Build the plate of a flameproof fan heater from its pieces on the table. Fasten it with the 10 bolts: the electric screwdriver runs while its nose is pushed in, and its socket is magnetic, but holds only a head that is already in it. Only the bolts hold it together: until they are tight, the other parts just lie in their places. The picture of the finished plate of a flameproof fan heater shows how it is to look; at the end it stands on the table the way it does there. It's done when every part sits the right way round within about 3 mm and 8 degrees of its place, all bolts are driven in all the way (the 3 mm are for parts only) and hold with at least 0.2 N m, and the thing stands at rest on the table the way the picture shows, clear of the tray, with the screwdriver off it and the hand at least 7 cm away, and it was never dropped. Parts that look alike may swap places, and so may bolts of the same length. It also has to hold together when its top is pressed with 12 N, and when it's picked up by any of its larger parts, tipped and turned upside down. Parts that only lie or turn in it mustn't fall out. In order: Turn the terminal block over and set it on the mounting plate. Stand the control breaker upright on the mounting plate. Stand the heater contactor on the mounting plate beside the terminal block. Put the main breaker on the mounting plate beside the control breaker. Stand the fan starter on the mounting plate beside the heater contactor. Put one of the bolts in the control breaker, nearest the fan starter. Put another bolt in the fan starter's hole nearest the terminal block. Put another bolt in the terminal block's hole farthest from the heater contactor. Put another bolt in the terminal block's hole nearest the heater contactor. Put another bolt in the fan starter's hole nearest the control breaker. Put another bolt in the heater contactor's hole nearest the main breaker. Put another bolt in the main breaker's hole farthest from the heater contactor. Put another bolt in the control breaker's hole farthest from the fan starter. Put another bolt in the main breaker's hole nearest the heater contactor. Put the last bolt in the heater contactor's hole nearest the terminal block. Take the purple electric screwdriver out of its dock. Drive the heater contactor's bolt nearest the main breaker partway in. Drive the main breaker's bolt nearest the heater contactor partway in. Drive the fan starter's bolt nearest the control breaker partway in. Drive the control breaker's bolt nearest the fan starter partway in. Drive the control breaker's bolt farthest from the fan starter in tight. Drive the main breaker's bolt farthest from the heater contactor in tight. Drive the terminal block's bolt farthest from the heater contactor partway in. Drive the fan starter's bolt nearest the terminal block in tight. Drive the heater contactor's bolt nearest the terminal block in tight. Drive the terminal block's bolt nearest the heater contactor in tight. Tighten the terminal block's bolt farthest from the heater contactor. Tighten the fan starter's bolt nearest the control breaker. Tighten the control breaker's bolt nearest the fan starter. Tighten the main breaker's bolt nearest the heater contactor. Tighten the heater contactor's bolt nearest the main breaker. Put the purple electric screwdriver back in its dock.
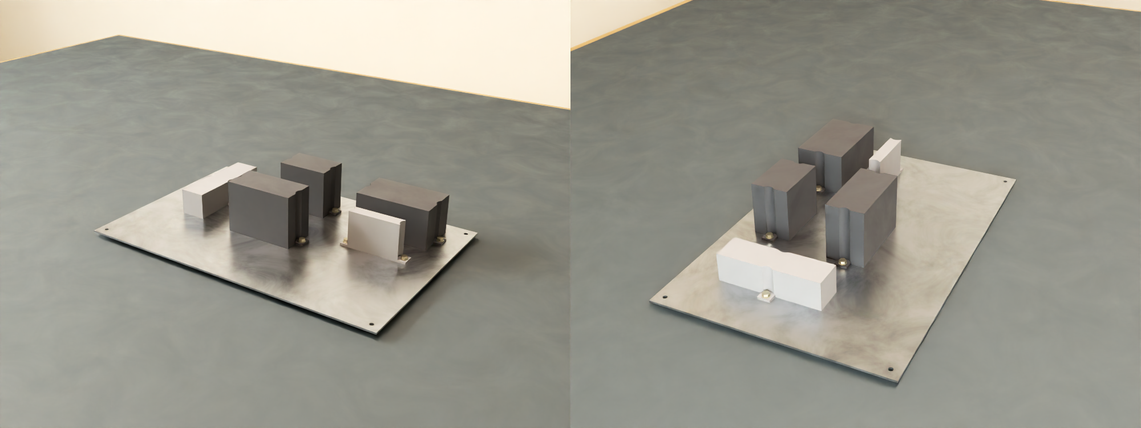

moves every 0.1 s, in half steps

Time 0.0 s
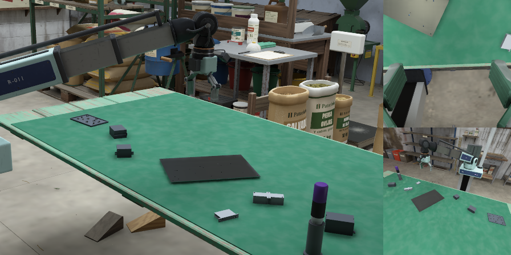C518 R514605648499600501569501428096e491556642

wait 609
R500492500
R500480500
R500462500
R500446500e500444500
R500430500e500428500
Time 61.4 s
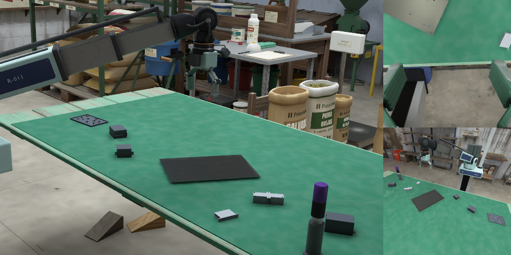C518 R514600648499600501569501428096e491552642

R500422500e500416500
R500420500e500414500
R500422500e498414499
R500426500e498418499
R500436500e498428499
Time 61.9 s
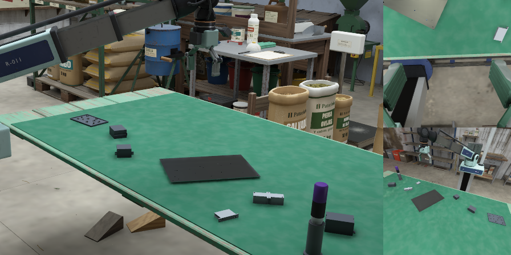C518 R514583648499600501569501428096e491536642

R500452500e498444499
R500472500
hold
hold
hold
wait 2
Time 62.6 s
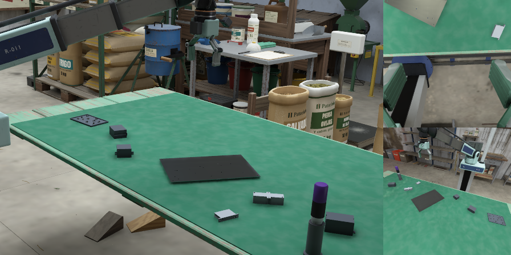C518 R514577648499600501569501428096e491530642

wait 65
R504506497
R509516495501502498500
R519538487500508496500
R532562480500514491500
R543586469500520487460
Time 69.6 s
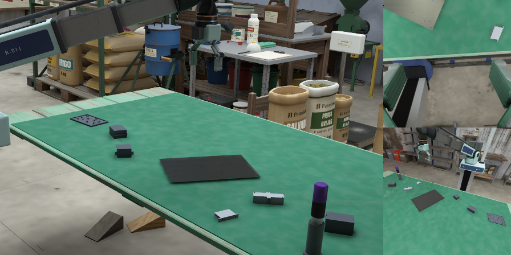C518 R516582646501600501567500425096e492534641

R551602462500526480460
R554610459502530477460
R554612461501534474500
R554610461504536473466
R554606461505538471500
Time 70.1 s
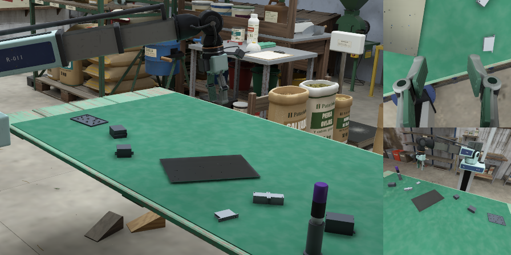C518 R527604638516599500549492413040e494554635

R554604461507538470500
R554604461508538468500
R553604463510538469500
R551604462512538470500
R551604462514536471500
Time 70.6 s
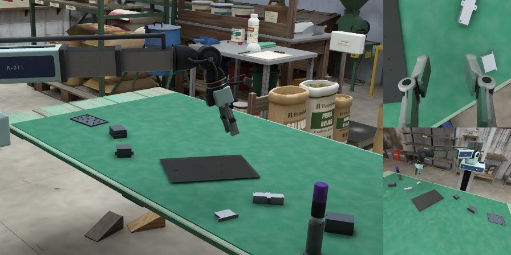C518 R538626631536593499522490403042e493575629

R551606462514534471500
R554608461513532473500
R555610464515530474500
R556608466513524477500
R551600471511520481500
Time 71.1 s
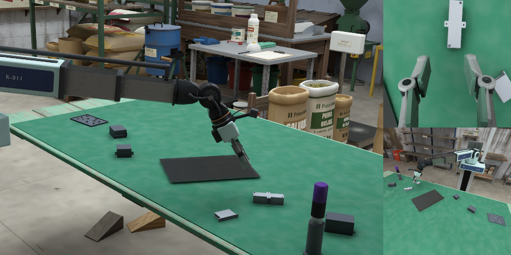C518 R549648623552585497499498400042e495598623

R544586477509514486500
R535570481
R526552488502504496500
R516536494
R508522497
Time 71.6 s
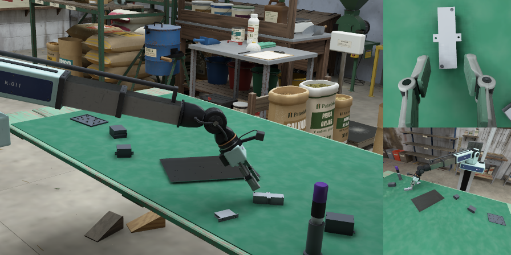C518 R556662619557582497493501400042e500612620

hold
hold
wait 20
R502500501
R503504499
R507512499
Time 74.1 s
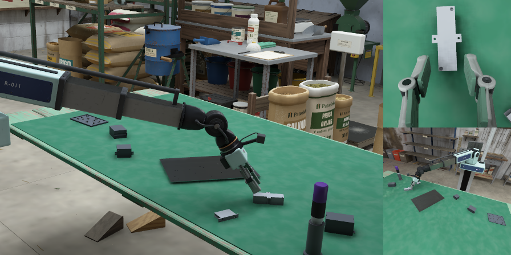C518 R557664619557582497493501400042e500613620

R514524498501500498500
R522536499
R527540499
R527538499
R521528499
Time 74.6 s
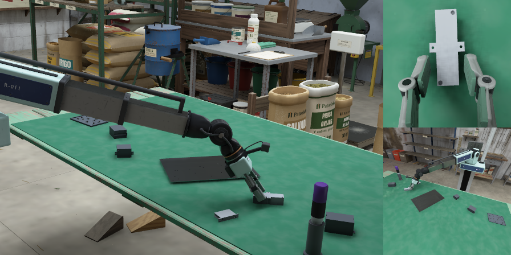C518 R561671619558581497493502400042e504619619

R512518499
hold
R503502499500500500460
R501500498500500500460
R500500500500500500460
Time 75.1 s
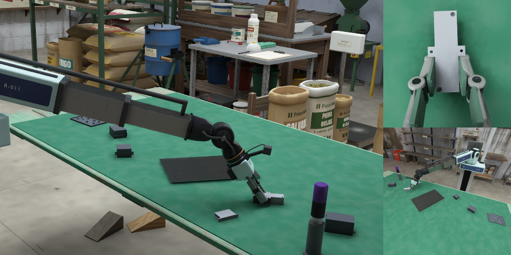C518 R562672619558581497493502400025e506621619

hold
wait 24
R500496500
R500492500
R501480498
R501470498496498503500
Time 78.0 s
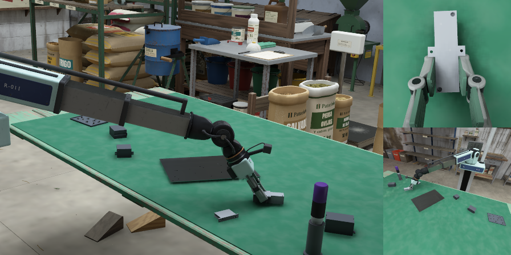C518 R562670619558581497493502400025e506620619

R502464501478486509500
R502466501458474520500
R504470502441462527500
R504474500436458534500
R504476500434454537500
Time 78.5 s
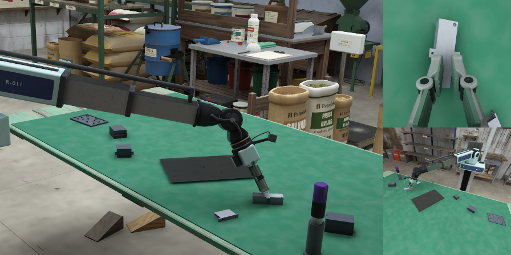C518 R562664619546587481516471406000e511613626

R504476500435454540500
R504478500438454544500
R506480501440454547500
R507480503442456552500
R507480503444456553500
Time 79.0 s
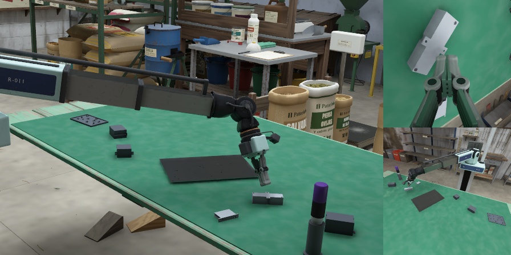C518 R563660619528585456557448436000e522609638

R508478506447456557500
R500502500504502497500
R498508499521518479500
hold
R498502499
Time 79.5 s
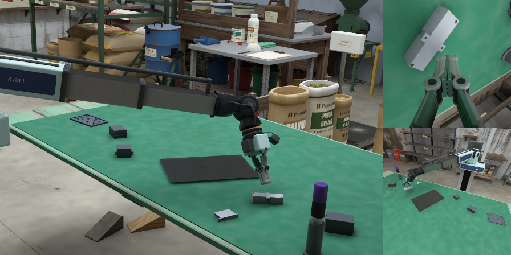C518 R563660619526585454560448439000e525609641

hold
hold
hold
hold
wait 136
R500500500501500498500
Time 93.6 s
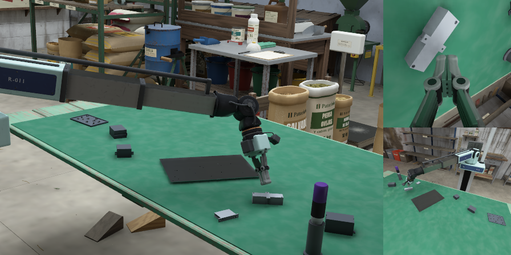C518 R563660619527585454559448438000e524609640

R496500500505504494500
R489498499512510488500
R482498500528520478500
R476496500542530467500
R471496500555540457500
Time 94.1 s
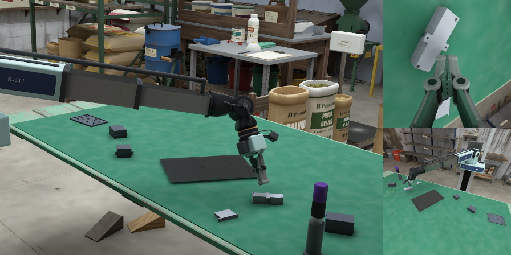C518 R561660619532587462548451427000e519608636

R470496499561544456540
R469498496567546456540
R470504497570546460540
R479512497569544466540
R490522498562538472526
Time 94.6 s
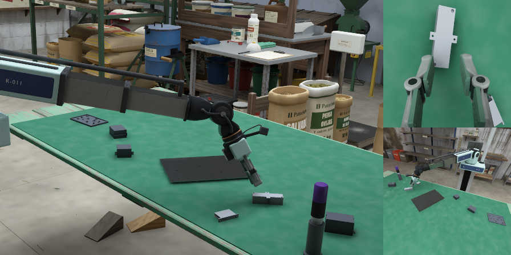C518 R555660619551585489509482402042e503608623

R498526499544526481500
R503524499525514490500
R504516502
R503510499
hold
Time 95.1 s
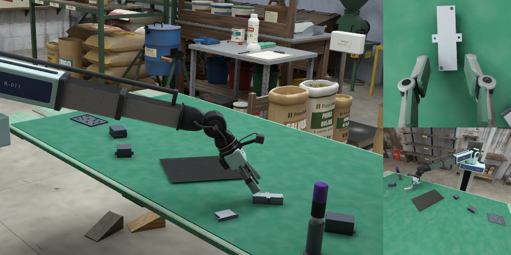C518 R556664619557582499496501400042e499613618

hold
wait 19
R502502501
R502506501
R508512502501500498500
R515524501
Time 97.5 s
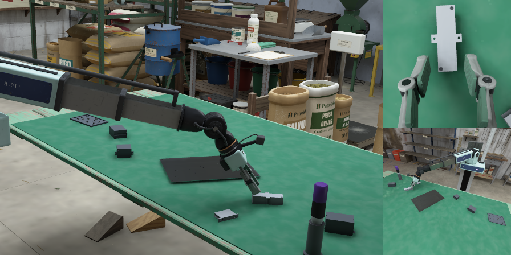C518 R556665618558582499497501400042e500614618

R524534500
R527540499
R525536498
R516526499
R510514498
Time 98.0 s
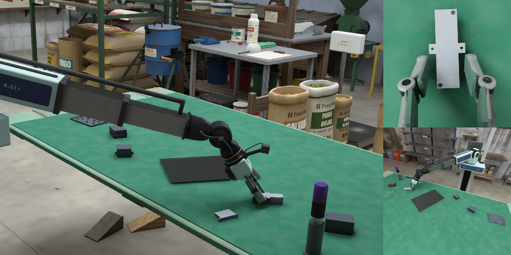C518 R561671618558581499497502400042e504621618

R504506500
R503502499500500500460
R500500500500500500460
R500500500500500500460
R500500500500500500490
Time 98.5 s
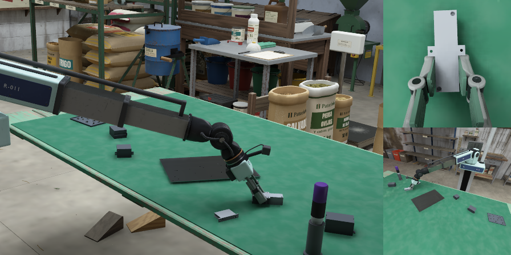C518 R561672618558581499496502400025e505621618

R502500501500500500490
R502500501500500500490
hold
R500500500
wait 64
R500498500
R500496500
R500488500
R500476500
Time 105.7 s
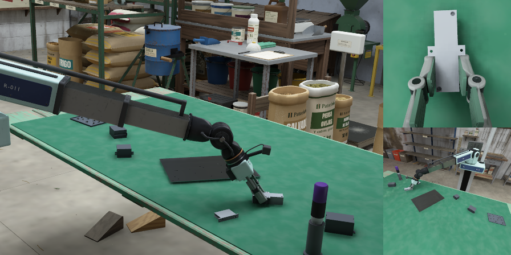C518 R561672618558581499496502400025e505621618

R501468498491494505500
R501464498473482511500
R500468500453470520500
R502470501439462527500
R504474502434458533500
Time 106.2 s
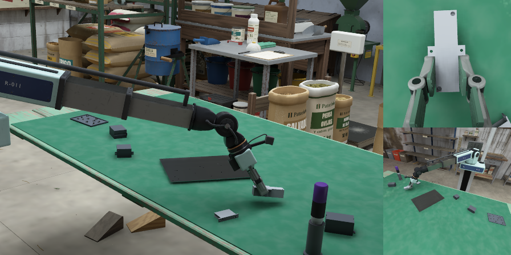C518 R561665618551585489511481402025e509613622

R504476500434456537500
R506476501435456540500
R506476501438456544500
R507478503440456547500
R507478503441456550500
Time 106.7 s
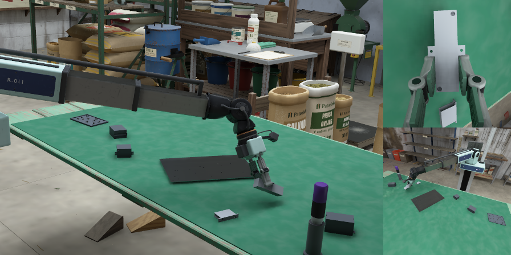C518 R562661618533587463549451428025e520609635

R507478503444456553500
R507478503447458557500
R509480504448460559500
R511482505451460563500
R512486508452462566500
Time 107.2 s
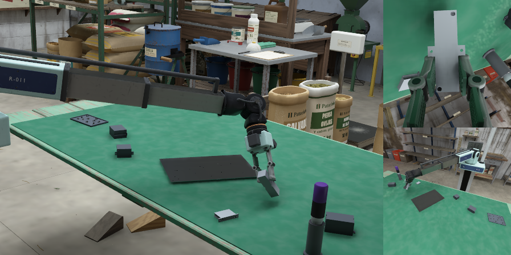C518 R564657619514578439585459467025e532610648

R513494506455464567500
R513506506460468565500
R511516505465472561500
R506520505473480547500
R505518504484488530500
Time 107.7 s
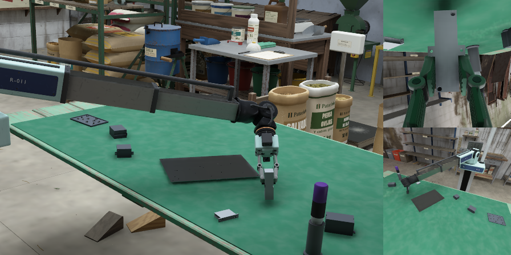C518 R566658620498561421600495494025e543619658

hold
hold
R500504500
hold
hold
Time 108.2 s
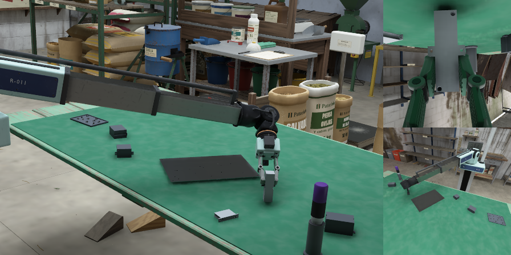C518 R566659620496558419600502496025e545622660

R500500500
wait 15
R500502500
R497504501498500499500
R497508501
R499508502
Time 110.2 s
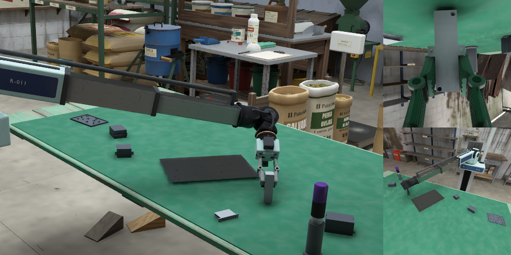C518 R566660620496558418600501496025e544623660

R500508500
R500508500
R500508500
R500506500
R500504500
hold
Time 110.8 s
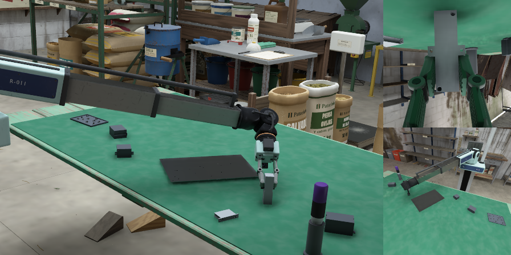C518 R566661620496557418600501496025e544625660

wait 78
R500506500500500500516
hold
hold
hold
hold
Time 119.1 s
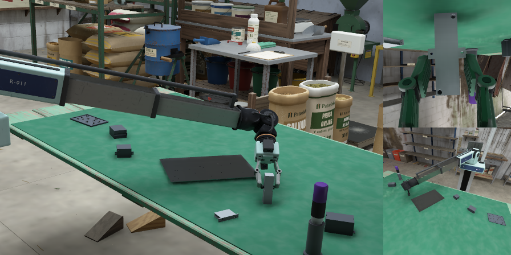C518 R566662620496557418600501496042e544625660

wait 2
R501496503
R500490504
R499484511507500499500
R498478519516500499500
R499472526531500499500
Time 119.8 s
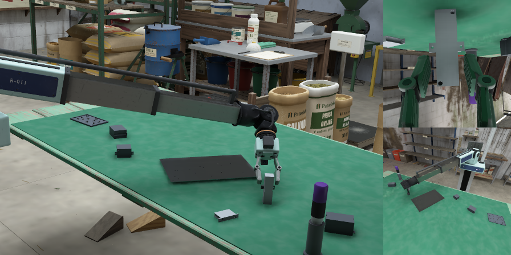C518 R566659622497561421600501496042e544622660

R501468531547500500500
R502462523562500500500
R503458508575500500500
R502462486584500500500
R501472465589500500500
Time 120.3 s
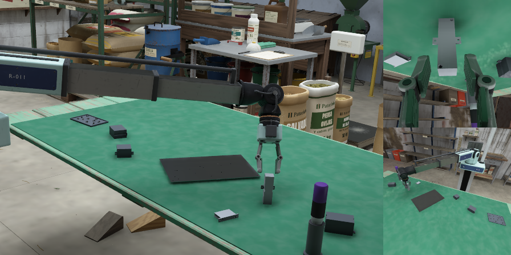C518 R566652624497590457600502497041e544602647

R501480450591500499500
R500488443591500499500
R499492440592500497500
R498496437593500499500
R498500437591500499500
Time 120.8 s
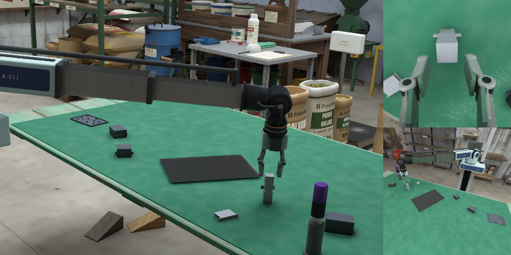C518 R566650612498598519600502499041e542594606

R500506438589500498500
R502520454580500498500
R502534477567502498500
R500538496545500499500
R500532504
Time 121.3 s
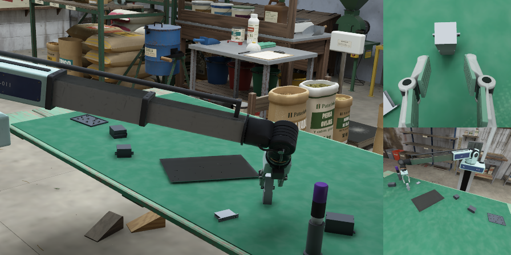C518 R566655605499578562600501499042e542608575

R500520504
hold
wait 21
R499500502
R499502502
R497506505502502501500
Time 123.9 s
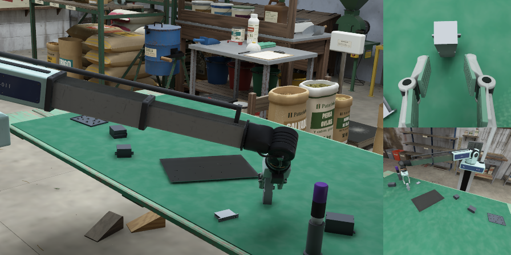C518 R566657606499577564600501500042e542611574

R499516513
R500524520502504501500
R500532529502502501500
R499538530
R499536530
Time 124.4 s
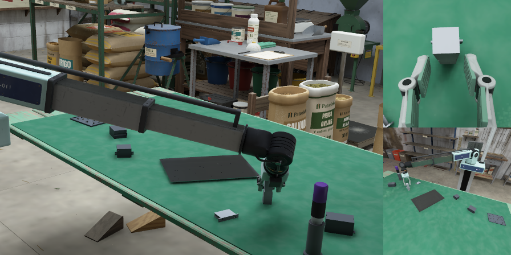C518 R566662610500576565600502498041e542616578

R500530524
R501518516
R500512509
hold
R499504502500500500460
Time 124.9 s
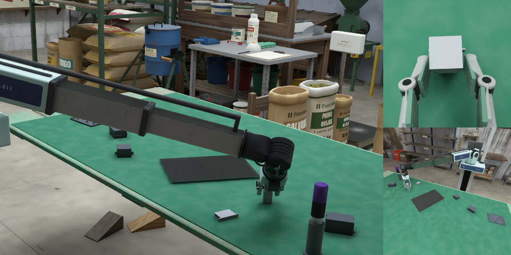C518 R566666613500576565600502498042e542620581

hold
hold
R500500500
hold
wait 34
R500496500
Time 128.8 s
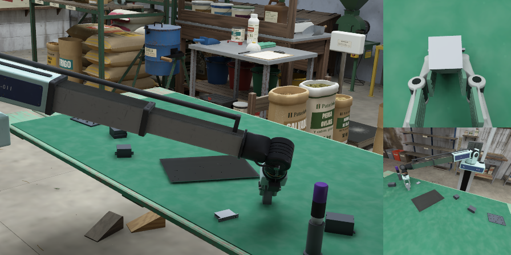C518 R566666613500576565600502498025e542620581

R499492502
R497484505496500498500
R495478511490500498500
R492476527482498496500
R488478545474498494500
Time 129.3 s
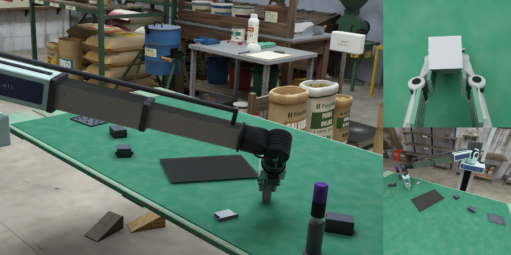C518 R565663616501580560600500498025e541616584

R481486573458496491500
R475490592444494487500
R471494610430492485500
R466494614421490485500
R464496614414490486500
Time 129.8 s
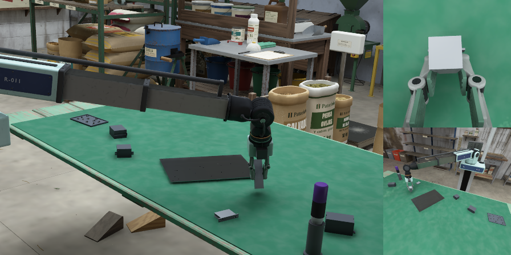C518 R560661636506598521600493505025e533605618

R463498611411490487500
R465500612411488487500
R467504613410488489500
R470506616412490490500
R470506616415492493500
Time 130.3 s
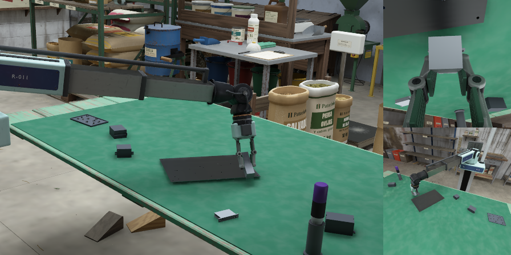C518 R553662660514591461598493518025e523607668

R470508612423494495500
R471508604435494498500
R476514584450496499500
R481518564465496499500
R488522541477498498500
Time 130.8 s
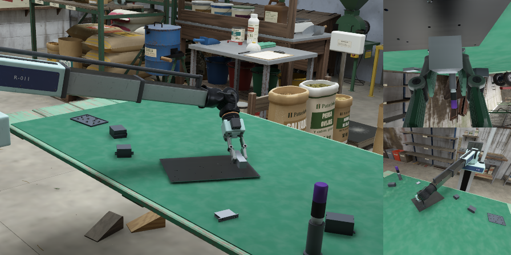C518 R548664678517569429597500523025e518620705

R493526523
R497522512493500501500
R500516504497500501500
R502510501
hold
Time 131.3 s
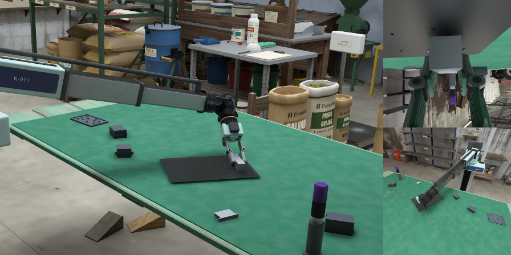C518 R548668680517565426597501523025e517626710

hold
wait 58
R498500499
R496502498498500499500
R496504498
R498506499
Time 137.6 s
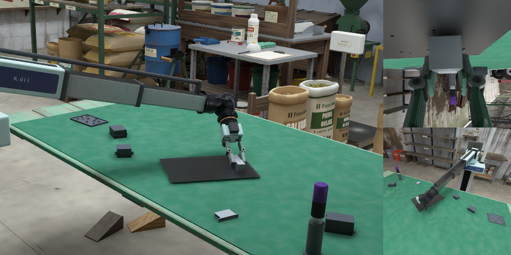C518 R548669680517565426597500523025e517627710

R498508499
R500508500
R500506500
R500506500
hold
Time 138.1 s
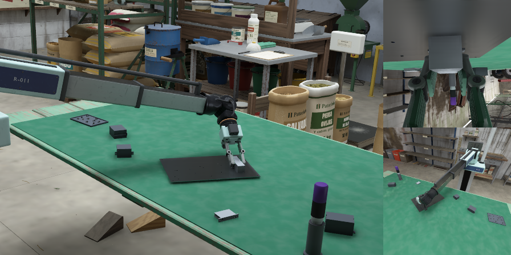C518 R547670680517565426597500523025e517628710

R500506500
hold
R500504500
hold
R503502499
hold
R504500497
hold
R503500499
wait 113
R498502499
R497502501498500499514
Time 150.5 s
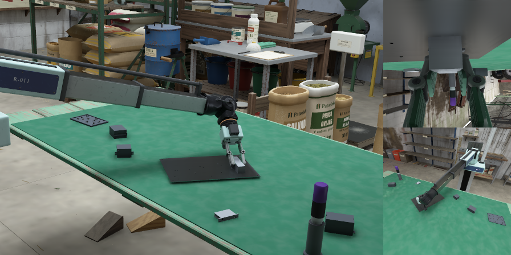C518 R548670680517565426597501523025e517629709

hold
R498502499500500500500
hold
hold
hold
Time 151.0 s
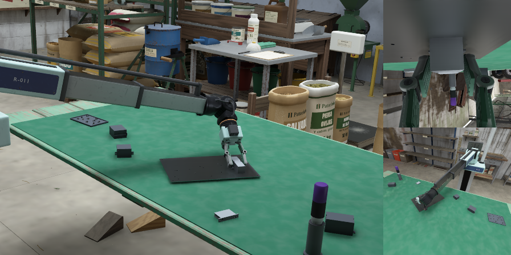C518 R547671680517565426597500523039e517629709

R499498502
R497494505
R497488512
R496480518
R493472519
R487466514
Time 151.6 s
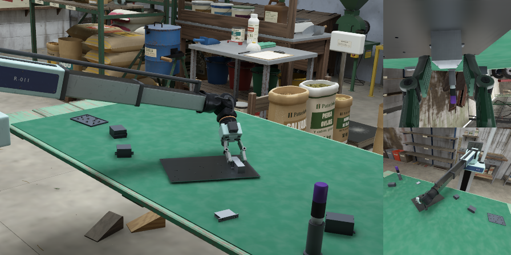C518 R547668682517565426597500523039e516626711

R483464494498498499500
R480468468
R478476434496494498500
R475486402495492497500
R472492381491488496500
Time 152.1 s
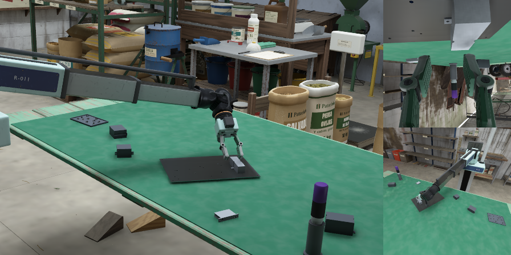C518 R543662675520563425597500526039e510622704

R471494369489486495500
R472498367489484495528
R474502362487484494500
R474504362487484494500
R473504364486484493500
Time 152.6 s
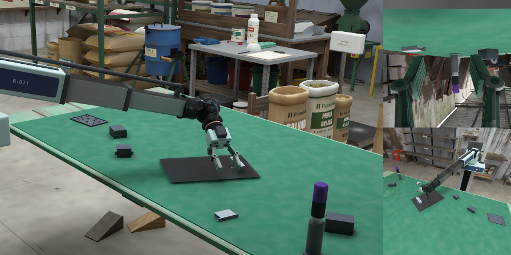C518 R537662647530556423593499536068e498625680

R473504366486484493500
R471506365486484493500
R473506364486486496500
R472506363486488496500
R473510368488490497500
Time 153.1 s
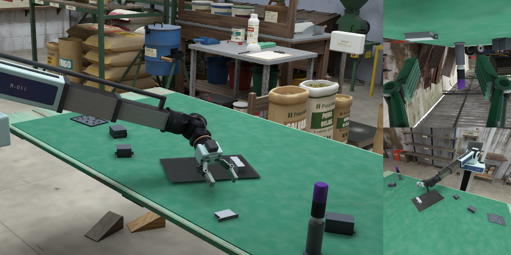C518 R531663619540548422589500545067e486629656

R476516378489490495500
R481526398
R492538428495496497500
R502538454
R506532474
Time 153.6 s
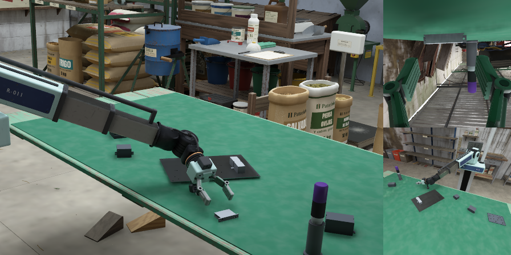C518 R527669600544543421587501549067e480636639

R507518486
hold
R501504498
hold
hold
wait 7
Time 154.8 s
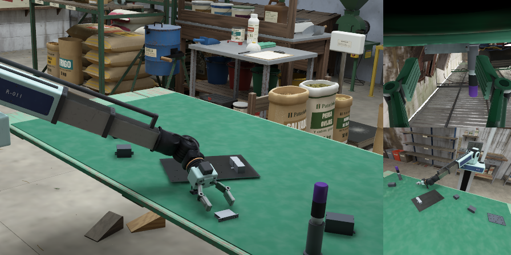C518 R528671598544542421587501549067e481638638

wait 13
R502500496
R504502491
R511508481499498502500
R515512474
R515514472
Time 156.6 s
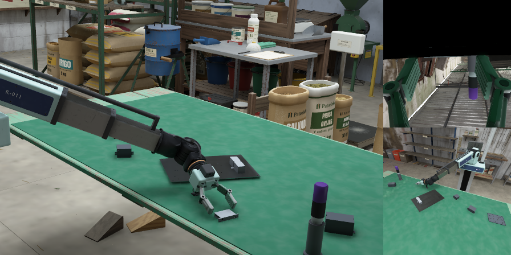C518 R530672595545542421587501550067e482639635

R515514474
R511510481
R507506490
hold
R501502498500500500460
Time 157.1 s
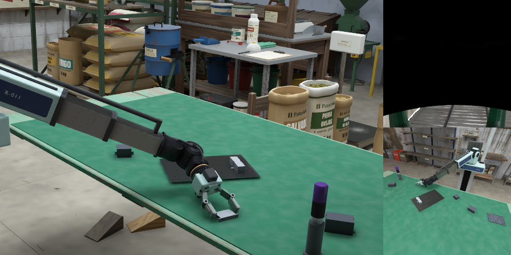C518 R532674592545542421587501550067e484641632

R501500498500500500460
R500500500500500500460
R500500500500500500490
R500500500500500500490
R500500500500500500490
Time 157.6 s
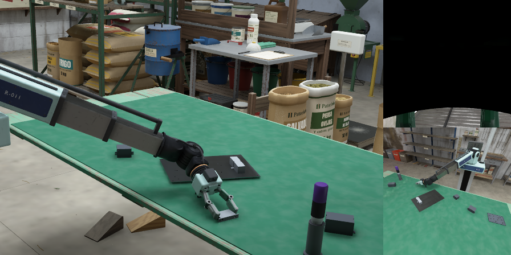C518 R532674592545542421587501550051e484641632

R500500500500500500490
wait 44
R500498500
R500492500501502498500
R500482500504504495500
R500472500509506491500
R497464507517512483500
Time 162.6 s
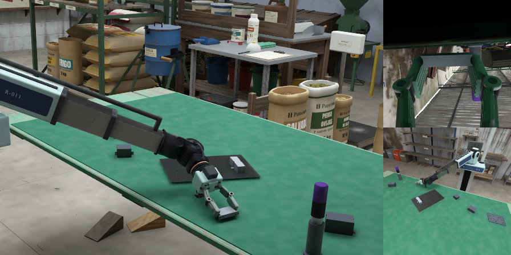C518 R532671592544543422588497548050e484639632

R491460520524516478500
R480464542533526467500
R470474563542534458500
R462486575548542450500
R462490577551548447500
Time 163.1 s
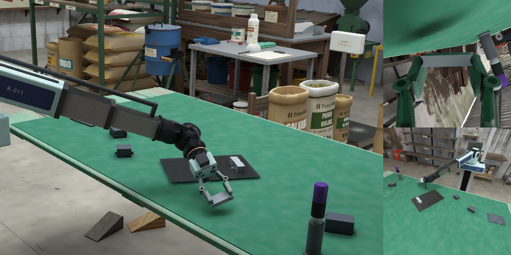C518 R527665602541552425590463524050e481630638

R462494575551552447500
R465496574553554448500
R468498573551556447500
R467500571551558449500
R468502569550560450500
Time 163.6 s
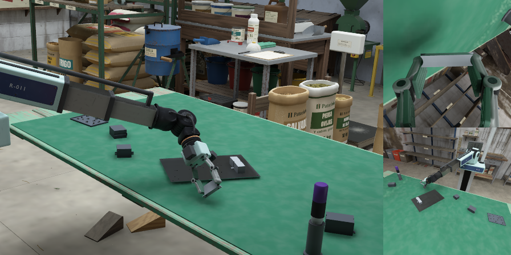C518 R520665618535563431568432472050e478623649

R471502566547562451500
R473502567546564453500
R473500567546564453500
R472500569544566454500
R470500568543568456500
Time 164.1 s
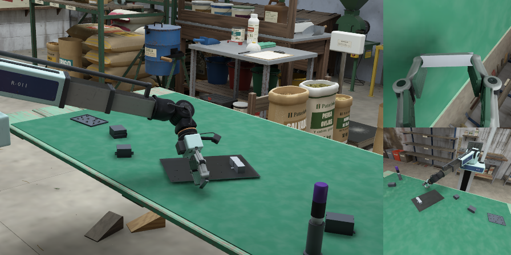C518 R515665632530573439521433429050e476619657

R472502569542570458500
R471500570541572460500
R473498571538574461500
R473498571538576462500
R474498574535578463500
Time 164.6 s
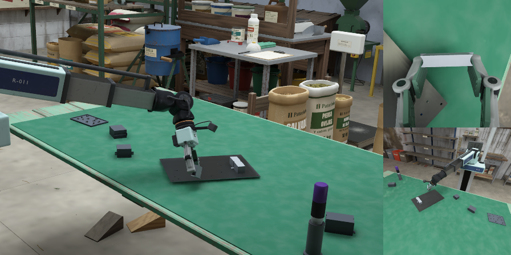C518 R510665647523582447463457418050e475614666

R475498577534578465500
R475498581531580466500
R475498586531580468500
R474500587530578470500
R473502587526574473500
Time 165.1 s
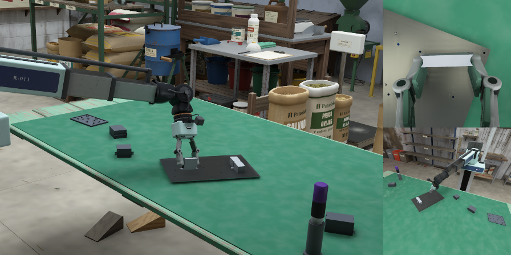C518 R506664663516588455417487446050e475611677

R474506578521564479500
R478510565516550485500
R485514546511534490500
R491520529507522494500
R495520515504512497500
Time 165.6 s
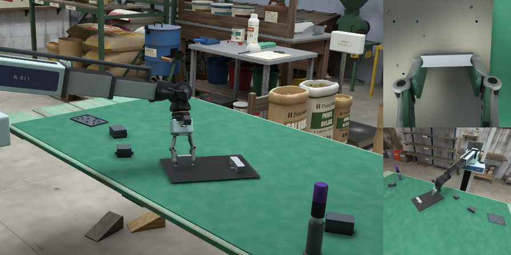C518 R503666674512591459404500473050e475611685

R499518506
hold
R500506500
hold
hold
hold
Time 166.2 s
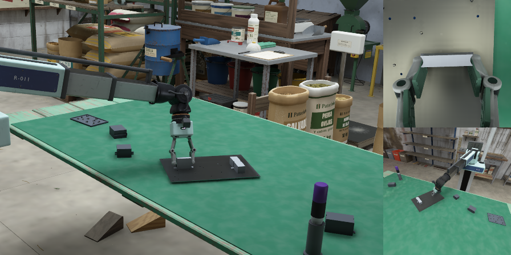C518 R503668674511591459403500474050e475613685

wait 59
R500502500501502498500
hold
R500506500
R500506500
R500508500
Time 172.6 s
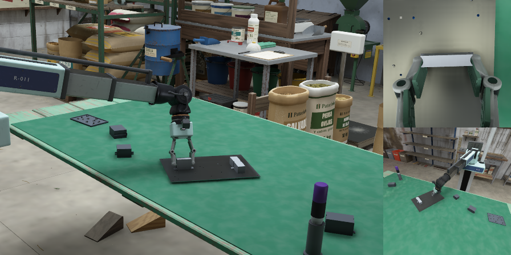C518 R503669674511591460403501475050e475614685

R500506500
R500506500
R500506500
hold
hold
R500502500
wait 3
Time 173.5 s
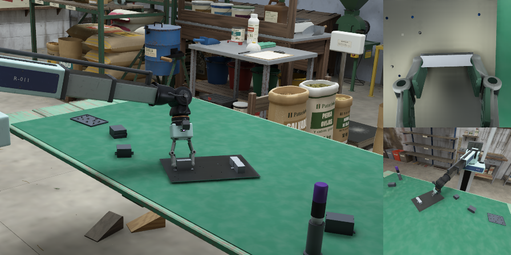C518 R503670674512591460403501475050e475615685

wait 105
R500502500500500500515
R500502500500500500514
hold
hold
hold
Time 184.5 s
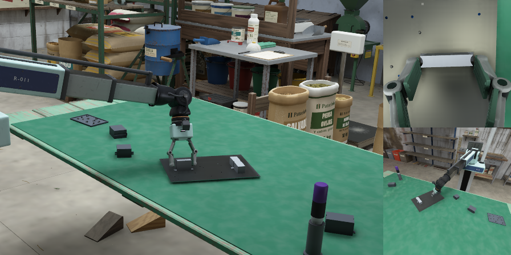C518 R503670674512591460403501475065e475615685

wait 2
R501496503
R500490504
R498480508
R495472511
R488468516
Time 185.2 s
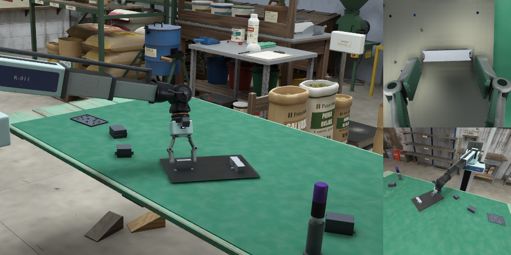C518 R502667676512591460403501475065e475613686

R477466525497502501500
R459470536496502500500
R442472548494502499500
R419476559490502498500
R403480565486504496503
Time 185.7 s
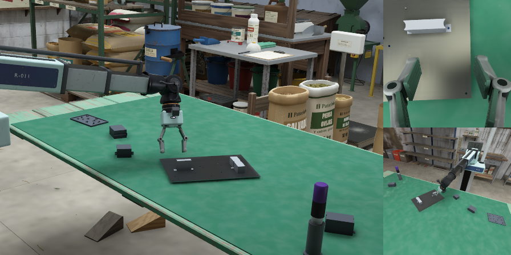C518 R492661685512589456403501476065e467608694

R390486570484504497500
R385488570482506496500
R385490572482506496500
R385490572482506496500
R386492574482504496500
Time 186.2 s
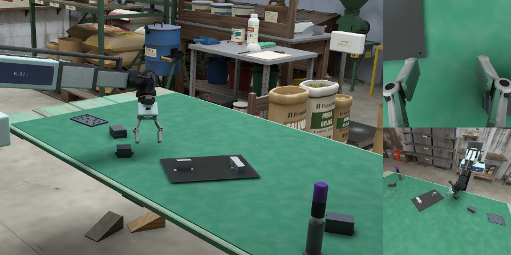C518 R469659700513582445402501479068e446609712

R387496575485504495500
R392500571486504496500
R401506560490504498500
R423516541494502499500
R447524524
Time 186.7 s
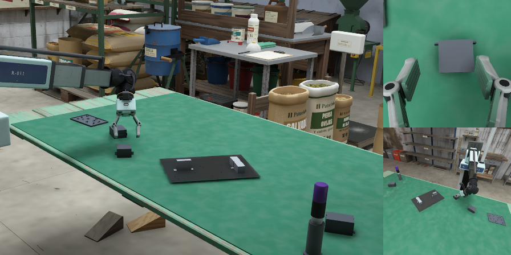C518 R449660712514577438402502481068e427612727

R472524509
R488522501
R496514498
hold
hold
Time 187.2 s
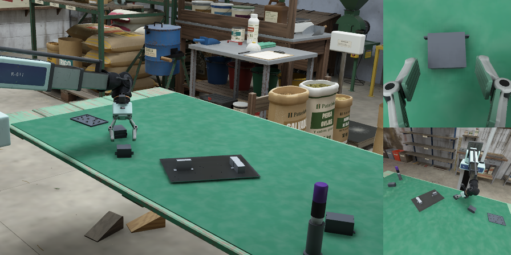C518 R447663713513577438402502481068e424615728

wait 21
R501502498498500499500
R502506496
R503516488497500501500
R505524480497500501500
R506532472
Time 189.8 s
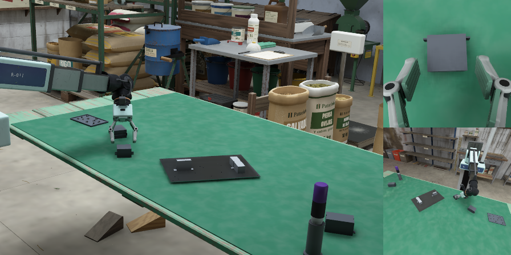C518 R447665711513576437402502481068e425617727

R506538469
R505536471
R505530476
R503518484
R502512490
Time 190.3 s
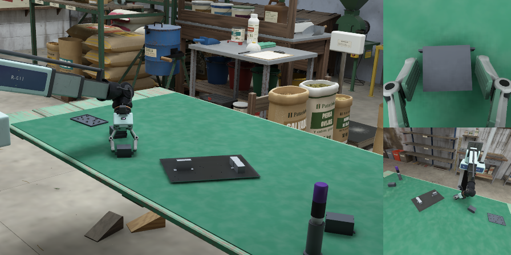C518 R448672706513576436402501481068e426623722

hold
R501502498500500500460
R500500500500500500460
R500500500500500500460
R500500500500500500460
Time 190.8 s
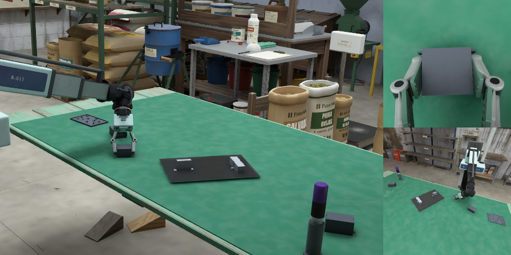C518 R448672705513576436402501481051e426623722

R501502498500500500490
R501500498500500500490
R501500498500500500490
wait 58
R500498500
R500494500
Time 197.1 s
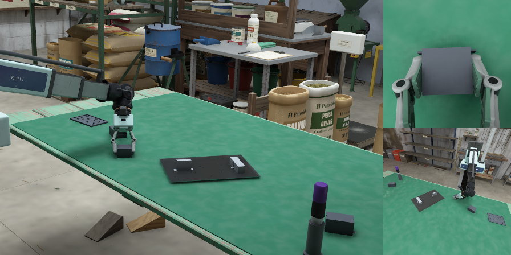C518 R448672705513576436402501481051e426623722

R500484500
R503472499
R509460495504500500500
R515452492510500502500
R530440483518500504500
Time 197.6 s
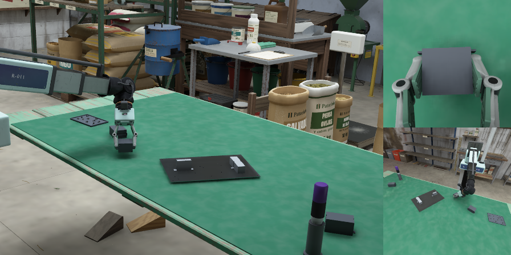C518 R450665704513578439402501481051e427617720

R549430476528500506500
R571432467536500508500
R588442458543498511500
R600458452550498512500
R606472448554498512500
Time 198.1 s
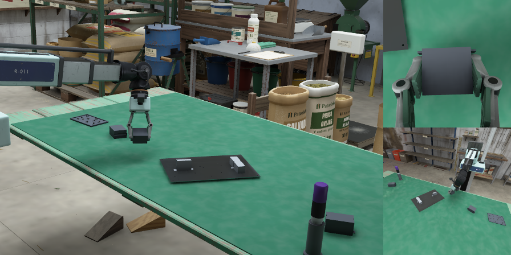C518 R466654696506593463402499481051e441600703

R611482448557498511500
R611490446558498512500
R612494449560498513500
R611498448562498514500
R609498447563498512500
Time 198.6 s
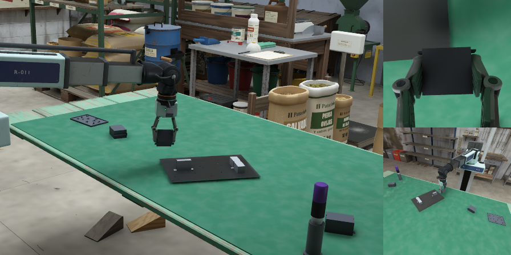C518 R488652685497600505402498479051e464594675

R607500446563498512500
R607498446563500512500
R611498446562500514500
R611502446560500513500
R611506446557498511500
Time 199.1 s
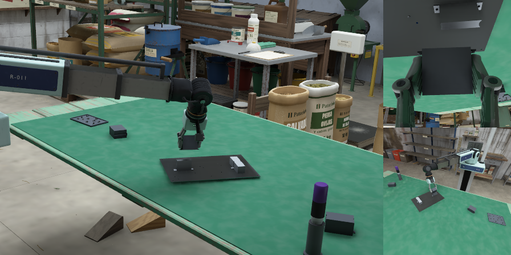C518 R510653673489588547403499478051e490600645

R611514448553498509500
R611520448549500510500
R598534456542500509500
R579548464534500507500
R551554475524500505500
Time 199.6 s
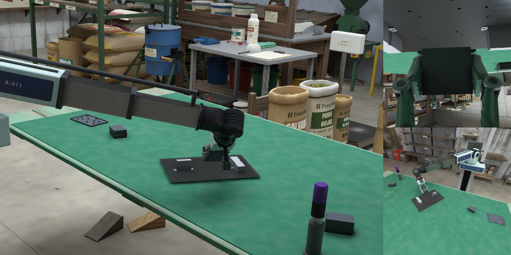C518 R530659664483568571403500477051e513615624

R531552486514500502500
R515544492
R506536496503500499500
R501528498
R499518497
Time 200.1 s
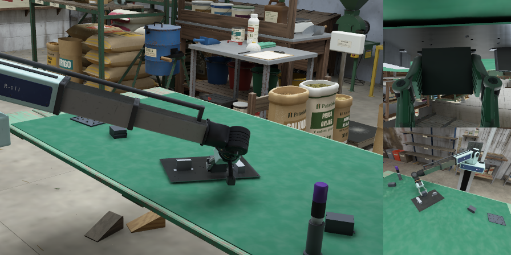C518 R533668662483565574403501477051e518625620

R499510497
R500506500
R500502500
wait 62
R500500500
R497502501
R497504501499500497500
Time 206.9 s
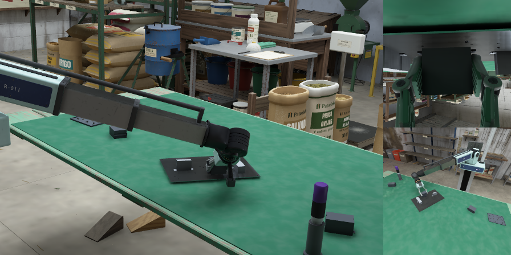C518 R533669662483565574403501477051e518627620

R497506501
R500506500
R500508500
R500508500
hold
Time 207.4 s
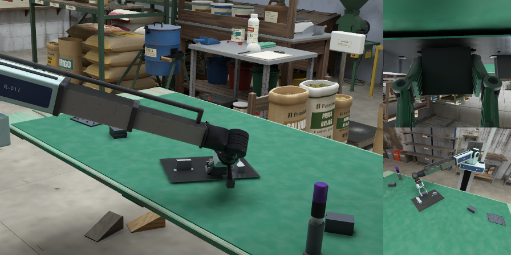C518 R532670662484565574403502477051e517628620

R500504500
R500504500
hold
hold
R499502502
R500502504
hold
R500500504
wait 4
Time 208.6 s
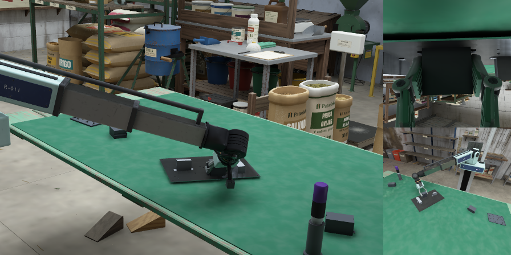C518 R532670662484566574403502477051e517628620

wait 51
R501496503
R502492501
R499488502
R499484502
R500478500499498497500
R500472500496492489500
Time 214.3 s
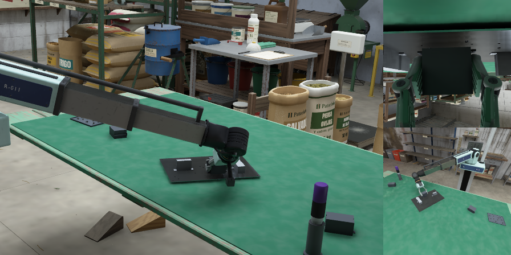C518 R532668663484566574403503477051e517626620

R502476501489476473500
R502482501481460456500
R504490502475448446500
R503494499472442443500
R502494501471438444500
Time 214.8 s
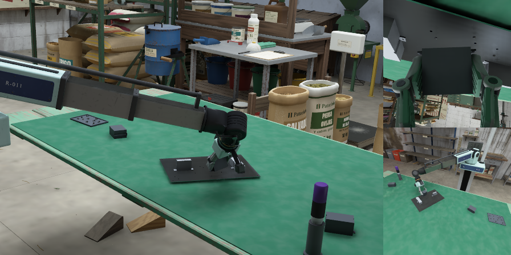C518 R533664663486579560416524451051e516616627

R501494503469434448500
R501494503469432452500
R501494503468430456500
R501496503468428461500
R500496504466426464500
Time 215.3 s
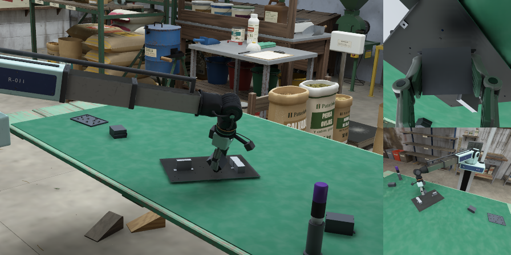C518 R532663664492593536460530413051e512608640

R500494504463424470500
R500494504462424473500
R500494504461424479500
R498498504459422483500
R498498504459422488500
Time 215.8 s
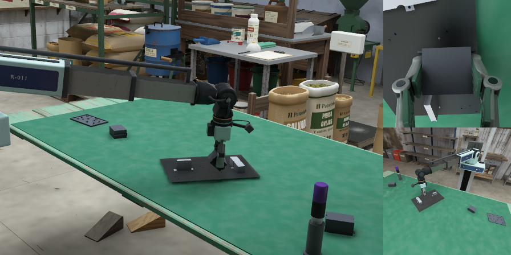C518 R532662666498600507516507401051e509604656

R498500504458422491500
R498500504457422497500
R498500504455424501500
R498500504455424507500
R497500501453426511500
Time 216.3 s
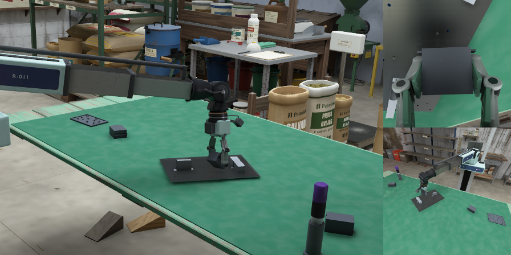C518 R531663666504597477565479427051e505605671

R497502501451426515500
R497504501451428519500
R496504503450430523500
R496504503450432527500
R497504501448436531500
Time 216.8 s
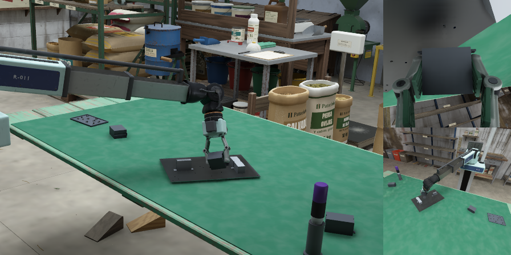C518 R530664666511585448594474477051e501612685

R498504499446438534500
R498506499447442537500
R498510499452450537500
R498516499466466526500
R500522500
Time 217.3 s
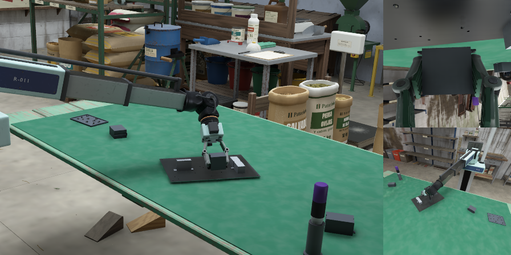C518 R529665666516567427598498520051e499623695

R500522500
R500516500
hold
hold
hold
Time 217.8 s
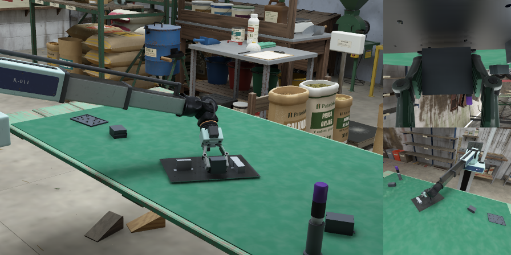C518 R529668666517565426597501523051e498626696

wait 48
R499500502497500501500
R499502502
R499506502497500501500
R499508502
R499508502
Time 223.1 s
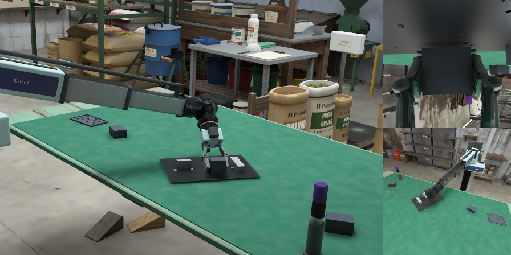C518 R529669666516564425597502523051e498627697

R500508500
R500508500
hold
R500504500
R500504500
hold
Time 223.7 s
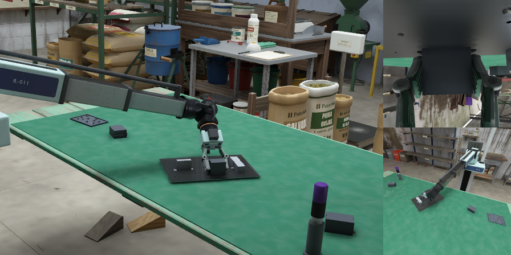C518 R529670666517564425597502523051e499629697

hold
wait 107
R500504500499500502514
hold
hold
hold
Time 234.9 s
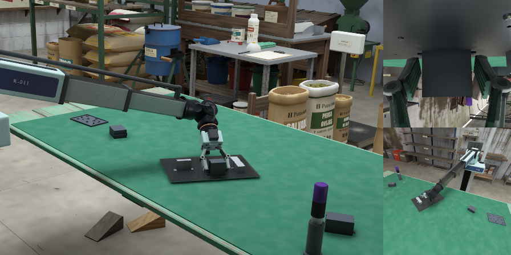C518 R529671666516564425597502523065e499629697

hold
hold
R499498502
R500492504
R498486510
R496478518
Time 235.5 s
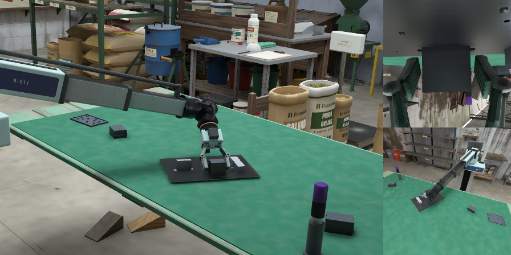C518 R529670667516564425597502523065e499628697

R493472523501502498500
R493464530503504495500
R496454527508512488500
R501444521516524476500
R510438507523536465500
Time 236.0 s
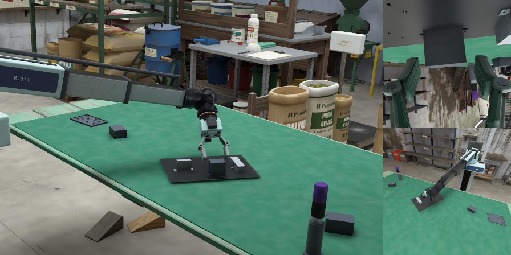C518 R528661672516566427599493514065e498621701

R519440487530550455500
R529446472533558449500
R534460461535564448500
R536474455535566448525
R536484451535570448500
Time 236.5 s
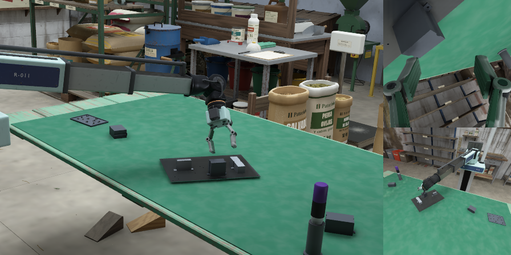C518 R534652666513577438586460469066e504607692

R538490452535572450500
R538494452533572454500
R541498451534574456500
R542500449533576458500
R546504444532576460500
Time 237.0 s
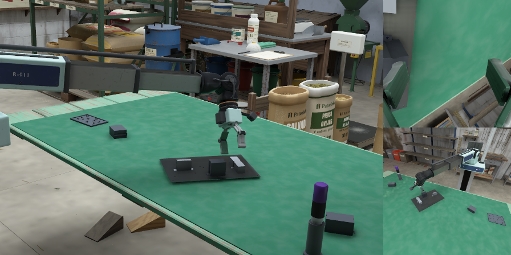C518 R543651656511587451542451423090e512601677

R550508442530576463500
R548514445526568468500
R538520456519552478500
R524520472513532486500
R512514484
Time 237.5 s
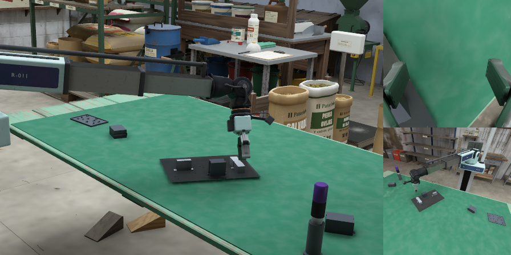C518 R551654647510591461500460408090e521601663

hold
hold
hold
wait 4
B500494500
B500483500
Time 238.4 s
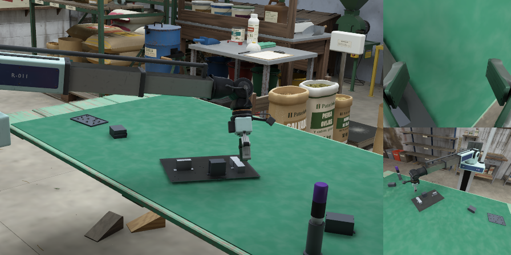C518 R552654646510592461499461408090e522601661

B500469500
B500456499
B500446499
B500441499
B500439500
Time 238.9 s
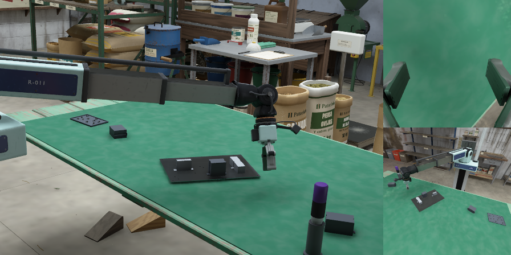C518 R571655626510592461499461408090e539601643

B500441500
B500446500
B500456499
B500468499
B500481500
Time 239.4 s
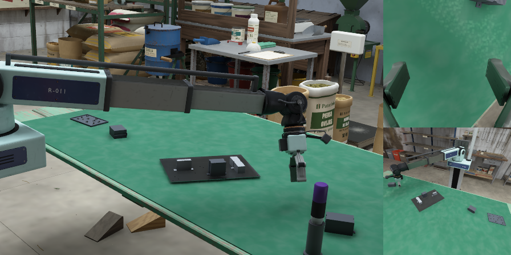C518 R588655608510592461498461408090e557601624

hold
hold
hold
hold
hold
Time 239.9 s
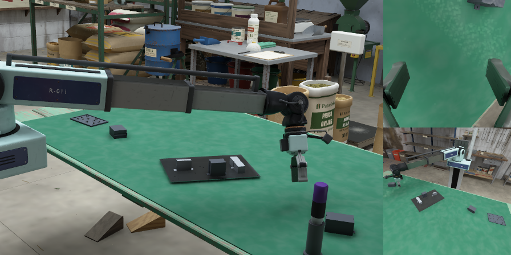C518 R588655608510592461499461408090e558601623

hold
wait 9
R501500498501502498500
R509502491504510497500
R516504481508522493500
R528506469515542487500
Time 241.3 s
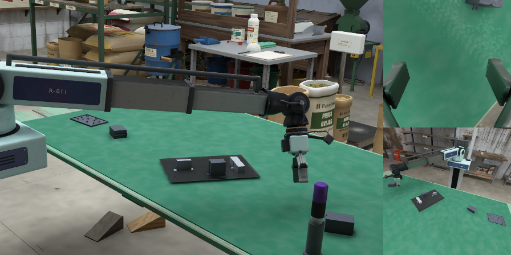C518 R589655607510592462494463407090e560601621

R535506459520558481500
R538506456524572478500
R536506455525578479500
R535506459527582480500
R534504461526584481500
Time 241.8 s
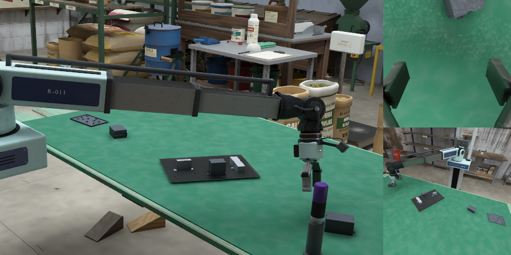C518 R597656598508596473446481418090e568600608

R531504462525584485500
R530504463524584487500
R531504462523586489500
R533504462524586491500
R535506459523586493500
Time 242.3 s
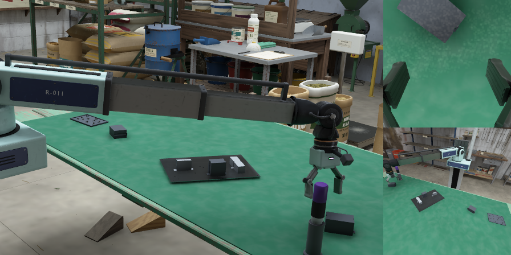C518 R603657589505599486407500462090e576600594

R537508458521586497500
R542512453521586499500
R541518455520578500500
R534528461514556502500
R524536472508532502500
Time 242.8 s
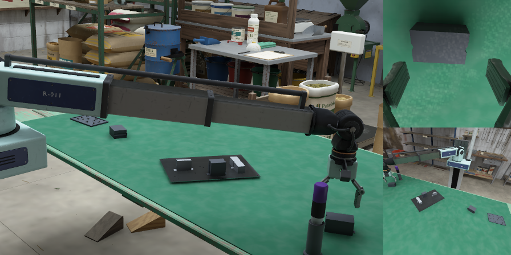C518 R611659580502600499402503518090e585602580

R512534484
R505526494
R501514498500502500500
hold
hold
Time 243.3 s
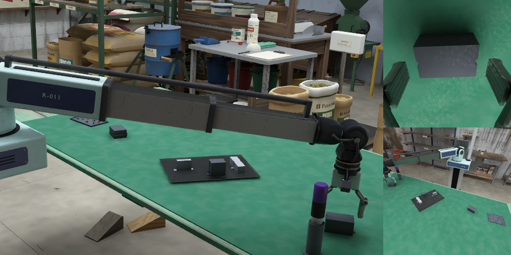C518 R613664578502600500403502524090e587606577

hold
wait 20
R500504500
R499512497
R499528497
R499540497498500499500
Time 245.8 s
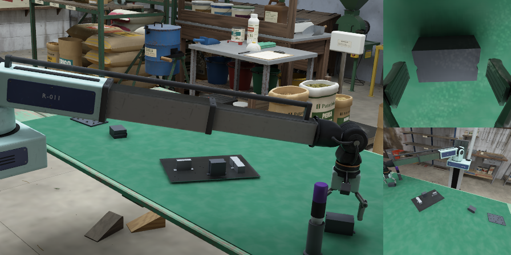C518 R613667577502600500403502524090e587608577

R500546500
R500542500
R500530500
R500518500
R500510500
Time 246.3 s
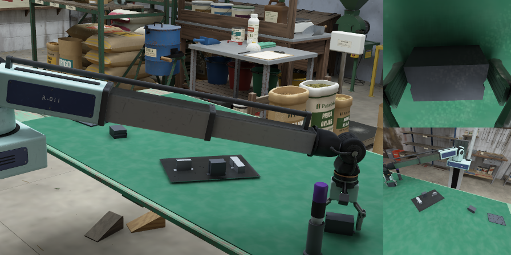C518 R613674577502600499403502524090e587614577

R500504500500500500460
R500502500500500500460
R500500500500500500460
R500502500500500500490
R500502500500500500490
R500502500500500500490
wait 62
R502498501
R500490500
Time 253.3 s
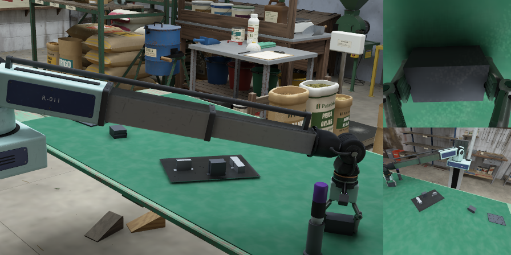C518 R613674577502600499403502524074e587615577

R500478500
R496466503
R490454507500498500500
R482446514500496500500
R463432527500494500500
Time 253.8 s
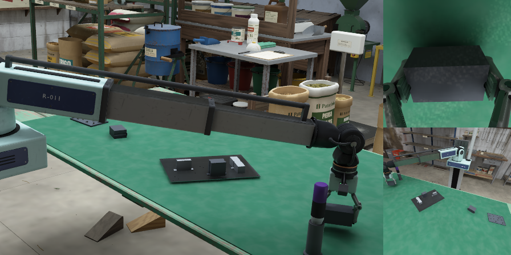C518 R611666579502600499403502523074e586609578

R444422540500492500500
R424428557500492500500
R409444572500490500500
R396466580502488501500
R389480581502486501500
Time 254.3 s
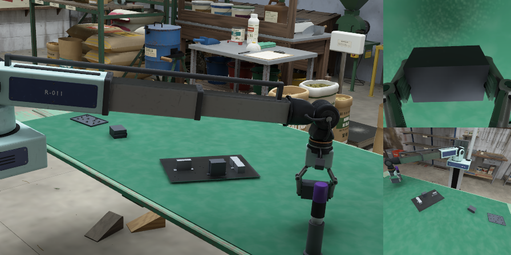C518 R597655590502600499401502517074e571597589

R384486583502486501500
R384492583500484500500
R383496584500484500500
R384498583500484500500
R386498583500484500500
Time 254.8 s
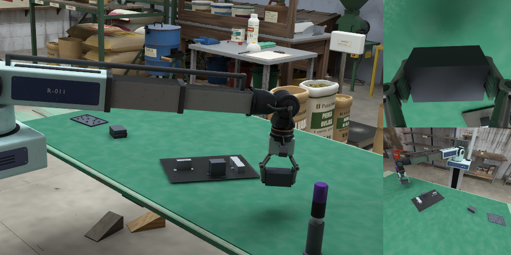C518 R571653609503600500400503505074e547596603

R389498585500484500500
R389498585502484501500
R389498585502484501500
R386498583502484501500
R387498582500484500500
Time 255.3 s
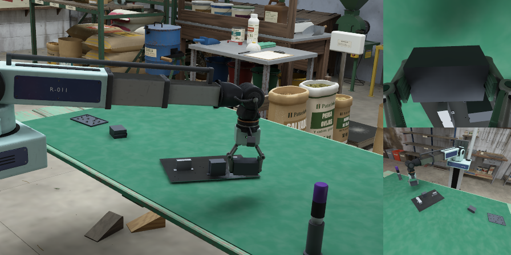C518 R548653627503600500400503493074e525595618

R385498581499484502500
R384498583499484502500
R387500582501484503500
R389504581502486501500
R389512581502488501500
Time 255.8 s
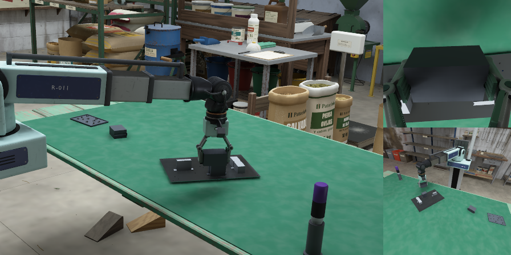C518 R525653644502600500402502483074e504595632

R389524581500488500500
R402540571500490500500
R420554557500492500500
R446560539502494501500
R465556523
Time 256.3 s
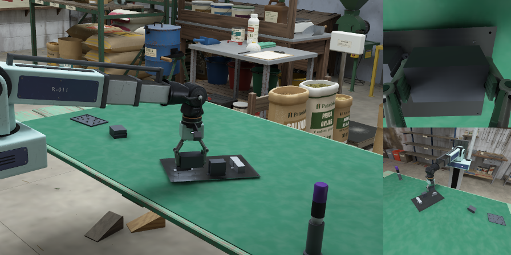C518 R508663657503600500403503476074e487602643

R481546513
R489538504
R496528503
R497520501
R499510502
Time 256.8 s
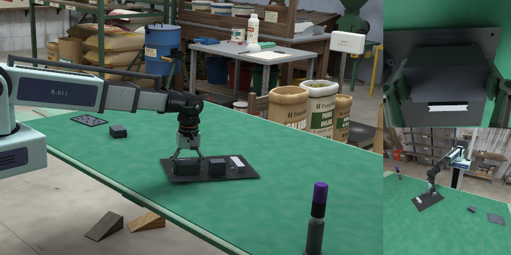C518 R507670658502600501403502476074e485609644

hold
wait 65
R502500501
R502502501
R502504501
R500506500
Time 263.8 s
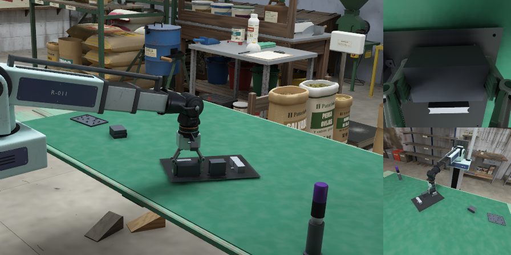C518 R507671658502600501403502476074e485610644

R500506500
R500508500
hold
R500506500
R500504500
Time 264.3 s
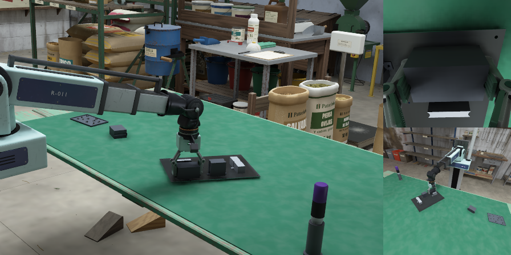C518 R507672658502600501403502476074e485611645

hold
hold
R500502500
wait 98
R500504500500500500514
R500504500500500500513
hold
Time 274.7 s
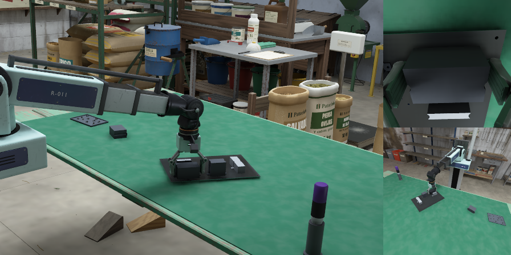C518 R507673658502600500403502476089e485611645

hold
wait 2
R500498500
R500492500
R500484500
R498476499
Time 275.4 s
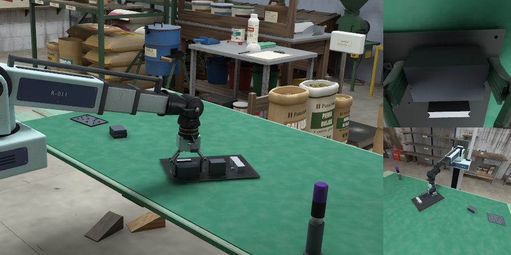C518 R507671658502600500403502476088e485611645

R500466500
R501458498501498498500
R499450502501494498500
R491446509502490496500
R479448526503484495500
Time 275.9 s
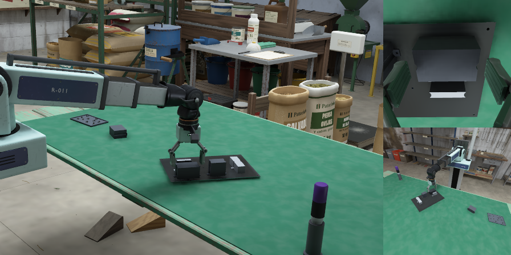C518 R506663658503600501404503473088e484603644

R455462554505476489500
R435478578504468486497
R422490591504462482507
R417494596505456480500
R417498598506452478500
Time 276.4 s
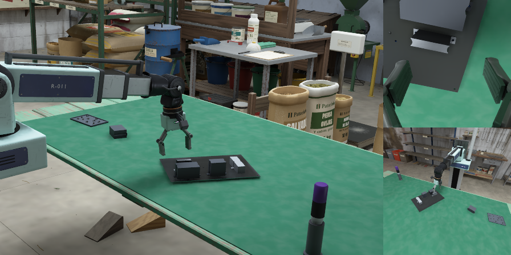C518 R494658673512599505413513453085e468599654

R417502598504450478500
R418504599501448474500
R419502597499446473500
R419500597498444472500
R418500594497444470500
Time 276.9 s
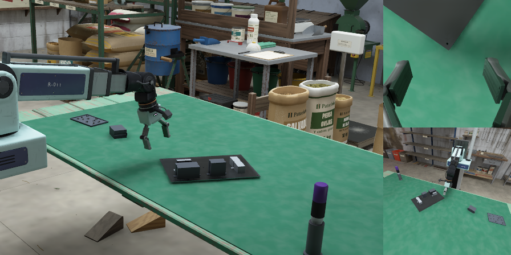C518 R477658694527596512439527425085e447601667

R418502594495444469500
R418502594493444468500
R420502595491446467500
R418502594489446466500
R418504594489448466500
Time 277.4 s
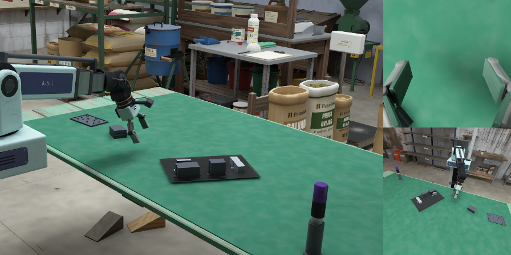C518 R460658713542589520480531407085e426604680

R416504595487450467500
R417502596485452466500
R417502596485456466500
R417500596484458468500
R417500596484462468500
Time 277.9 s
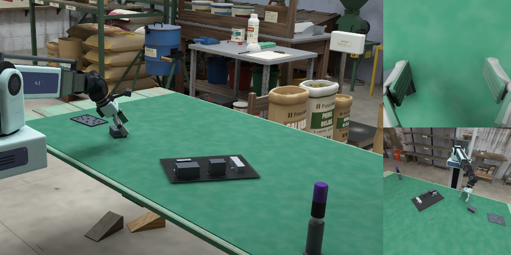C518 R443659733554580527518520404085e407609695

R417500596483464470500
R419502597484468473500
R424504592487474476500
R438510579489480481500
R466524553493488488500
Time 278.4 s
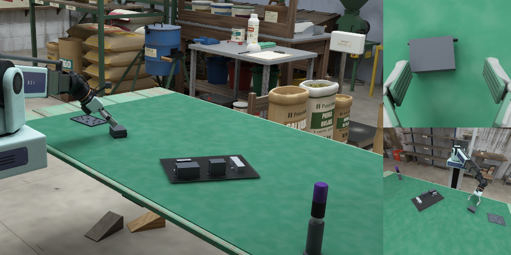C518 R427659752562572531541504409085e390614711

R493534530
R507532514499496497500
R507524508500498500500
hold
hold
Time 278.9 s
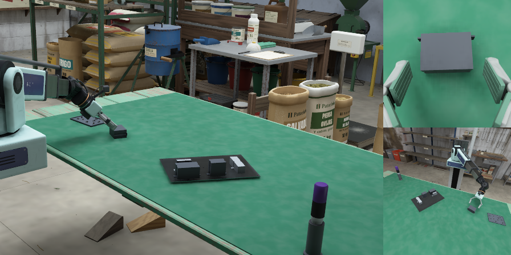C518 R427665757563571532544501410085e389619715

hold
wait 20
R502500501
R504502502
R505504503
R511512505
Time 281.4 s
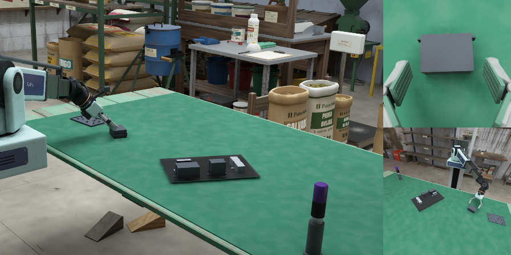C518 R427665757563571532544501410085e389619715

R517520510501500498500
R526530515
R533534515
R531534514
R525528512
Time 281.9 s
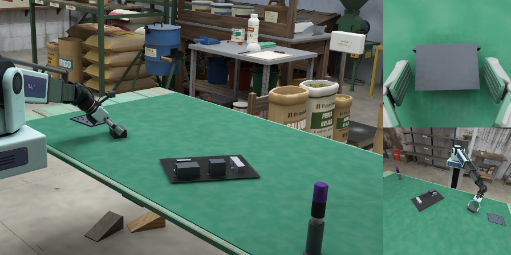C518 R433671760564570532544501410085e393625718

R516518508
R511510505
hold
R502502501500500500460
R500502500500500500460
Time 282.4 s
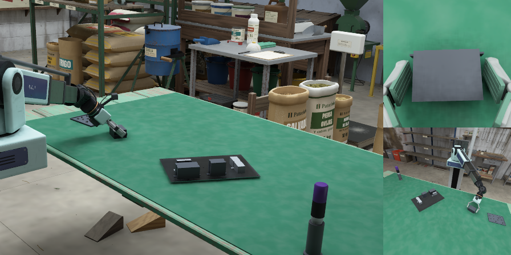C518 R434673760564570532544501410084e395627719

R500500500500500500460
R500500500500500500460
R500502500500500500490
R500502500500500500490
R500502500500500500490
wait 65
R500498500
R500494500
R504484497
R508476493
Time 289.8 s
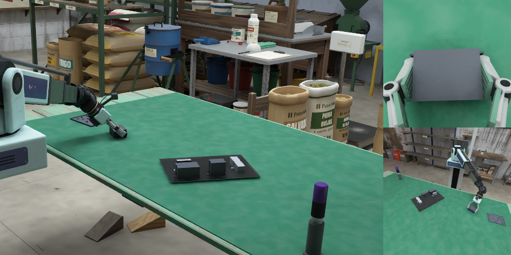C518 R434672760564570532544501410069e395626719

R518474484497500501500
R532476473493498501500
R553480458484494501500
R572482445474490503500
R589486433463486505500
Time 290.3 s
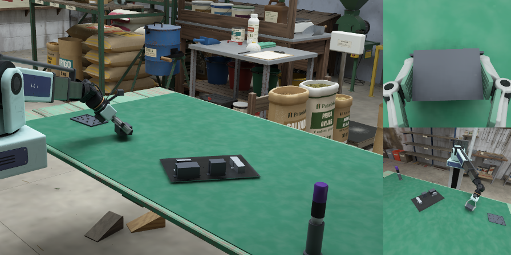C518 R442668754562573528546495411069e403621715

R595488425455482506500
R596492423448478507500
R594494423445474509500
R596496423441472512500
R596498422438470515500
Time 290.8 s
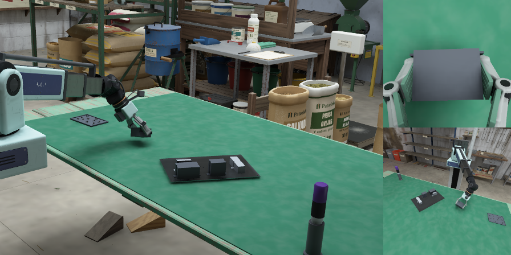C518 R461667739555583509560469426069e423615710

R596496422437470517500
R595494421437468521500
R592494422438466524500
R592496422437466526500
R591496423438466528500
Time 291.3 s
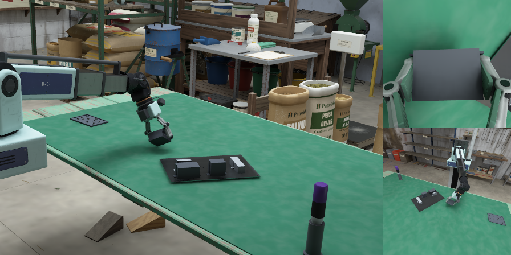C518 R480666722542589482579454460069e446612710

R591496423439466531500
R592494422442466535500
R593494420444468535500
R596492419448470535500
R596494419450472536500
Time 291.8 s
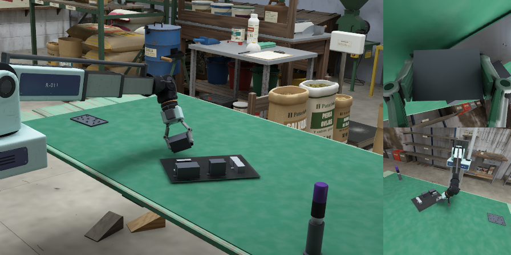C518 R499665706528584454594467497069e469613711

R596494417454474536500
R596496417457476535500
R589498423465480532500
R581500432470484526500
R563506446480488519500
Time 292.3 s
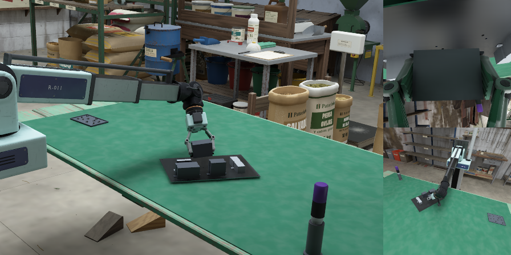C518 R518664689518574436598493519069e492618706

R547510460485492513500
R530516474491496509500
R516522485
R505522494496498503500
R501518498
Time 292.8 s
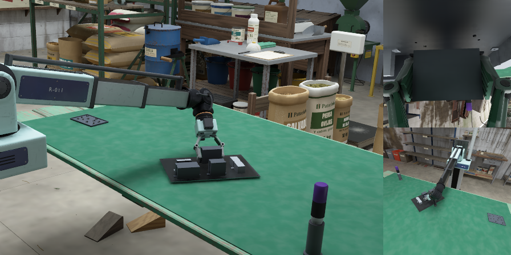C518 R524668683515571431597501522069e499623704

hold
hold
hold
hold
R500500500
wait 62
R502500501
R502502501501500498500
R502504501
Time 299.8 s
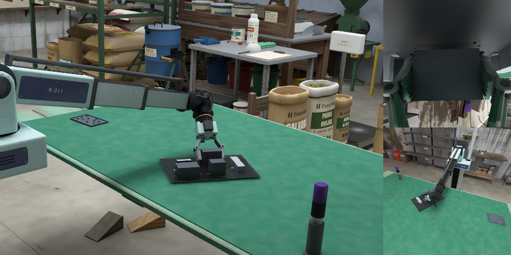C518 R525669684515571431597501523069e499624704

R502506501
R500508500
R500508500
R500508500
R499506502
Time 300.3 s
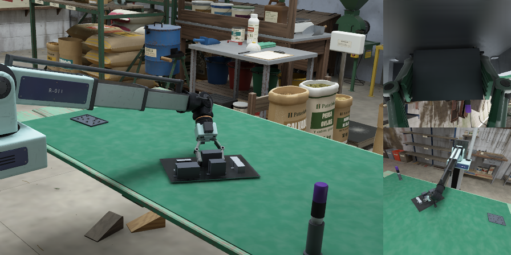C518 R525671684516571431597501523069e499625704

R499506502
hold
R500504500
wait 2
R499502497
R497500496
hold
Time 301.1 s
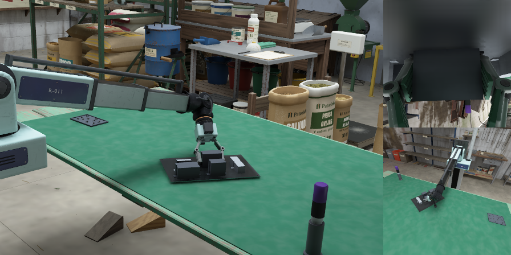C518 R525671684515571431597501523069e499626704

hold
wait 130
R500502500
R502504501500500500514
R502504501500500500513
hold
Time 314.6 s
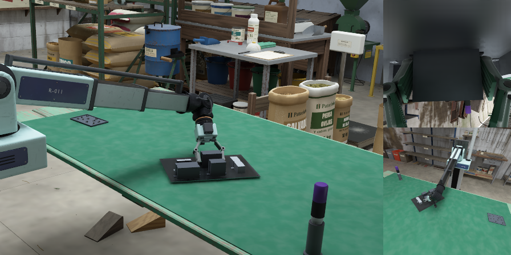C518 R525671684516571431597501523083e499626704

hold
hold
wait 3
R499498502
R498494504
R498488510
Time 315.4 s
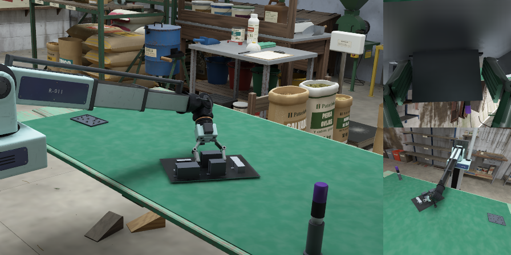C518 R525671684516571431597501523082e499626704

R495482515500498500500
R494474522502496501500
R488468530503494504500
R480466537505492504500
R470470545506490505500
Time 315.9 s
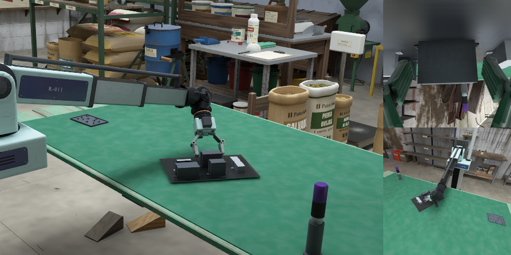C518 R523666688517572433597502526082e497621708

R454474556508486506500
R437478568511480510500
R422484582515474511460
R411490591516468512460
R403496594516464512460
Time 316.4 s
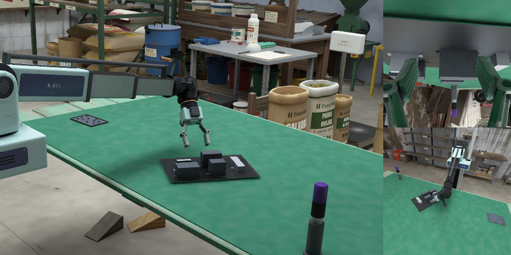C518 R510662703522578442591505540055e483614715

R401500593517462510460
R402504591519458511470
R405506590520456509500
R405506590518452508500
R404504592517450506500
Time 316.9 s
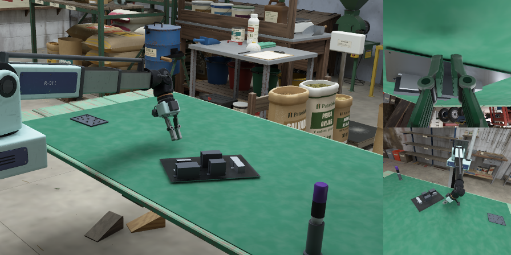C518 R491662721531586460575504566009e461610722

R404504592518450504500
R401504588517448501500
R399506587516446499500
R399506587515446496500
R402504591516446494500
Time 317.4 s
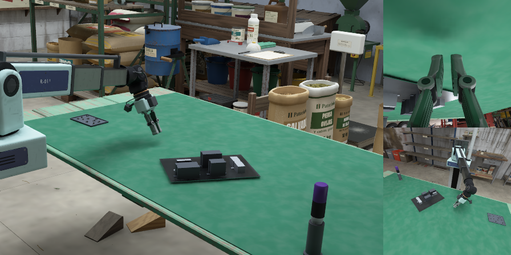C518 R471663739541589483546496589009e439609726

R402502591515446492500
R402502591514444489500
R400504590511446485500
R401506588510446483500
R401508588509448480500
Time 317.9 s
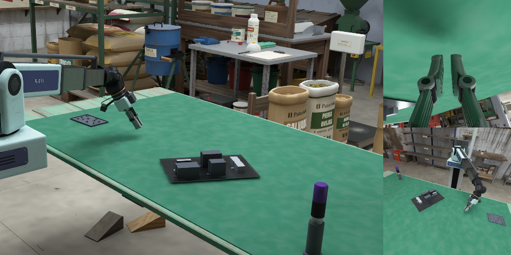C518 R452664758550586508508486599009e417612730

R401508588508450477500
R399508587509452476500
R398508589507454475500
R399506587506456472500
R401506588506458472500
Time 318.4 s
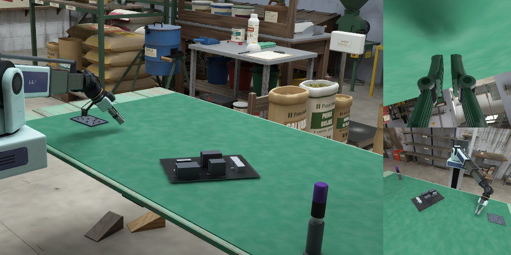C518 R432666776558576530472483595009e396618735

R400504586506460469500
R401504588506462469500
R401506588503466470500
R404508592503470470500
R404506592503472470500
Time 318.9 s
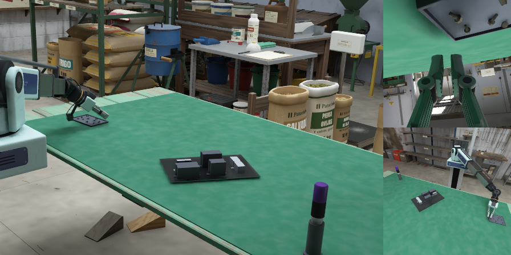C518 R412667794563562548446490584009e377626743

R402506591504474473500
R404506587503478475500
R412508578503482479500
R428510564501486483500
R448512544
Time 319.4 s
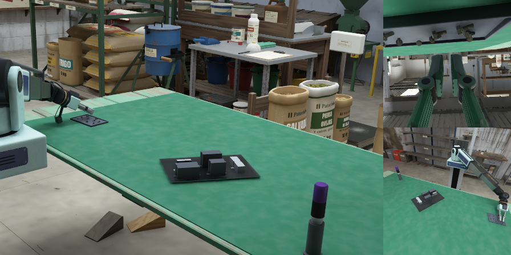C518 R394668811564550558433499575009e360634755

R471512524501494494500
R488510512
R496506505
hold
hold
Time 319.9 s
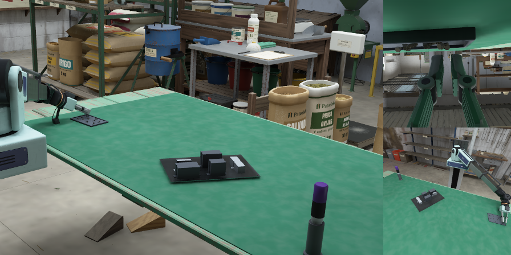C518 R390670815564548560431501573009e357636758

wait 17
R500500500500502500500
R498502499500510500500
R498502499499516502500
R497502501499516502500
hold
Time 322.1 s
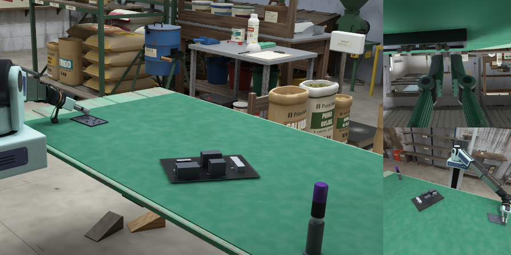C518 R390670815568548556436500577009e355636760

R500502500
R501504498
R501508498
R500510500
R500512500
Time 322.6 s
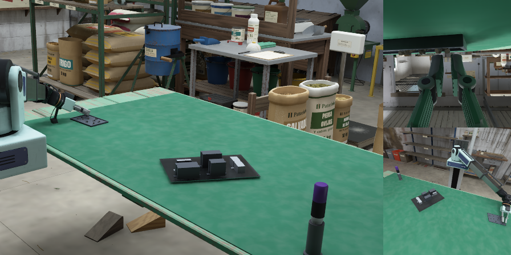C518 R390671815569549554438500578009e354637761

R500510500
R500510500
R500508500
hold
R500502500500500500491
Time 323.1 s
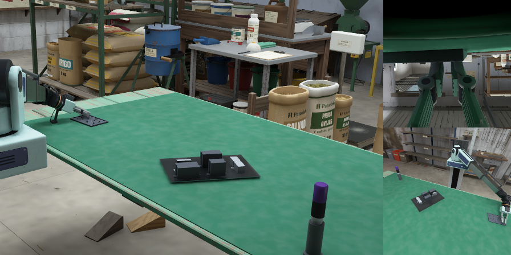C518 R390673815569549554438501578009e354639761

hold
hold
hold
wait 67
R500498500
R500492500
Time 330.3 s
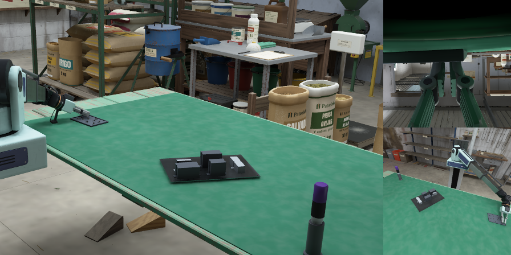C518 R390673815569548554438500578006e354639761

R502482501
R504470497
R508450493498500504500
R513428486497500507500
R524410472495500511500
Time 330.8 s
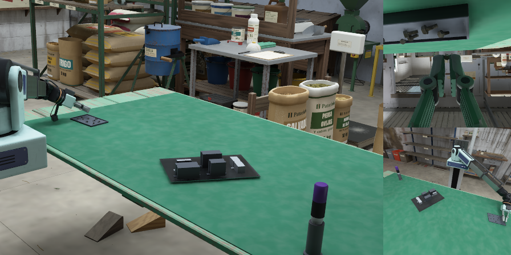C518 R391666814568550554438500578006e356632760

R541402455496502514500
R557416434494502517500
R574436418493504519500
R584458407492504521500
R587474399492504523500
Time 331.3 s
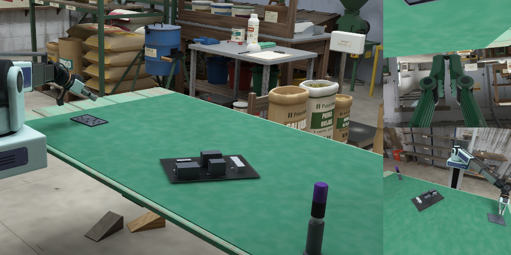C518 R403650800562560550439496580006e369612748

R590486398492504523500
R592492398489504524500
R592498398488506525500
R591500399487506527500
R590500398487506527500
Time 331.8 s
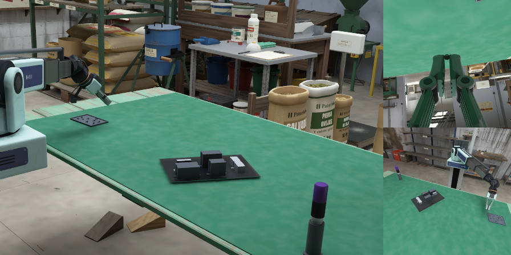C518 R421648779552573544443492582006e390604730

R590498398487506527500
R590496398487506527500
R590496398486508529500
R590496397486508529500
R590496397486508529500
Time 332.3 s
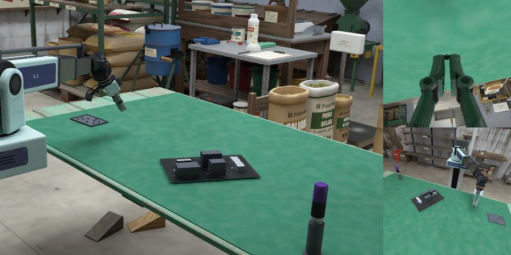C518 R440648758538586534449488585006e412597715

R590498397486508529500
R588502398485508528500
R588504398483508527500
R589504396483508527500
R593502396483508527500
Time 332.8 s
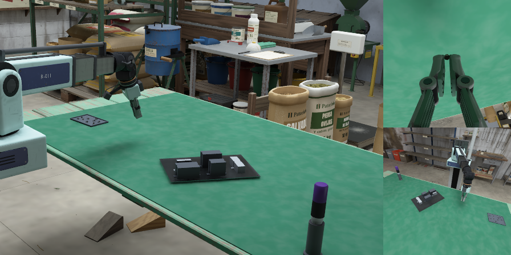C518 R458648737521595523457488589006e435593701

R595498397483508527500
R596498399483508527500
R593500400484510525500
R591502399484510525500
R590504398483508523500
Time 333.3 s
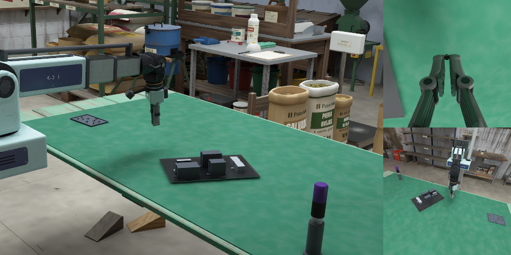C518 R477648716503599512465490593006e460591689

R592504398483508523500
R594506398484508521500
R592506398484508521500
R590506397484506519500
R590508397485506517500
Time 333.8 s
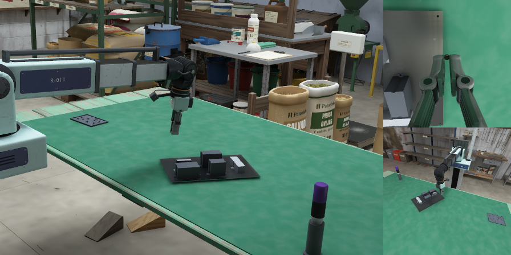C518 R495649695488599501471496596006e484592677

R590512397485506517500
R588530402486506516500
R580550409487504514500
R562564430490504511500
R537568453492502507500
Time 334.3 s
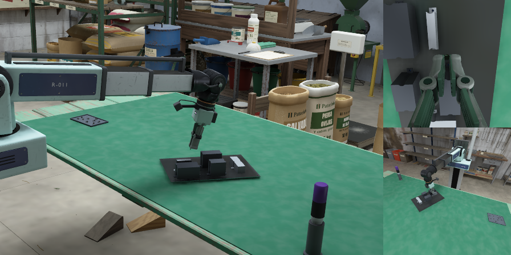C518 R512656675477597493475501597006e505599665

R516562475
R505554489
R501544494
R499536497
R497528496
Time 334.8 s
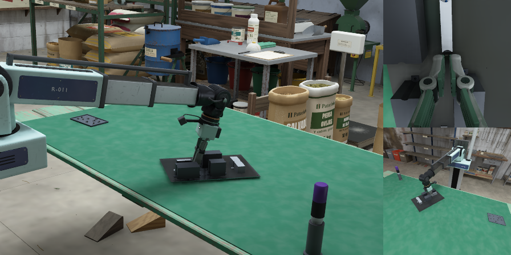C518 R514667672475596491475502597006e508609663

R498518499
R498510499
hold
hold
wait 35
R497502501497500501500
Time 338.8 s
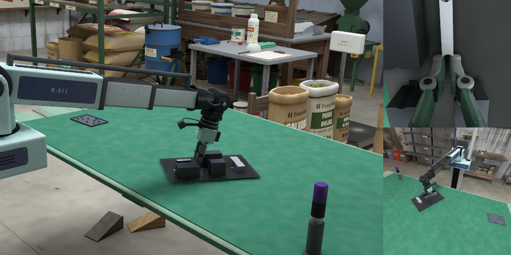C518 R514669672475596491475502597006e507611663

R496502503
R496504503
R497506501497500501500
R498506499
R500506500
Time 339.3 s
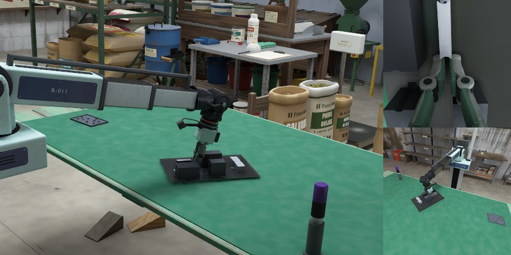C518 R513670672475596490475504597006e507612664

R500506500
hold
R500504500
R500504500
hold
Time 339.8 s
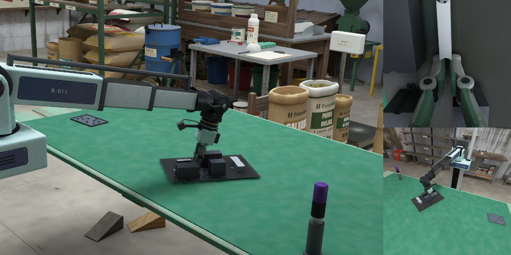C518 R513671672475596489475504597006e507613664

hold
hold
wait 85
R500500500500500500514
R500500500500500500506
hold
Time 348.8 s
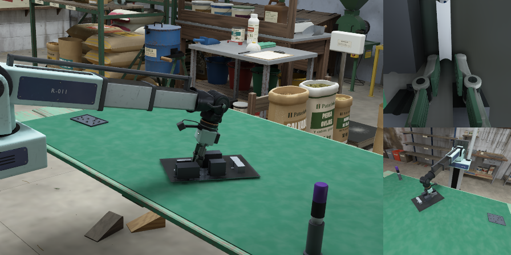C518 R513671672475596489475504597021e507613664

hold
hold
hold
hold
hold
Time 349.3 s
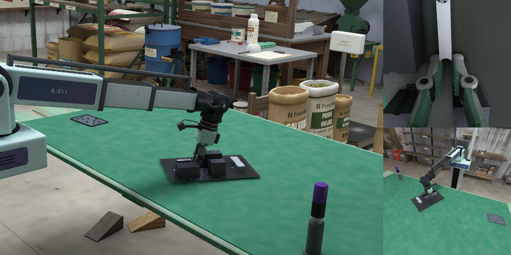C518 R513671672475596489475504597012e507613664

hold
R500496500
R502490501
R502482501
R502472501
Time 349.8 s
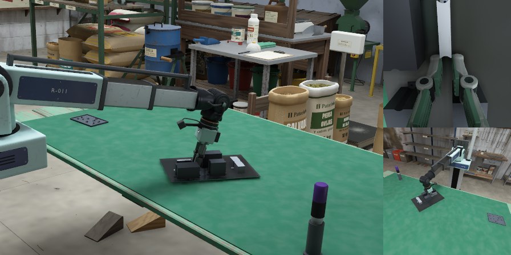C518 R514669672475596489475504597012e507612664

R502464501
R498456510501500498500
R484454524504498495500
R466458544508498493500
R444470569511496490500
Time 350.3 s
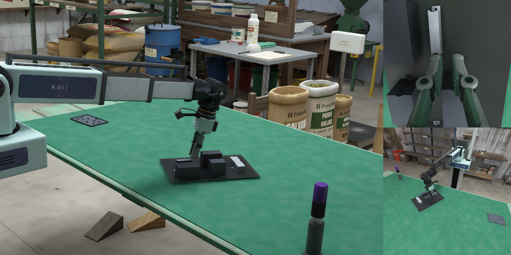C518 R511661677477597492474502597012e505604666

R427480589513494486500
R415490601514492484500
R410494606517492482500
R410496606518492480500
R411494604521490479500
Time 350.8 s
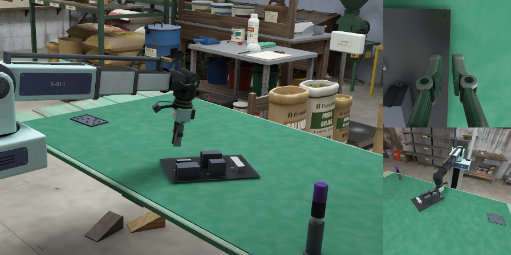C518 R494659697490599501469496595012e484600678

R410494606522490477500
R410494608523488475500
R410496608521490474500
R409498605522488473500
R410498602522488473500
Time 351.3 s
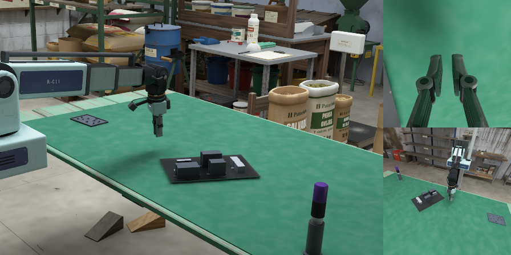C518 R476658719507599515460489591012e460600690

R409500601523488471500
R410498602523488471500
R410498603521488470500
R408498602522488468500
R405498603522488468500
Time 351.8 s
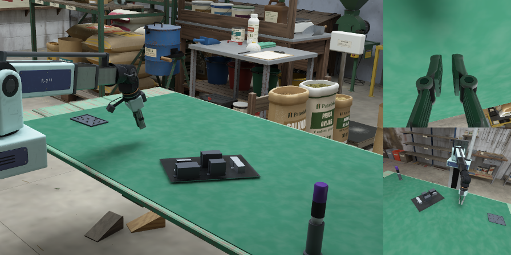C518 R457658740526592530450486585012e435603700

R406498602522490468500
R409498601519490469500
R411500600517490468500
R411500600517490468500
R410502602517490468500
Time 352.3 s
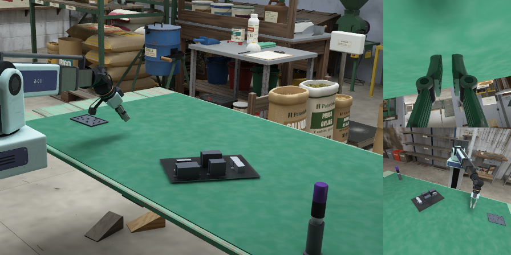C518 R439658761543579543441489580012e411608712

R407502604517490468500
R406500606516492470500
R404500605516492470500
R407502604514494471500
R409504605513494473500
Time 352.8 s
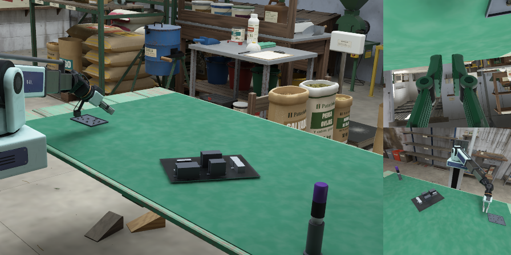C518 R420658783556563554435494575012e389617727

R410508606512494475500
R414516603511494476500
R420530595509496480500
R434544579508496484500
R455554554506498487500
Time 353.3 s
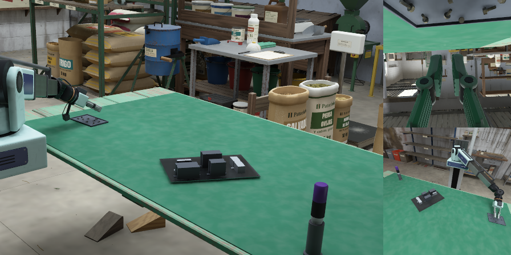C518 R404663802563550559432499573012e371627744

R475550530
R490540513
R496526505
hold
hold
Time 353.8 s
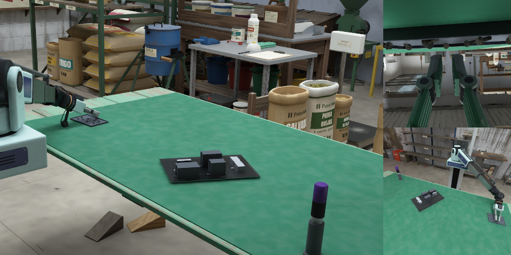C518 R402670805564548560432500573012e367636748

R500502500
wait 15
R500502500498502499500
R500504500498506499500
R499508502498508499500
R500510500
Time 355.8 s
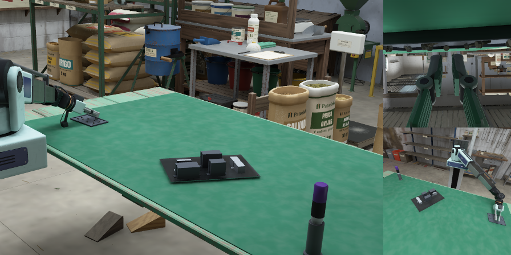C518 R402671805565548558433501574012e367636749

R500512500
R500512500
R500512500
R500510500
R500508500
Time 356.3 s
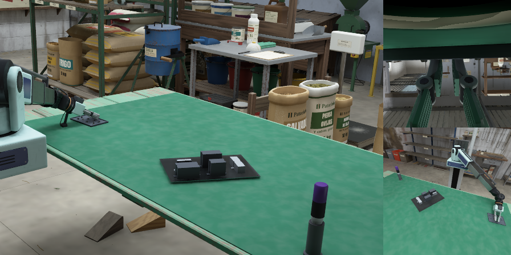C518 R402673805566548557434501575012e366638750

hold
R500502500500500500494
R500502500500500500494
R500502500500500500494
R500502500498502499492
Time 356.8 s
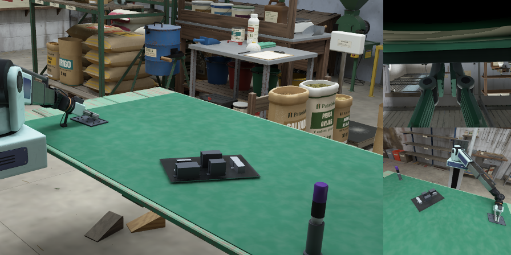C518 R402673805566548557434501575006e366639750

hold
hold
R502502501500500500500
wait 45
R502498501
R502492501
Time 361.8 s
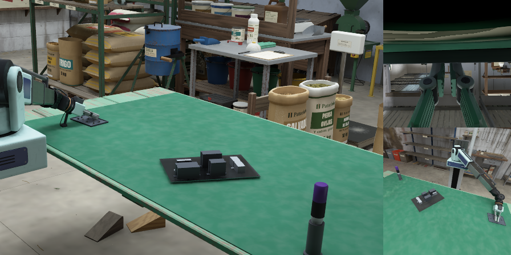C518 R402673805567548557435502576006e366639750

R502482501
R501468498
R501448498
R503426499
R502400501
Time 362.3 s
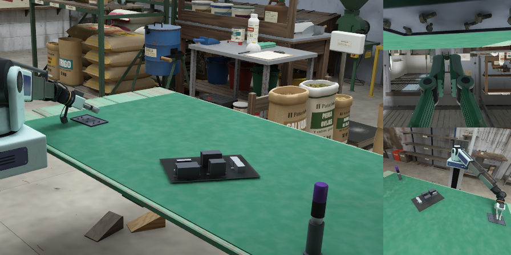C518 R402664805567548556435502576006e366632750

R500382500
R501368498499500502500
R503364493497500505500
R517366483498500510500
R533374471496502514500
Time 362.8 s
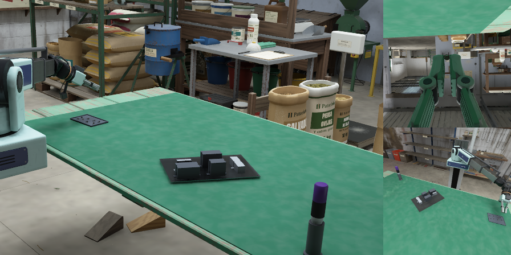C518 R404637804565552556435500576006e367608748

R555392453494502517500
R571414438493502519500
R586440425492504521500
R594464418492504523500
R600482414489506524500
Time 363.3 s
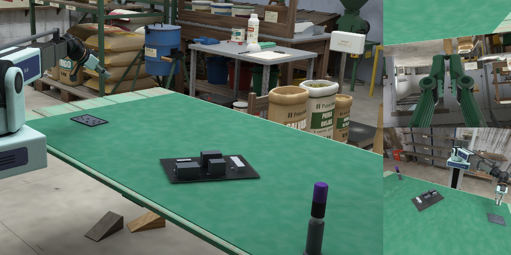C518 R419623790558563551437495578006e383588738

R604494414489506524500
R605500412488506525500
R603500412488506525500
R604498410487506527500
R604498410487506527500
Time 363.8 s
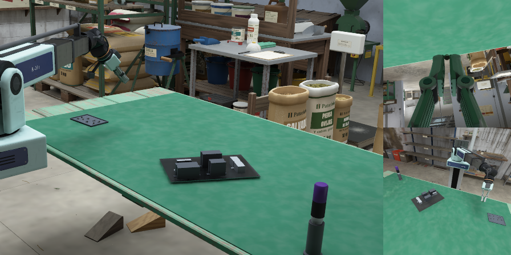C518 R441622771547577543442490581006e406580724

R606498411486508529500
R603500412486508529500
R603500412486508529500
R602502411485508528500
R603502413485508528500
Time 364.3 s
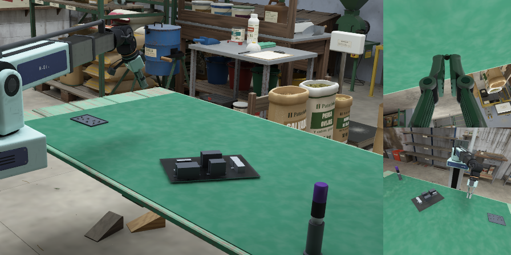C518 R462622753532589533449487585006e431575713

R603502416485508528500
R607502418485510528500
R608502416483510527500
R607500413483510527500
R605500412483508527500
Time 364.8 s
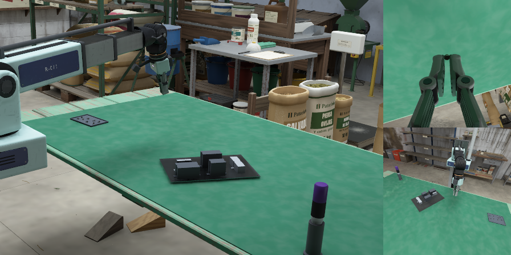C518 R483622735515596521457487589006e458571704

R604500410483508527500
R606500411482508525500
R606500411482510525500
R606500411482510525500
R605500408483510523500
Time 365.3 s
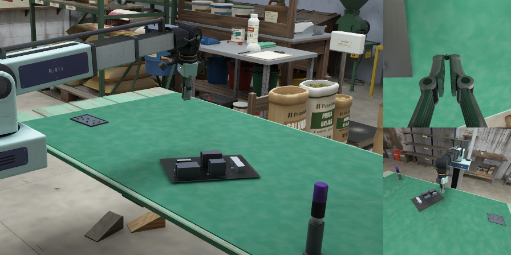C518 R505622717498600509465491593006e486569695

R604500405484508521500
R603502407484508521500
R603502407484506519500
R603512412484506519500
R601522413483506517500
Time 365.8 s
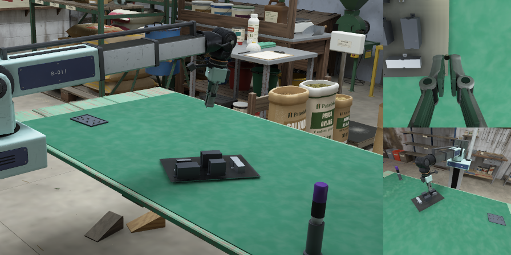C518 R526623698484599499471496596006e512570684

R593546420484506515500
R581570427487506514500
R561596445490504511500
R542618462492504507500
R523630480
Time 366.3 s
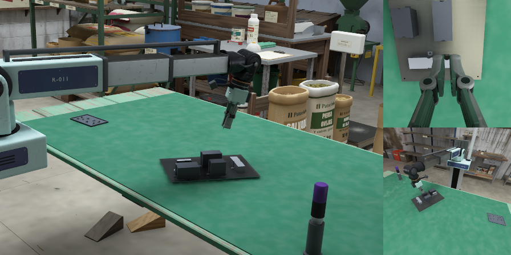C518 R540640686475596492475501597006e532584677

R509634491
R502620496
R499598497
R499576497
R498560499
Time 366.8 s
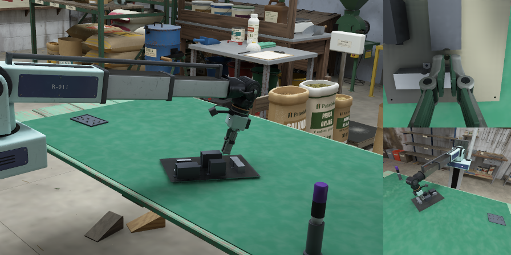C518 R540662685475596491475502597006e533604676

R498548499
R497540501
R498528499
R498520499
R498512499
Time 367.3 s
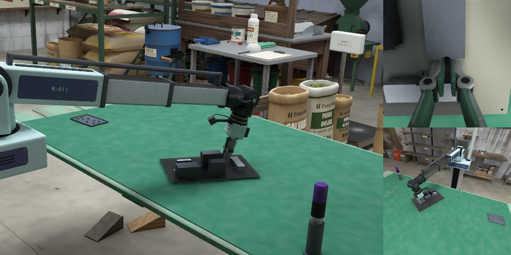C518 R540669685475596492475502597006e533611676

hold
hold
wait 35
R496502500501500498500
R494502499500500496500
R494504499
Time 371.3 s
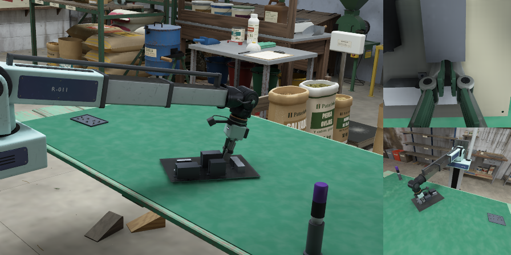C518 R539669685476597492475502597006e532612676

R498504499
R500506500
hold
R500504500
R500504500
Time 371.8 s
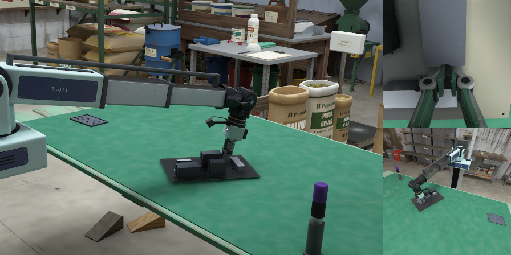C518 R539670684477597491475503597006e531612676

R500506500
hold
hold
hold
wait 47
R500500500500500500514
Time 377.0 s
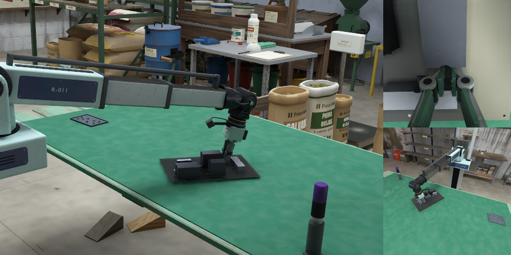C518 R539671684477597491475503597006e531613676

R500500500500500500505
hold
hold
hold
hold
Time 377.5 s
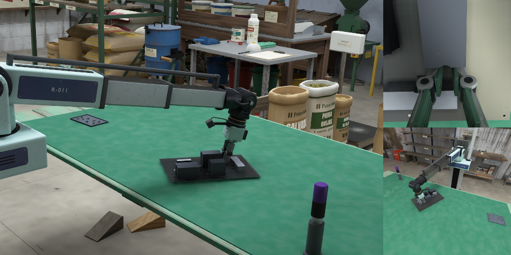C518 R539671684477597491475503597011e531613676

hold
R500496500
R500492500
R502484501
R502476501
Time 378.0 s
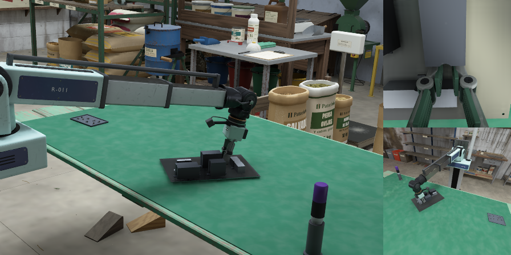C518 R539670684477597492475503597011e531612676

R504466502
R504458502
R504450502
R504440500502498501500
R504420500504496500500
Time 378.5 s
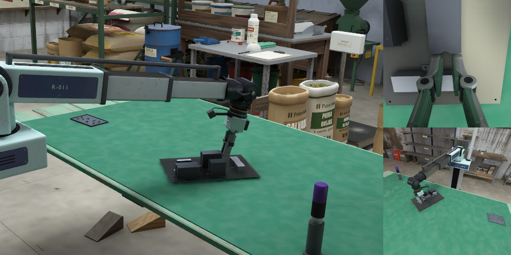C518 R540661685477597492475502597011e532604676

R504400500507494499500
R504382502510494498500
R499372502510492498500
R501366503510492498500
R501362503512490499500
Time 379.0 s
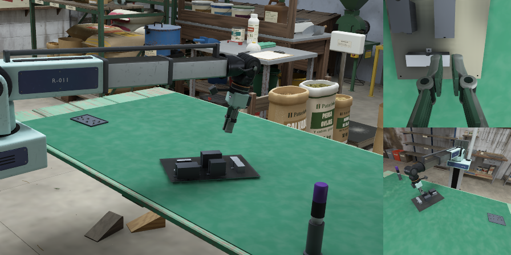C518 R540638685479598496470497595011e531583674

R499362502512490497500
R495364502514490498500
R485366508515490496500
R474370517515488496500
R454382532515488496500
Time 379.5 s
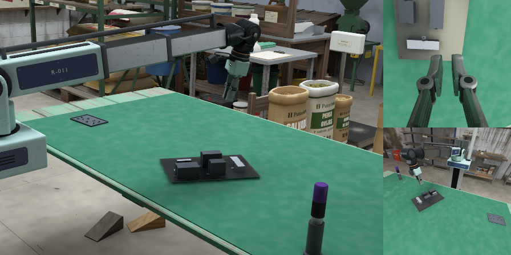C518 R538610686481598505463489592011e528559671

R436398547515488496500
R419422564516486494500
R407444576516486494500
R400466581518486495500
R395482583518486495500
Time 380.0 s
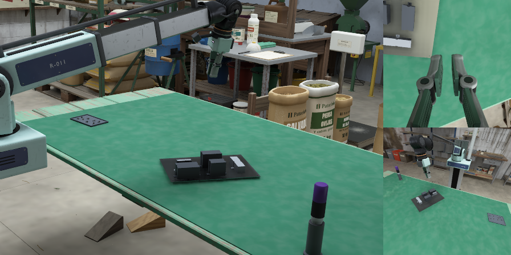C518 R523594699484598514454481587011e512545677

R394492585519486493500
R392498589519486493500
R392500589519486491500
R392502589519486491500
R393500587519486491500
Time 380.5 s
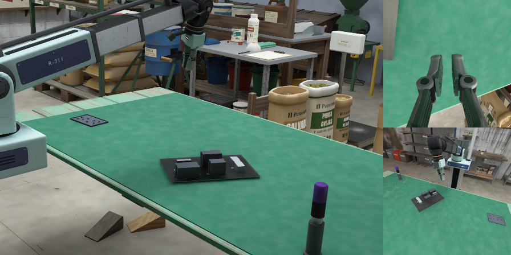C518 R501594717488596525444473578011e491546686

R394498585520484490500
R394498585520484490500
R392498584520484490500
R394500585520486490500
R395498583520486490500
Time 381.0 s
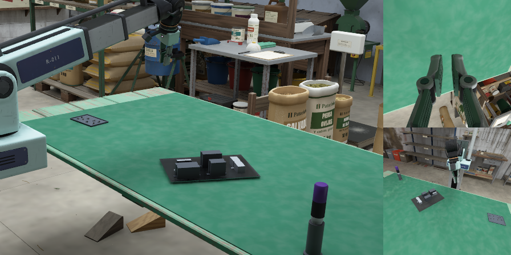C518 R480594735492593536434468568011e469547695

R395498583519486487500
R395496583519484487500
R394496585519484487500
R396498586519486487500
R394500585519486487500
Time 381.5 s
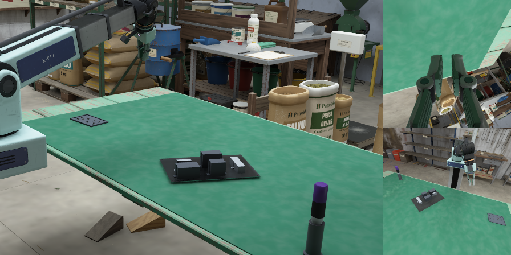C518 R459593752496588548424466556011e449549705

R395500583519486487500
R395500583520486485500
R394500585520486485500
R391498586518486484500
R391498586518488484500
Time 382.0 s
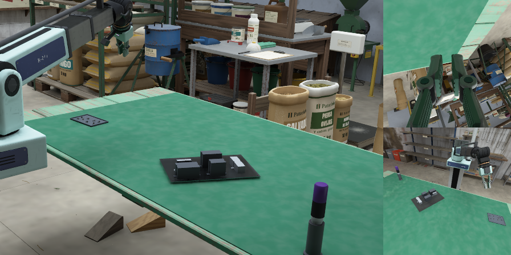C518 R437593770500581559416468543011e429553715

R391496586518488484500
R389498585518488484500
R389498585517488483500
R388500584516488485500
R392504584516490485500
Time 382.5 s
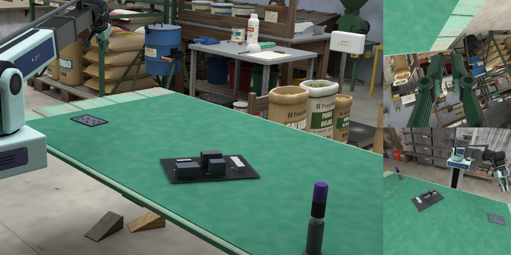C518 R415593788503574568409474533011e408556726

R397514584516490485500
R402534582517490483500
R404554577516490485500
R416580562514490484500
R430600546514492484500
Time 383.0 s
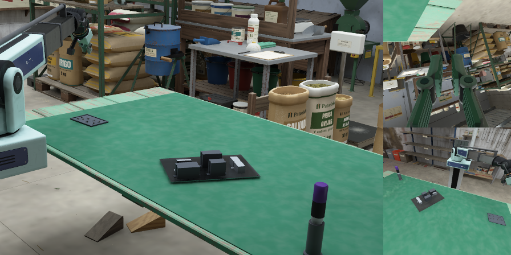C518 R395600804506565575405482524011e389566738

R450616532514492484500
R467624522513492486500
R483630512513492486500
R494634504513494486500
R499634497510494487500
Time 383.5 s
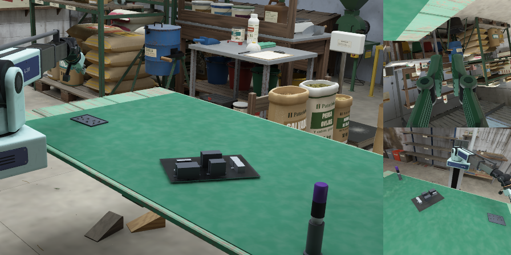C518 R388626809508557581402490517011e382592739

R498634495510494487500
R500634496510496489500
R499634497510496489500
R498630499508496488500
R498624499507496490500
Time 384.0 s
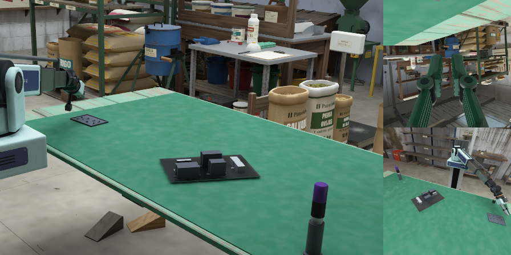C518 R388653809510551586401498513011e381619737

R498606499
R499582497503498495500
R499554497
R498532499
hold
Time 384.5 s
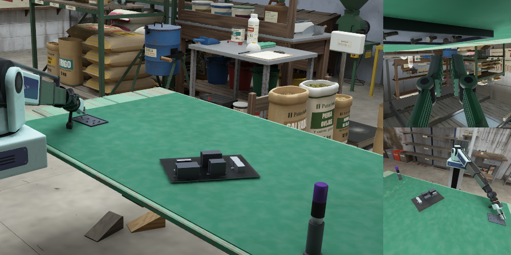C518 R388669809511548587401501512011e381634737

R500508500500500500500
R500502500
hold
hold
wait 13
R501500498502496501500
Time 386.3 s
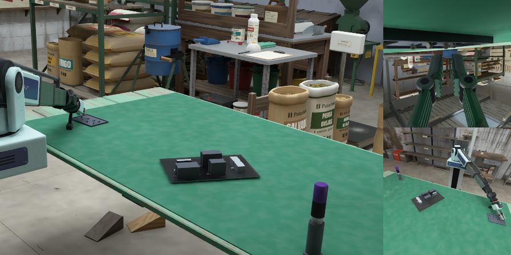C518 R388670809511548587401501512011e381635737

R499500497503492499500
hold
hold
hold
hold
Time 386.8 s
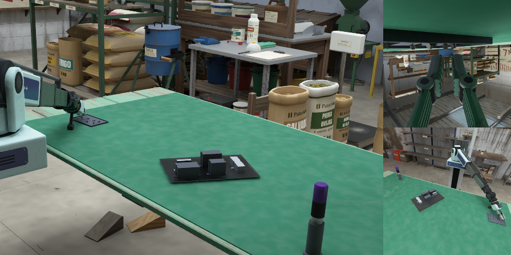C518 R388670808508547588400502508011e382636736

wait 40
R500498500
R500494500498500499500
R496486498494500499500
R493480497488504507500
R485476489479510526500
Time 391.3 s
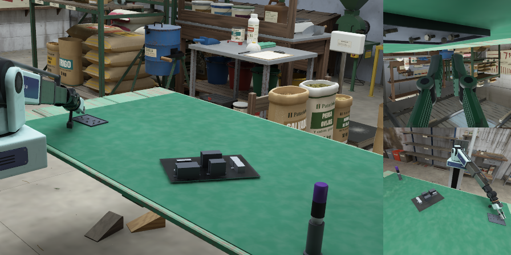C518 R387668808508551586400500509011e381633736

R483476483476516546500
R488476474479524563500
R500482471483532574500
R520488476485540579500
R536494484483542578500
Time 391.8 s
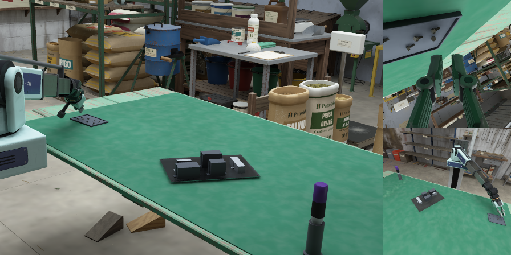C518 R387664803498563578415458531011e385623736

R545500493479544578500
R548502496473546576500
R546504497470546574500
R541504497467548571500
R539504496463548569500
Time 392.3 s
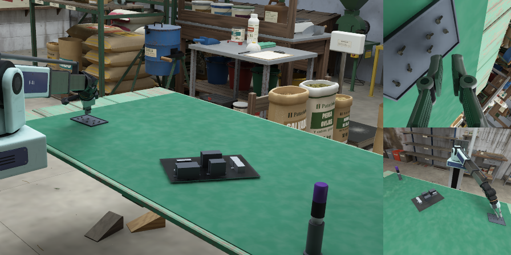C518 R396665802486572568461433563011e399620740

R539504496461550568500
R537504495459550565500
R536504495457552564500
R533504496456552561500
R532504497455554558500
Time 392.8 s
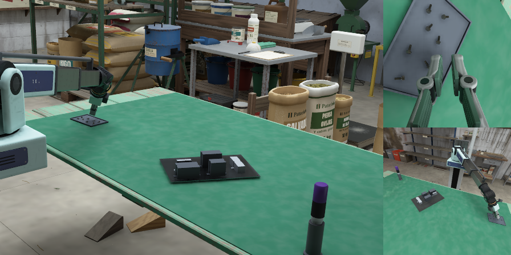C518 R403666801472580553517450585011e412617746

R530504497451554557500
R529502496449556553500
R529502494447556552500
R529500494446556550500
R529500494445556547500
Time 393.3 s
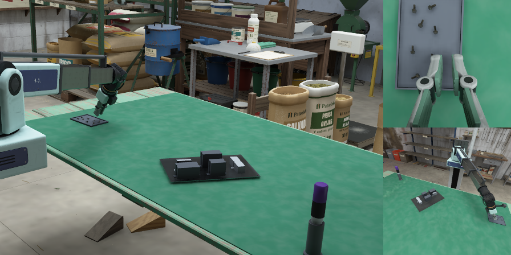C518 R408665800459583538562495578011e423615754

R529498496442556543500
R529498496438556542500
R529496496437556539500
R530494497436556536500
R528494498436556534500
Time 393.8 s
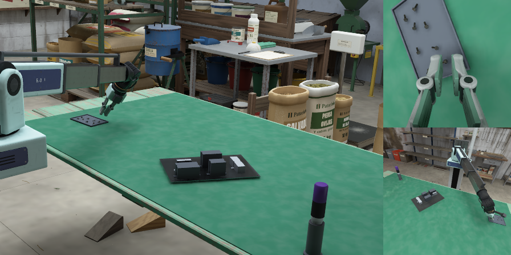C518 R414664800447582521581543540011e435615763

R528494498432556532500
R529494498431554529500
R531494499430554527500
R526496501429552524500
R511500501425552522500
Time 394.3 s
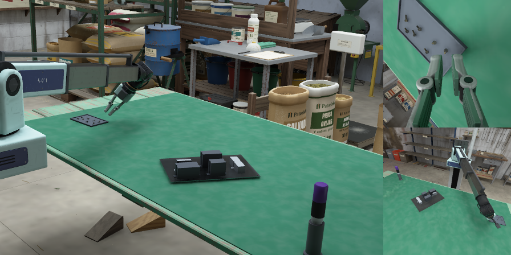C518 R420663800436576506574564481011e446616773

R493506501424550520500
R478506501423550517500
R468506503423548514500
R463506505422546512500
R457508506418544510500
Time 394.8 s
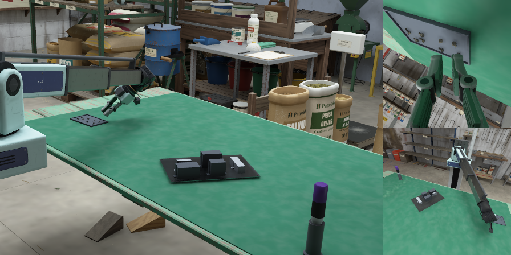C518 R415664802426567491551546427011e448622782

R452510508417542507500
R450514507420538505500
R451516506430534503500
R458518505446526503500
R471516504466516502500
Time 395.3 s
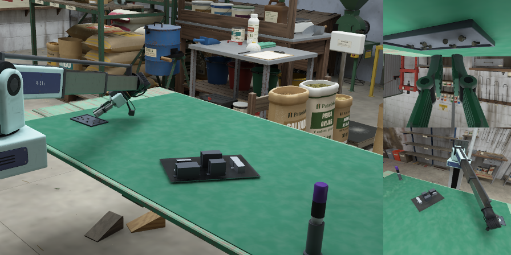C518 R406668803420556479528505404011e444631791

R486514502
R496510500
hold
hold
hold
R500500500
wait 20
R500500500500498500500
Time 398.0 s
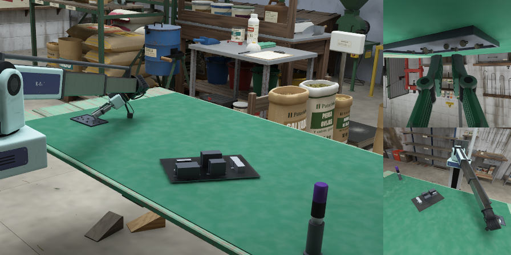C518 R405670804419555478527501404011e442634792

R498502499502494501500
R498506499504490500500
R498510499503490499500
R500512500
R500512500
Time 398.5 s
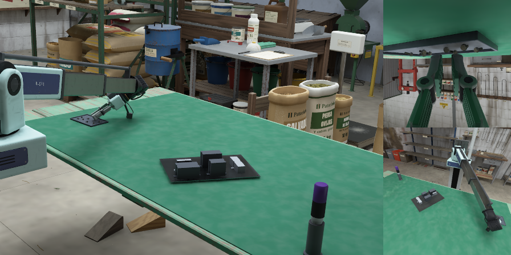C518 R405671803421556475532502405011e442634794

R500512500
R500510500
R500508500
hold
R500502500502500501489
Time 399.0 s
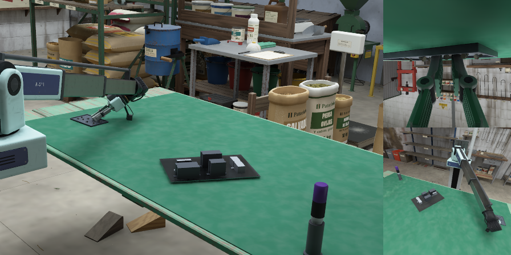C518 R405673803421556475532502405011e441636794

hold
hold
hold
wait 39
R500496500
R500488500
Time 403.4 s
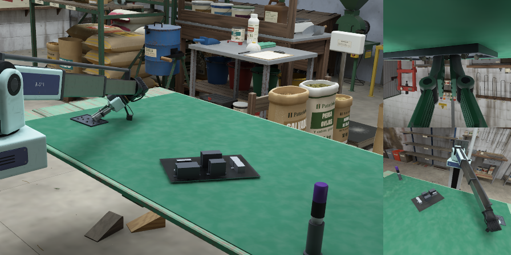C518 R405673803421556475532503405006e442636794

R504476497503500499500
R511464492507498499500
R525452479513496500500
R541446464522492499500
R564450444531488499500
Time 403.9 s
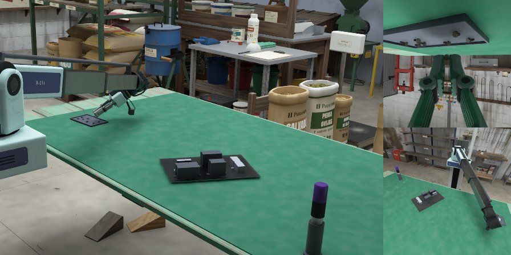C518 R408665801421558477534509406006e444628790

R581460430538486498500
R596476419541480497500
R603486413541476497500
R605494412544470496500
R605498412544466496500
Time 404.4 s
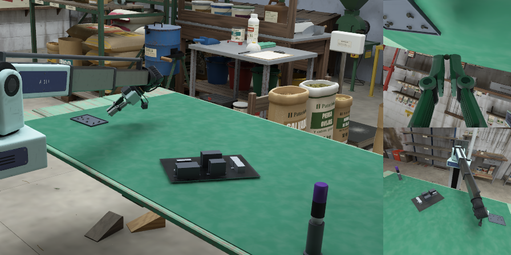C518 R426660784425564484547534418006e458619771

R606500415546462497500
R606500415546460497500
R605502417546458497500
R605504417546456497500
R604504420546452497500
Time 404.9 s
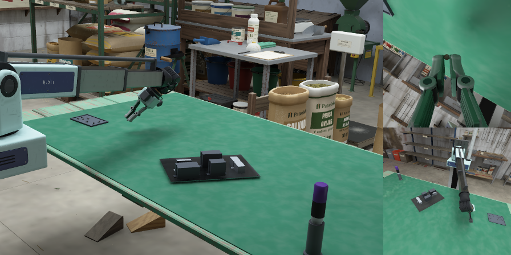C518 R448659766431571486566554449006e474616753

R603504422546450497500
R604502425546448495500
R605502423546448495500
R604502420544446496500
R602504420543444498500
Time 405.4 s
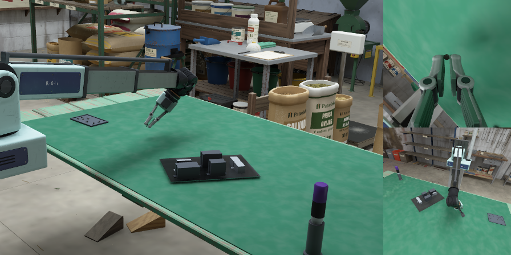C518 R468660750438577486578562495006e489613737

R601502421541442497500
R600502423541440497500
R604500425540440499500
R606502426540440499500
R606502424538440500500
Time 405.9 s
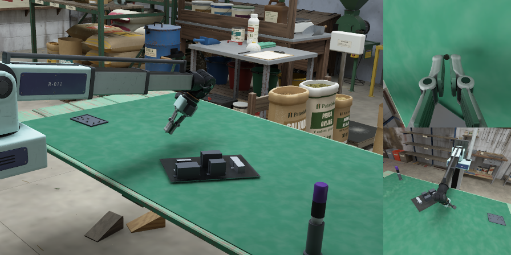C518 R489660733445582485571555544006e504611722

R605502423538440500500
R605502423536440499500
R604502425536440499500
R605502423535442496500
R607502422535442496500
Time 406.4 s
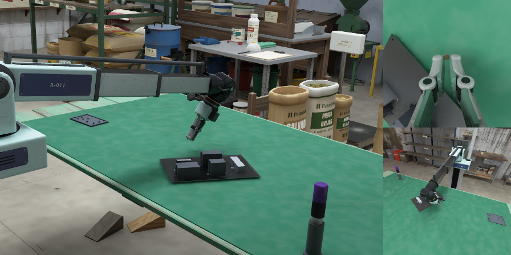C518 R511661717451586485544539581006e520609708

R607502422533444496500
R607500422530444497500
R605502421529446496500
R604502419527448495500
R606502420525452494500
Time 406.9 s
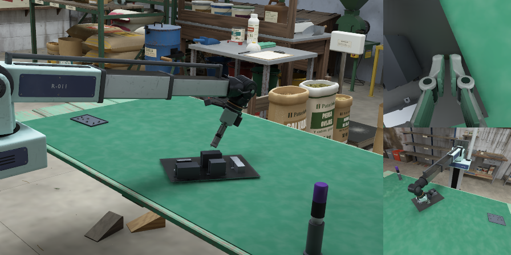C518 R533661700459590487509518598006e535608693

R607502418522454495500
R607502418522458495500
R600504423518462495500
R583508435515470496500
R560516453510478498500
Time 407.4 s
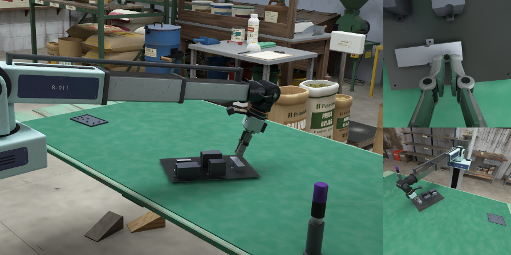C518 R554662684465593490481504598006e551607677

R533528471505486498500
R513534486
R501536494
R496530498
R498522499
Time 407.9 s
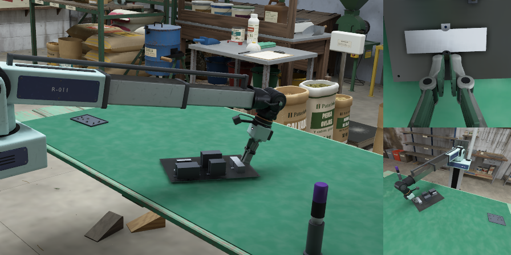C518 R557668680467594490475502597006e554612674

R497514501
hold
hold
R500502500
hold
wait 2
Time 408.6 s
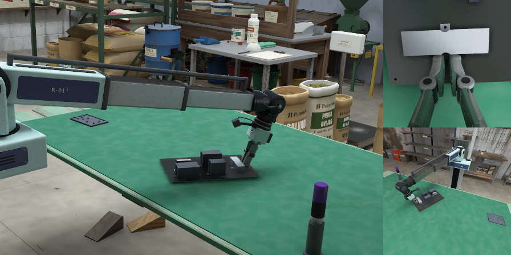C518 R557670680467594490475502597006e554614674

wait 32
R498500499498500499500
hold
R498502499
R500502500498500499500
R500504500
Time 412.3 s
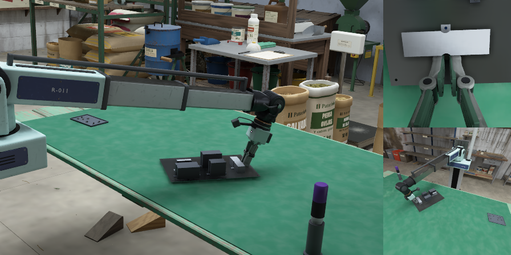C518 R557670680467594489475503597006e554614674

hold
R500504500
R500504500
R500506500
hold
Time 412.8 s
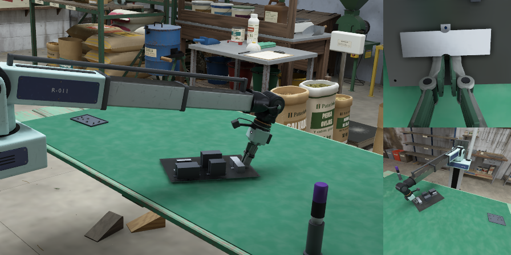C518 R557671680467594489475503597006e554615674

hold
hold
hold
hold
hold
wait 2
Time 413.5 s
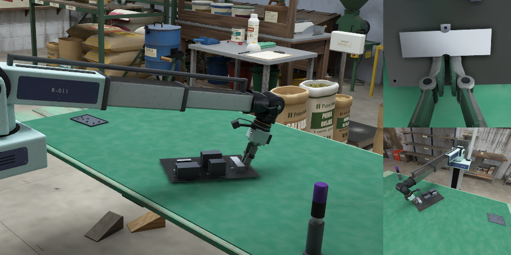C518 R557671680467594489475503597006e554615674

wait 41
R500500500500500500515
R500500500500500500505
hold
hold
hold
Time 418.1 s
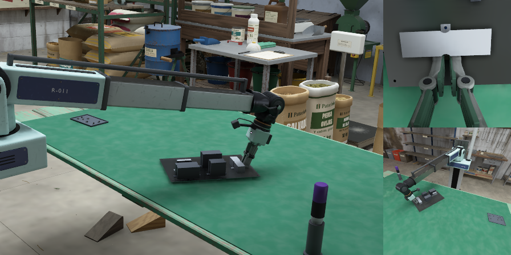C518 R557671680467594489475503597006e554615674

hold
hold
hold
hold
hold
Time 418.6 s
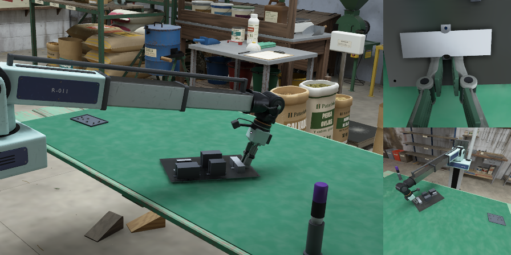C518 R557671680467594489475503597011e554615674

hold
R500498500
R500494500
R499486502
R499476502500502500500
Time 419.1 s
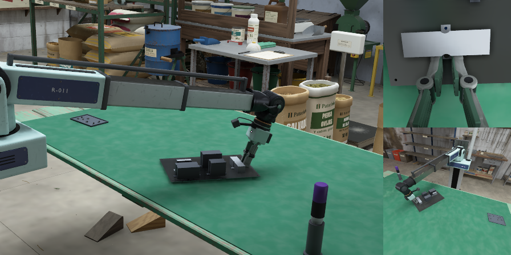C518 R557670680467594489475503597011e554614674

R493464506498506499500
R487454509497512501500
R470444521497522501500
R451436534495532502503
R429444548492542503500
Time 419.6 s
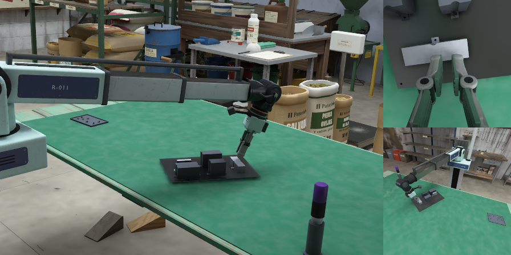C518 R551659684466593491488505599012e550606676

R414458561489548506500
R401474569488554507495
R395484572485560508500
R391490568485564508500
R391494568484566510500
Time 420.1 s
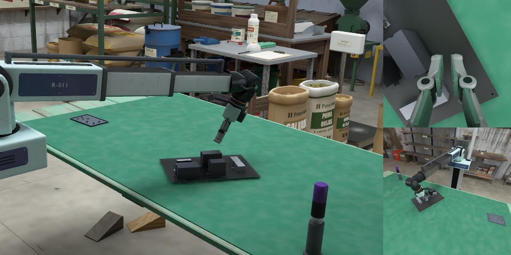C518 R531655698459591498528515595010e535601684

R390496565481568511500
R392498566480570515500
R392498566477572516500
R393500567476572518500
R393500567475572519500
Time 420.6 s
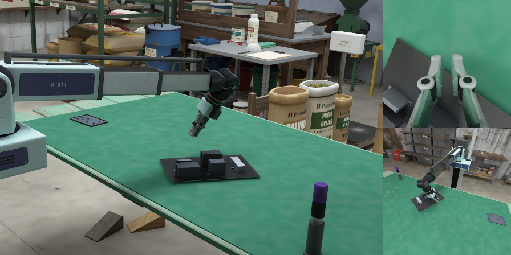C518 R509654712451587507567532567010e518603692

R395502563473572520500
R393500563472572522500
R394498565469572523500
R393498567468572525500
R394498570468572527500
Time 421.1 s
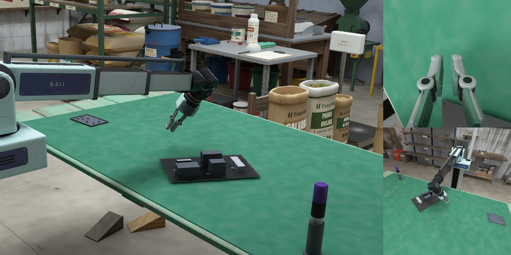C518 R487654726444581516583553519010e502605699

R396498571467570529500
R398496571466570530500
R400496572465568532500
R399496574462566533500
R397496573462564533500
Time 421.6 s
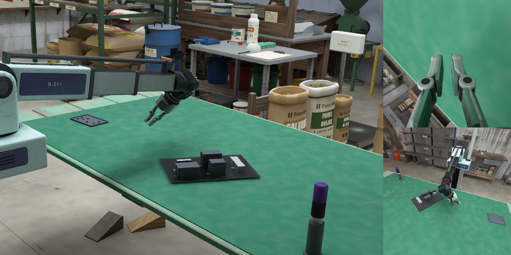C518 R466653742438574526566567466010e487608707

R395496572461562535500
R393496573461562535500
R396496575461560537500
R397496578461558537500
R399496579460554539500
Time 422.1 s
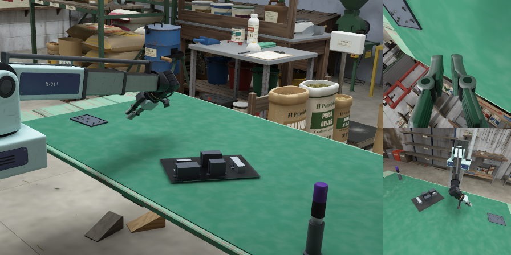C518 R446653758433566535526564428010e471612717

R397494578462552539500
R397494578462550539500
R397496578462548539500
R395500577460546539500
R397506578462542538500
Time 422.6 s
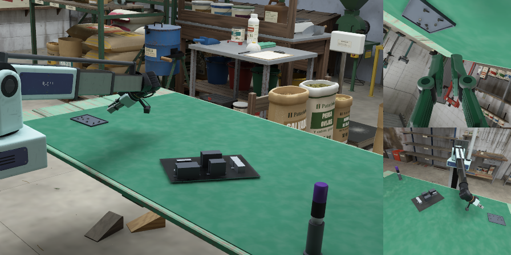C518 R425653775429557542482542411010e455615728

R397510578463540536500
R399518579466536535500
R402528578466534535500
R411546571469530532500
R425564562473526529500
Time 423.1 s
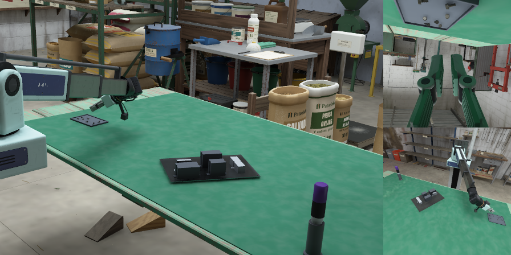C518 R406659790427550546453513413010e439623741

R444568544478520523500
R461564530484514515500
R477548516491508509500
R489532508
R496518503
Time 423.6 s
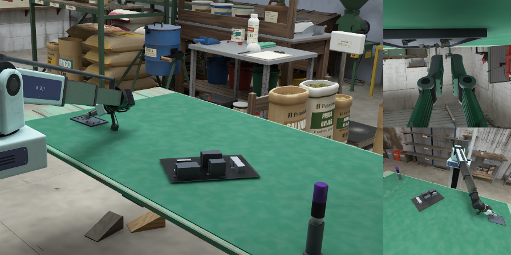C518 R399669796426548548446501416010e433635746

hold
hold
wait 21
R500502500500504500500
R498504499502508501500
R498508499502508501500
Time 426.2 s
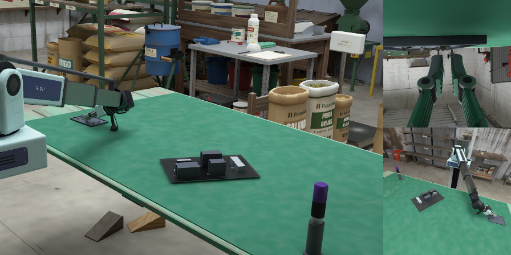C518 R399670796427547550444501417010e432637745

R498510499
R500512500
R500512500
R500510500
R500510500
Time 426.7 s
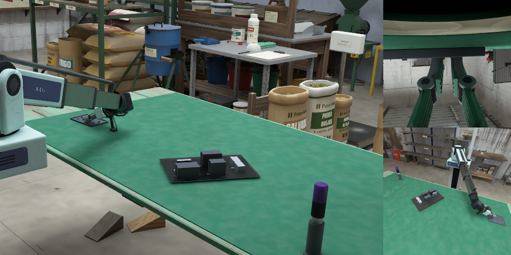C518 R399672795428547551443501418010e431639744

hold
R500504500500500500490
hold
hold
hold
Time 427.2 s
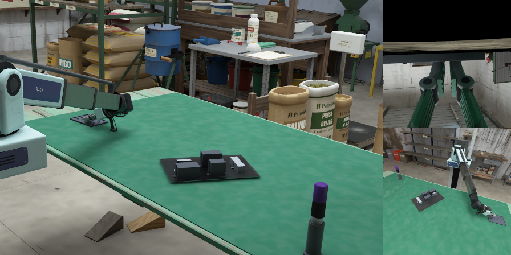C518 R399673796428547551443501418006e431640744

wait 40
R500498500
R500494500
R500484500
R498474499
R498456499
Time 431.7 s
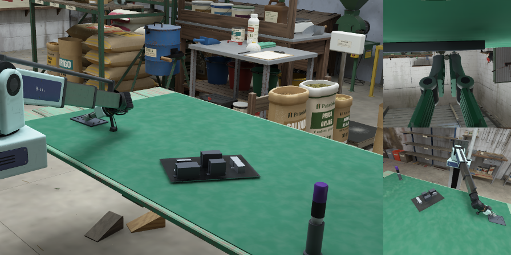C518 R399671795428547551442501418006e431638744

R498436499
R508416493499500497500
R526406477500500491500
R551410458501498487500
R574426437501496483500
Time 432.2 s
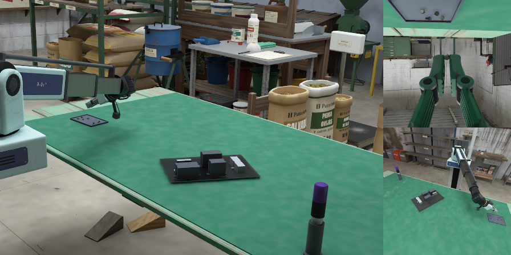C518 R404654791430550551443504418006e433622741

R590448425501494478500
R603470418500494476500
R609484414499492473500
R611496410498492471500
R610500412499490469500
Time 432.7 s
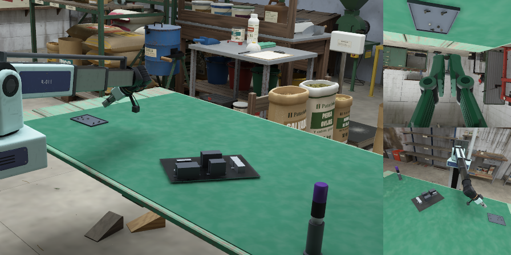C518 R425648774438562548449514415006e447610727

R607500413498490466500
R607500413498490466500
R607502413496488465500
R606502415497486463500
R606502415495486463500
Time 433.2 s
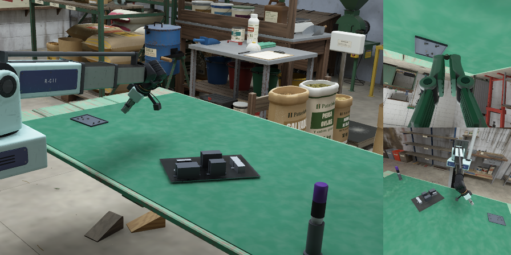C518 R446648756451576542460524411006e459603713

R608504416495486463500
R607504413495486463500
R607504413494484462500
R605502412494482462500
R604502414491482463500
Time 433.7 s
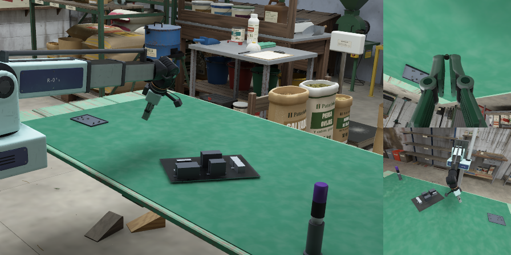C518 R467648738469588535478529407006e469597700

R604502414491482463500
R606502415490482464500
R610502412490482464500
R611502413490484464500
R611500413488484465500
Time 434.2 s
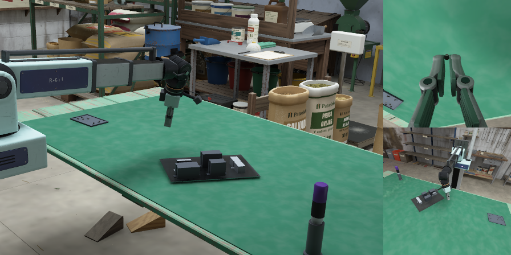C518 R489649720488596526496526403006e478594689

R611498410488484465500
R611496410487482467500
R610496408488484470500
R610498412487484472500
R610500412488486474500
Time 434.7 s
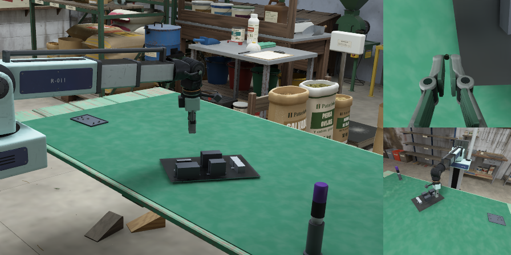C518 R511648702506598517512516402006e487592677

R610506412488486474500
R610510412489488477500
R610512412488488479500
R605520417489490481500
R596540423490490484500
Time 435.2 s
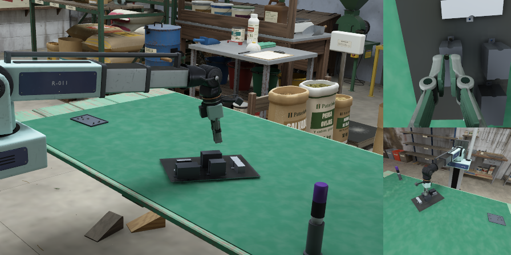C518 R532651684519598510523506403006e500594665

R574558442493494488500
R546570464
R521568483
R509560495
R506550501
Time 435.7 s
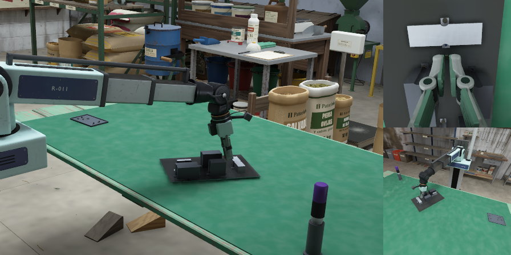C518 R540664678524597508525502403006e506605660

R505540503
R504532502
R503522504
hold
hold
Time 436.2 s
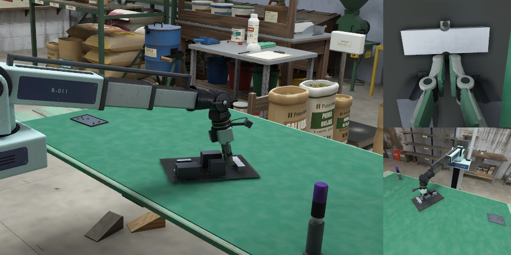C518 R541669678523597508525502403006e507611660

R500502500
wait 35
R502502501
R505502503502500501500
R505504503
R504506502
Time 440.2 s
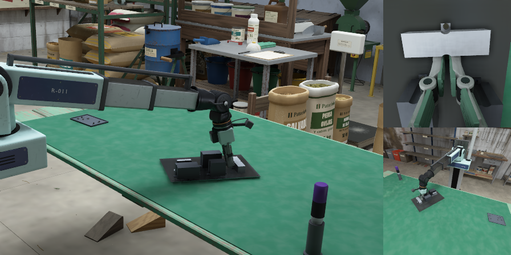C518 R542669679523597508525503403006e508611660

hold
R500506500
hold
R500504500
R500504500
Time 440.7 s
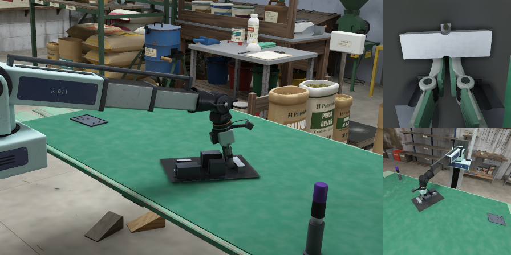C518 R542670679523597509525503403006e508612660

R500504500
hold
R500502500
hold
hold
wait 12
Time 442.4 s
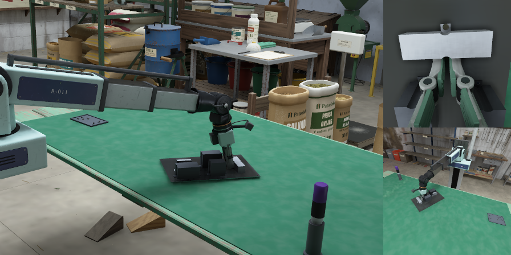C518 R542671679523597509525503403006e508612660

hold
hold
hold
hold
hold
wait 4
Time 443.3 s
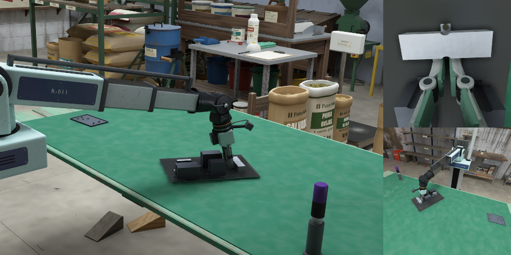C518 R542671679523597509525503403006e508612660

hold
hold
hold
hold
hold
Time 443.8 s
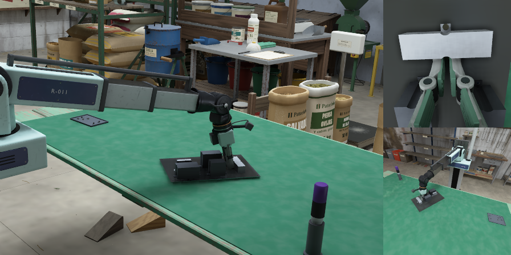C518 R542671679523597509525503403006e508612660

hold
hold
hold
hold
hold
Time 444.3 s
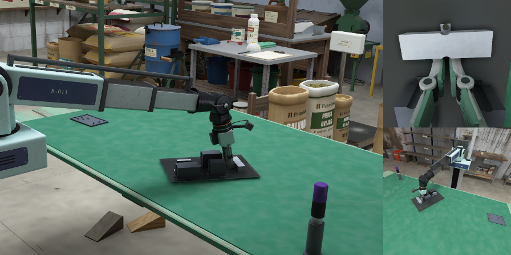C518 R542671679523597509525503403006e508612660

hold
hold
hold
hold
hold
hold
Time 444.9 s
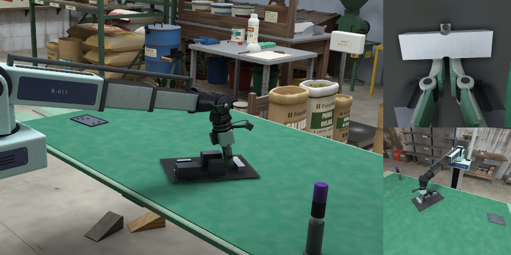C518 R542671679523597509525503403006e508612660

hold
hold
hold
hold
hold
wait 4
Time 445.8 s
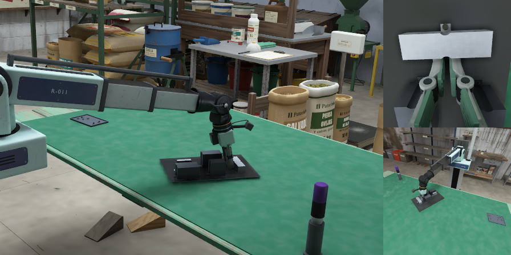C518 R542671679523597509525503403006e508612660

hold
hold
hold
hold
hold
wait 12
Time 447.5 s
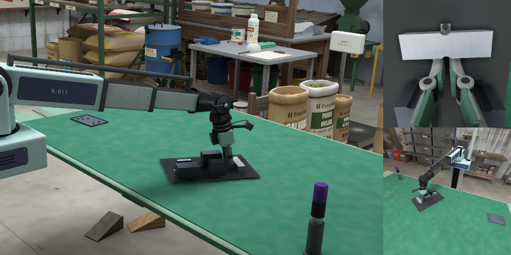C518 R542671679523597509525503403006e508612660

hold
hold
hold
hold
hold
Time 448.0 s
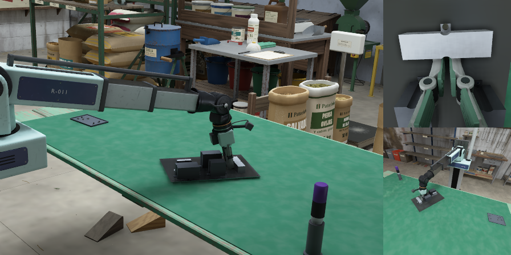C518 R542671679523597509525503403006e508612660

hold
hold
hold
hold
hold
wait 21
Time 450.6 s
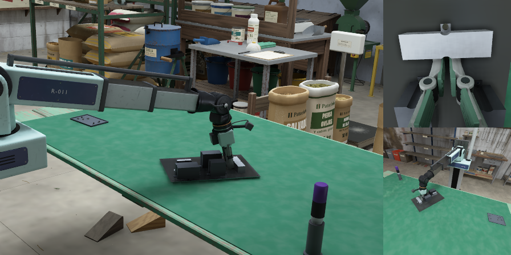C518 R542671679523597509525503403006e508612660

hold
hold
hold
hold
hold
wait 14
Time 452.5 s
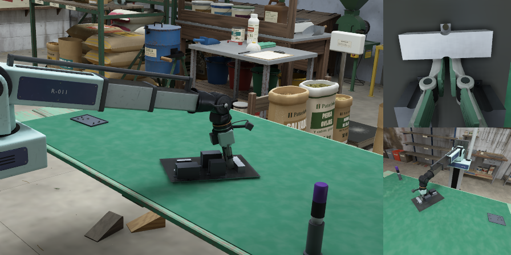C518 R542671679523597509525503403006e508612660

hold
hold
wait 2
R500500500499500502514
R500500500499498502506
hold
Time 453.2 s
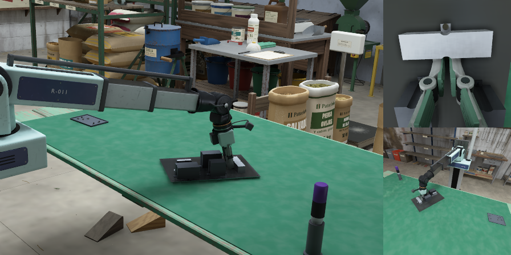C518 R542671679523597508525503403006e508612660

R500500500500500500500
hold
hold
hold
hold
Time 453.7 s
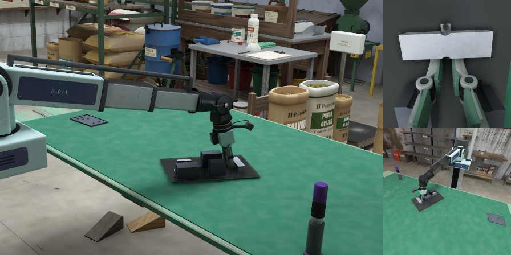C518 R542671679523597508525503403012e509612660

hold
R498498499
R497494501
R497486501
R496478503
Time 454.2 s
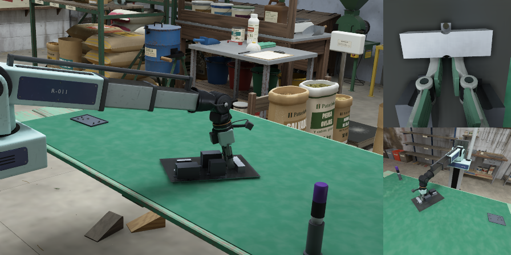C518 R541670679523597508525503403012e508612660

R494466504
R491456505501500503500
R486436511502502505500
R476416518505504509500
R454412536506506511500
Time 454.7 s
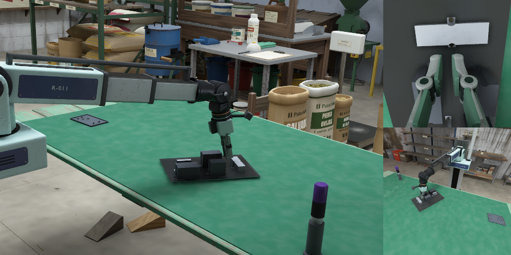C518 R539660680520597509524504403012e507602661

R433420553507508512500
R416442571508510515500
R405462579509510518500
R402478587509510519500
R399486587509510522500
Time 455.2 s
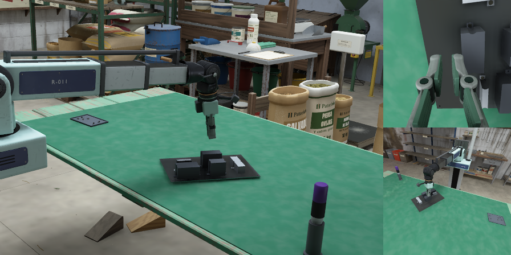C518 R523648694511598514517512402012e498592671

R398494589509512524500
R398496589510514525500
R396498590510514525500
R397496588510514527500
R395498588510514527500
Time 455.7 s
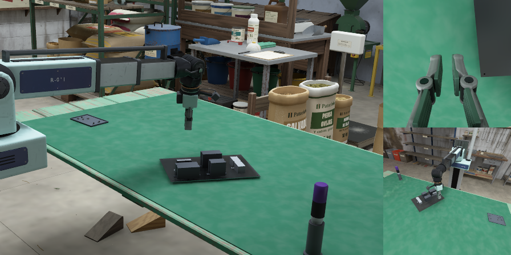C518 R503647712496598520505521402012e487591684

R394498589509514528500
R396498590509514528500
R398498591508514530500
R398498591508514530500
R398498591507514532500
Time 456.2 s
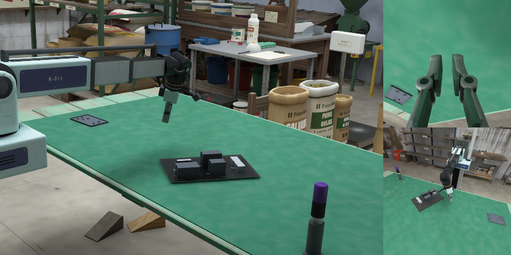C518 R482646731480594527490526404012e477592697

R398496591507514532500
R398496589507514532500
R397496587507514532500
R397496588507514532500
R397496588504514533500
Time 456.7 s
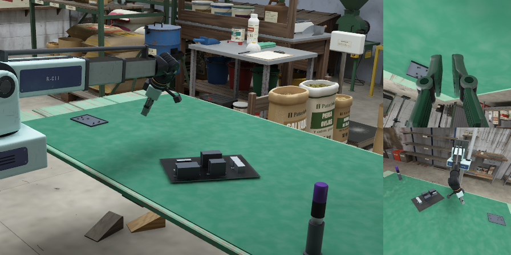C518 R462646750463586535475526407012e468596710

R397498587504512533500
R397500587503512532500
R400500586503512532500
R399500587503512532500
R401498588503510530500
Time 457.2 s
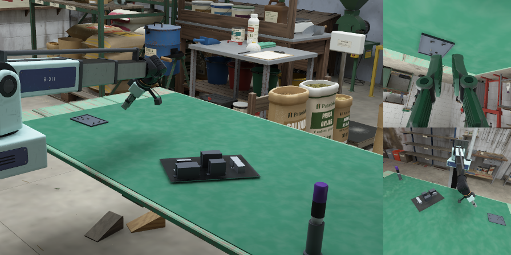C518 R442646768448575540461521410012e458601724

R401500588502510529500
R398502589502508529500
R398504589500508529500
R398504589501508527500
R399508587500508524500
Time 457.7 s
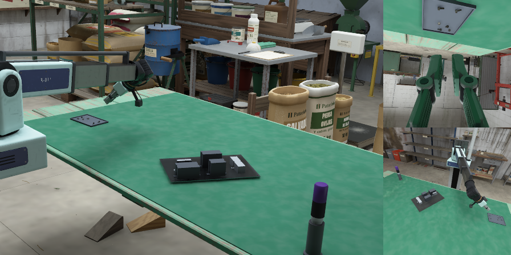C518 R421647786436563544452513413012e446608739

R402514587500508524500
R404532583501506522500
R410552579501504522500
R426576563500504520500
R448596544499504517500
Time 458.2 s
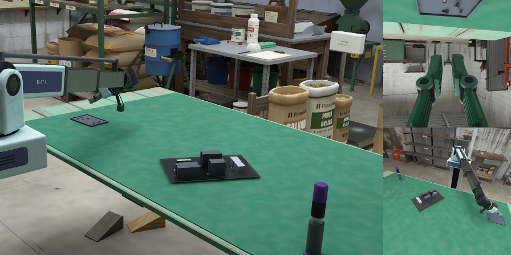C518 R402654803429552547447505415012e434620754

R468594525499504513500
R482578516
R489552508
R496534505502500501500
R499518502
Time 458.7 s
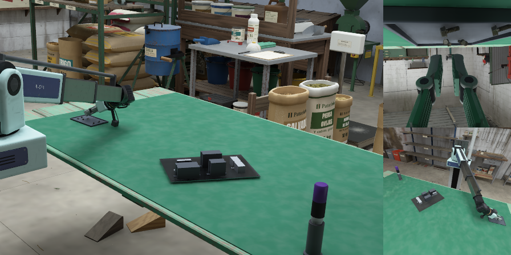C518 R398669807427549548446501416012e431635757

hold
hold
hold
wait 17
R502502501496496503500
R502506501496492503500
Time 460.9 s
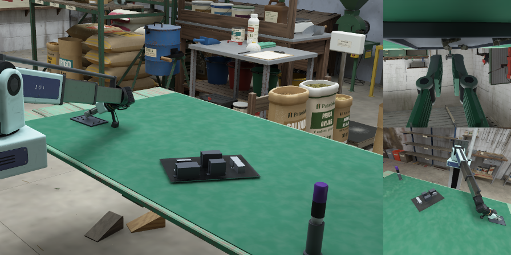C518 R398670807426548548446501416012e432637757

R502510501
R500512500
R500512500
R500510500
R500510500
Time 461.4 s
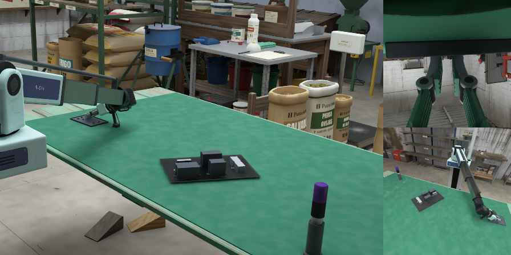C518 R398672807425548545449500414012e433639759

R500508500
hold
R500502500500500500488
hold
hold
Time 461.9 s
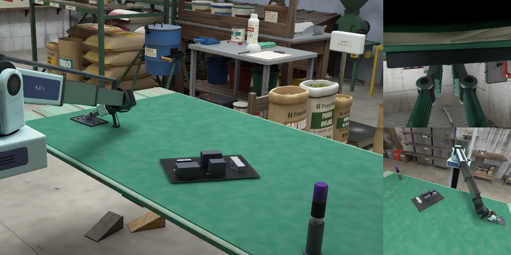C518 R398673807425548545449500414006e433639759

hold
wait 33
R500498500
R499494502
R504490497
R512486488501500498500
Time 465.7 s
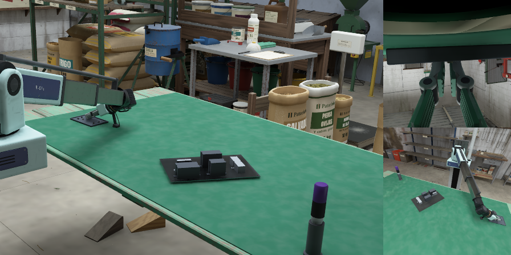C518 R398672807425548545449500414006e433639759

R528484473500500496500
R545484455500498491500
R561486436500498487500
R578488418500496480500
R585490408502494477500
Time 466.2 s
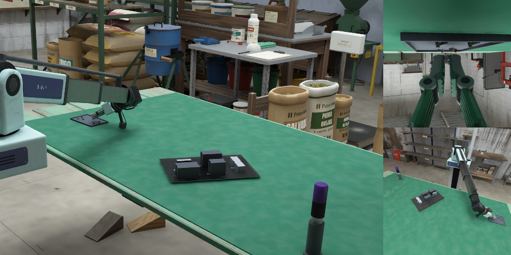C518 R408670797428553544450503414006e439633750

R590490403502492472500
R590492403501492470500
R589492400500492467500
R589492400498490466500
R589492400499490464500
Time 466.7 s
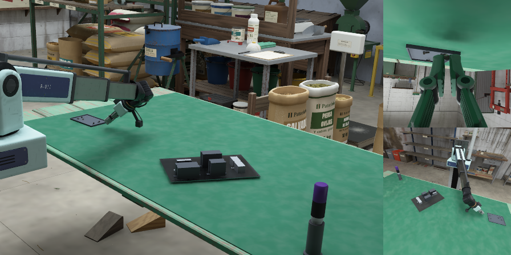C518 R426667777438567541457514411006e449624732

R591492401500488462500
R592492402498486462500
R591494401496486461500
R589494400496486461500
R587494399497484459500
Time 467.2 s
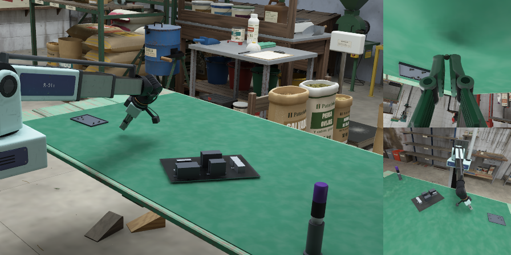C518 R444666757454582535470523407006e456615716

R584494400495484458500
R585496403493484459500
R588498407493484459500
R591498406492482461500
R592496402492482461500
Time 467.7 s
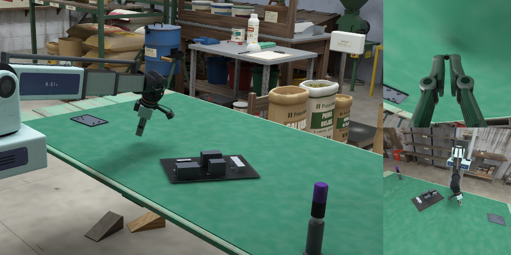C518 R461664736476593528488525404006e460608701

R591494399491482463500
R590496398489482462500
R590498398488482464500
R593498400488484464500
R593496400489484466500
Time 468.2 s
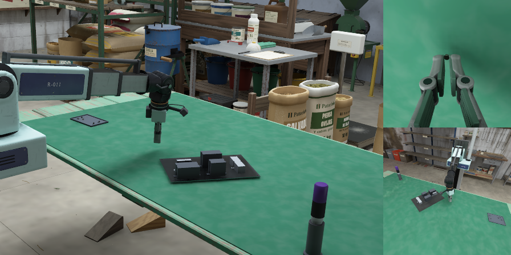C518 R479664716498598519506519402006e464605686

R595496401488484468500
R593496400489486471500
R595496401489486473500
R595498401490488475500
R593500405491490478500
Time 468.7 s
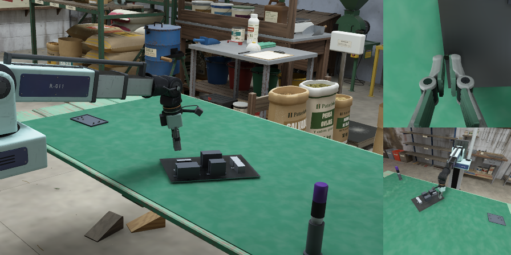C518 R498663695516598512519509402006e471604671

R584506416491492482500
R569508433493494486500
R552514451493496490500
R536518466
R524522478
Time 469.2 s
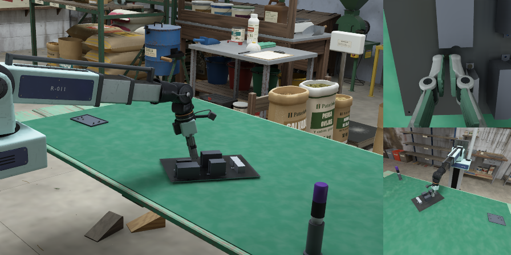C518 R511665682524597508524502403006e478607661

R514526489
R509524495
R504518500
R502510501
hold
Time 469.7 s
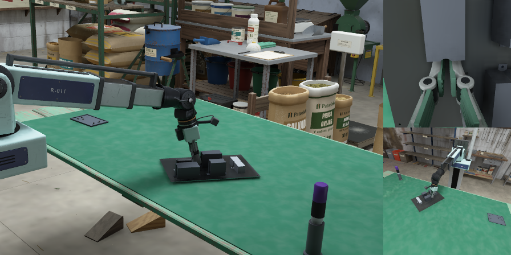C518 R513669680525597508524502403006e480610660

R500502500
hold
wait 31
R502500501501500498500
R504502502502500496500
R504504502500500496500
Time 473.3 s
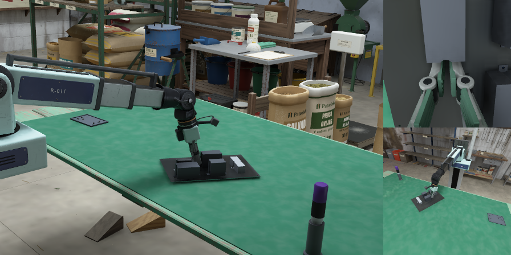C518 R513669680525596508524502403006e480611660

R502504501
R500504500
R500504500
R500506500
hold
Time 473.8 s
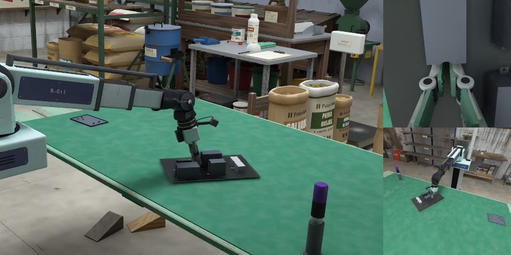C518 R513670680527596508524501403006e479611660

R500506500
hold
R500504500
hold
hold
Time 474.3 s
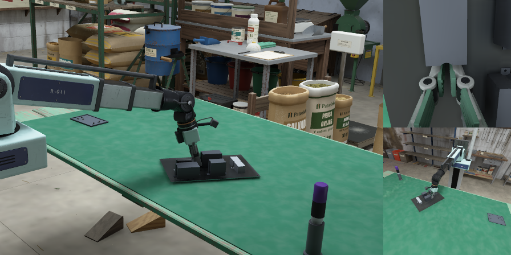C518 R513671680527596508524501403006e479612660

hold
hold
hold
hold
hold
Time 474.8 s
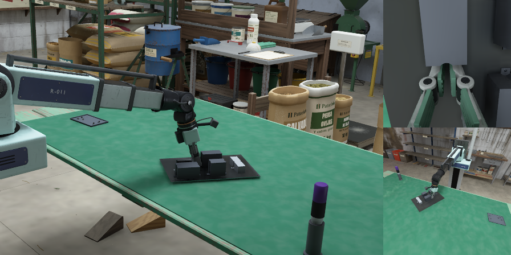C518 R513671680527596508524501403006e479612660

hold
hold
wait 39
R500500500500500500514
R500500500500500500506
hold
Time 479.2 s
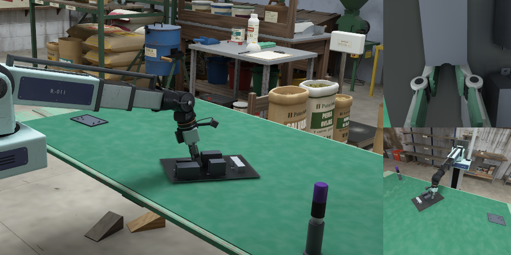C518 R513671680527596508524501403020e479612660

hold
hold
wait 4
R500496500
R498490499
R496480498
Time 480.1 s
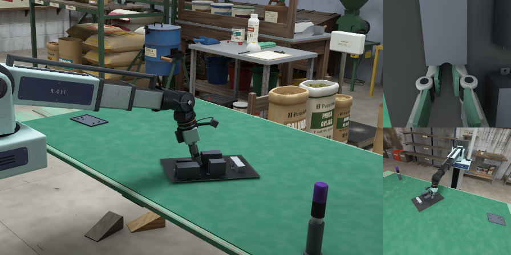C518 R513670680527596508524501403012e479612660

R493472501
R489466506
R482464514502500501500
R472468522503502504500
R457474535506504507500
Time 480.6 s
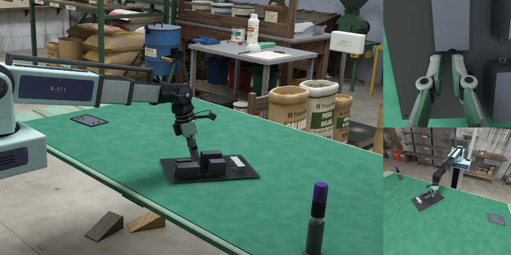C518 R510664682526596509524502403012e477606661

R439480555508506511500
R422484572509510513503
R410492584511512519500
R403500589512514521500
R401504593515514525500
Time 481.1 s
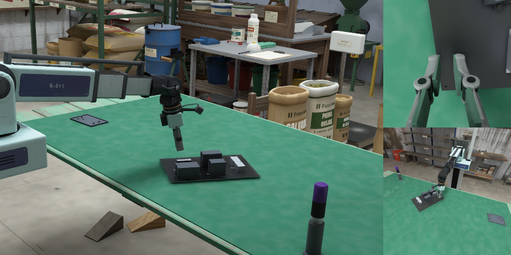C518 R495661696518598513517511402015e468603671

R399506596516516527495
R399506596515518529500
R399504598517518530500
R399504598516518532505
R399504598515520534514
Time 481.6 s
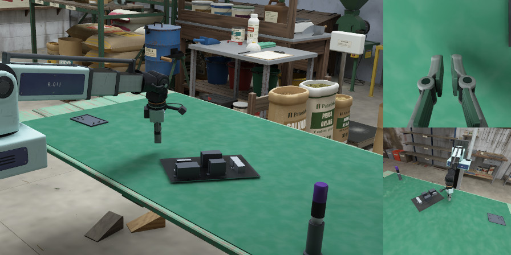C518 R475662716501597523501523403009e460604684

R401504597514520535500
R401504597515520538500
R399502596515520538500
R399502596514522540484
R399502598512522541500
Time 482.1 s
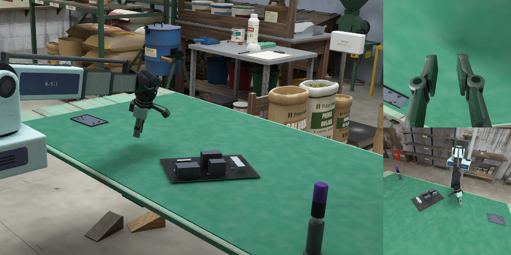C518 R456663736481592534480531407024e453607696

R401502597512520541500
R401504597510520540500
R402504595510518540500
R402504595509518542500
R405504595507518541500
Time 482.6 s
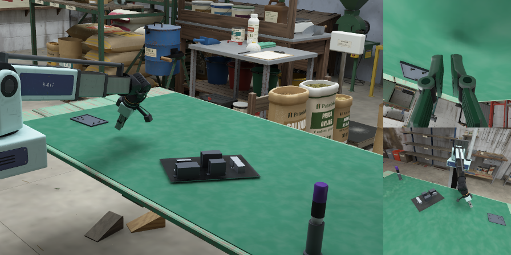C518 R436664756462581544459528413009e445614709

R405506595507516541500
R405508595505516540500
R402508595504514539500
R402506595505512537500
R402504595504512535500
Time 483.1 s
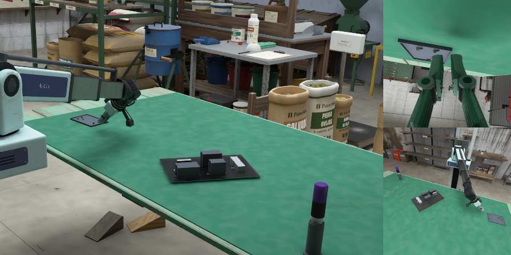C518 R417665775447567552443518419009e437622724

R402506595504510535500
R402506600503510532500
R403508598502508529500
R404510596502506525500
R414512584501504521500
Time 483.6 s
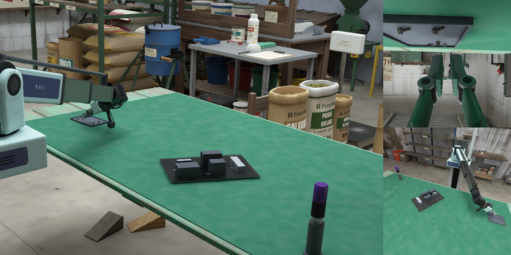C518 R397667796437553557436506424009e425631741

R431514567501504516500
R452512546
R473512525
R488510512
hold
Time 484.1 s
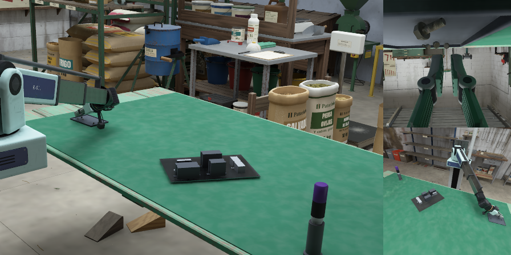C518 R387670805434548558434502425009e418636749

hold
hold
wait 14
R500502500499498502500
R501504498498496504500
R503508499
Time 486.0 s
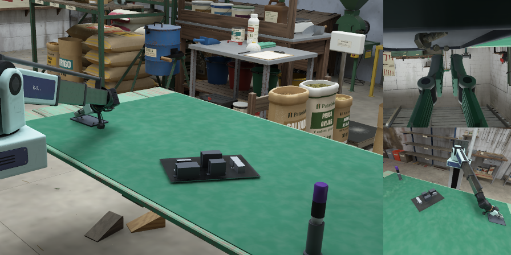C518 R387671805433548557435501424009e418637750

R503510499
R500510500
R500510500
R500510500
R500510500
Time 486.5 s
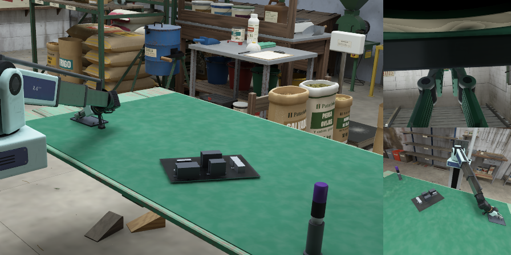C518 R388673805433547557436500424009e419639750

hold
R500504500500500500491
hold
hold
hold
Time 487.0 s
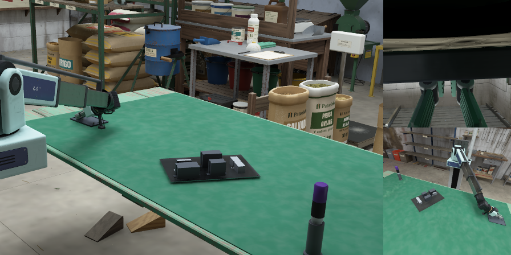C518 R388673805433547557436500424006e419639750

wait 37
R500500500
R500496500
R501488498
R504476497
R511460490499498497500
R520444481499498493500
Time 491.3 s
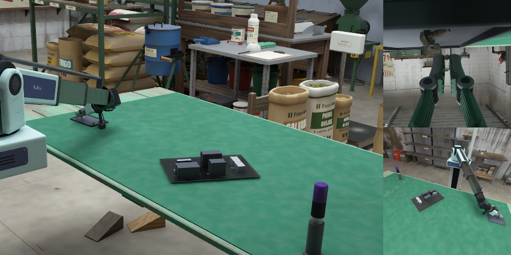C518 R389669804433548556436500423006e419636750

R534432465501498489500
R552430445501496485500
R572438428500496480500
R583454413499494478500
R589468405500494476500
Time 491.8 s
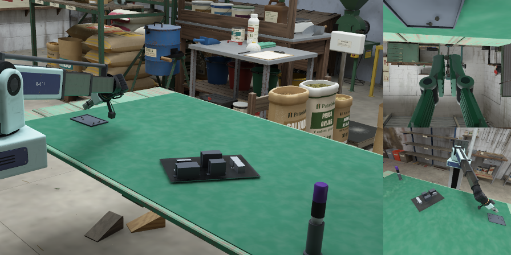C518 R401656791438556555439508422006e426621739

R591480401498492475500
R591488399498492472500
R591494401498490471500
R592496402498490471500
R592500402497488468500
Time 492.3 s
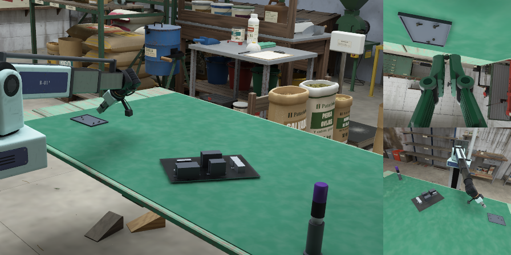C518 R419654771447568551446519418006e438612722

R593502400496488467500
R593502400496486467500
R595500401496486467500
R597500402494486466500
R597502402494486466500
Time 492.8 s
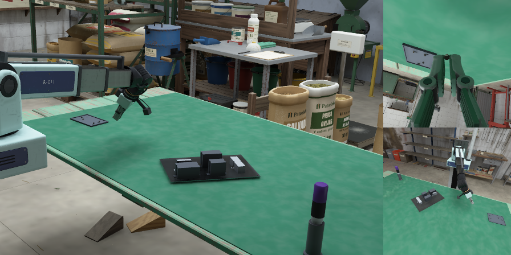C518 R438654750460580544460527413006e447606706

R592502402492484465500
R592502404492484465500
R590500403492482465500
R591500401492482465500
R591498399490482464500
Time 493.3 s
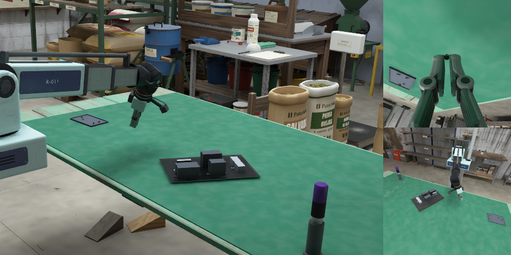C518 R456654730475590535478530407006e455601691

R593500400489482466500
R592500402488482468500
R594504403488482468500
R594504403488482470500
R597504402488482470500
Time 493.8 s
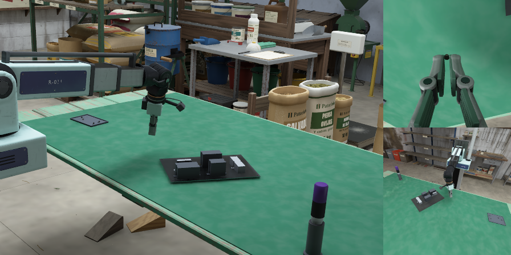C518 R475654710492596526496526403006e462598678

R599502403487484472500
R597502402487484472500
R595502401489484473500
R593504400488484474500
R593506400487486476500
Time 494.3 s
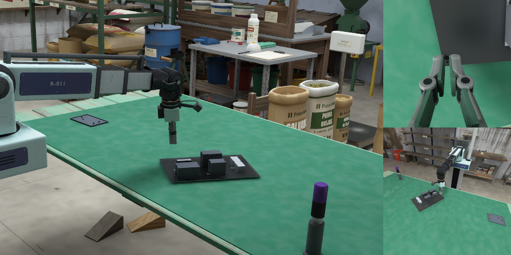C518 R494654689508598518511517402006e470597664

R595506401486486478500
R596506399488488479500
R593510400489488481500
R590516403489490481500
R578528418489490486500
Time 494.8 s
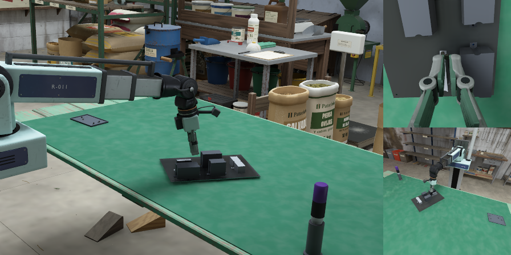C518 R512657669520597511521506403006e480599650

R558540443492494489500
R538546467494496493500
R521546483
R512542493499498497500
R508536497
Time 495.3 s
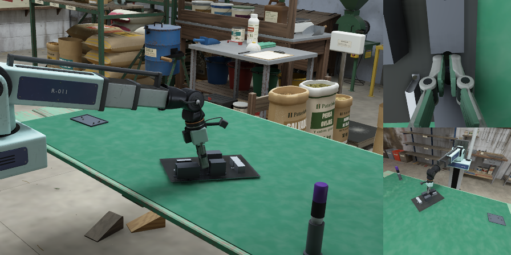C518 R519666663524597508524502403006e485606645

R504528500
R502520501
R500512500
hold
hold
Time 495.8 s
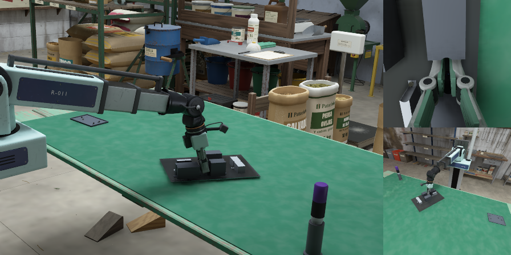C518 R519669663524597508525502403006e485610645

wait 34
R502500501
R506502501
hold
R504504500
R502506501
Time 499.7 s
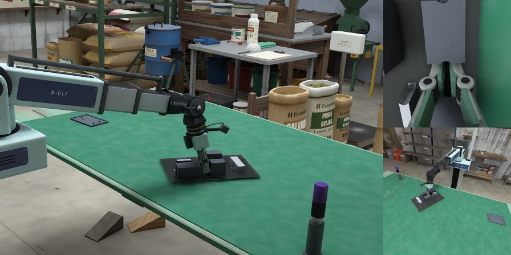C518 R520669663524597508525502403006e486610645

hold
R500506500
R500506500
hold
R500504500
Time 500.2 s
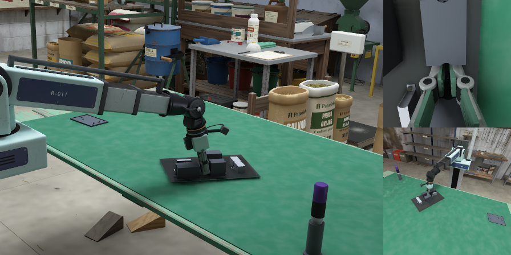C518 R520671663524597508525502403006e486611645

R500504500
hold
hold
hold
hold
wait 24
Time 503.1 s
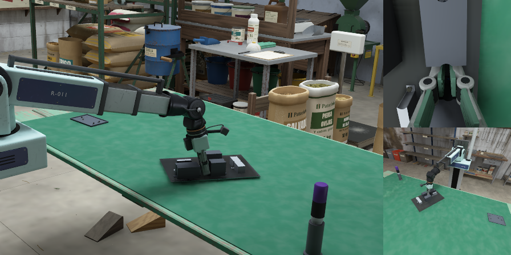C518 R520671663524597508525502403006e486612645

hold
hold
hold
hold
hold
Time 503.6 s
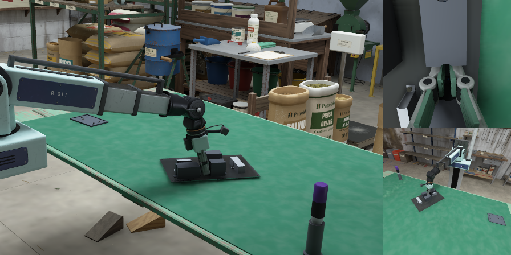C518 R520671663524597508525502403006e486612645

hold
hold
hold
hold
hold
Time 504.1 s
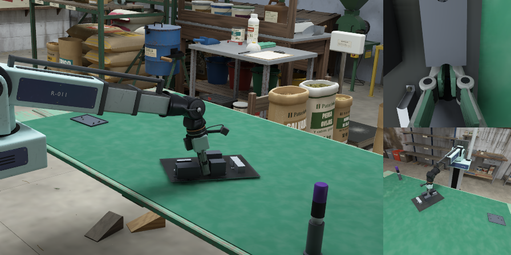C518 R520671663524597508525502403006e486612645

hold
hold
hold
hold
hold
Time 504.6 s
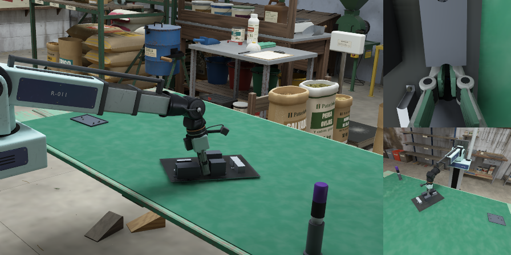C518 R520671663524597508525502403006e486612645

hold
hold
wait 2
R500500500500500500514
R500500500500500500506
hold
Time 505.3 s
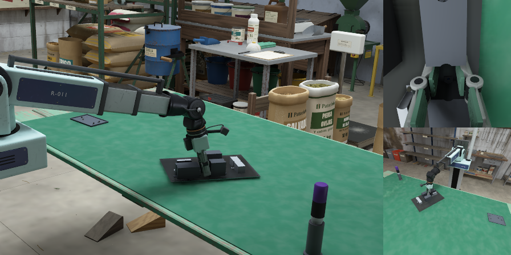C518 R520671663524597508525502403019e486612645

hold
hold
hold
hold
hold
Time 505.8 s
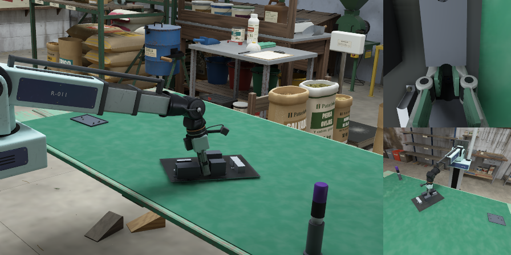C518 R520671663524597508525502403012e486612645

R500498500
R500496500
R498490499
R498482499
R496474500
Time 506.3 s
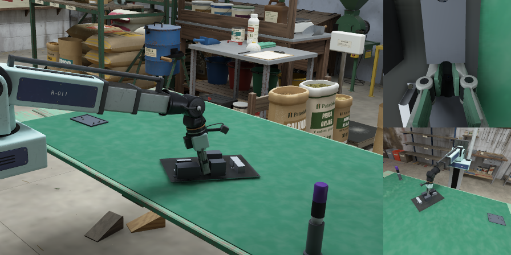C518 R520669663524597508525502403012e486611645

R496464500502502501500
R492458503
R490452507504504502500
R480454519505504504500
R456466546508508506500
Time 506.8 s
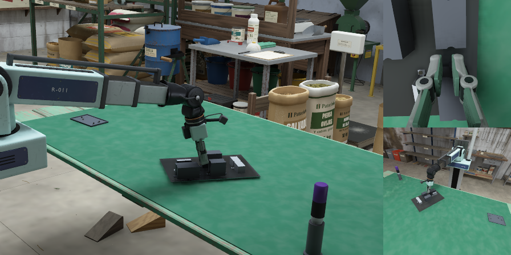C518 R517660664522597510522505403012e485603645

R436478571512512508500
R416490589515516511500
R408494596517518515500
R405496599519518516500
R405498599518520517500
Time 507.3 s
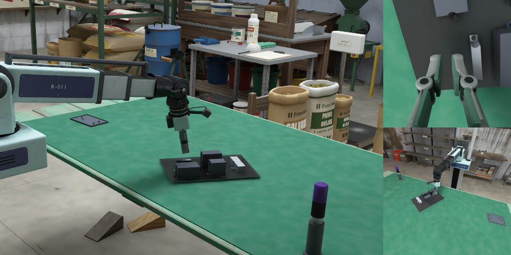C518 R501658683516597518510517402012e474601656

R405498599520522518500
R405500599521522521500
R407498600523524522500
R409496601522524524500
R408496602521526525500
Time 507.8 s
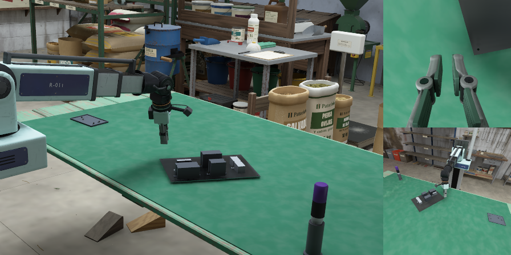C518 R482658703507595530491531405012e463601667

R405498603520526527500
R406498602522526528500
R407498600521526530500
R409500599520526532500
R409500599520526532500
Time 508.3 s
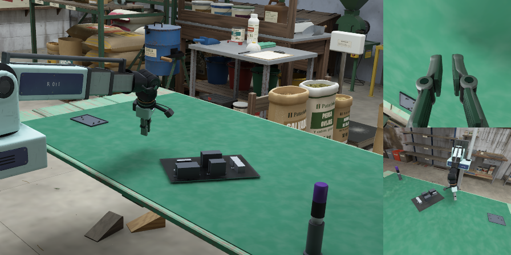C518 R464657724495590544466540415012e453603679

R407498600520526534500
R408496598520526534500
R407496595519526535500
R407498595519524535500
R409498594516524536500
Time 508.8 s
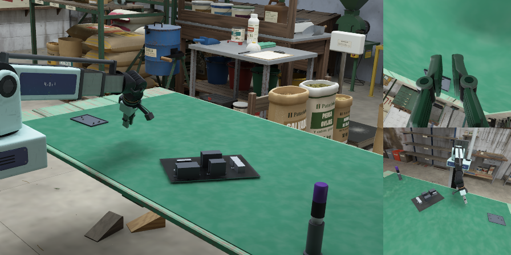C518 R445657744484581557442539428012e443607690

R411498595516522536500
R410498597513522537500
R408498598513520537500
R409498599513520537500
R409500599512518535500
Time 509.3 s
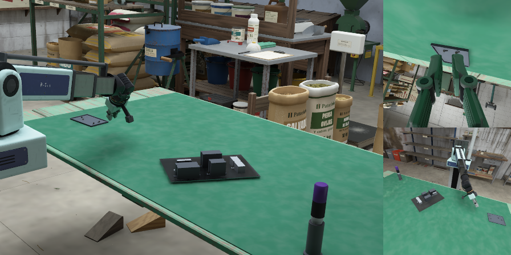C518 R427657764474569568424528442012e433612703

R408500598512516535500
R405502599511514534500
R403502598510514531500
R402504600508512530500
R404508601509512528500
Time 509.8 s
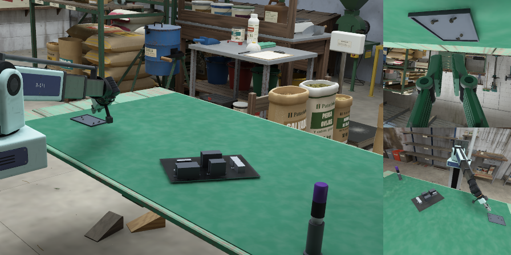C518 R408658784467557575413513452012e420619718

R409518599507510528500
R419534592506508525500
R430546580506506520500
R449552556504506515500
R469550534502504510500
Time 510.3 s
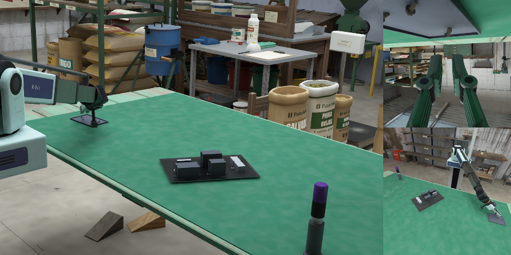C518 R394666801463549579410502457012e409630733

R483538517502502505500
R492524507
R496514503
hold
hold
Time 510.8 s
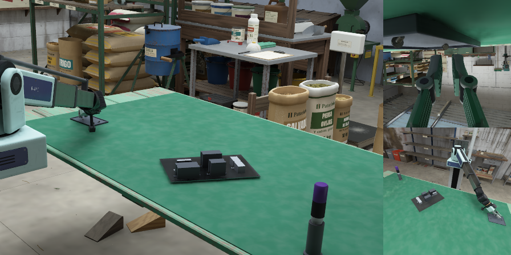C518 R392670802463548580410501457012e408635735

hold
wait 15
R502502501499494502500
R502506501499490502500
R502508501499490502500
R500512500
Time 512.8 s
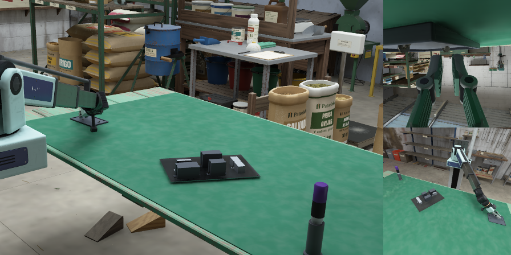C518 R393671803459548578411500454012e410636736

R500512500
R500512500
R500510500
R500508500
hold
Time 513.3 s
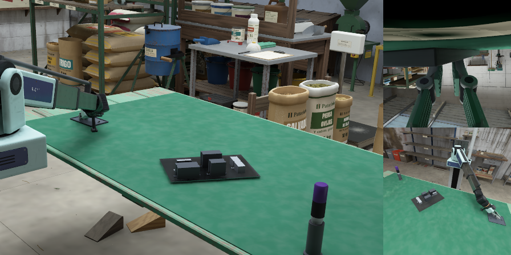C518 R393673802459548577412500453012e410638736

R500502500500500500488
hold
hold
hold
hold
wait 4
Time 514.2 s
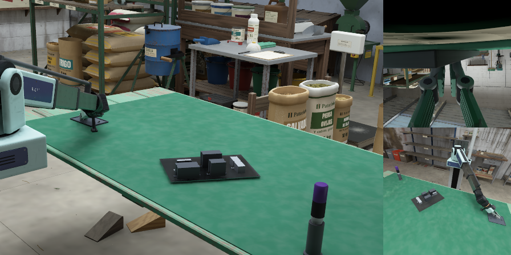C518 R393673802458548577412500453006e410638736

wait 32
R499498502
R499494502
R504488495
R511484485499498497500
R524484467499498493500
R536488446499496488500
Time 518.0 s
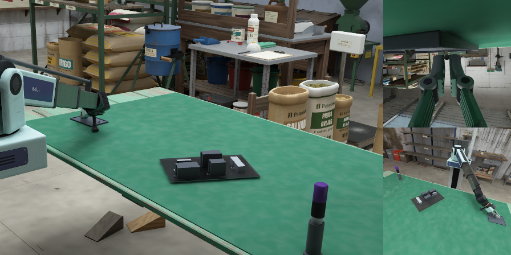C518 R394671801459549577412501452006e411636735

R553488425497494483500
R567488405495492478500
R574488393495490473500
R580490387492490470500
R580492387492488465500
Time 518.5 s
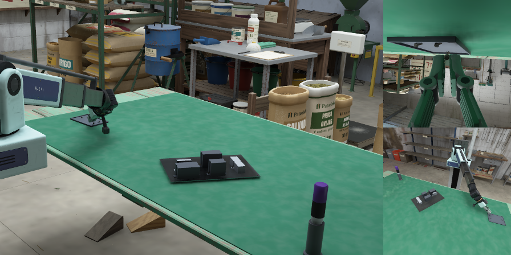C518 R407668782463557573416513447006e420629718

R580492387490486464500
R580494385491484463500
R579494383489482462500
R579496383488480459500
R579496384486478458500
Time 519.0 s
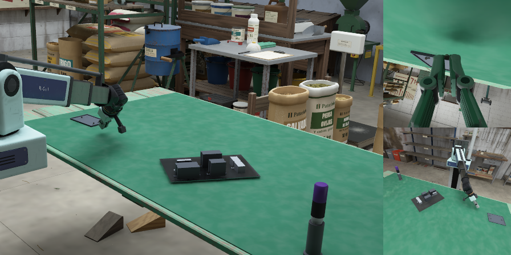C518 R423666758472570565428529437006e429621700

R578496386485476457500
R576496385485476457500
R574494385482474458500
R574494385482474458500
R576494385479472459500
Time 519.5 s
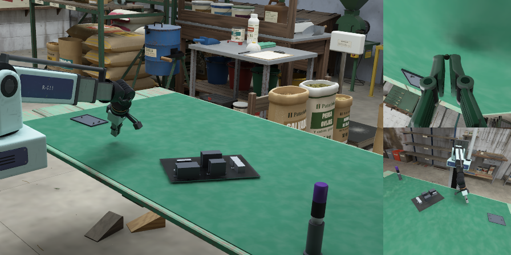C518 R437665735484583553451540423006e434613684

R578496386479472459500
R580496385478472461500
R582496386478472463500
R582496386477470465500
R580496390476470467500
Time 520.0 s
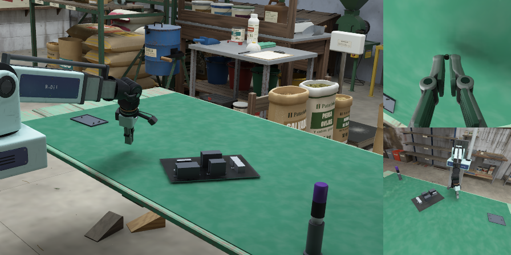C518 R453664711498592538478537410006e440607670

R578498391475470468500
R578498391477472469500
R579498389476474471500
R580496387477474474500
R579494384476474476500
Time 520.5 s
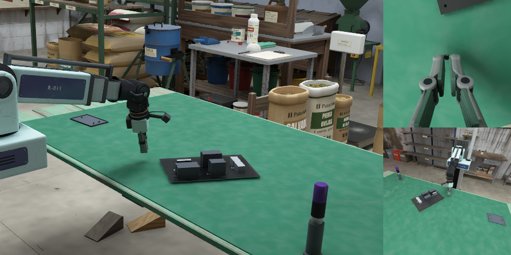C518 R468663689512596523503523403006e445605657

R580494385477476478500
R580496385478478481500
R581500388480480482500
R573504397483484485500
R562508414486488487500
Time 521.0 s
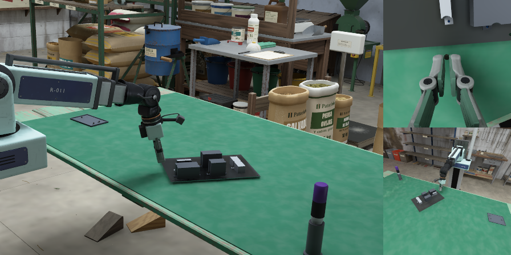C518 R484663665522597512520507402006e453604643

R548512436491492491500
R538518456494494495500
R529522472
R518526484
R510524493
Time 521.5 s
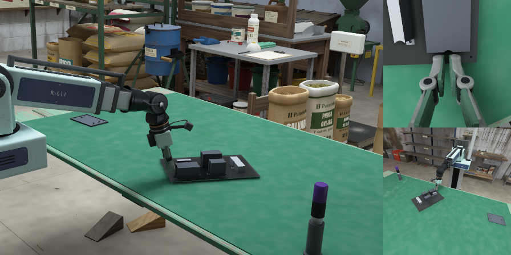C518 R491667656525596509525502403006e458607636

R504518500
R502512501
hold
hold
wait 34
R502500501
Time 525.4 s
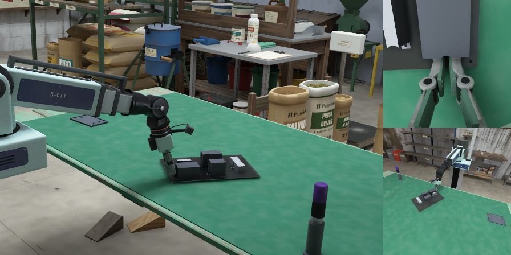C518 R492669656525596508525502403006e458609636

R504500502
R504502502
hold
R502504501
R500504500
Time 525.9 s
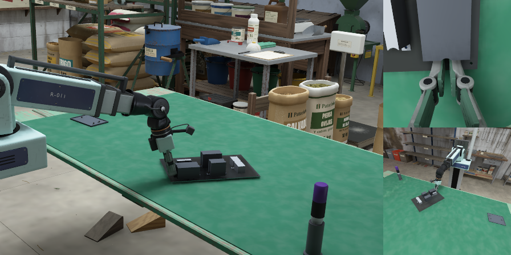C518 R492670656525596508525502403006e459610637

R500506500
hold
R500504500
R500504500
R500504500
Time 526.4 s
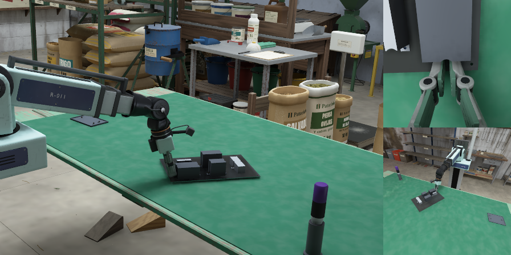C518 R492671656525596508525502403006e459610637

hold
hold
hold
hold
hold
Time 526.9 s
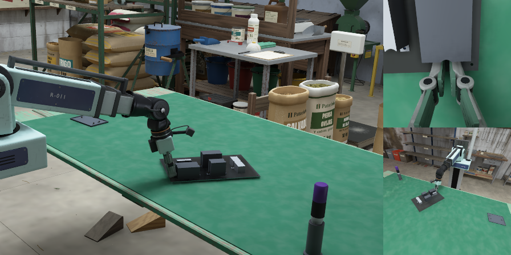C518 R492671656525596508525502403006e459611637

hold
hold
hold
hold
hold
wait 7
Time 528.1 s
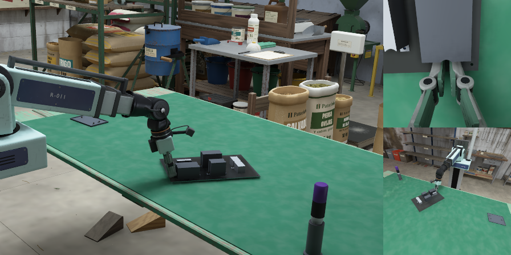C518 R492671656525596508525502403006e459611637

hold
hold
hold
hold
hold
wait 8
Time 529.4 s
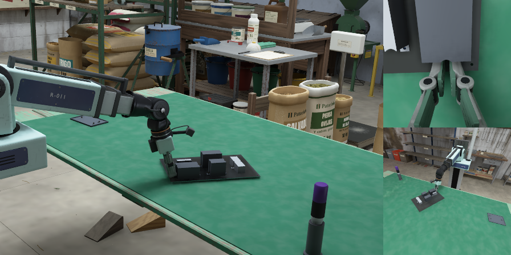C518 R492671656525596508525502403006e459611637

hold
hold
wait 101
R500500500500500500514
R500500500500500500506
hold
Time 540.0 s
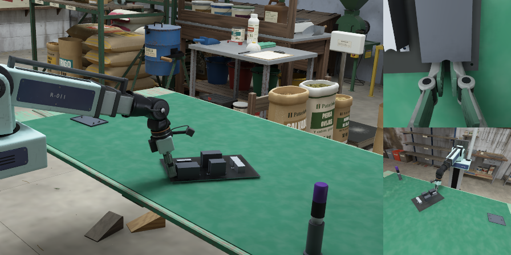C518 R492671656525596508525502403013e459611637

hold
hold
hold
hold
R500498500
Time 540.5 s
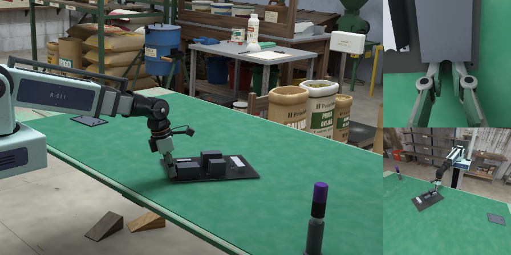C518 R492671656525596508525502403012e459611637

R500494500
R498484499
R496476498
R490472507
R483474517502502501500
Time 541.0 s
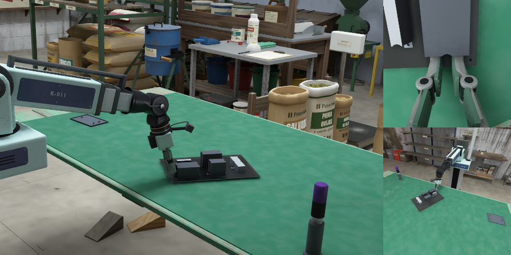C518 R491667656525596508525502403012e458608637

R475478530504504502500
R466482544505508503500
R452486564510512502500
R436490585514518504500
R427494598519522507500
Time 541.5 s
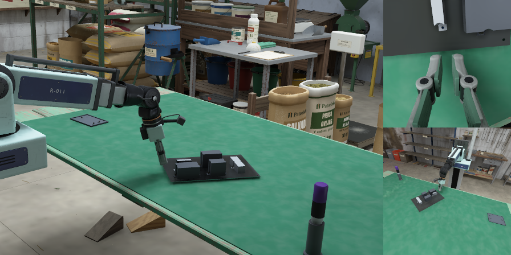C518 R483664668524596512517508402012e452605643

R426498607520524509500
R427502609524526511500
R426504611525528512500
R423504612526532515500
R421502611526532515500
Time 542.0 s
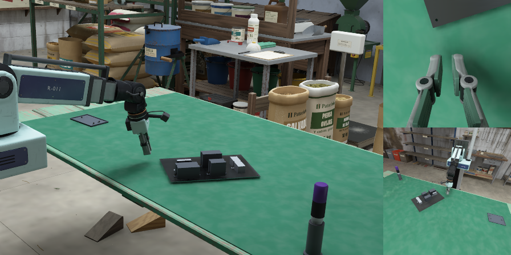C518 R468664690521595524496525403012e442605657

R421504611527534517500
R422504609529534518500
R424504610530536521500
R423502612530536521500
R423500612529536523500
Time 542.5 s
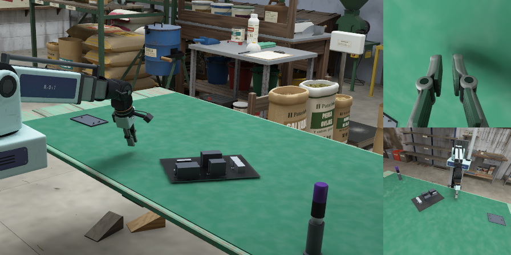C518 R453664713517591538468541414012e432608670

R425498608530536525500
R426498607529536527500
R426500607528536529500
R427500609530536530500
R427500609529536531500
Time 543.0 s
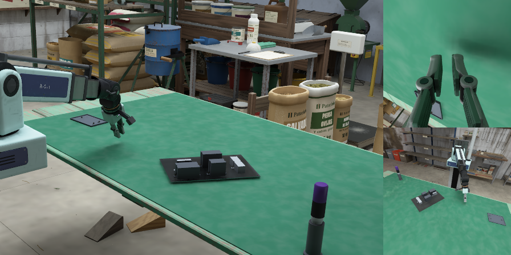C518 R438664735512585552440548436012e422611683

R427500609529536533500
R425502608529534533500
R428504607526532534500
R428506606526532534500
R428504606525530536500
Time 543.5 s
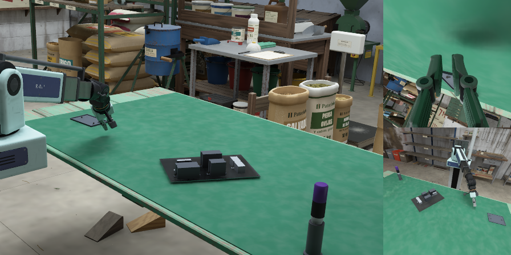C518 R424665757507576565417541462012e413616696

R423504607523528535500
R423502607523526535500
R423502607521524534500
R426502607521524534500
R426502607520522532500
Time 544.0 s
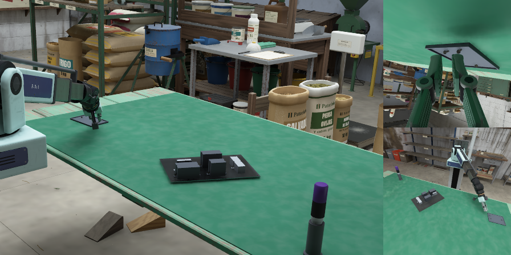C518 R409666779503566575404523484012e403622712

R423504607519520531500
R423504607517518530500
R425504608514514526500
R428504606513512524500
R440506591509510518500
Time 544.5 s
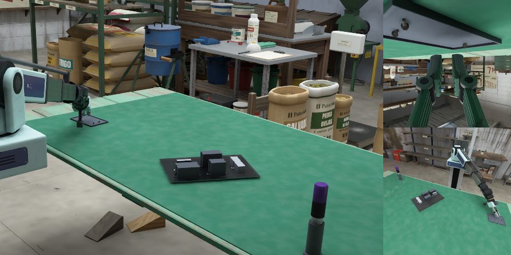C518 R394667801501557582400506497012e392628730

R451508572507506514500
R467510546
R481512526
R492510512502500501500
hold
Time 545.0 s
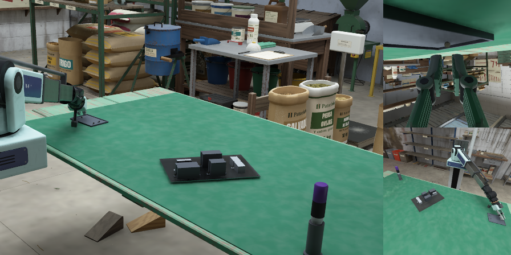C518 R389669809500556583400501499012e387631739

hold
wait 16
R500502500
R498504499500502500500
R497508501499502497500
R497512501
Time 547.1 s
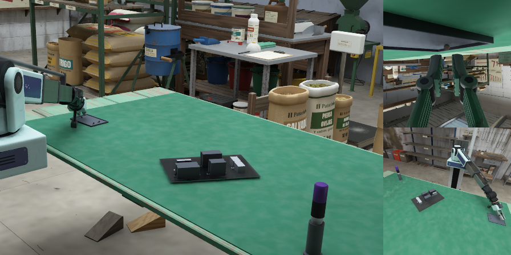C518 R388670809501555583400502500012e386632739

R497514501
R500514500
R500512500
R500510500
R500508500
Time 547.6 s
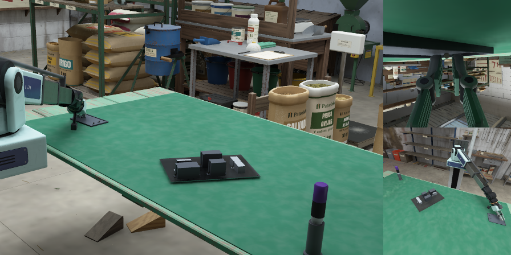C518 R388673809501556583400502500012e386634739

hold
R500504500500500500488
hold
hold
R500502500
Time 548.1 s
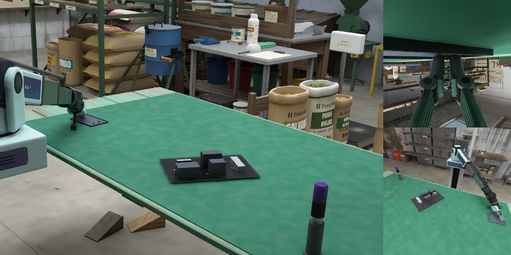C518 R388673809501555583400502500006e386635739

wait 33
R500500500
R500494500
R504490495
R510486487499500497500
R523484471498498495500
R537484449494496489500
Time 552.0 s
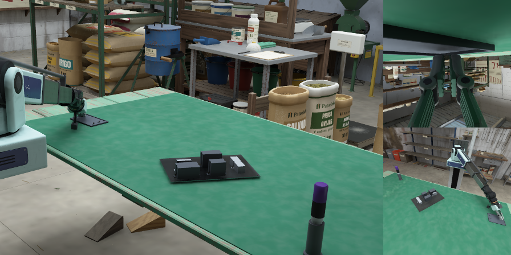C518 R389671807502556583400503500006e387633737

R554486428492492483500
R567488410489488477500
R574490398486484474500
R579492393481482469500
R580492392480480466500
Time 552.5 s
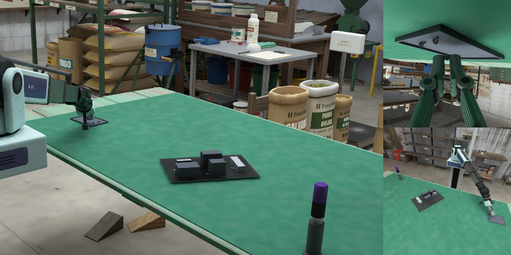C518 R401669792503561579402516492006e396627722

R584490391479478464500
R584490391478476463500
R582492391477474460500
R582496391475472459500
R580498390472470460500
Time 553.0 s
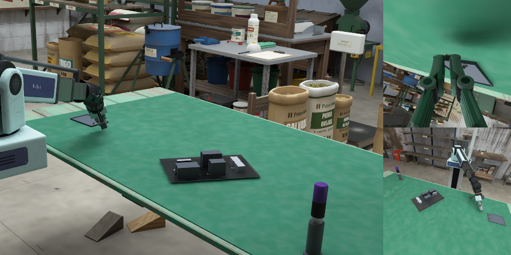C518 R419666767509572569414540469006e408620706

R583498389470468460500
R583496389470466461500
R580496390470466461500
R580496390469464463500
R580498392468464465500
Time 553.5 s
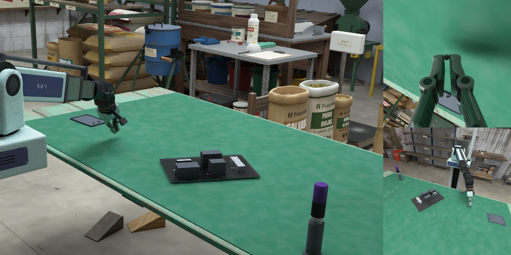C518 R435665745515582555437551441006e418614691

R580498392467462467500
R580498392467462467500
R579494393466462469500
R579492393465462470500
R581492394464462472500
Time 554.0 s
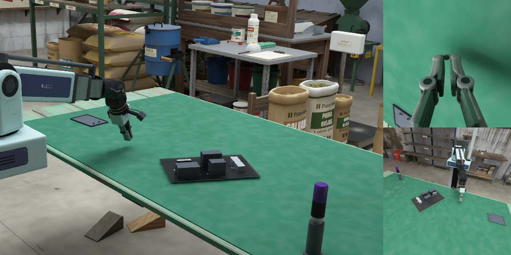C518 R450664723521589540468545417006e427609679

R581494392465462475500
R584496391466464478500
R583496389467464480500
R582498391469466481500
R584496391468466483500
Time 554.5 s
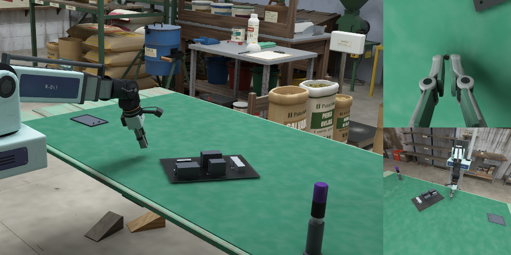C518 R467664701527593525498527404006e438606667

R583496393470468484500
R585496394471472486500
R583498393475474488500
R577502401478478490500
R564508415482482492500
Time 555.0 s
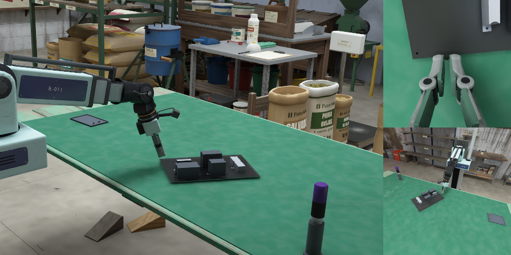C518 R483663679531594513519507402006e449606654

R550512435487488494500
R537518453
R526522468496498498500
R515526483
R509526491
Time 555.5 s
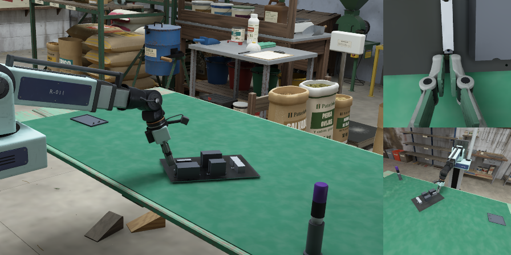C518 R490667669533594509525501403006e454609647

R504520497
R503514499
hold
hold
hold
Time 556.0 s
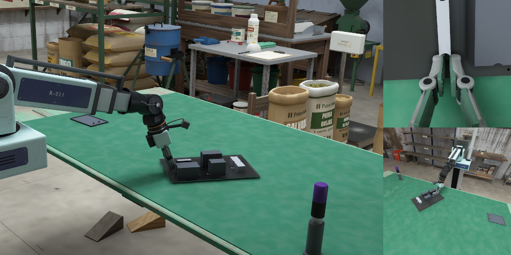C518 R491670669533594509524501403006e455611647

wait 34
R502502501
R504502502502500501500
hold
R502502501
hold
R500504500
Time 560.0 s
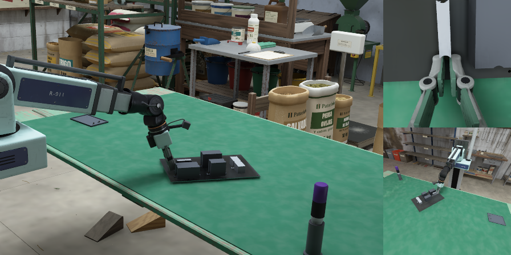C518 R491670669533594510525502403006e455611647

R500504500
R500506500
hold
R500504500
hold
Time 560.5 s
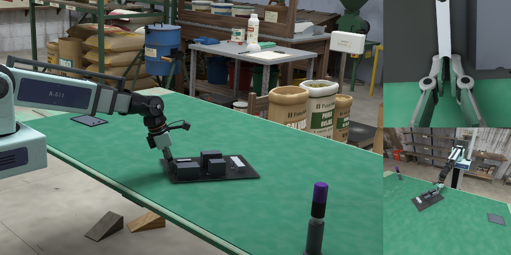C518 R492671669533594510524502403006e455612647

R500502500
hold
hold
hold
hold
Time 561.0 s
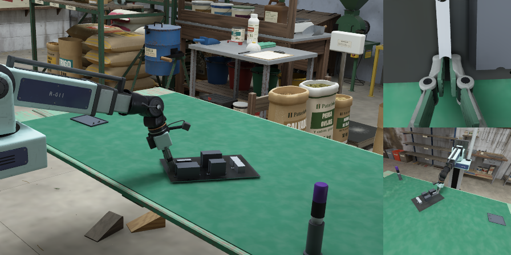C518 R492671669533594510524502403006e455612647

hold
hold
hold
hold
hold
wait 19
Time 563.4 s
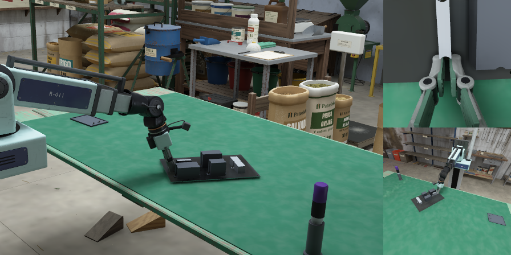C518 R492671669533594510525502403006e455612647

hold
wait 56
R500500500500500500514
R500500500500500500505
hold
hold
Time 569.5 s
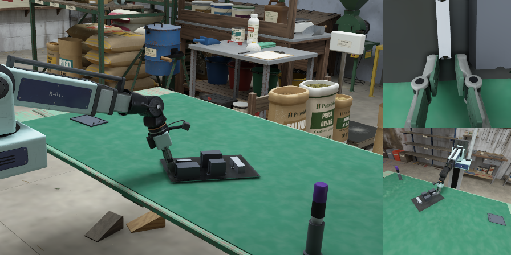C518 R491671669533594510525502403015e455612647

hold
hold
hold
hold
hold
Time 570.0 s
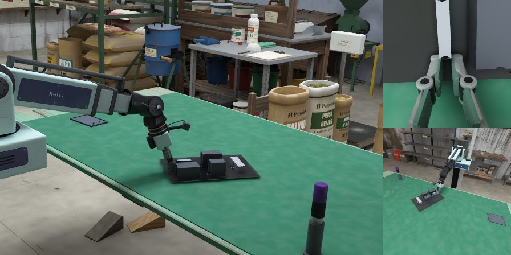C518 R491671669533594510525502403011e455612647

R500498500
R500494500
R497486501
R497478501
R491474509499498502500
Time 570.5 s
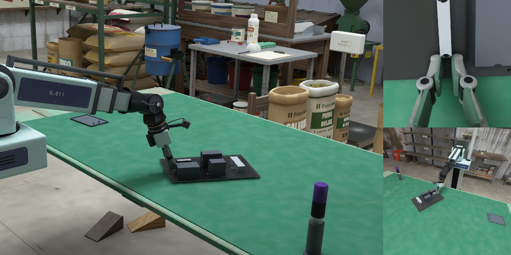C518 R491669669533594510525502403011e455611647

R485474517
R473480534496498503500
R464484547496496505500
R451490567493494506500
R440494585491492509500
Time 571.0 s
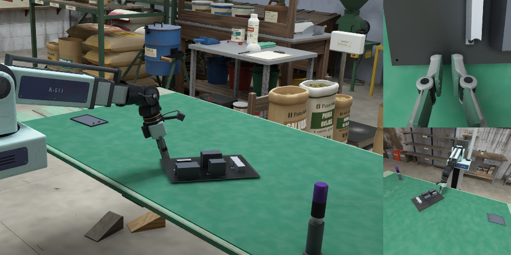C518 R485665678530595508527500404011e452607654

R431498600490490511500
R427498609490490513500
R426498611487488514500
R423498612486486516500
R423500612485486517500
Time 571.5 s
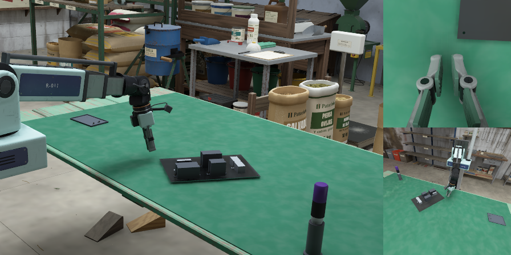C518 R470665700521598501535494407011e445606676

R421504611487484518500
R423504612486484520500
R423504612486484520500
R425502613485484522500
R428502612485482522500
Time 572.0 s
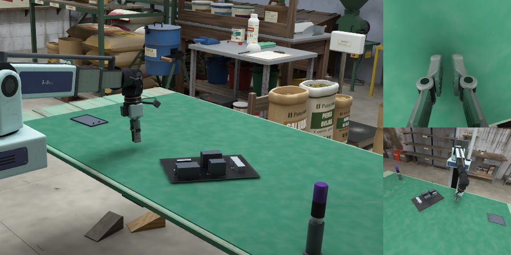C518 R455665723508599493546490412011e440606702

R430500611487482523500
R431498609487482523500
R431500609487484523500
R431502609489484524500
R429504613489484524500
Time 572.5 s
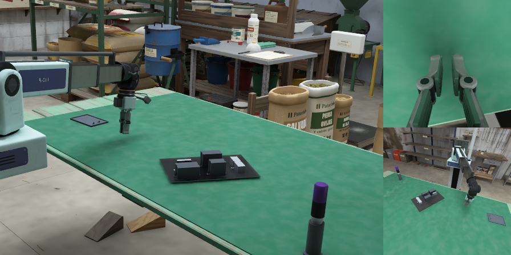C518 R441666746493598484558491419011e436607729

R431504614490484522500
R428504616490484522500
R429506615492484523500
R427506614492486521500
R427506614492486521500
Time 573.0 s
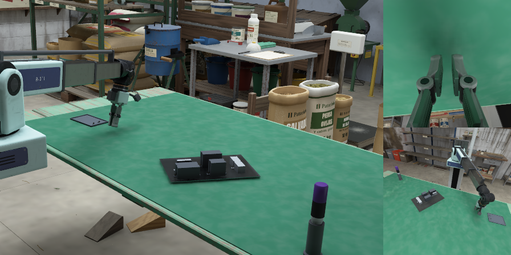C518 R427667770481595476568495427011e431610756

R427504614493488519500
R427504614494488517500
R427504609495490515500
R429506604496492514500
R440506586497494512500
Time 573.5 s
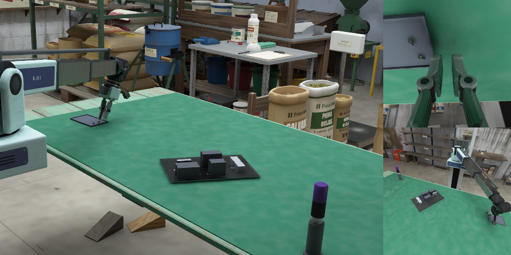C518 R412668792472591470573500432011e423613782

R455506567
R472508542
R484510521
R494508508
hold
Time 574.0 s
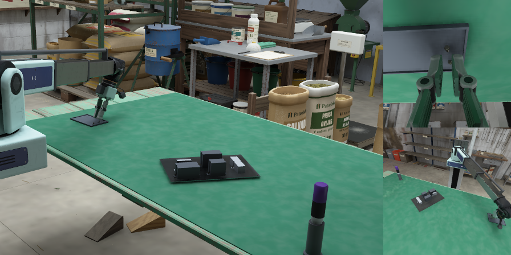C518 R407669799471591470574502433011e419615792

hold
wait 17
R498502499500498500500
R499504497498494499500
R499508497498492499500
R498512499
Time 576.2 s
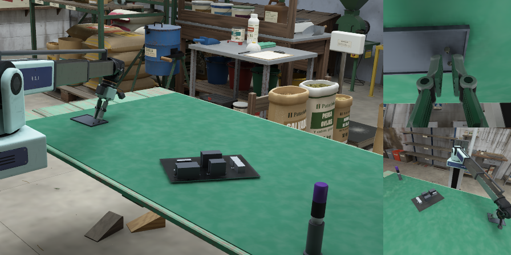C518 R407670799472591468576501435011e418616792

R500512500
R500512500
R500510500
R500510500
hold
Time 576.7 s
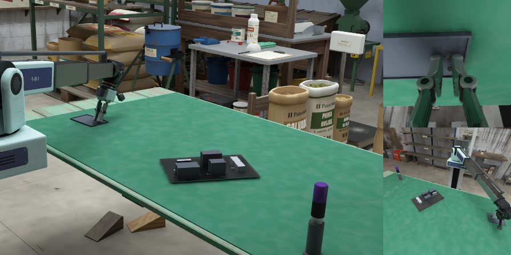C518 R407672799472590468576501436011e418618792

R500504500500500500489
hold
hold
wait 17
R500500500
R500498500503496499500
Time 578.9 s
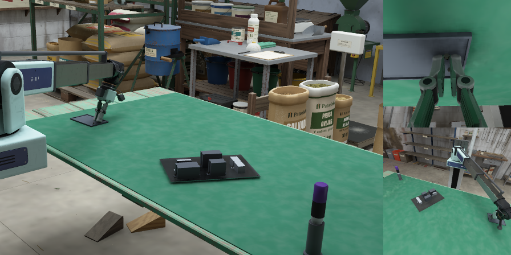C518 R407672799472590468576501436006e418618793

R501496498507480499500
R501496498514458498500
R502496496521438499500
R503498495521424497500
R504498495520418496500
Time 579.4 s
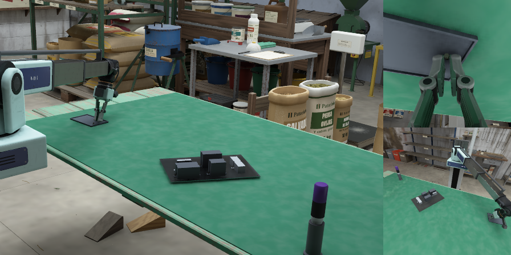C518 R407672798484594471594506467006e413616790

R504498495518416495500
R505498498514416493500
R504498500511416492500
R504500502506414492500
R504500500504414491500
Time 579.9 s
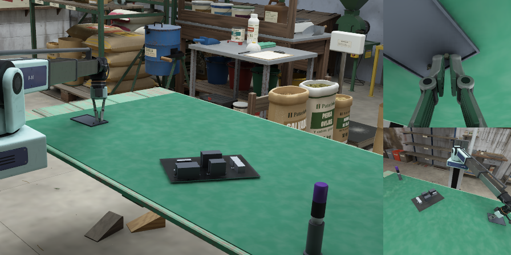C518 R408671797505597475597502526006e403614787

R504502500501414489500
R504502502497416488500
R503502504493416488500
R502502505489416486500
R500502504487418485500
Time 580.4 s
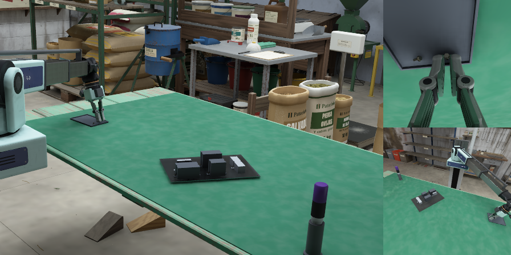C518 R409672797527594481565497576006e393615783

R500502504485424484500
R500502504486438487500
R501502503489454490500
R499502502492472494500
hold
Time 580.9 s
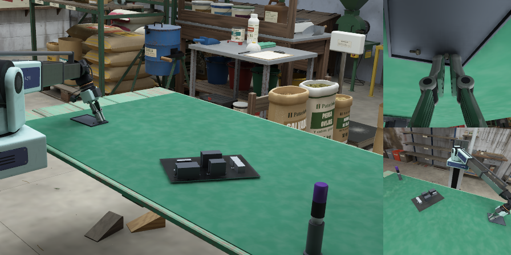C518 R409672797540590485533501594006e386617781

R500502500
R500502500
R500502500
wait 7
R500502500500500500515
R500502500500500500505
hold
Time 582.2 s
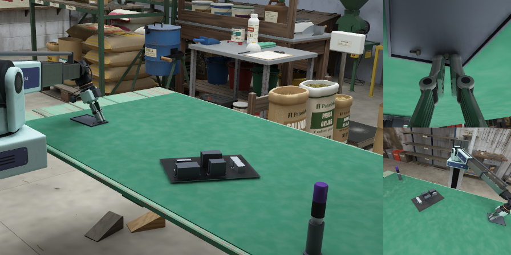C518 R409672797540590485532501595011e385618781

hold
hold
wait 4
R500498500
R500494500499500497500
R497490501494498480500
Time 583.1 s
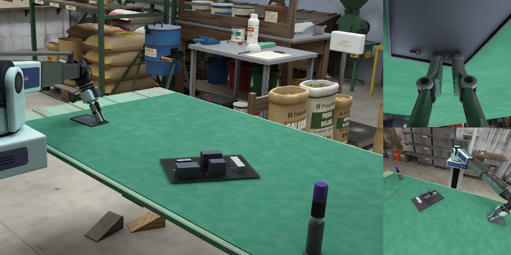C518 R409672797541590485532501595011e385618781

R493486501486496458500
R488488503481496436500
R487490505478494425500
R488490503478496425500
R489490504480496433500
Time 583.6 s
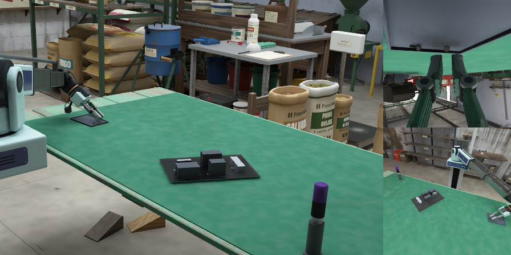C518 R406670798575561476530501596011e367628786

R492494503486498454500
R496502500492498474500
R498506499
hold
hold
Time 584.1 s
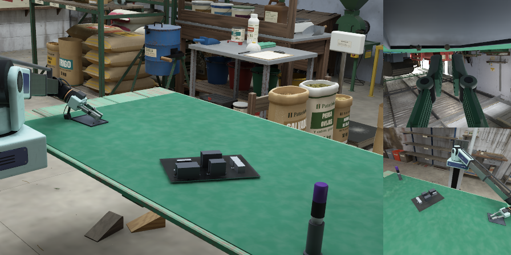C518 R405670798584548474529501596011e360637788

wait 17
R499504502498498499500
R499506502
R499510502
R499510502
R500512500
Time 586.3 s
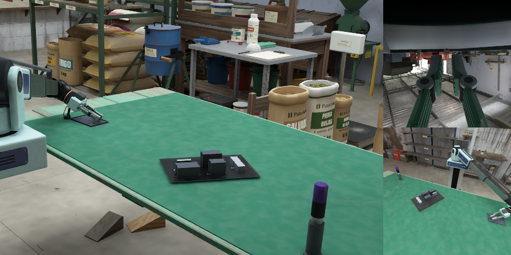C518 R405672798584547474528502596011e360639788

R500510500
R500510500
hold
R500504500500500500489
hold
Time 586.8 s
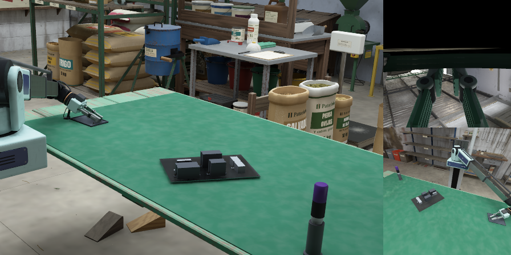C518 R405673798584547475528502596010e360640788

hold
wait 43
R500498500
R500492500
R501480498
R504468495
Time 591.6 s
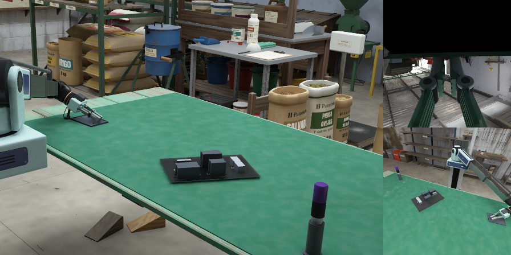C518 R405672798584547474528502596006e360639788

R509450491498500504500
R514432484498500508500
R525414470499498513500
R539404454499498515500
R557416436498498519500
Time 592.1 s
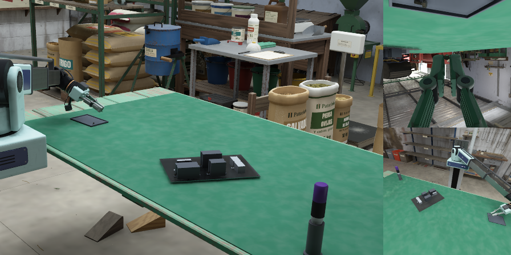C518 R409658794582552475527504596006e365624784

R572434421497496521500
R580458409496496522500
R583470402498496523500
R583482400497496525500
R583490398496494527500
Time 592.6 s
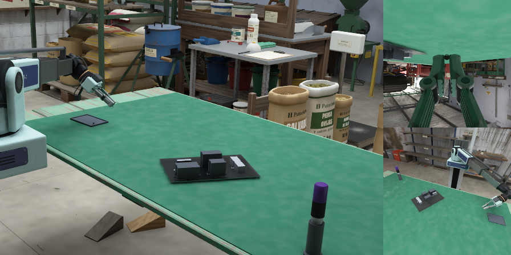C518 R425648776573564476523510597006e383609765

R583496398498494528500
R583496398497494530500
R583496400499494530500
R583496402499494530500
R583500404499492530500
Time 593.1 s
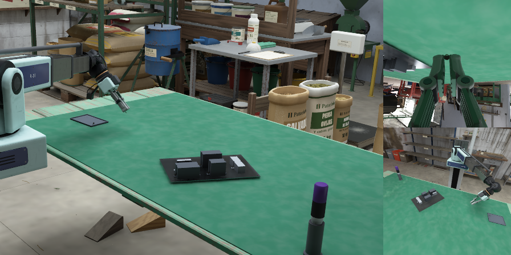C518 R442647755559577478516516597006e404601743

R582502406498492532500
R583502404500492533500
R583500402500492533500
R584502400501490531500
R586504401501490531500
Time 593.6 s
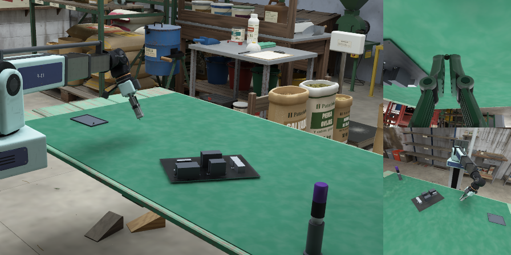C518 R459647735541589480506519598006e428596722

R588504402501490531500
R589500400503490532500
R587500399503490532500
R583502398503490532500
R581504399502490529500
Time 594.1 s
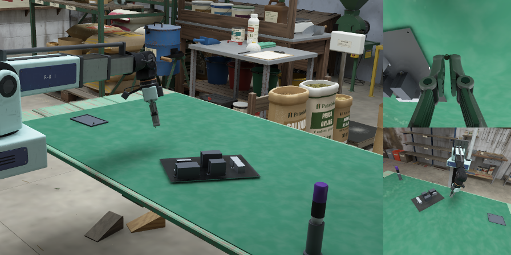C518 R477648714521597484495517598006e452592702

R581502399502490529500
R583500400504492529500
R585500399504492529500
R586502397504492529500
R586502397503490526500
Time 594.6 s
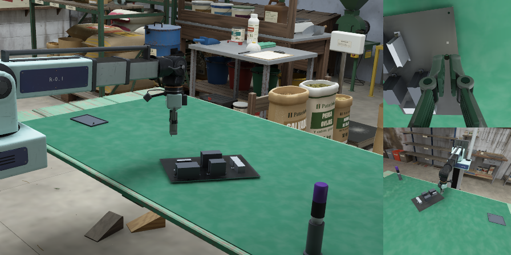C518 R494648693501599488486512598006e476592682

R585504399503492526500
R583504400504492524500
R584510400503492521500
R582518401504492520500
R575536411503494517500
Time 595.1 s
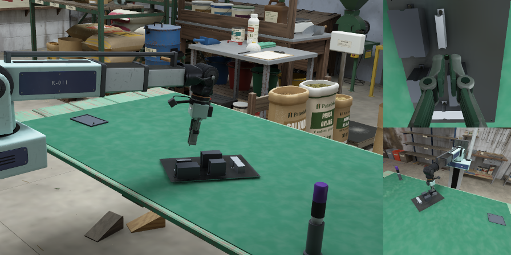C518 R511650672485598490478506597006e499593663

R563554426503494517500
R544566448503496512500
R527566466502498510500
R513558482
R504550491
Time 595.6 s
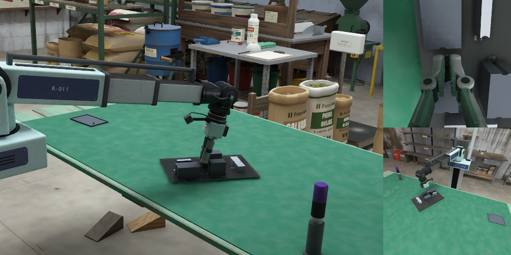C518 R520662661476597492475502597006e512605653

R500542496
R495536497
R495526497
R498516499
R500508500
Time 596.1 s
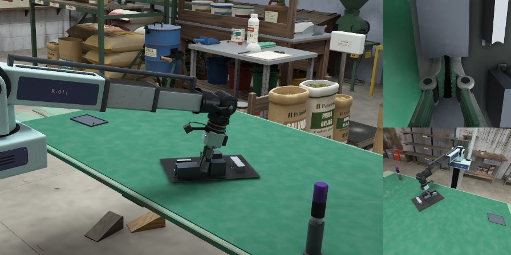C518 R520669660476597492475502597006e512611653

hold
hold
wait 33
R498500499499500497500
R495502497498500495500
hold
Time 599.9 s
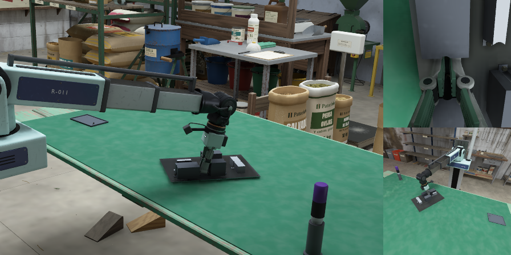C518 R519669660477597492475503597006e511611653

R496504498497500496500
R498504499
R500504500
R500504500
R500504500
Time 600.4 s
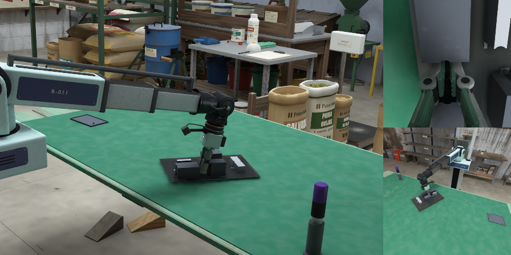C518 R519670660479597490476504597006e510611653

R500506500
hold
R500504500
hold
hold
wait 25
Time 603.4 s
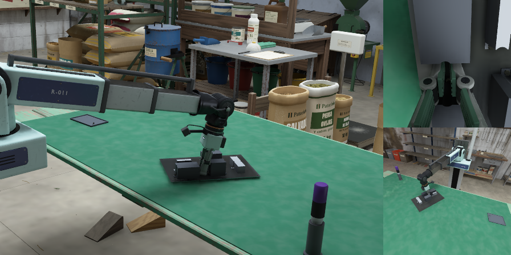C518 R519671660479597490475504597006e510612653

hold
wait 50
R500500500500500500514
R500500500500500500506
hold
hold
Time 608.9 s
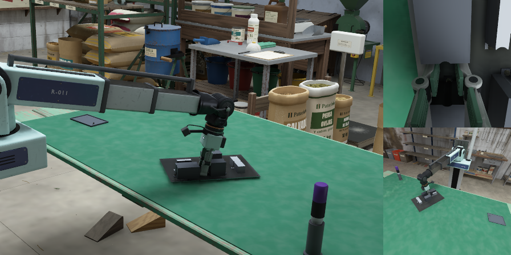C518 R519671660479597490475504597012e510612653

hold
hold
hold
hold
hold
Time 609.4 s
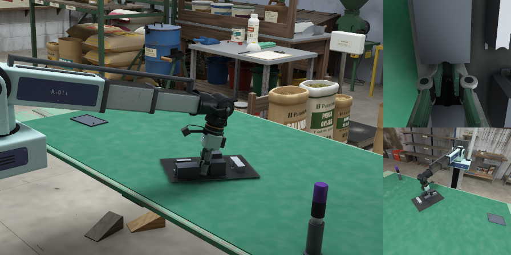C518 R519671660479597490475504597012e510612653

R500496500
R502488501
R502480501
R504472502
R504464500
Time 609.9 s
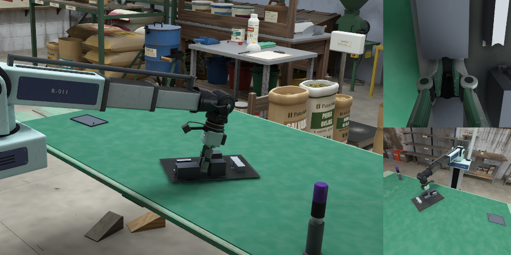C518 R519668660479597490475504597012e510610653

R503458504
R491454514498502499500
R476456533496508498500
R449466562494516499500
R429478586490524498503
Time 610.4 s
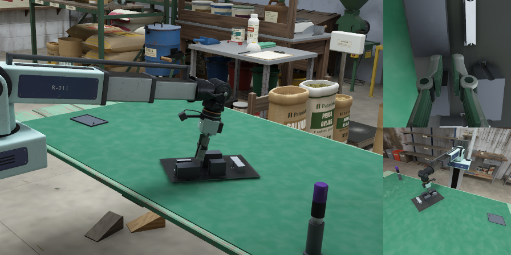C518 R515659667479597489481507598012e507602657

R415488597488530497503
R411494600487536494503
R412498598486540493495
R412502598484542492500
R413502596483544494500
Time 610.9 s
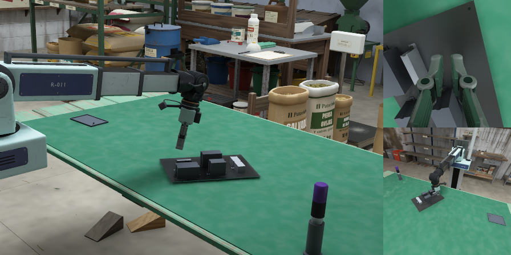C518 R497658687480597485507517598010e491601677

R411502595484546492500
R411500595482548492500
R411500595483550490500
R411498595481552489500
R411498595482552487500
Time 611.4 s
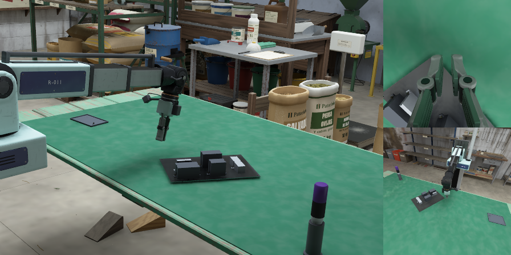C518 R479658707481596479542527587010e476602697

R409498594482554487500
R410498593482554487500
R408500592482554487500
R408500592483554485500
R407498594481552484500
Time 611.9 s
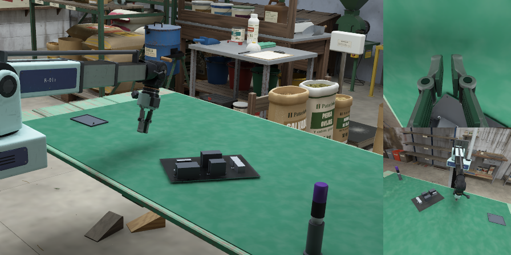C518 R460658727482595474573531561010e459602718

R410496593482552483500
R410496593482552483500
R409498594483552483500
R408498596483550483500
R408498596484548482500
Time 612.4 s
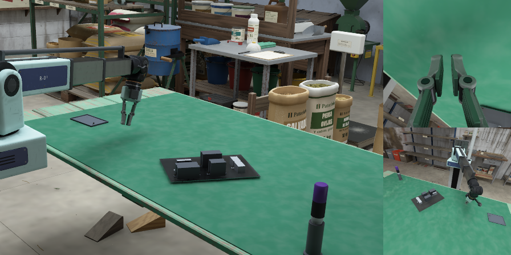C518 R441657747483593468593526527010e443602739

R408498596484546482500
R409498594486546482500
R410500597486544482500
R410500597488542483500
R411502600488538483500
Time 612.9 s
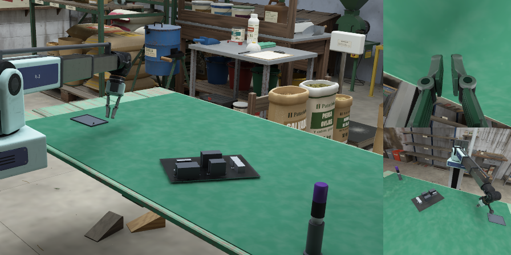C518 R423657767484592464599515494010e427603761

R411504600488536483500
R414506599489534486500
R416512595491530487500
R422528587492526489500
R437544572495518491500
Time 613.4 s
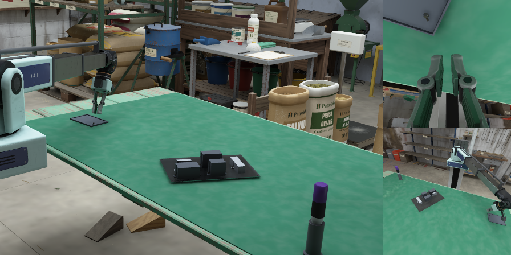C518 R406660787485591461596504472010e412606783

R458554547
R480552524499506497500
R492540507
R498526504
hold
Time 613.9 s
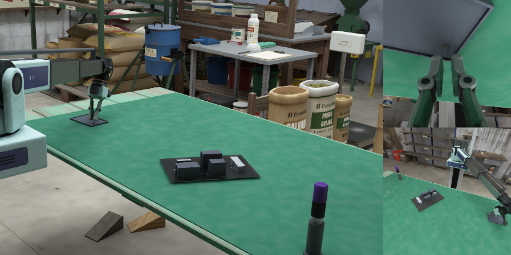C518 R403669792485591460595502469010e407614789

hold
hold
hold
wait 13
R498500499500494500500
R499502497499484502500
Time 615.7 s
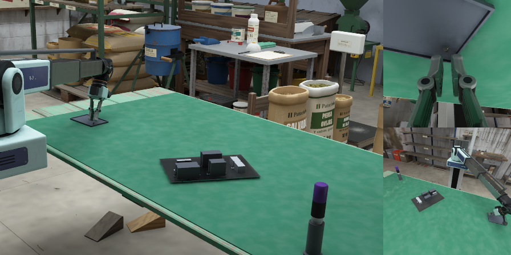C518 R403669792486591460595502470010e407615789

R499502497499476502500
hold
hold
R500502500500496500500
R500506500
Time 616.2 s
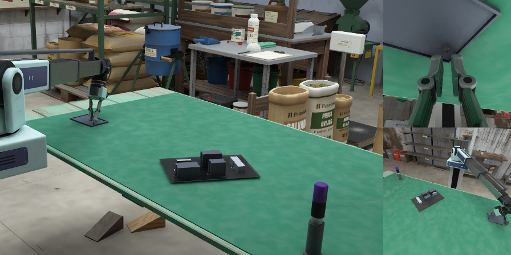C518 R402669792489590459598503480010e405615790

R500510500
R500512500
R500512500
R500512500
R500510500
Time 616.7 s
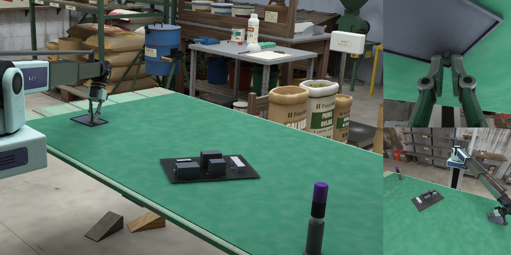C518 R402672792489590459598503480010e405617790

R500508500
hold
R500502500500500500490
hold
hold
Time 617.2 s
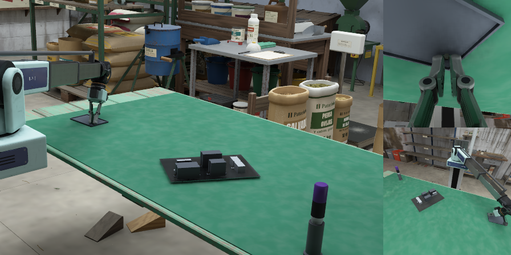C518 R402672792489590459598502480006e405618790

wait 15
R500500500
R500498500
R500492500502498501500
R500484500502492501500
R501482498505478503500
R503486499512456503500
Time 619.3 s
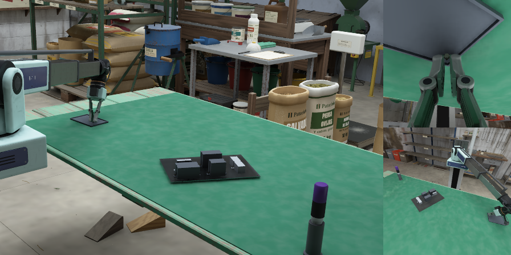C518 R402670791491591460599504487006e404616790

R504492500516436503500
R505496503517422501500
R505498503513418500500
R505500504512416499500
R506500505508416497500
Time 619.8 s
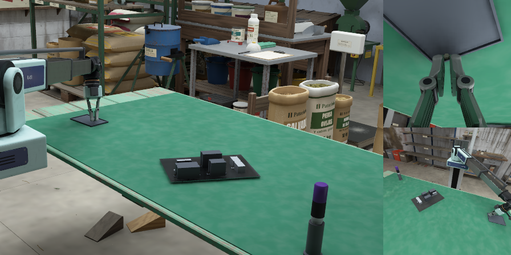C518 R403669791510595469591504540006e396613784

R506500507504414495500
R503500508501414494500
R501500507498414490500
R503502508494416489500
R503502508492416485500
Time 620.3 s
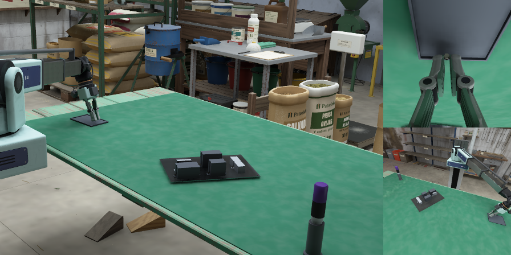C518 R405669792530593481552501585006e387613779

R501506507491428487500
R497510505492448489500
R499514502
R499512502497488496500
R499510502
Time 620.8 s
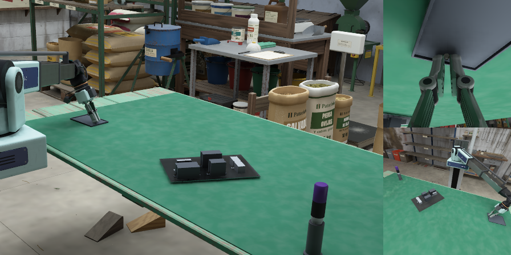C518 R405671792541590486526503597006e381617775

R500506500500498500500
R502504501
hold
R500502500
hold
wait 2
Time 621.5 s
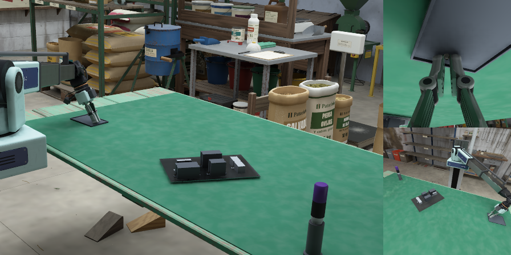C518 R405672793541590487525503597006e381618775

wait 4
R500500500500500500515
R500500500500500500505
hold
hold
hold
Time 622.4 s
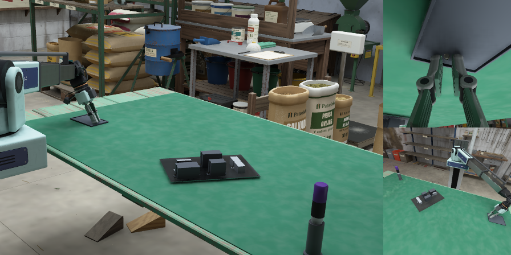C518 R405672793541590487525503597011e381618775

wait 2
R500498500
R500494500
R499490502498500486500
R495488502490502464500
R490490502485502442500
R486492502480502424500
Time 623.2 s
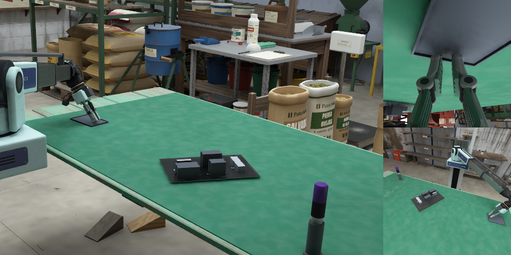C518 R404671793554583483526503596011e374620778

R486490502481502423500
R487488505483502428500
R489492504488502446500
R495500502
R497504501
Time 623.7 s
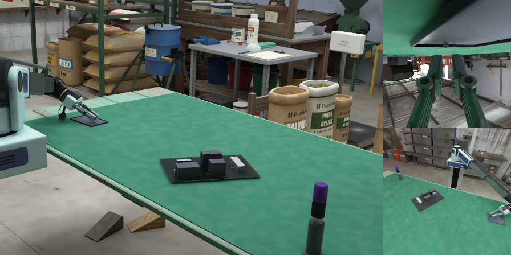C518 R401669794583550475529501596011e357636784

R500504500498500495500
hold
hold
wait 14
R501502498
R501506498502500501500
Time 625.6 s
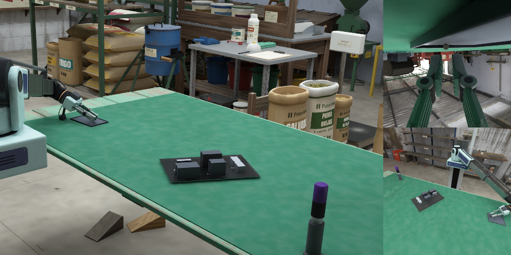C518 R401670794584548474529501596011e356637784

R501510498
R501512498
R501512498
R500512500
R500510500
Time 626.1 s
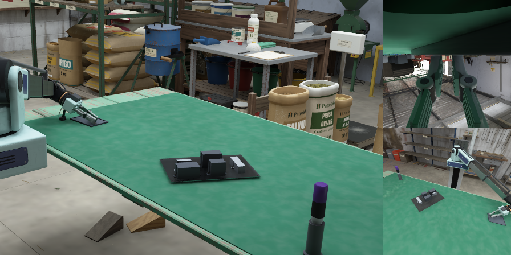C518 R401672793584548474529501596011e356639783

R500508500
R500506500
R500504500500500500489
hold
hold
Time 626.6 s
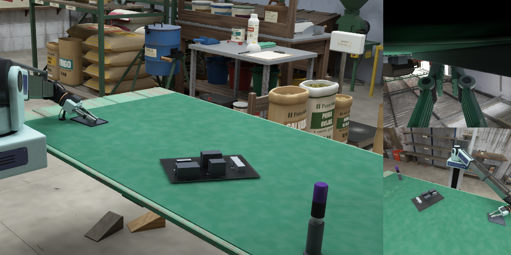C518 R401673793584548474529501596006e356640783

hold
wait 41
R500498500
R500492500
R500482500
R500468500
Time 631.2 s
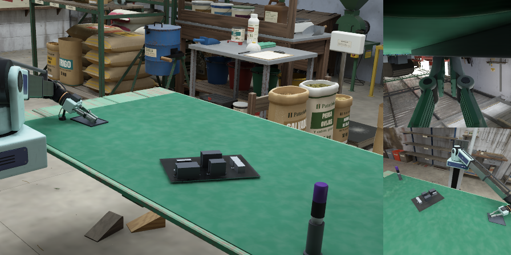C518 R401672793584548475529501596006e356639783

R500446500
R501422498
R501398498499500502500
R501382498
R512372493499500506500
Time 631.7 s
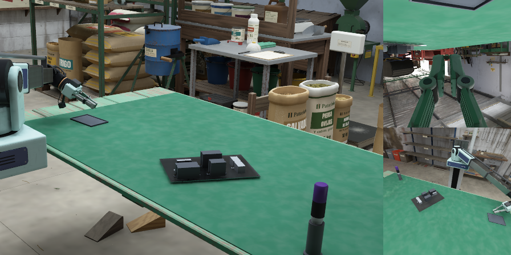C518 R401653793583549475529501596006e357624783

R526372477499498511500
R552390456498498514500
R573412435498496519500
R588442422497496521500
R595464414497496521500
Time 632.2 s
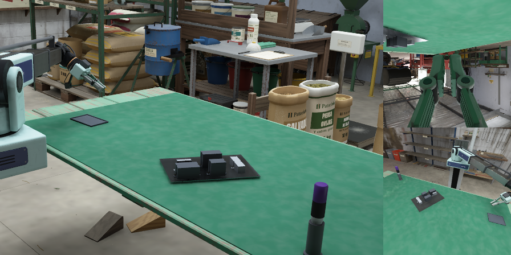C518 R414634782577558475526506596006e369601773

R600482410498496523500
R603492407497496525500
R603496407496496527500
R601498406498494528500
R600500410498494528500
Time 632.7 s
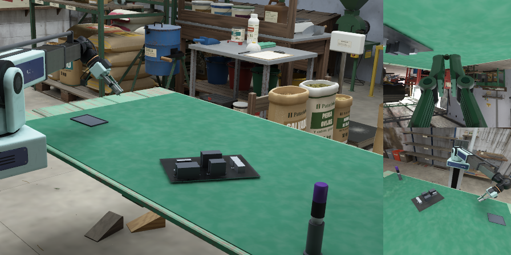C518 R434632763566571476521512597006e392592753

R600500410497492530500
R601498413499492530500
R602498415499492530500
R603498413499492530500
R603498413499492530500
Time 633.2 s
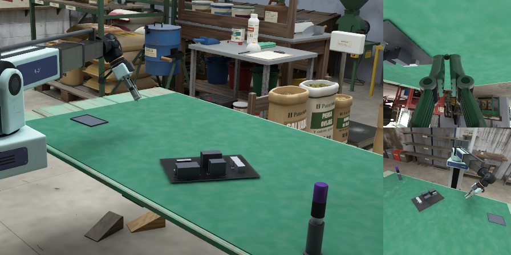C518 R455632745551584479513517598006e418585734

R600498414500492533500
R600498414501492531500
R600498414501490531500
R601500413501490531500
R602500411501490531500
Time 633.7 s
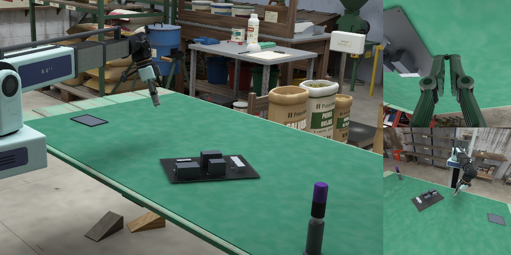C518 R476632727532593482502518598006e444580716

R604500410501490531500
R604498410503490532500
R602498411503490530500
R602498411503490530500
R602500409502490528500
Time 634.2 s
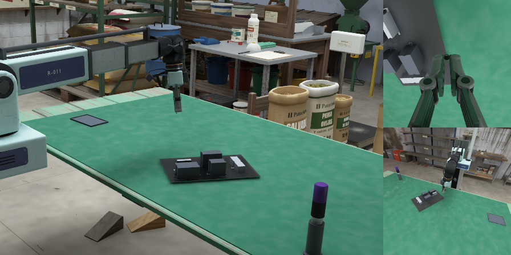C518 R497631708511598486491515598006e472578698

R602502409502490528500
R603502407502490528500
R602502409505492527500
R602502409505492527500
R601504406504492524500
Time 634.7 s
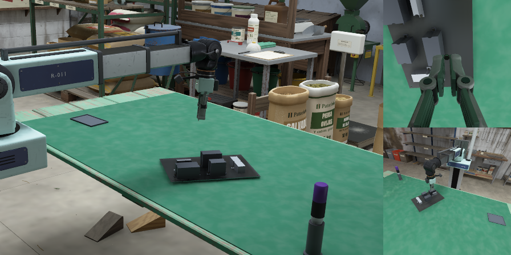C518 R518632689493599489483510598006e500577681

R604508405505492522500
R603518407504492520500
R601530413504492520500
R587554424503494517500
R573580435504494515500
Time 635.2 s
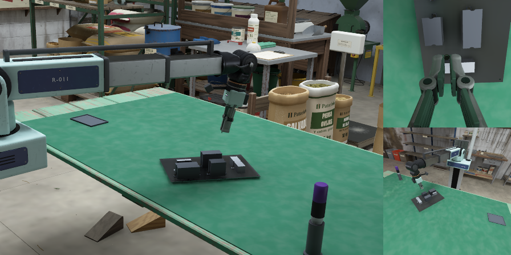C518 R538638671479597491476504597006e526582664

R548606454502496510500
R528620473
R510616489499500502500
R500598496
R496576498
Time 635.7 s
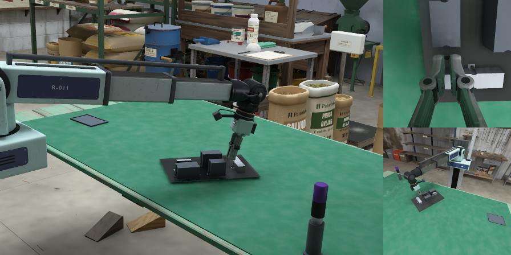C518 R543660666475597491475502597006e535602659

R496556500
R496544500
R496536500
R496528498
R496520498
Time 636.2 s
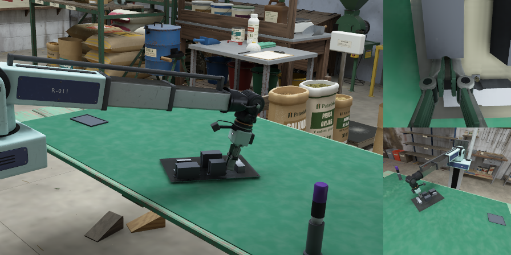C518 R542669666476597491475503597006e534611659

hold
hold
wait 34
R500502500
R498502499503500499500
R496502498504500497500
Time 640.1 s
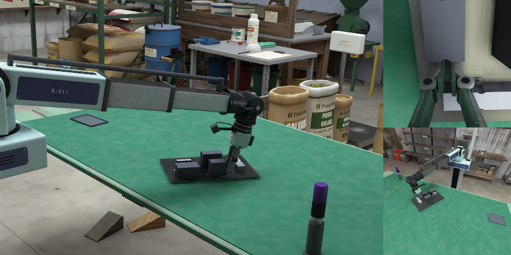C518 R542670666476597492475502597006e534612659

R496502498
R498504499
hold
R500504500
R500504500
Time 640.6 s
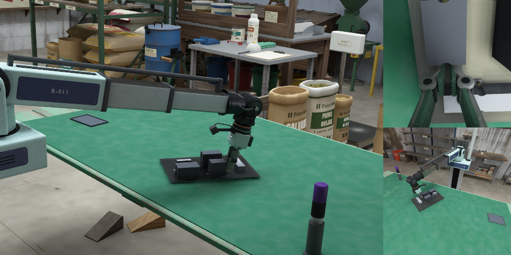C518 R541670666477597493475501597006e533612658

R500504500
R500506500
hold
hold
hold
hold
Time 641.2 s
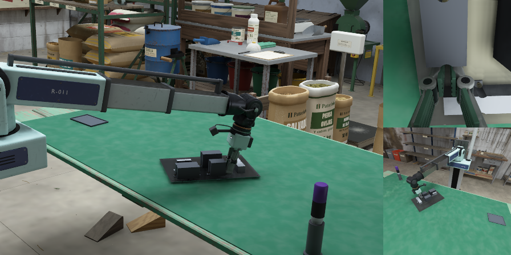C518 R541671666477597493475501597006e532613658

hold
hold
hold
hold
hold
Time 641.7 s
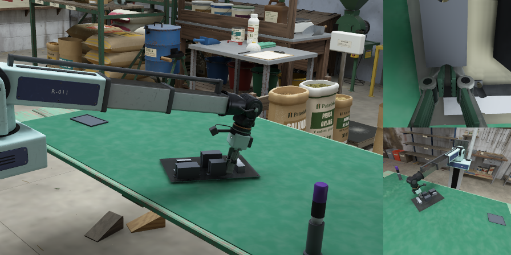C518 R541671666477597493475501597006e532613658

hold
hold
hold
hold
hold
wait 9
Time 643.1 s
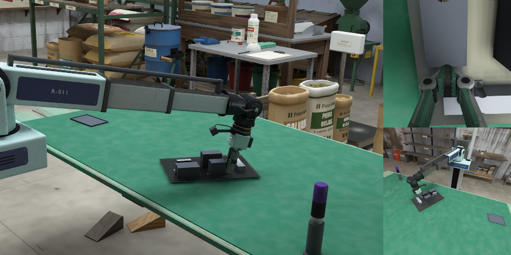C518 R541671666477597493475501597006e532613658

hold
hold
hold
hold
hold
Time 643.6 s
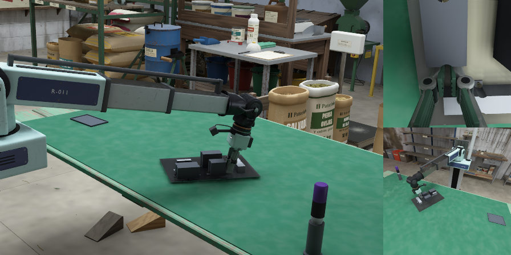C518 R541671666477597493475501597006e532613658

hold
hold
hold
hold
hold
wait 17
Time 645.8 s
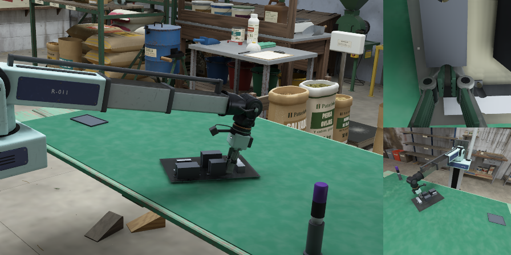C518 R541671666477597493475501597006e532613658

hold
hold
hold
hold
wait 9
R500500500500500500515
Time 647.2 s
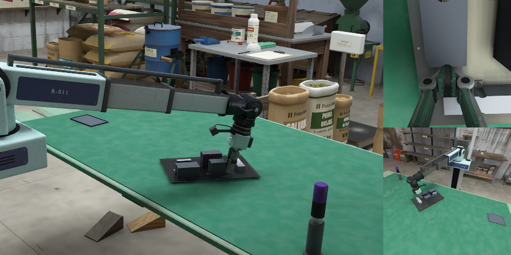C518 R541671666477597493475501597006e532613658

R500500500500500500505
hold
hold
hold
hold
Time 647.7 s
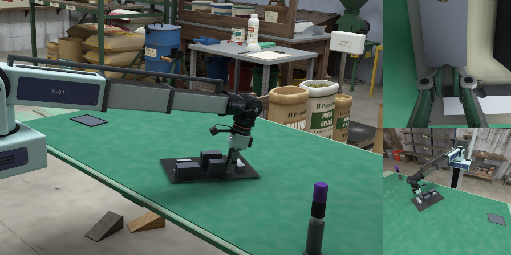C518 R541671666477597493475501597011e532613658

hold
R502498501
R502496501
R502488501
R502480501
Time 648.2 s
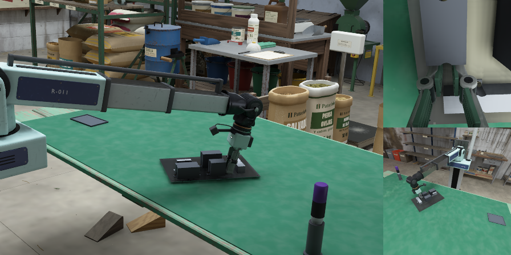C518 R542671666477597493475501597011e533612658

R505472498
R508466493
R510462483498504499500
R514462471498506499500
R522458453497512496500
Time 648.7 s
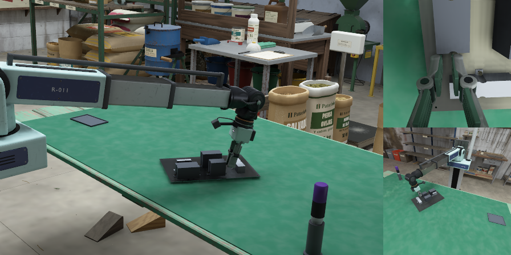C518 R543664664477597493477502597011e534607656

R530454432495518496540
R537452411495526496540
R543454399494532493540
R546456389494536493535
R546456383493540492500
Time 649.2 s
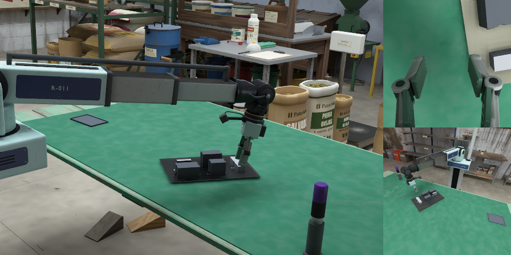C518 R550654646480598494495505600051e538598640

R544460379493542492500
R543462381493546492500
R542464383493548490500
R541462384493550490500
R541462384493550490500
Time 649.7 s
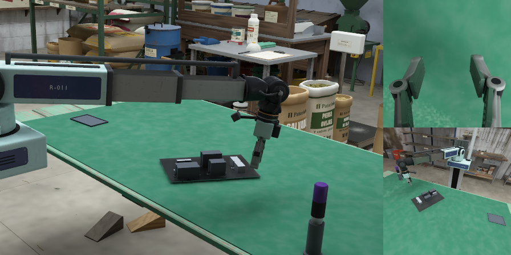C518 R558646622484599495527509596056e543590618

R542460383493550490500
R542460383493552490500
R543460385493552490500
R542460387495552491500
R545460386497552492500
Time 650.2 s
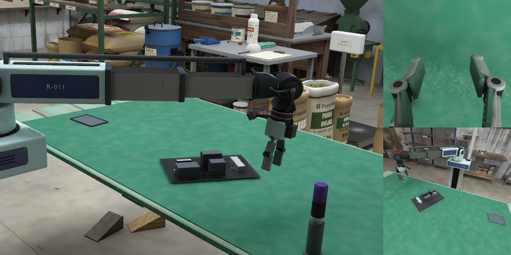C518 R566638598489599496561510579056e548583597

R544462384497550492500
R544464384497550492500
R543462385497548492500
R543458385500546491500
R543458385499544493500
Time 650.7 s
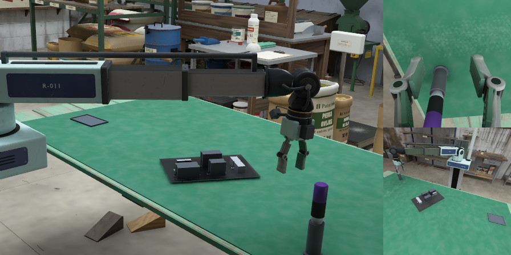C518 R574630575494600498585506553056e553576575

R544460384499540493500
R544464382499536493500
R543464381501534494500
R538470392500526496500
R531480411501520498500
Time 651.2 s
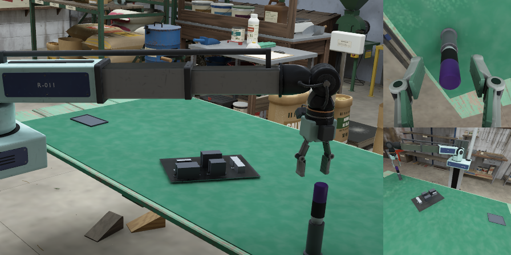C518 R582622551498600500596502529056e559569554

R522494440
R513506467
R507510486498502499500
hold
hold
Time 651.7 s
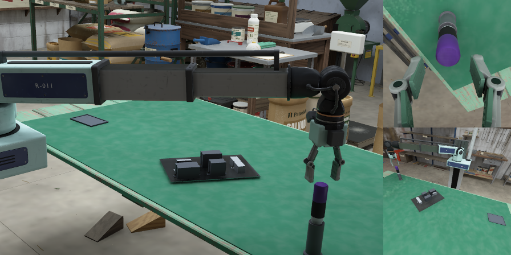C518 R585623544498600500597502525056e562569547

hold
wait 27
R500502500
R502506501
R501520503
R501540503
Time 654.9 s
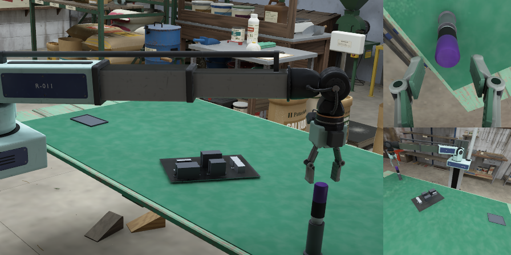C518 R585624544498600500597502525056e562570547

R500560504
R501576503
R501580503
R500576500
R500560500
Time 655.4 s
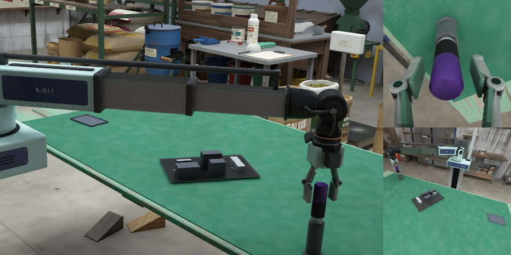C518 R586638544498600500597502525056e562582548

R498540499
R500522500
hold
R500504500500500500460
R500502500500500500460
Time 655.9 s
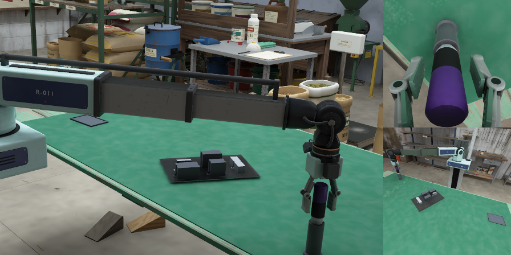C518 R586643544498600500597502525056e562587548

R500500500500500500460
R500500500500500500460
R500502500500500500490
R500502500500500500490
R500502500500500500490
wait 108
R500496500
R500490500
R500474500
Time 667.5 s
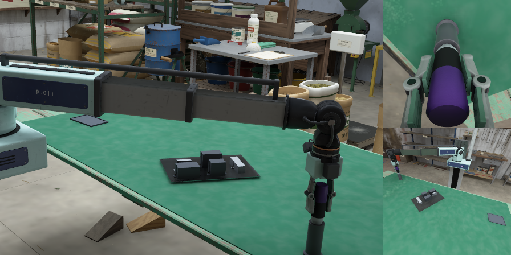C518 R586643544498600500597502525033e562587548

R500456500
R500432500
R500412500
R500390500
R499376502
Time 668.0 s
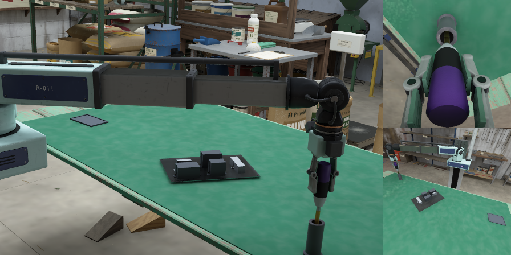C518 R586627544498600500597502525033e562575548

R485392528
R464420563
R444456595
R434480613
R430496620
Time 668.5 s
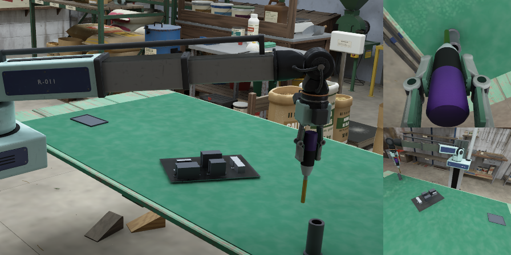C518 R577614559498600499597502525033e555561559

R430502622
R430504622
R429504623
R429506623
R429506623
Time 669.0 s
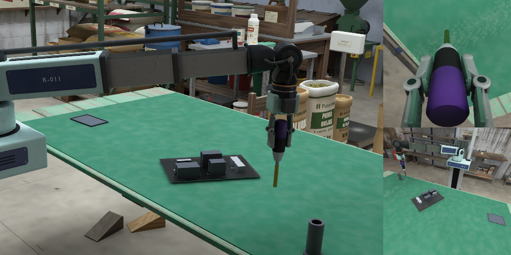C518 R563616585499600499597502525033e541563581

R428506621
R428506621503500499500
R428506621
R430506622
R430504622
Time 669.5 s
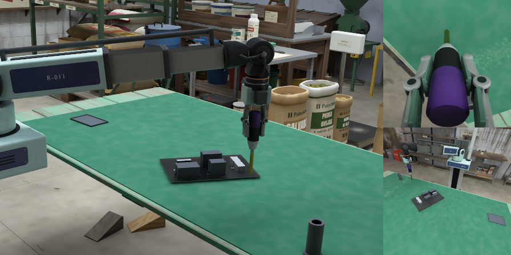C518 R549617610499600500597501524033e526564602

R430504622
R430504622
R429506623
R427506623500500500500
R427508623
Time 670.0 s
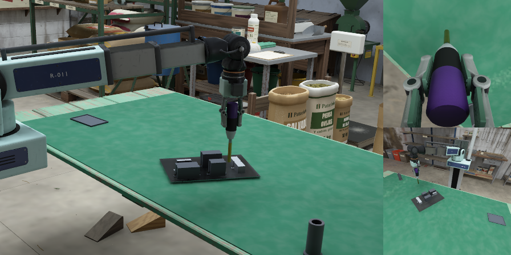C518 R535619635499600500597501524033e513566624

R428510621
R430514620
R434526613
R441542603
R457556573
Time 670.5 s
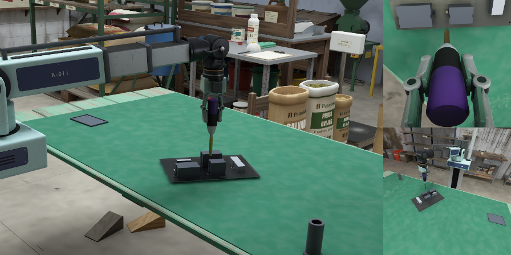C518 R522624658500600500597500524033e501569645

R479562541501500498500
R493558514
R501550503
R502536501
R502524501
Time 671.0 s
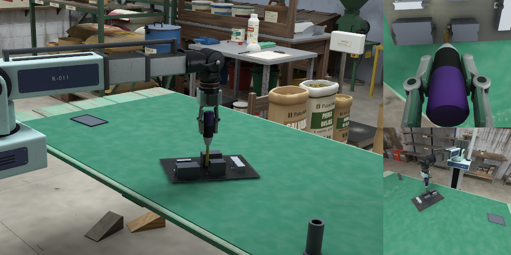C518 R520635662500600500597500525033e499579649

hold
R502504501
hold
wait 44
R500500500
R503504504
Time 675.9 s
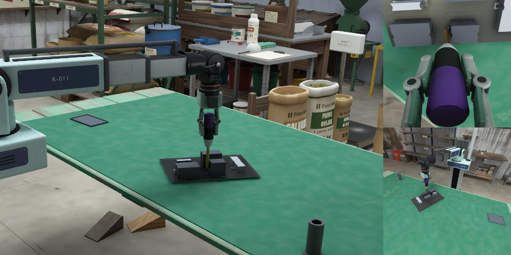C518 R521636662500600500597500525033e499581649

R505510504
R505512504
R503512504
R502510501
R500510500
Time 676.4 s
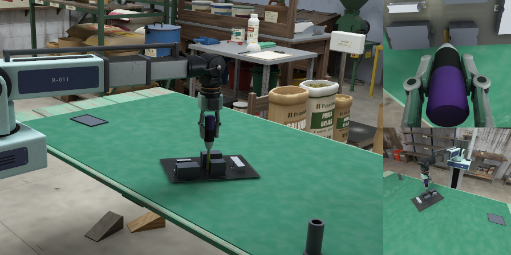C518 R521639663500600500597500525033e500583650

R500508500
R500506500
hold
R500502500
R500502500
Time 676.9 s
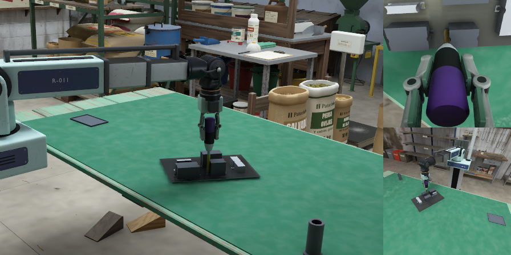C518 R521640663500600500597500525033e500584650

R500502500
R498502499
R498502499
R500502500
hold
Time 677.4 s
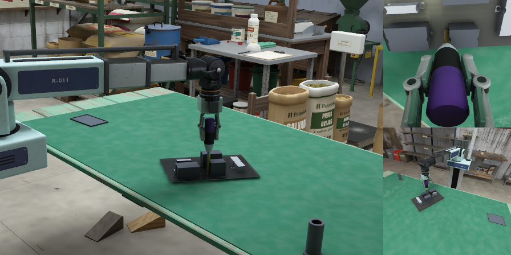C518 R521641663501600500597499525033e500585649

R501502498
hold
R502502496
hold
R501500498
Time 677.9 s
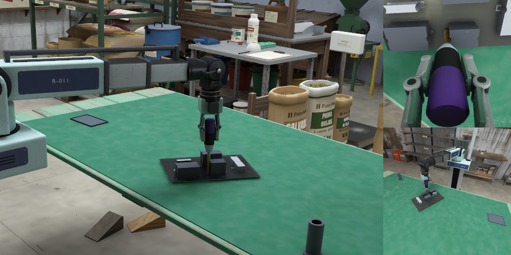C518 R522641662500600500597500525033e500585649

R500502500
hold
R500504500
R500506500
hold
R500508500
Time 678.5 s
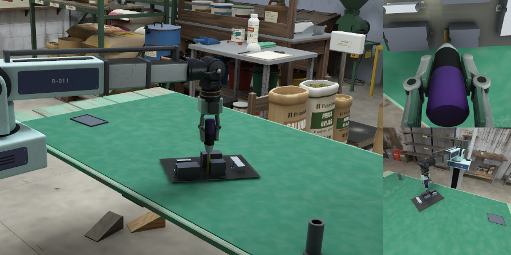C518 R522641662500600500597500525033e500585649

hold
R500508500
R500508500
hold
R502508501
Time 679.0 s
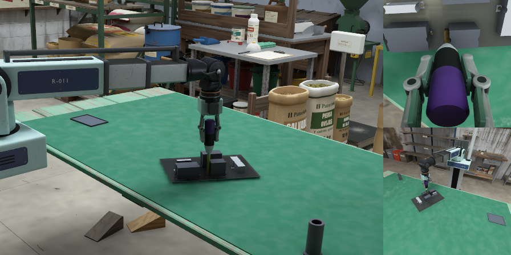C518 R522642662501600500597499525033e500586649

hold
hold
hold
hold
hold
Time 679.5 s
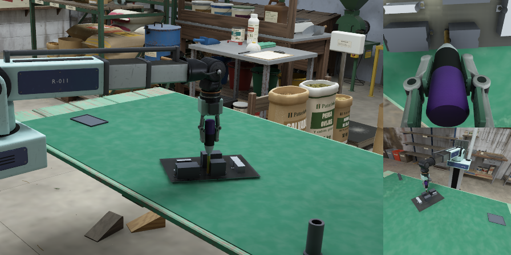C518 R522642662500600500597500525033e500586649

R500506500
hold
hold
hold
hold
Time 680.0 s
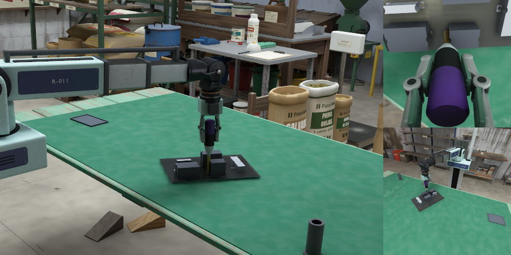C518 R522642662500600500597500525033e500586649

hold
hold
hold
hold
hold
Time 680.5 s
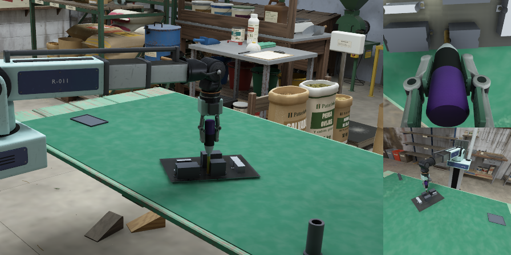C518 R522642662500600500597500525033e500586649

hold
hold
hold
hold
hold
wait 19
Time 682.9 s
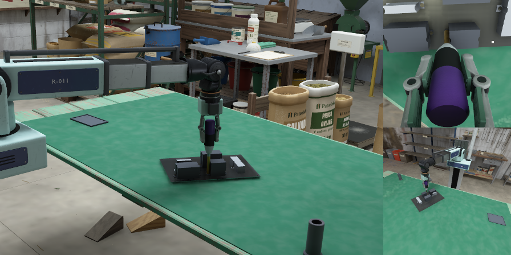C518 R522642662500600500597500525033e500586649

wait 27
R500500500
R500494500
R500486500
R500480500
R495470497500500504500
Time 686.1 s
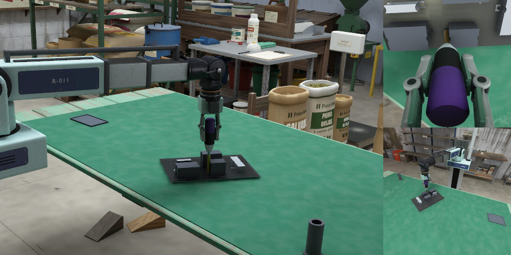C518 R522640662500600500597500525033e500585649

R488466497498500508500
R480472495498500510500
R472480494497500512500
R475490493498500510500
R485498495
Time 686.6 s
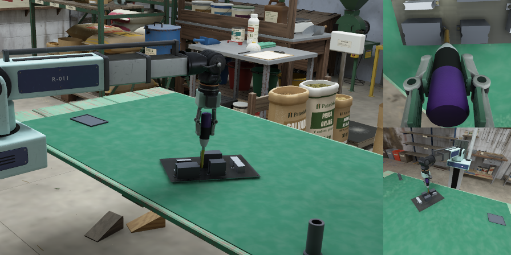C518 R517636661493600499597507524033e500581649

R495502497
R498502499
hold
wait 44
R498502499
R498506499
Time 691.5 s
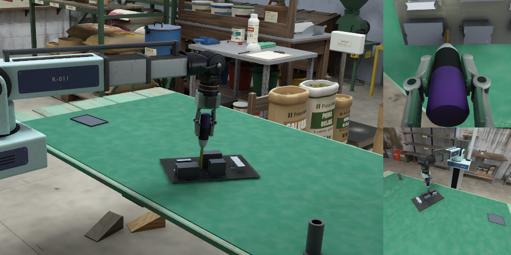C518 R517636661493600498597507524033e500581649

R498510499
R497510501
R497510501
R497510501
R500508500
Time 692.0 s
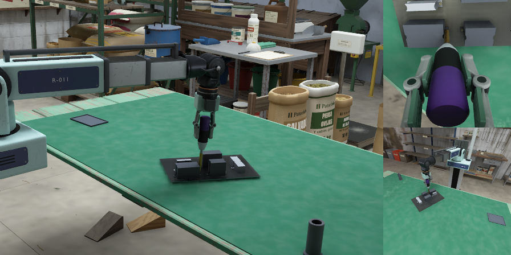C518 R517639661493600498597508524033e499583649

R500506500
R500504500
R501504498
R500504500
hold
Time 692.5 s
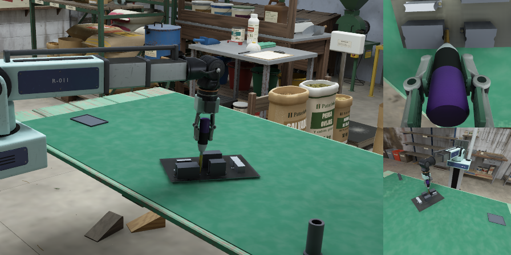C518 R517640661493600498597507524033e499584649

R500502500
R500502500
hold
R498502499
R498504499
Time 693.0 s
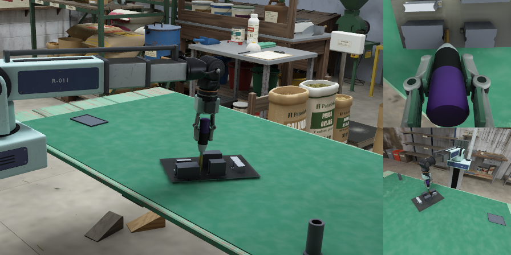C518 R517641661493600498597507525033e499585649

hold
R498506499
R500506500
R500508500
R498508499
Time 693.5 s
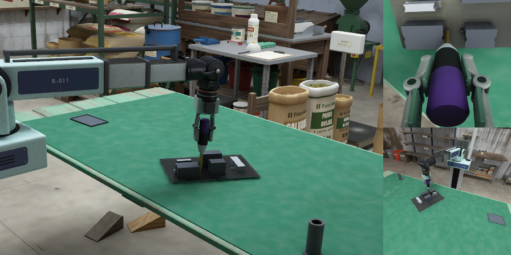C518 R517641661493600499597507525033e499585649

R498508499500500500500
R496508498501500498500
R494510499500500496500
hold
R496508500
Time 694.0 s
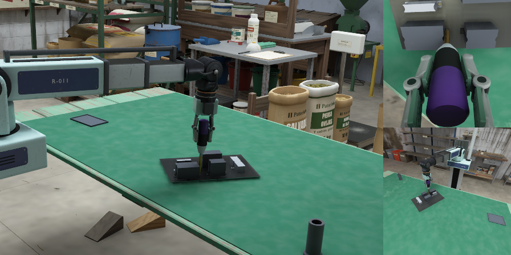C518 R516642661495600499597505525033e497586648

hold
R498508499500500500500
hold
hold
hold
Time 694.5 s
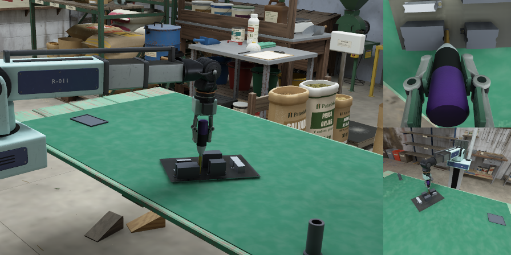C518 R515642661496600499597505525033e497586648

hold
R500506500
hold
hold
hold
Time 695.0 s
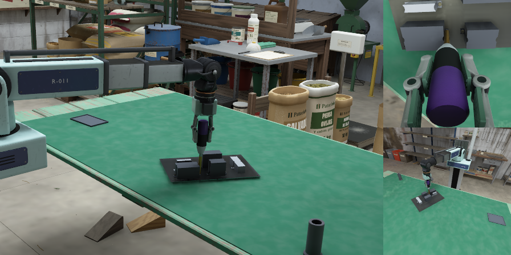C518 R516642661495600499597505525033e497586648

hold
hold
hold
hold
hold
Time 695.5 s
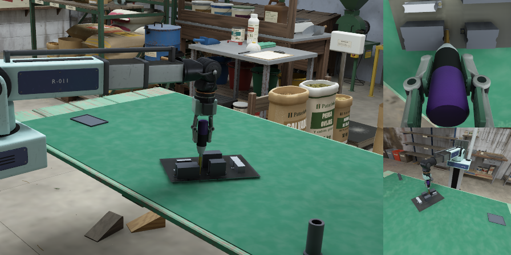C518 R516642661495600499597505525033e497586648

hold
hold
hold
hold
hold
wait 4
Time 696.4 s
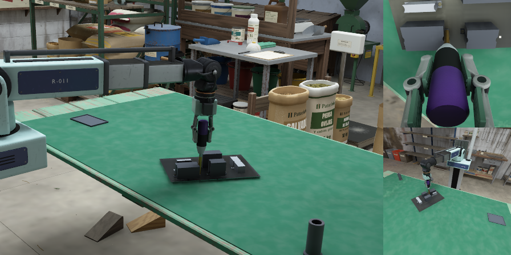C518 R516642661495600499597505525033e497586648

hold
hold
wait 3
R500504500
R500498500
R500492500
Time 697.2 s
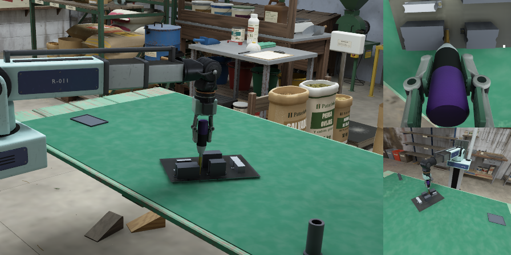C518 R516642661495600499597505525033e497586648

R500486500
R499480502
R500474509
R500474520501500498500
R498476541502500496500
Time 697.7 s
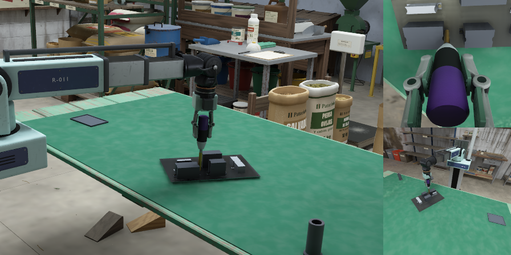C518 R516638663496600499597505525033e497583649

R493480561501500494500
R492484578502502492500
R490488582
R494492570503500495500
R496498551
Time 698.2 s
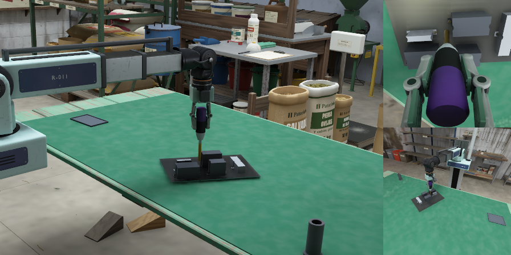C518 R514636677500600500597500524033e494580662

R498502528
R499504513
hold
hold
R500500500
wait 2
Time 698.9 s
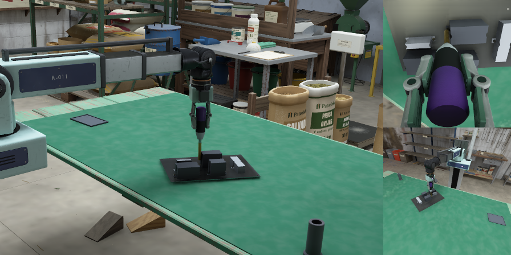C518 R514636680500600500597499524033e494581664

hold
R500498500
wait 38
R500500500
R502504501
R503508499
R504512500
R503512499
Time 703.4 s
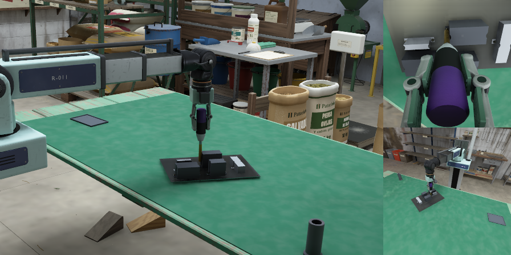C518 R515638680500600500597500524033e494582664

R502510501
R500508500
R499506502
R500506500
R500504500
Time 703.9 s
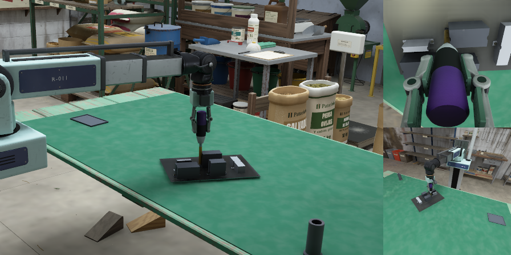C518 R515640680500600500597499525033e495584665

hold
R500502500
R500502500
R498504499
R500504500
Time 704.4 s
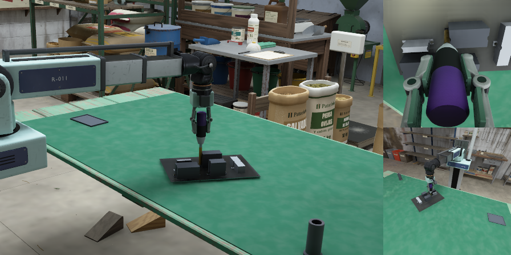C518 R515641680501600500597499525033e495585665

hold
R500506500
R500508500
hold
R500508500
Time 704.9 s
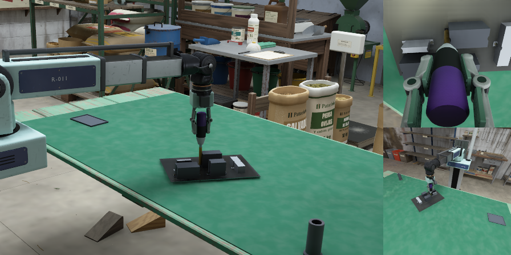C518 R515641680501600500597499525033e495585665

R500508500
R500510500
hold
R500510500
R500510500
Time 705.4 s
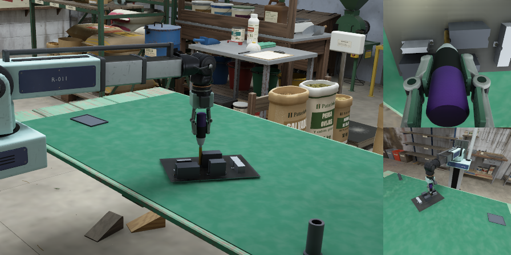C518 R515641680501600500597499525033e495585664

hold
hold
hold
hold
R500508500
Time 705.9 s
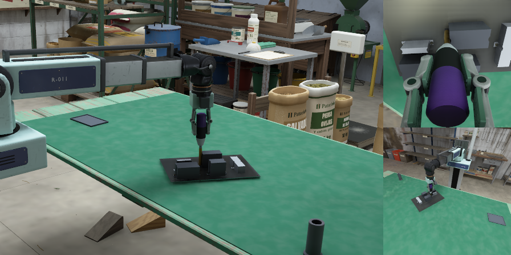C518 R515642680501600500597499525033e495586665

hold
hold
hold
hold
hold
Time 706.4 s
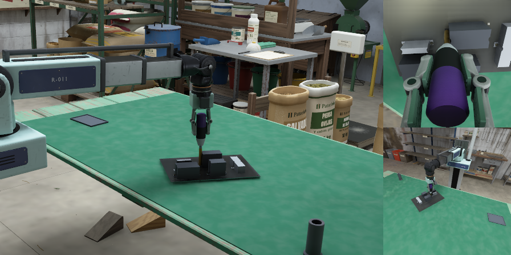C518 R515642680501600500597499525033e495586665

hold
hold
hold
hold
hold
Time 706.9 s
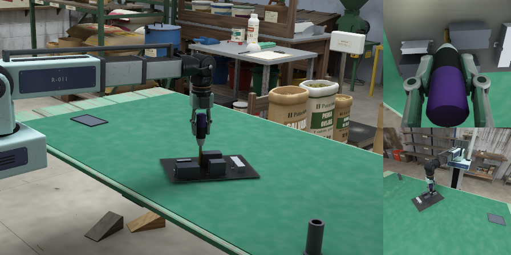C518 R515642680501600500597499525033e495586665

hold
hold
hold
hold
hold
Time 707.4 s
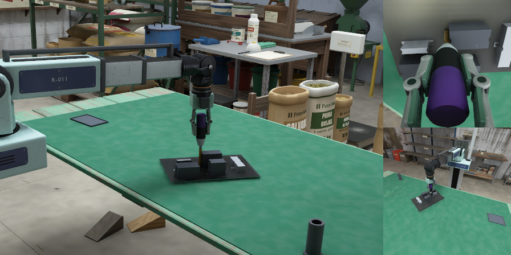C518 R515642680501600500597499525033e495586665

hold
hold
hold
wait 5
R500504500
R500500500
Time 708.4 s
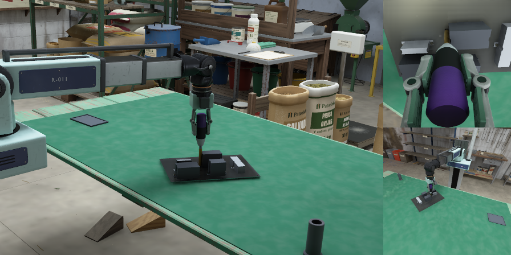C518 R515642680501600500597499525033e495586665

R500496500
R498492499
R496490498501500498500
R494486499502500496500
R494486499501500494500
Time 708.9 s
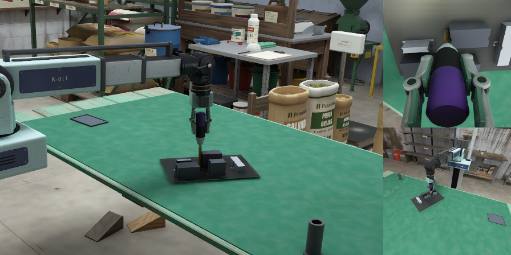C518 R514641680502600501597498525033e494585664

R498490499
R502496501
hold
R502498501
hold
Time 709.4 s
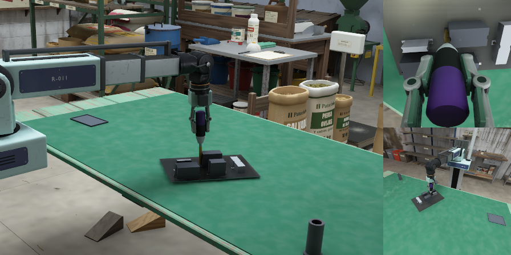C518 R514640680503600500597497525033e493584664

hold
R498498499
R496496498
hold
R496494498
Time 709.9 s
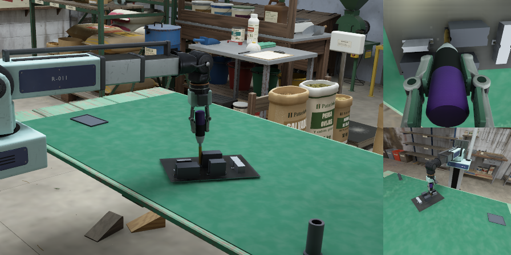C518 R514640680504600500597496525033e492584664

hold
hold
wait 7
R500494500
R500490500
R498482499
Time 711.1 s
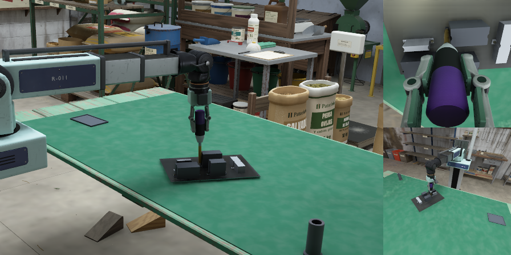C518 R514639680503600500597497525033e492583664

R495478496501500503500
R490476484499500506500
R485480471498500508500
R480488462498500510500
R479498464498500510500
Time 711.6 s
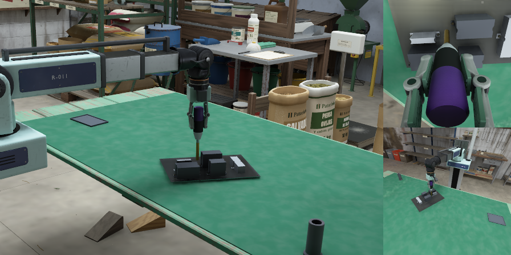C518 R512635676500600500597500524033e492580661

R483504474
R491508487
hold
R499502497
hold
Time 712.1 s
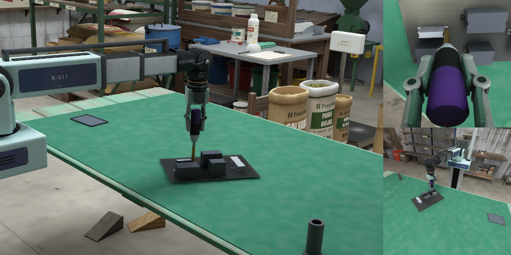C518 R510636673497600499597503524033e491581658

hold
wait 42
R500502500
R500506500
R500510500
R499512502
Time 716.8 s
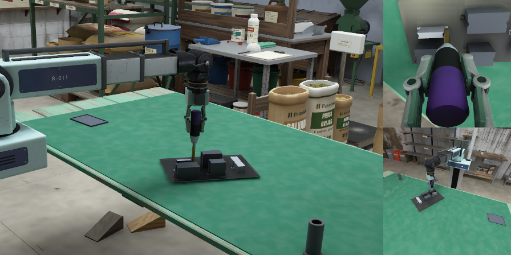C518 R510638673497600499597504524033e491582658

R499510502
R499510502
R500508500
R500506500
R500504500
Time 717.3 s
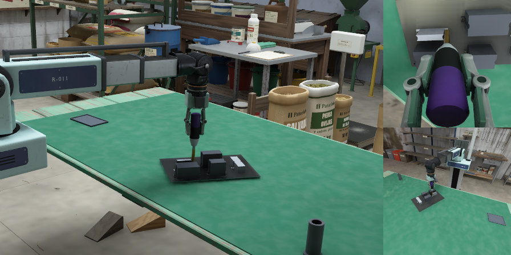C518 R510640673497600499597503524033e491584659

R499502497
R498502499
R500502500
R500502500
R500502500
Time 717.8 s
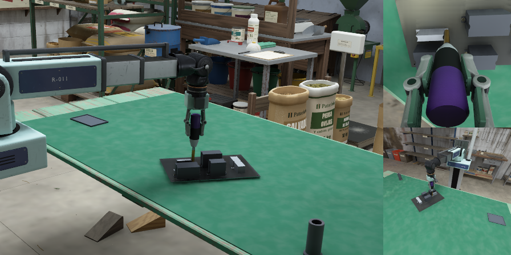C518 R509641673496600499597504524033e491585658

hold
R500502500
R498502499
R499502497
R497502496
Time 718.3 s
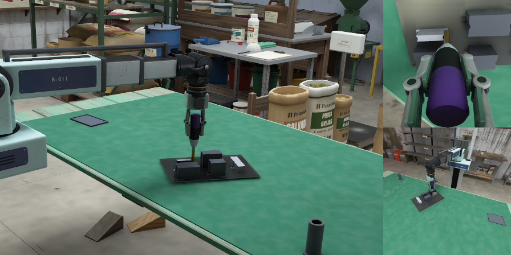C518 R509641673497600499597503524033e491585658

hold
R499504497
hold
R498506499
R498506499
R498508499
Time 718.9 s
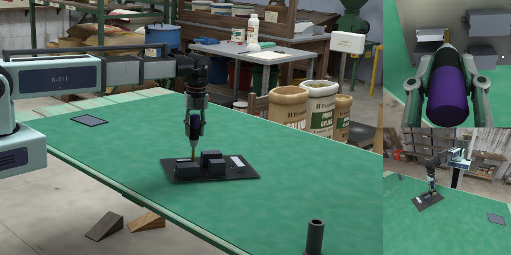C518 R509641672497600500597503524033e491585658

hold
R499508497
R500510500
hold
R500510500
hold
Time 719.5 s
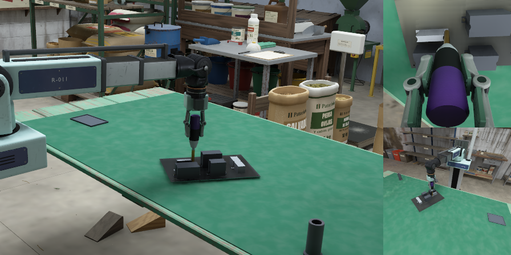C518 R509641672497600500597503524033e491585658

hold
hold
hold
hold
hold
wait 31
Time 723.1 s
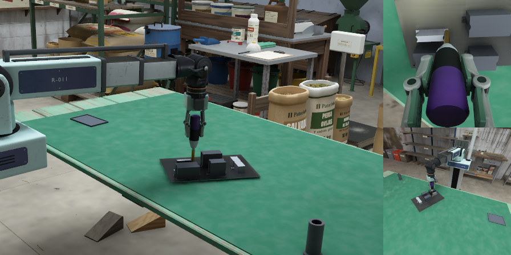C518 R509642672497600500597503524033e491585658

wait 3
R498506499
R498502499
R500494500
R500486500
R502480501
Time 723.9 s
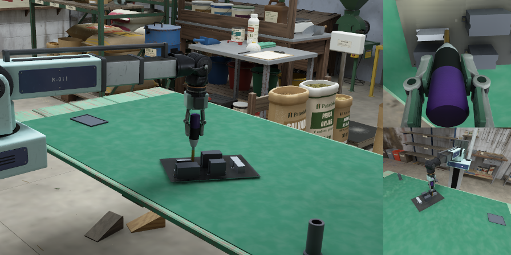C518 R509640672497600499597503524033e491584658

R502474501
R502474501
R502480501
R502488501
hold
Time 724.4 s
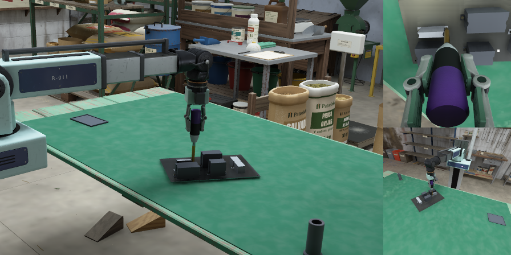C518 R510636673497600499597503524033e491581658

hold
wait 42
R500502500
R500506500
R497510501
R497510501
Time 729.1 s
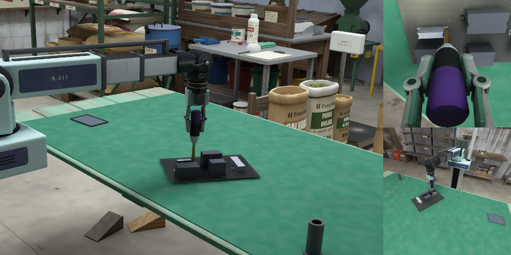C518 R510638673497600499597504524033e491582658

R497510501
R500510500
R500508500
R500506500
R500504500
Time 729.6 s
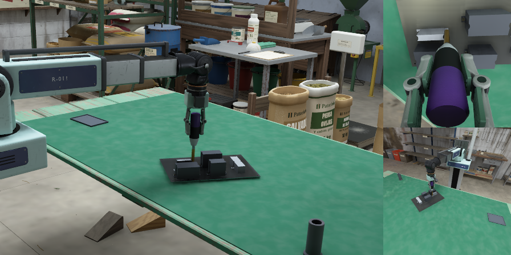C518 R509640673497600499597504524033e491584659

R500504500
R500504500
hold
R500502500
R500502500
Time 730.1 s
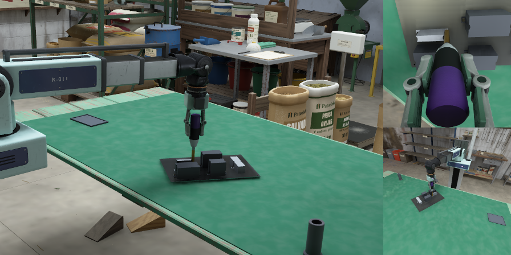C518 R509641673497600499597504524033e491585659

hold
hold
hold
R497500496
hold
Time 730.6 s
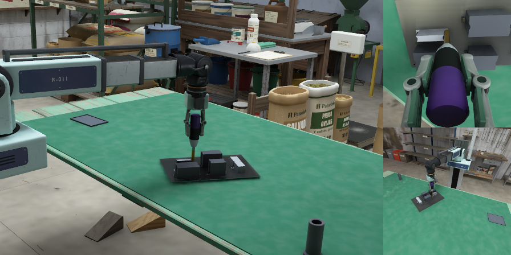C518 R509641673497600499597503524033e491585658

hold
R499500497
R501500498
R501502498
R500504500
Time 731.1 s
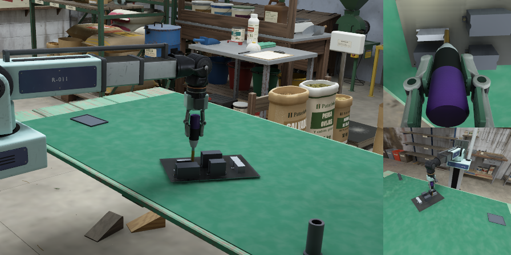C518 R509641672497600500597503524033e491585658

hold
R500506500
hold
R500508500
R500508500
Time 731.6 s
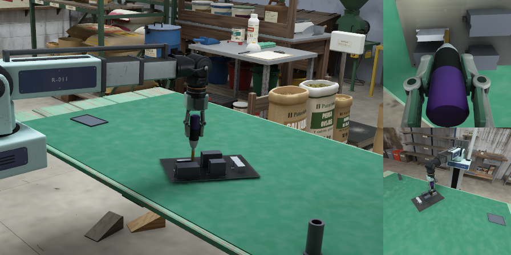C518 R509641672497600499597503524033e491585658

R500508500
R500508500
R500508500
R500508500
hold
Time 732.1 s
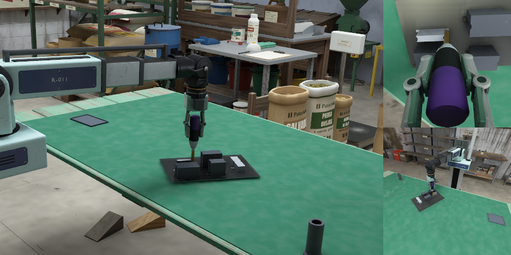C518 R509642672497600499597503524033e491586658

hold
hold
hold
hold
hold
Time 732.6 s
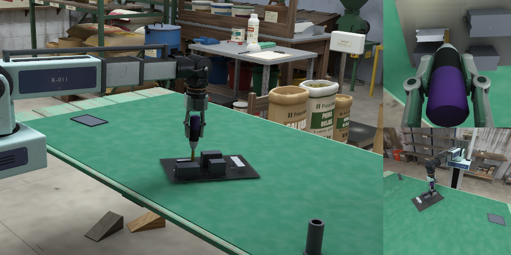C518 R509642672497600499597503524033e491586658

hold
hold
hold
hold
hold
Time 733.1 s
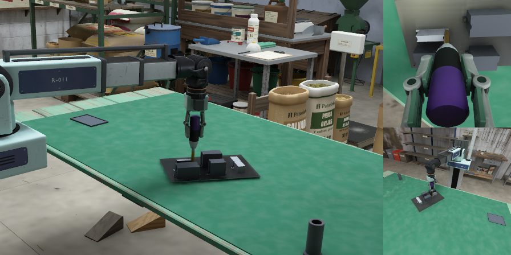C518 R509642672497600499597503524033e491586658

hold
hold
hold
hold
hold
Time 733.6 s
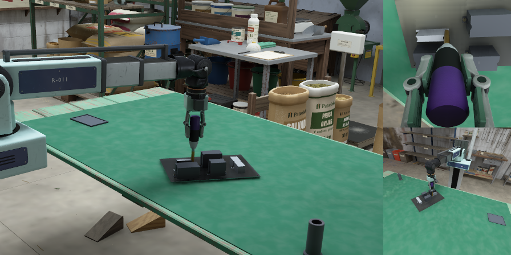C518 R509642672497600499597503524033e491586658

hold
hold
hold
hold
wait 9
R500498500
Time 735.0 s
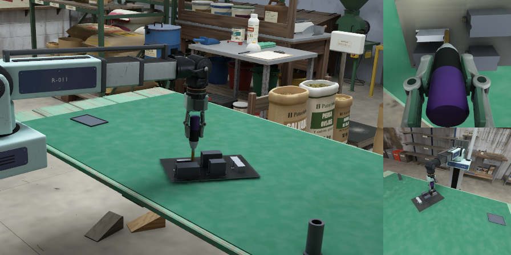C518 R509642672497600499597503524033e491586658

R500490500
R502476501
R504462502
R504444500
R506434501
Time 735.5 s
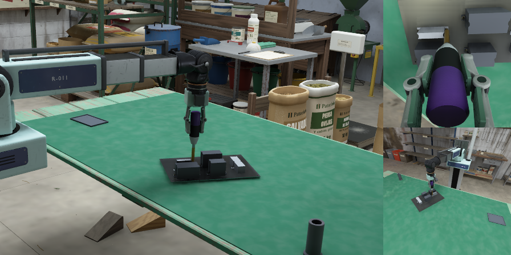C518 R510637672497600499597503524033e491581658

R498416499
R488400497
R459410489501500498500
R425436480500500496500
R407488476501500494500
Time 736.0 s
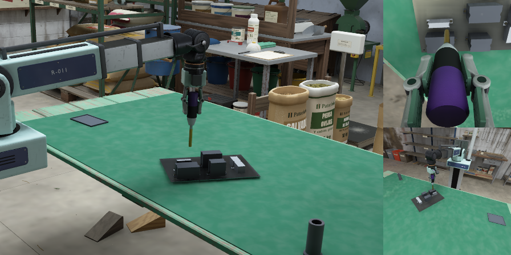C518 R505620671498600499597502524033e486567657

R411534478
R438566486
R467576491
R488568497
R498554499
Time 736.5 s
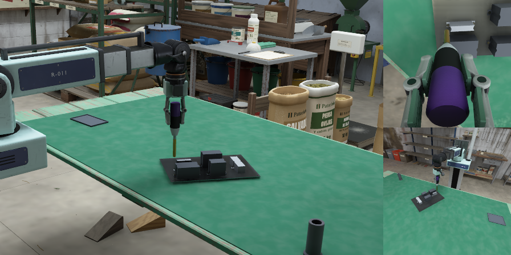C518 R493631668500600500597500524033e473577653

R502536501501500498500
R502522501
hold
hold
R500500500
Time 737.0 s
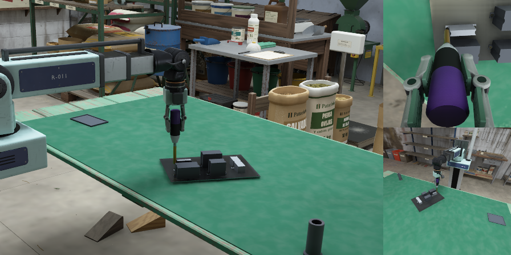C518 R493636668500600500597500524033e473581653

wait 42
R500500500
R500504500
R503508499
R503510499
R502512501
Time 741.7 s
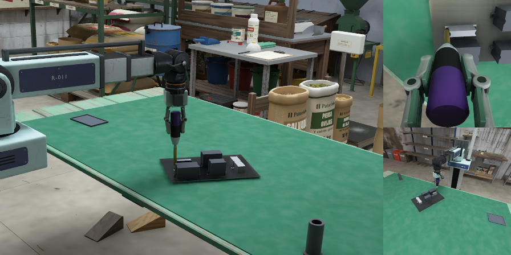C518 R493638668500600500597500524033e473582653

R500512500
R500510500
R500506500
R500504500
R498504499
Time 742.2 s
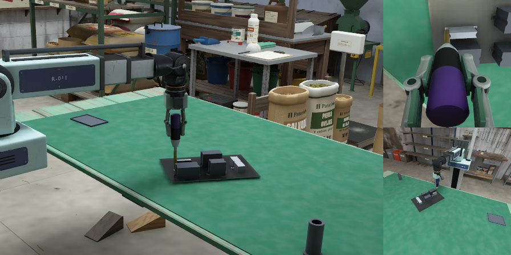C518 R493640668500600500597500524033e474584653

R498504499
R500504500
hold
R500502500
hold
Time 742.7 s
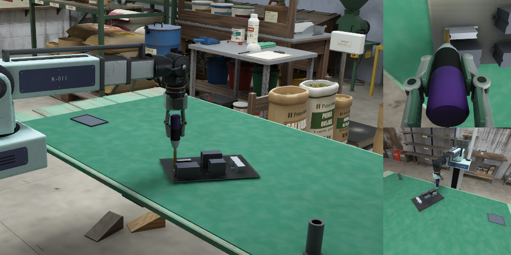C518 R493641668500600500597500524033e474584653

R502504501
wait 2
R500502500
R500504500
hold
R500506500
R500506500
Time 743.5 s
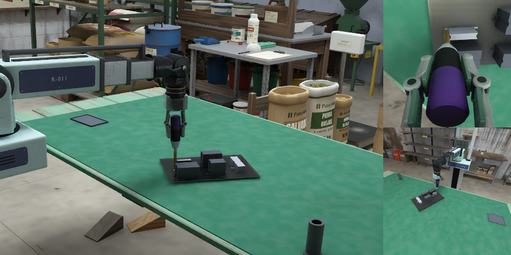C518 R493641668500600500597500524033e474585653

R500508500
R500508500
R500508500
R500508500
R500510500
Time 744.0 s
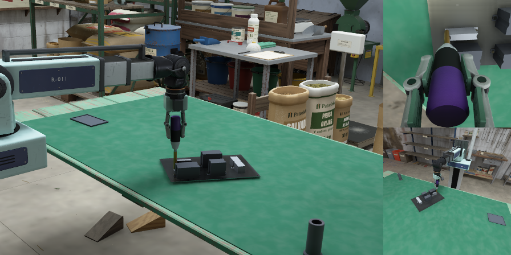C518 R493642668501600500597499524033e474585653

hold
hold
R500508500
hold
R500510500
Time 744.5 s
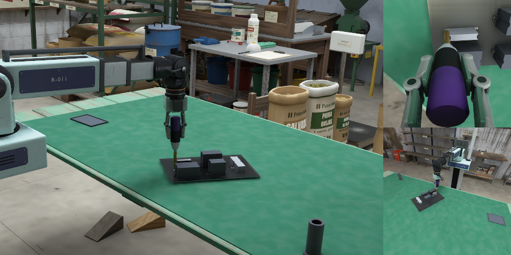C518 R493642668501600500597499524033e473586653

hold
hold
hold
hold
R500510500
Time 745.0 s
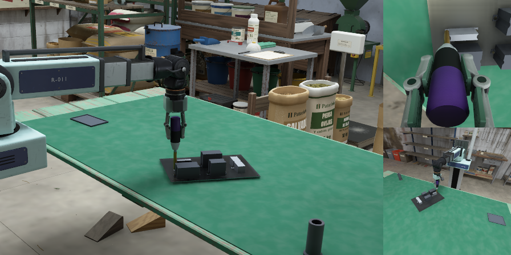C518 R493642668501600500597499524033e473586653

hold
hold
hold
hold
R502510501
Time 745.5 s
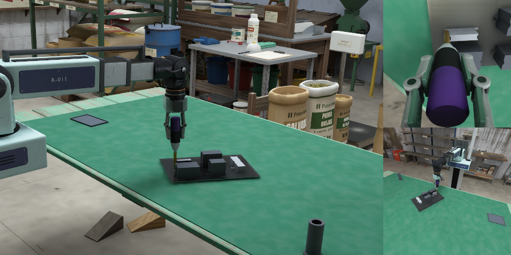C518 R493643668501600500597499524033e473586653

hold
hold
hold
hold
hold
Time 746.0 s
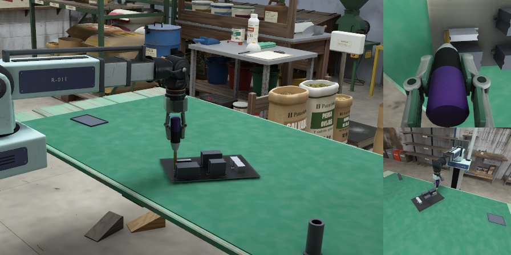C518 R493643668500600500597500524033e474586653

R500508500
hold
hold
hold
hold
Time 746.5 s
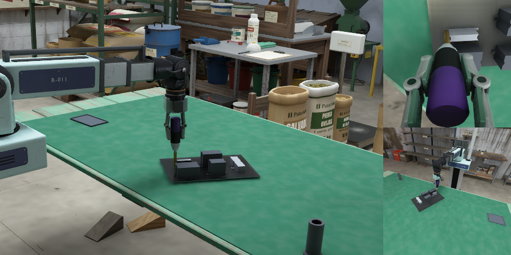C518 R493643668500600500597500524033e474586653

hold
hold
hold
hold
hold
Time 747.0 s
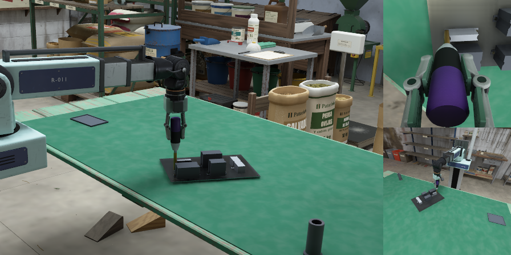C518 R493643668501600500597500525033e474586653

hold
hold
hold
hold
hold
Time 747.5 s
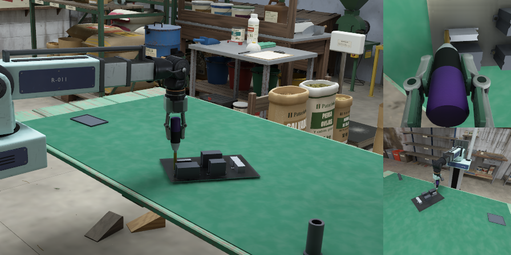C518 R493643668501600500597499524033e474586653

hold
hold
hold
hold
hold
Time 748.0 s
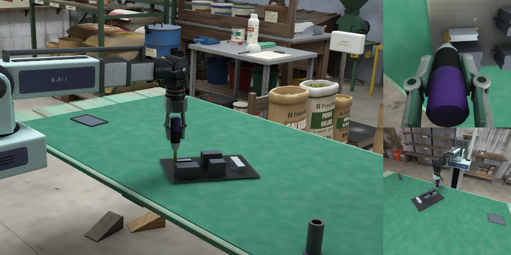C518 R493643668501600500597499524033e474586653

hold
hold
hold
hold
hold
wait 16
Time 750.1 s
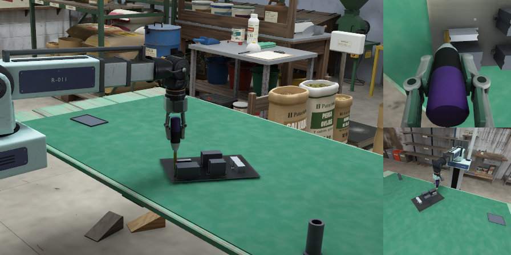C518 R493643668501600500597499524033e474586653

hold
hold
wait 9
R500502500
R500494500
R500488500
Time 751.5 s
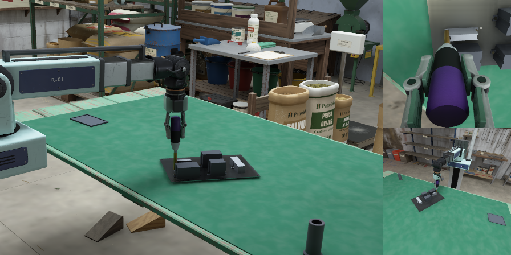C518 R493642668500600500597500524033e474586653

R500482500
R498472499
R498456499
R498436499
R497414501
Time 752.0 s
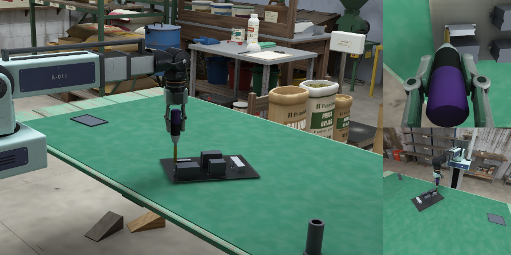C518 R493634668500600500597500524033e473581653

R498392499
R500376500
R500368500
R500366500
R498366499
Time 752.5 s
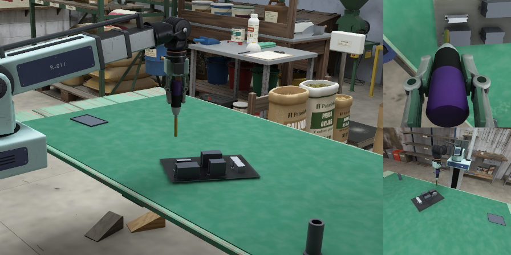C518 R493609668501600500597499524033e473560653

R498366499501500498500
R497364496
R497366492
R496388465501500498500
R497420435499500497500
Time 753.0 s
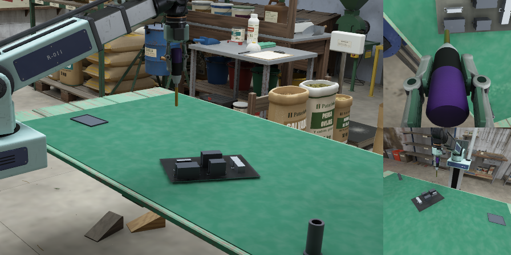C518 R492583666502600501597498524033e473537652

R496482423500500496500
R497544430
R496596456
R499620478501500498500
R497630492
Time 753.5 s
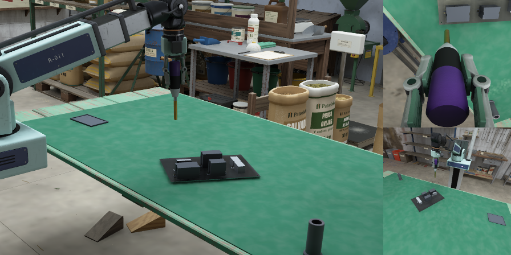C518 R492596655503600501597496524033e470545641

R498632499
R498632499
R498632499
R498626499
R498618499
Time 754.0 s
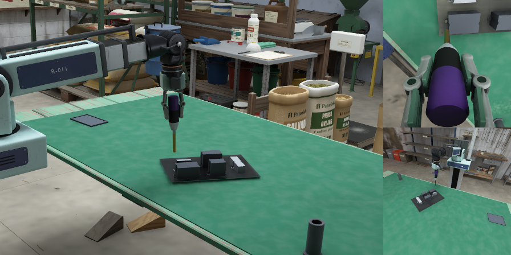C518 R492623655504600501597496524033e469568640

R500596500
R500574500
R500546500
R500528500
hold
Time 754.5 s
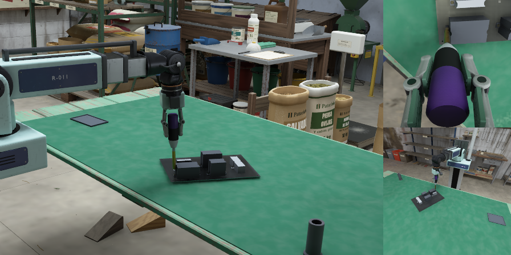C518 R492636655504600501597496524033e469580640

hold
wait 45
R500500500
R501504498
R503508499
R503510499
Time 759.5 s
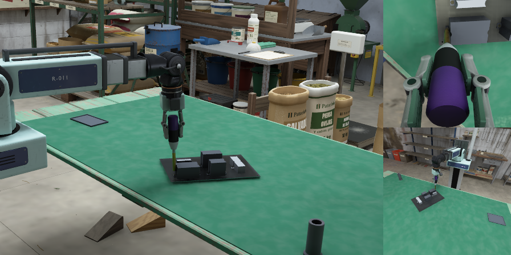C518 R492637655504600501597496524033e469582640

R502512501
R500512500
R500510500
R500506500
R500504500
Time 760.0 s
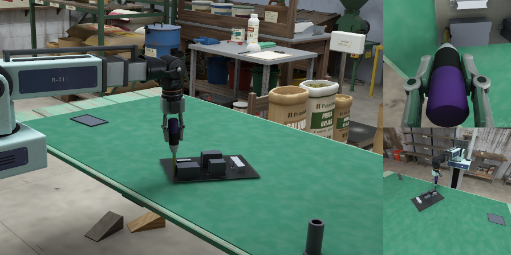C518 R492640655504600501597496524033e469584640

R500504500
R500504500
R500504500
hold
R498502499
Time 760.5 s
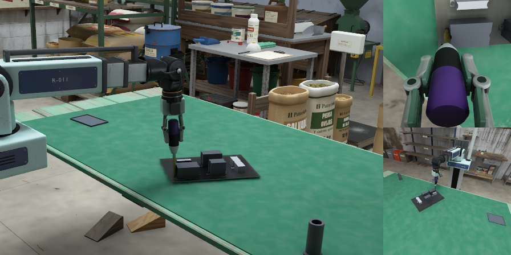C518 R492641655504600501597496524033e470585640

R498502499
R500502500
hold
R503500499
hold
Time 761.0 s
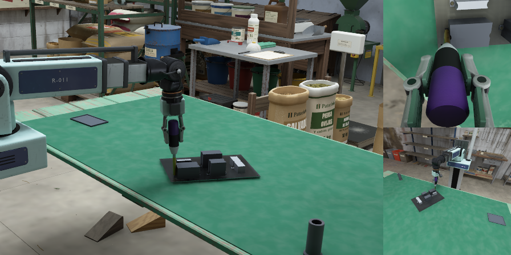C518 R492641655504600501597496524033e469585640

hold
R502502501
R500504500
hold
R500506500
R502506501
R502508501499500502500
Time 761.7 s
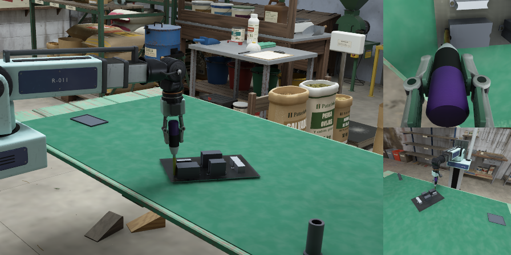C518 R492641655504600501597496524033e470585640

R504508502
R504508502499500502500
R504508502499500502500
R502508501
R502508501
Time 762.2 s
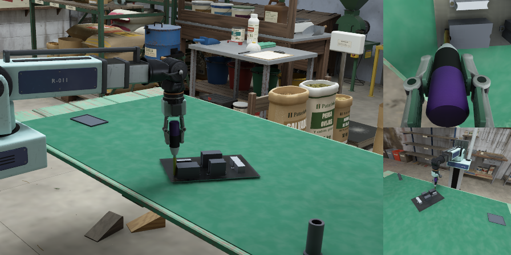C518 R493642655503600501597497525033e471586640

R500508500
R500508500
R500510500
hold
hold
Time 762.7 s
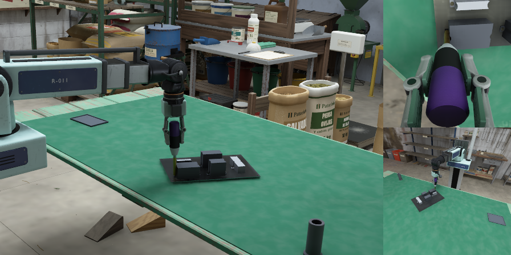C518 R493642655503600501597497525033e471586640

hold
hold
R502510501
hold
hold
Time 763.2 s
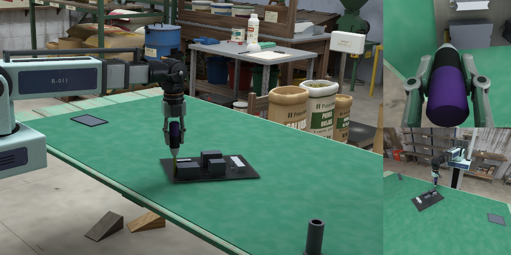C518 R493642655503600501597497525033e471586640

R500510500
hold
hold
hold
hold
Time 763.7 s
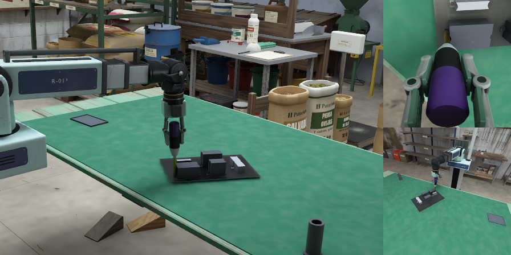C518 R493643655503600501597497525033e471586640

hold
hold
hold
hold
hold
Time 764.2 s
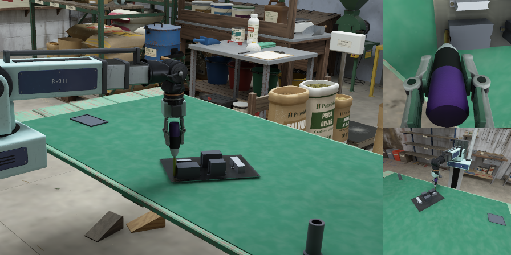C518 R493643655503600501597497525033e471586640

hold
hold
hold
hold
hold
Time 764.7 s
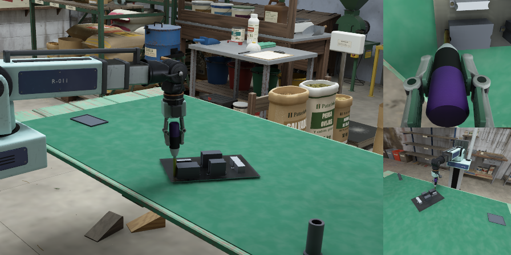C518 R493643655503600501597497525033e471586640

hold
hold
hold
hold
hold
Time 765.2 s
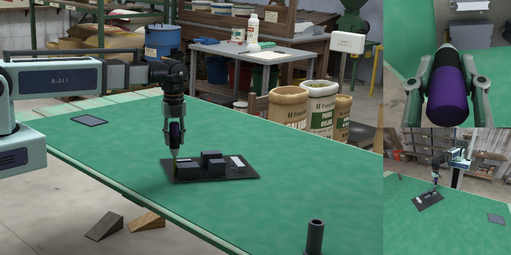C518 R493643655503600501597497525033e471586640

hold
hold
hold
R500502500
R500494500
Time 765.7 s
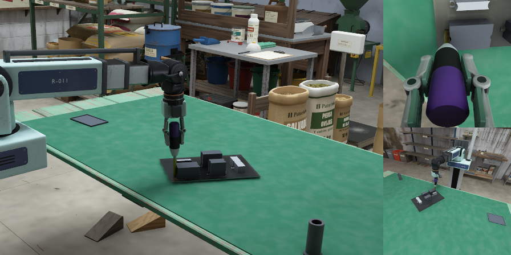C518 R493643655503600501597497525033e471586640

R500480500
R498466499
R497448501
R497428501
R518424508499500502500
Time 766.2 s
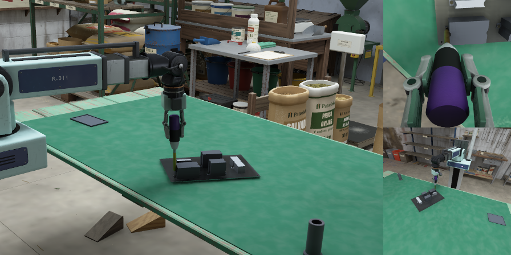C518 R493635655502600501597497524033e471580640

R553430523
R589446537
R614466549498500504500
R623482553
R628492556498500504500
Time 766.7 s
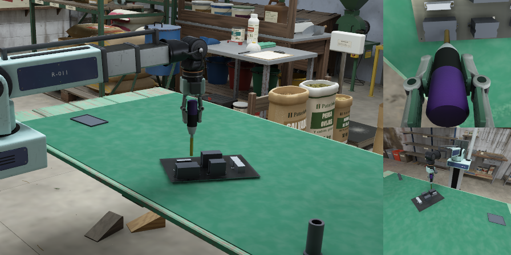C518 R509625662500600500597500524033e488572648

R628496556
R628498556500500504500
R628500556
R628504556500500504500
R625514554
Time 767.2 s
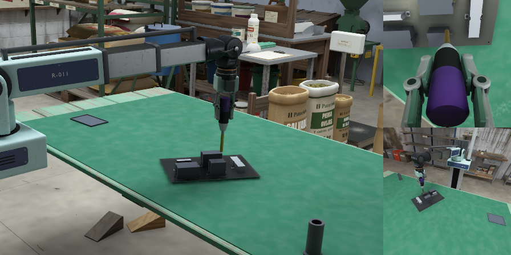C518 R536625673497600499597503524033e516571660

R612532548499500502500
R590546538
R559552525
R532546513
R511534505500500500500
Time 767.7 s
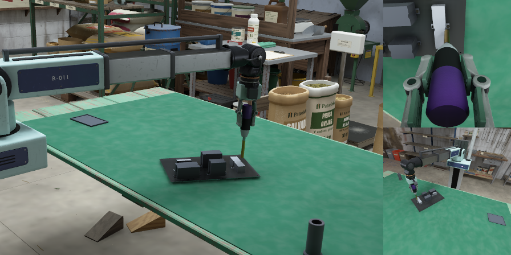C518 R553634680496600499597504524033e534579668

R502518501
R500508500
hold
hold
hold
hold
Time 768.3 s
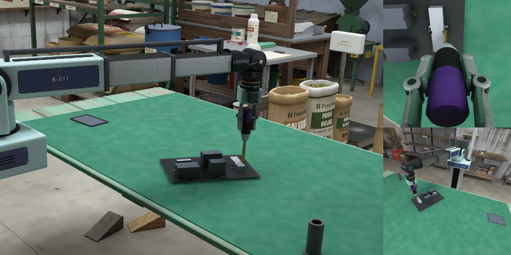C518 R554636680496600499597504524033e534581668

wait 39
R498502499
R498506499
R498510499
R500510500
R500510500
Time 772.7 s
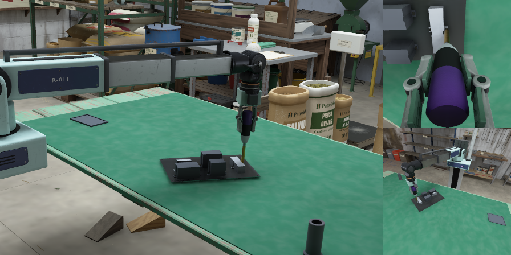C518 R553638680496600499597504524033e534582668

R500508500
R500508500
R499506502
R500504500
R498504499
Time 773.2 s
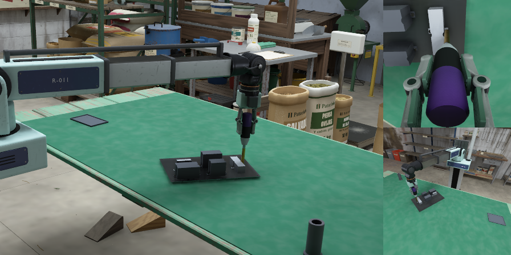C518 R553640681496600499597504524033e534584668

R500502500
R500502500
R500502500
hold
R500502500
hold
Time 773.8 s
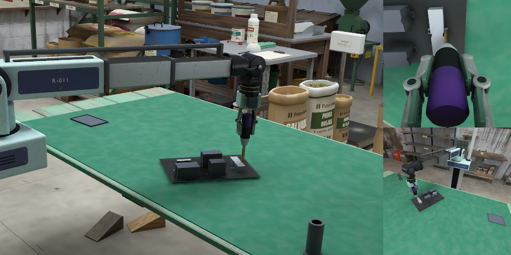C518 R553641680496600499597504524033e534585668

hold
R498502499
R496502498
hold
hold
R498500499
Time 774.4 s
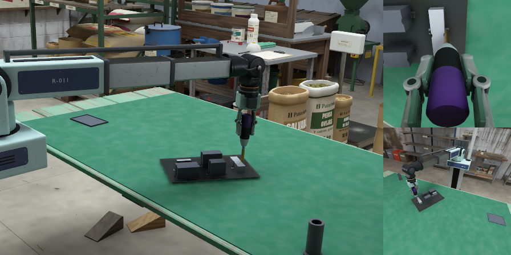C518 R553641680496600499597504524033e534585668

R500502500
R500504500
hold
R500506500
R500508500
hold
R500508500
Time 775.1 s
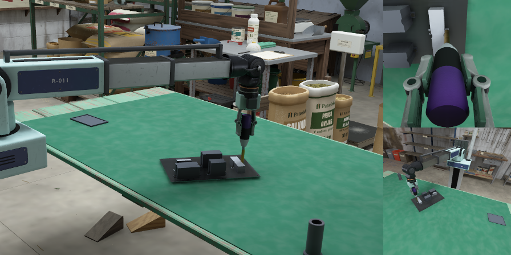C518 R553641680496600499597504524033e534585668

R500508500
R500510500
hold
hold
hold
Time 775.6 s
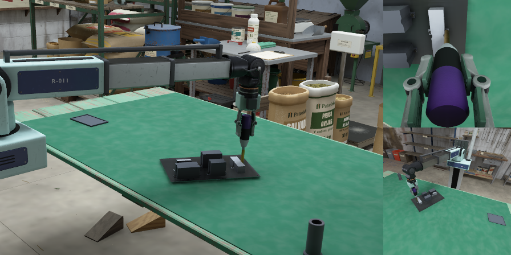C518 R553642680496600499597504524033e534586668

hold
hold
hold
hold
hold
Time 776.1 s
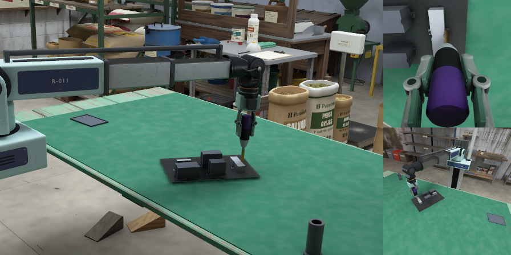C518 R553642680496600499597504525033e534586668

hold
hold
hold
hold
hold
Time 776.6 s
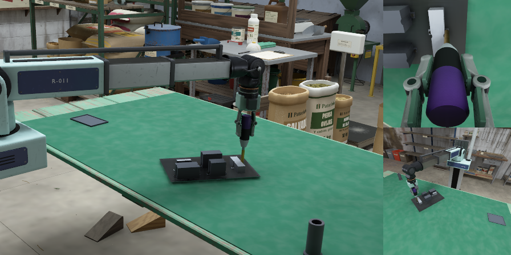C518 R553642680496600499597504525033e534586668

hold
hold
hold
hold
hold
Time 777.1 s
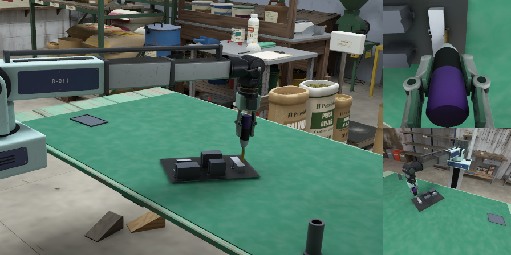C518 R553642680496600499597504525033e534586668

hold
hold
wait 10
R500504500
R500500500
R500496500
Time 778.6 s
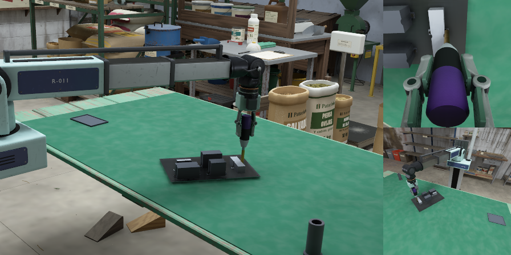C518 R553642680496600499597504524033e534586668

R502492501
R502490501499500502500
R504486502498500504500
R505486503497500505500
R502490501
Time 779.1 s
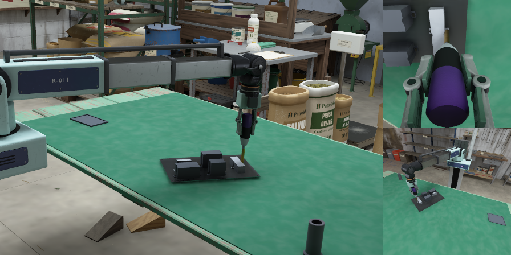C518 R553640681495600498597506524033e535584669

hold
hold
hold
R498498499
hold
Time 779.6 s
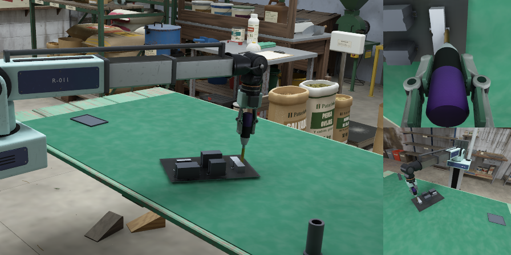C518 R553640681494600498597507524033e535584669

R502496501
R504496500
hold
R503496499
hold
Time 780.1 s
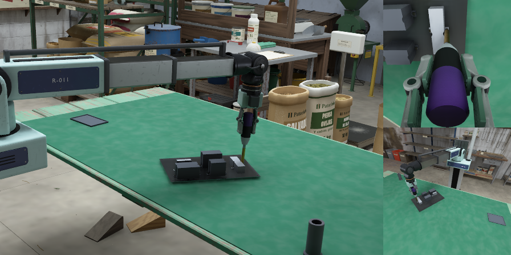C518 R554640681493600498597507524033e536584669

R500496500
hold
hold
hold
hold
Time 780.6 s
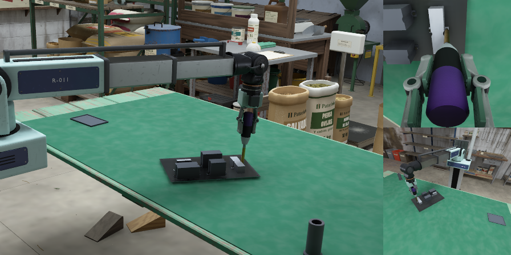C518 R554639681493600498597507524033e536584669

hold
hold
R500496500
R500492500
R500482500
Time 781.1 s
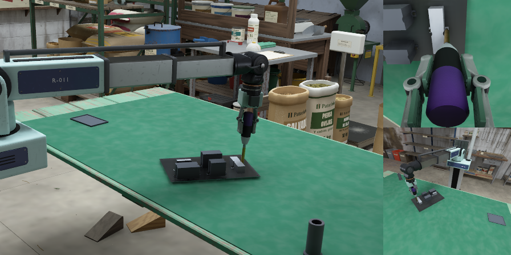C518 R554639681493600498597507524033e536583669

R500470500
R487462505501500498500
R462460511
R435466516502500496500
R416474518502500496500
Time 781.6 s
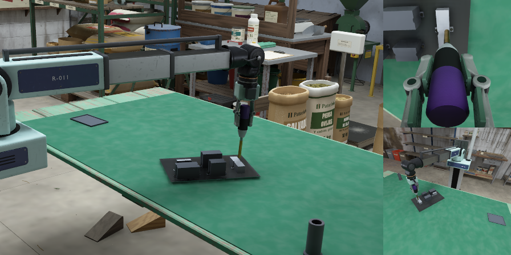C518 R549633682494600498597506524033e531578670

R416488518502500496500
R431502514
R451514510
R471524504
R486524502
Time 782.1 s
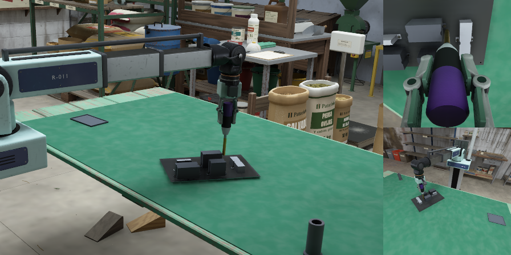C518 R536633685496600499597504524033e518578671

R494520499
hold
R498504499
hold
R500500500
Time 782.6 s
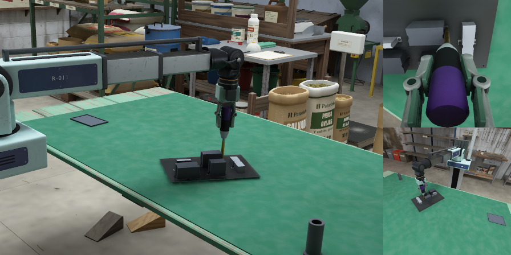C518 R536636685496600499597504524033e517581671

hold
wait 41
R500502500
R498506499
R498510499
R498512499
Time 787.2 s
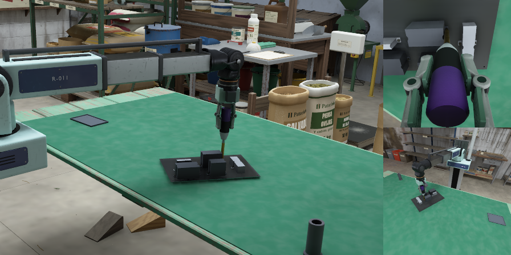C518 R535638685496600499597504524033e517582671

R500512500
R500510500
R499508502
R499504502
R500504500
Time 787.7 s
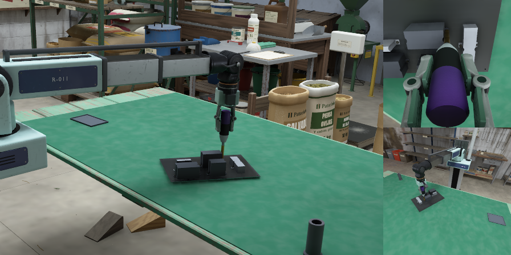C518 R535640685496600499597504524033e517584671

hold
R500502500
R500502500
R500502500
R500502500
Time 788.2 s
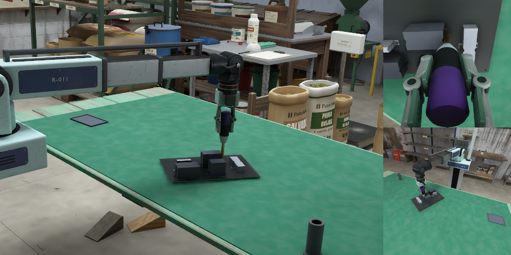C518 R535641685496600499597504524033e517585671

R500502500
hold
R498500499
R497500496
R498500499
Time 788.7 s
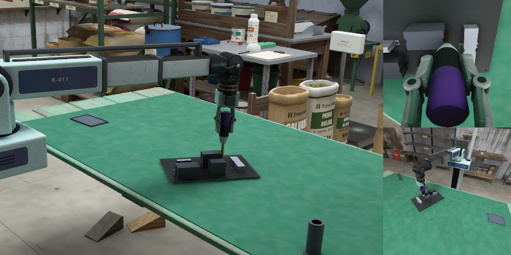C518 R535641685496600499597504524033e517585671

hold
R500502500
R498504499
R500506500
hold
R500508500
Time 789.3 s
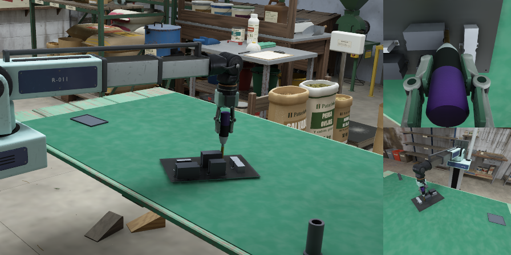C518 R535641685496600499597504524033e517585671

hold
R500508500
R500510500
hold
R500510500
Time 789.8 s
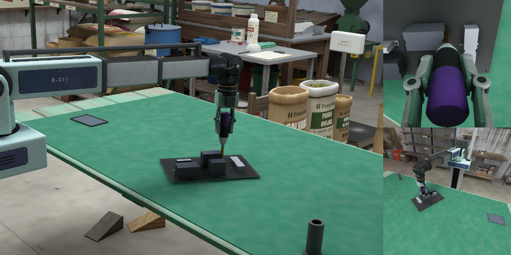C518 R535642685496600499597504524033e517586671

hold
R500510500
hold
hold
R500510500
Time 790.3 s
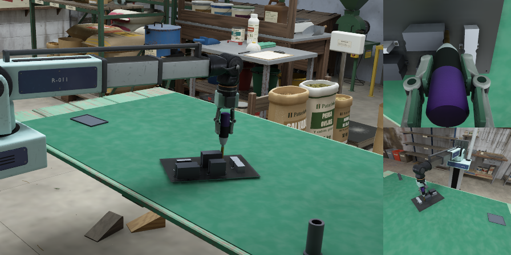C518 R535642685496600499597504524033e517586671

hold
hold
R500510500
hold
hold
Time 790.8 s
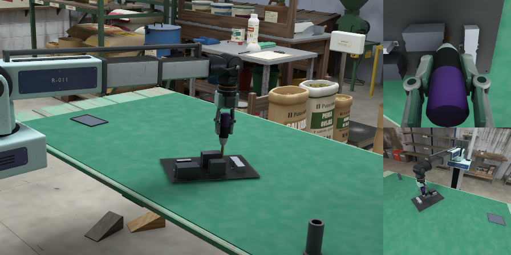C518 R535642685496600499597504524033e517586671

R500510500
hold
hold
R500510500
hold
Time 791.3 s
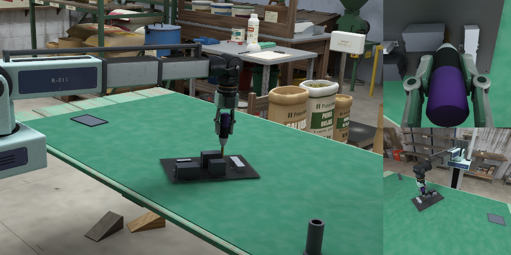C518 R535643685496600499597504524033e517586671

hold
hold
hold
hold
hold
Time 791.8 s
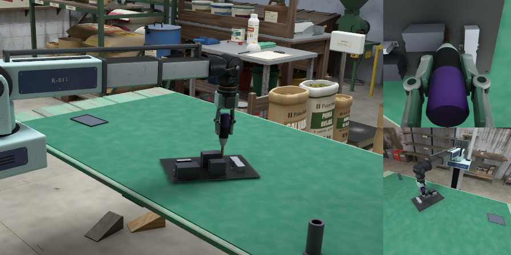C518 R535643685496600499597504524033e517587671

hold
hold
hold
hold
hold
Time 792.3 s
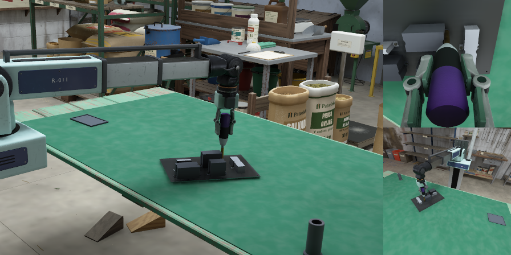C518 R535643685496600499597504524033e517587671

hold
hold
hold
hold
hold
hold
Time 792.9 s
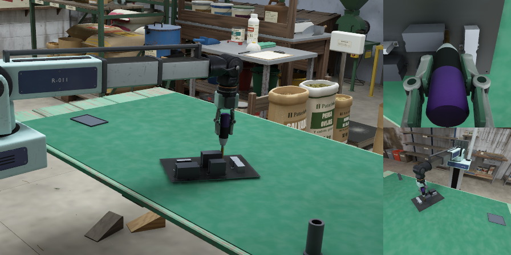C518 R535643685496600499597504525033e517587671

hold
hold
hold
hold
hold
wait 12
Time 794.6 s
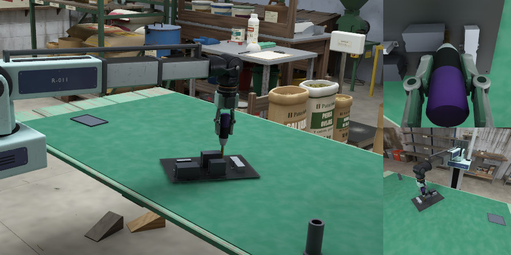C518 R535643685496600499597504525033e517587671

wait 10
R500502500
R500492500
R502478501
R504464500
R507444494
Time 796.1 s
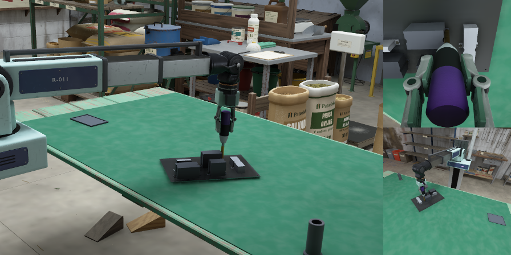C518 R535639685496600499597504524033e517584671

R509434485
R512446459
R515462425
R514482409
R510500412
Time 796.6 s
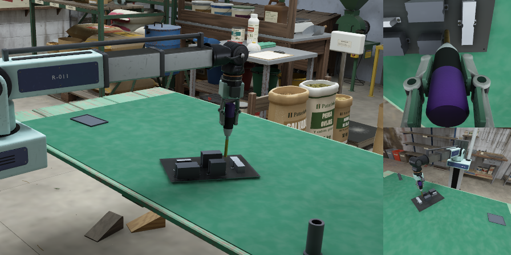C518 R538631673496600499597504524033e519576663

R506516436
R501528461
R499528479
R498522490
R499512497501500498500
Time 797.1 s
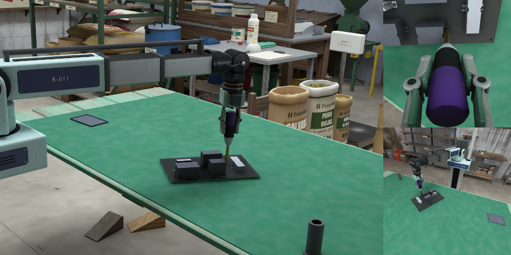C518 R538636666496600499597504524033e519580655

R498506499
hold
hold
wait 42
R500500500
R499504497
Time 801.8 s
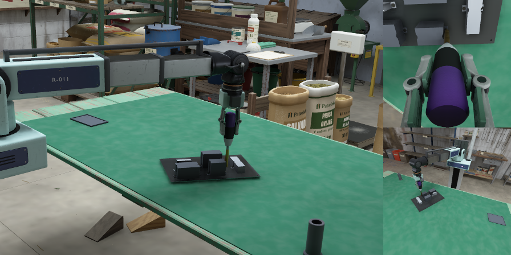C518 R538637666497600499597504524033e518581654

R497508496
R497510496
R496510498
R498510499
R500510500
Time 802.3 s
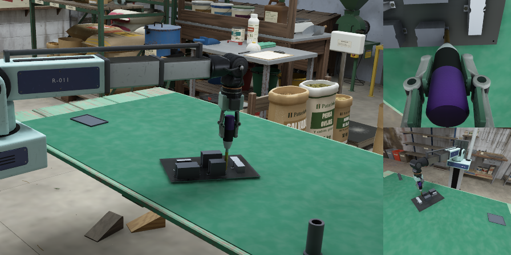C518 R537639666497600499597504524033e518583654

R500508500
R500506500
hold
R500502500
R500502500
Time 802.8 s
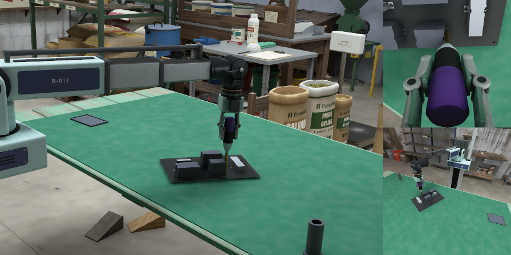C518 R537640666497600499597504524033e518584654

R500502500
R500502500
R500502500
R499502502
R500502500
hold
R500504500
R500506500
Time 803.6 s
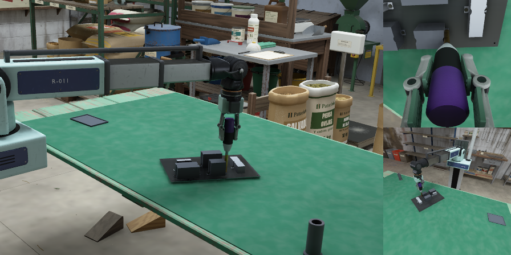C518 R537641666497600499597504524033e518585654

hold
R500508500
R500508500
R500510500
hold
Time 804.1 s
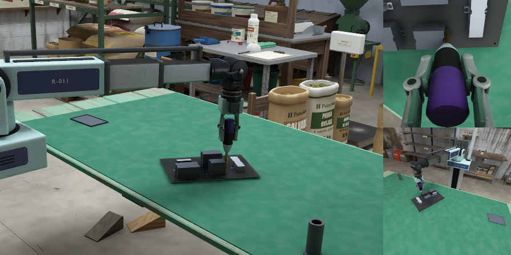C518 R537642666497600499597503524033e518586654

R500510500
hold
hold
R500510500
hold
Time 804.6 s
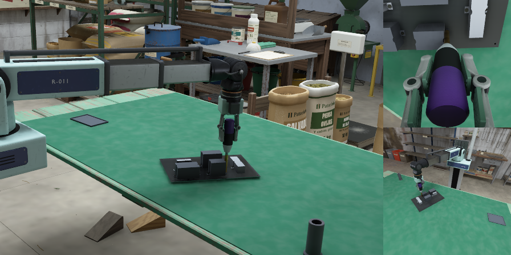C518 R537642666497600499597503524033e518586654

hold
hold
R500510500
hold
R500510500
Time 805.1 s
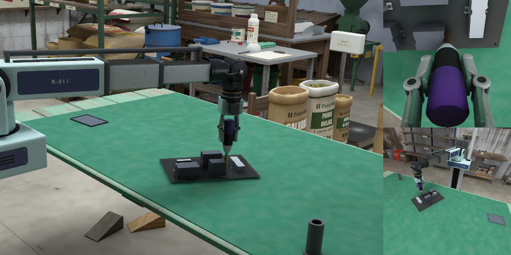C518 R537642666497600499597503524033e518586654

hold
R500510500
hold
hold
R500510500
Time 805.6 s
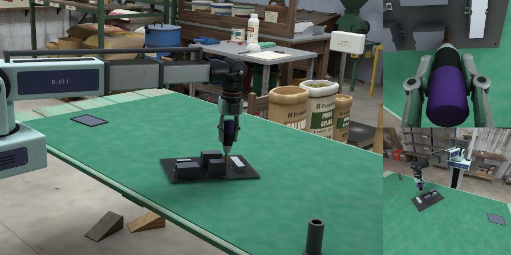C518 R537643666497600499597503524033e518586654

hold
hold
hold
hold
hold
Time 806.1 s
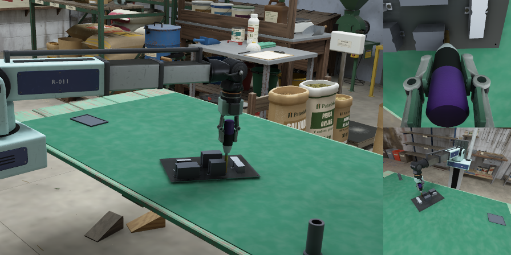C518 R537643666497600499597503524033e518587654

hold
hold
hold
hold
hold
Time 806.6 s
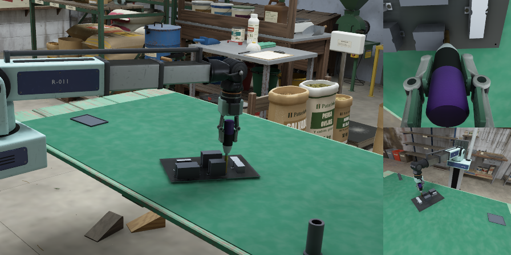C518 R537643666497600499597503524033e518587654

hold
hold
hold
hold
hold
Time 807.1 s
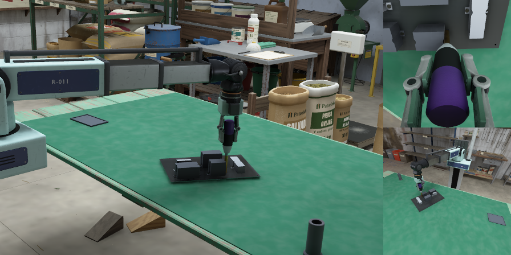C518 R537643666497600499597503525033e518587654

hold
hold
hold
hold
R500502500
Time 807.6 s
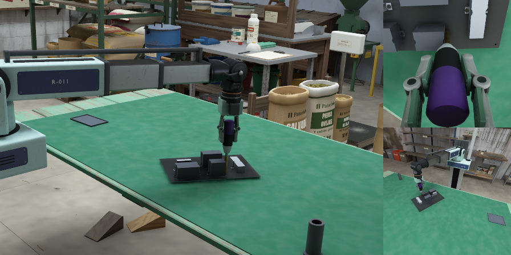C518 R537643666497600499597503524033e518587654

R500494500
R500488500
R502482501
R506476507
R508468517501500498500
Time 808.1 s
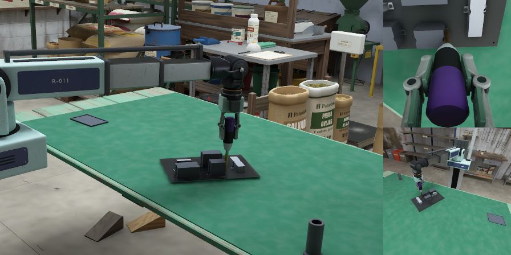C518 R538640666497600499597504524033e518584654

R513470537501500494500
R519474553502500492500
R521480559
R520488551
R514496535501500498500
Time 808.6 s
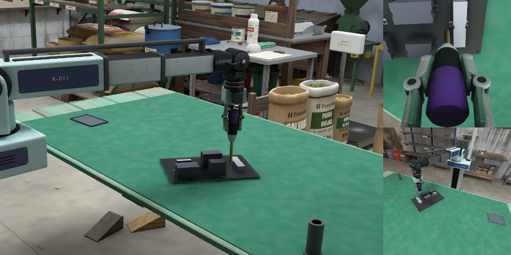C518 R542636676500600500597500524033e520580662

R509502519
hold
hold
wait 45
R500500500
R500504500
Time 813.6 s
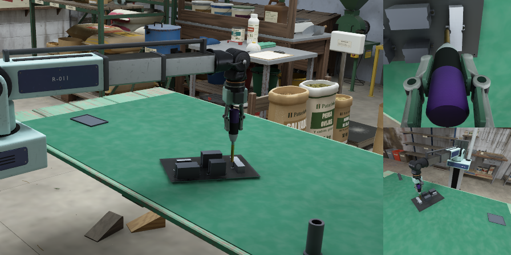C518 R542636678501600500597499524033e521581665

R500508500
R502510501
R502512501
R500510500
R500510500
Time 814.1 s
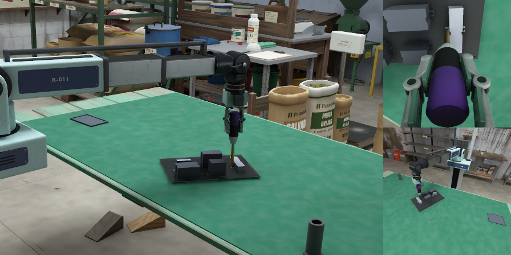C518 R543639678501600500597499524033e521583665

R500506500
R500506500
hold
R499502497
R500502500
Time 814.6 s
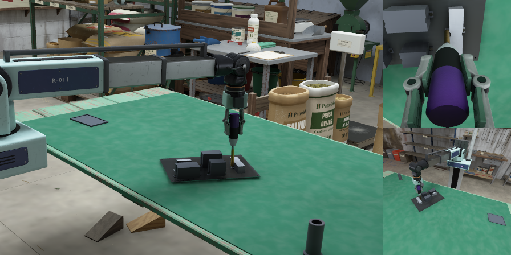C518 R543640678501600500597499524033e521584665

R500502500
R500502500
R498502499
R500502500
hold
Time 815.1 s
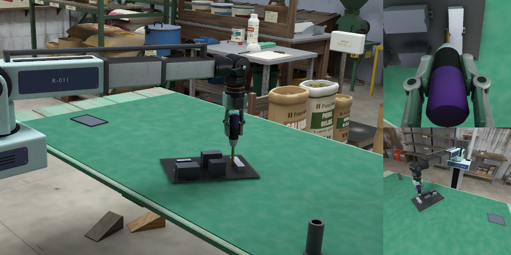C518 R543641678501600500597499524033e521585665

R500500500
R503500499
hold
R503500499
hold
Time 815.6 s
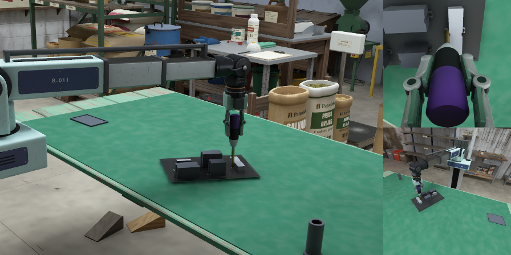C518 R543641678501600500597499524033e521585664

R500502500
hold
R500504500
R500506500
hold
R500508500
R500508500
R500510500
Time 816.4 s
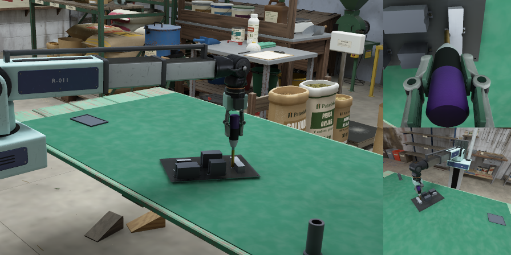C518 R543642678501600500597499524033e521586665

hold
R502510501
hold
R502510501
hold
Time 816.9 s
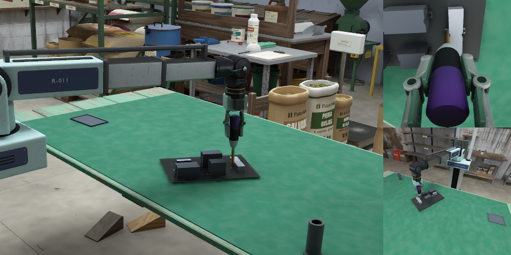C518 R543642678501600500597499524033e522586665

R500510500
hold
hold
R500510500
hold
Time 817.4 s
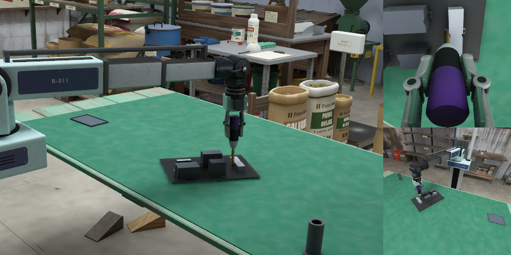C518 R543642678501600500597499524033e521586665

hold
hold
R502510501
hold
hold
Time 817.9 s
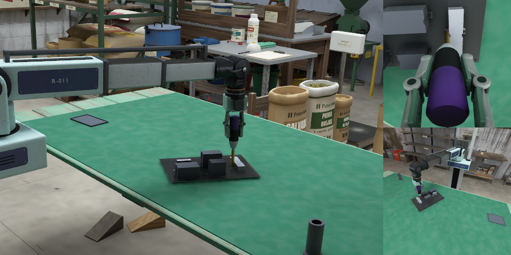C518 R543642678501600500597499524033e522586665

R500510500
R500510500
hold
hold
hold
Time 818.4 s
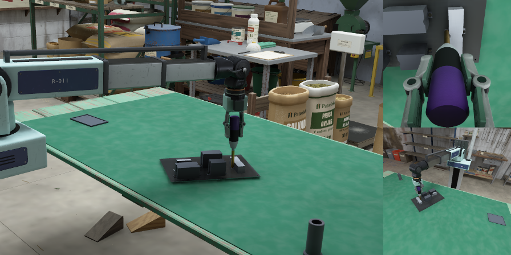C518 R543643678501600500597499524033e521587665

hold
hold
hold
hold
hold
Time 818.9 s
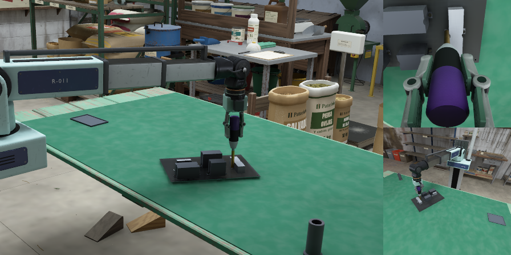C518 R543643678501600500597499524033e521587665

hold
hold
hold
hold
hold
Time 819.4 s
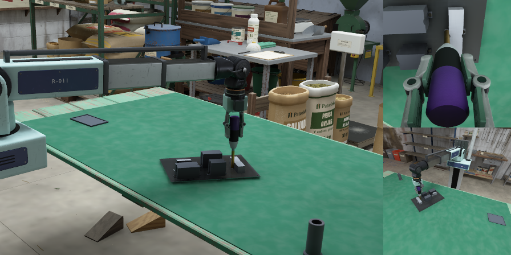C518 R543643678501600500597499525033e522587665

hold
hold
hold
hold
hold
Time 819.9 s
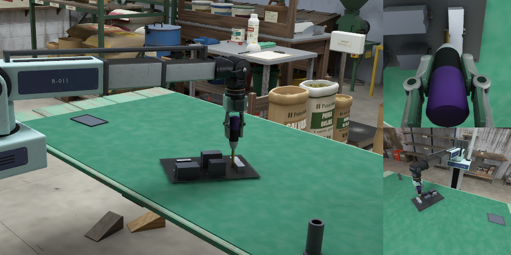C518 R543643678501600500597499524033e522587665

hold
hold
hold
hold
hold
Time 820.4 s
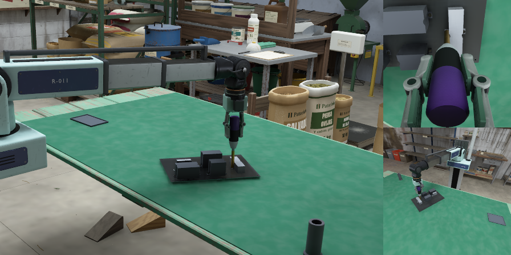C518 R543643678501600500597499524033e522587665

hold
hold
hold
hold
hold
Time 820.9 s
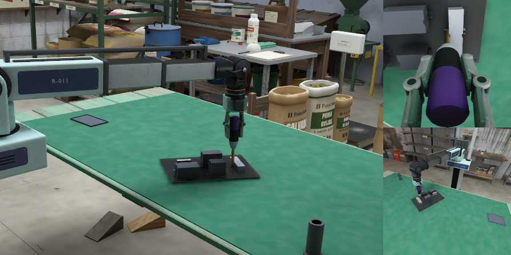C518 R543643678501600500597499524033e522587665

hold
hold
hold
hold
hold
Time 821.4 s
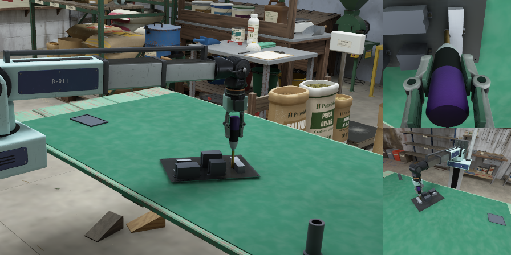C518 R543643678501600500597499524033e522587665

hold
hold
hold
hold
hold
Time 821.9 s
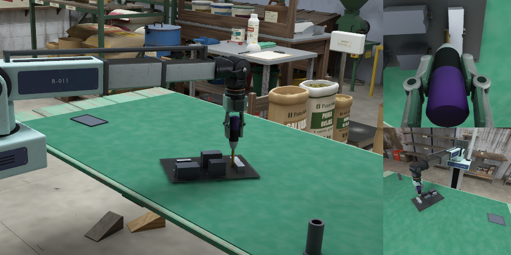C518 R543643678501600500597499524033e522587665

hold
hold
hold
hold
hold
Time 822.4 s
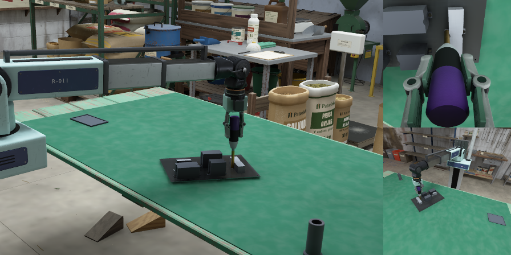C518 R543643678501600500597499524033e522587665

hold
hold
hold
hold
hold
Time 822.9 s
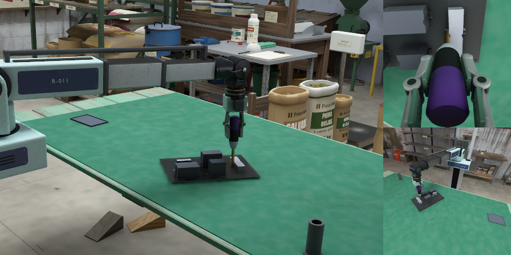C518 R543643678501600500597499524033e522587665

hold
hold
hold
hold
hold
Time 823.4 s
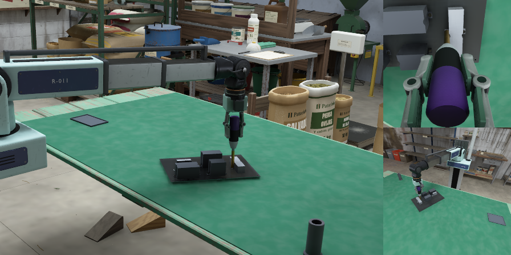C518 R543643678501600500597499524033e522587665

hold
hold
hold
hold
R500504500
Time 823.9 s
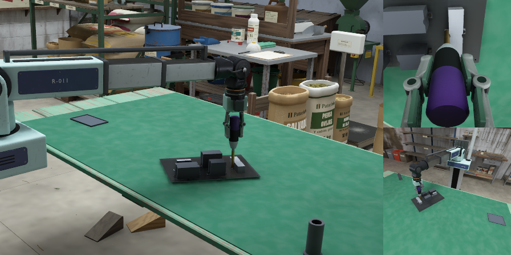C518 R543643678501600500597499524033e522587665

R500496500
R500486500
R500476500
R502464501499500502500
R512448503499500502500
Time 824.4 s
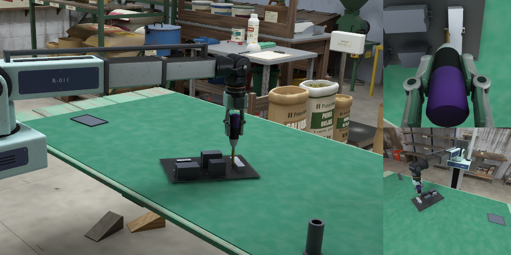C518 R543640678500600500597500524033e522584665

R527450508498500504500
R551466513499500506500
R561486515497500505500
R550504512
R532514508
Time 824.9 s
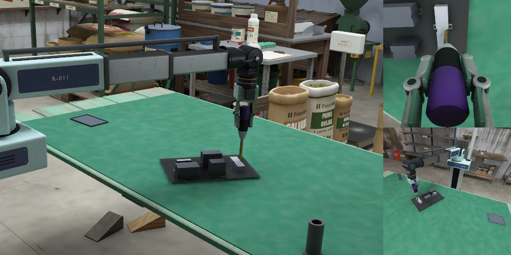C518 R552634680496600499597504524033e532579668

R514514504
R504510502
hold
hold
hold
hold
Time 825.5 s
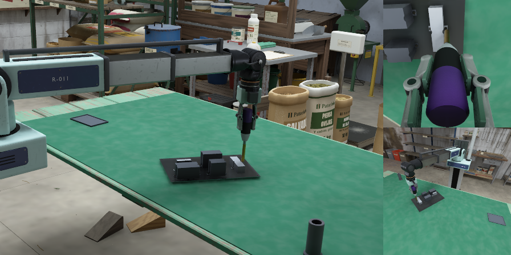C518 R553636681496600498597504524033e534581669

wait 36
R498502499
R498506499
R496510498
R496512500
R497512501
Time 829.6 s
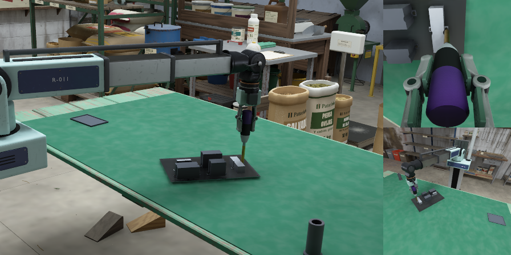C518 R553638680496600498597504524033e534582668

R497510501
R500508500
R500506500
R500506500
R500504500
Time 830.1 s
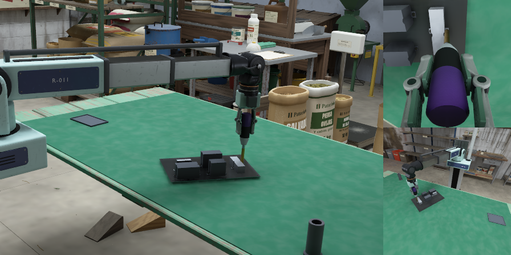C518 R553640681496600498597504524033e533584669

R500504500
hold
R500502500
hold
R500502500
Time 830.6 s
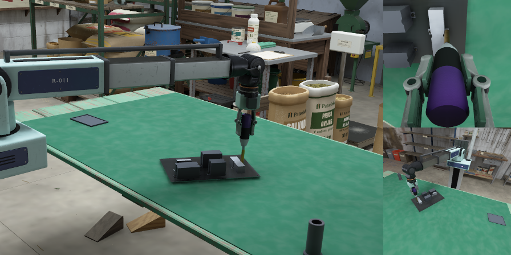C518 R553641681496600498597504524033e533585669

R500502500
R500504500
hold
R500504500
R500506500
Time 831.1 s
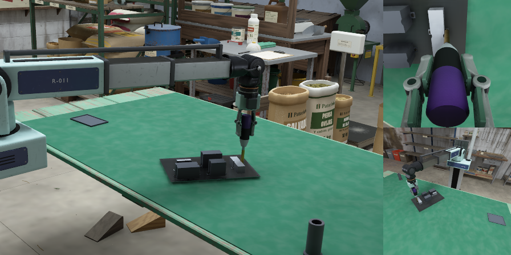C518 R553642681496600498597504524033e533586669

R500508500
hold
R500508500
R500508500
R500510500
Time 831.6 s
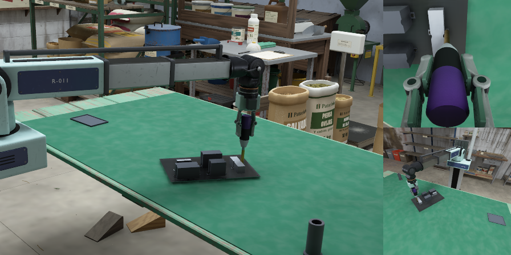C518 R553642681496600498597504524033e533586669

R500510500
R500510500
R500510500
hold
R500510500
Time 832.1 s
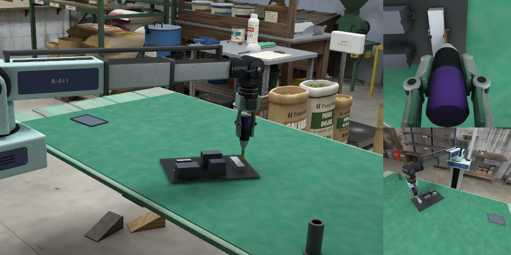C518 R553643680496600498597504524033e533587669

hold
hold
hold
hold
hold
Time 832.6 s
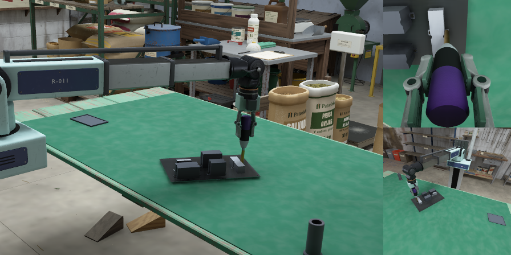C518 R553643680496600498597504524033e533587669

hold
hold
hold
hold
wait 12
R500498500
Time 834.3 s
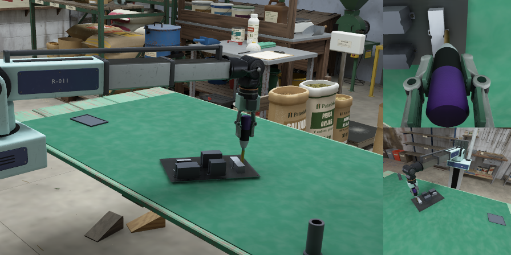C518 R553643681496600498597504524033e533587669

R500486500
R502470501
R504454502
R504422500
R503400499
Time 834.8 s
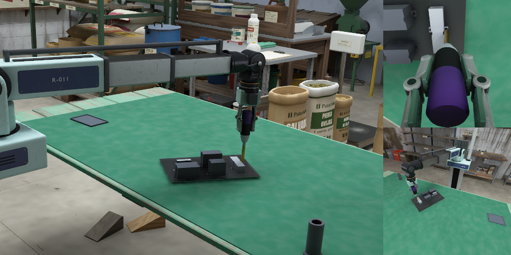C518 R553636681496600498597504524033e534581669

R498380499
R489368499501500498500
R463376498
R431396496501500498500
R398430496501500498500
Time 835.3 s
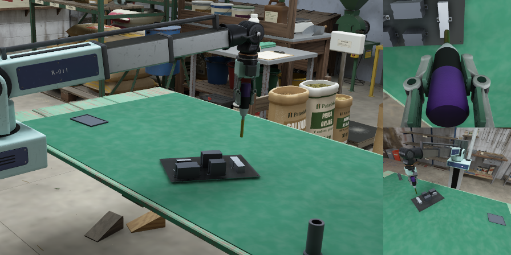C518 R549612680497600499597503524033e529560668

R376462495502500496500
R364488494502500496500
R362504493502500496500
R375532494
R394562495501500498500
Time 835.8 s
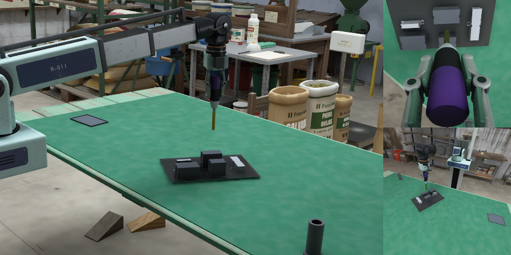C518 R522609680500600500597500524033e502557665

R430594498
R463608498
R487602500
R500584500
R502562501
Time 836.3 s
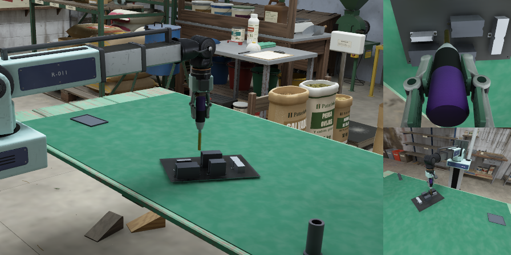C518 R514629680500600500597500524033e494574664

R504548500
R503534499
R503522499
R500510500
hold
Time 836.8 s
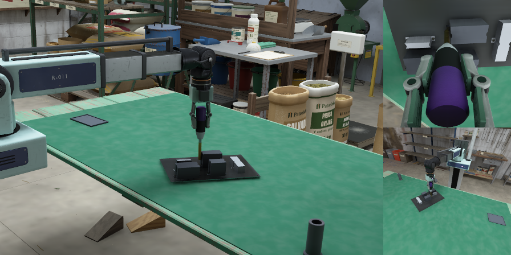C518 R514636680500600500597500524033e494581664

hold
hold
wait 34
R502502501
R503506499
R504510500
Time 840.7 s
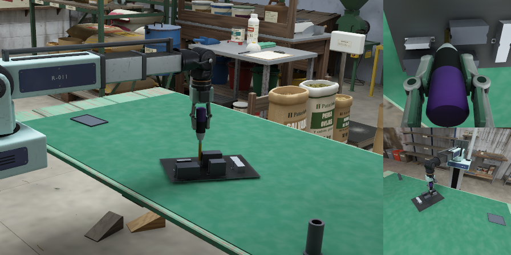C518 R515637680500600500597500524033e494581664

R504512500
R502510501
R502510501
R500508500
R500506500
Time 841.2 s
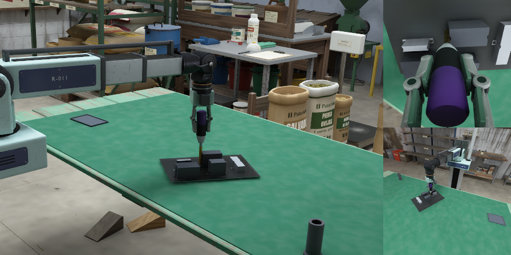C518 R515640680500600500597500524033e495584665

R500506500
R498504499
R500504500
hold
R500502500
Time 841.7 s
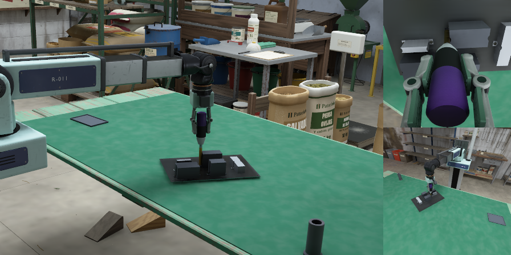C518 R515641680500600500597500524033e495585665

hold
R498502499
R500502500
R500504500
R500506500
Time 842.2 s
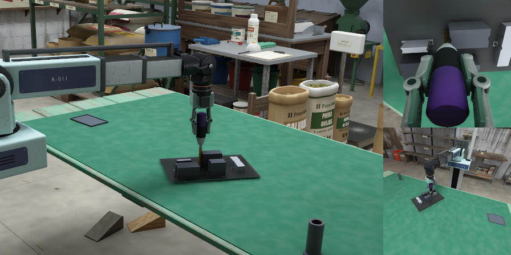C518 R515641680501600500597499524033e495585665

R500508500
R500508500
R500508500
R500510500
R500510500
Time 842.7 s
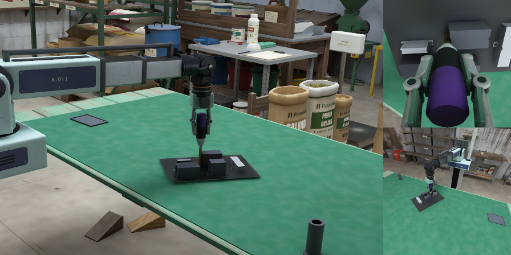C518 R515642680501600500597499524033e495586665

R500510500
R500508500
hold
R500508500
R500510500
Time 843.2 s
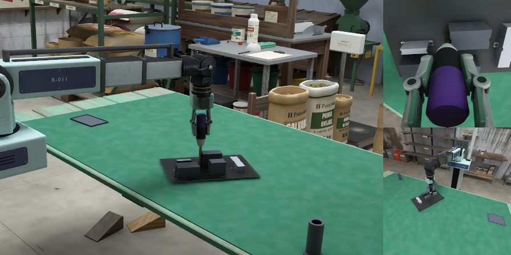C518 R515642680501600500597499524033e495586665

hold
hold
hold
hold
hold
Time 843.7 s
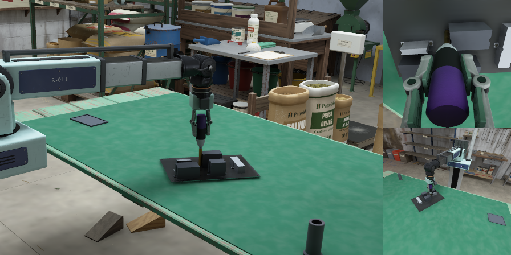C518 R515643680501600500597499525033e495586665

R500508500
hold
R500508500
hold
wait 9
R500504500
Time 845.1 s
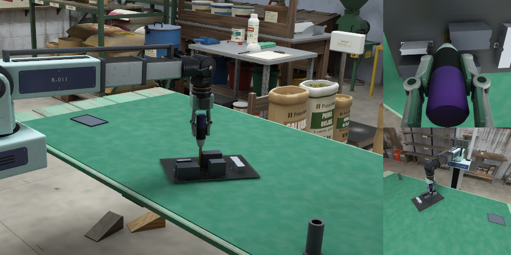C518 R515643680501600500597499524033e495587665

R500498500
R500492500
R500488500
R498484499
R495474496
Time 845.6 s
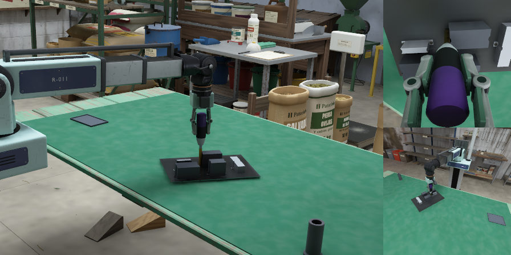C518 R515641680500600500597500524033e495585665

R489468486499500502500
R482470472498500504500
R477474465499500506500
R475482464499500506500
R478490472
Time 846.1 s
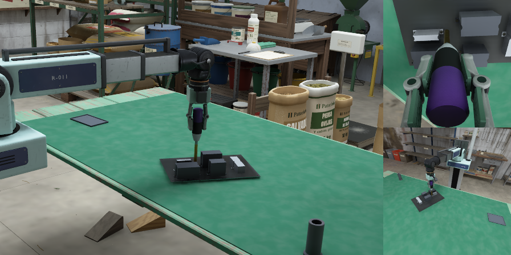C518 R511636674497600500597503524033e492581660

R486498482
R493502490
hold
hold
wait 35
R498500499
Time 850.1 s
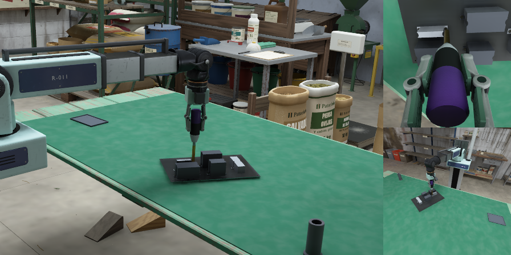C518 R510636673497600499597503524033e491581658

R498504499
R496508498
R496512498
R496512498
R498510499
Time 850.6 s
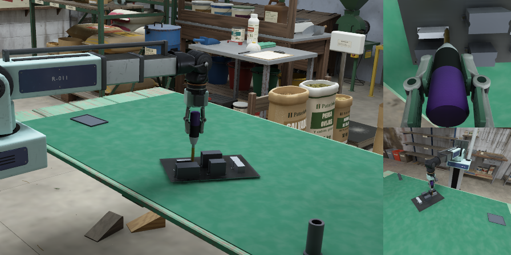C518 R509639672497600499597503524033e491583658

R500508500
R500508500
R500506500
R500506500
hold
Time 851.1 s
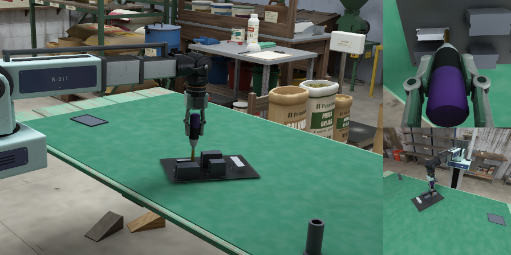C518 R509640672497600499597503524033e491584658

R500504500
hold
R498502499
R498502499
R500502500
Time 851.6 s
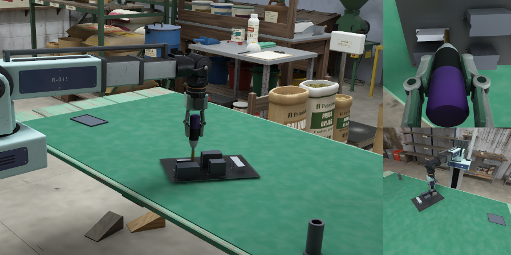C518 R509641672497600499597503524033e490585658

R500504500
hold
R500506500
R500508500
R500506500
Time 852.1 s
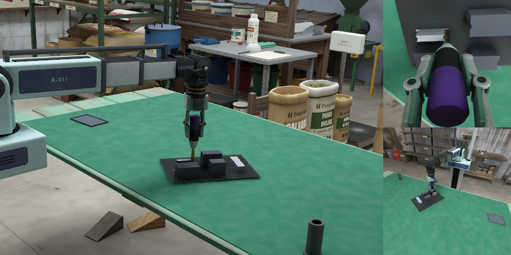C518 R509642672497600499597503524033e491586658

hold
R500508500
R500508500
hold
R500508500
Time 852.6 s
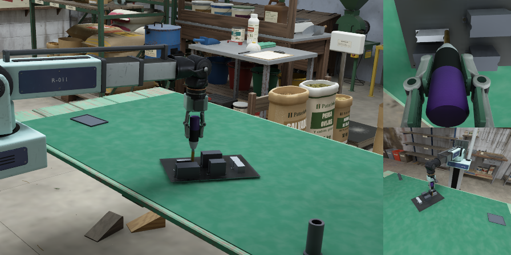C518 R509642672497600499597503524033e491586658

R500508500
R500510500
hold
hold
R500508500
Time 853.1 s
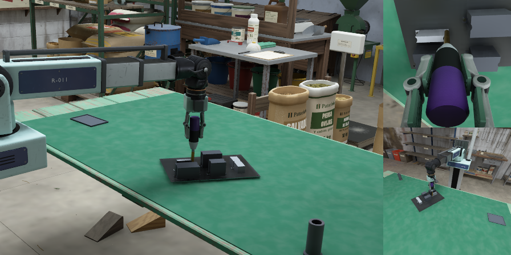C518 R509643672497600499597503524033e491586658

hold
R500508500
hold
hold
hold
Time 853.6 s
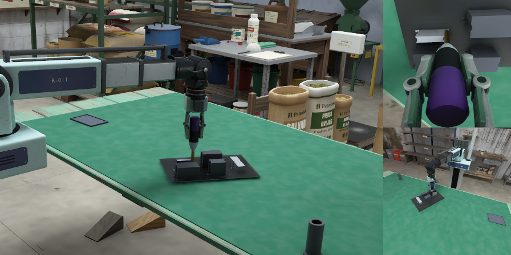C518 R509643672497600499597503525033e490587658

hold
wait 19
R500504500
R500498500
R500492500
R502486501
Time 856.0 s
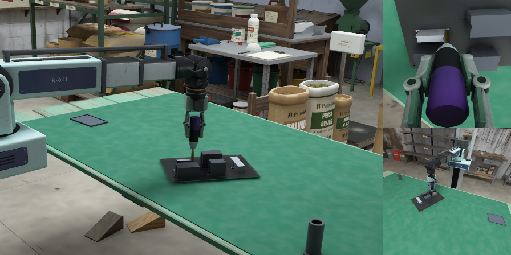C518 R509642672497600499597503524033e490586658

R502478501
R502464501
R502444501
R502424501
R502404501
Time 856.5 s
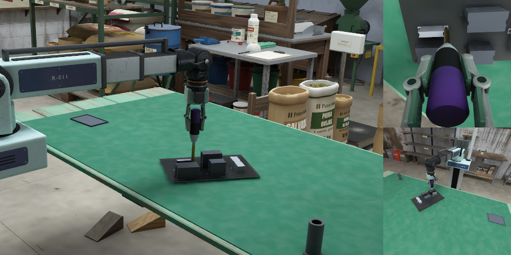C518 R509634672497600499597503524033e491579658

R501384498
R501372498
R500366500
R500364500
R500364500
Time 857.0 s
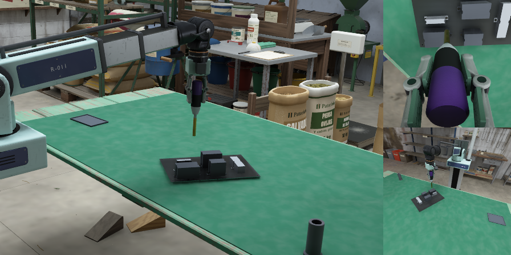C518 R510609672497600499597503524033e491558658

R503364499499500502500
R504364497
R510376483
R525402456
R537448436501500503500
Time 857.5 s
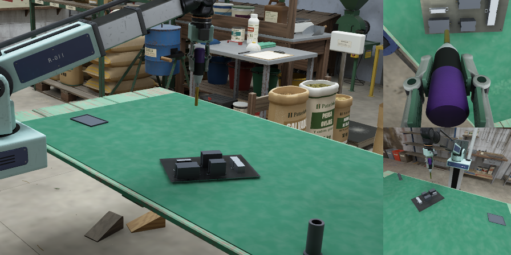C518 R511583670496600499597504524033e494535657

R539514436500500504500
R531572453498500504500
R520612476496500503500
R511626490496500503500
R505632498
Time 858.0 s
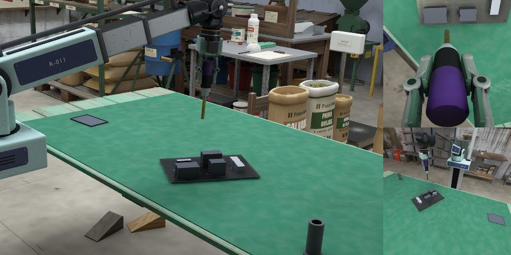C518 R517596661494600498597507524033e500546650

R502632501
R500634500
R498630499
R498624499
R498610499
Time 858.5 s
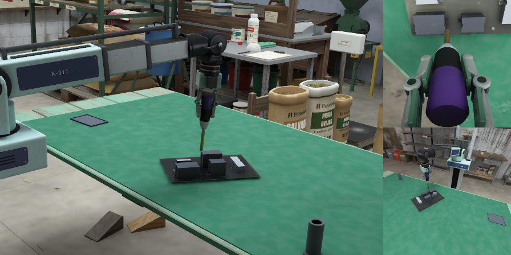C518 R517623661493600498597507524033e500570649

R498586499
R498560499
R498536499
R498518499
R500508500
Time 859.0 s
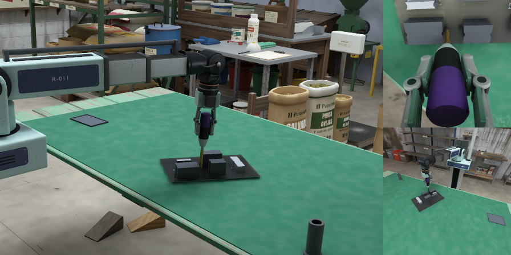C518 R517636661493600498597507524033e499581649

hold
hold
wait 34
R498500499
R496504498
R496508500
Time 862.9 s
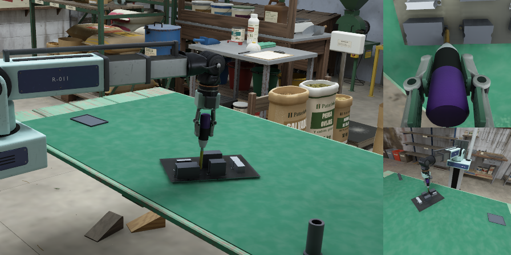C518 R517637661493600498597507524033e499581649

R496510500
R496510500
R498510499
R500508500
R500508500
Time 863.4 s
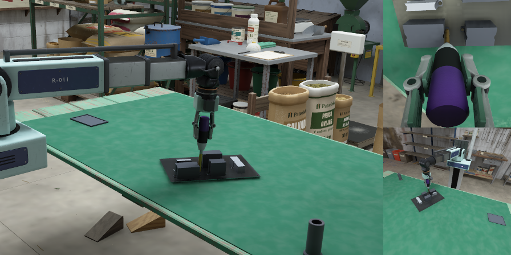C518 R516639661493600498597507524033e499583649

R500506500
R500506500
R500504500
hold
R500502500
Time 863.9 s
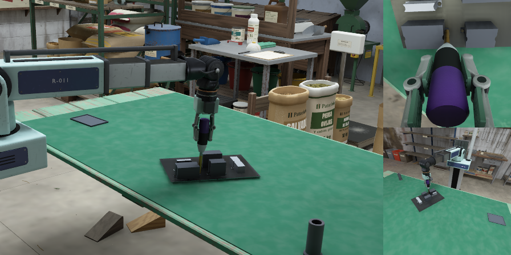C518 R516641661493600498597507524033e499585649

hold
R498502499
R500502500
R500504500
R500504500
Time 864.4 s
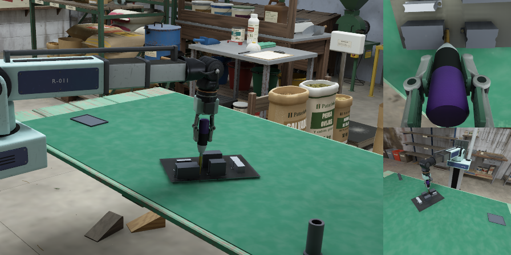C518 R516641661493600498597507524033e499585649

R500506500
R500508500
R500510500
R498510499501500498500
hold
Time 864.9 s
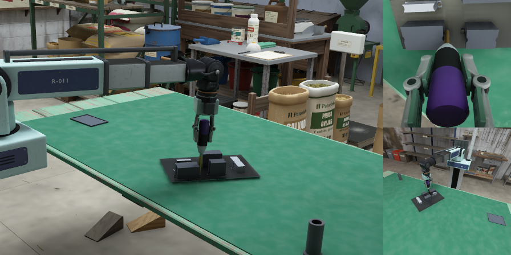C518 R516642661493600498597507524033e499586649

R496510498502500496500
hold
R498508499
R500508500
R500510500
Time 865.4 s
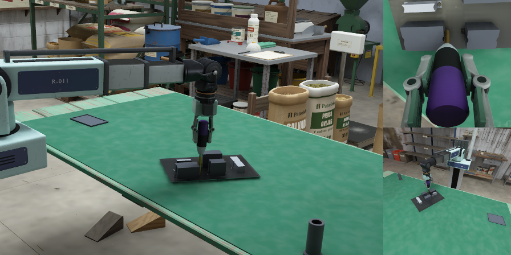C518 R516642661495600499597505524033e497586648

hold
hold
R500508500
hold
hold
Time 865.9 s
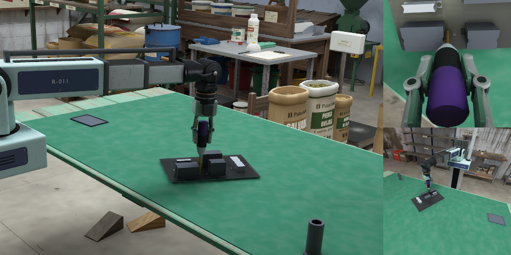C518 R516643661495600499597505524033e497586648

hold
hold
hold
hold
hold
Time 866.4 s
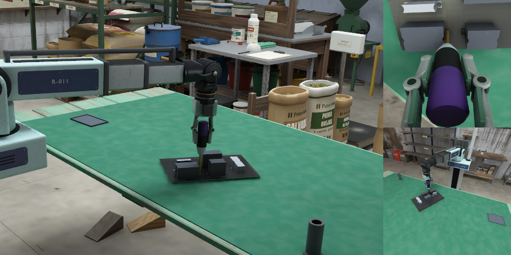C518 R516643661495600499597505524033e497587648

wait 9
R500504500
R500498500
R502490501
R502484501
R504478502
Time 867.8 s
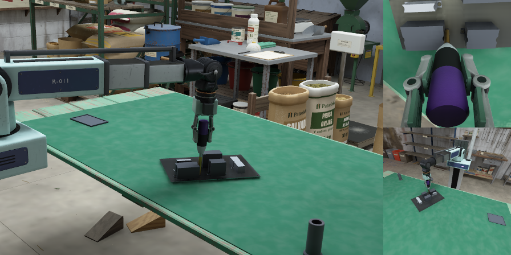C518 R516642661494600498597506524033e497586648

R510466502502500496500
R518464504502500492500
R528470506502500490500
R530480507502500490500
R522494506
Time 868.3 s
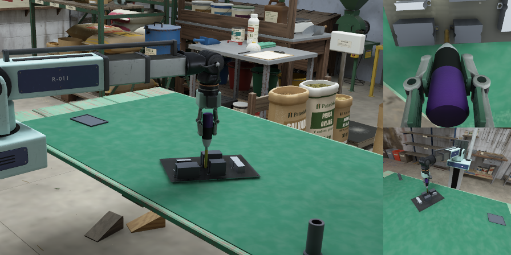C518 R520636662500600500597500524033e499581649

R512500503
R504502502
hold
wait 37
R500500500
R502504501
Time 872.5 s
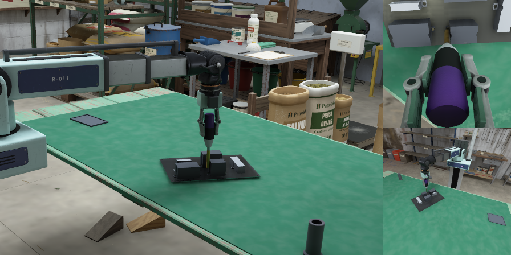C518 R521636662501600500597499524033e499581649

R503506499
R503510499
R503510499
R502512501
R502510501
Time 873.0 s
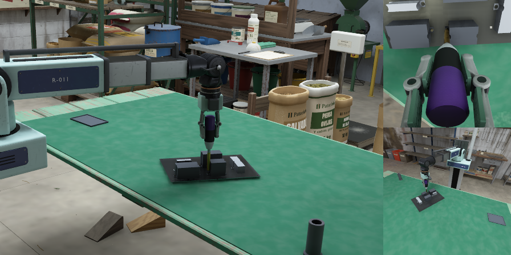C518 R522639662501600500597499524033e500583649

R500508500
R500506500
R498504499
R498504499
R500504500
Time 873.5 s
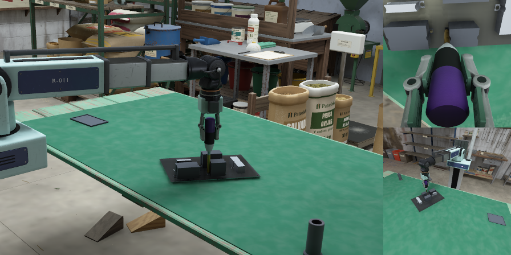C518 R522640662501600500597499524033e500584649

hold
R500502500
R498502499
R500502500
R500504500
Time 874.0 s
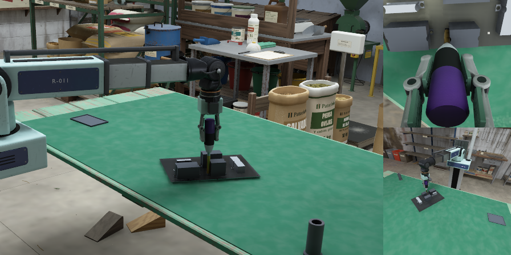C518 R521641662501600500597499524033e500585649

R500504500
R500506500
R500508500
R500508500
R500510500
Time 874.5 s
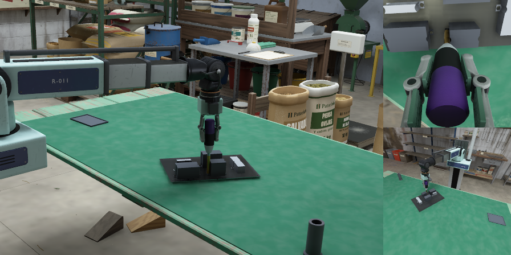C518 R521642662501600500597499524033e500585649

hold
R500510500
R500508500
hold
R500508500
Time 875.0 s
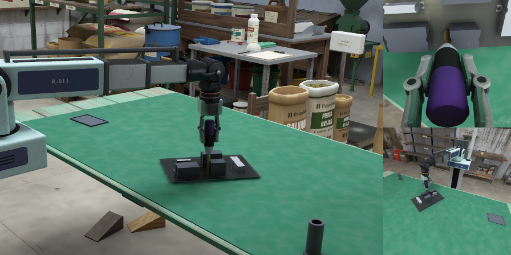C518 R521642662501600500597499524033e500586649

R500508500
R500510500
hold
hold
R500508500
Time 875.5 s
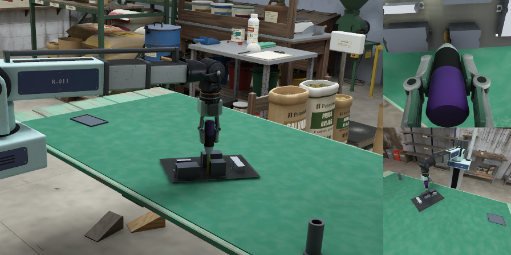C518 R521643662501600500597499524033e500586649

hold
hold
hold
hold
hold
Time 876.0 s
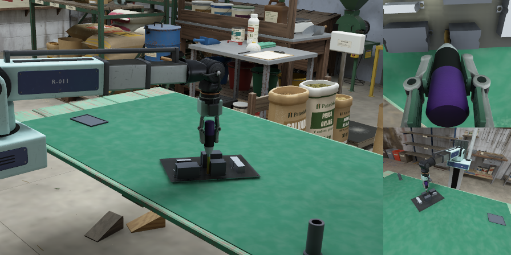C518 R521643662501600500597499525033e500587649

hold
hold
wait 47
R500506500
R500498500
R500486500
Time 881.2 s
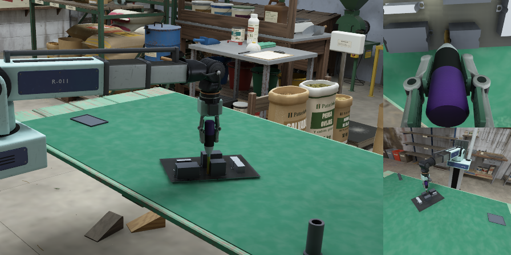C518 R521642662501600500597499524033e500586649

R500470500
R498452499
R496420498
R498398499
R499380502
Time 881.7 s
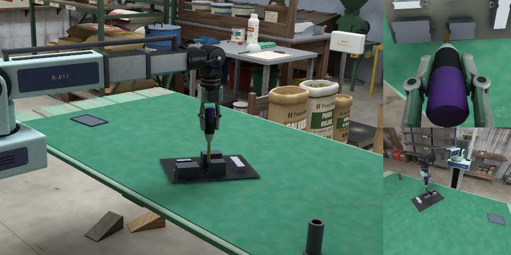C518 R521629662501600500597499524033e499577649

R500368500
R500364500
R498362499
R498362499
R498362499
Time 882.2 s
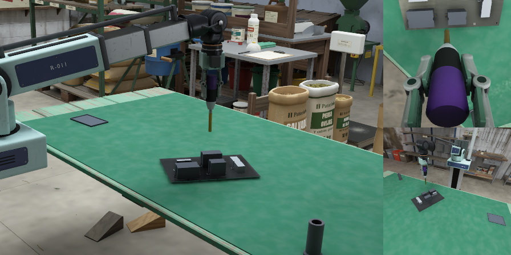C518 R521601662501600500597499524033e500553649

R500362496501500498500
R502364490
R509368476502500496500
R519374460
R532390437502500496500
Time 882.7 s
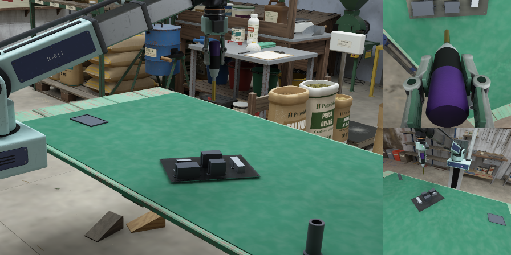C518 R523574658503600501597497524033e500530646

R541408418
R551434400
R559456388501500498500
R564476382499500497500
R565490380
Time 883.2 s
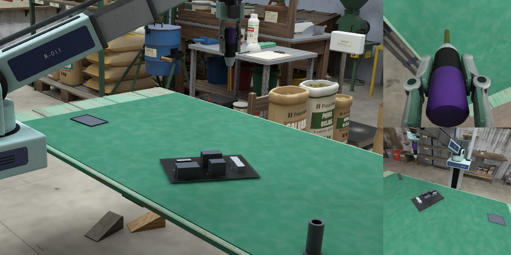C518 R533563637504600502597496524033e509518629

R567496381
R567498381
R570498380497500501500
R570498380
R570498380
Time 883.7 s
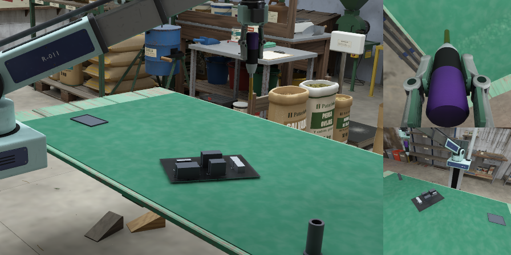C518 R547563612503600501597497524033e522517609

R570498380497500501500
R568498379498500504500
R569498382
R569498382
R569498382497500501500
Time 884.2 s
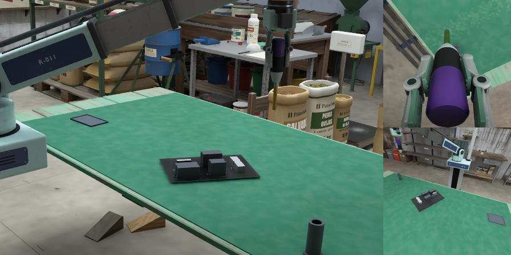C518 R561563588501600500597499524033e536517588

R570498380497500501500
R570498380498500504500
R569502382
R567506381
R565520385
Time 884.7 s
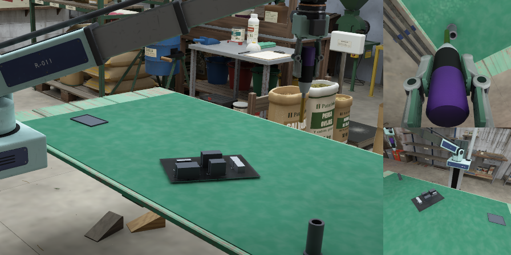C518 R575564563499600500597501525033e551517566

R561538389
R555566402499500502500
R545588419
R532608442
R521622464
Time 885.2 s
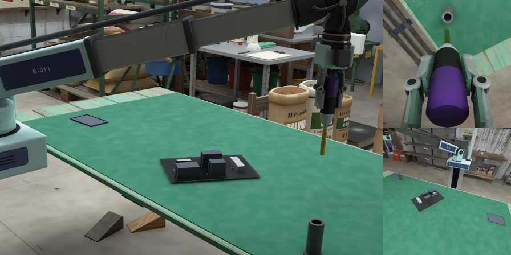C518 R585580546498600500597502525033e561528549

R509630480
R504632491
R501634498
R500634500
R499634502
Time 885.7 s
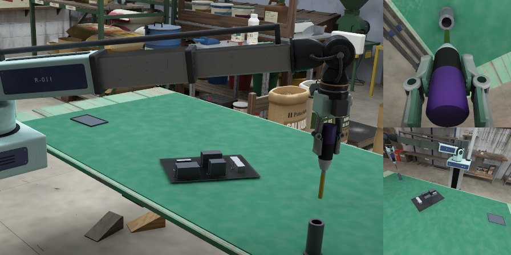C518 R586608544498600499597502525033e562553547

R498634499
R498630499
R498624499
R500604500
R499582502
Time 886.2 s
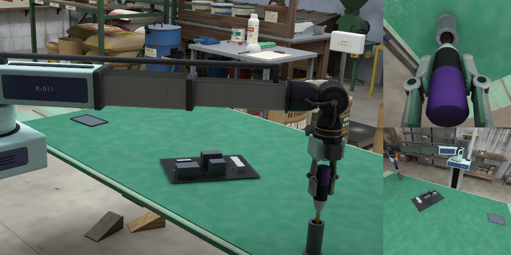C518 R586633544499600499597502525033e562576547

R499558502
R499542502
R498532499500502500500
R498524499
R500516500
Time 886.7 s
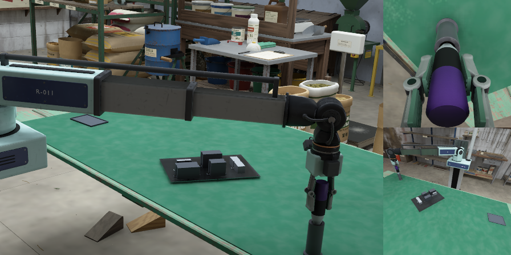C518 R585642544498600499597502524033e562585547

R500510500
hold
hold
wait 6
R500500500500500500523
hold
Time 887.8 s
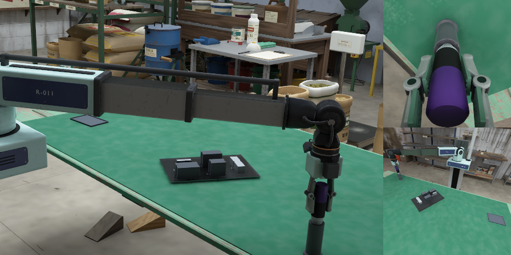C518 R585643544499600500597501524033e562587547

hold
hold
hold
hold
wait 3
R500496500
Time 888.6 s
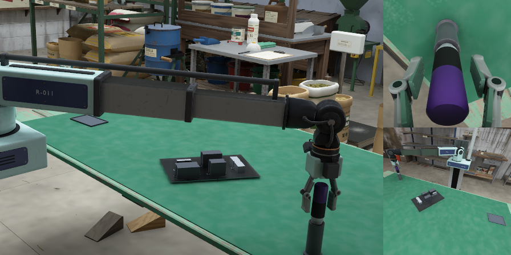C518 R585643544499600500597501524057e562587547

R500490500
R500476500
R500462500
R500446500
R501432498
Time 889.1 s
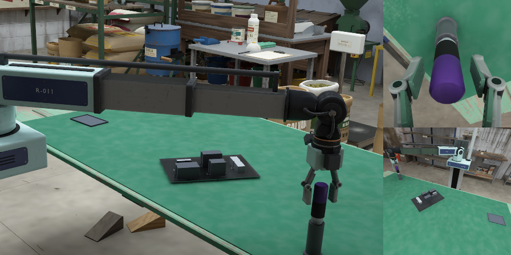C518 R586636544499600500597501524057e562582547

R501422498
R501414498
R498422499
R498438499
R498460499
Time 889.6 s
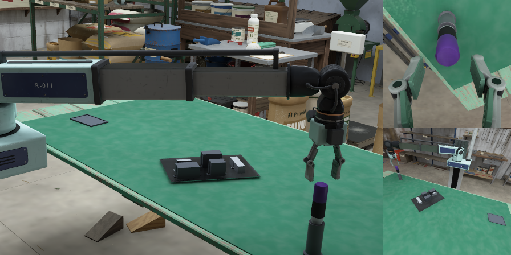C518 R585621544499600500597501524056e562568547

hold
hold
hold
hold
hold
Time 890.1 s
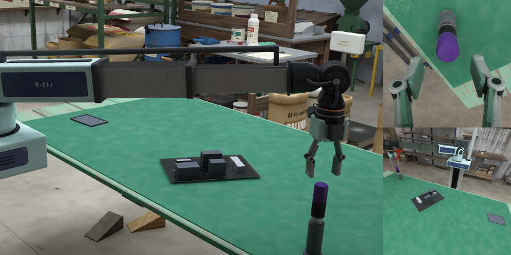C518 R585619544499600500597501524056e562566547

hold
hold
hold
hold
hold
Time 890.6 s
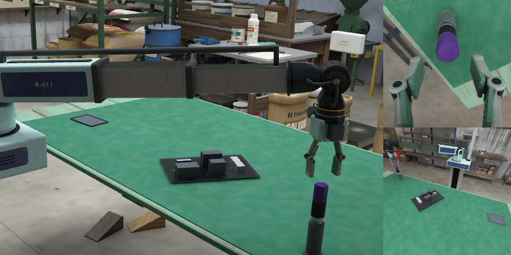C518 R585619544499600500597501524056e562566547

done
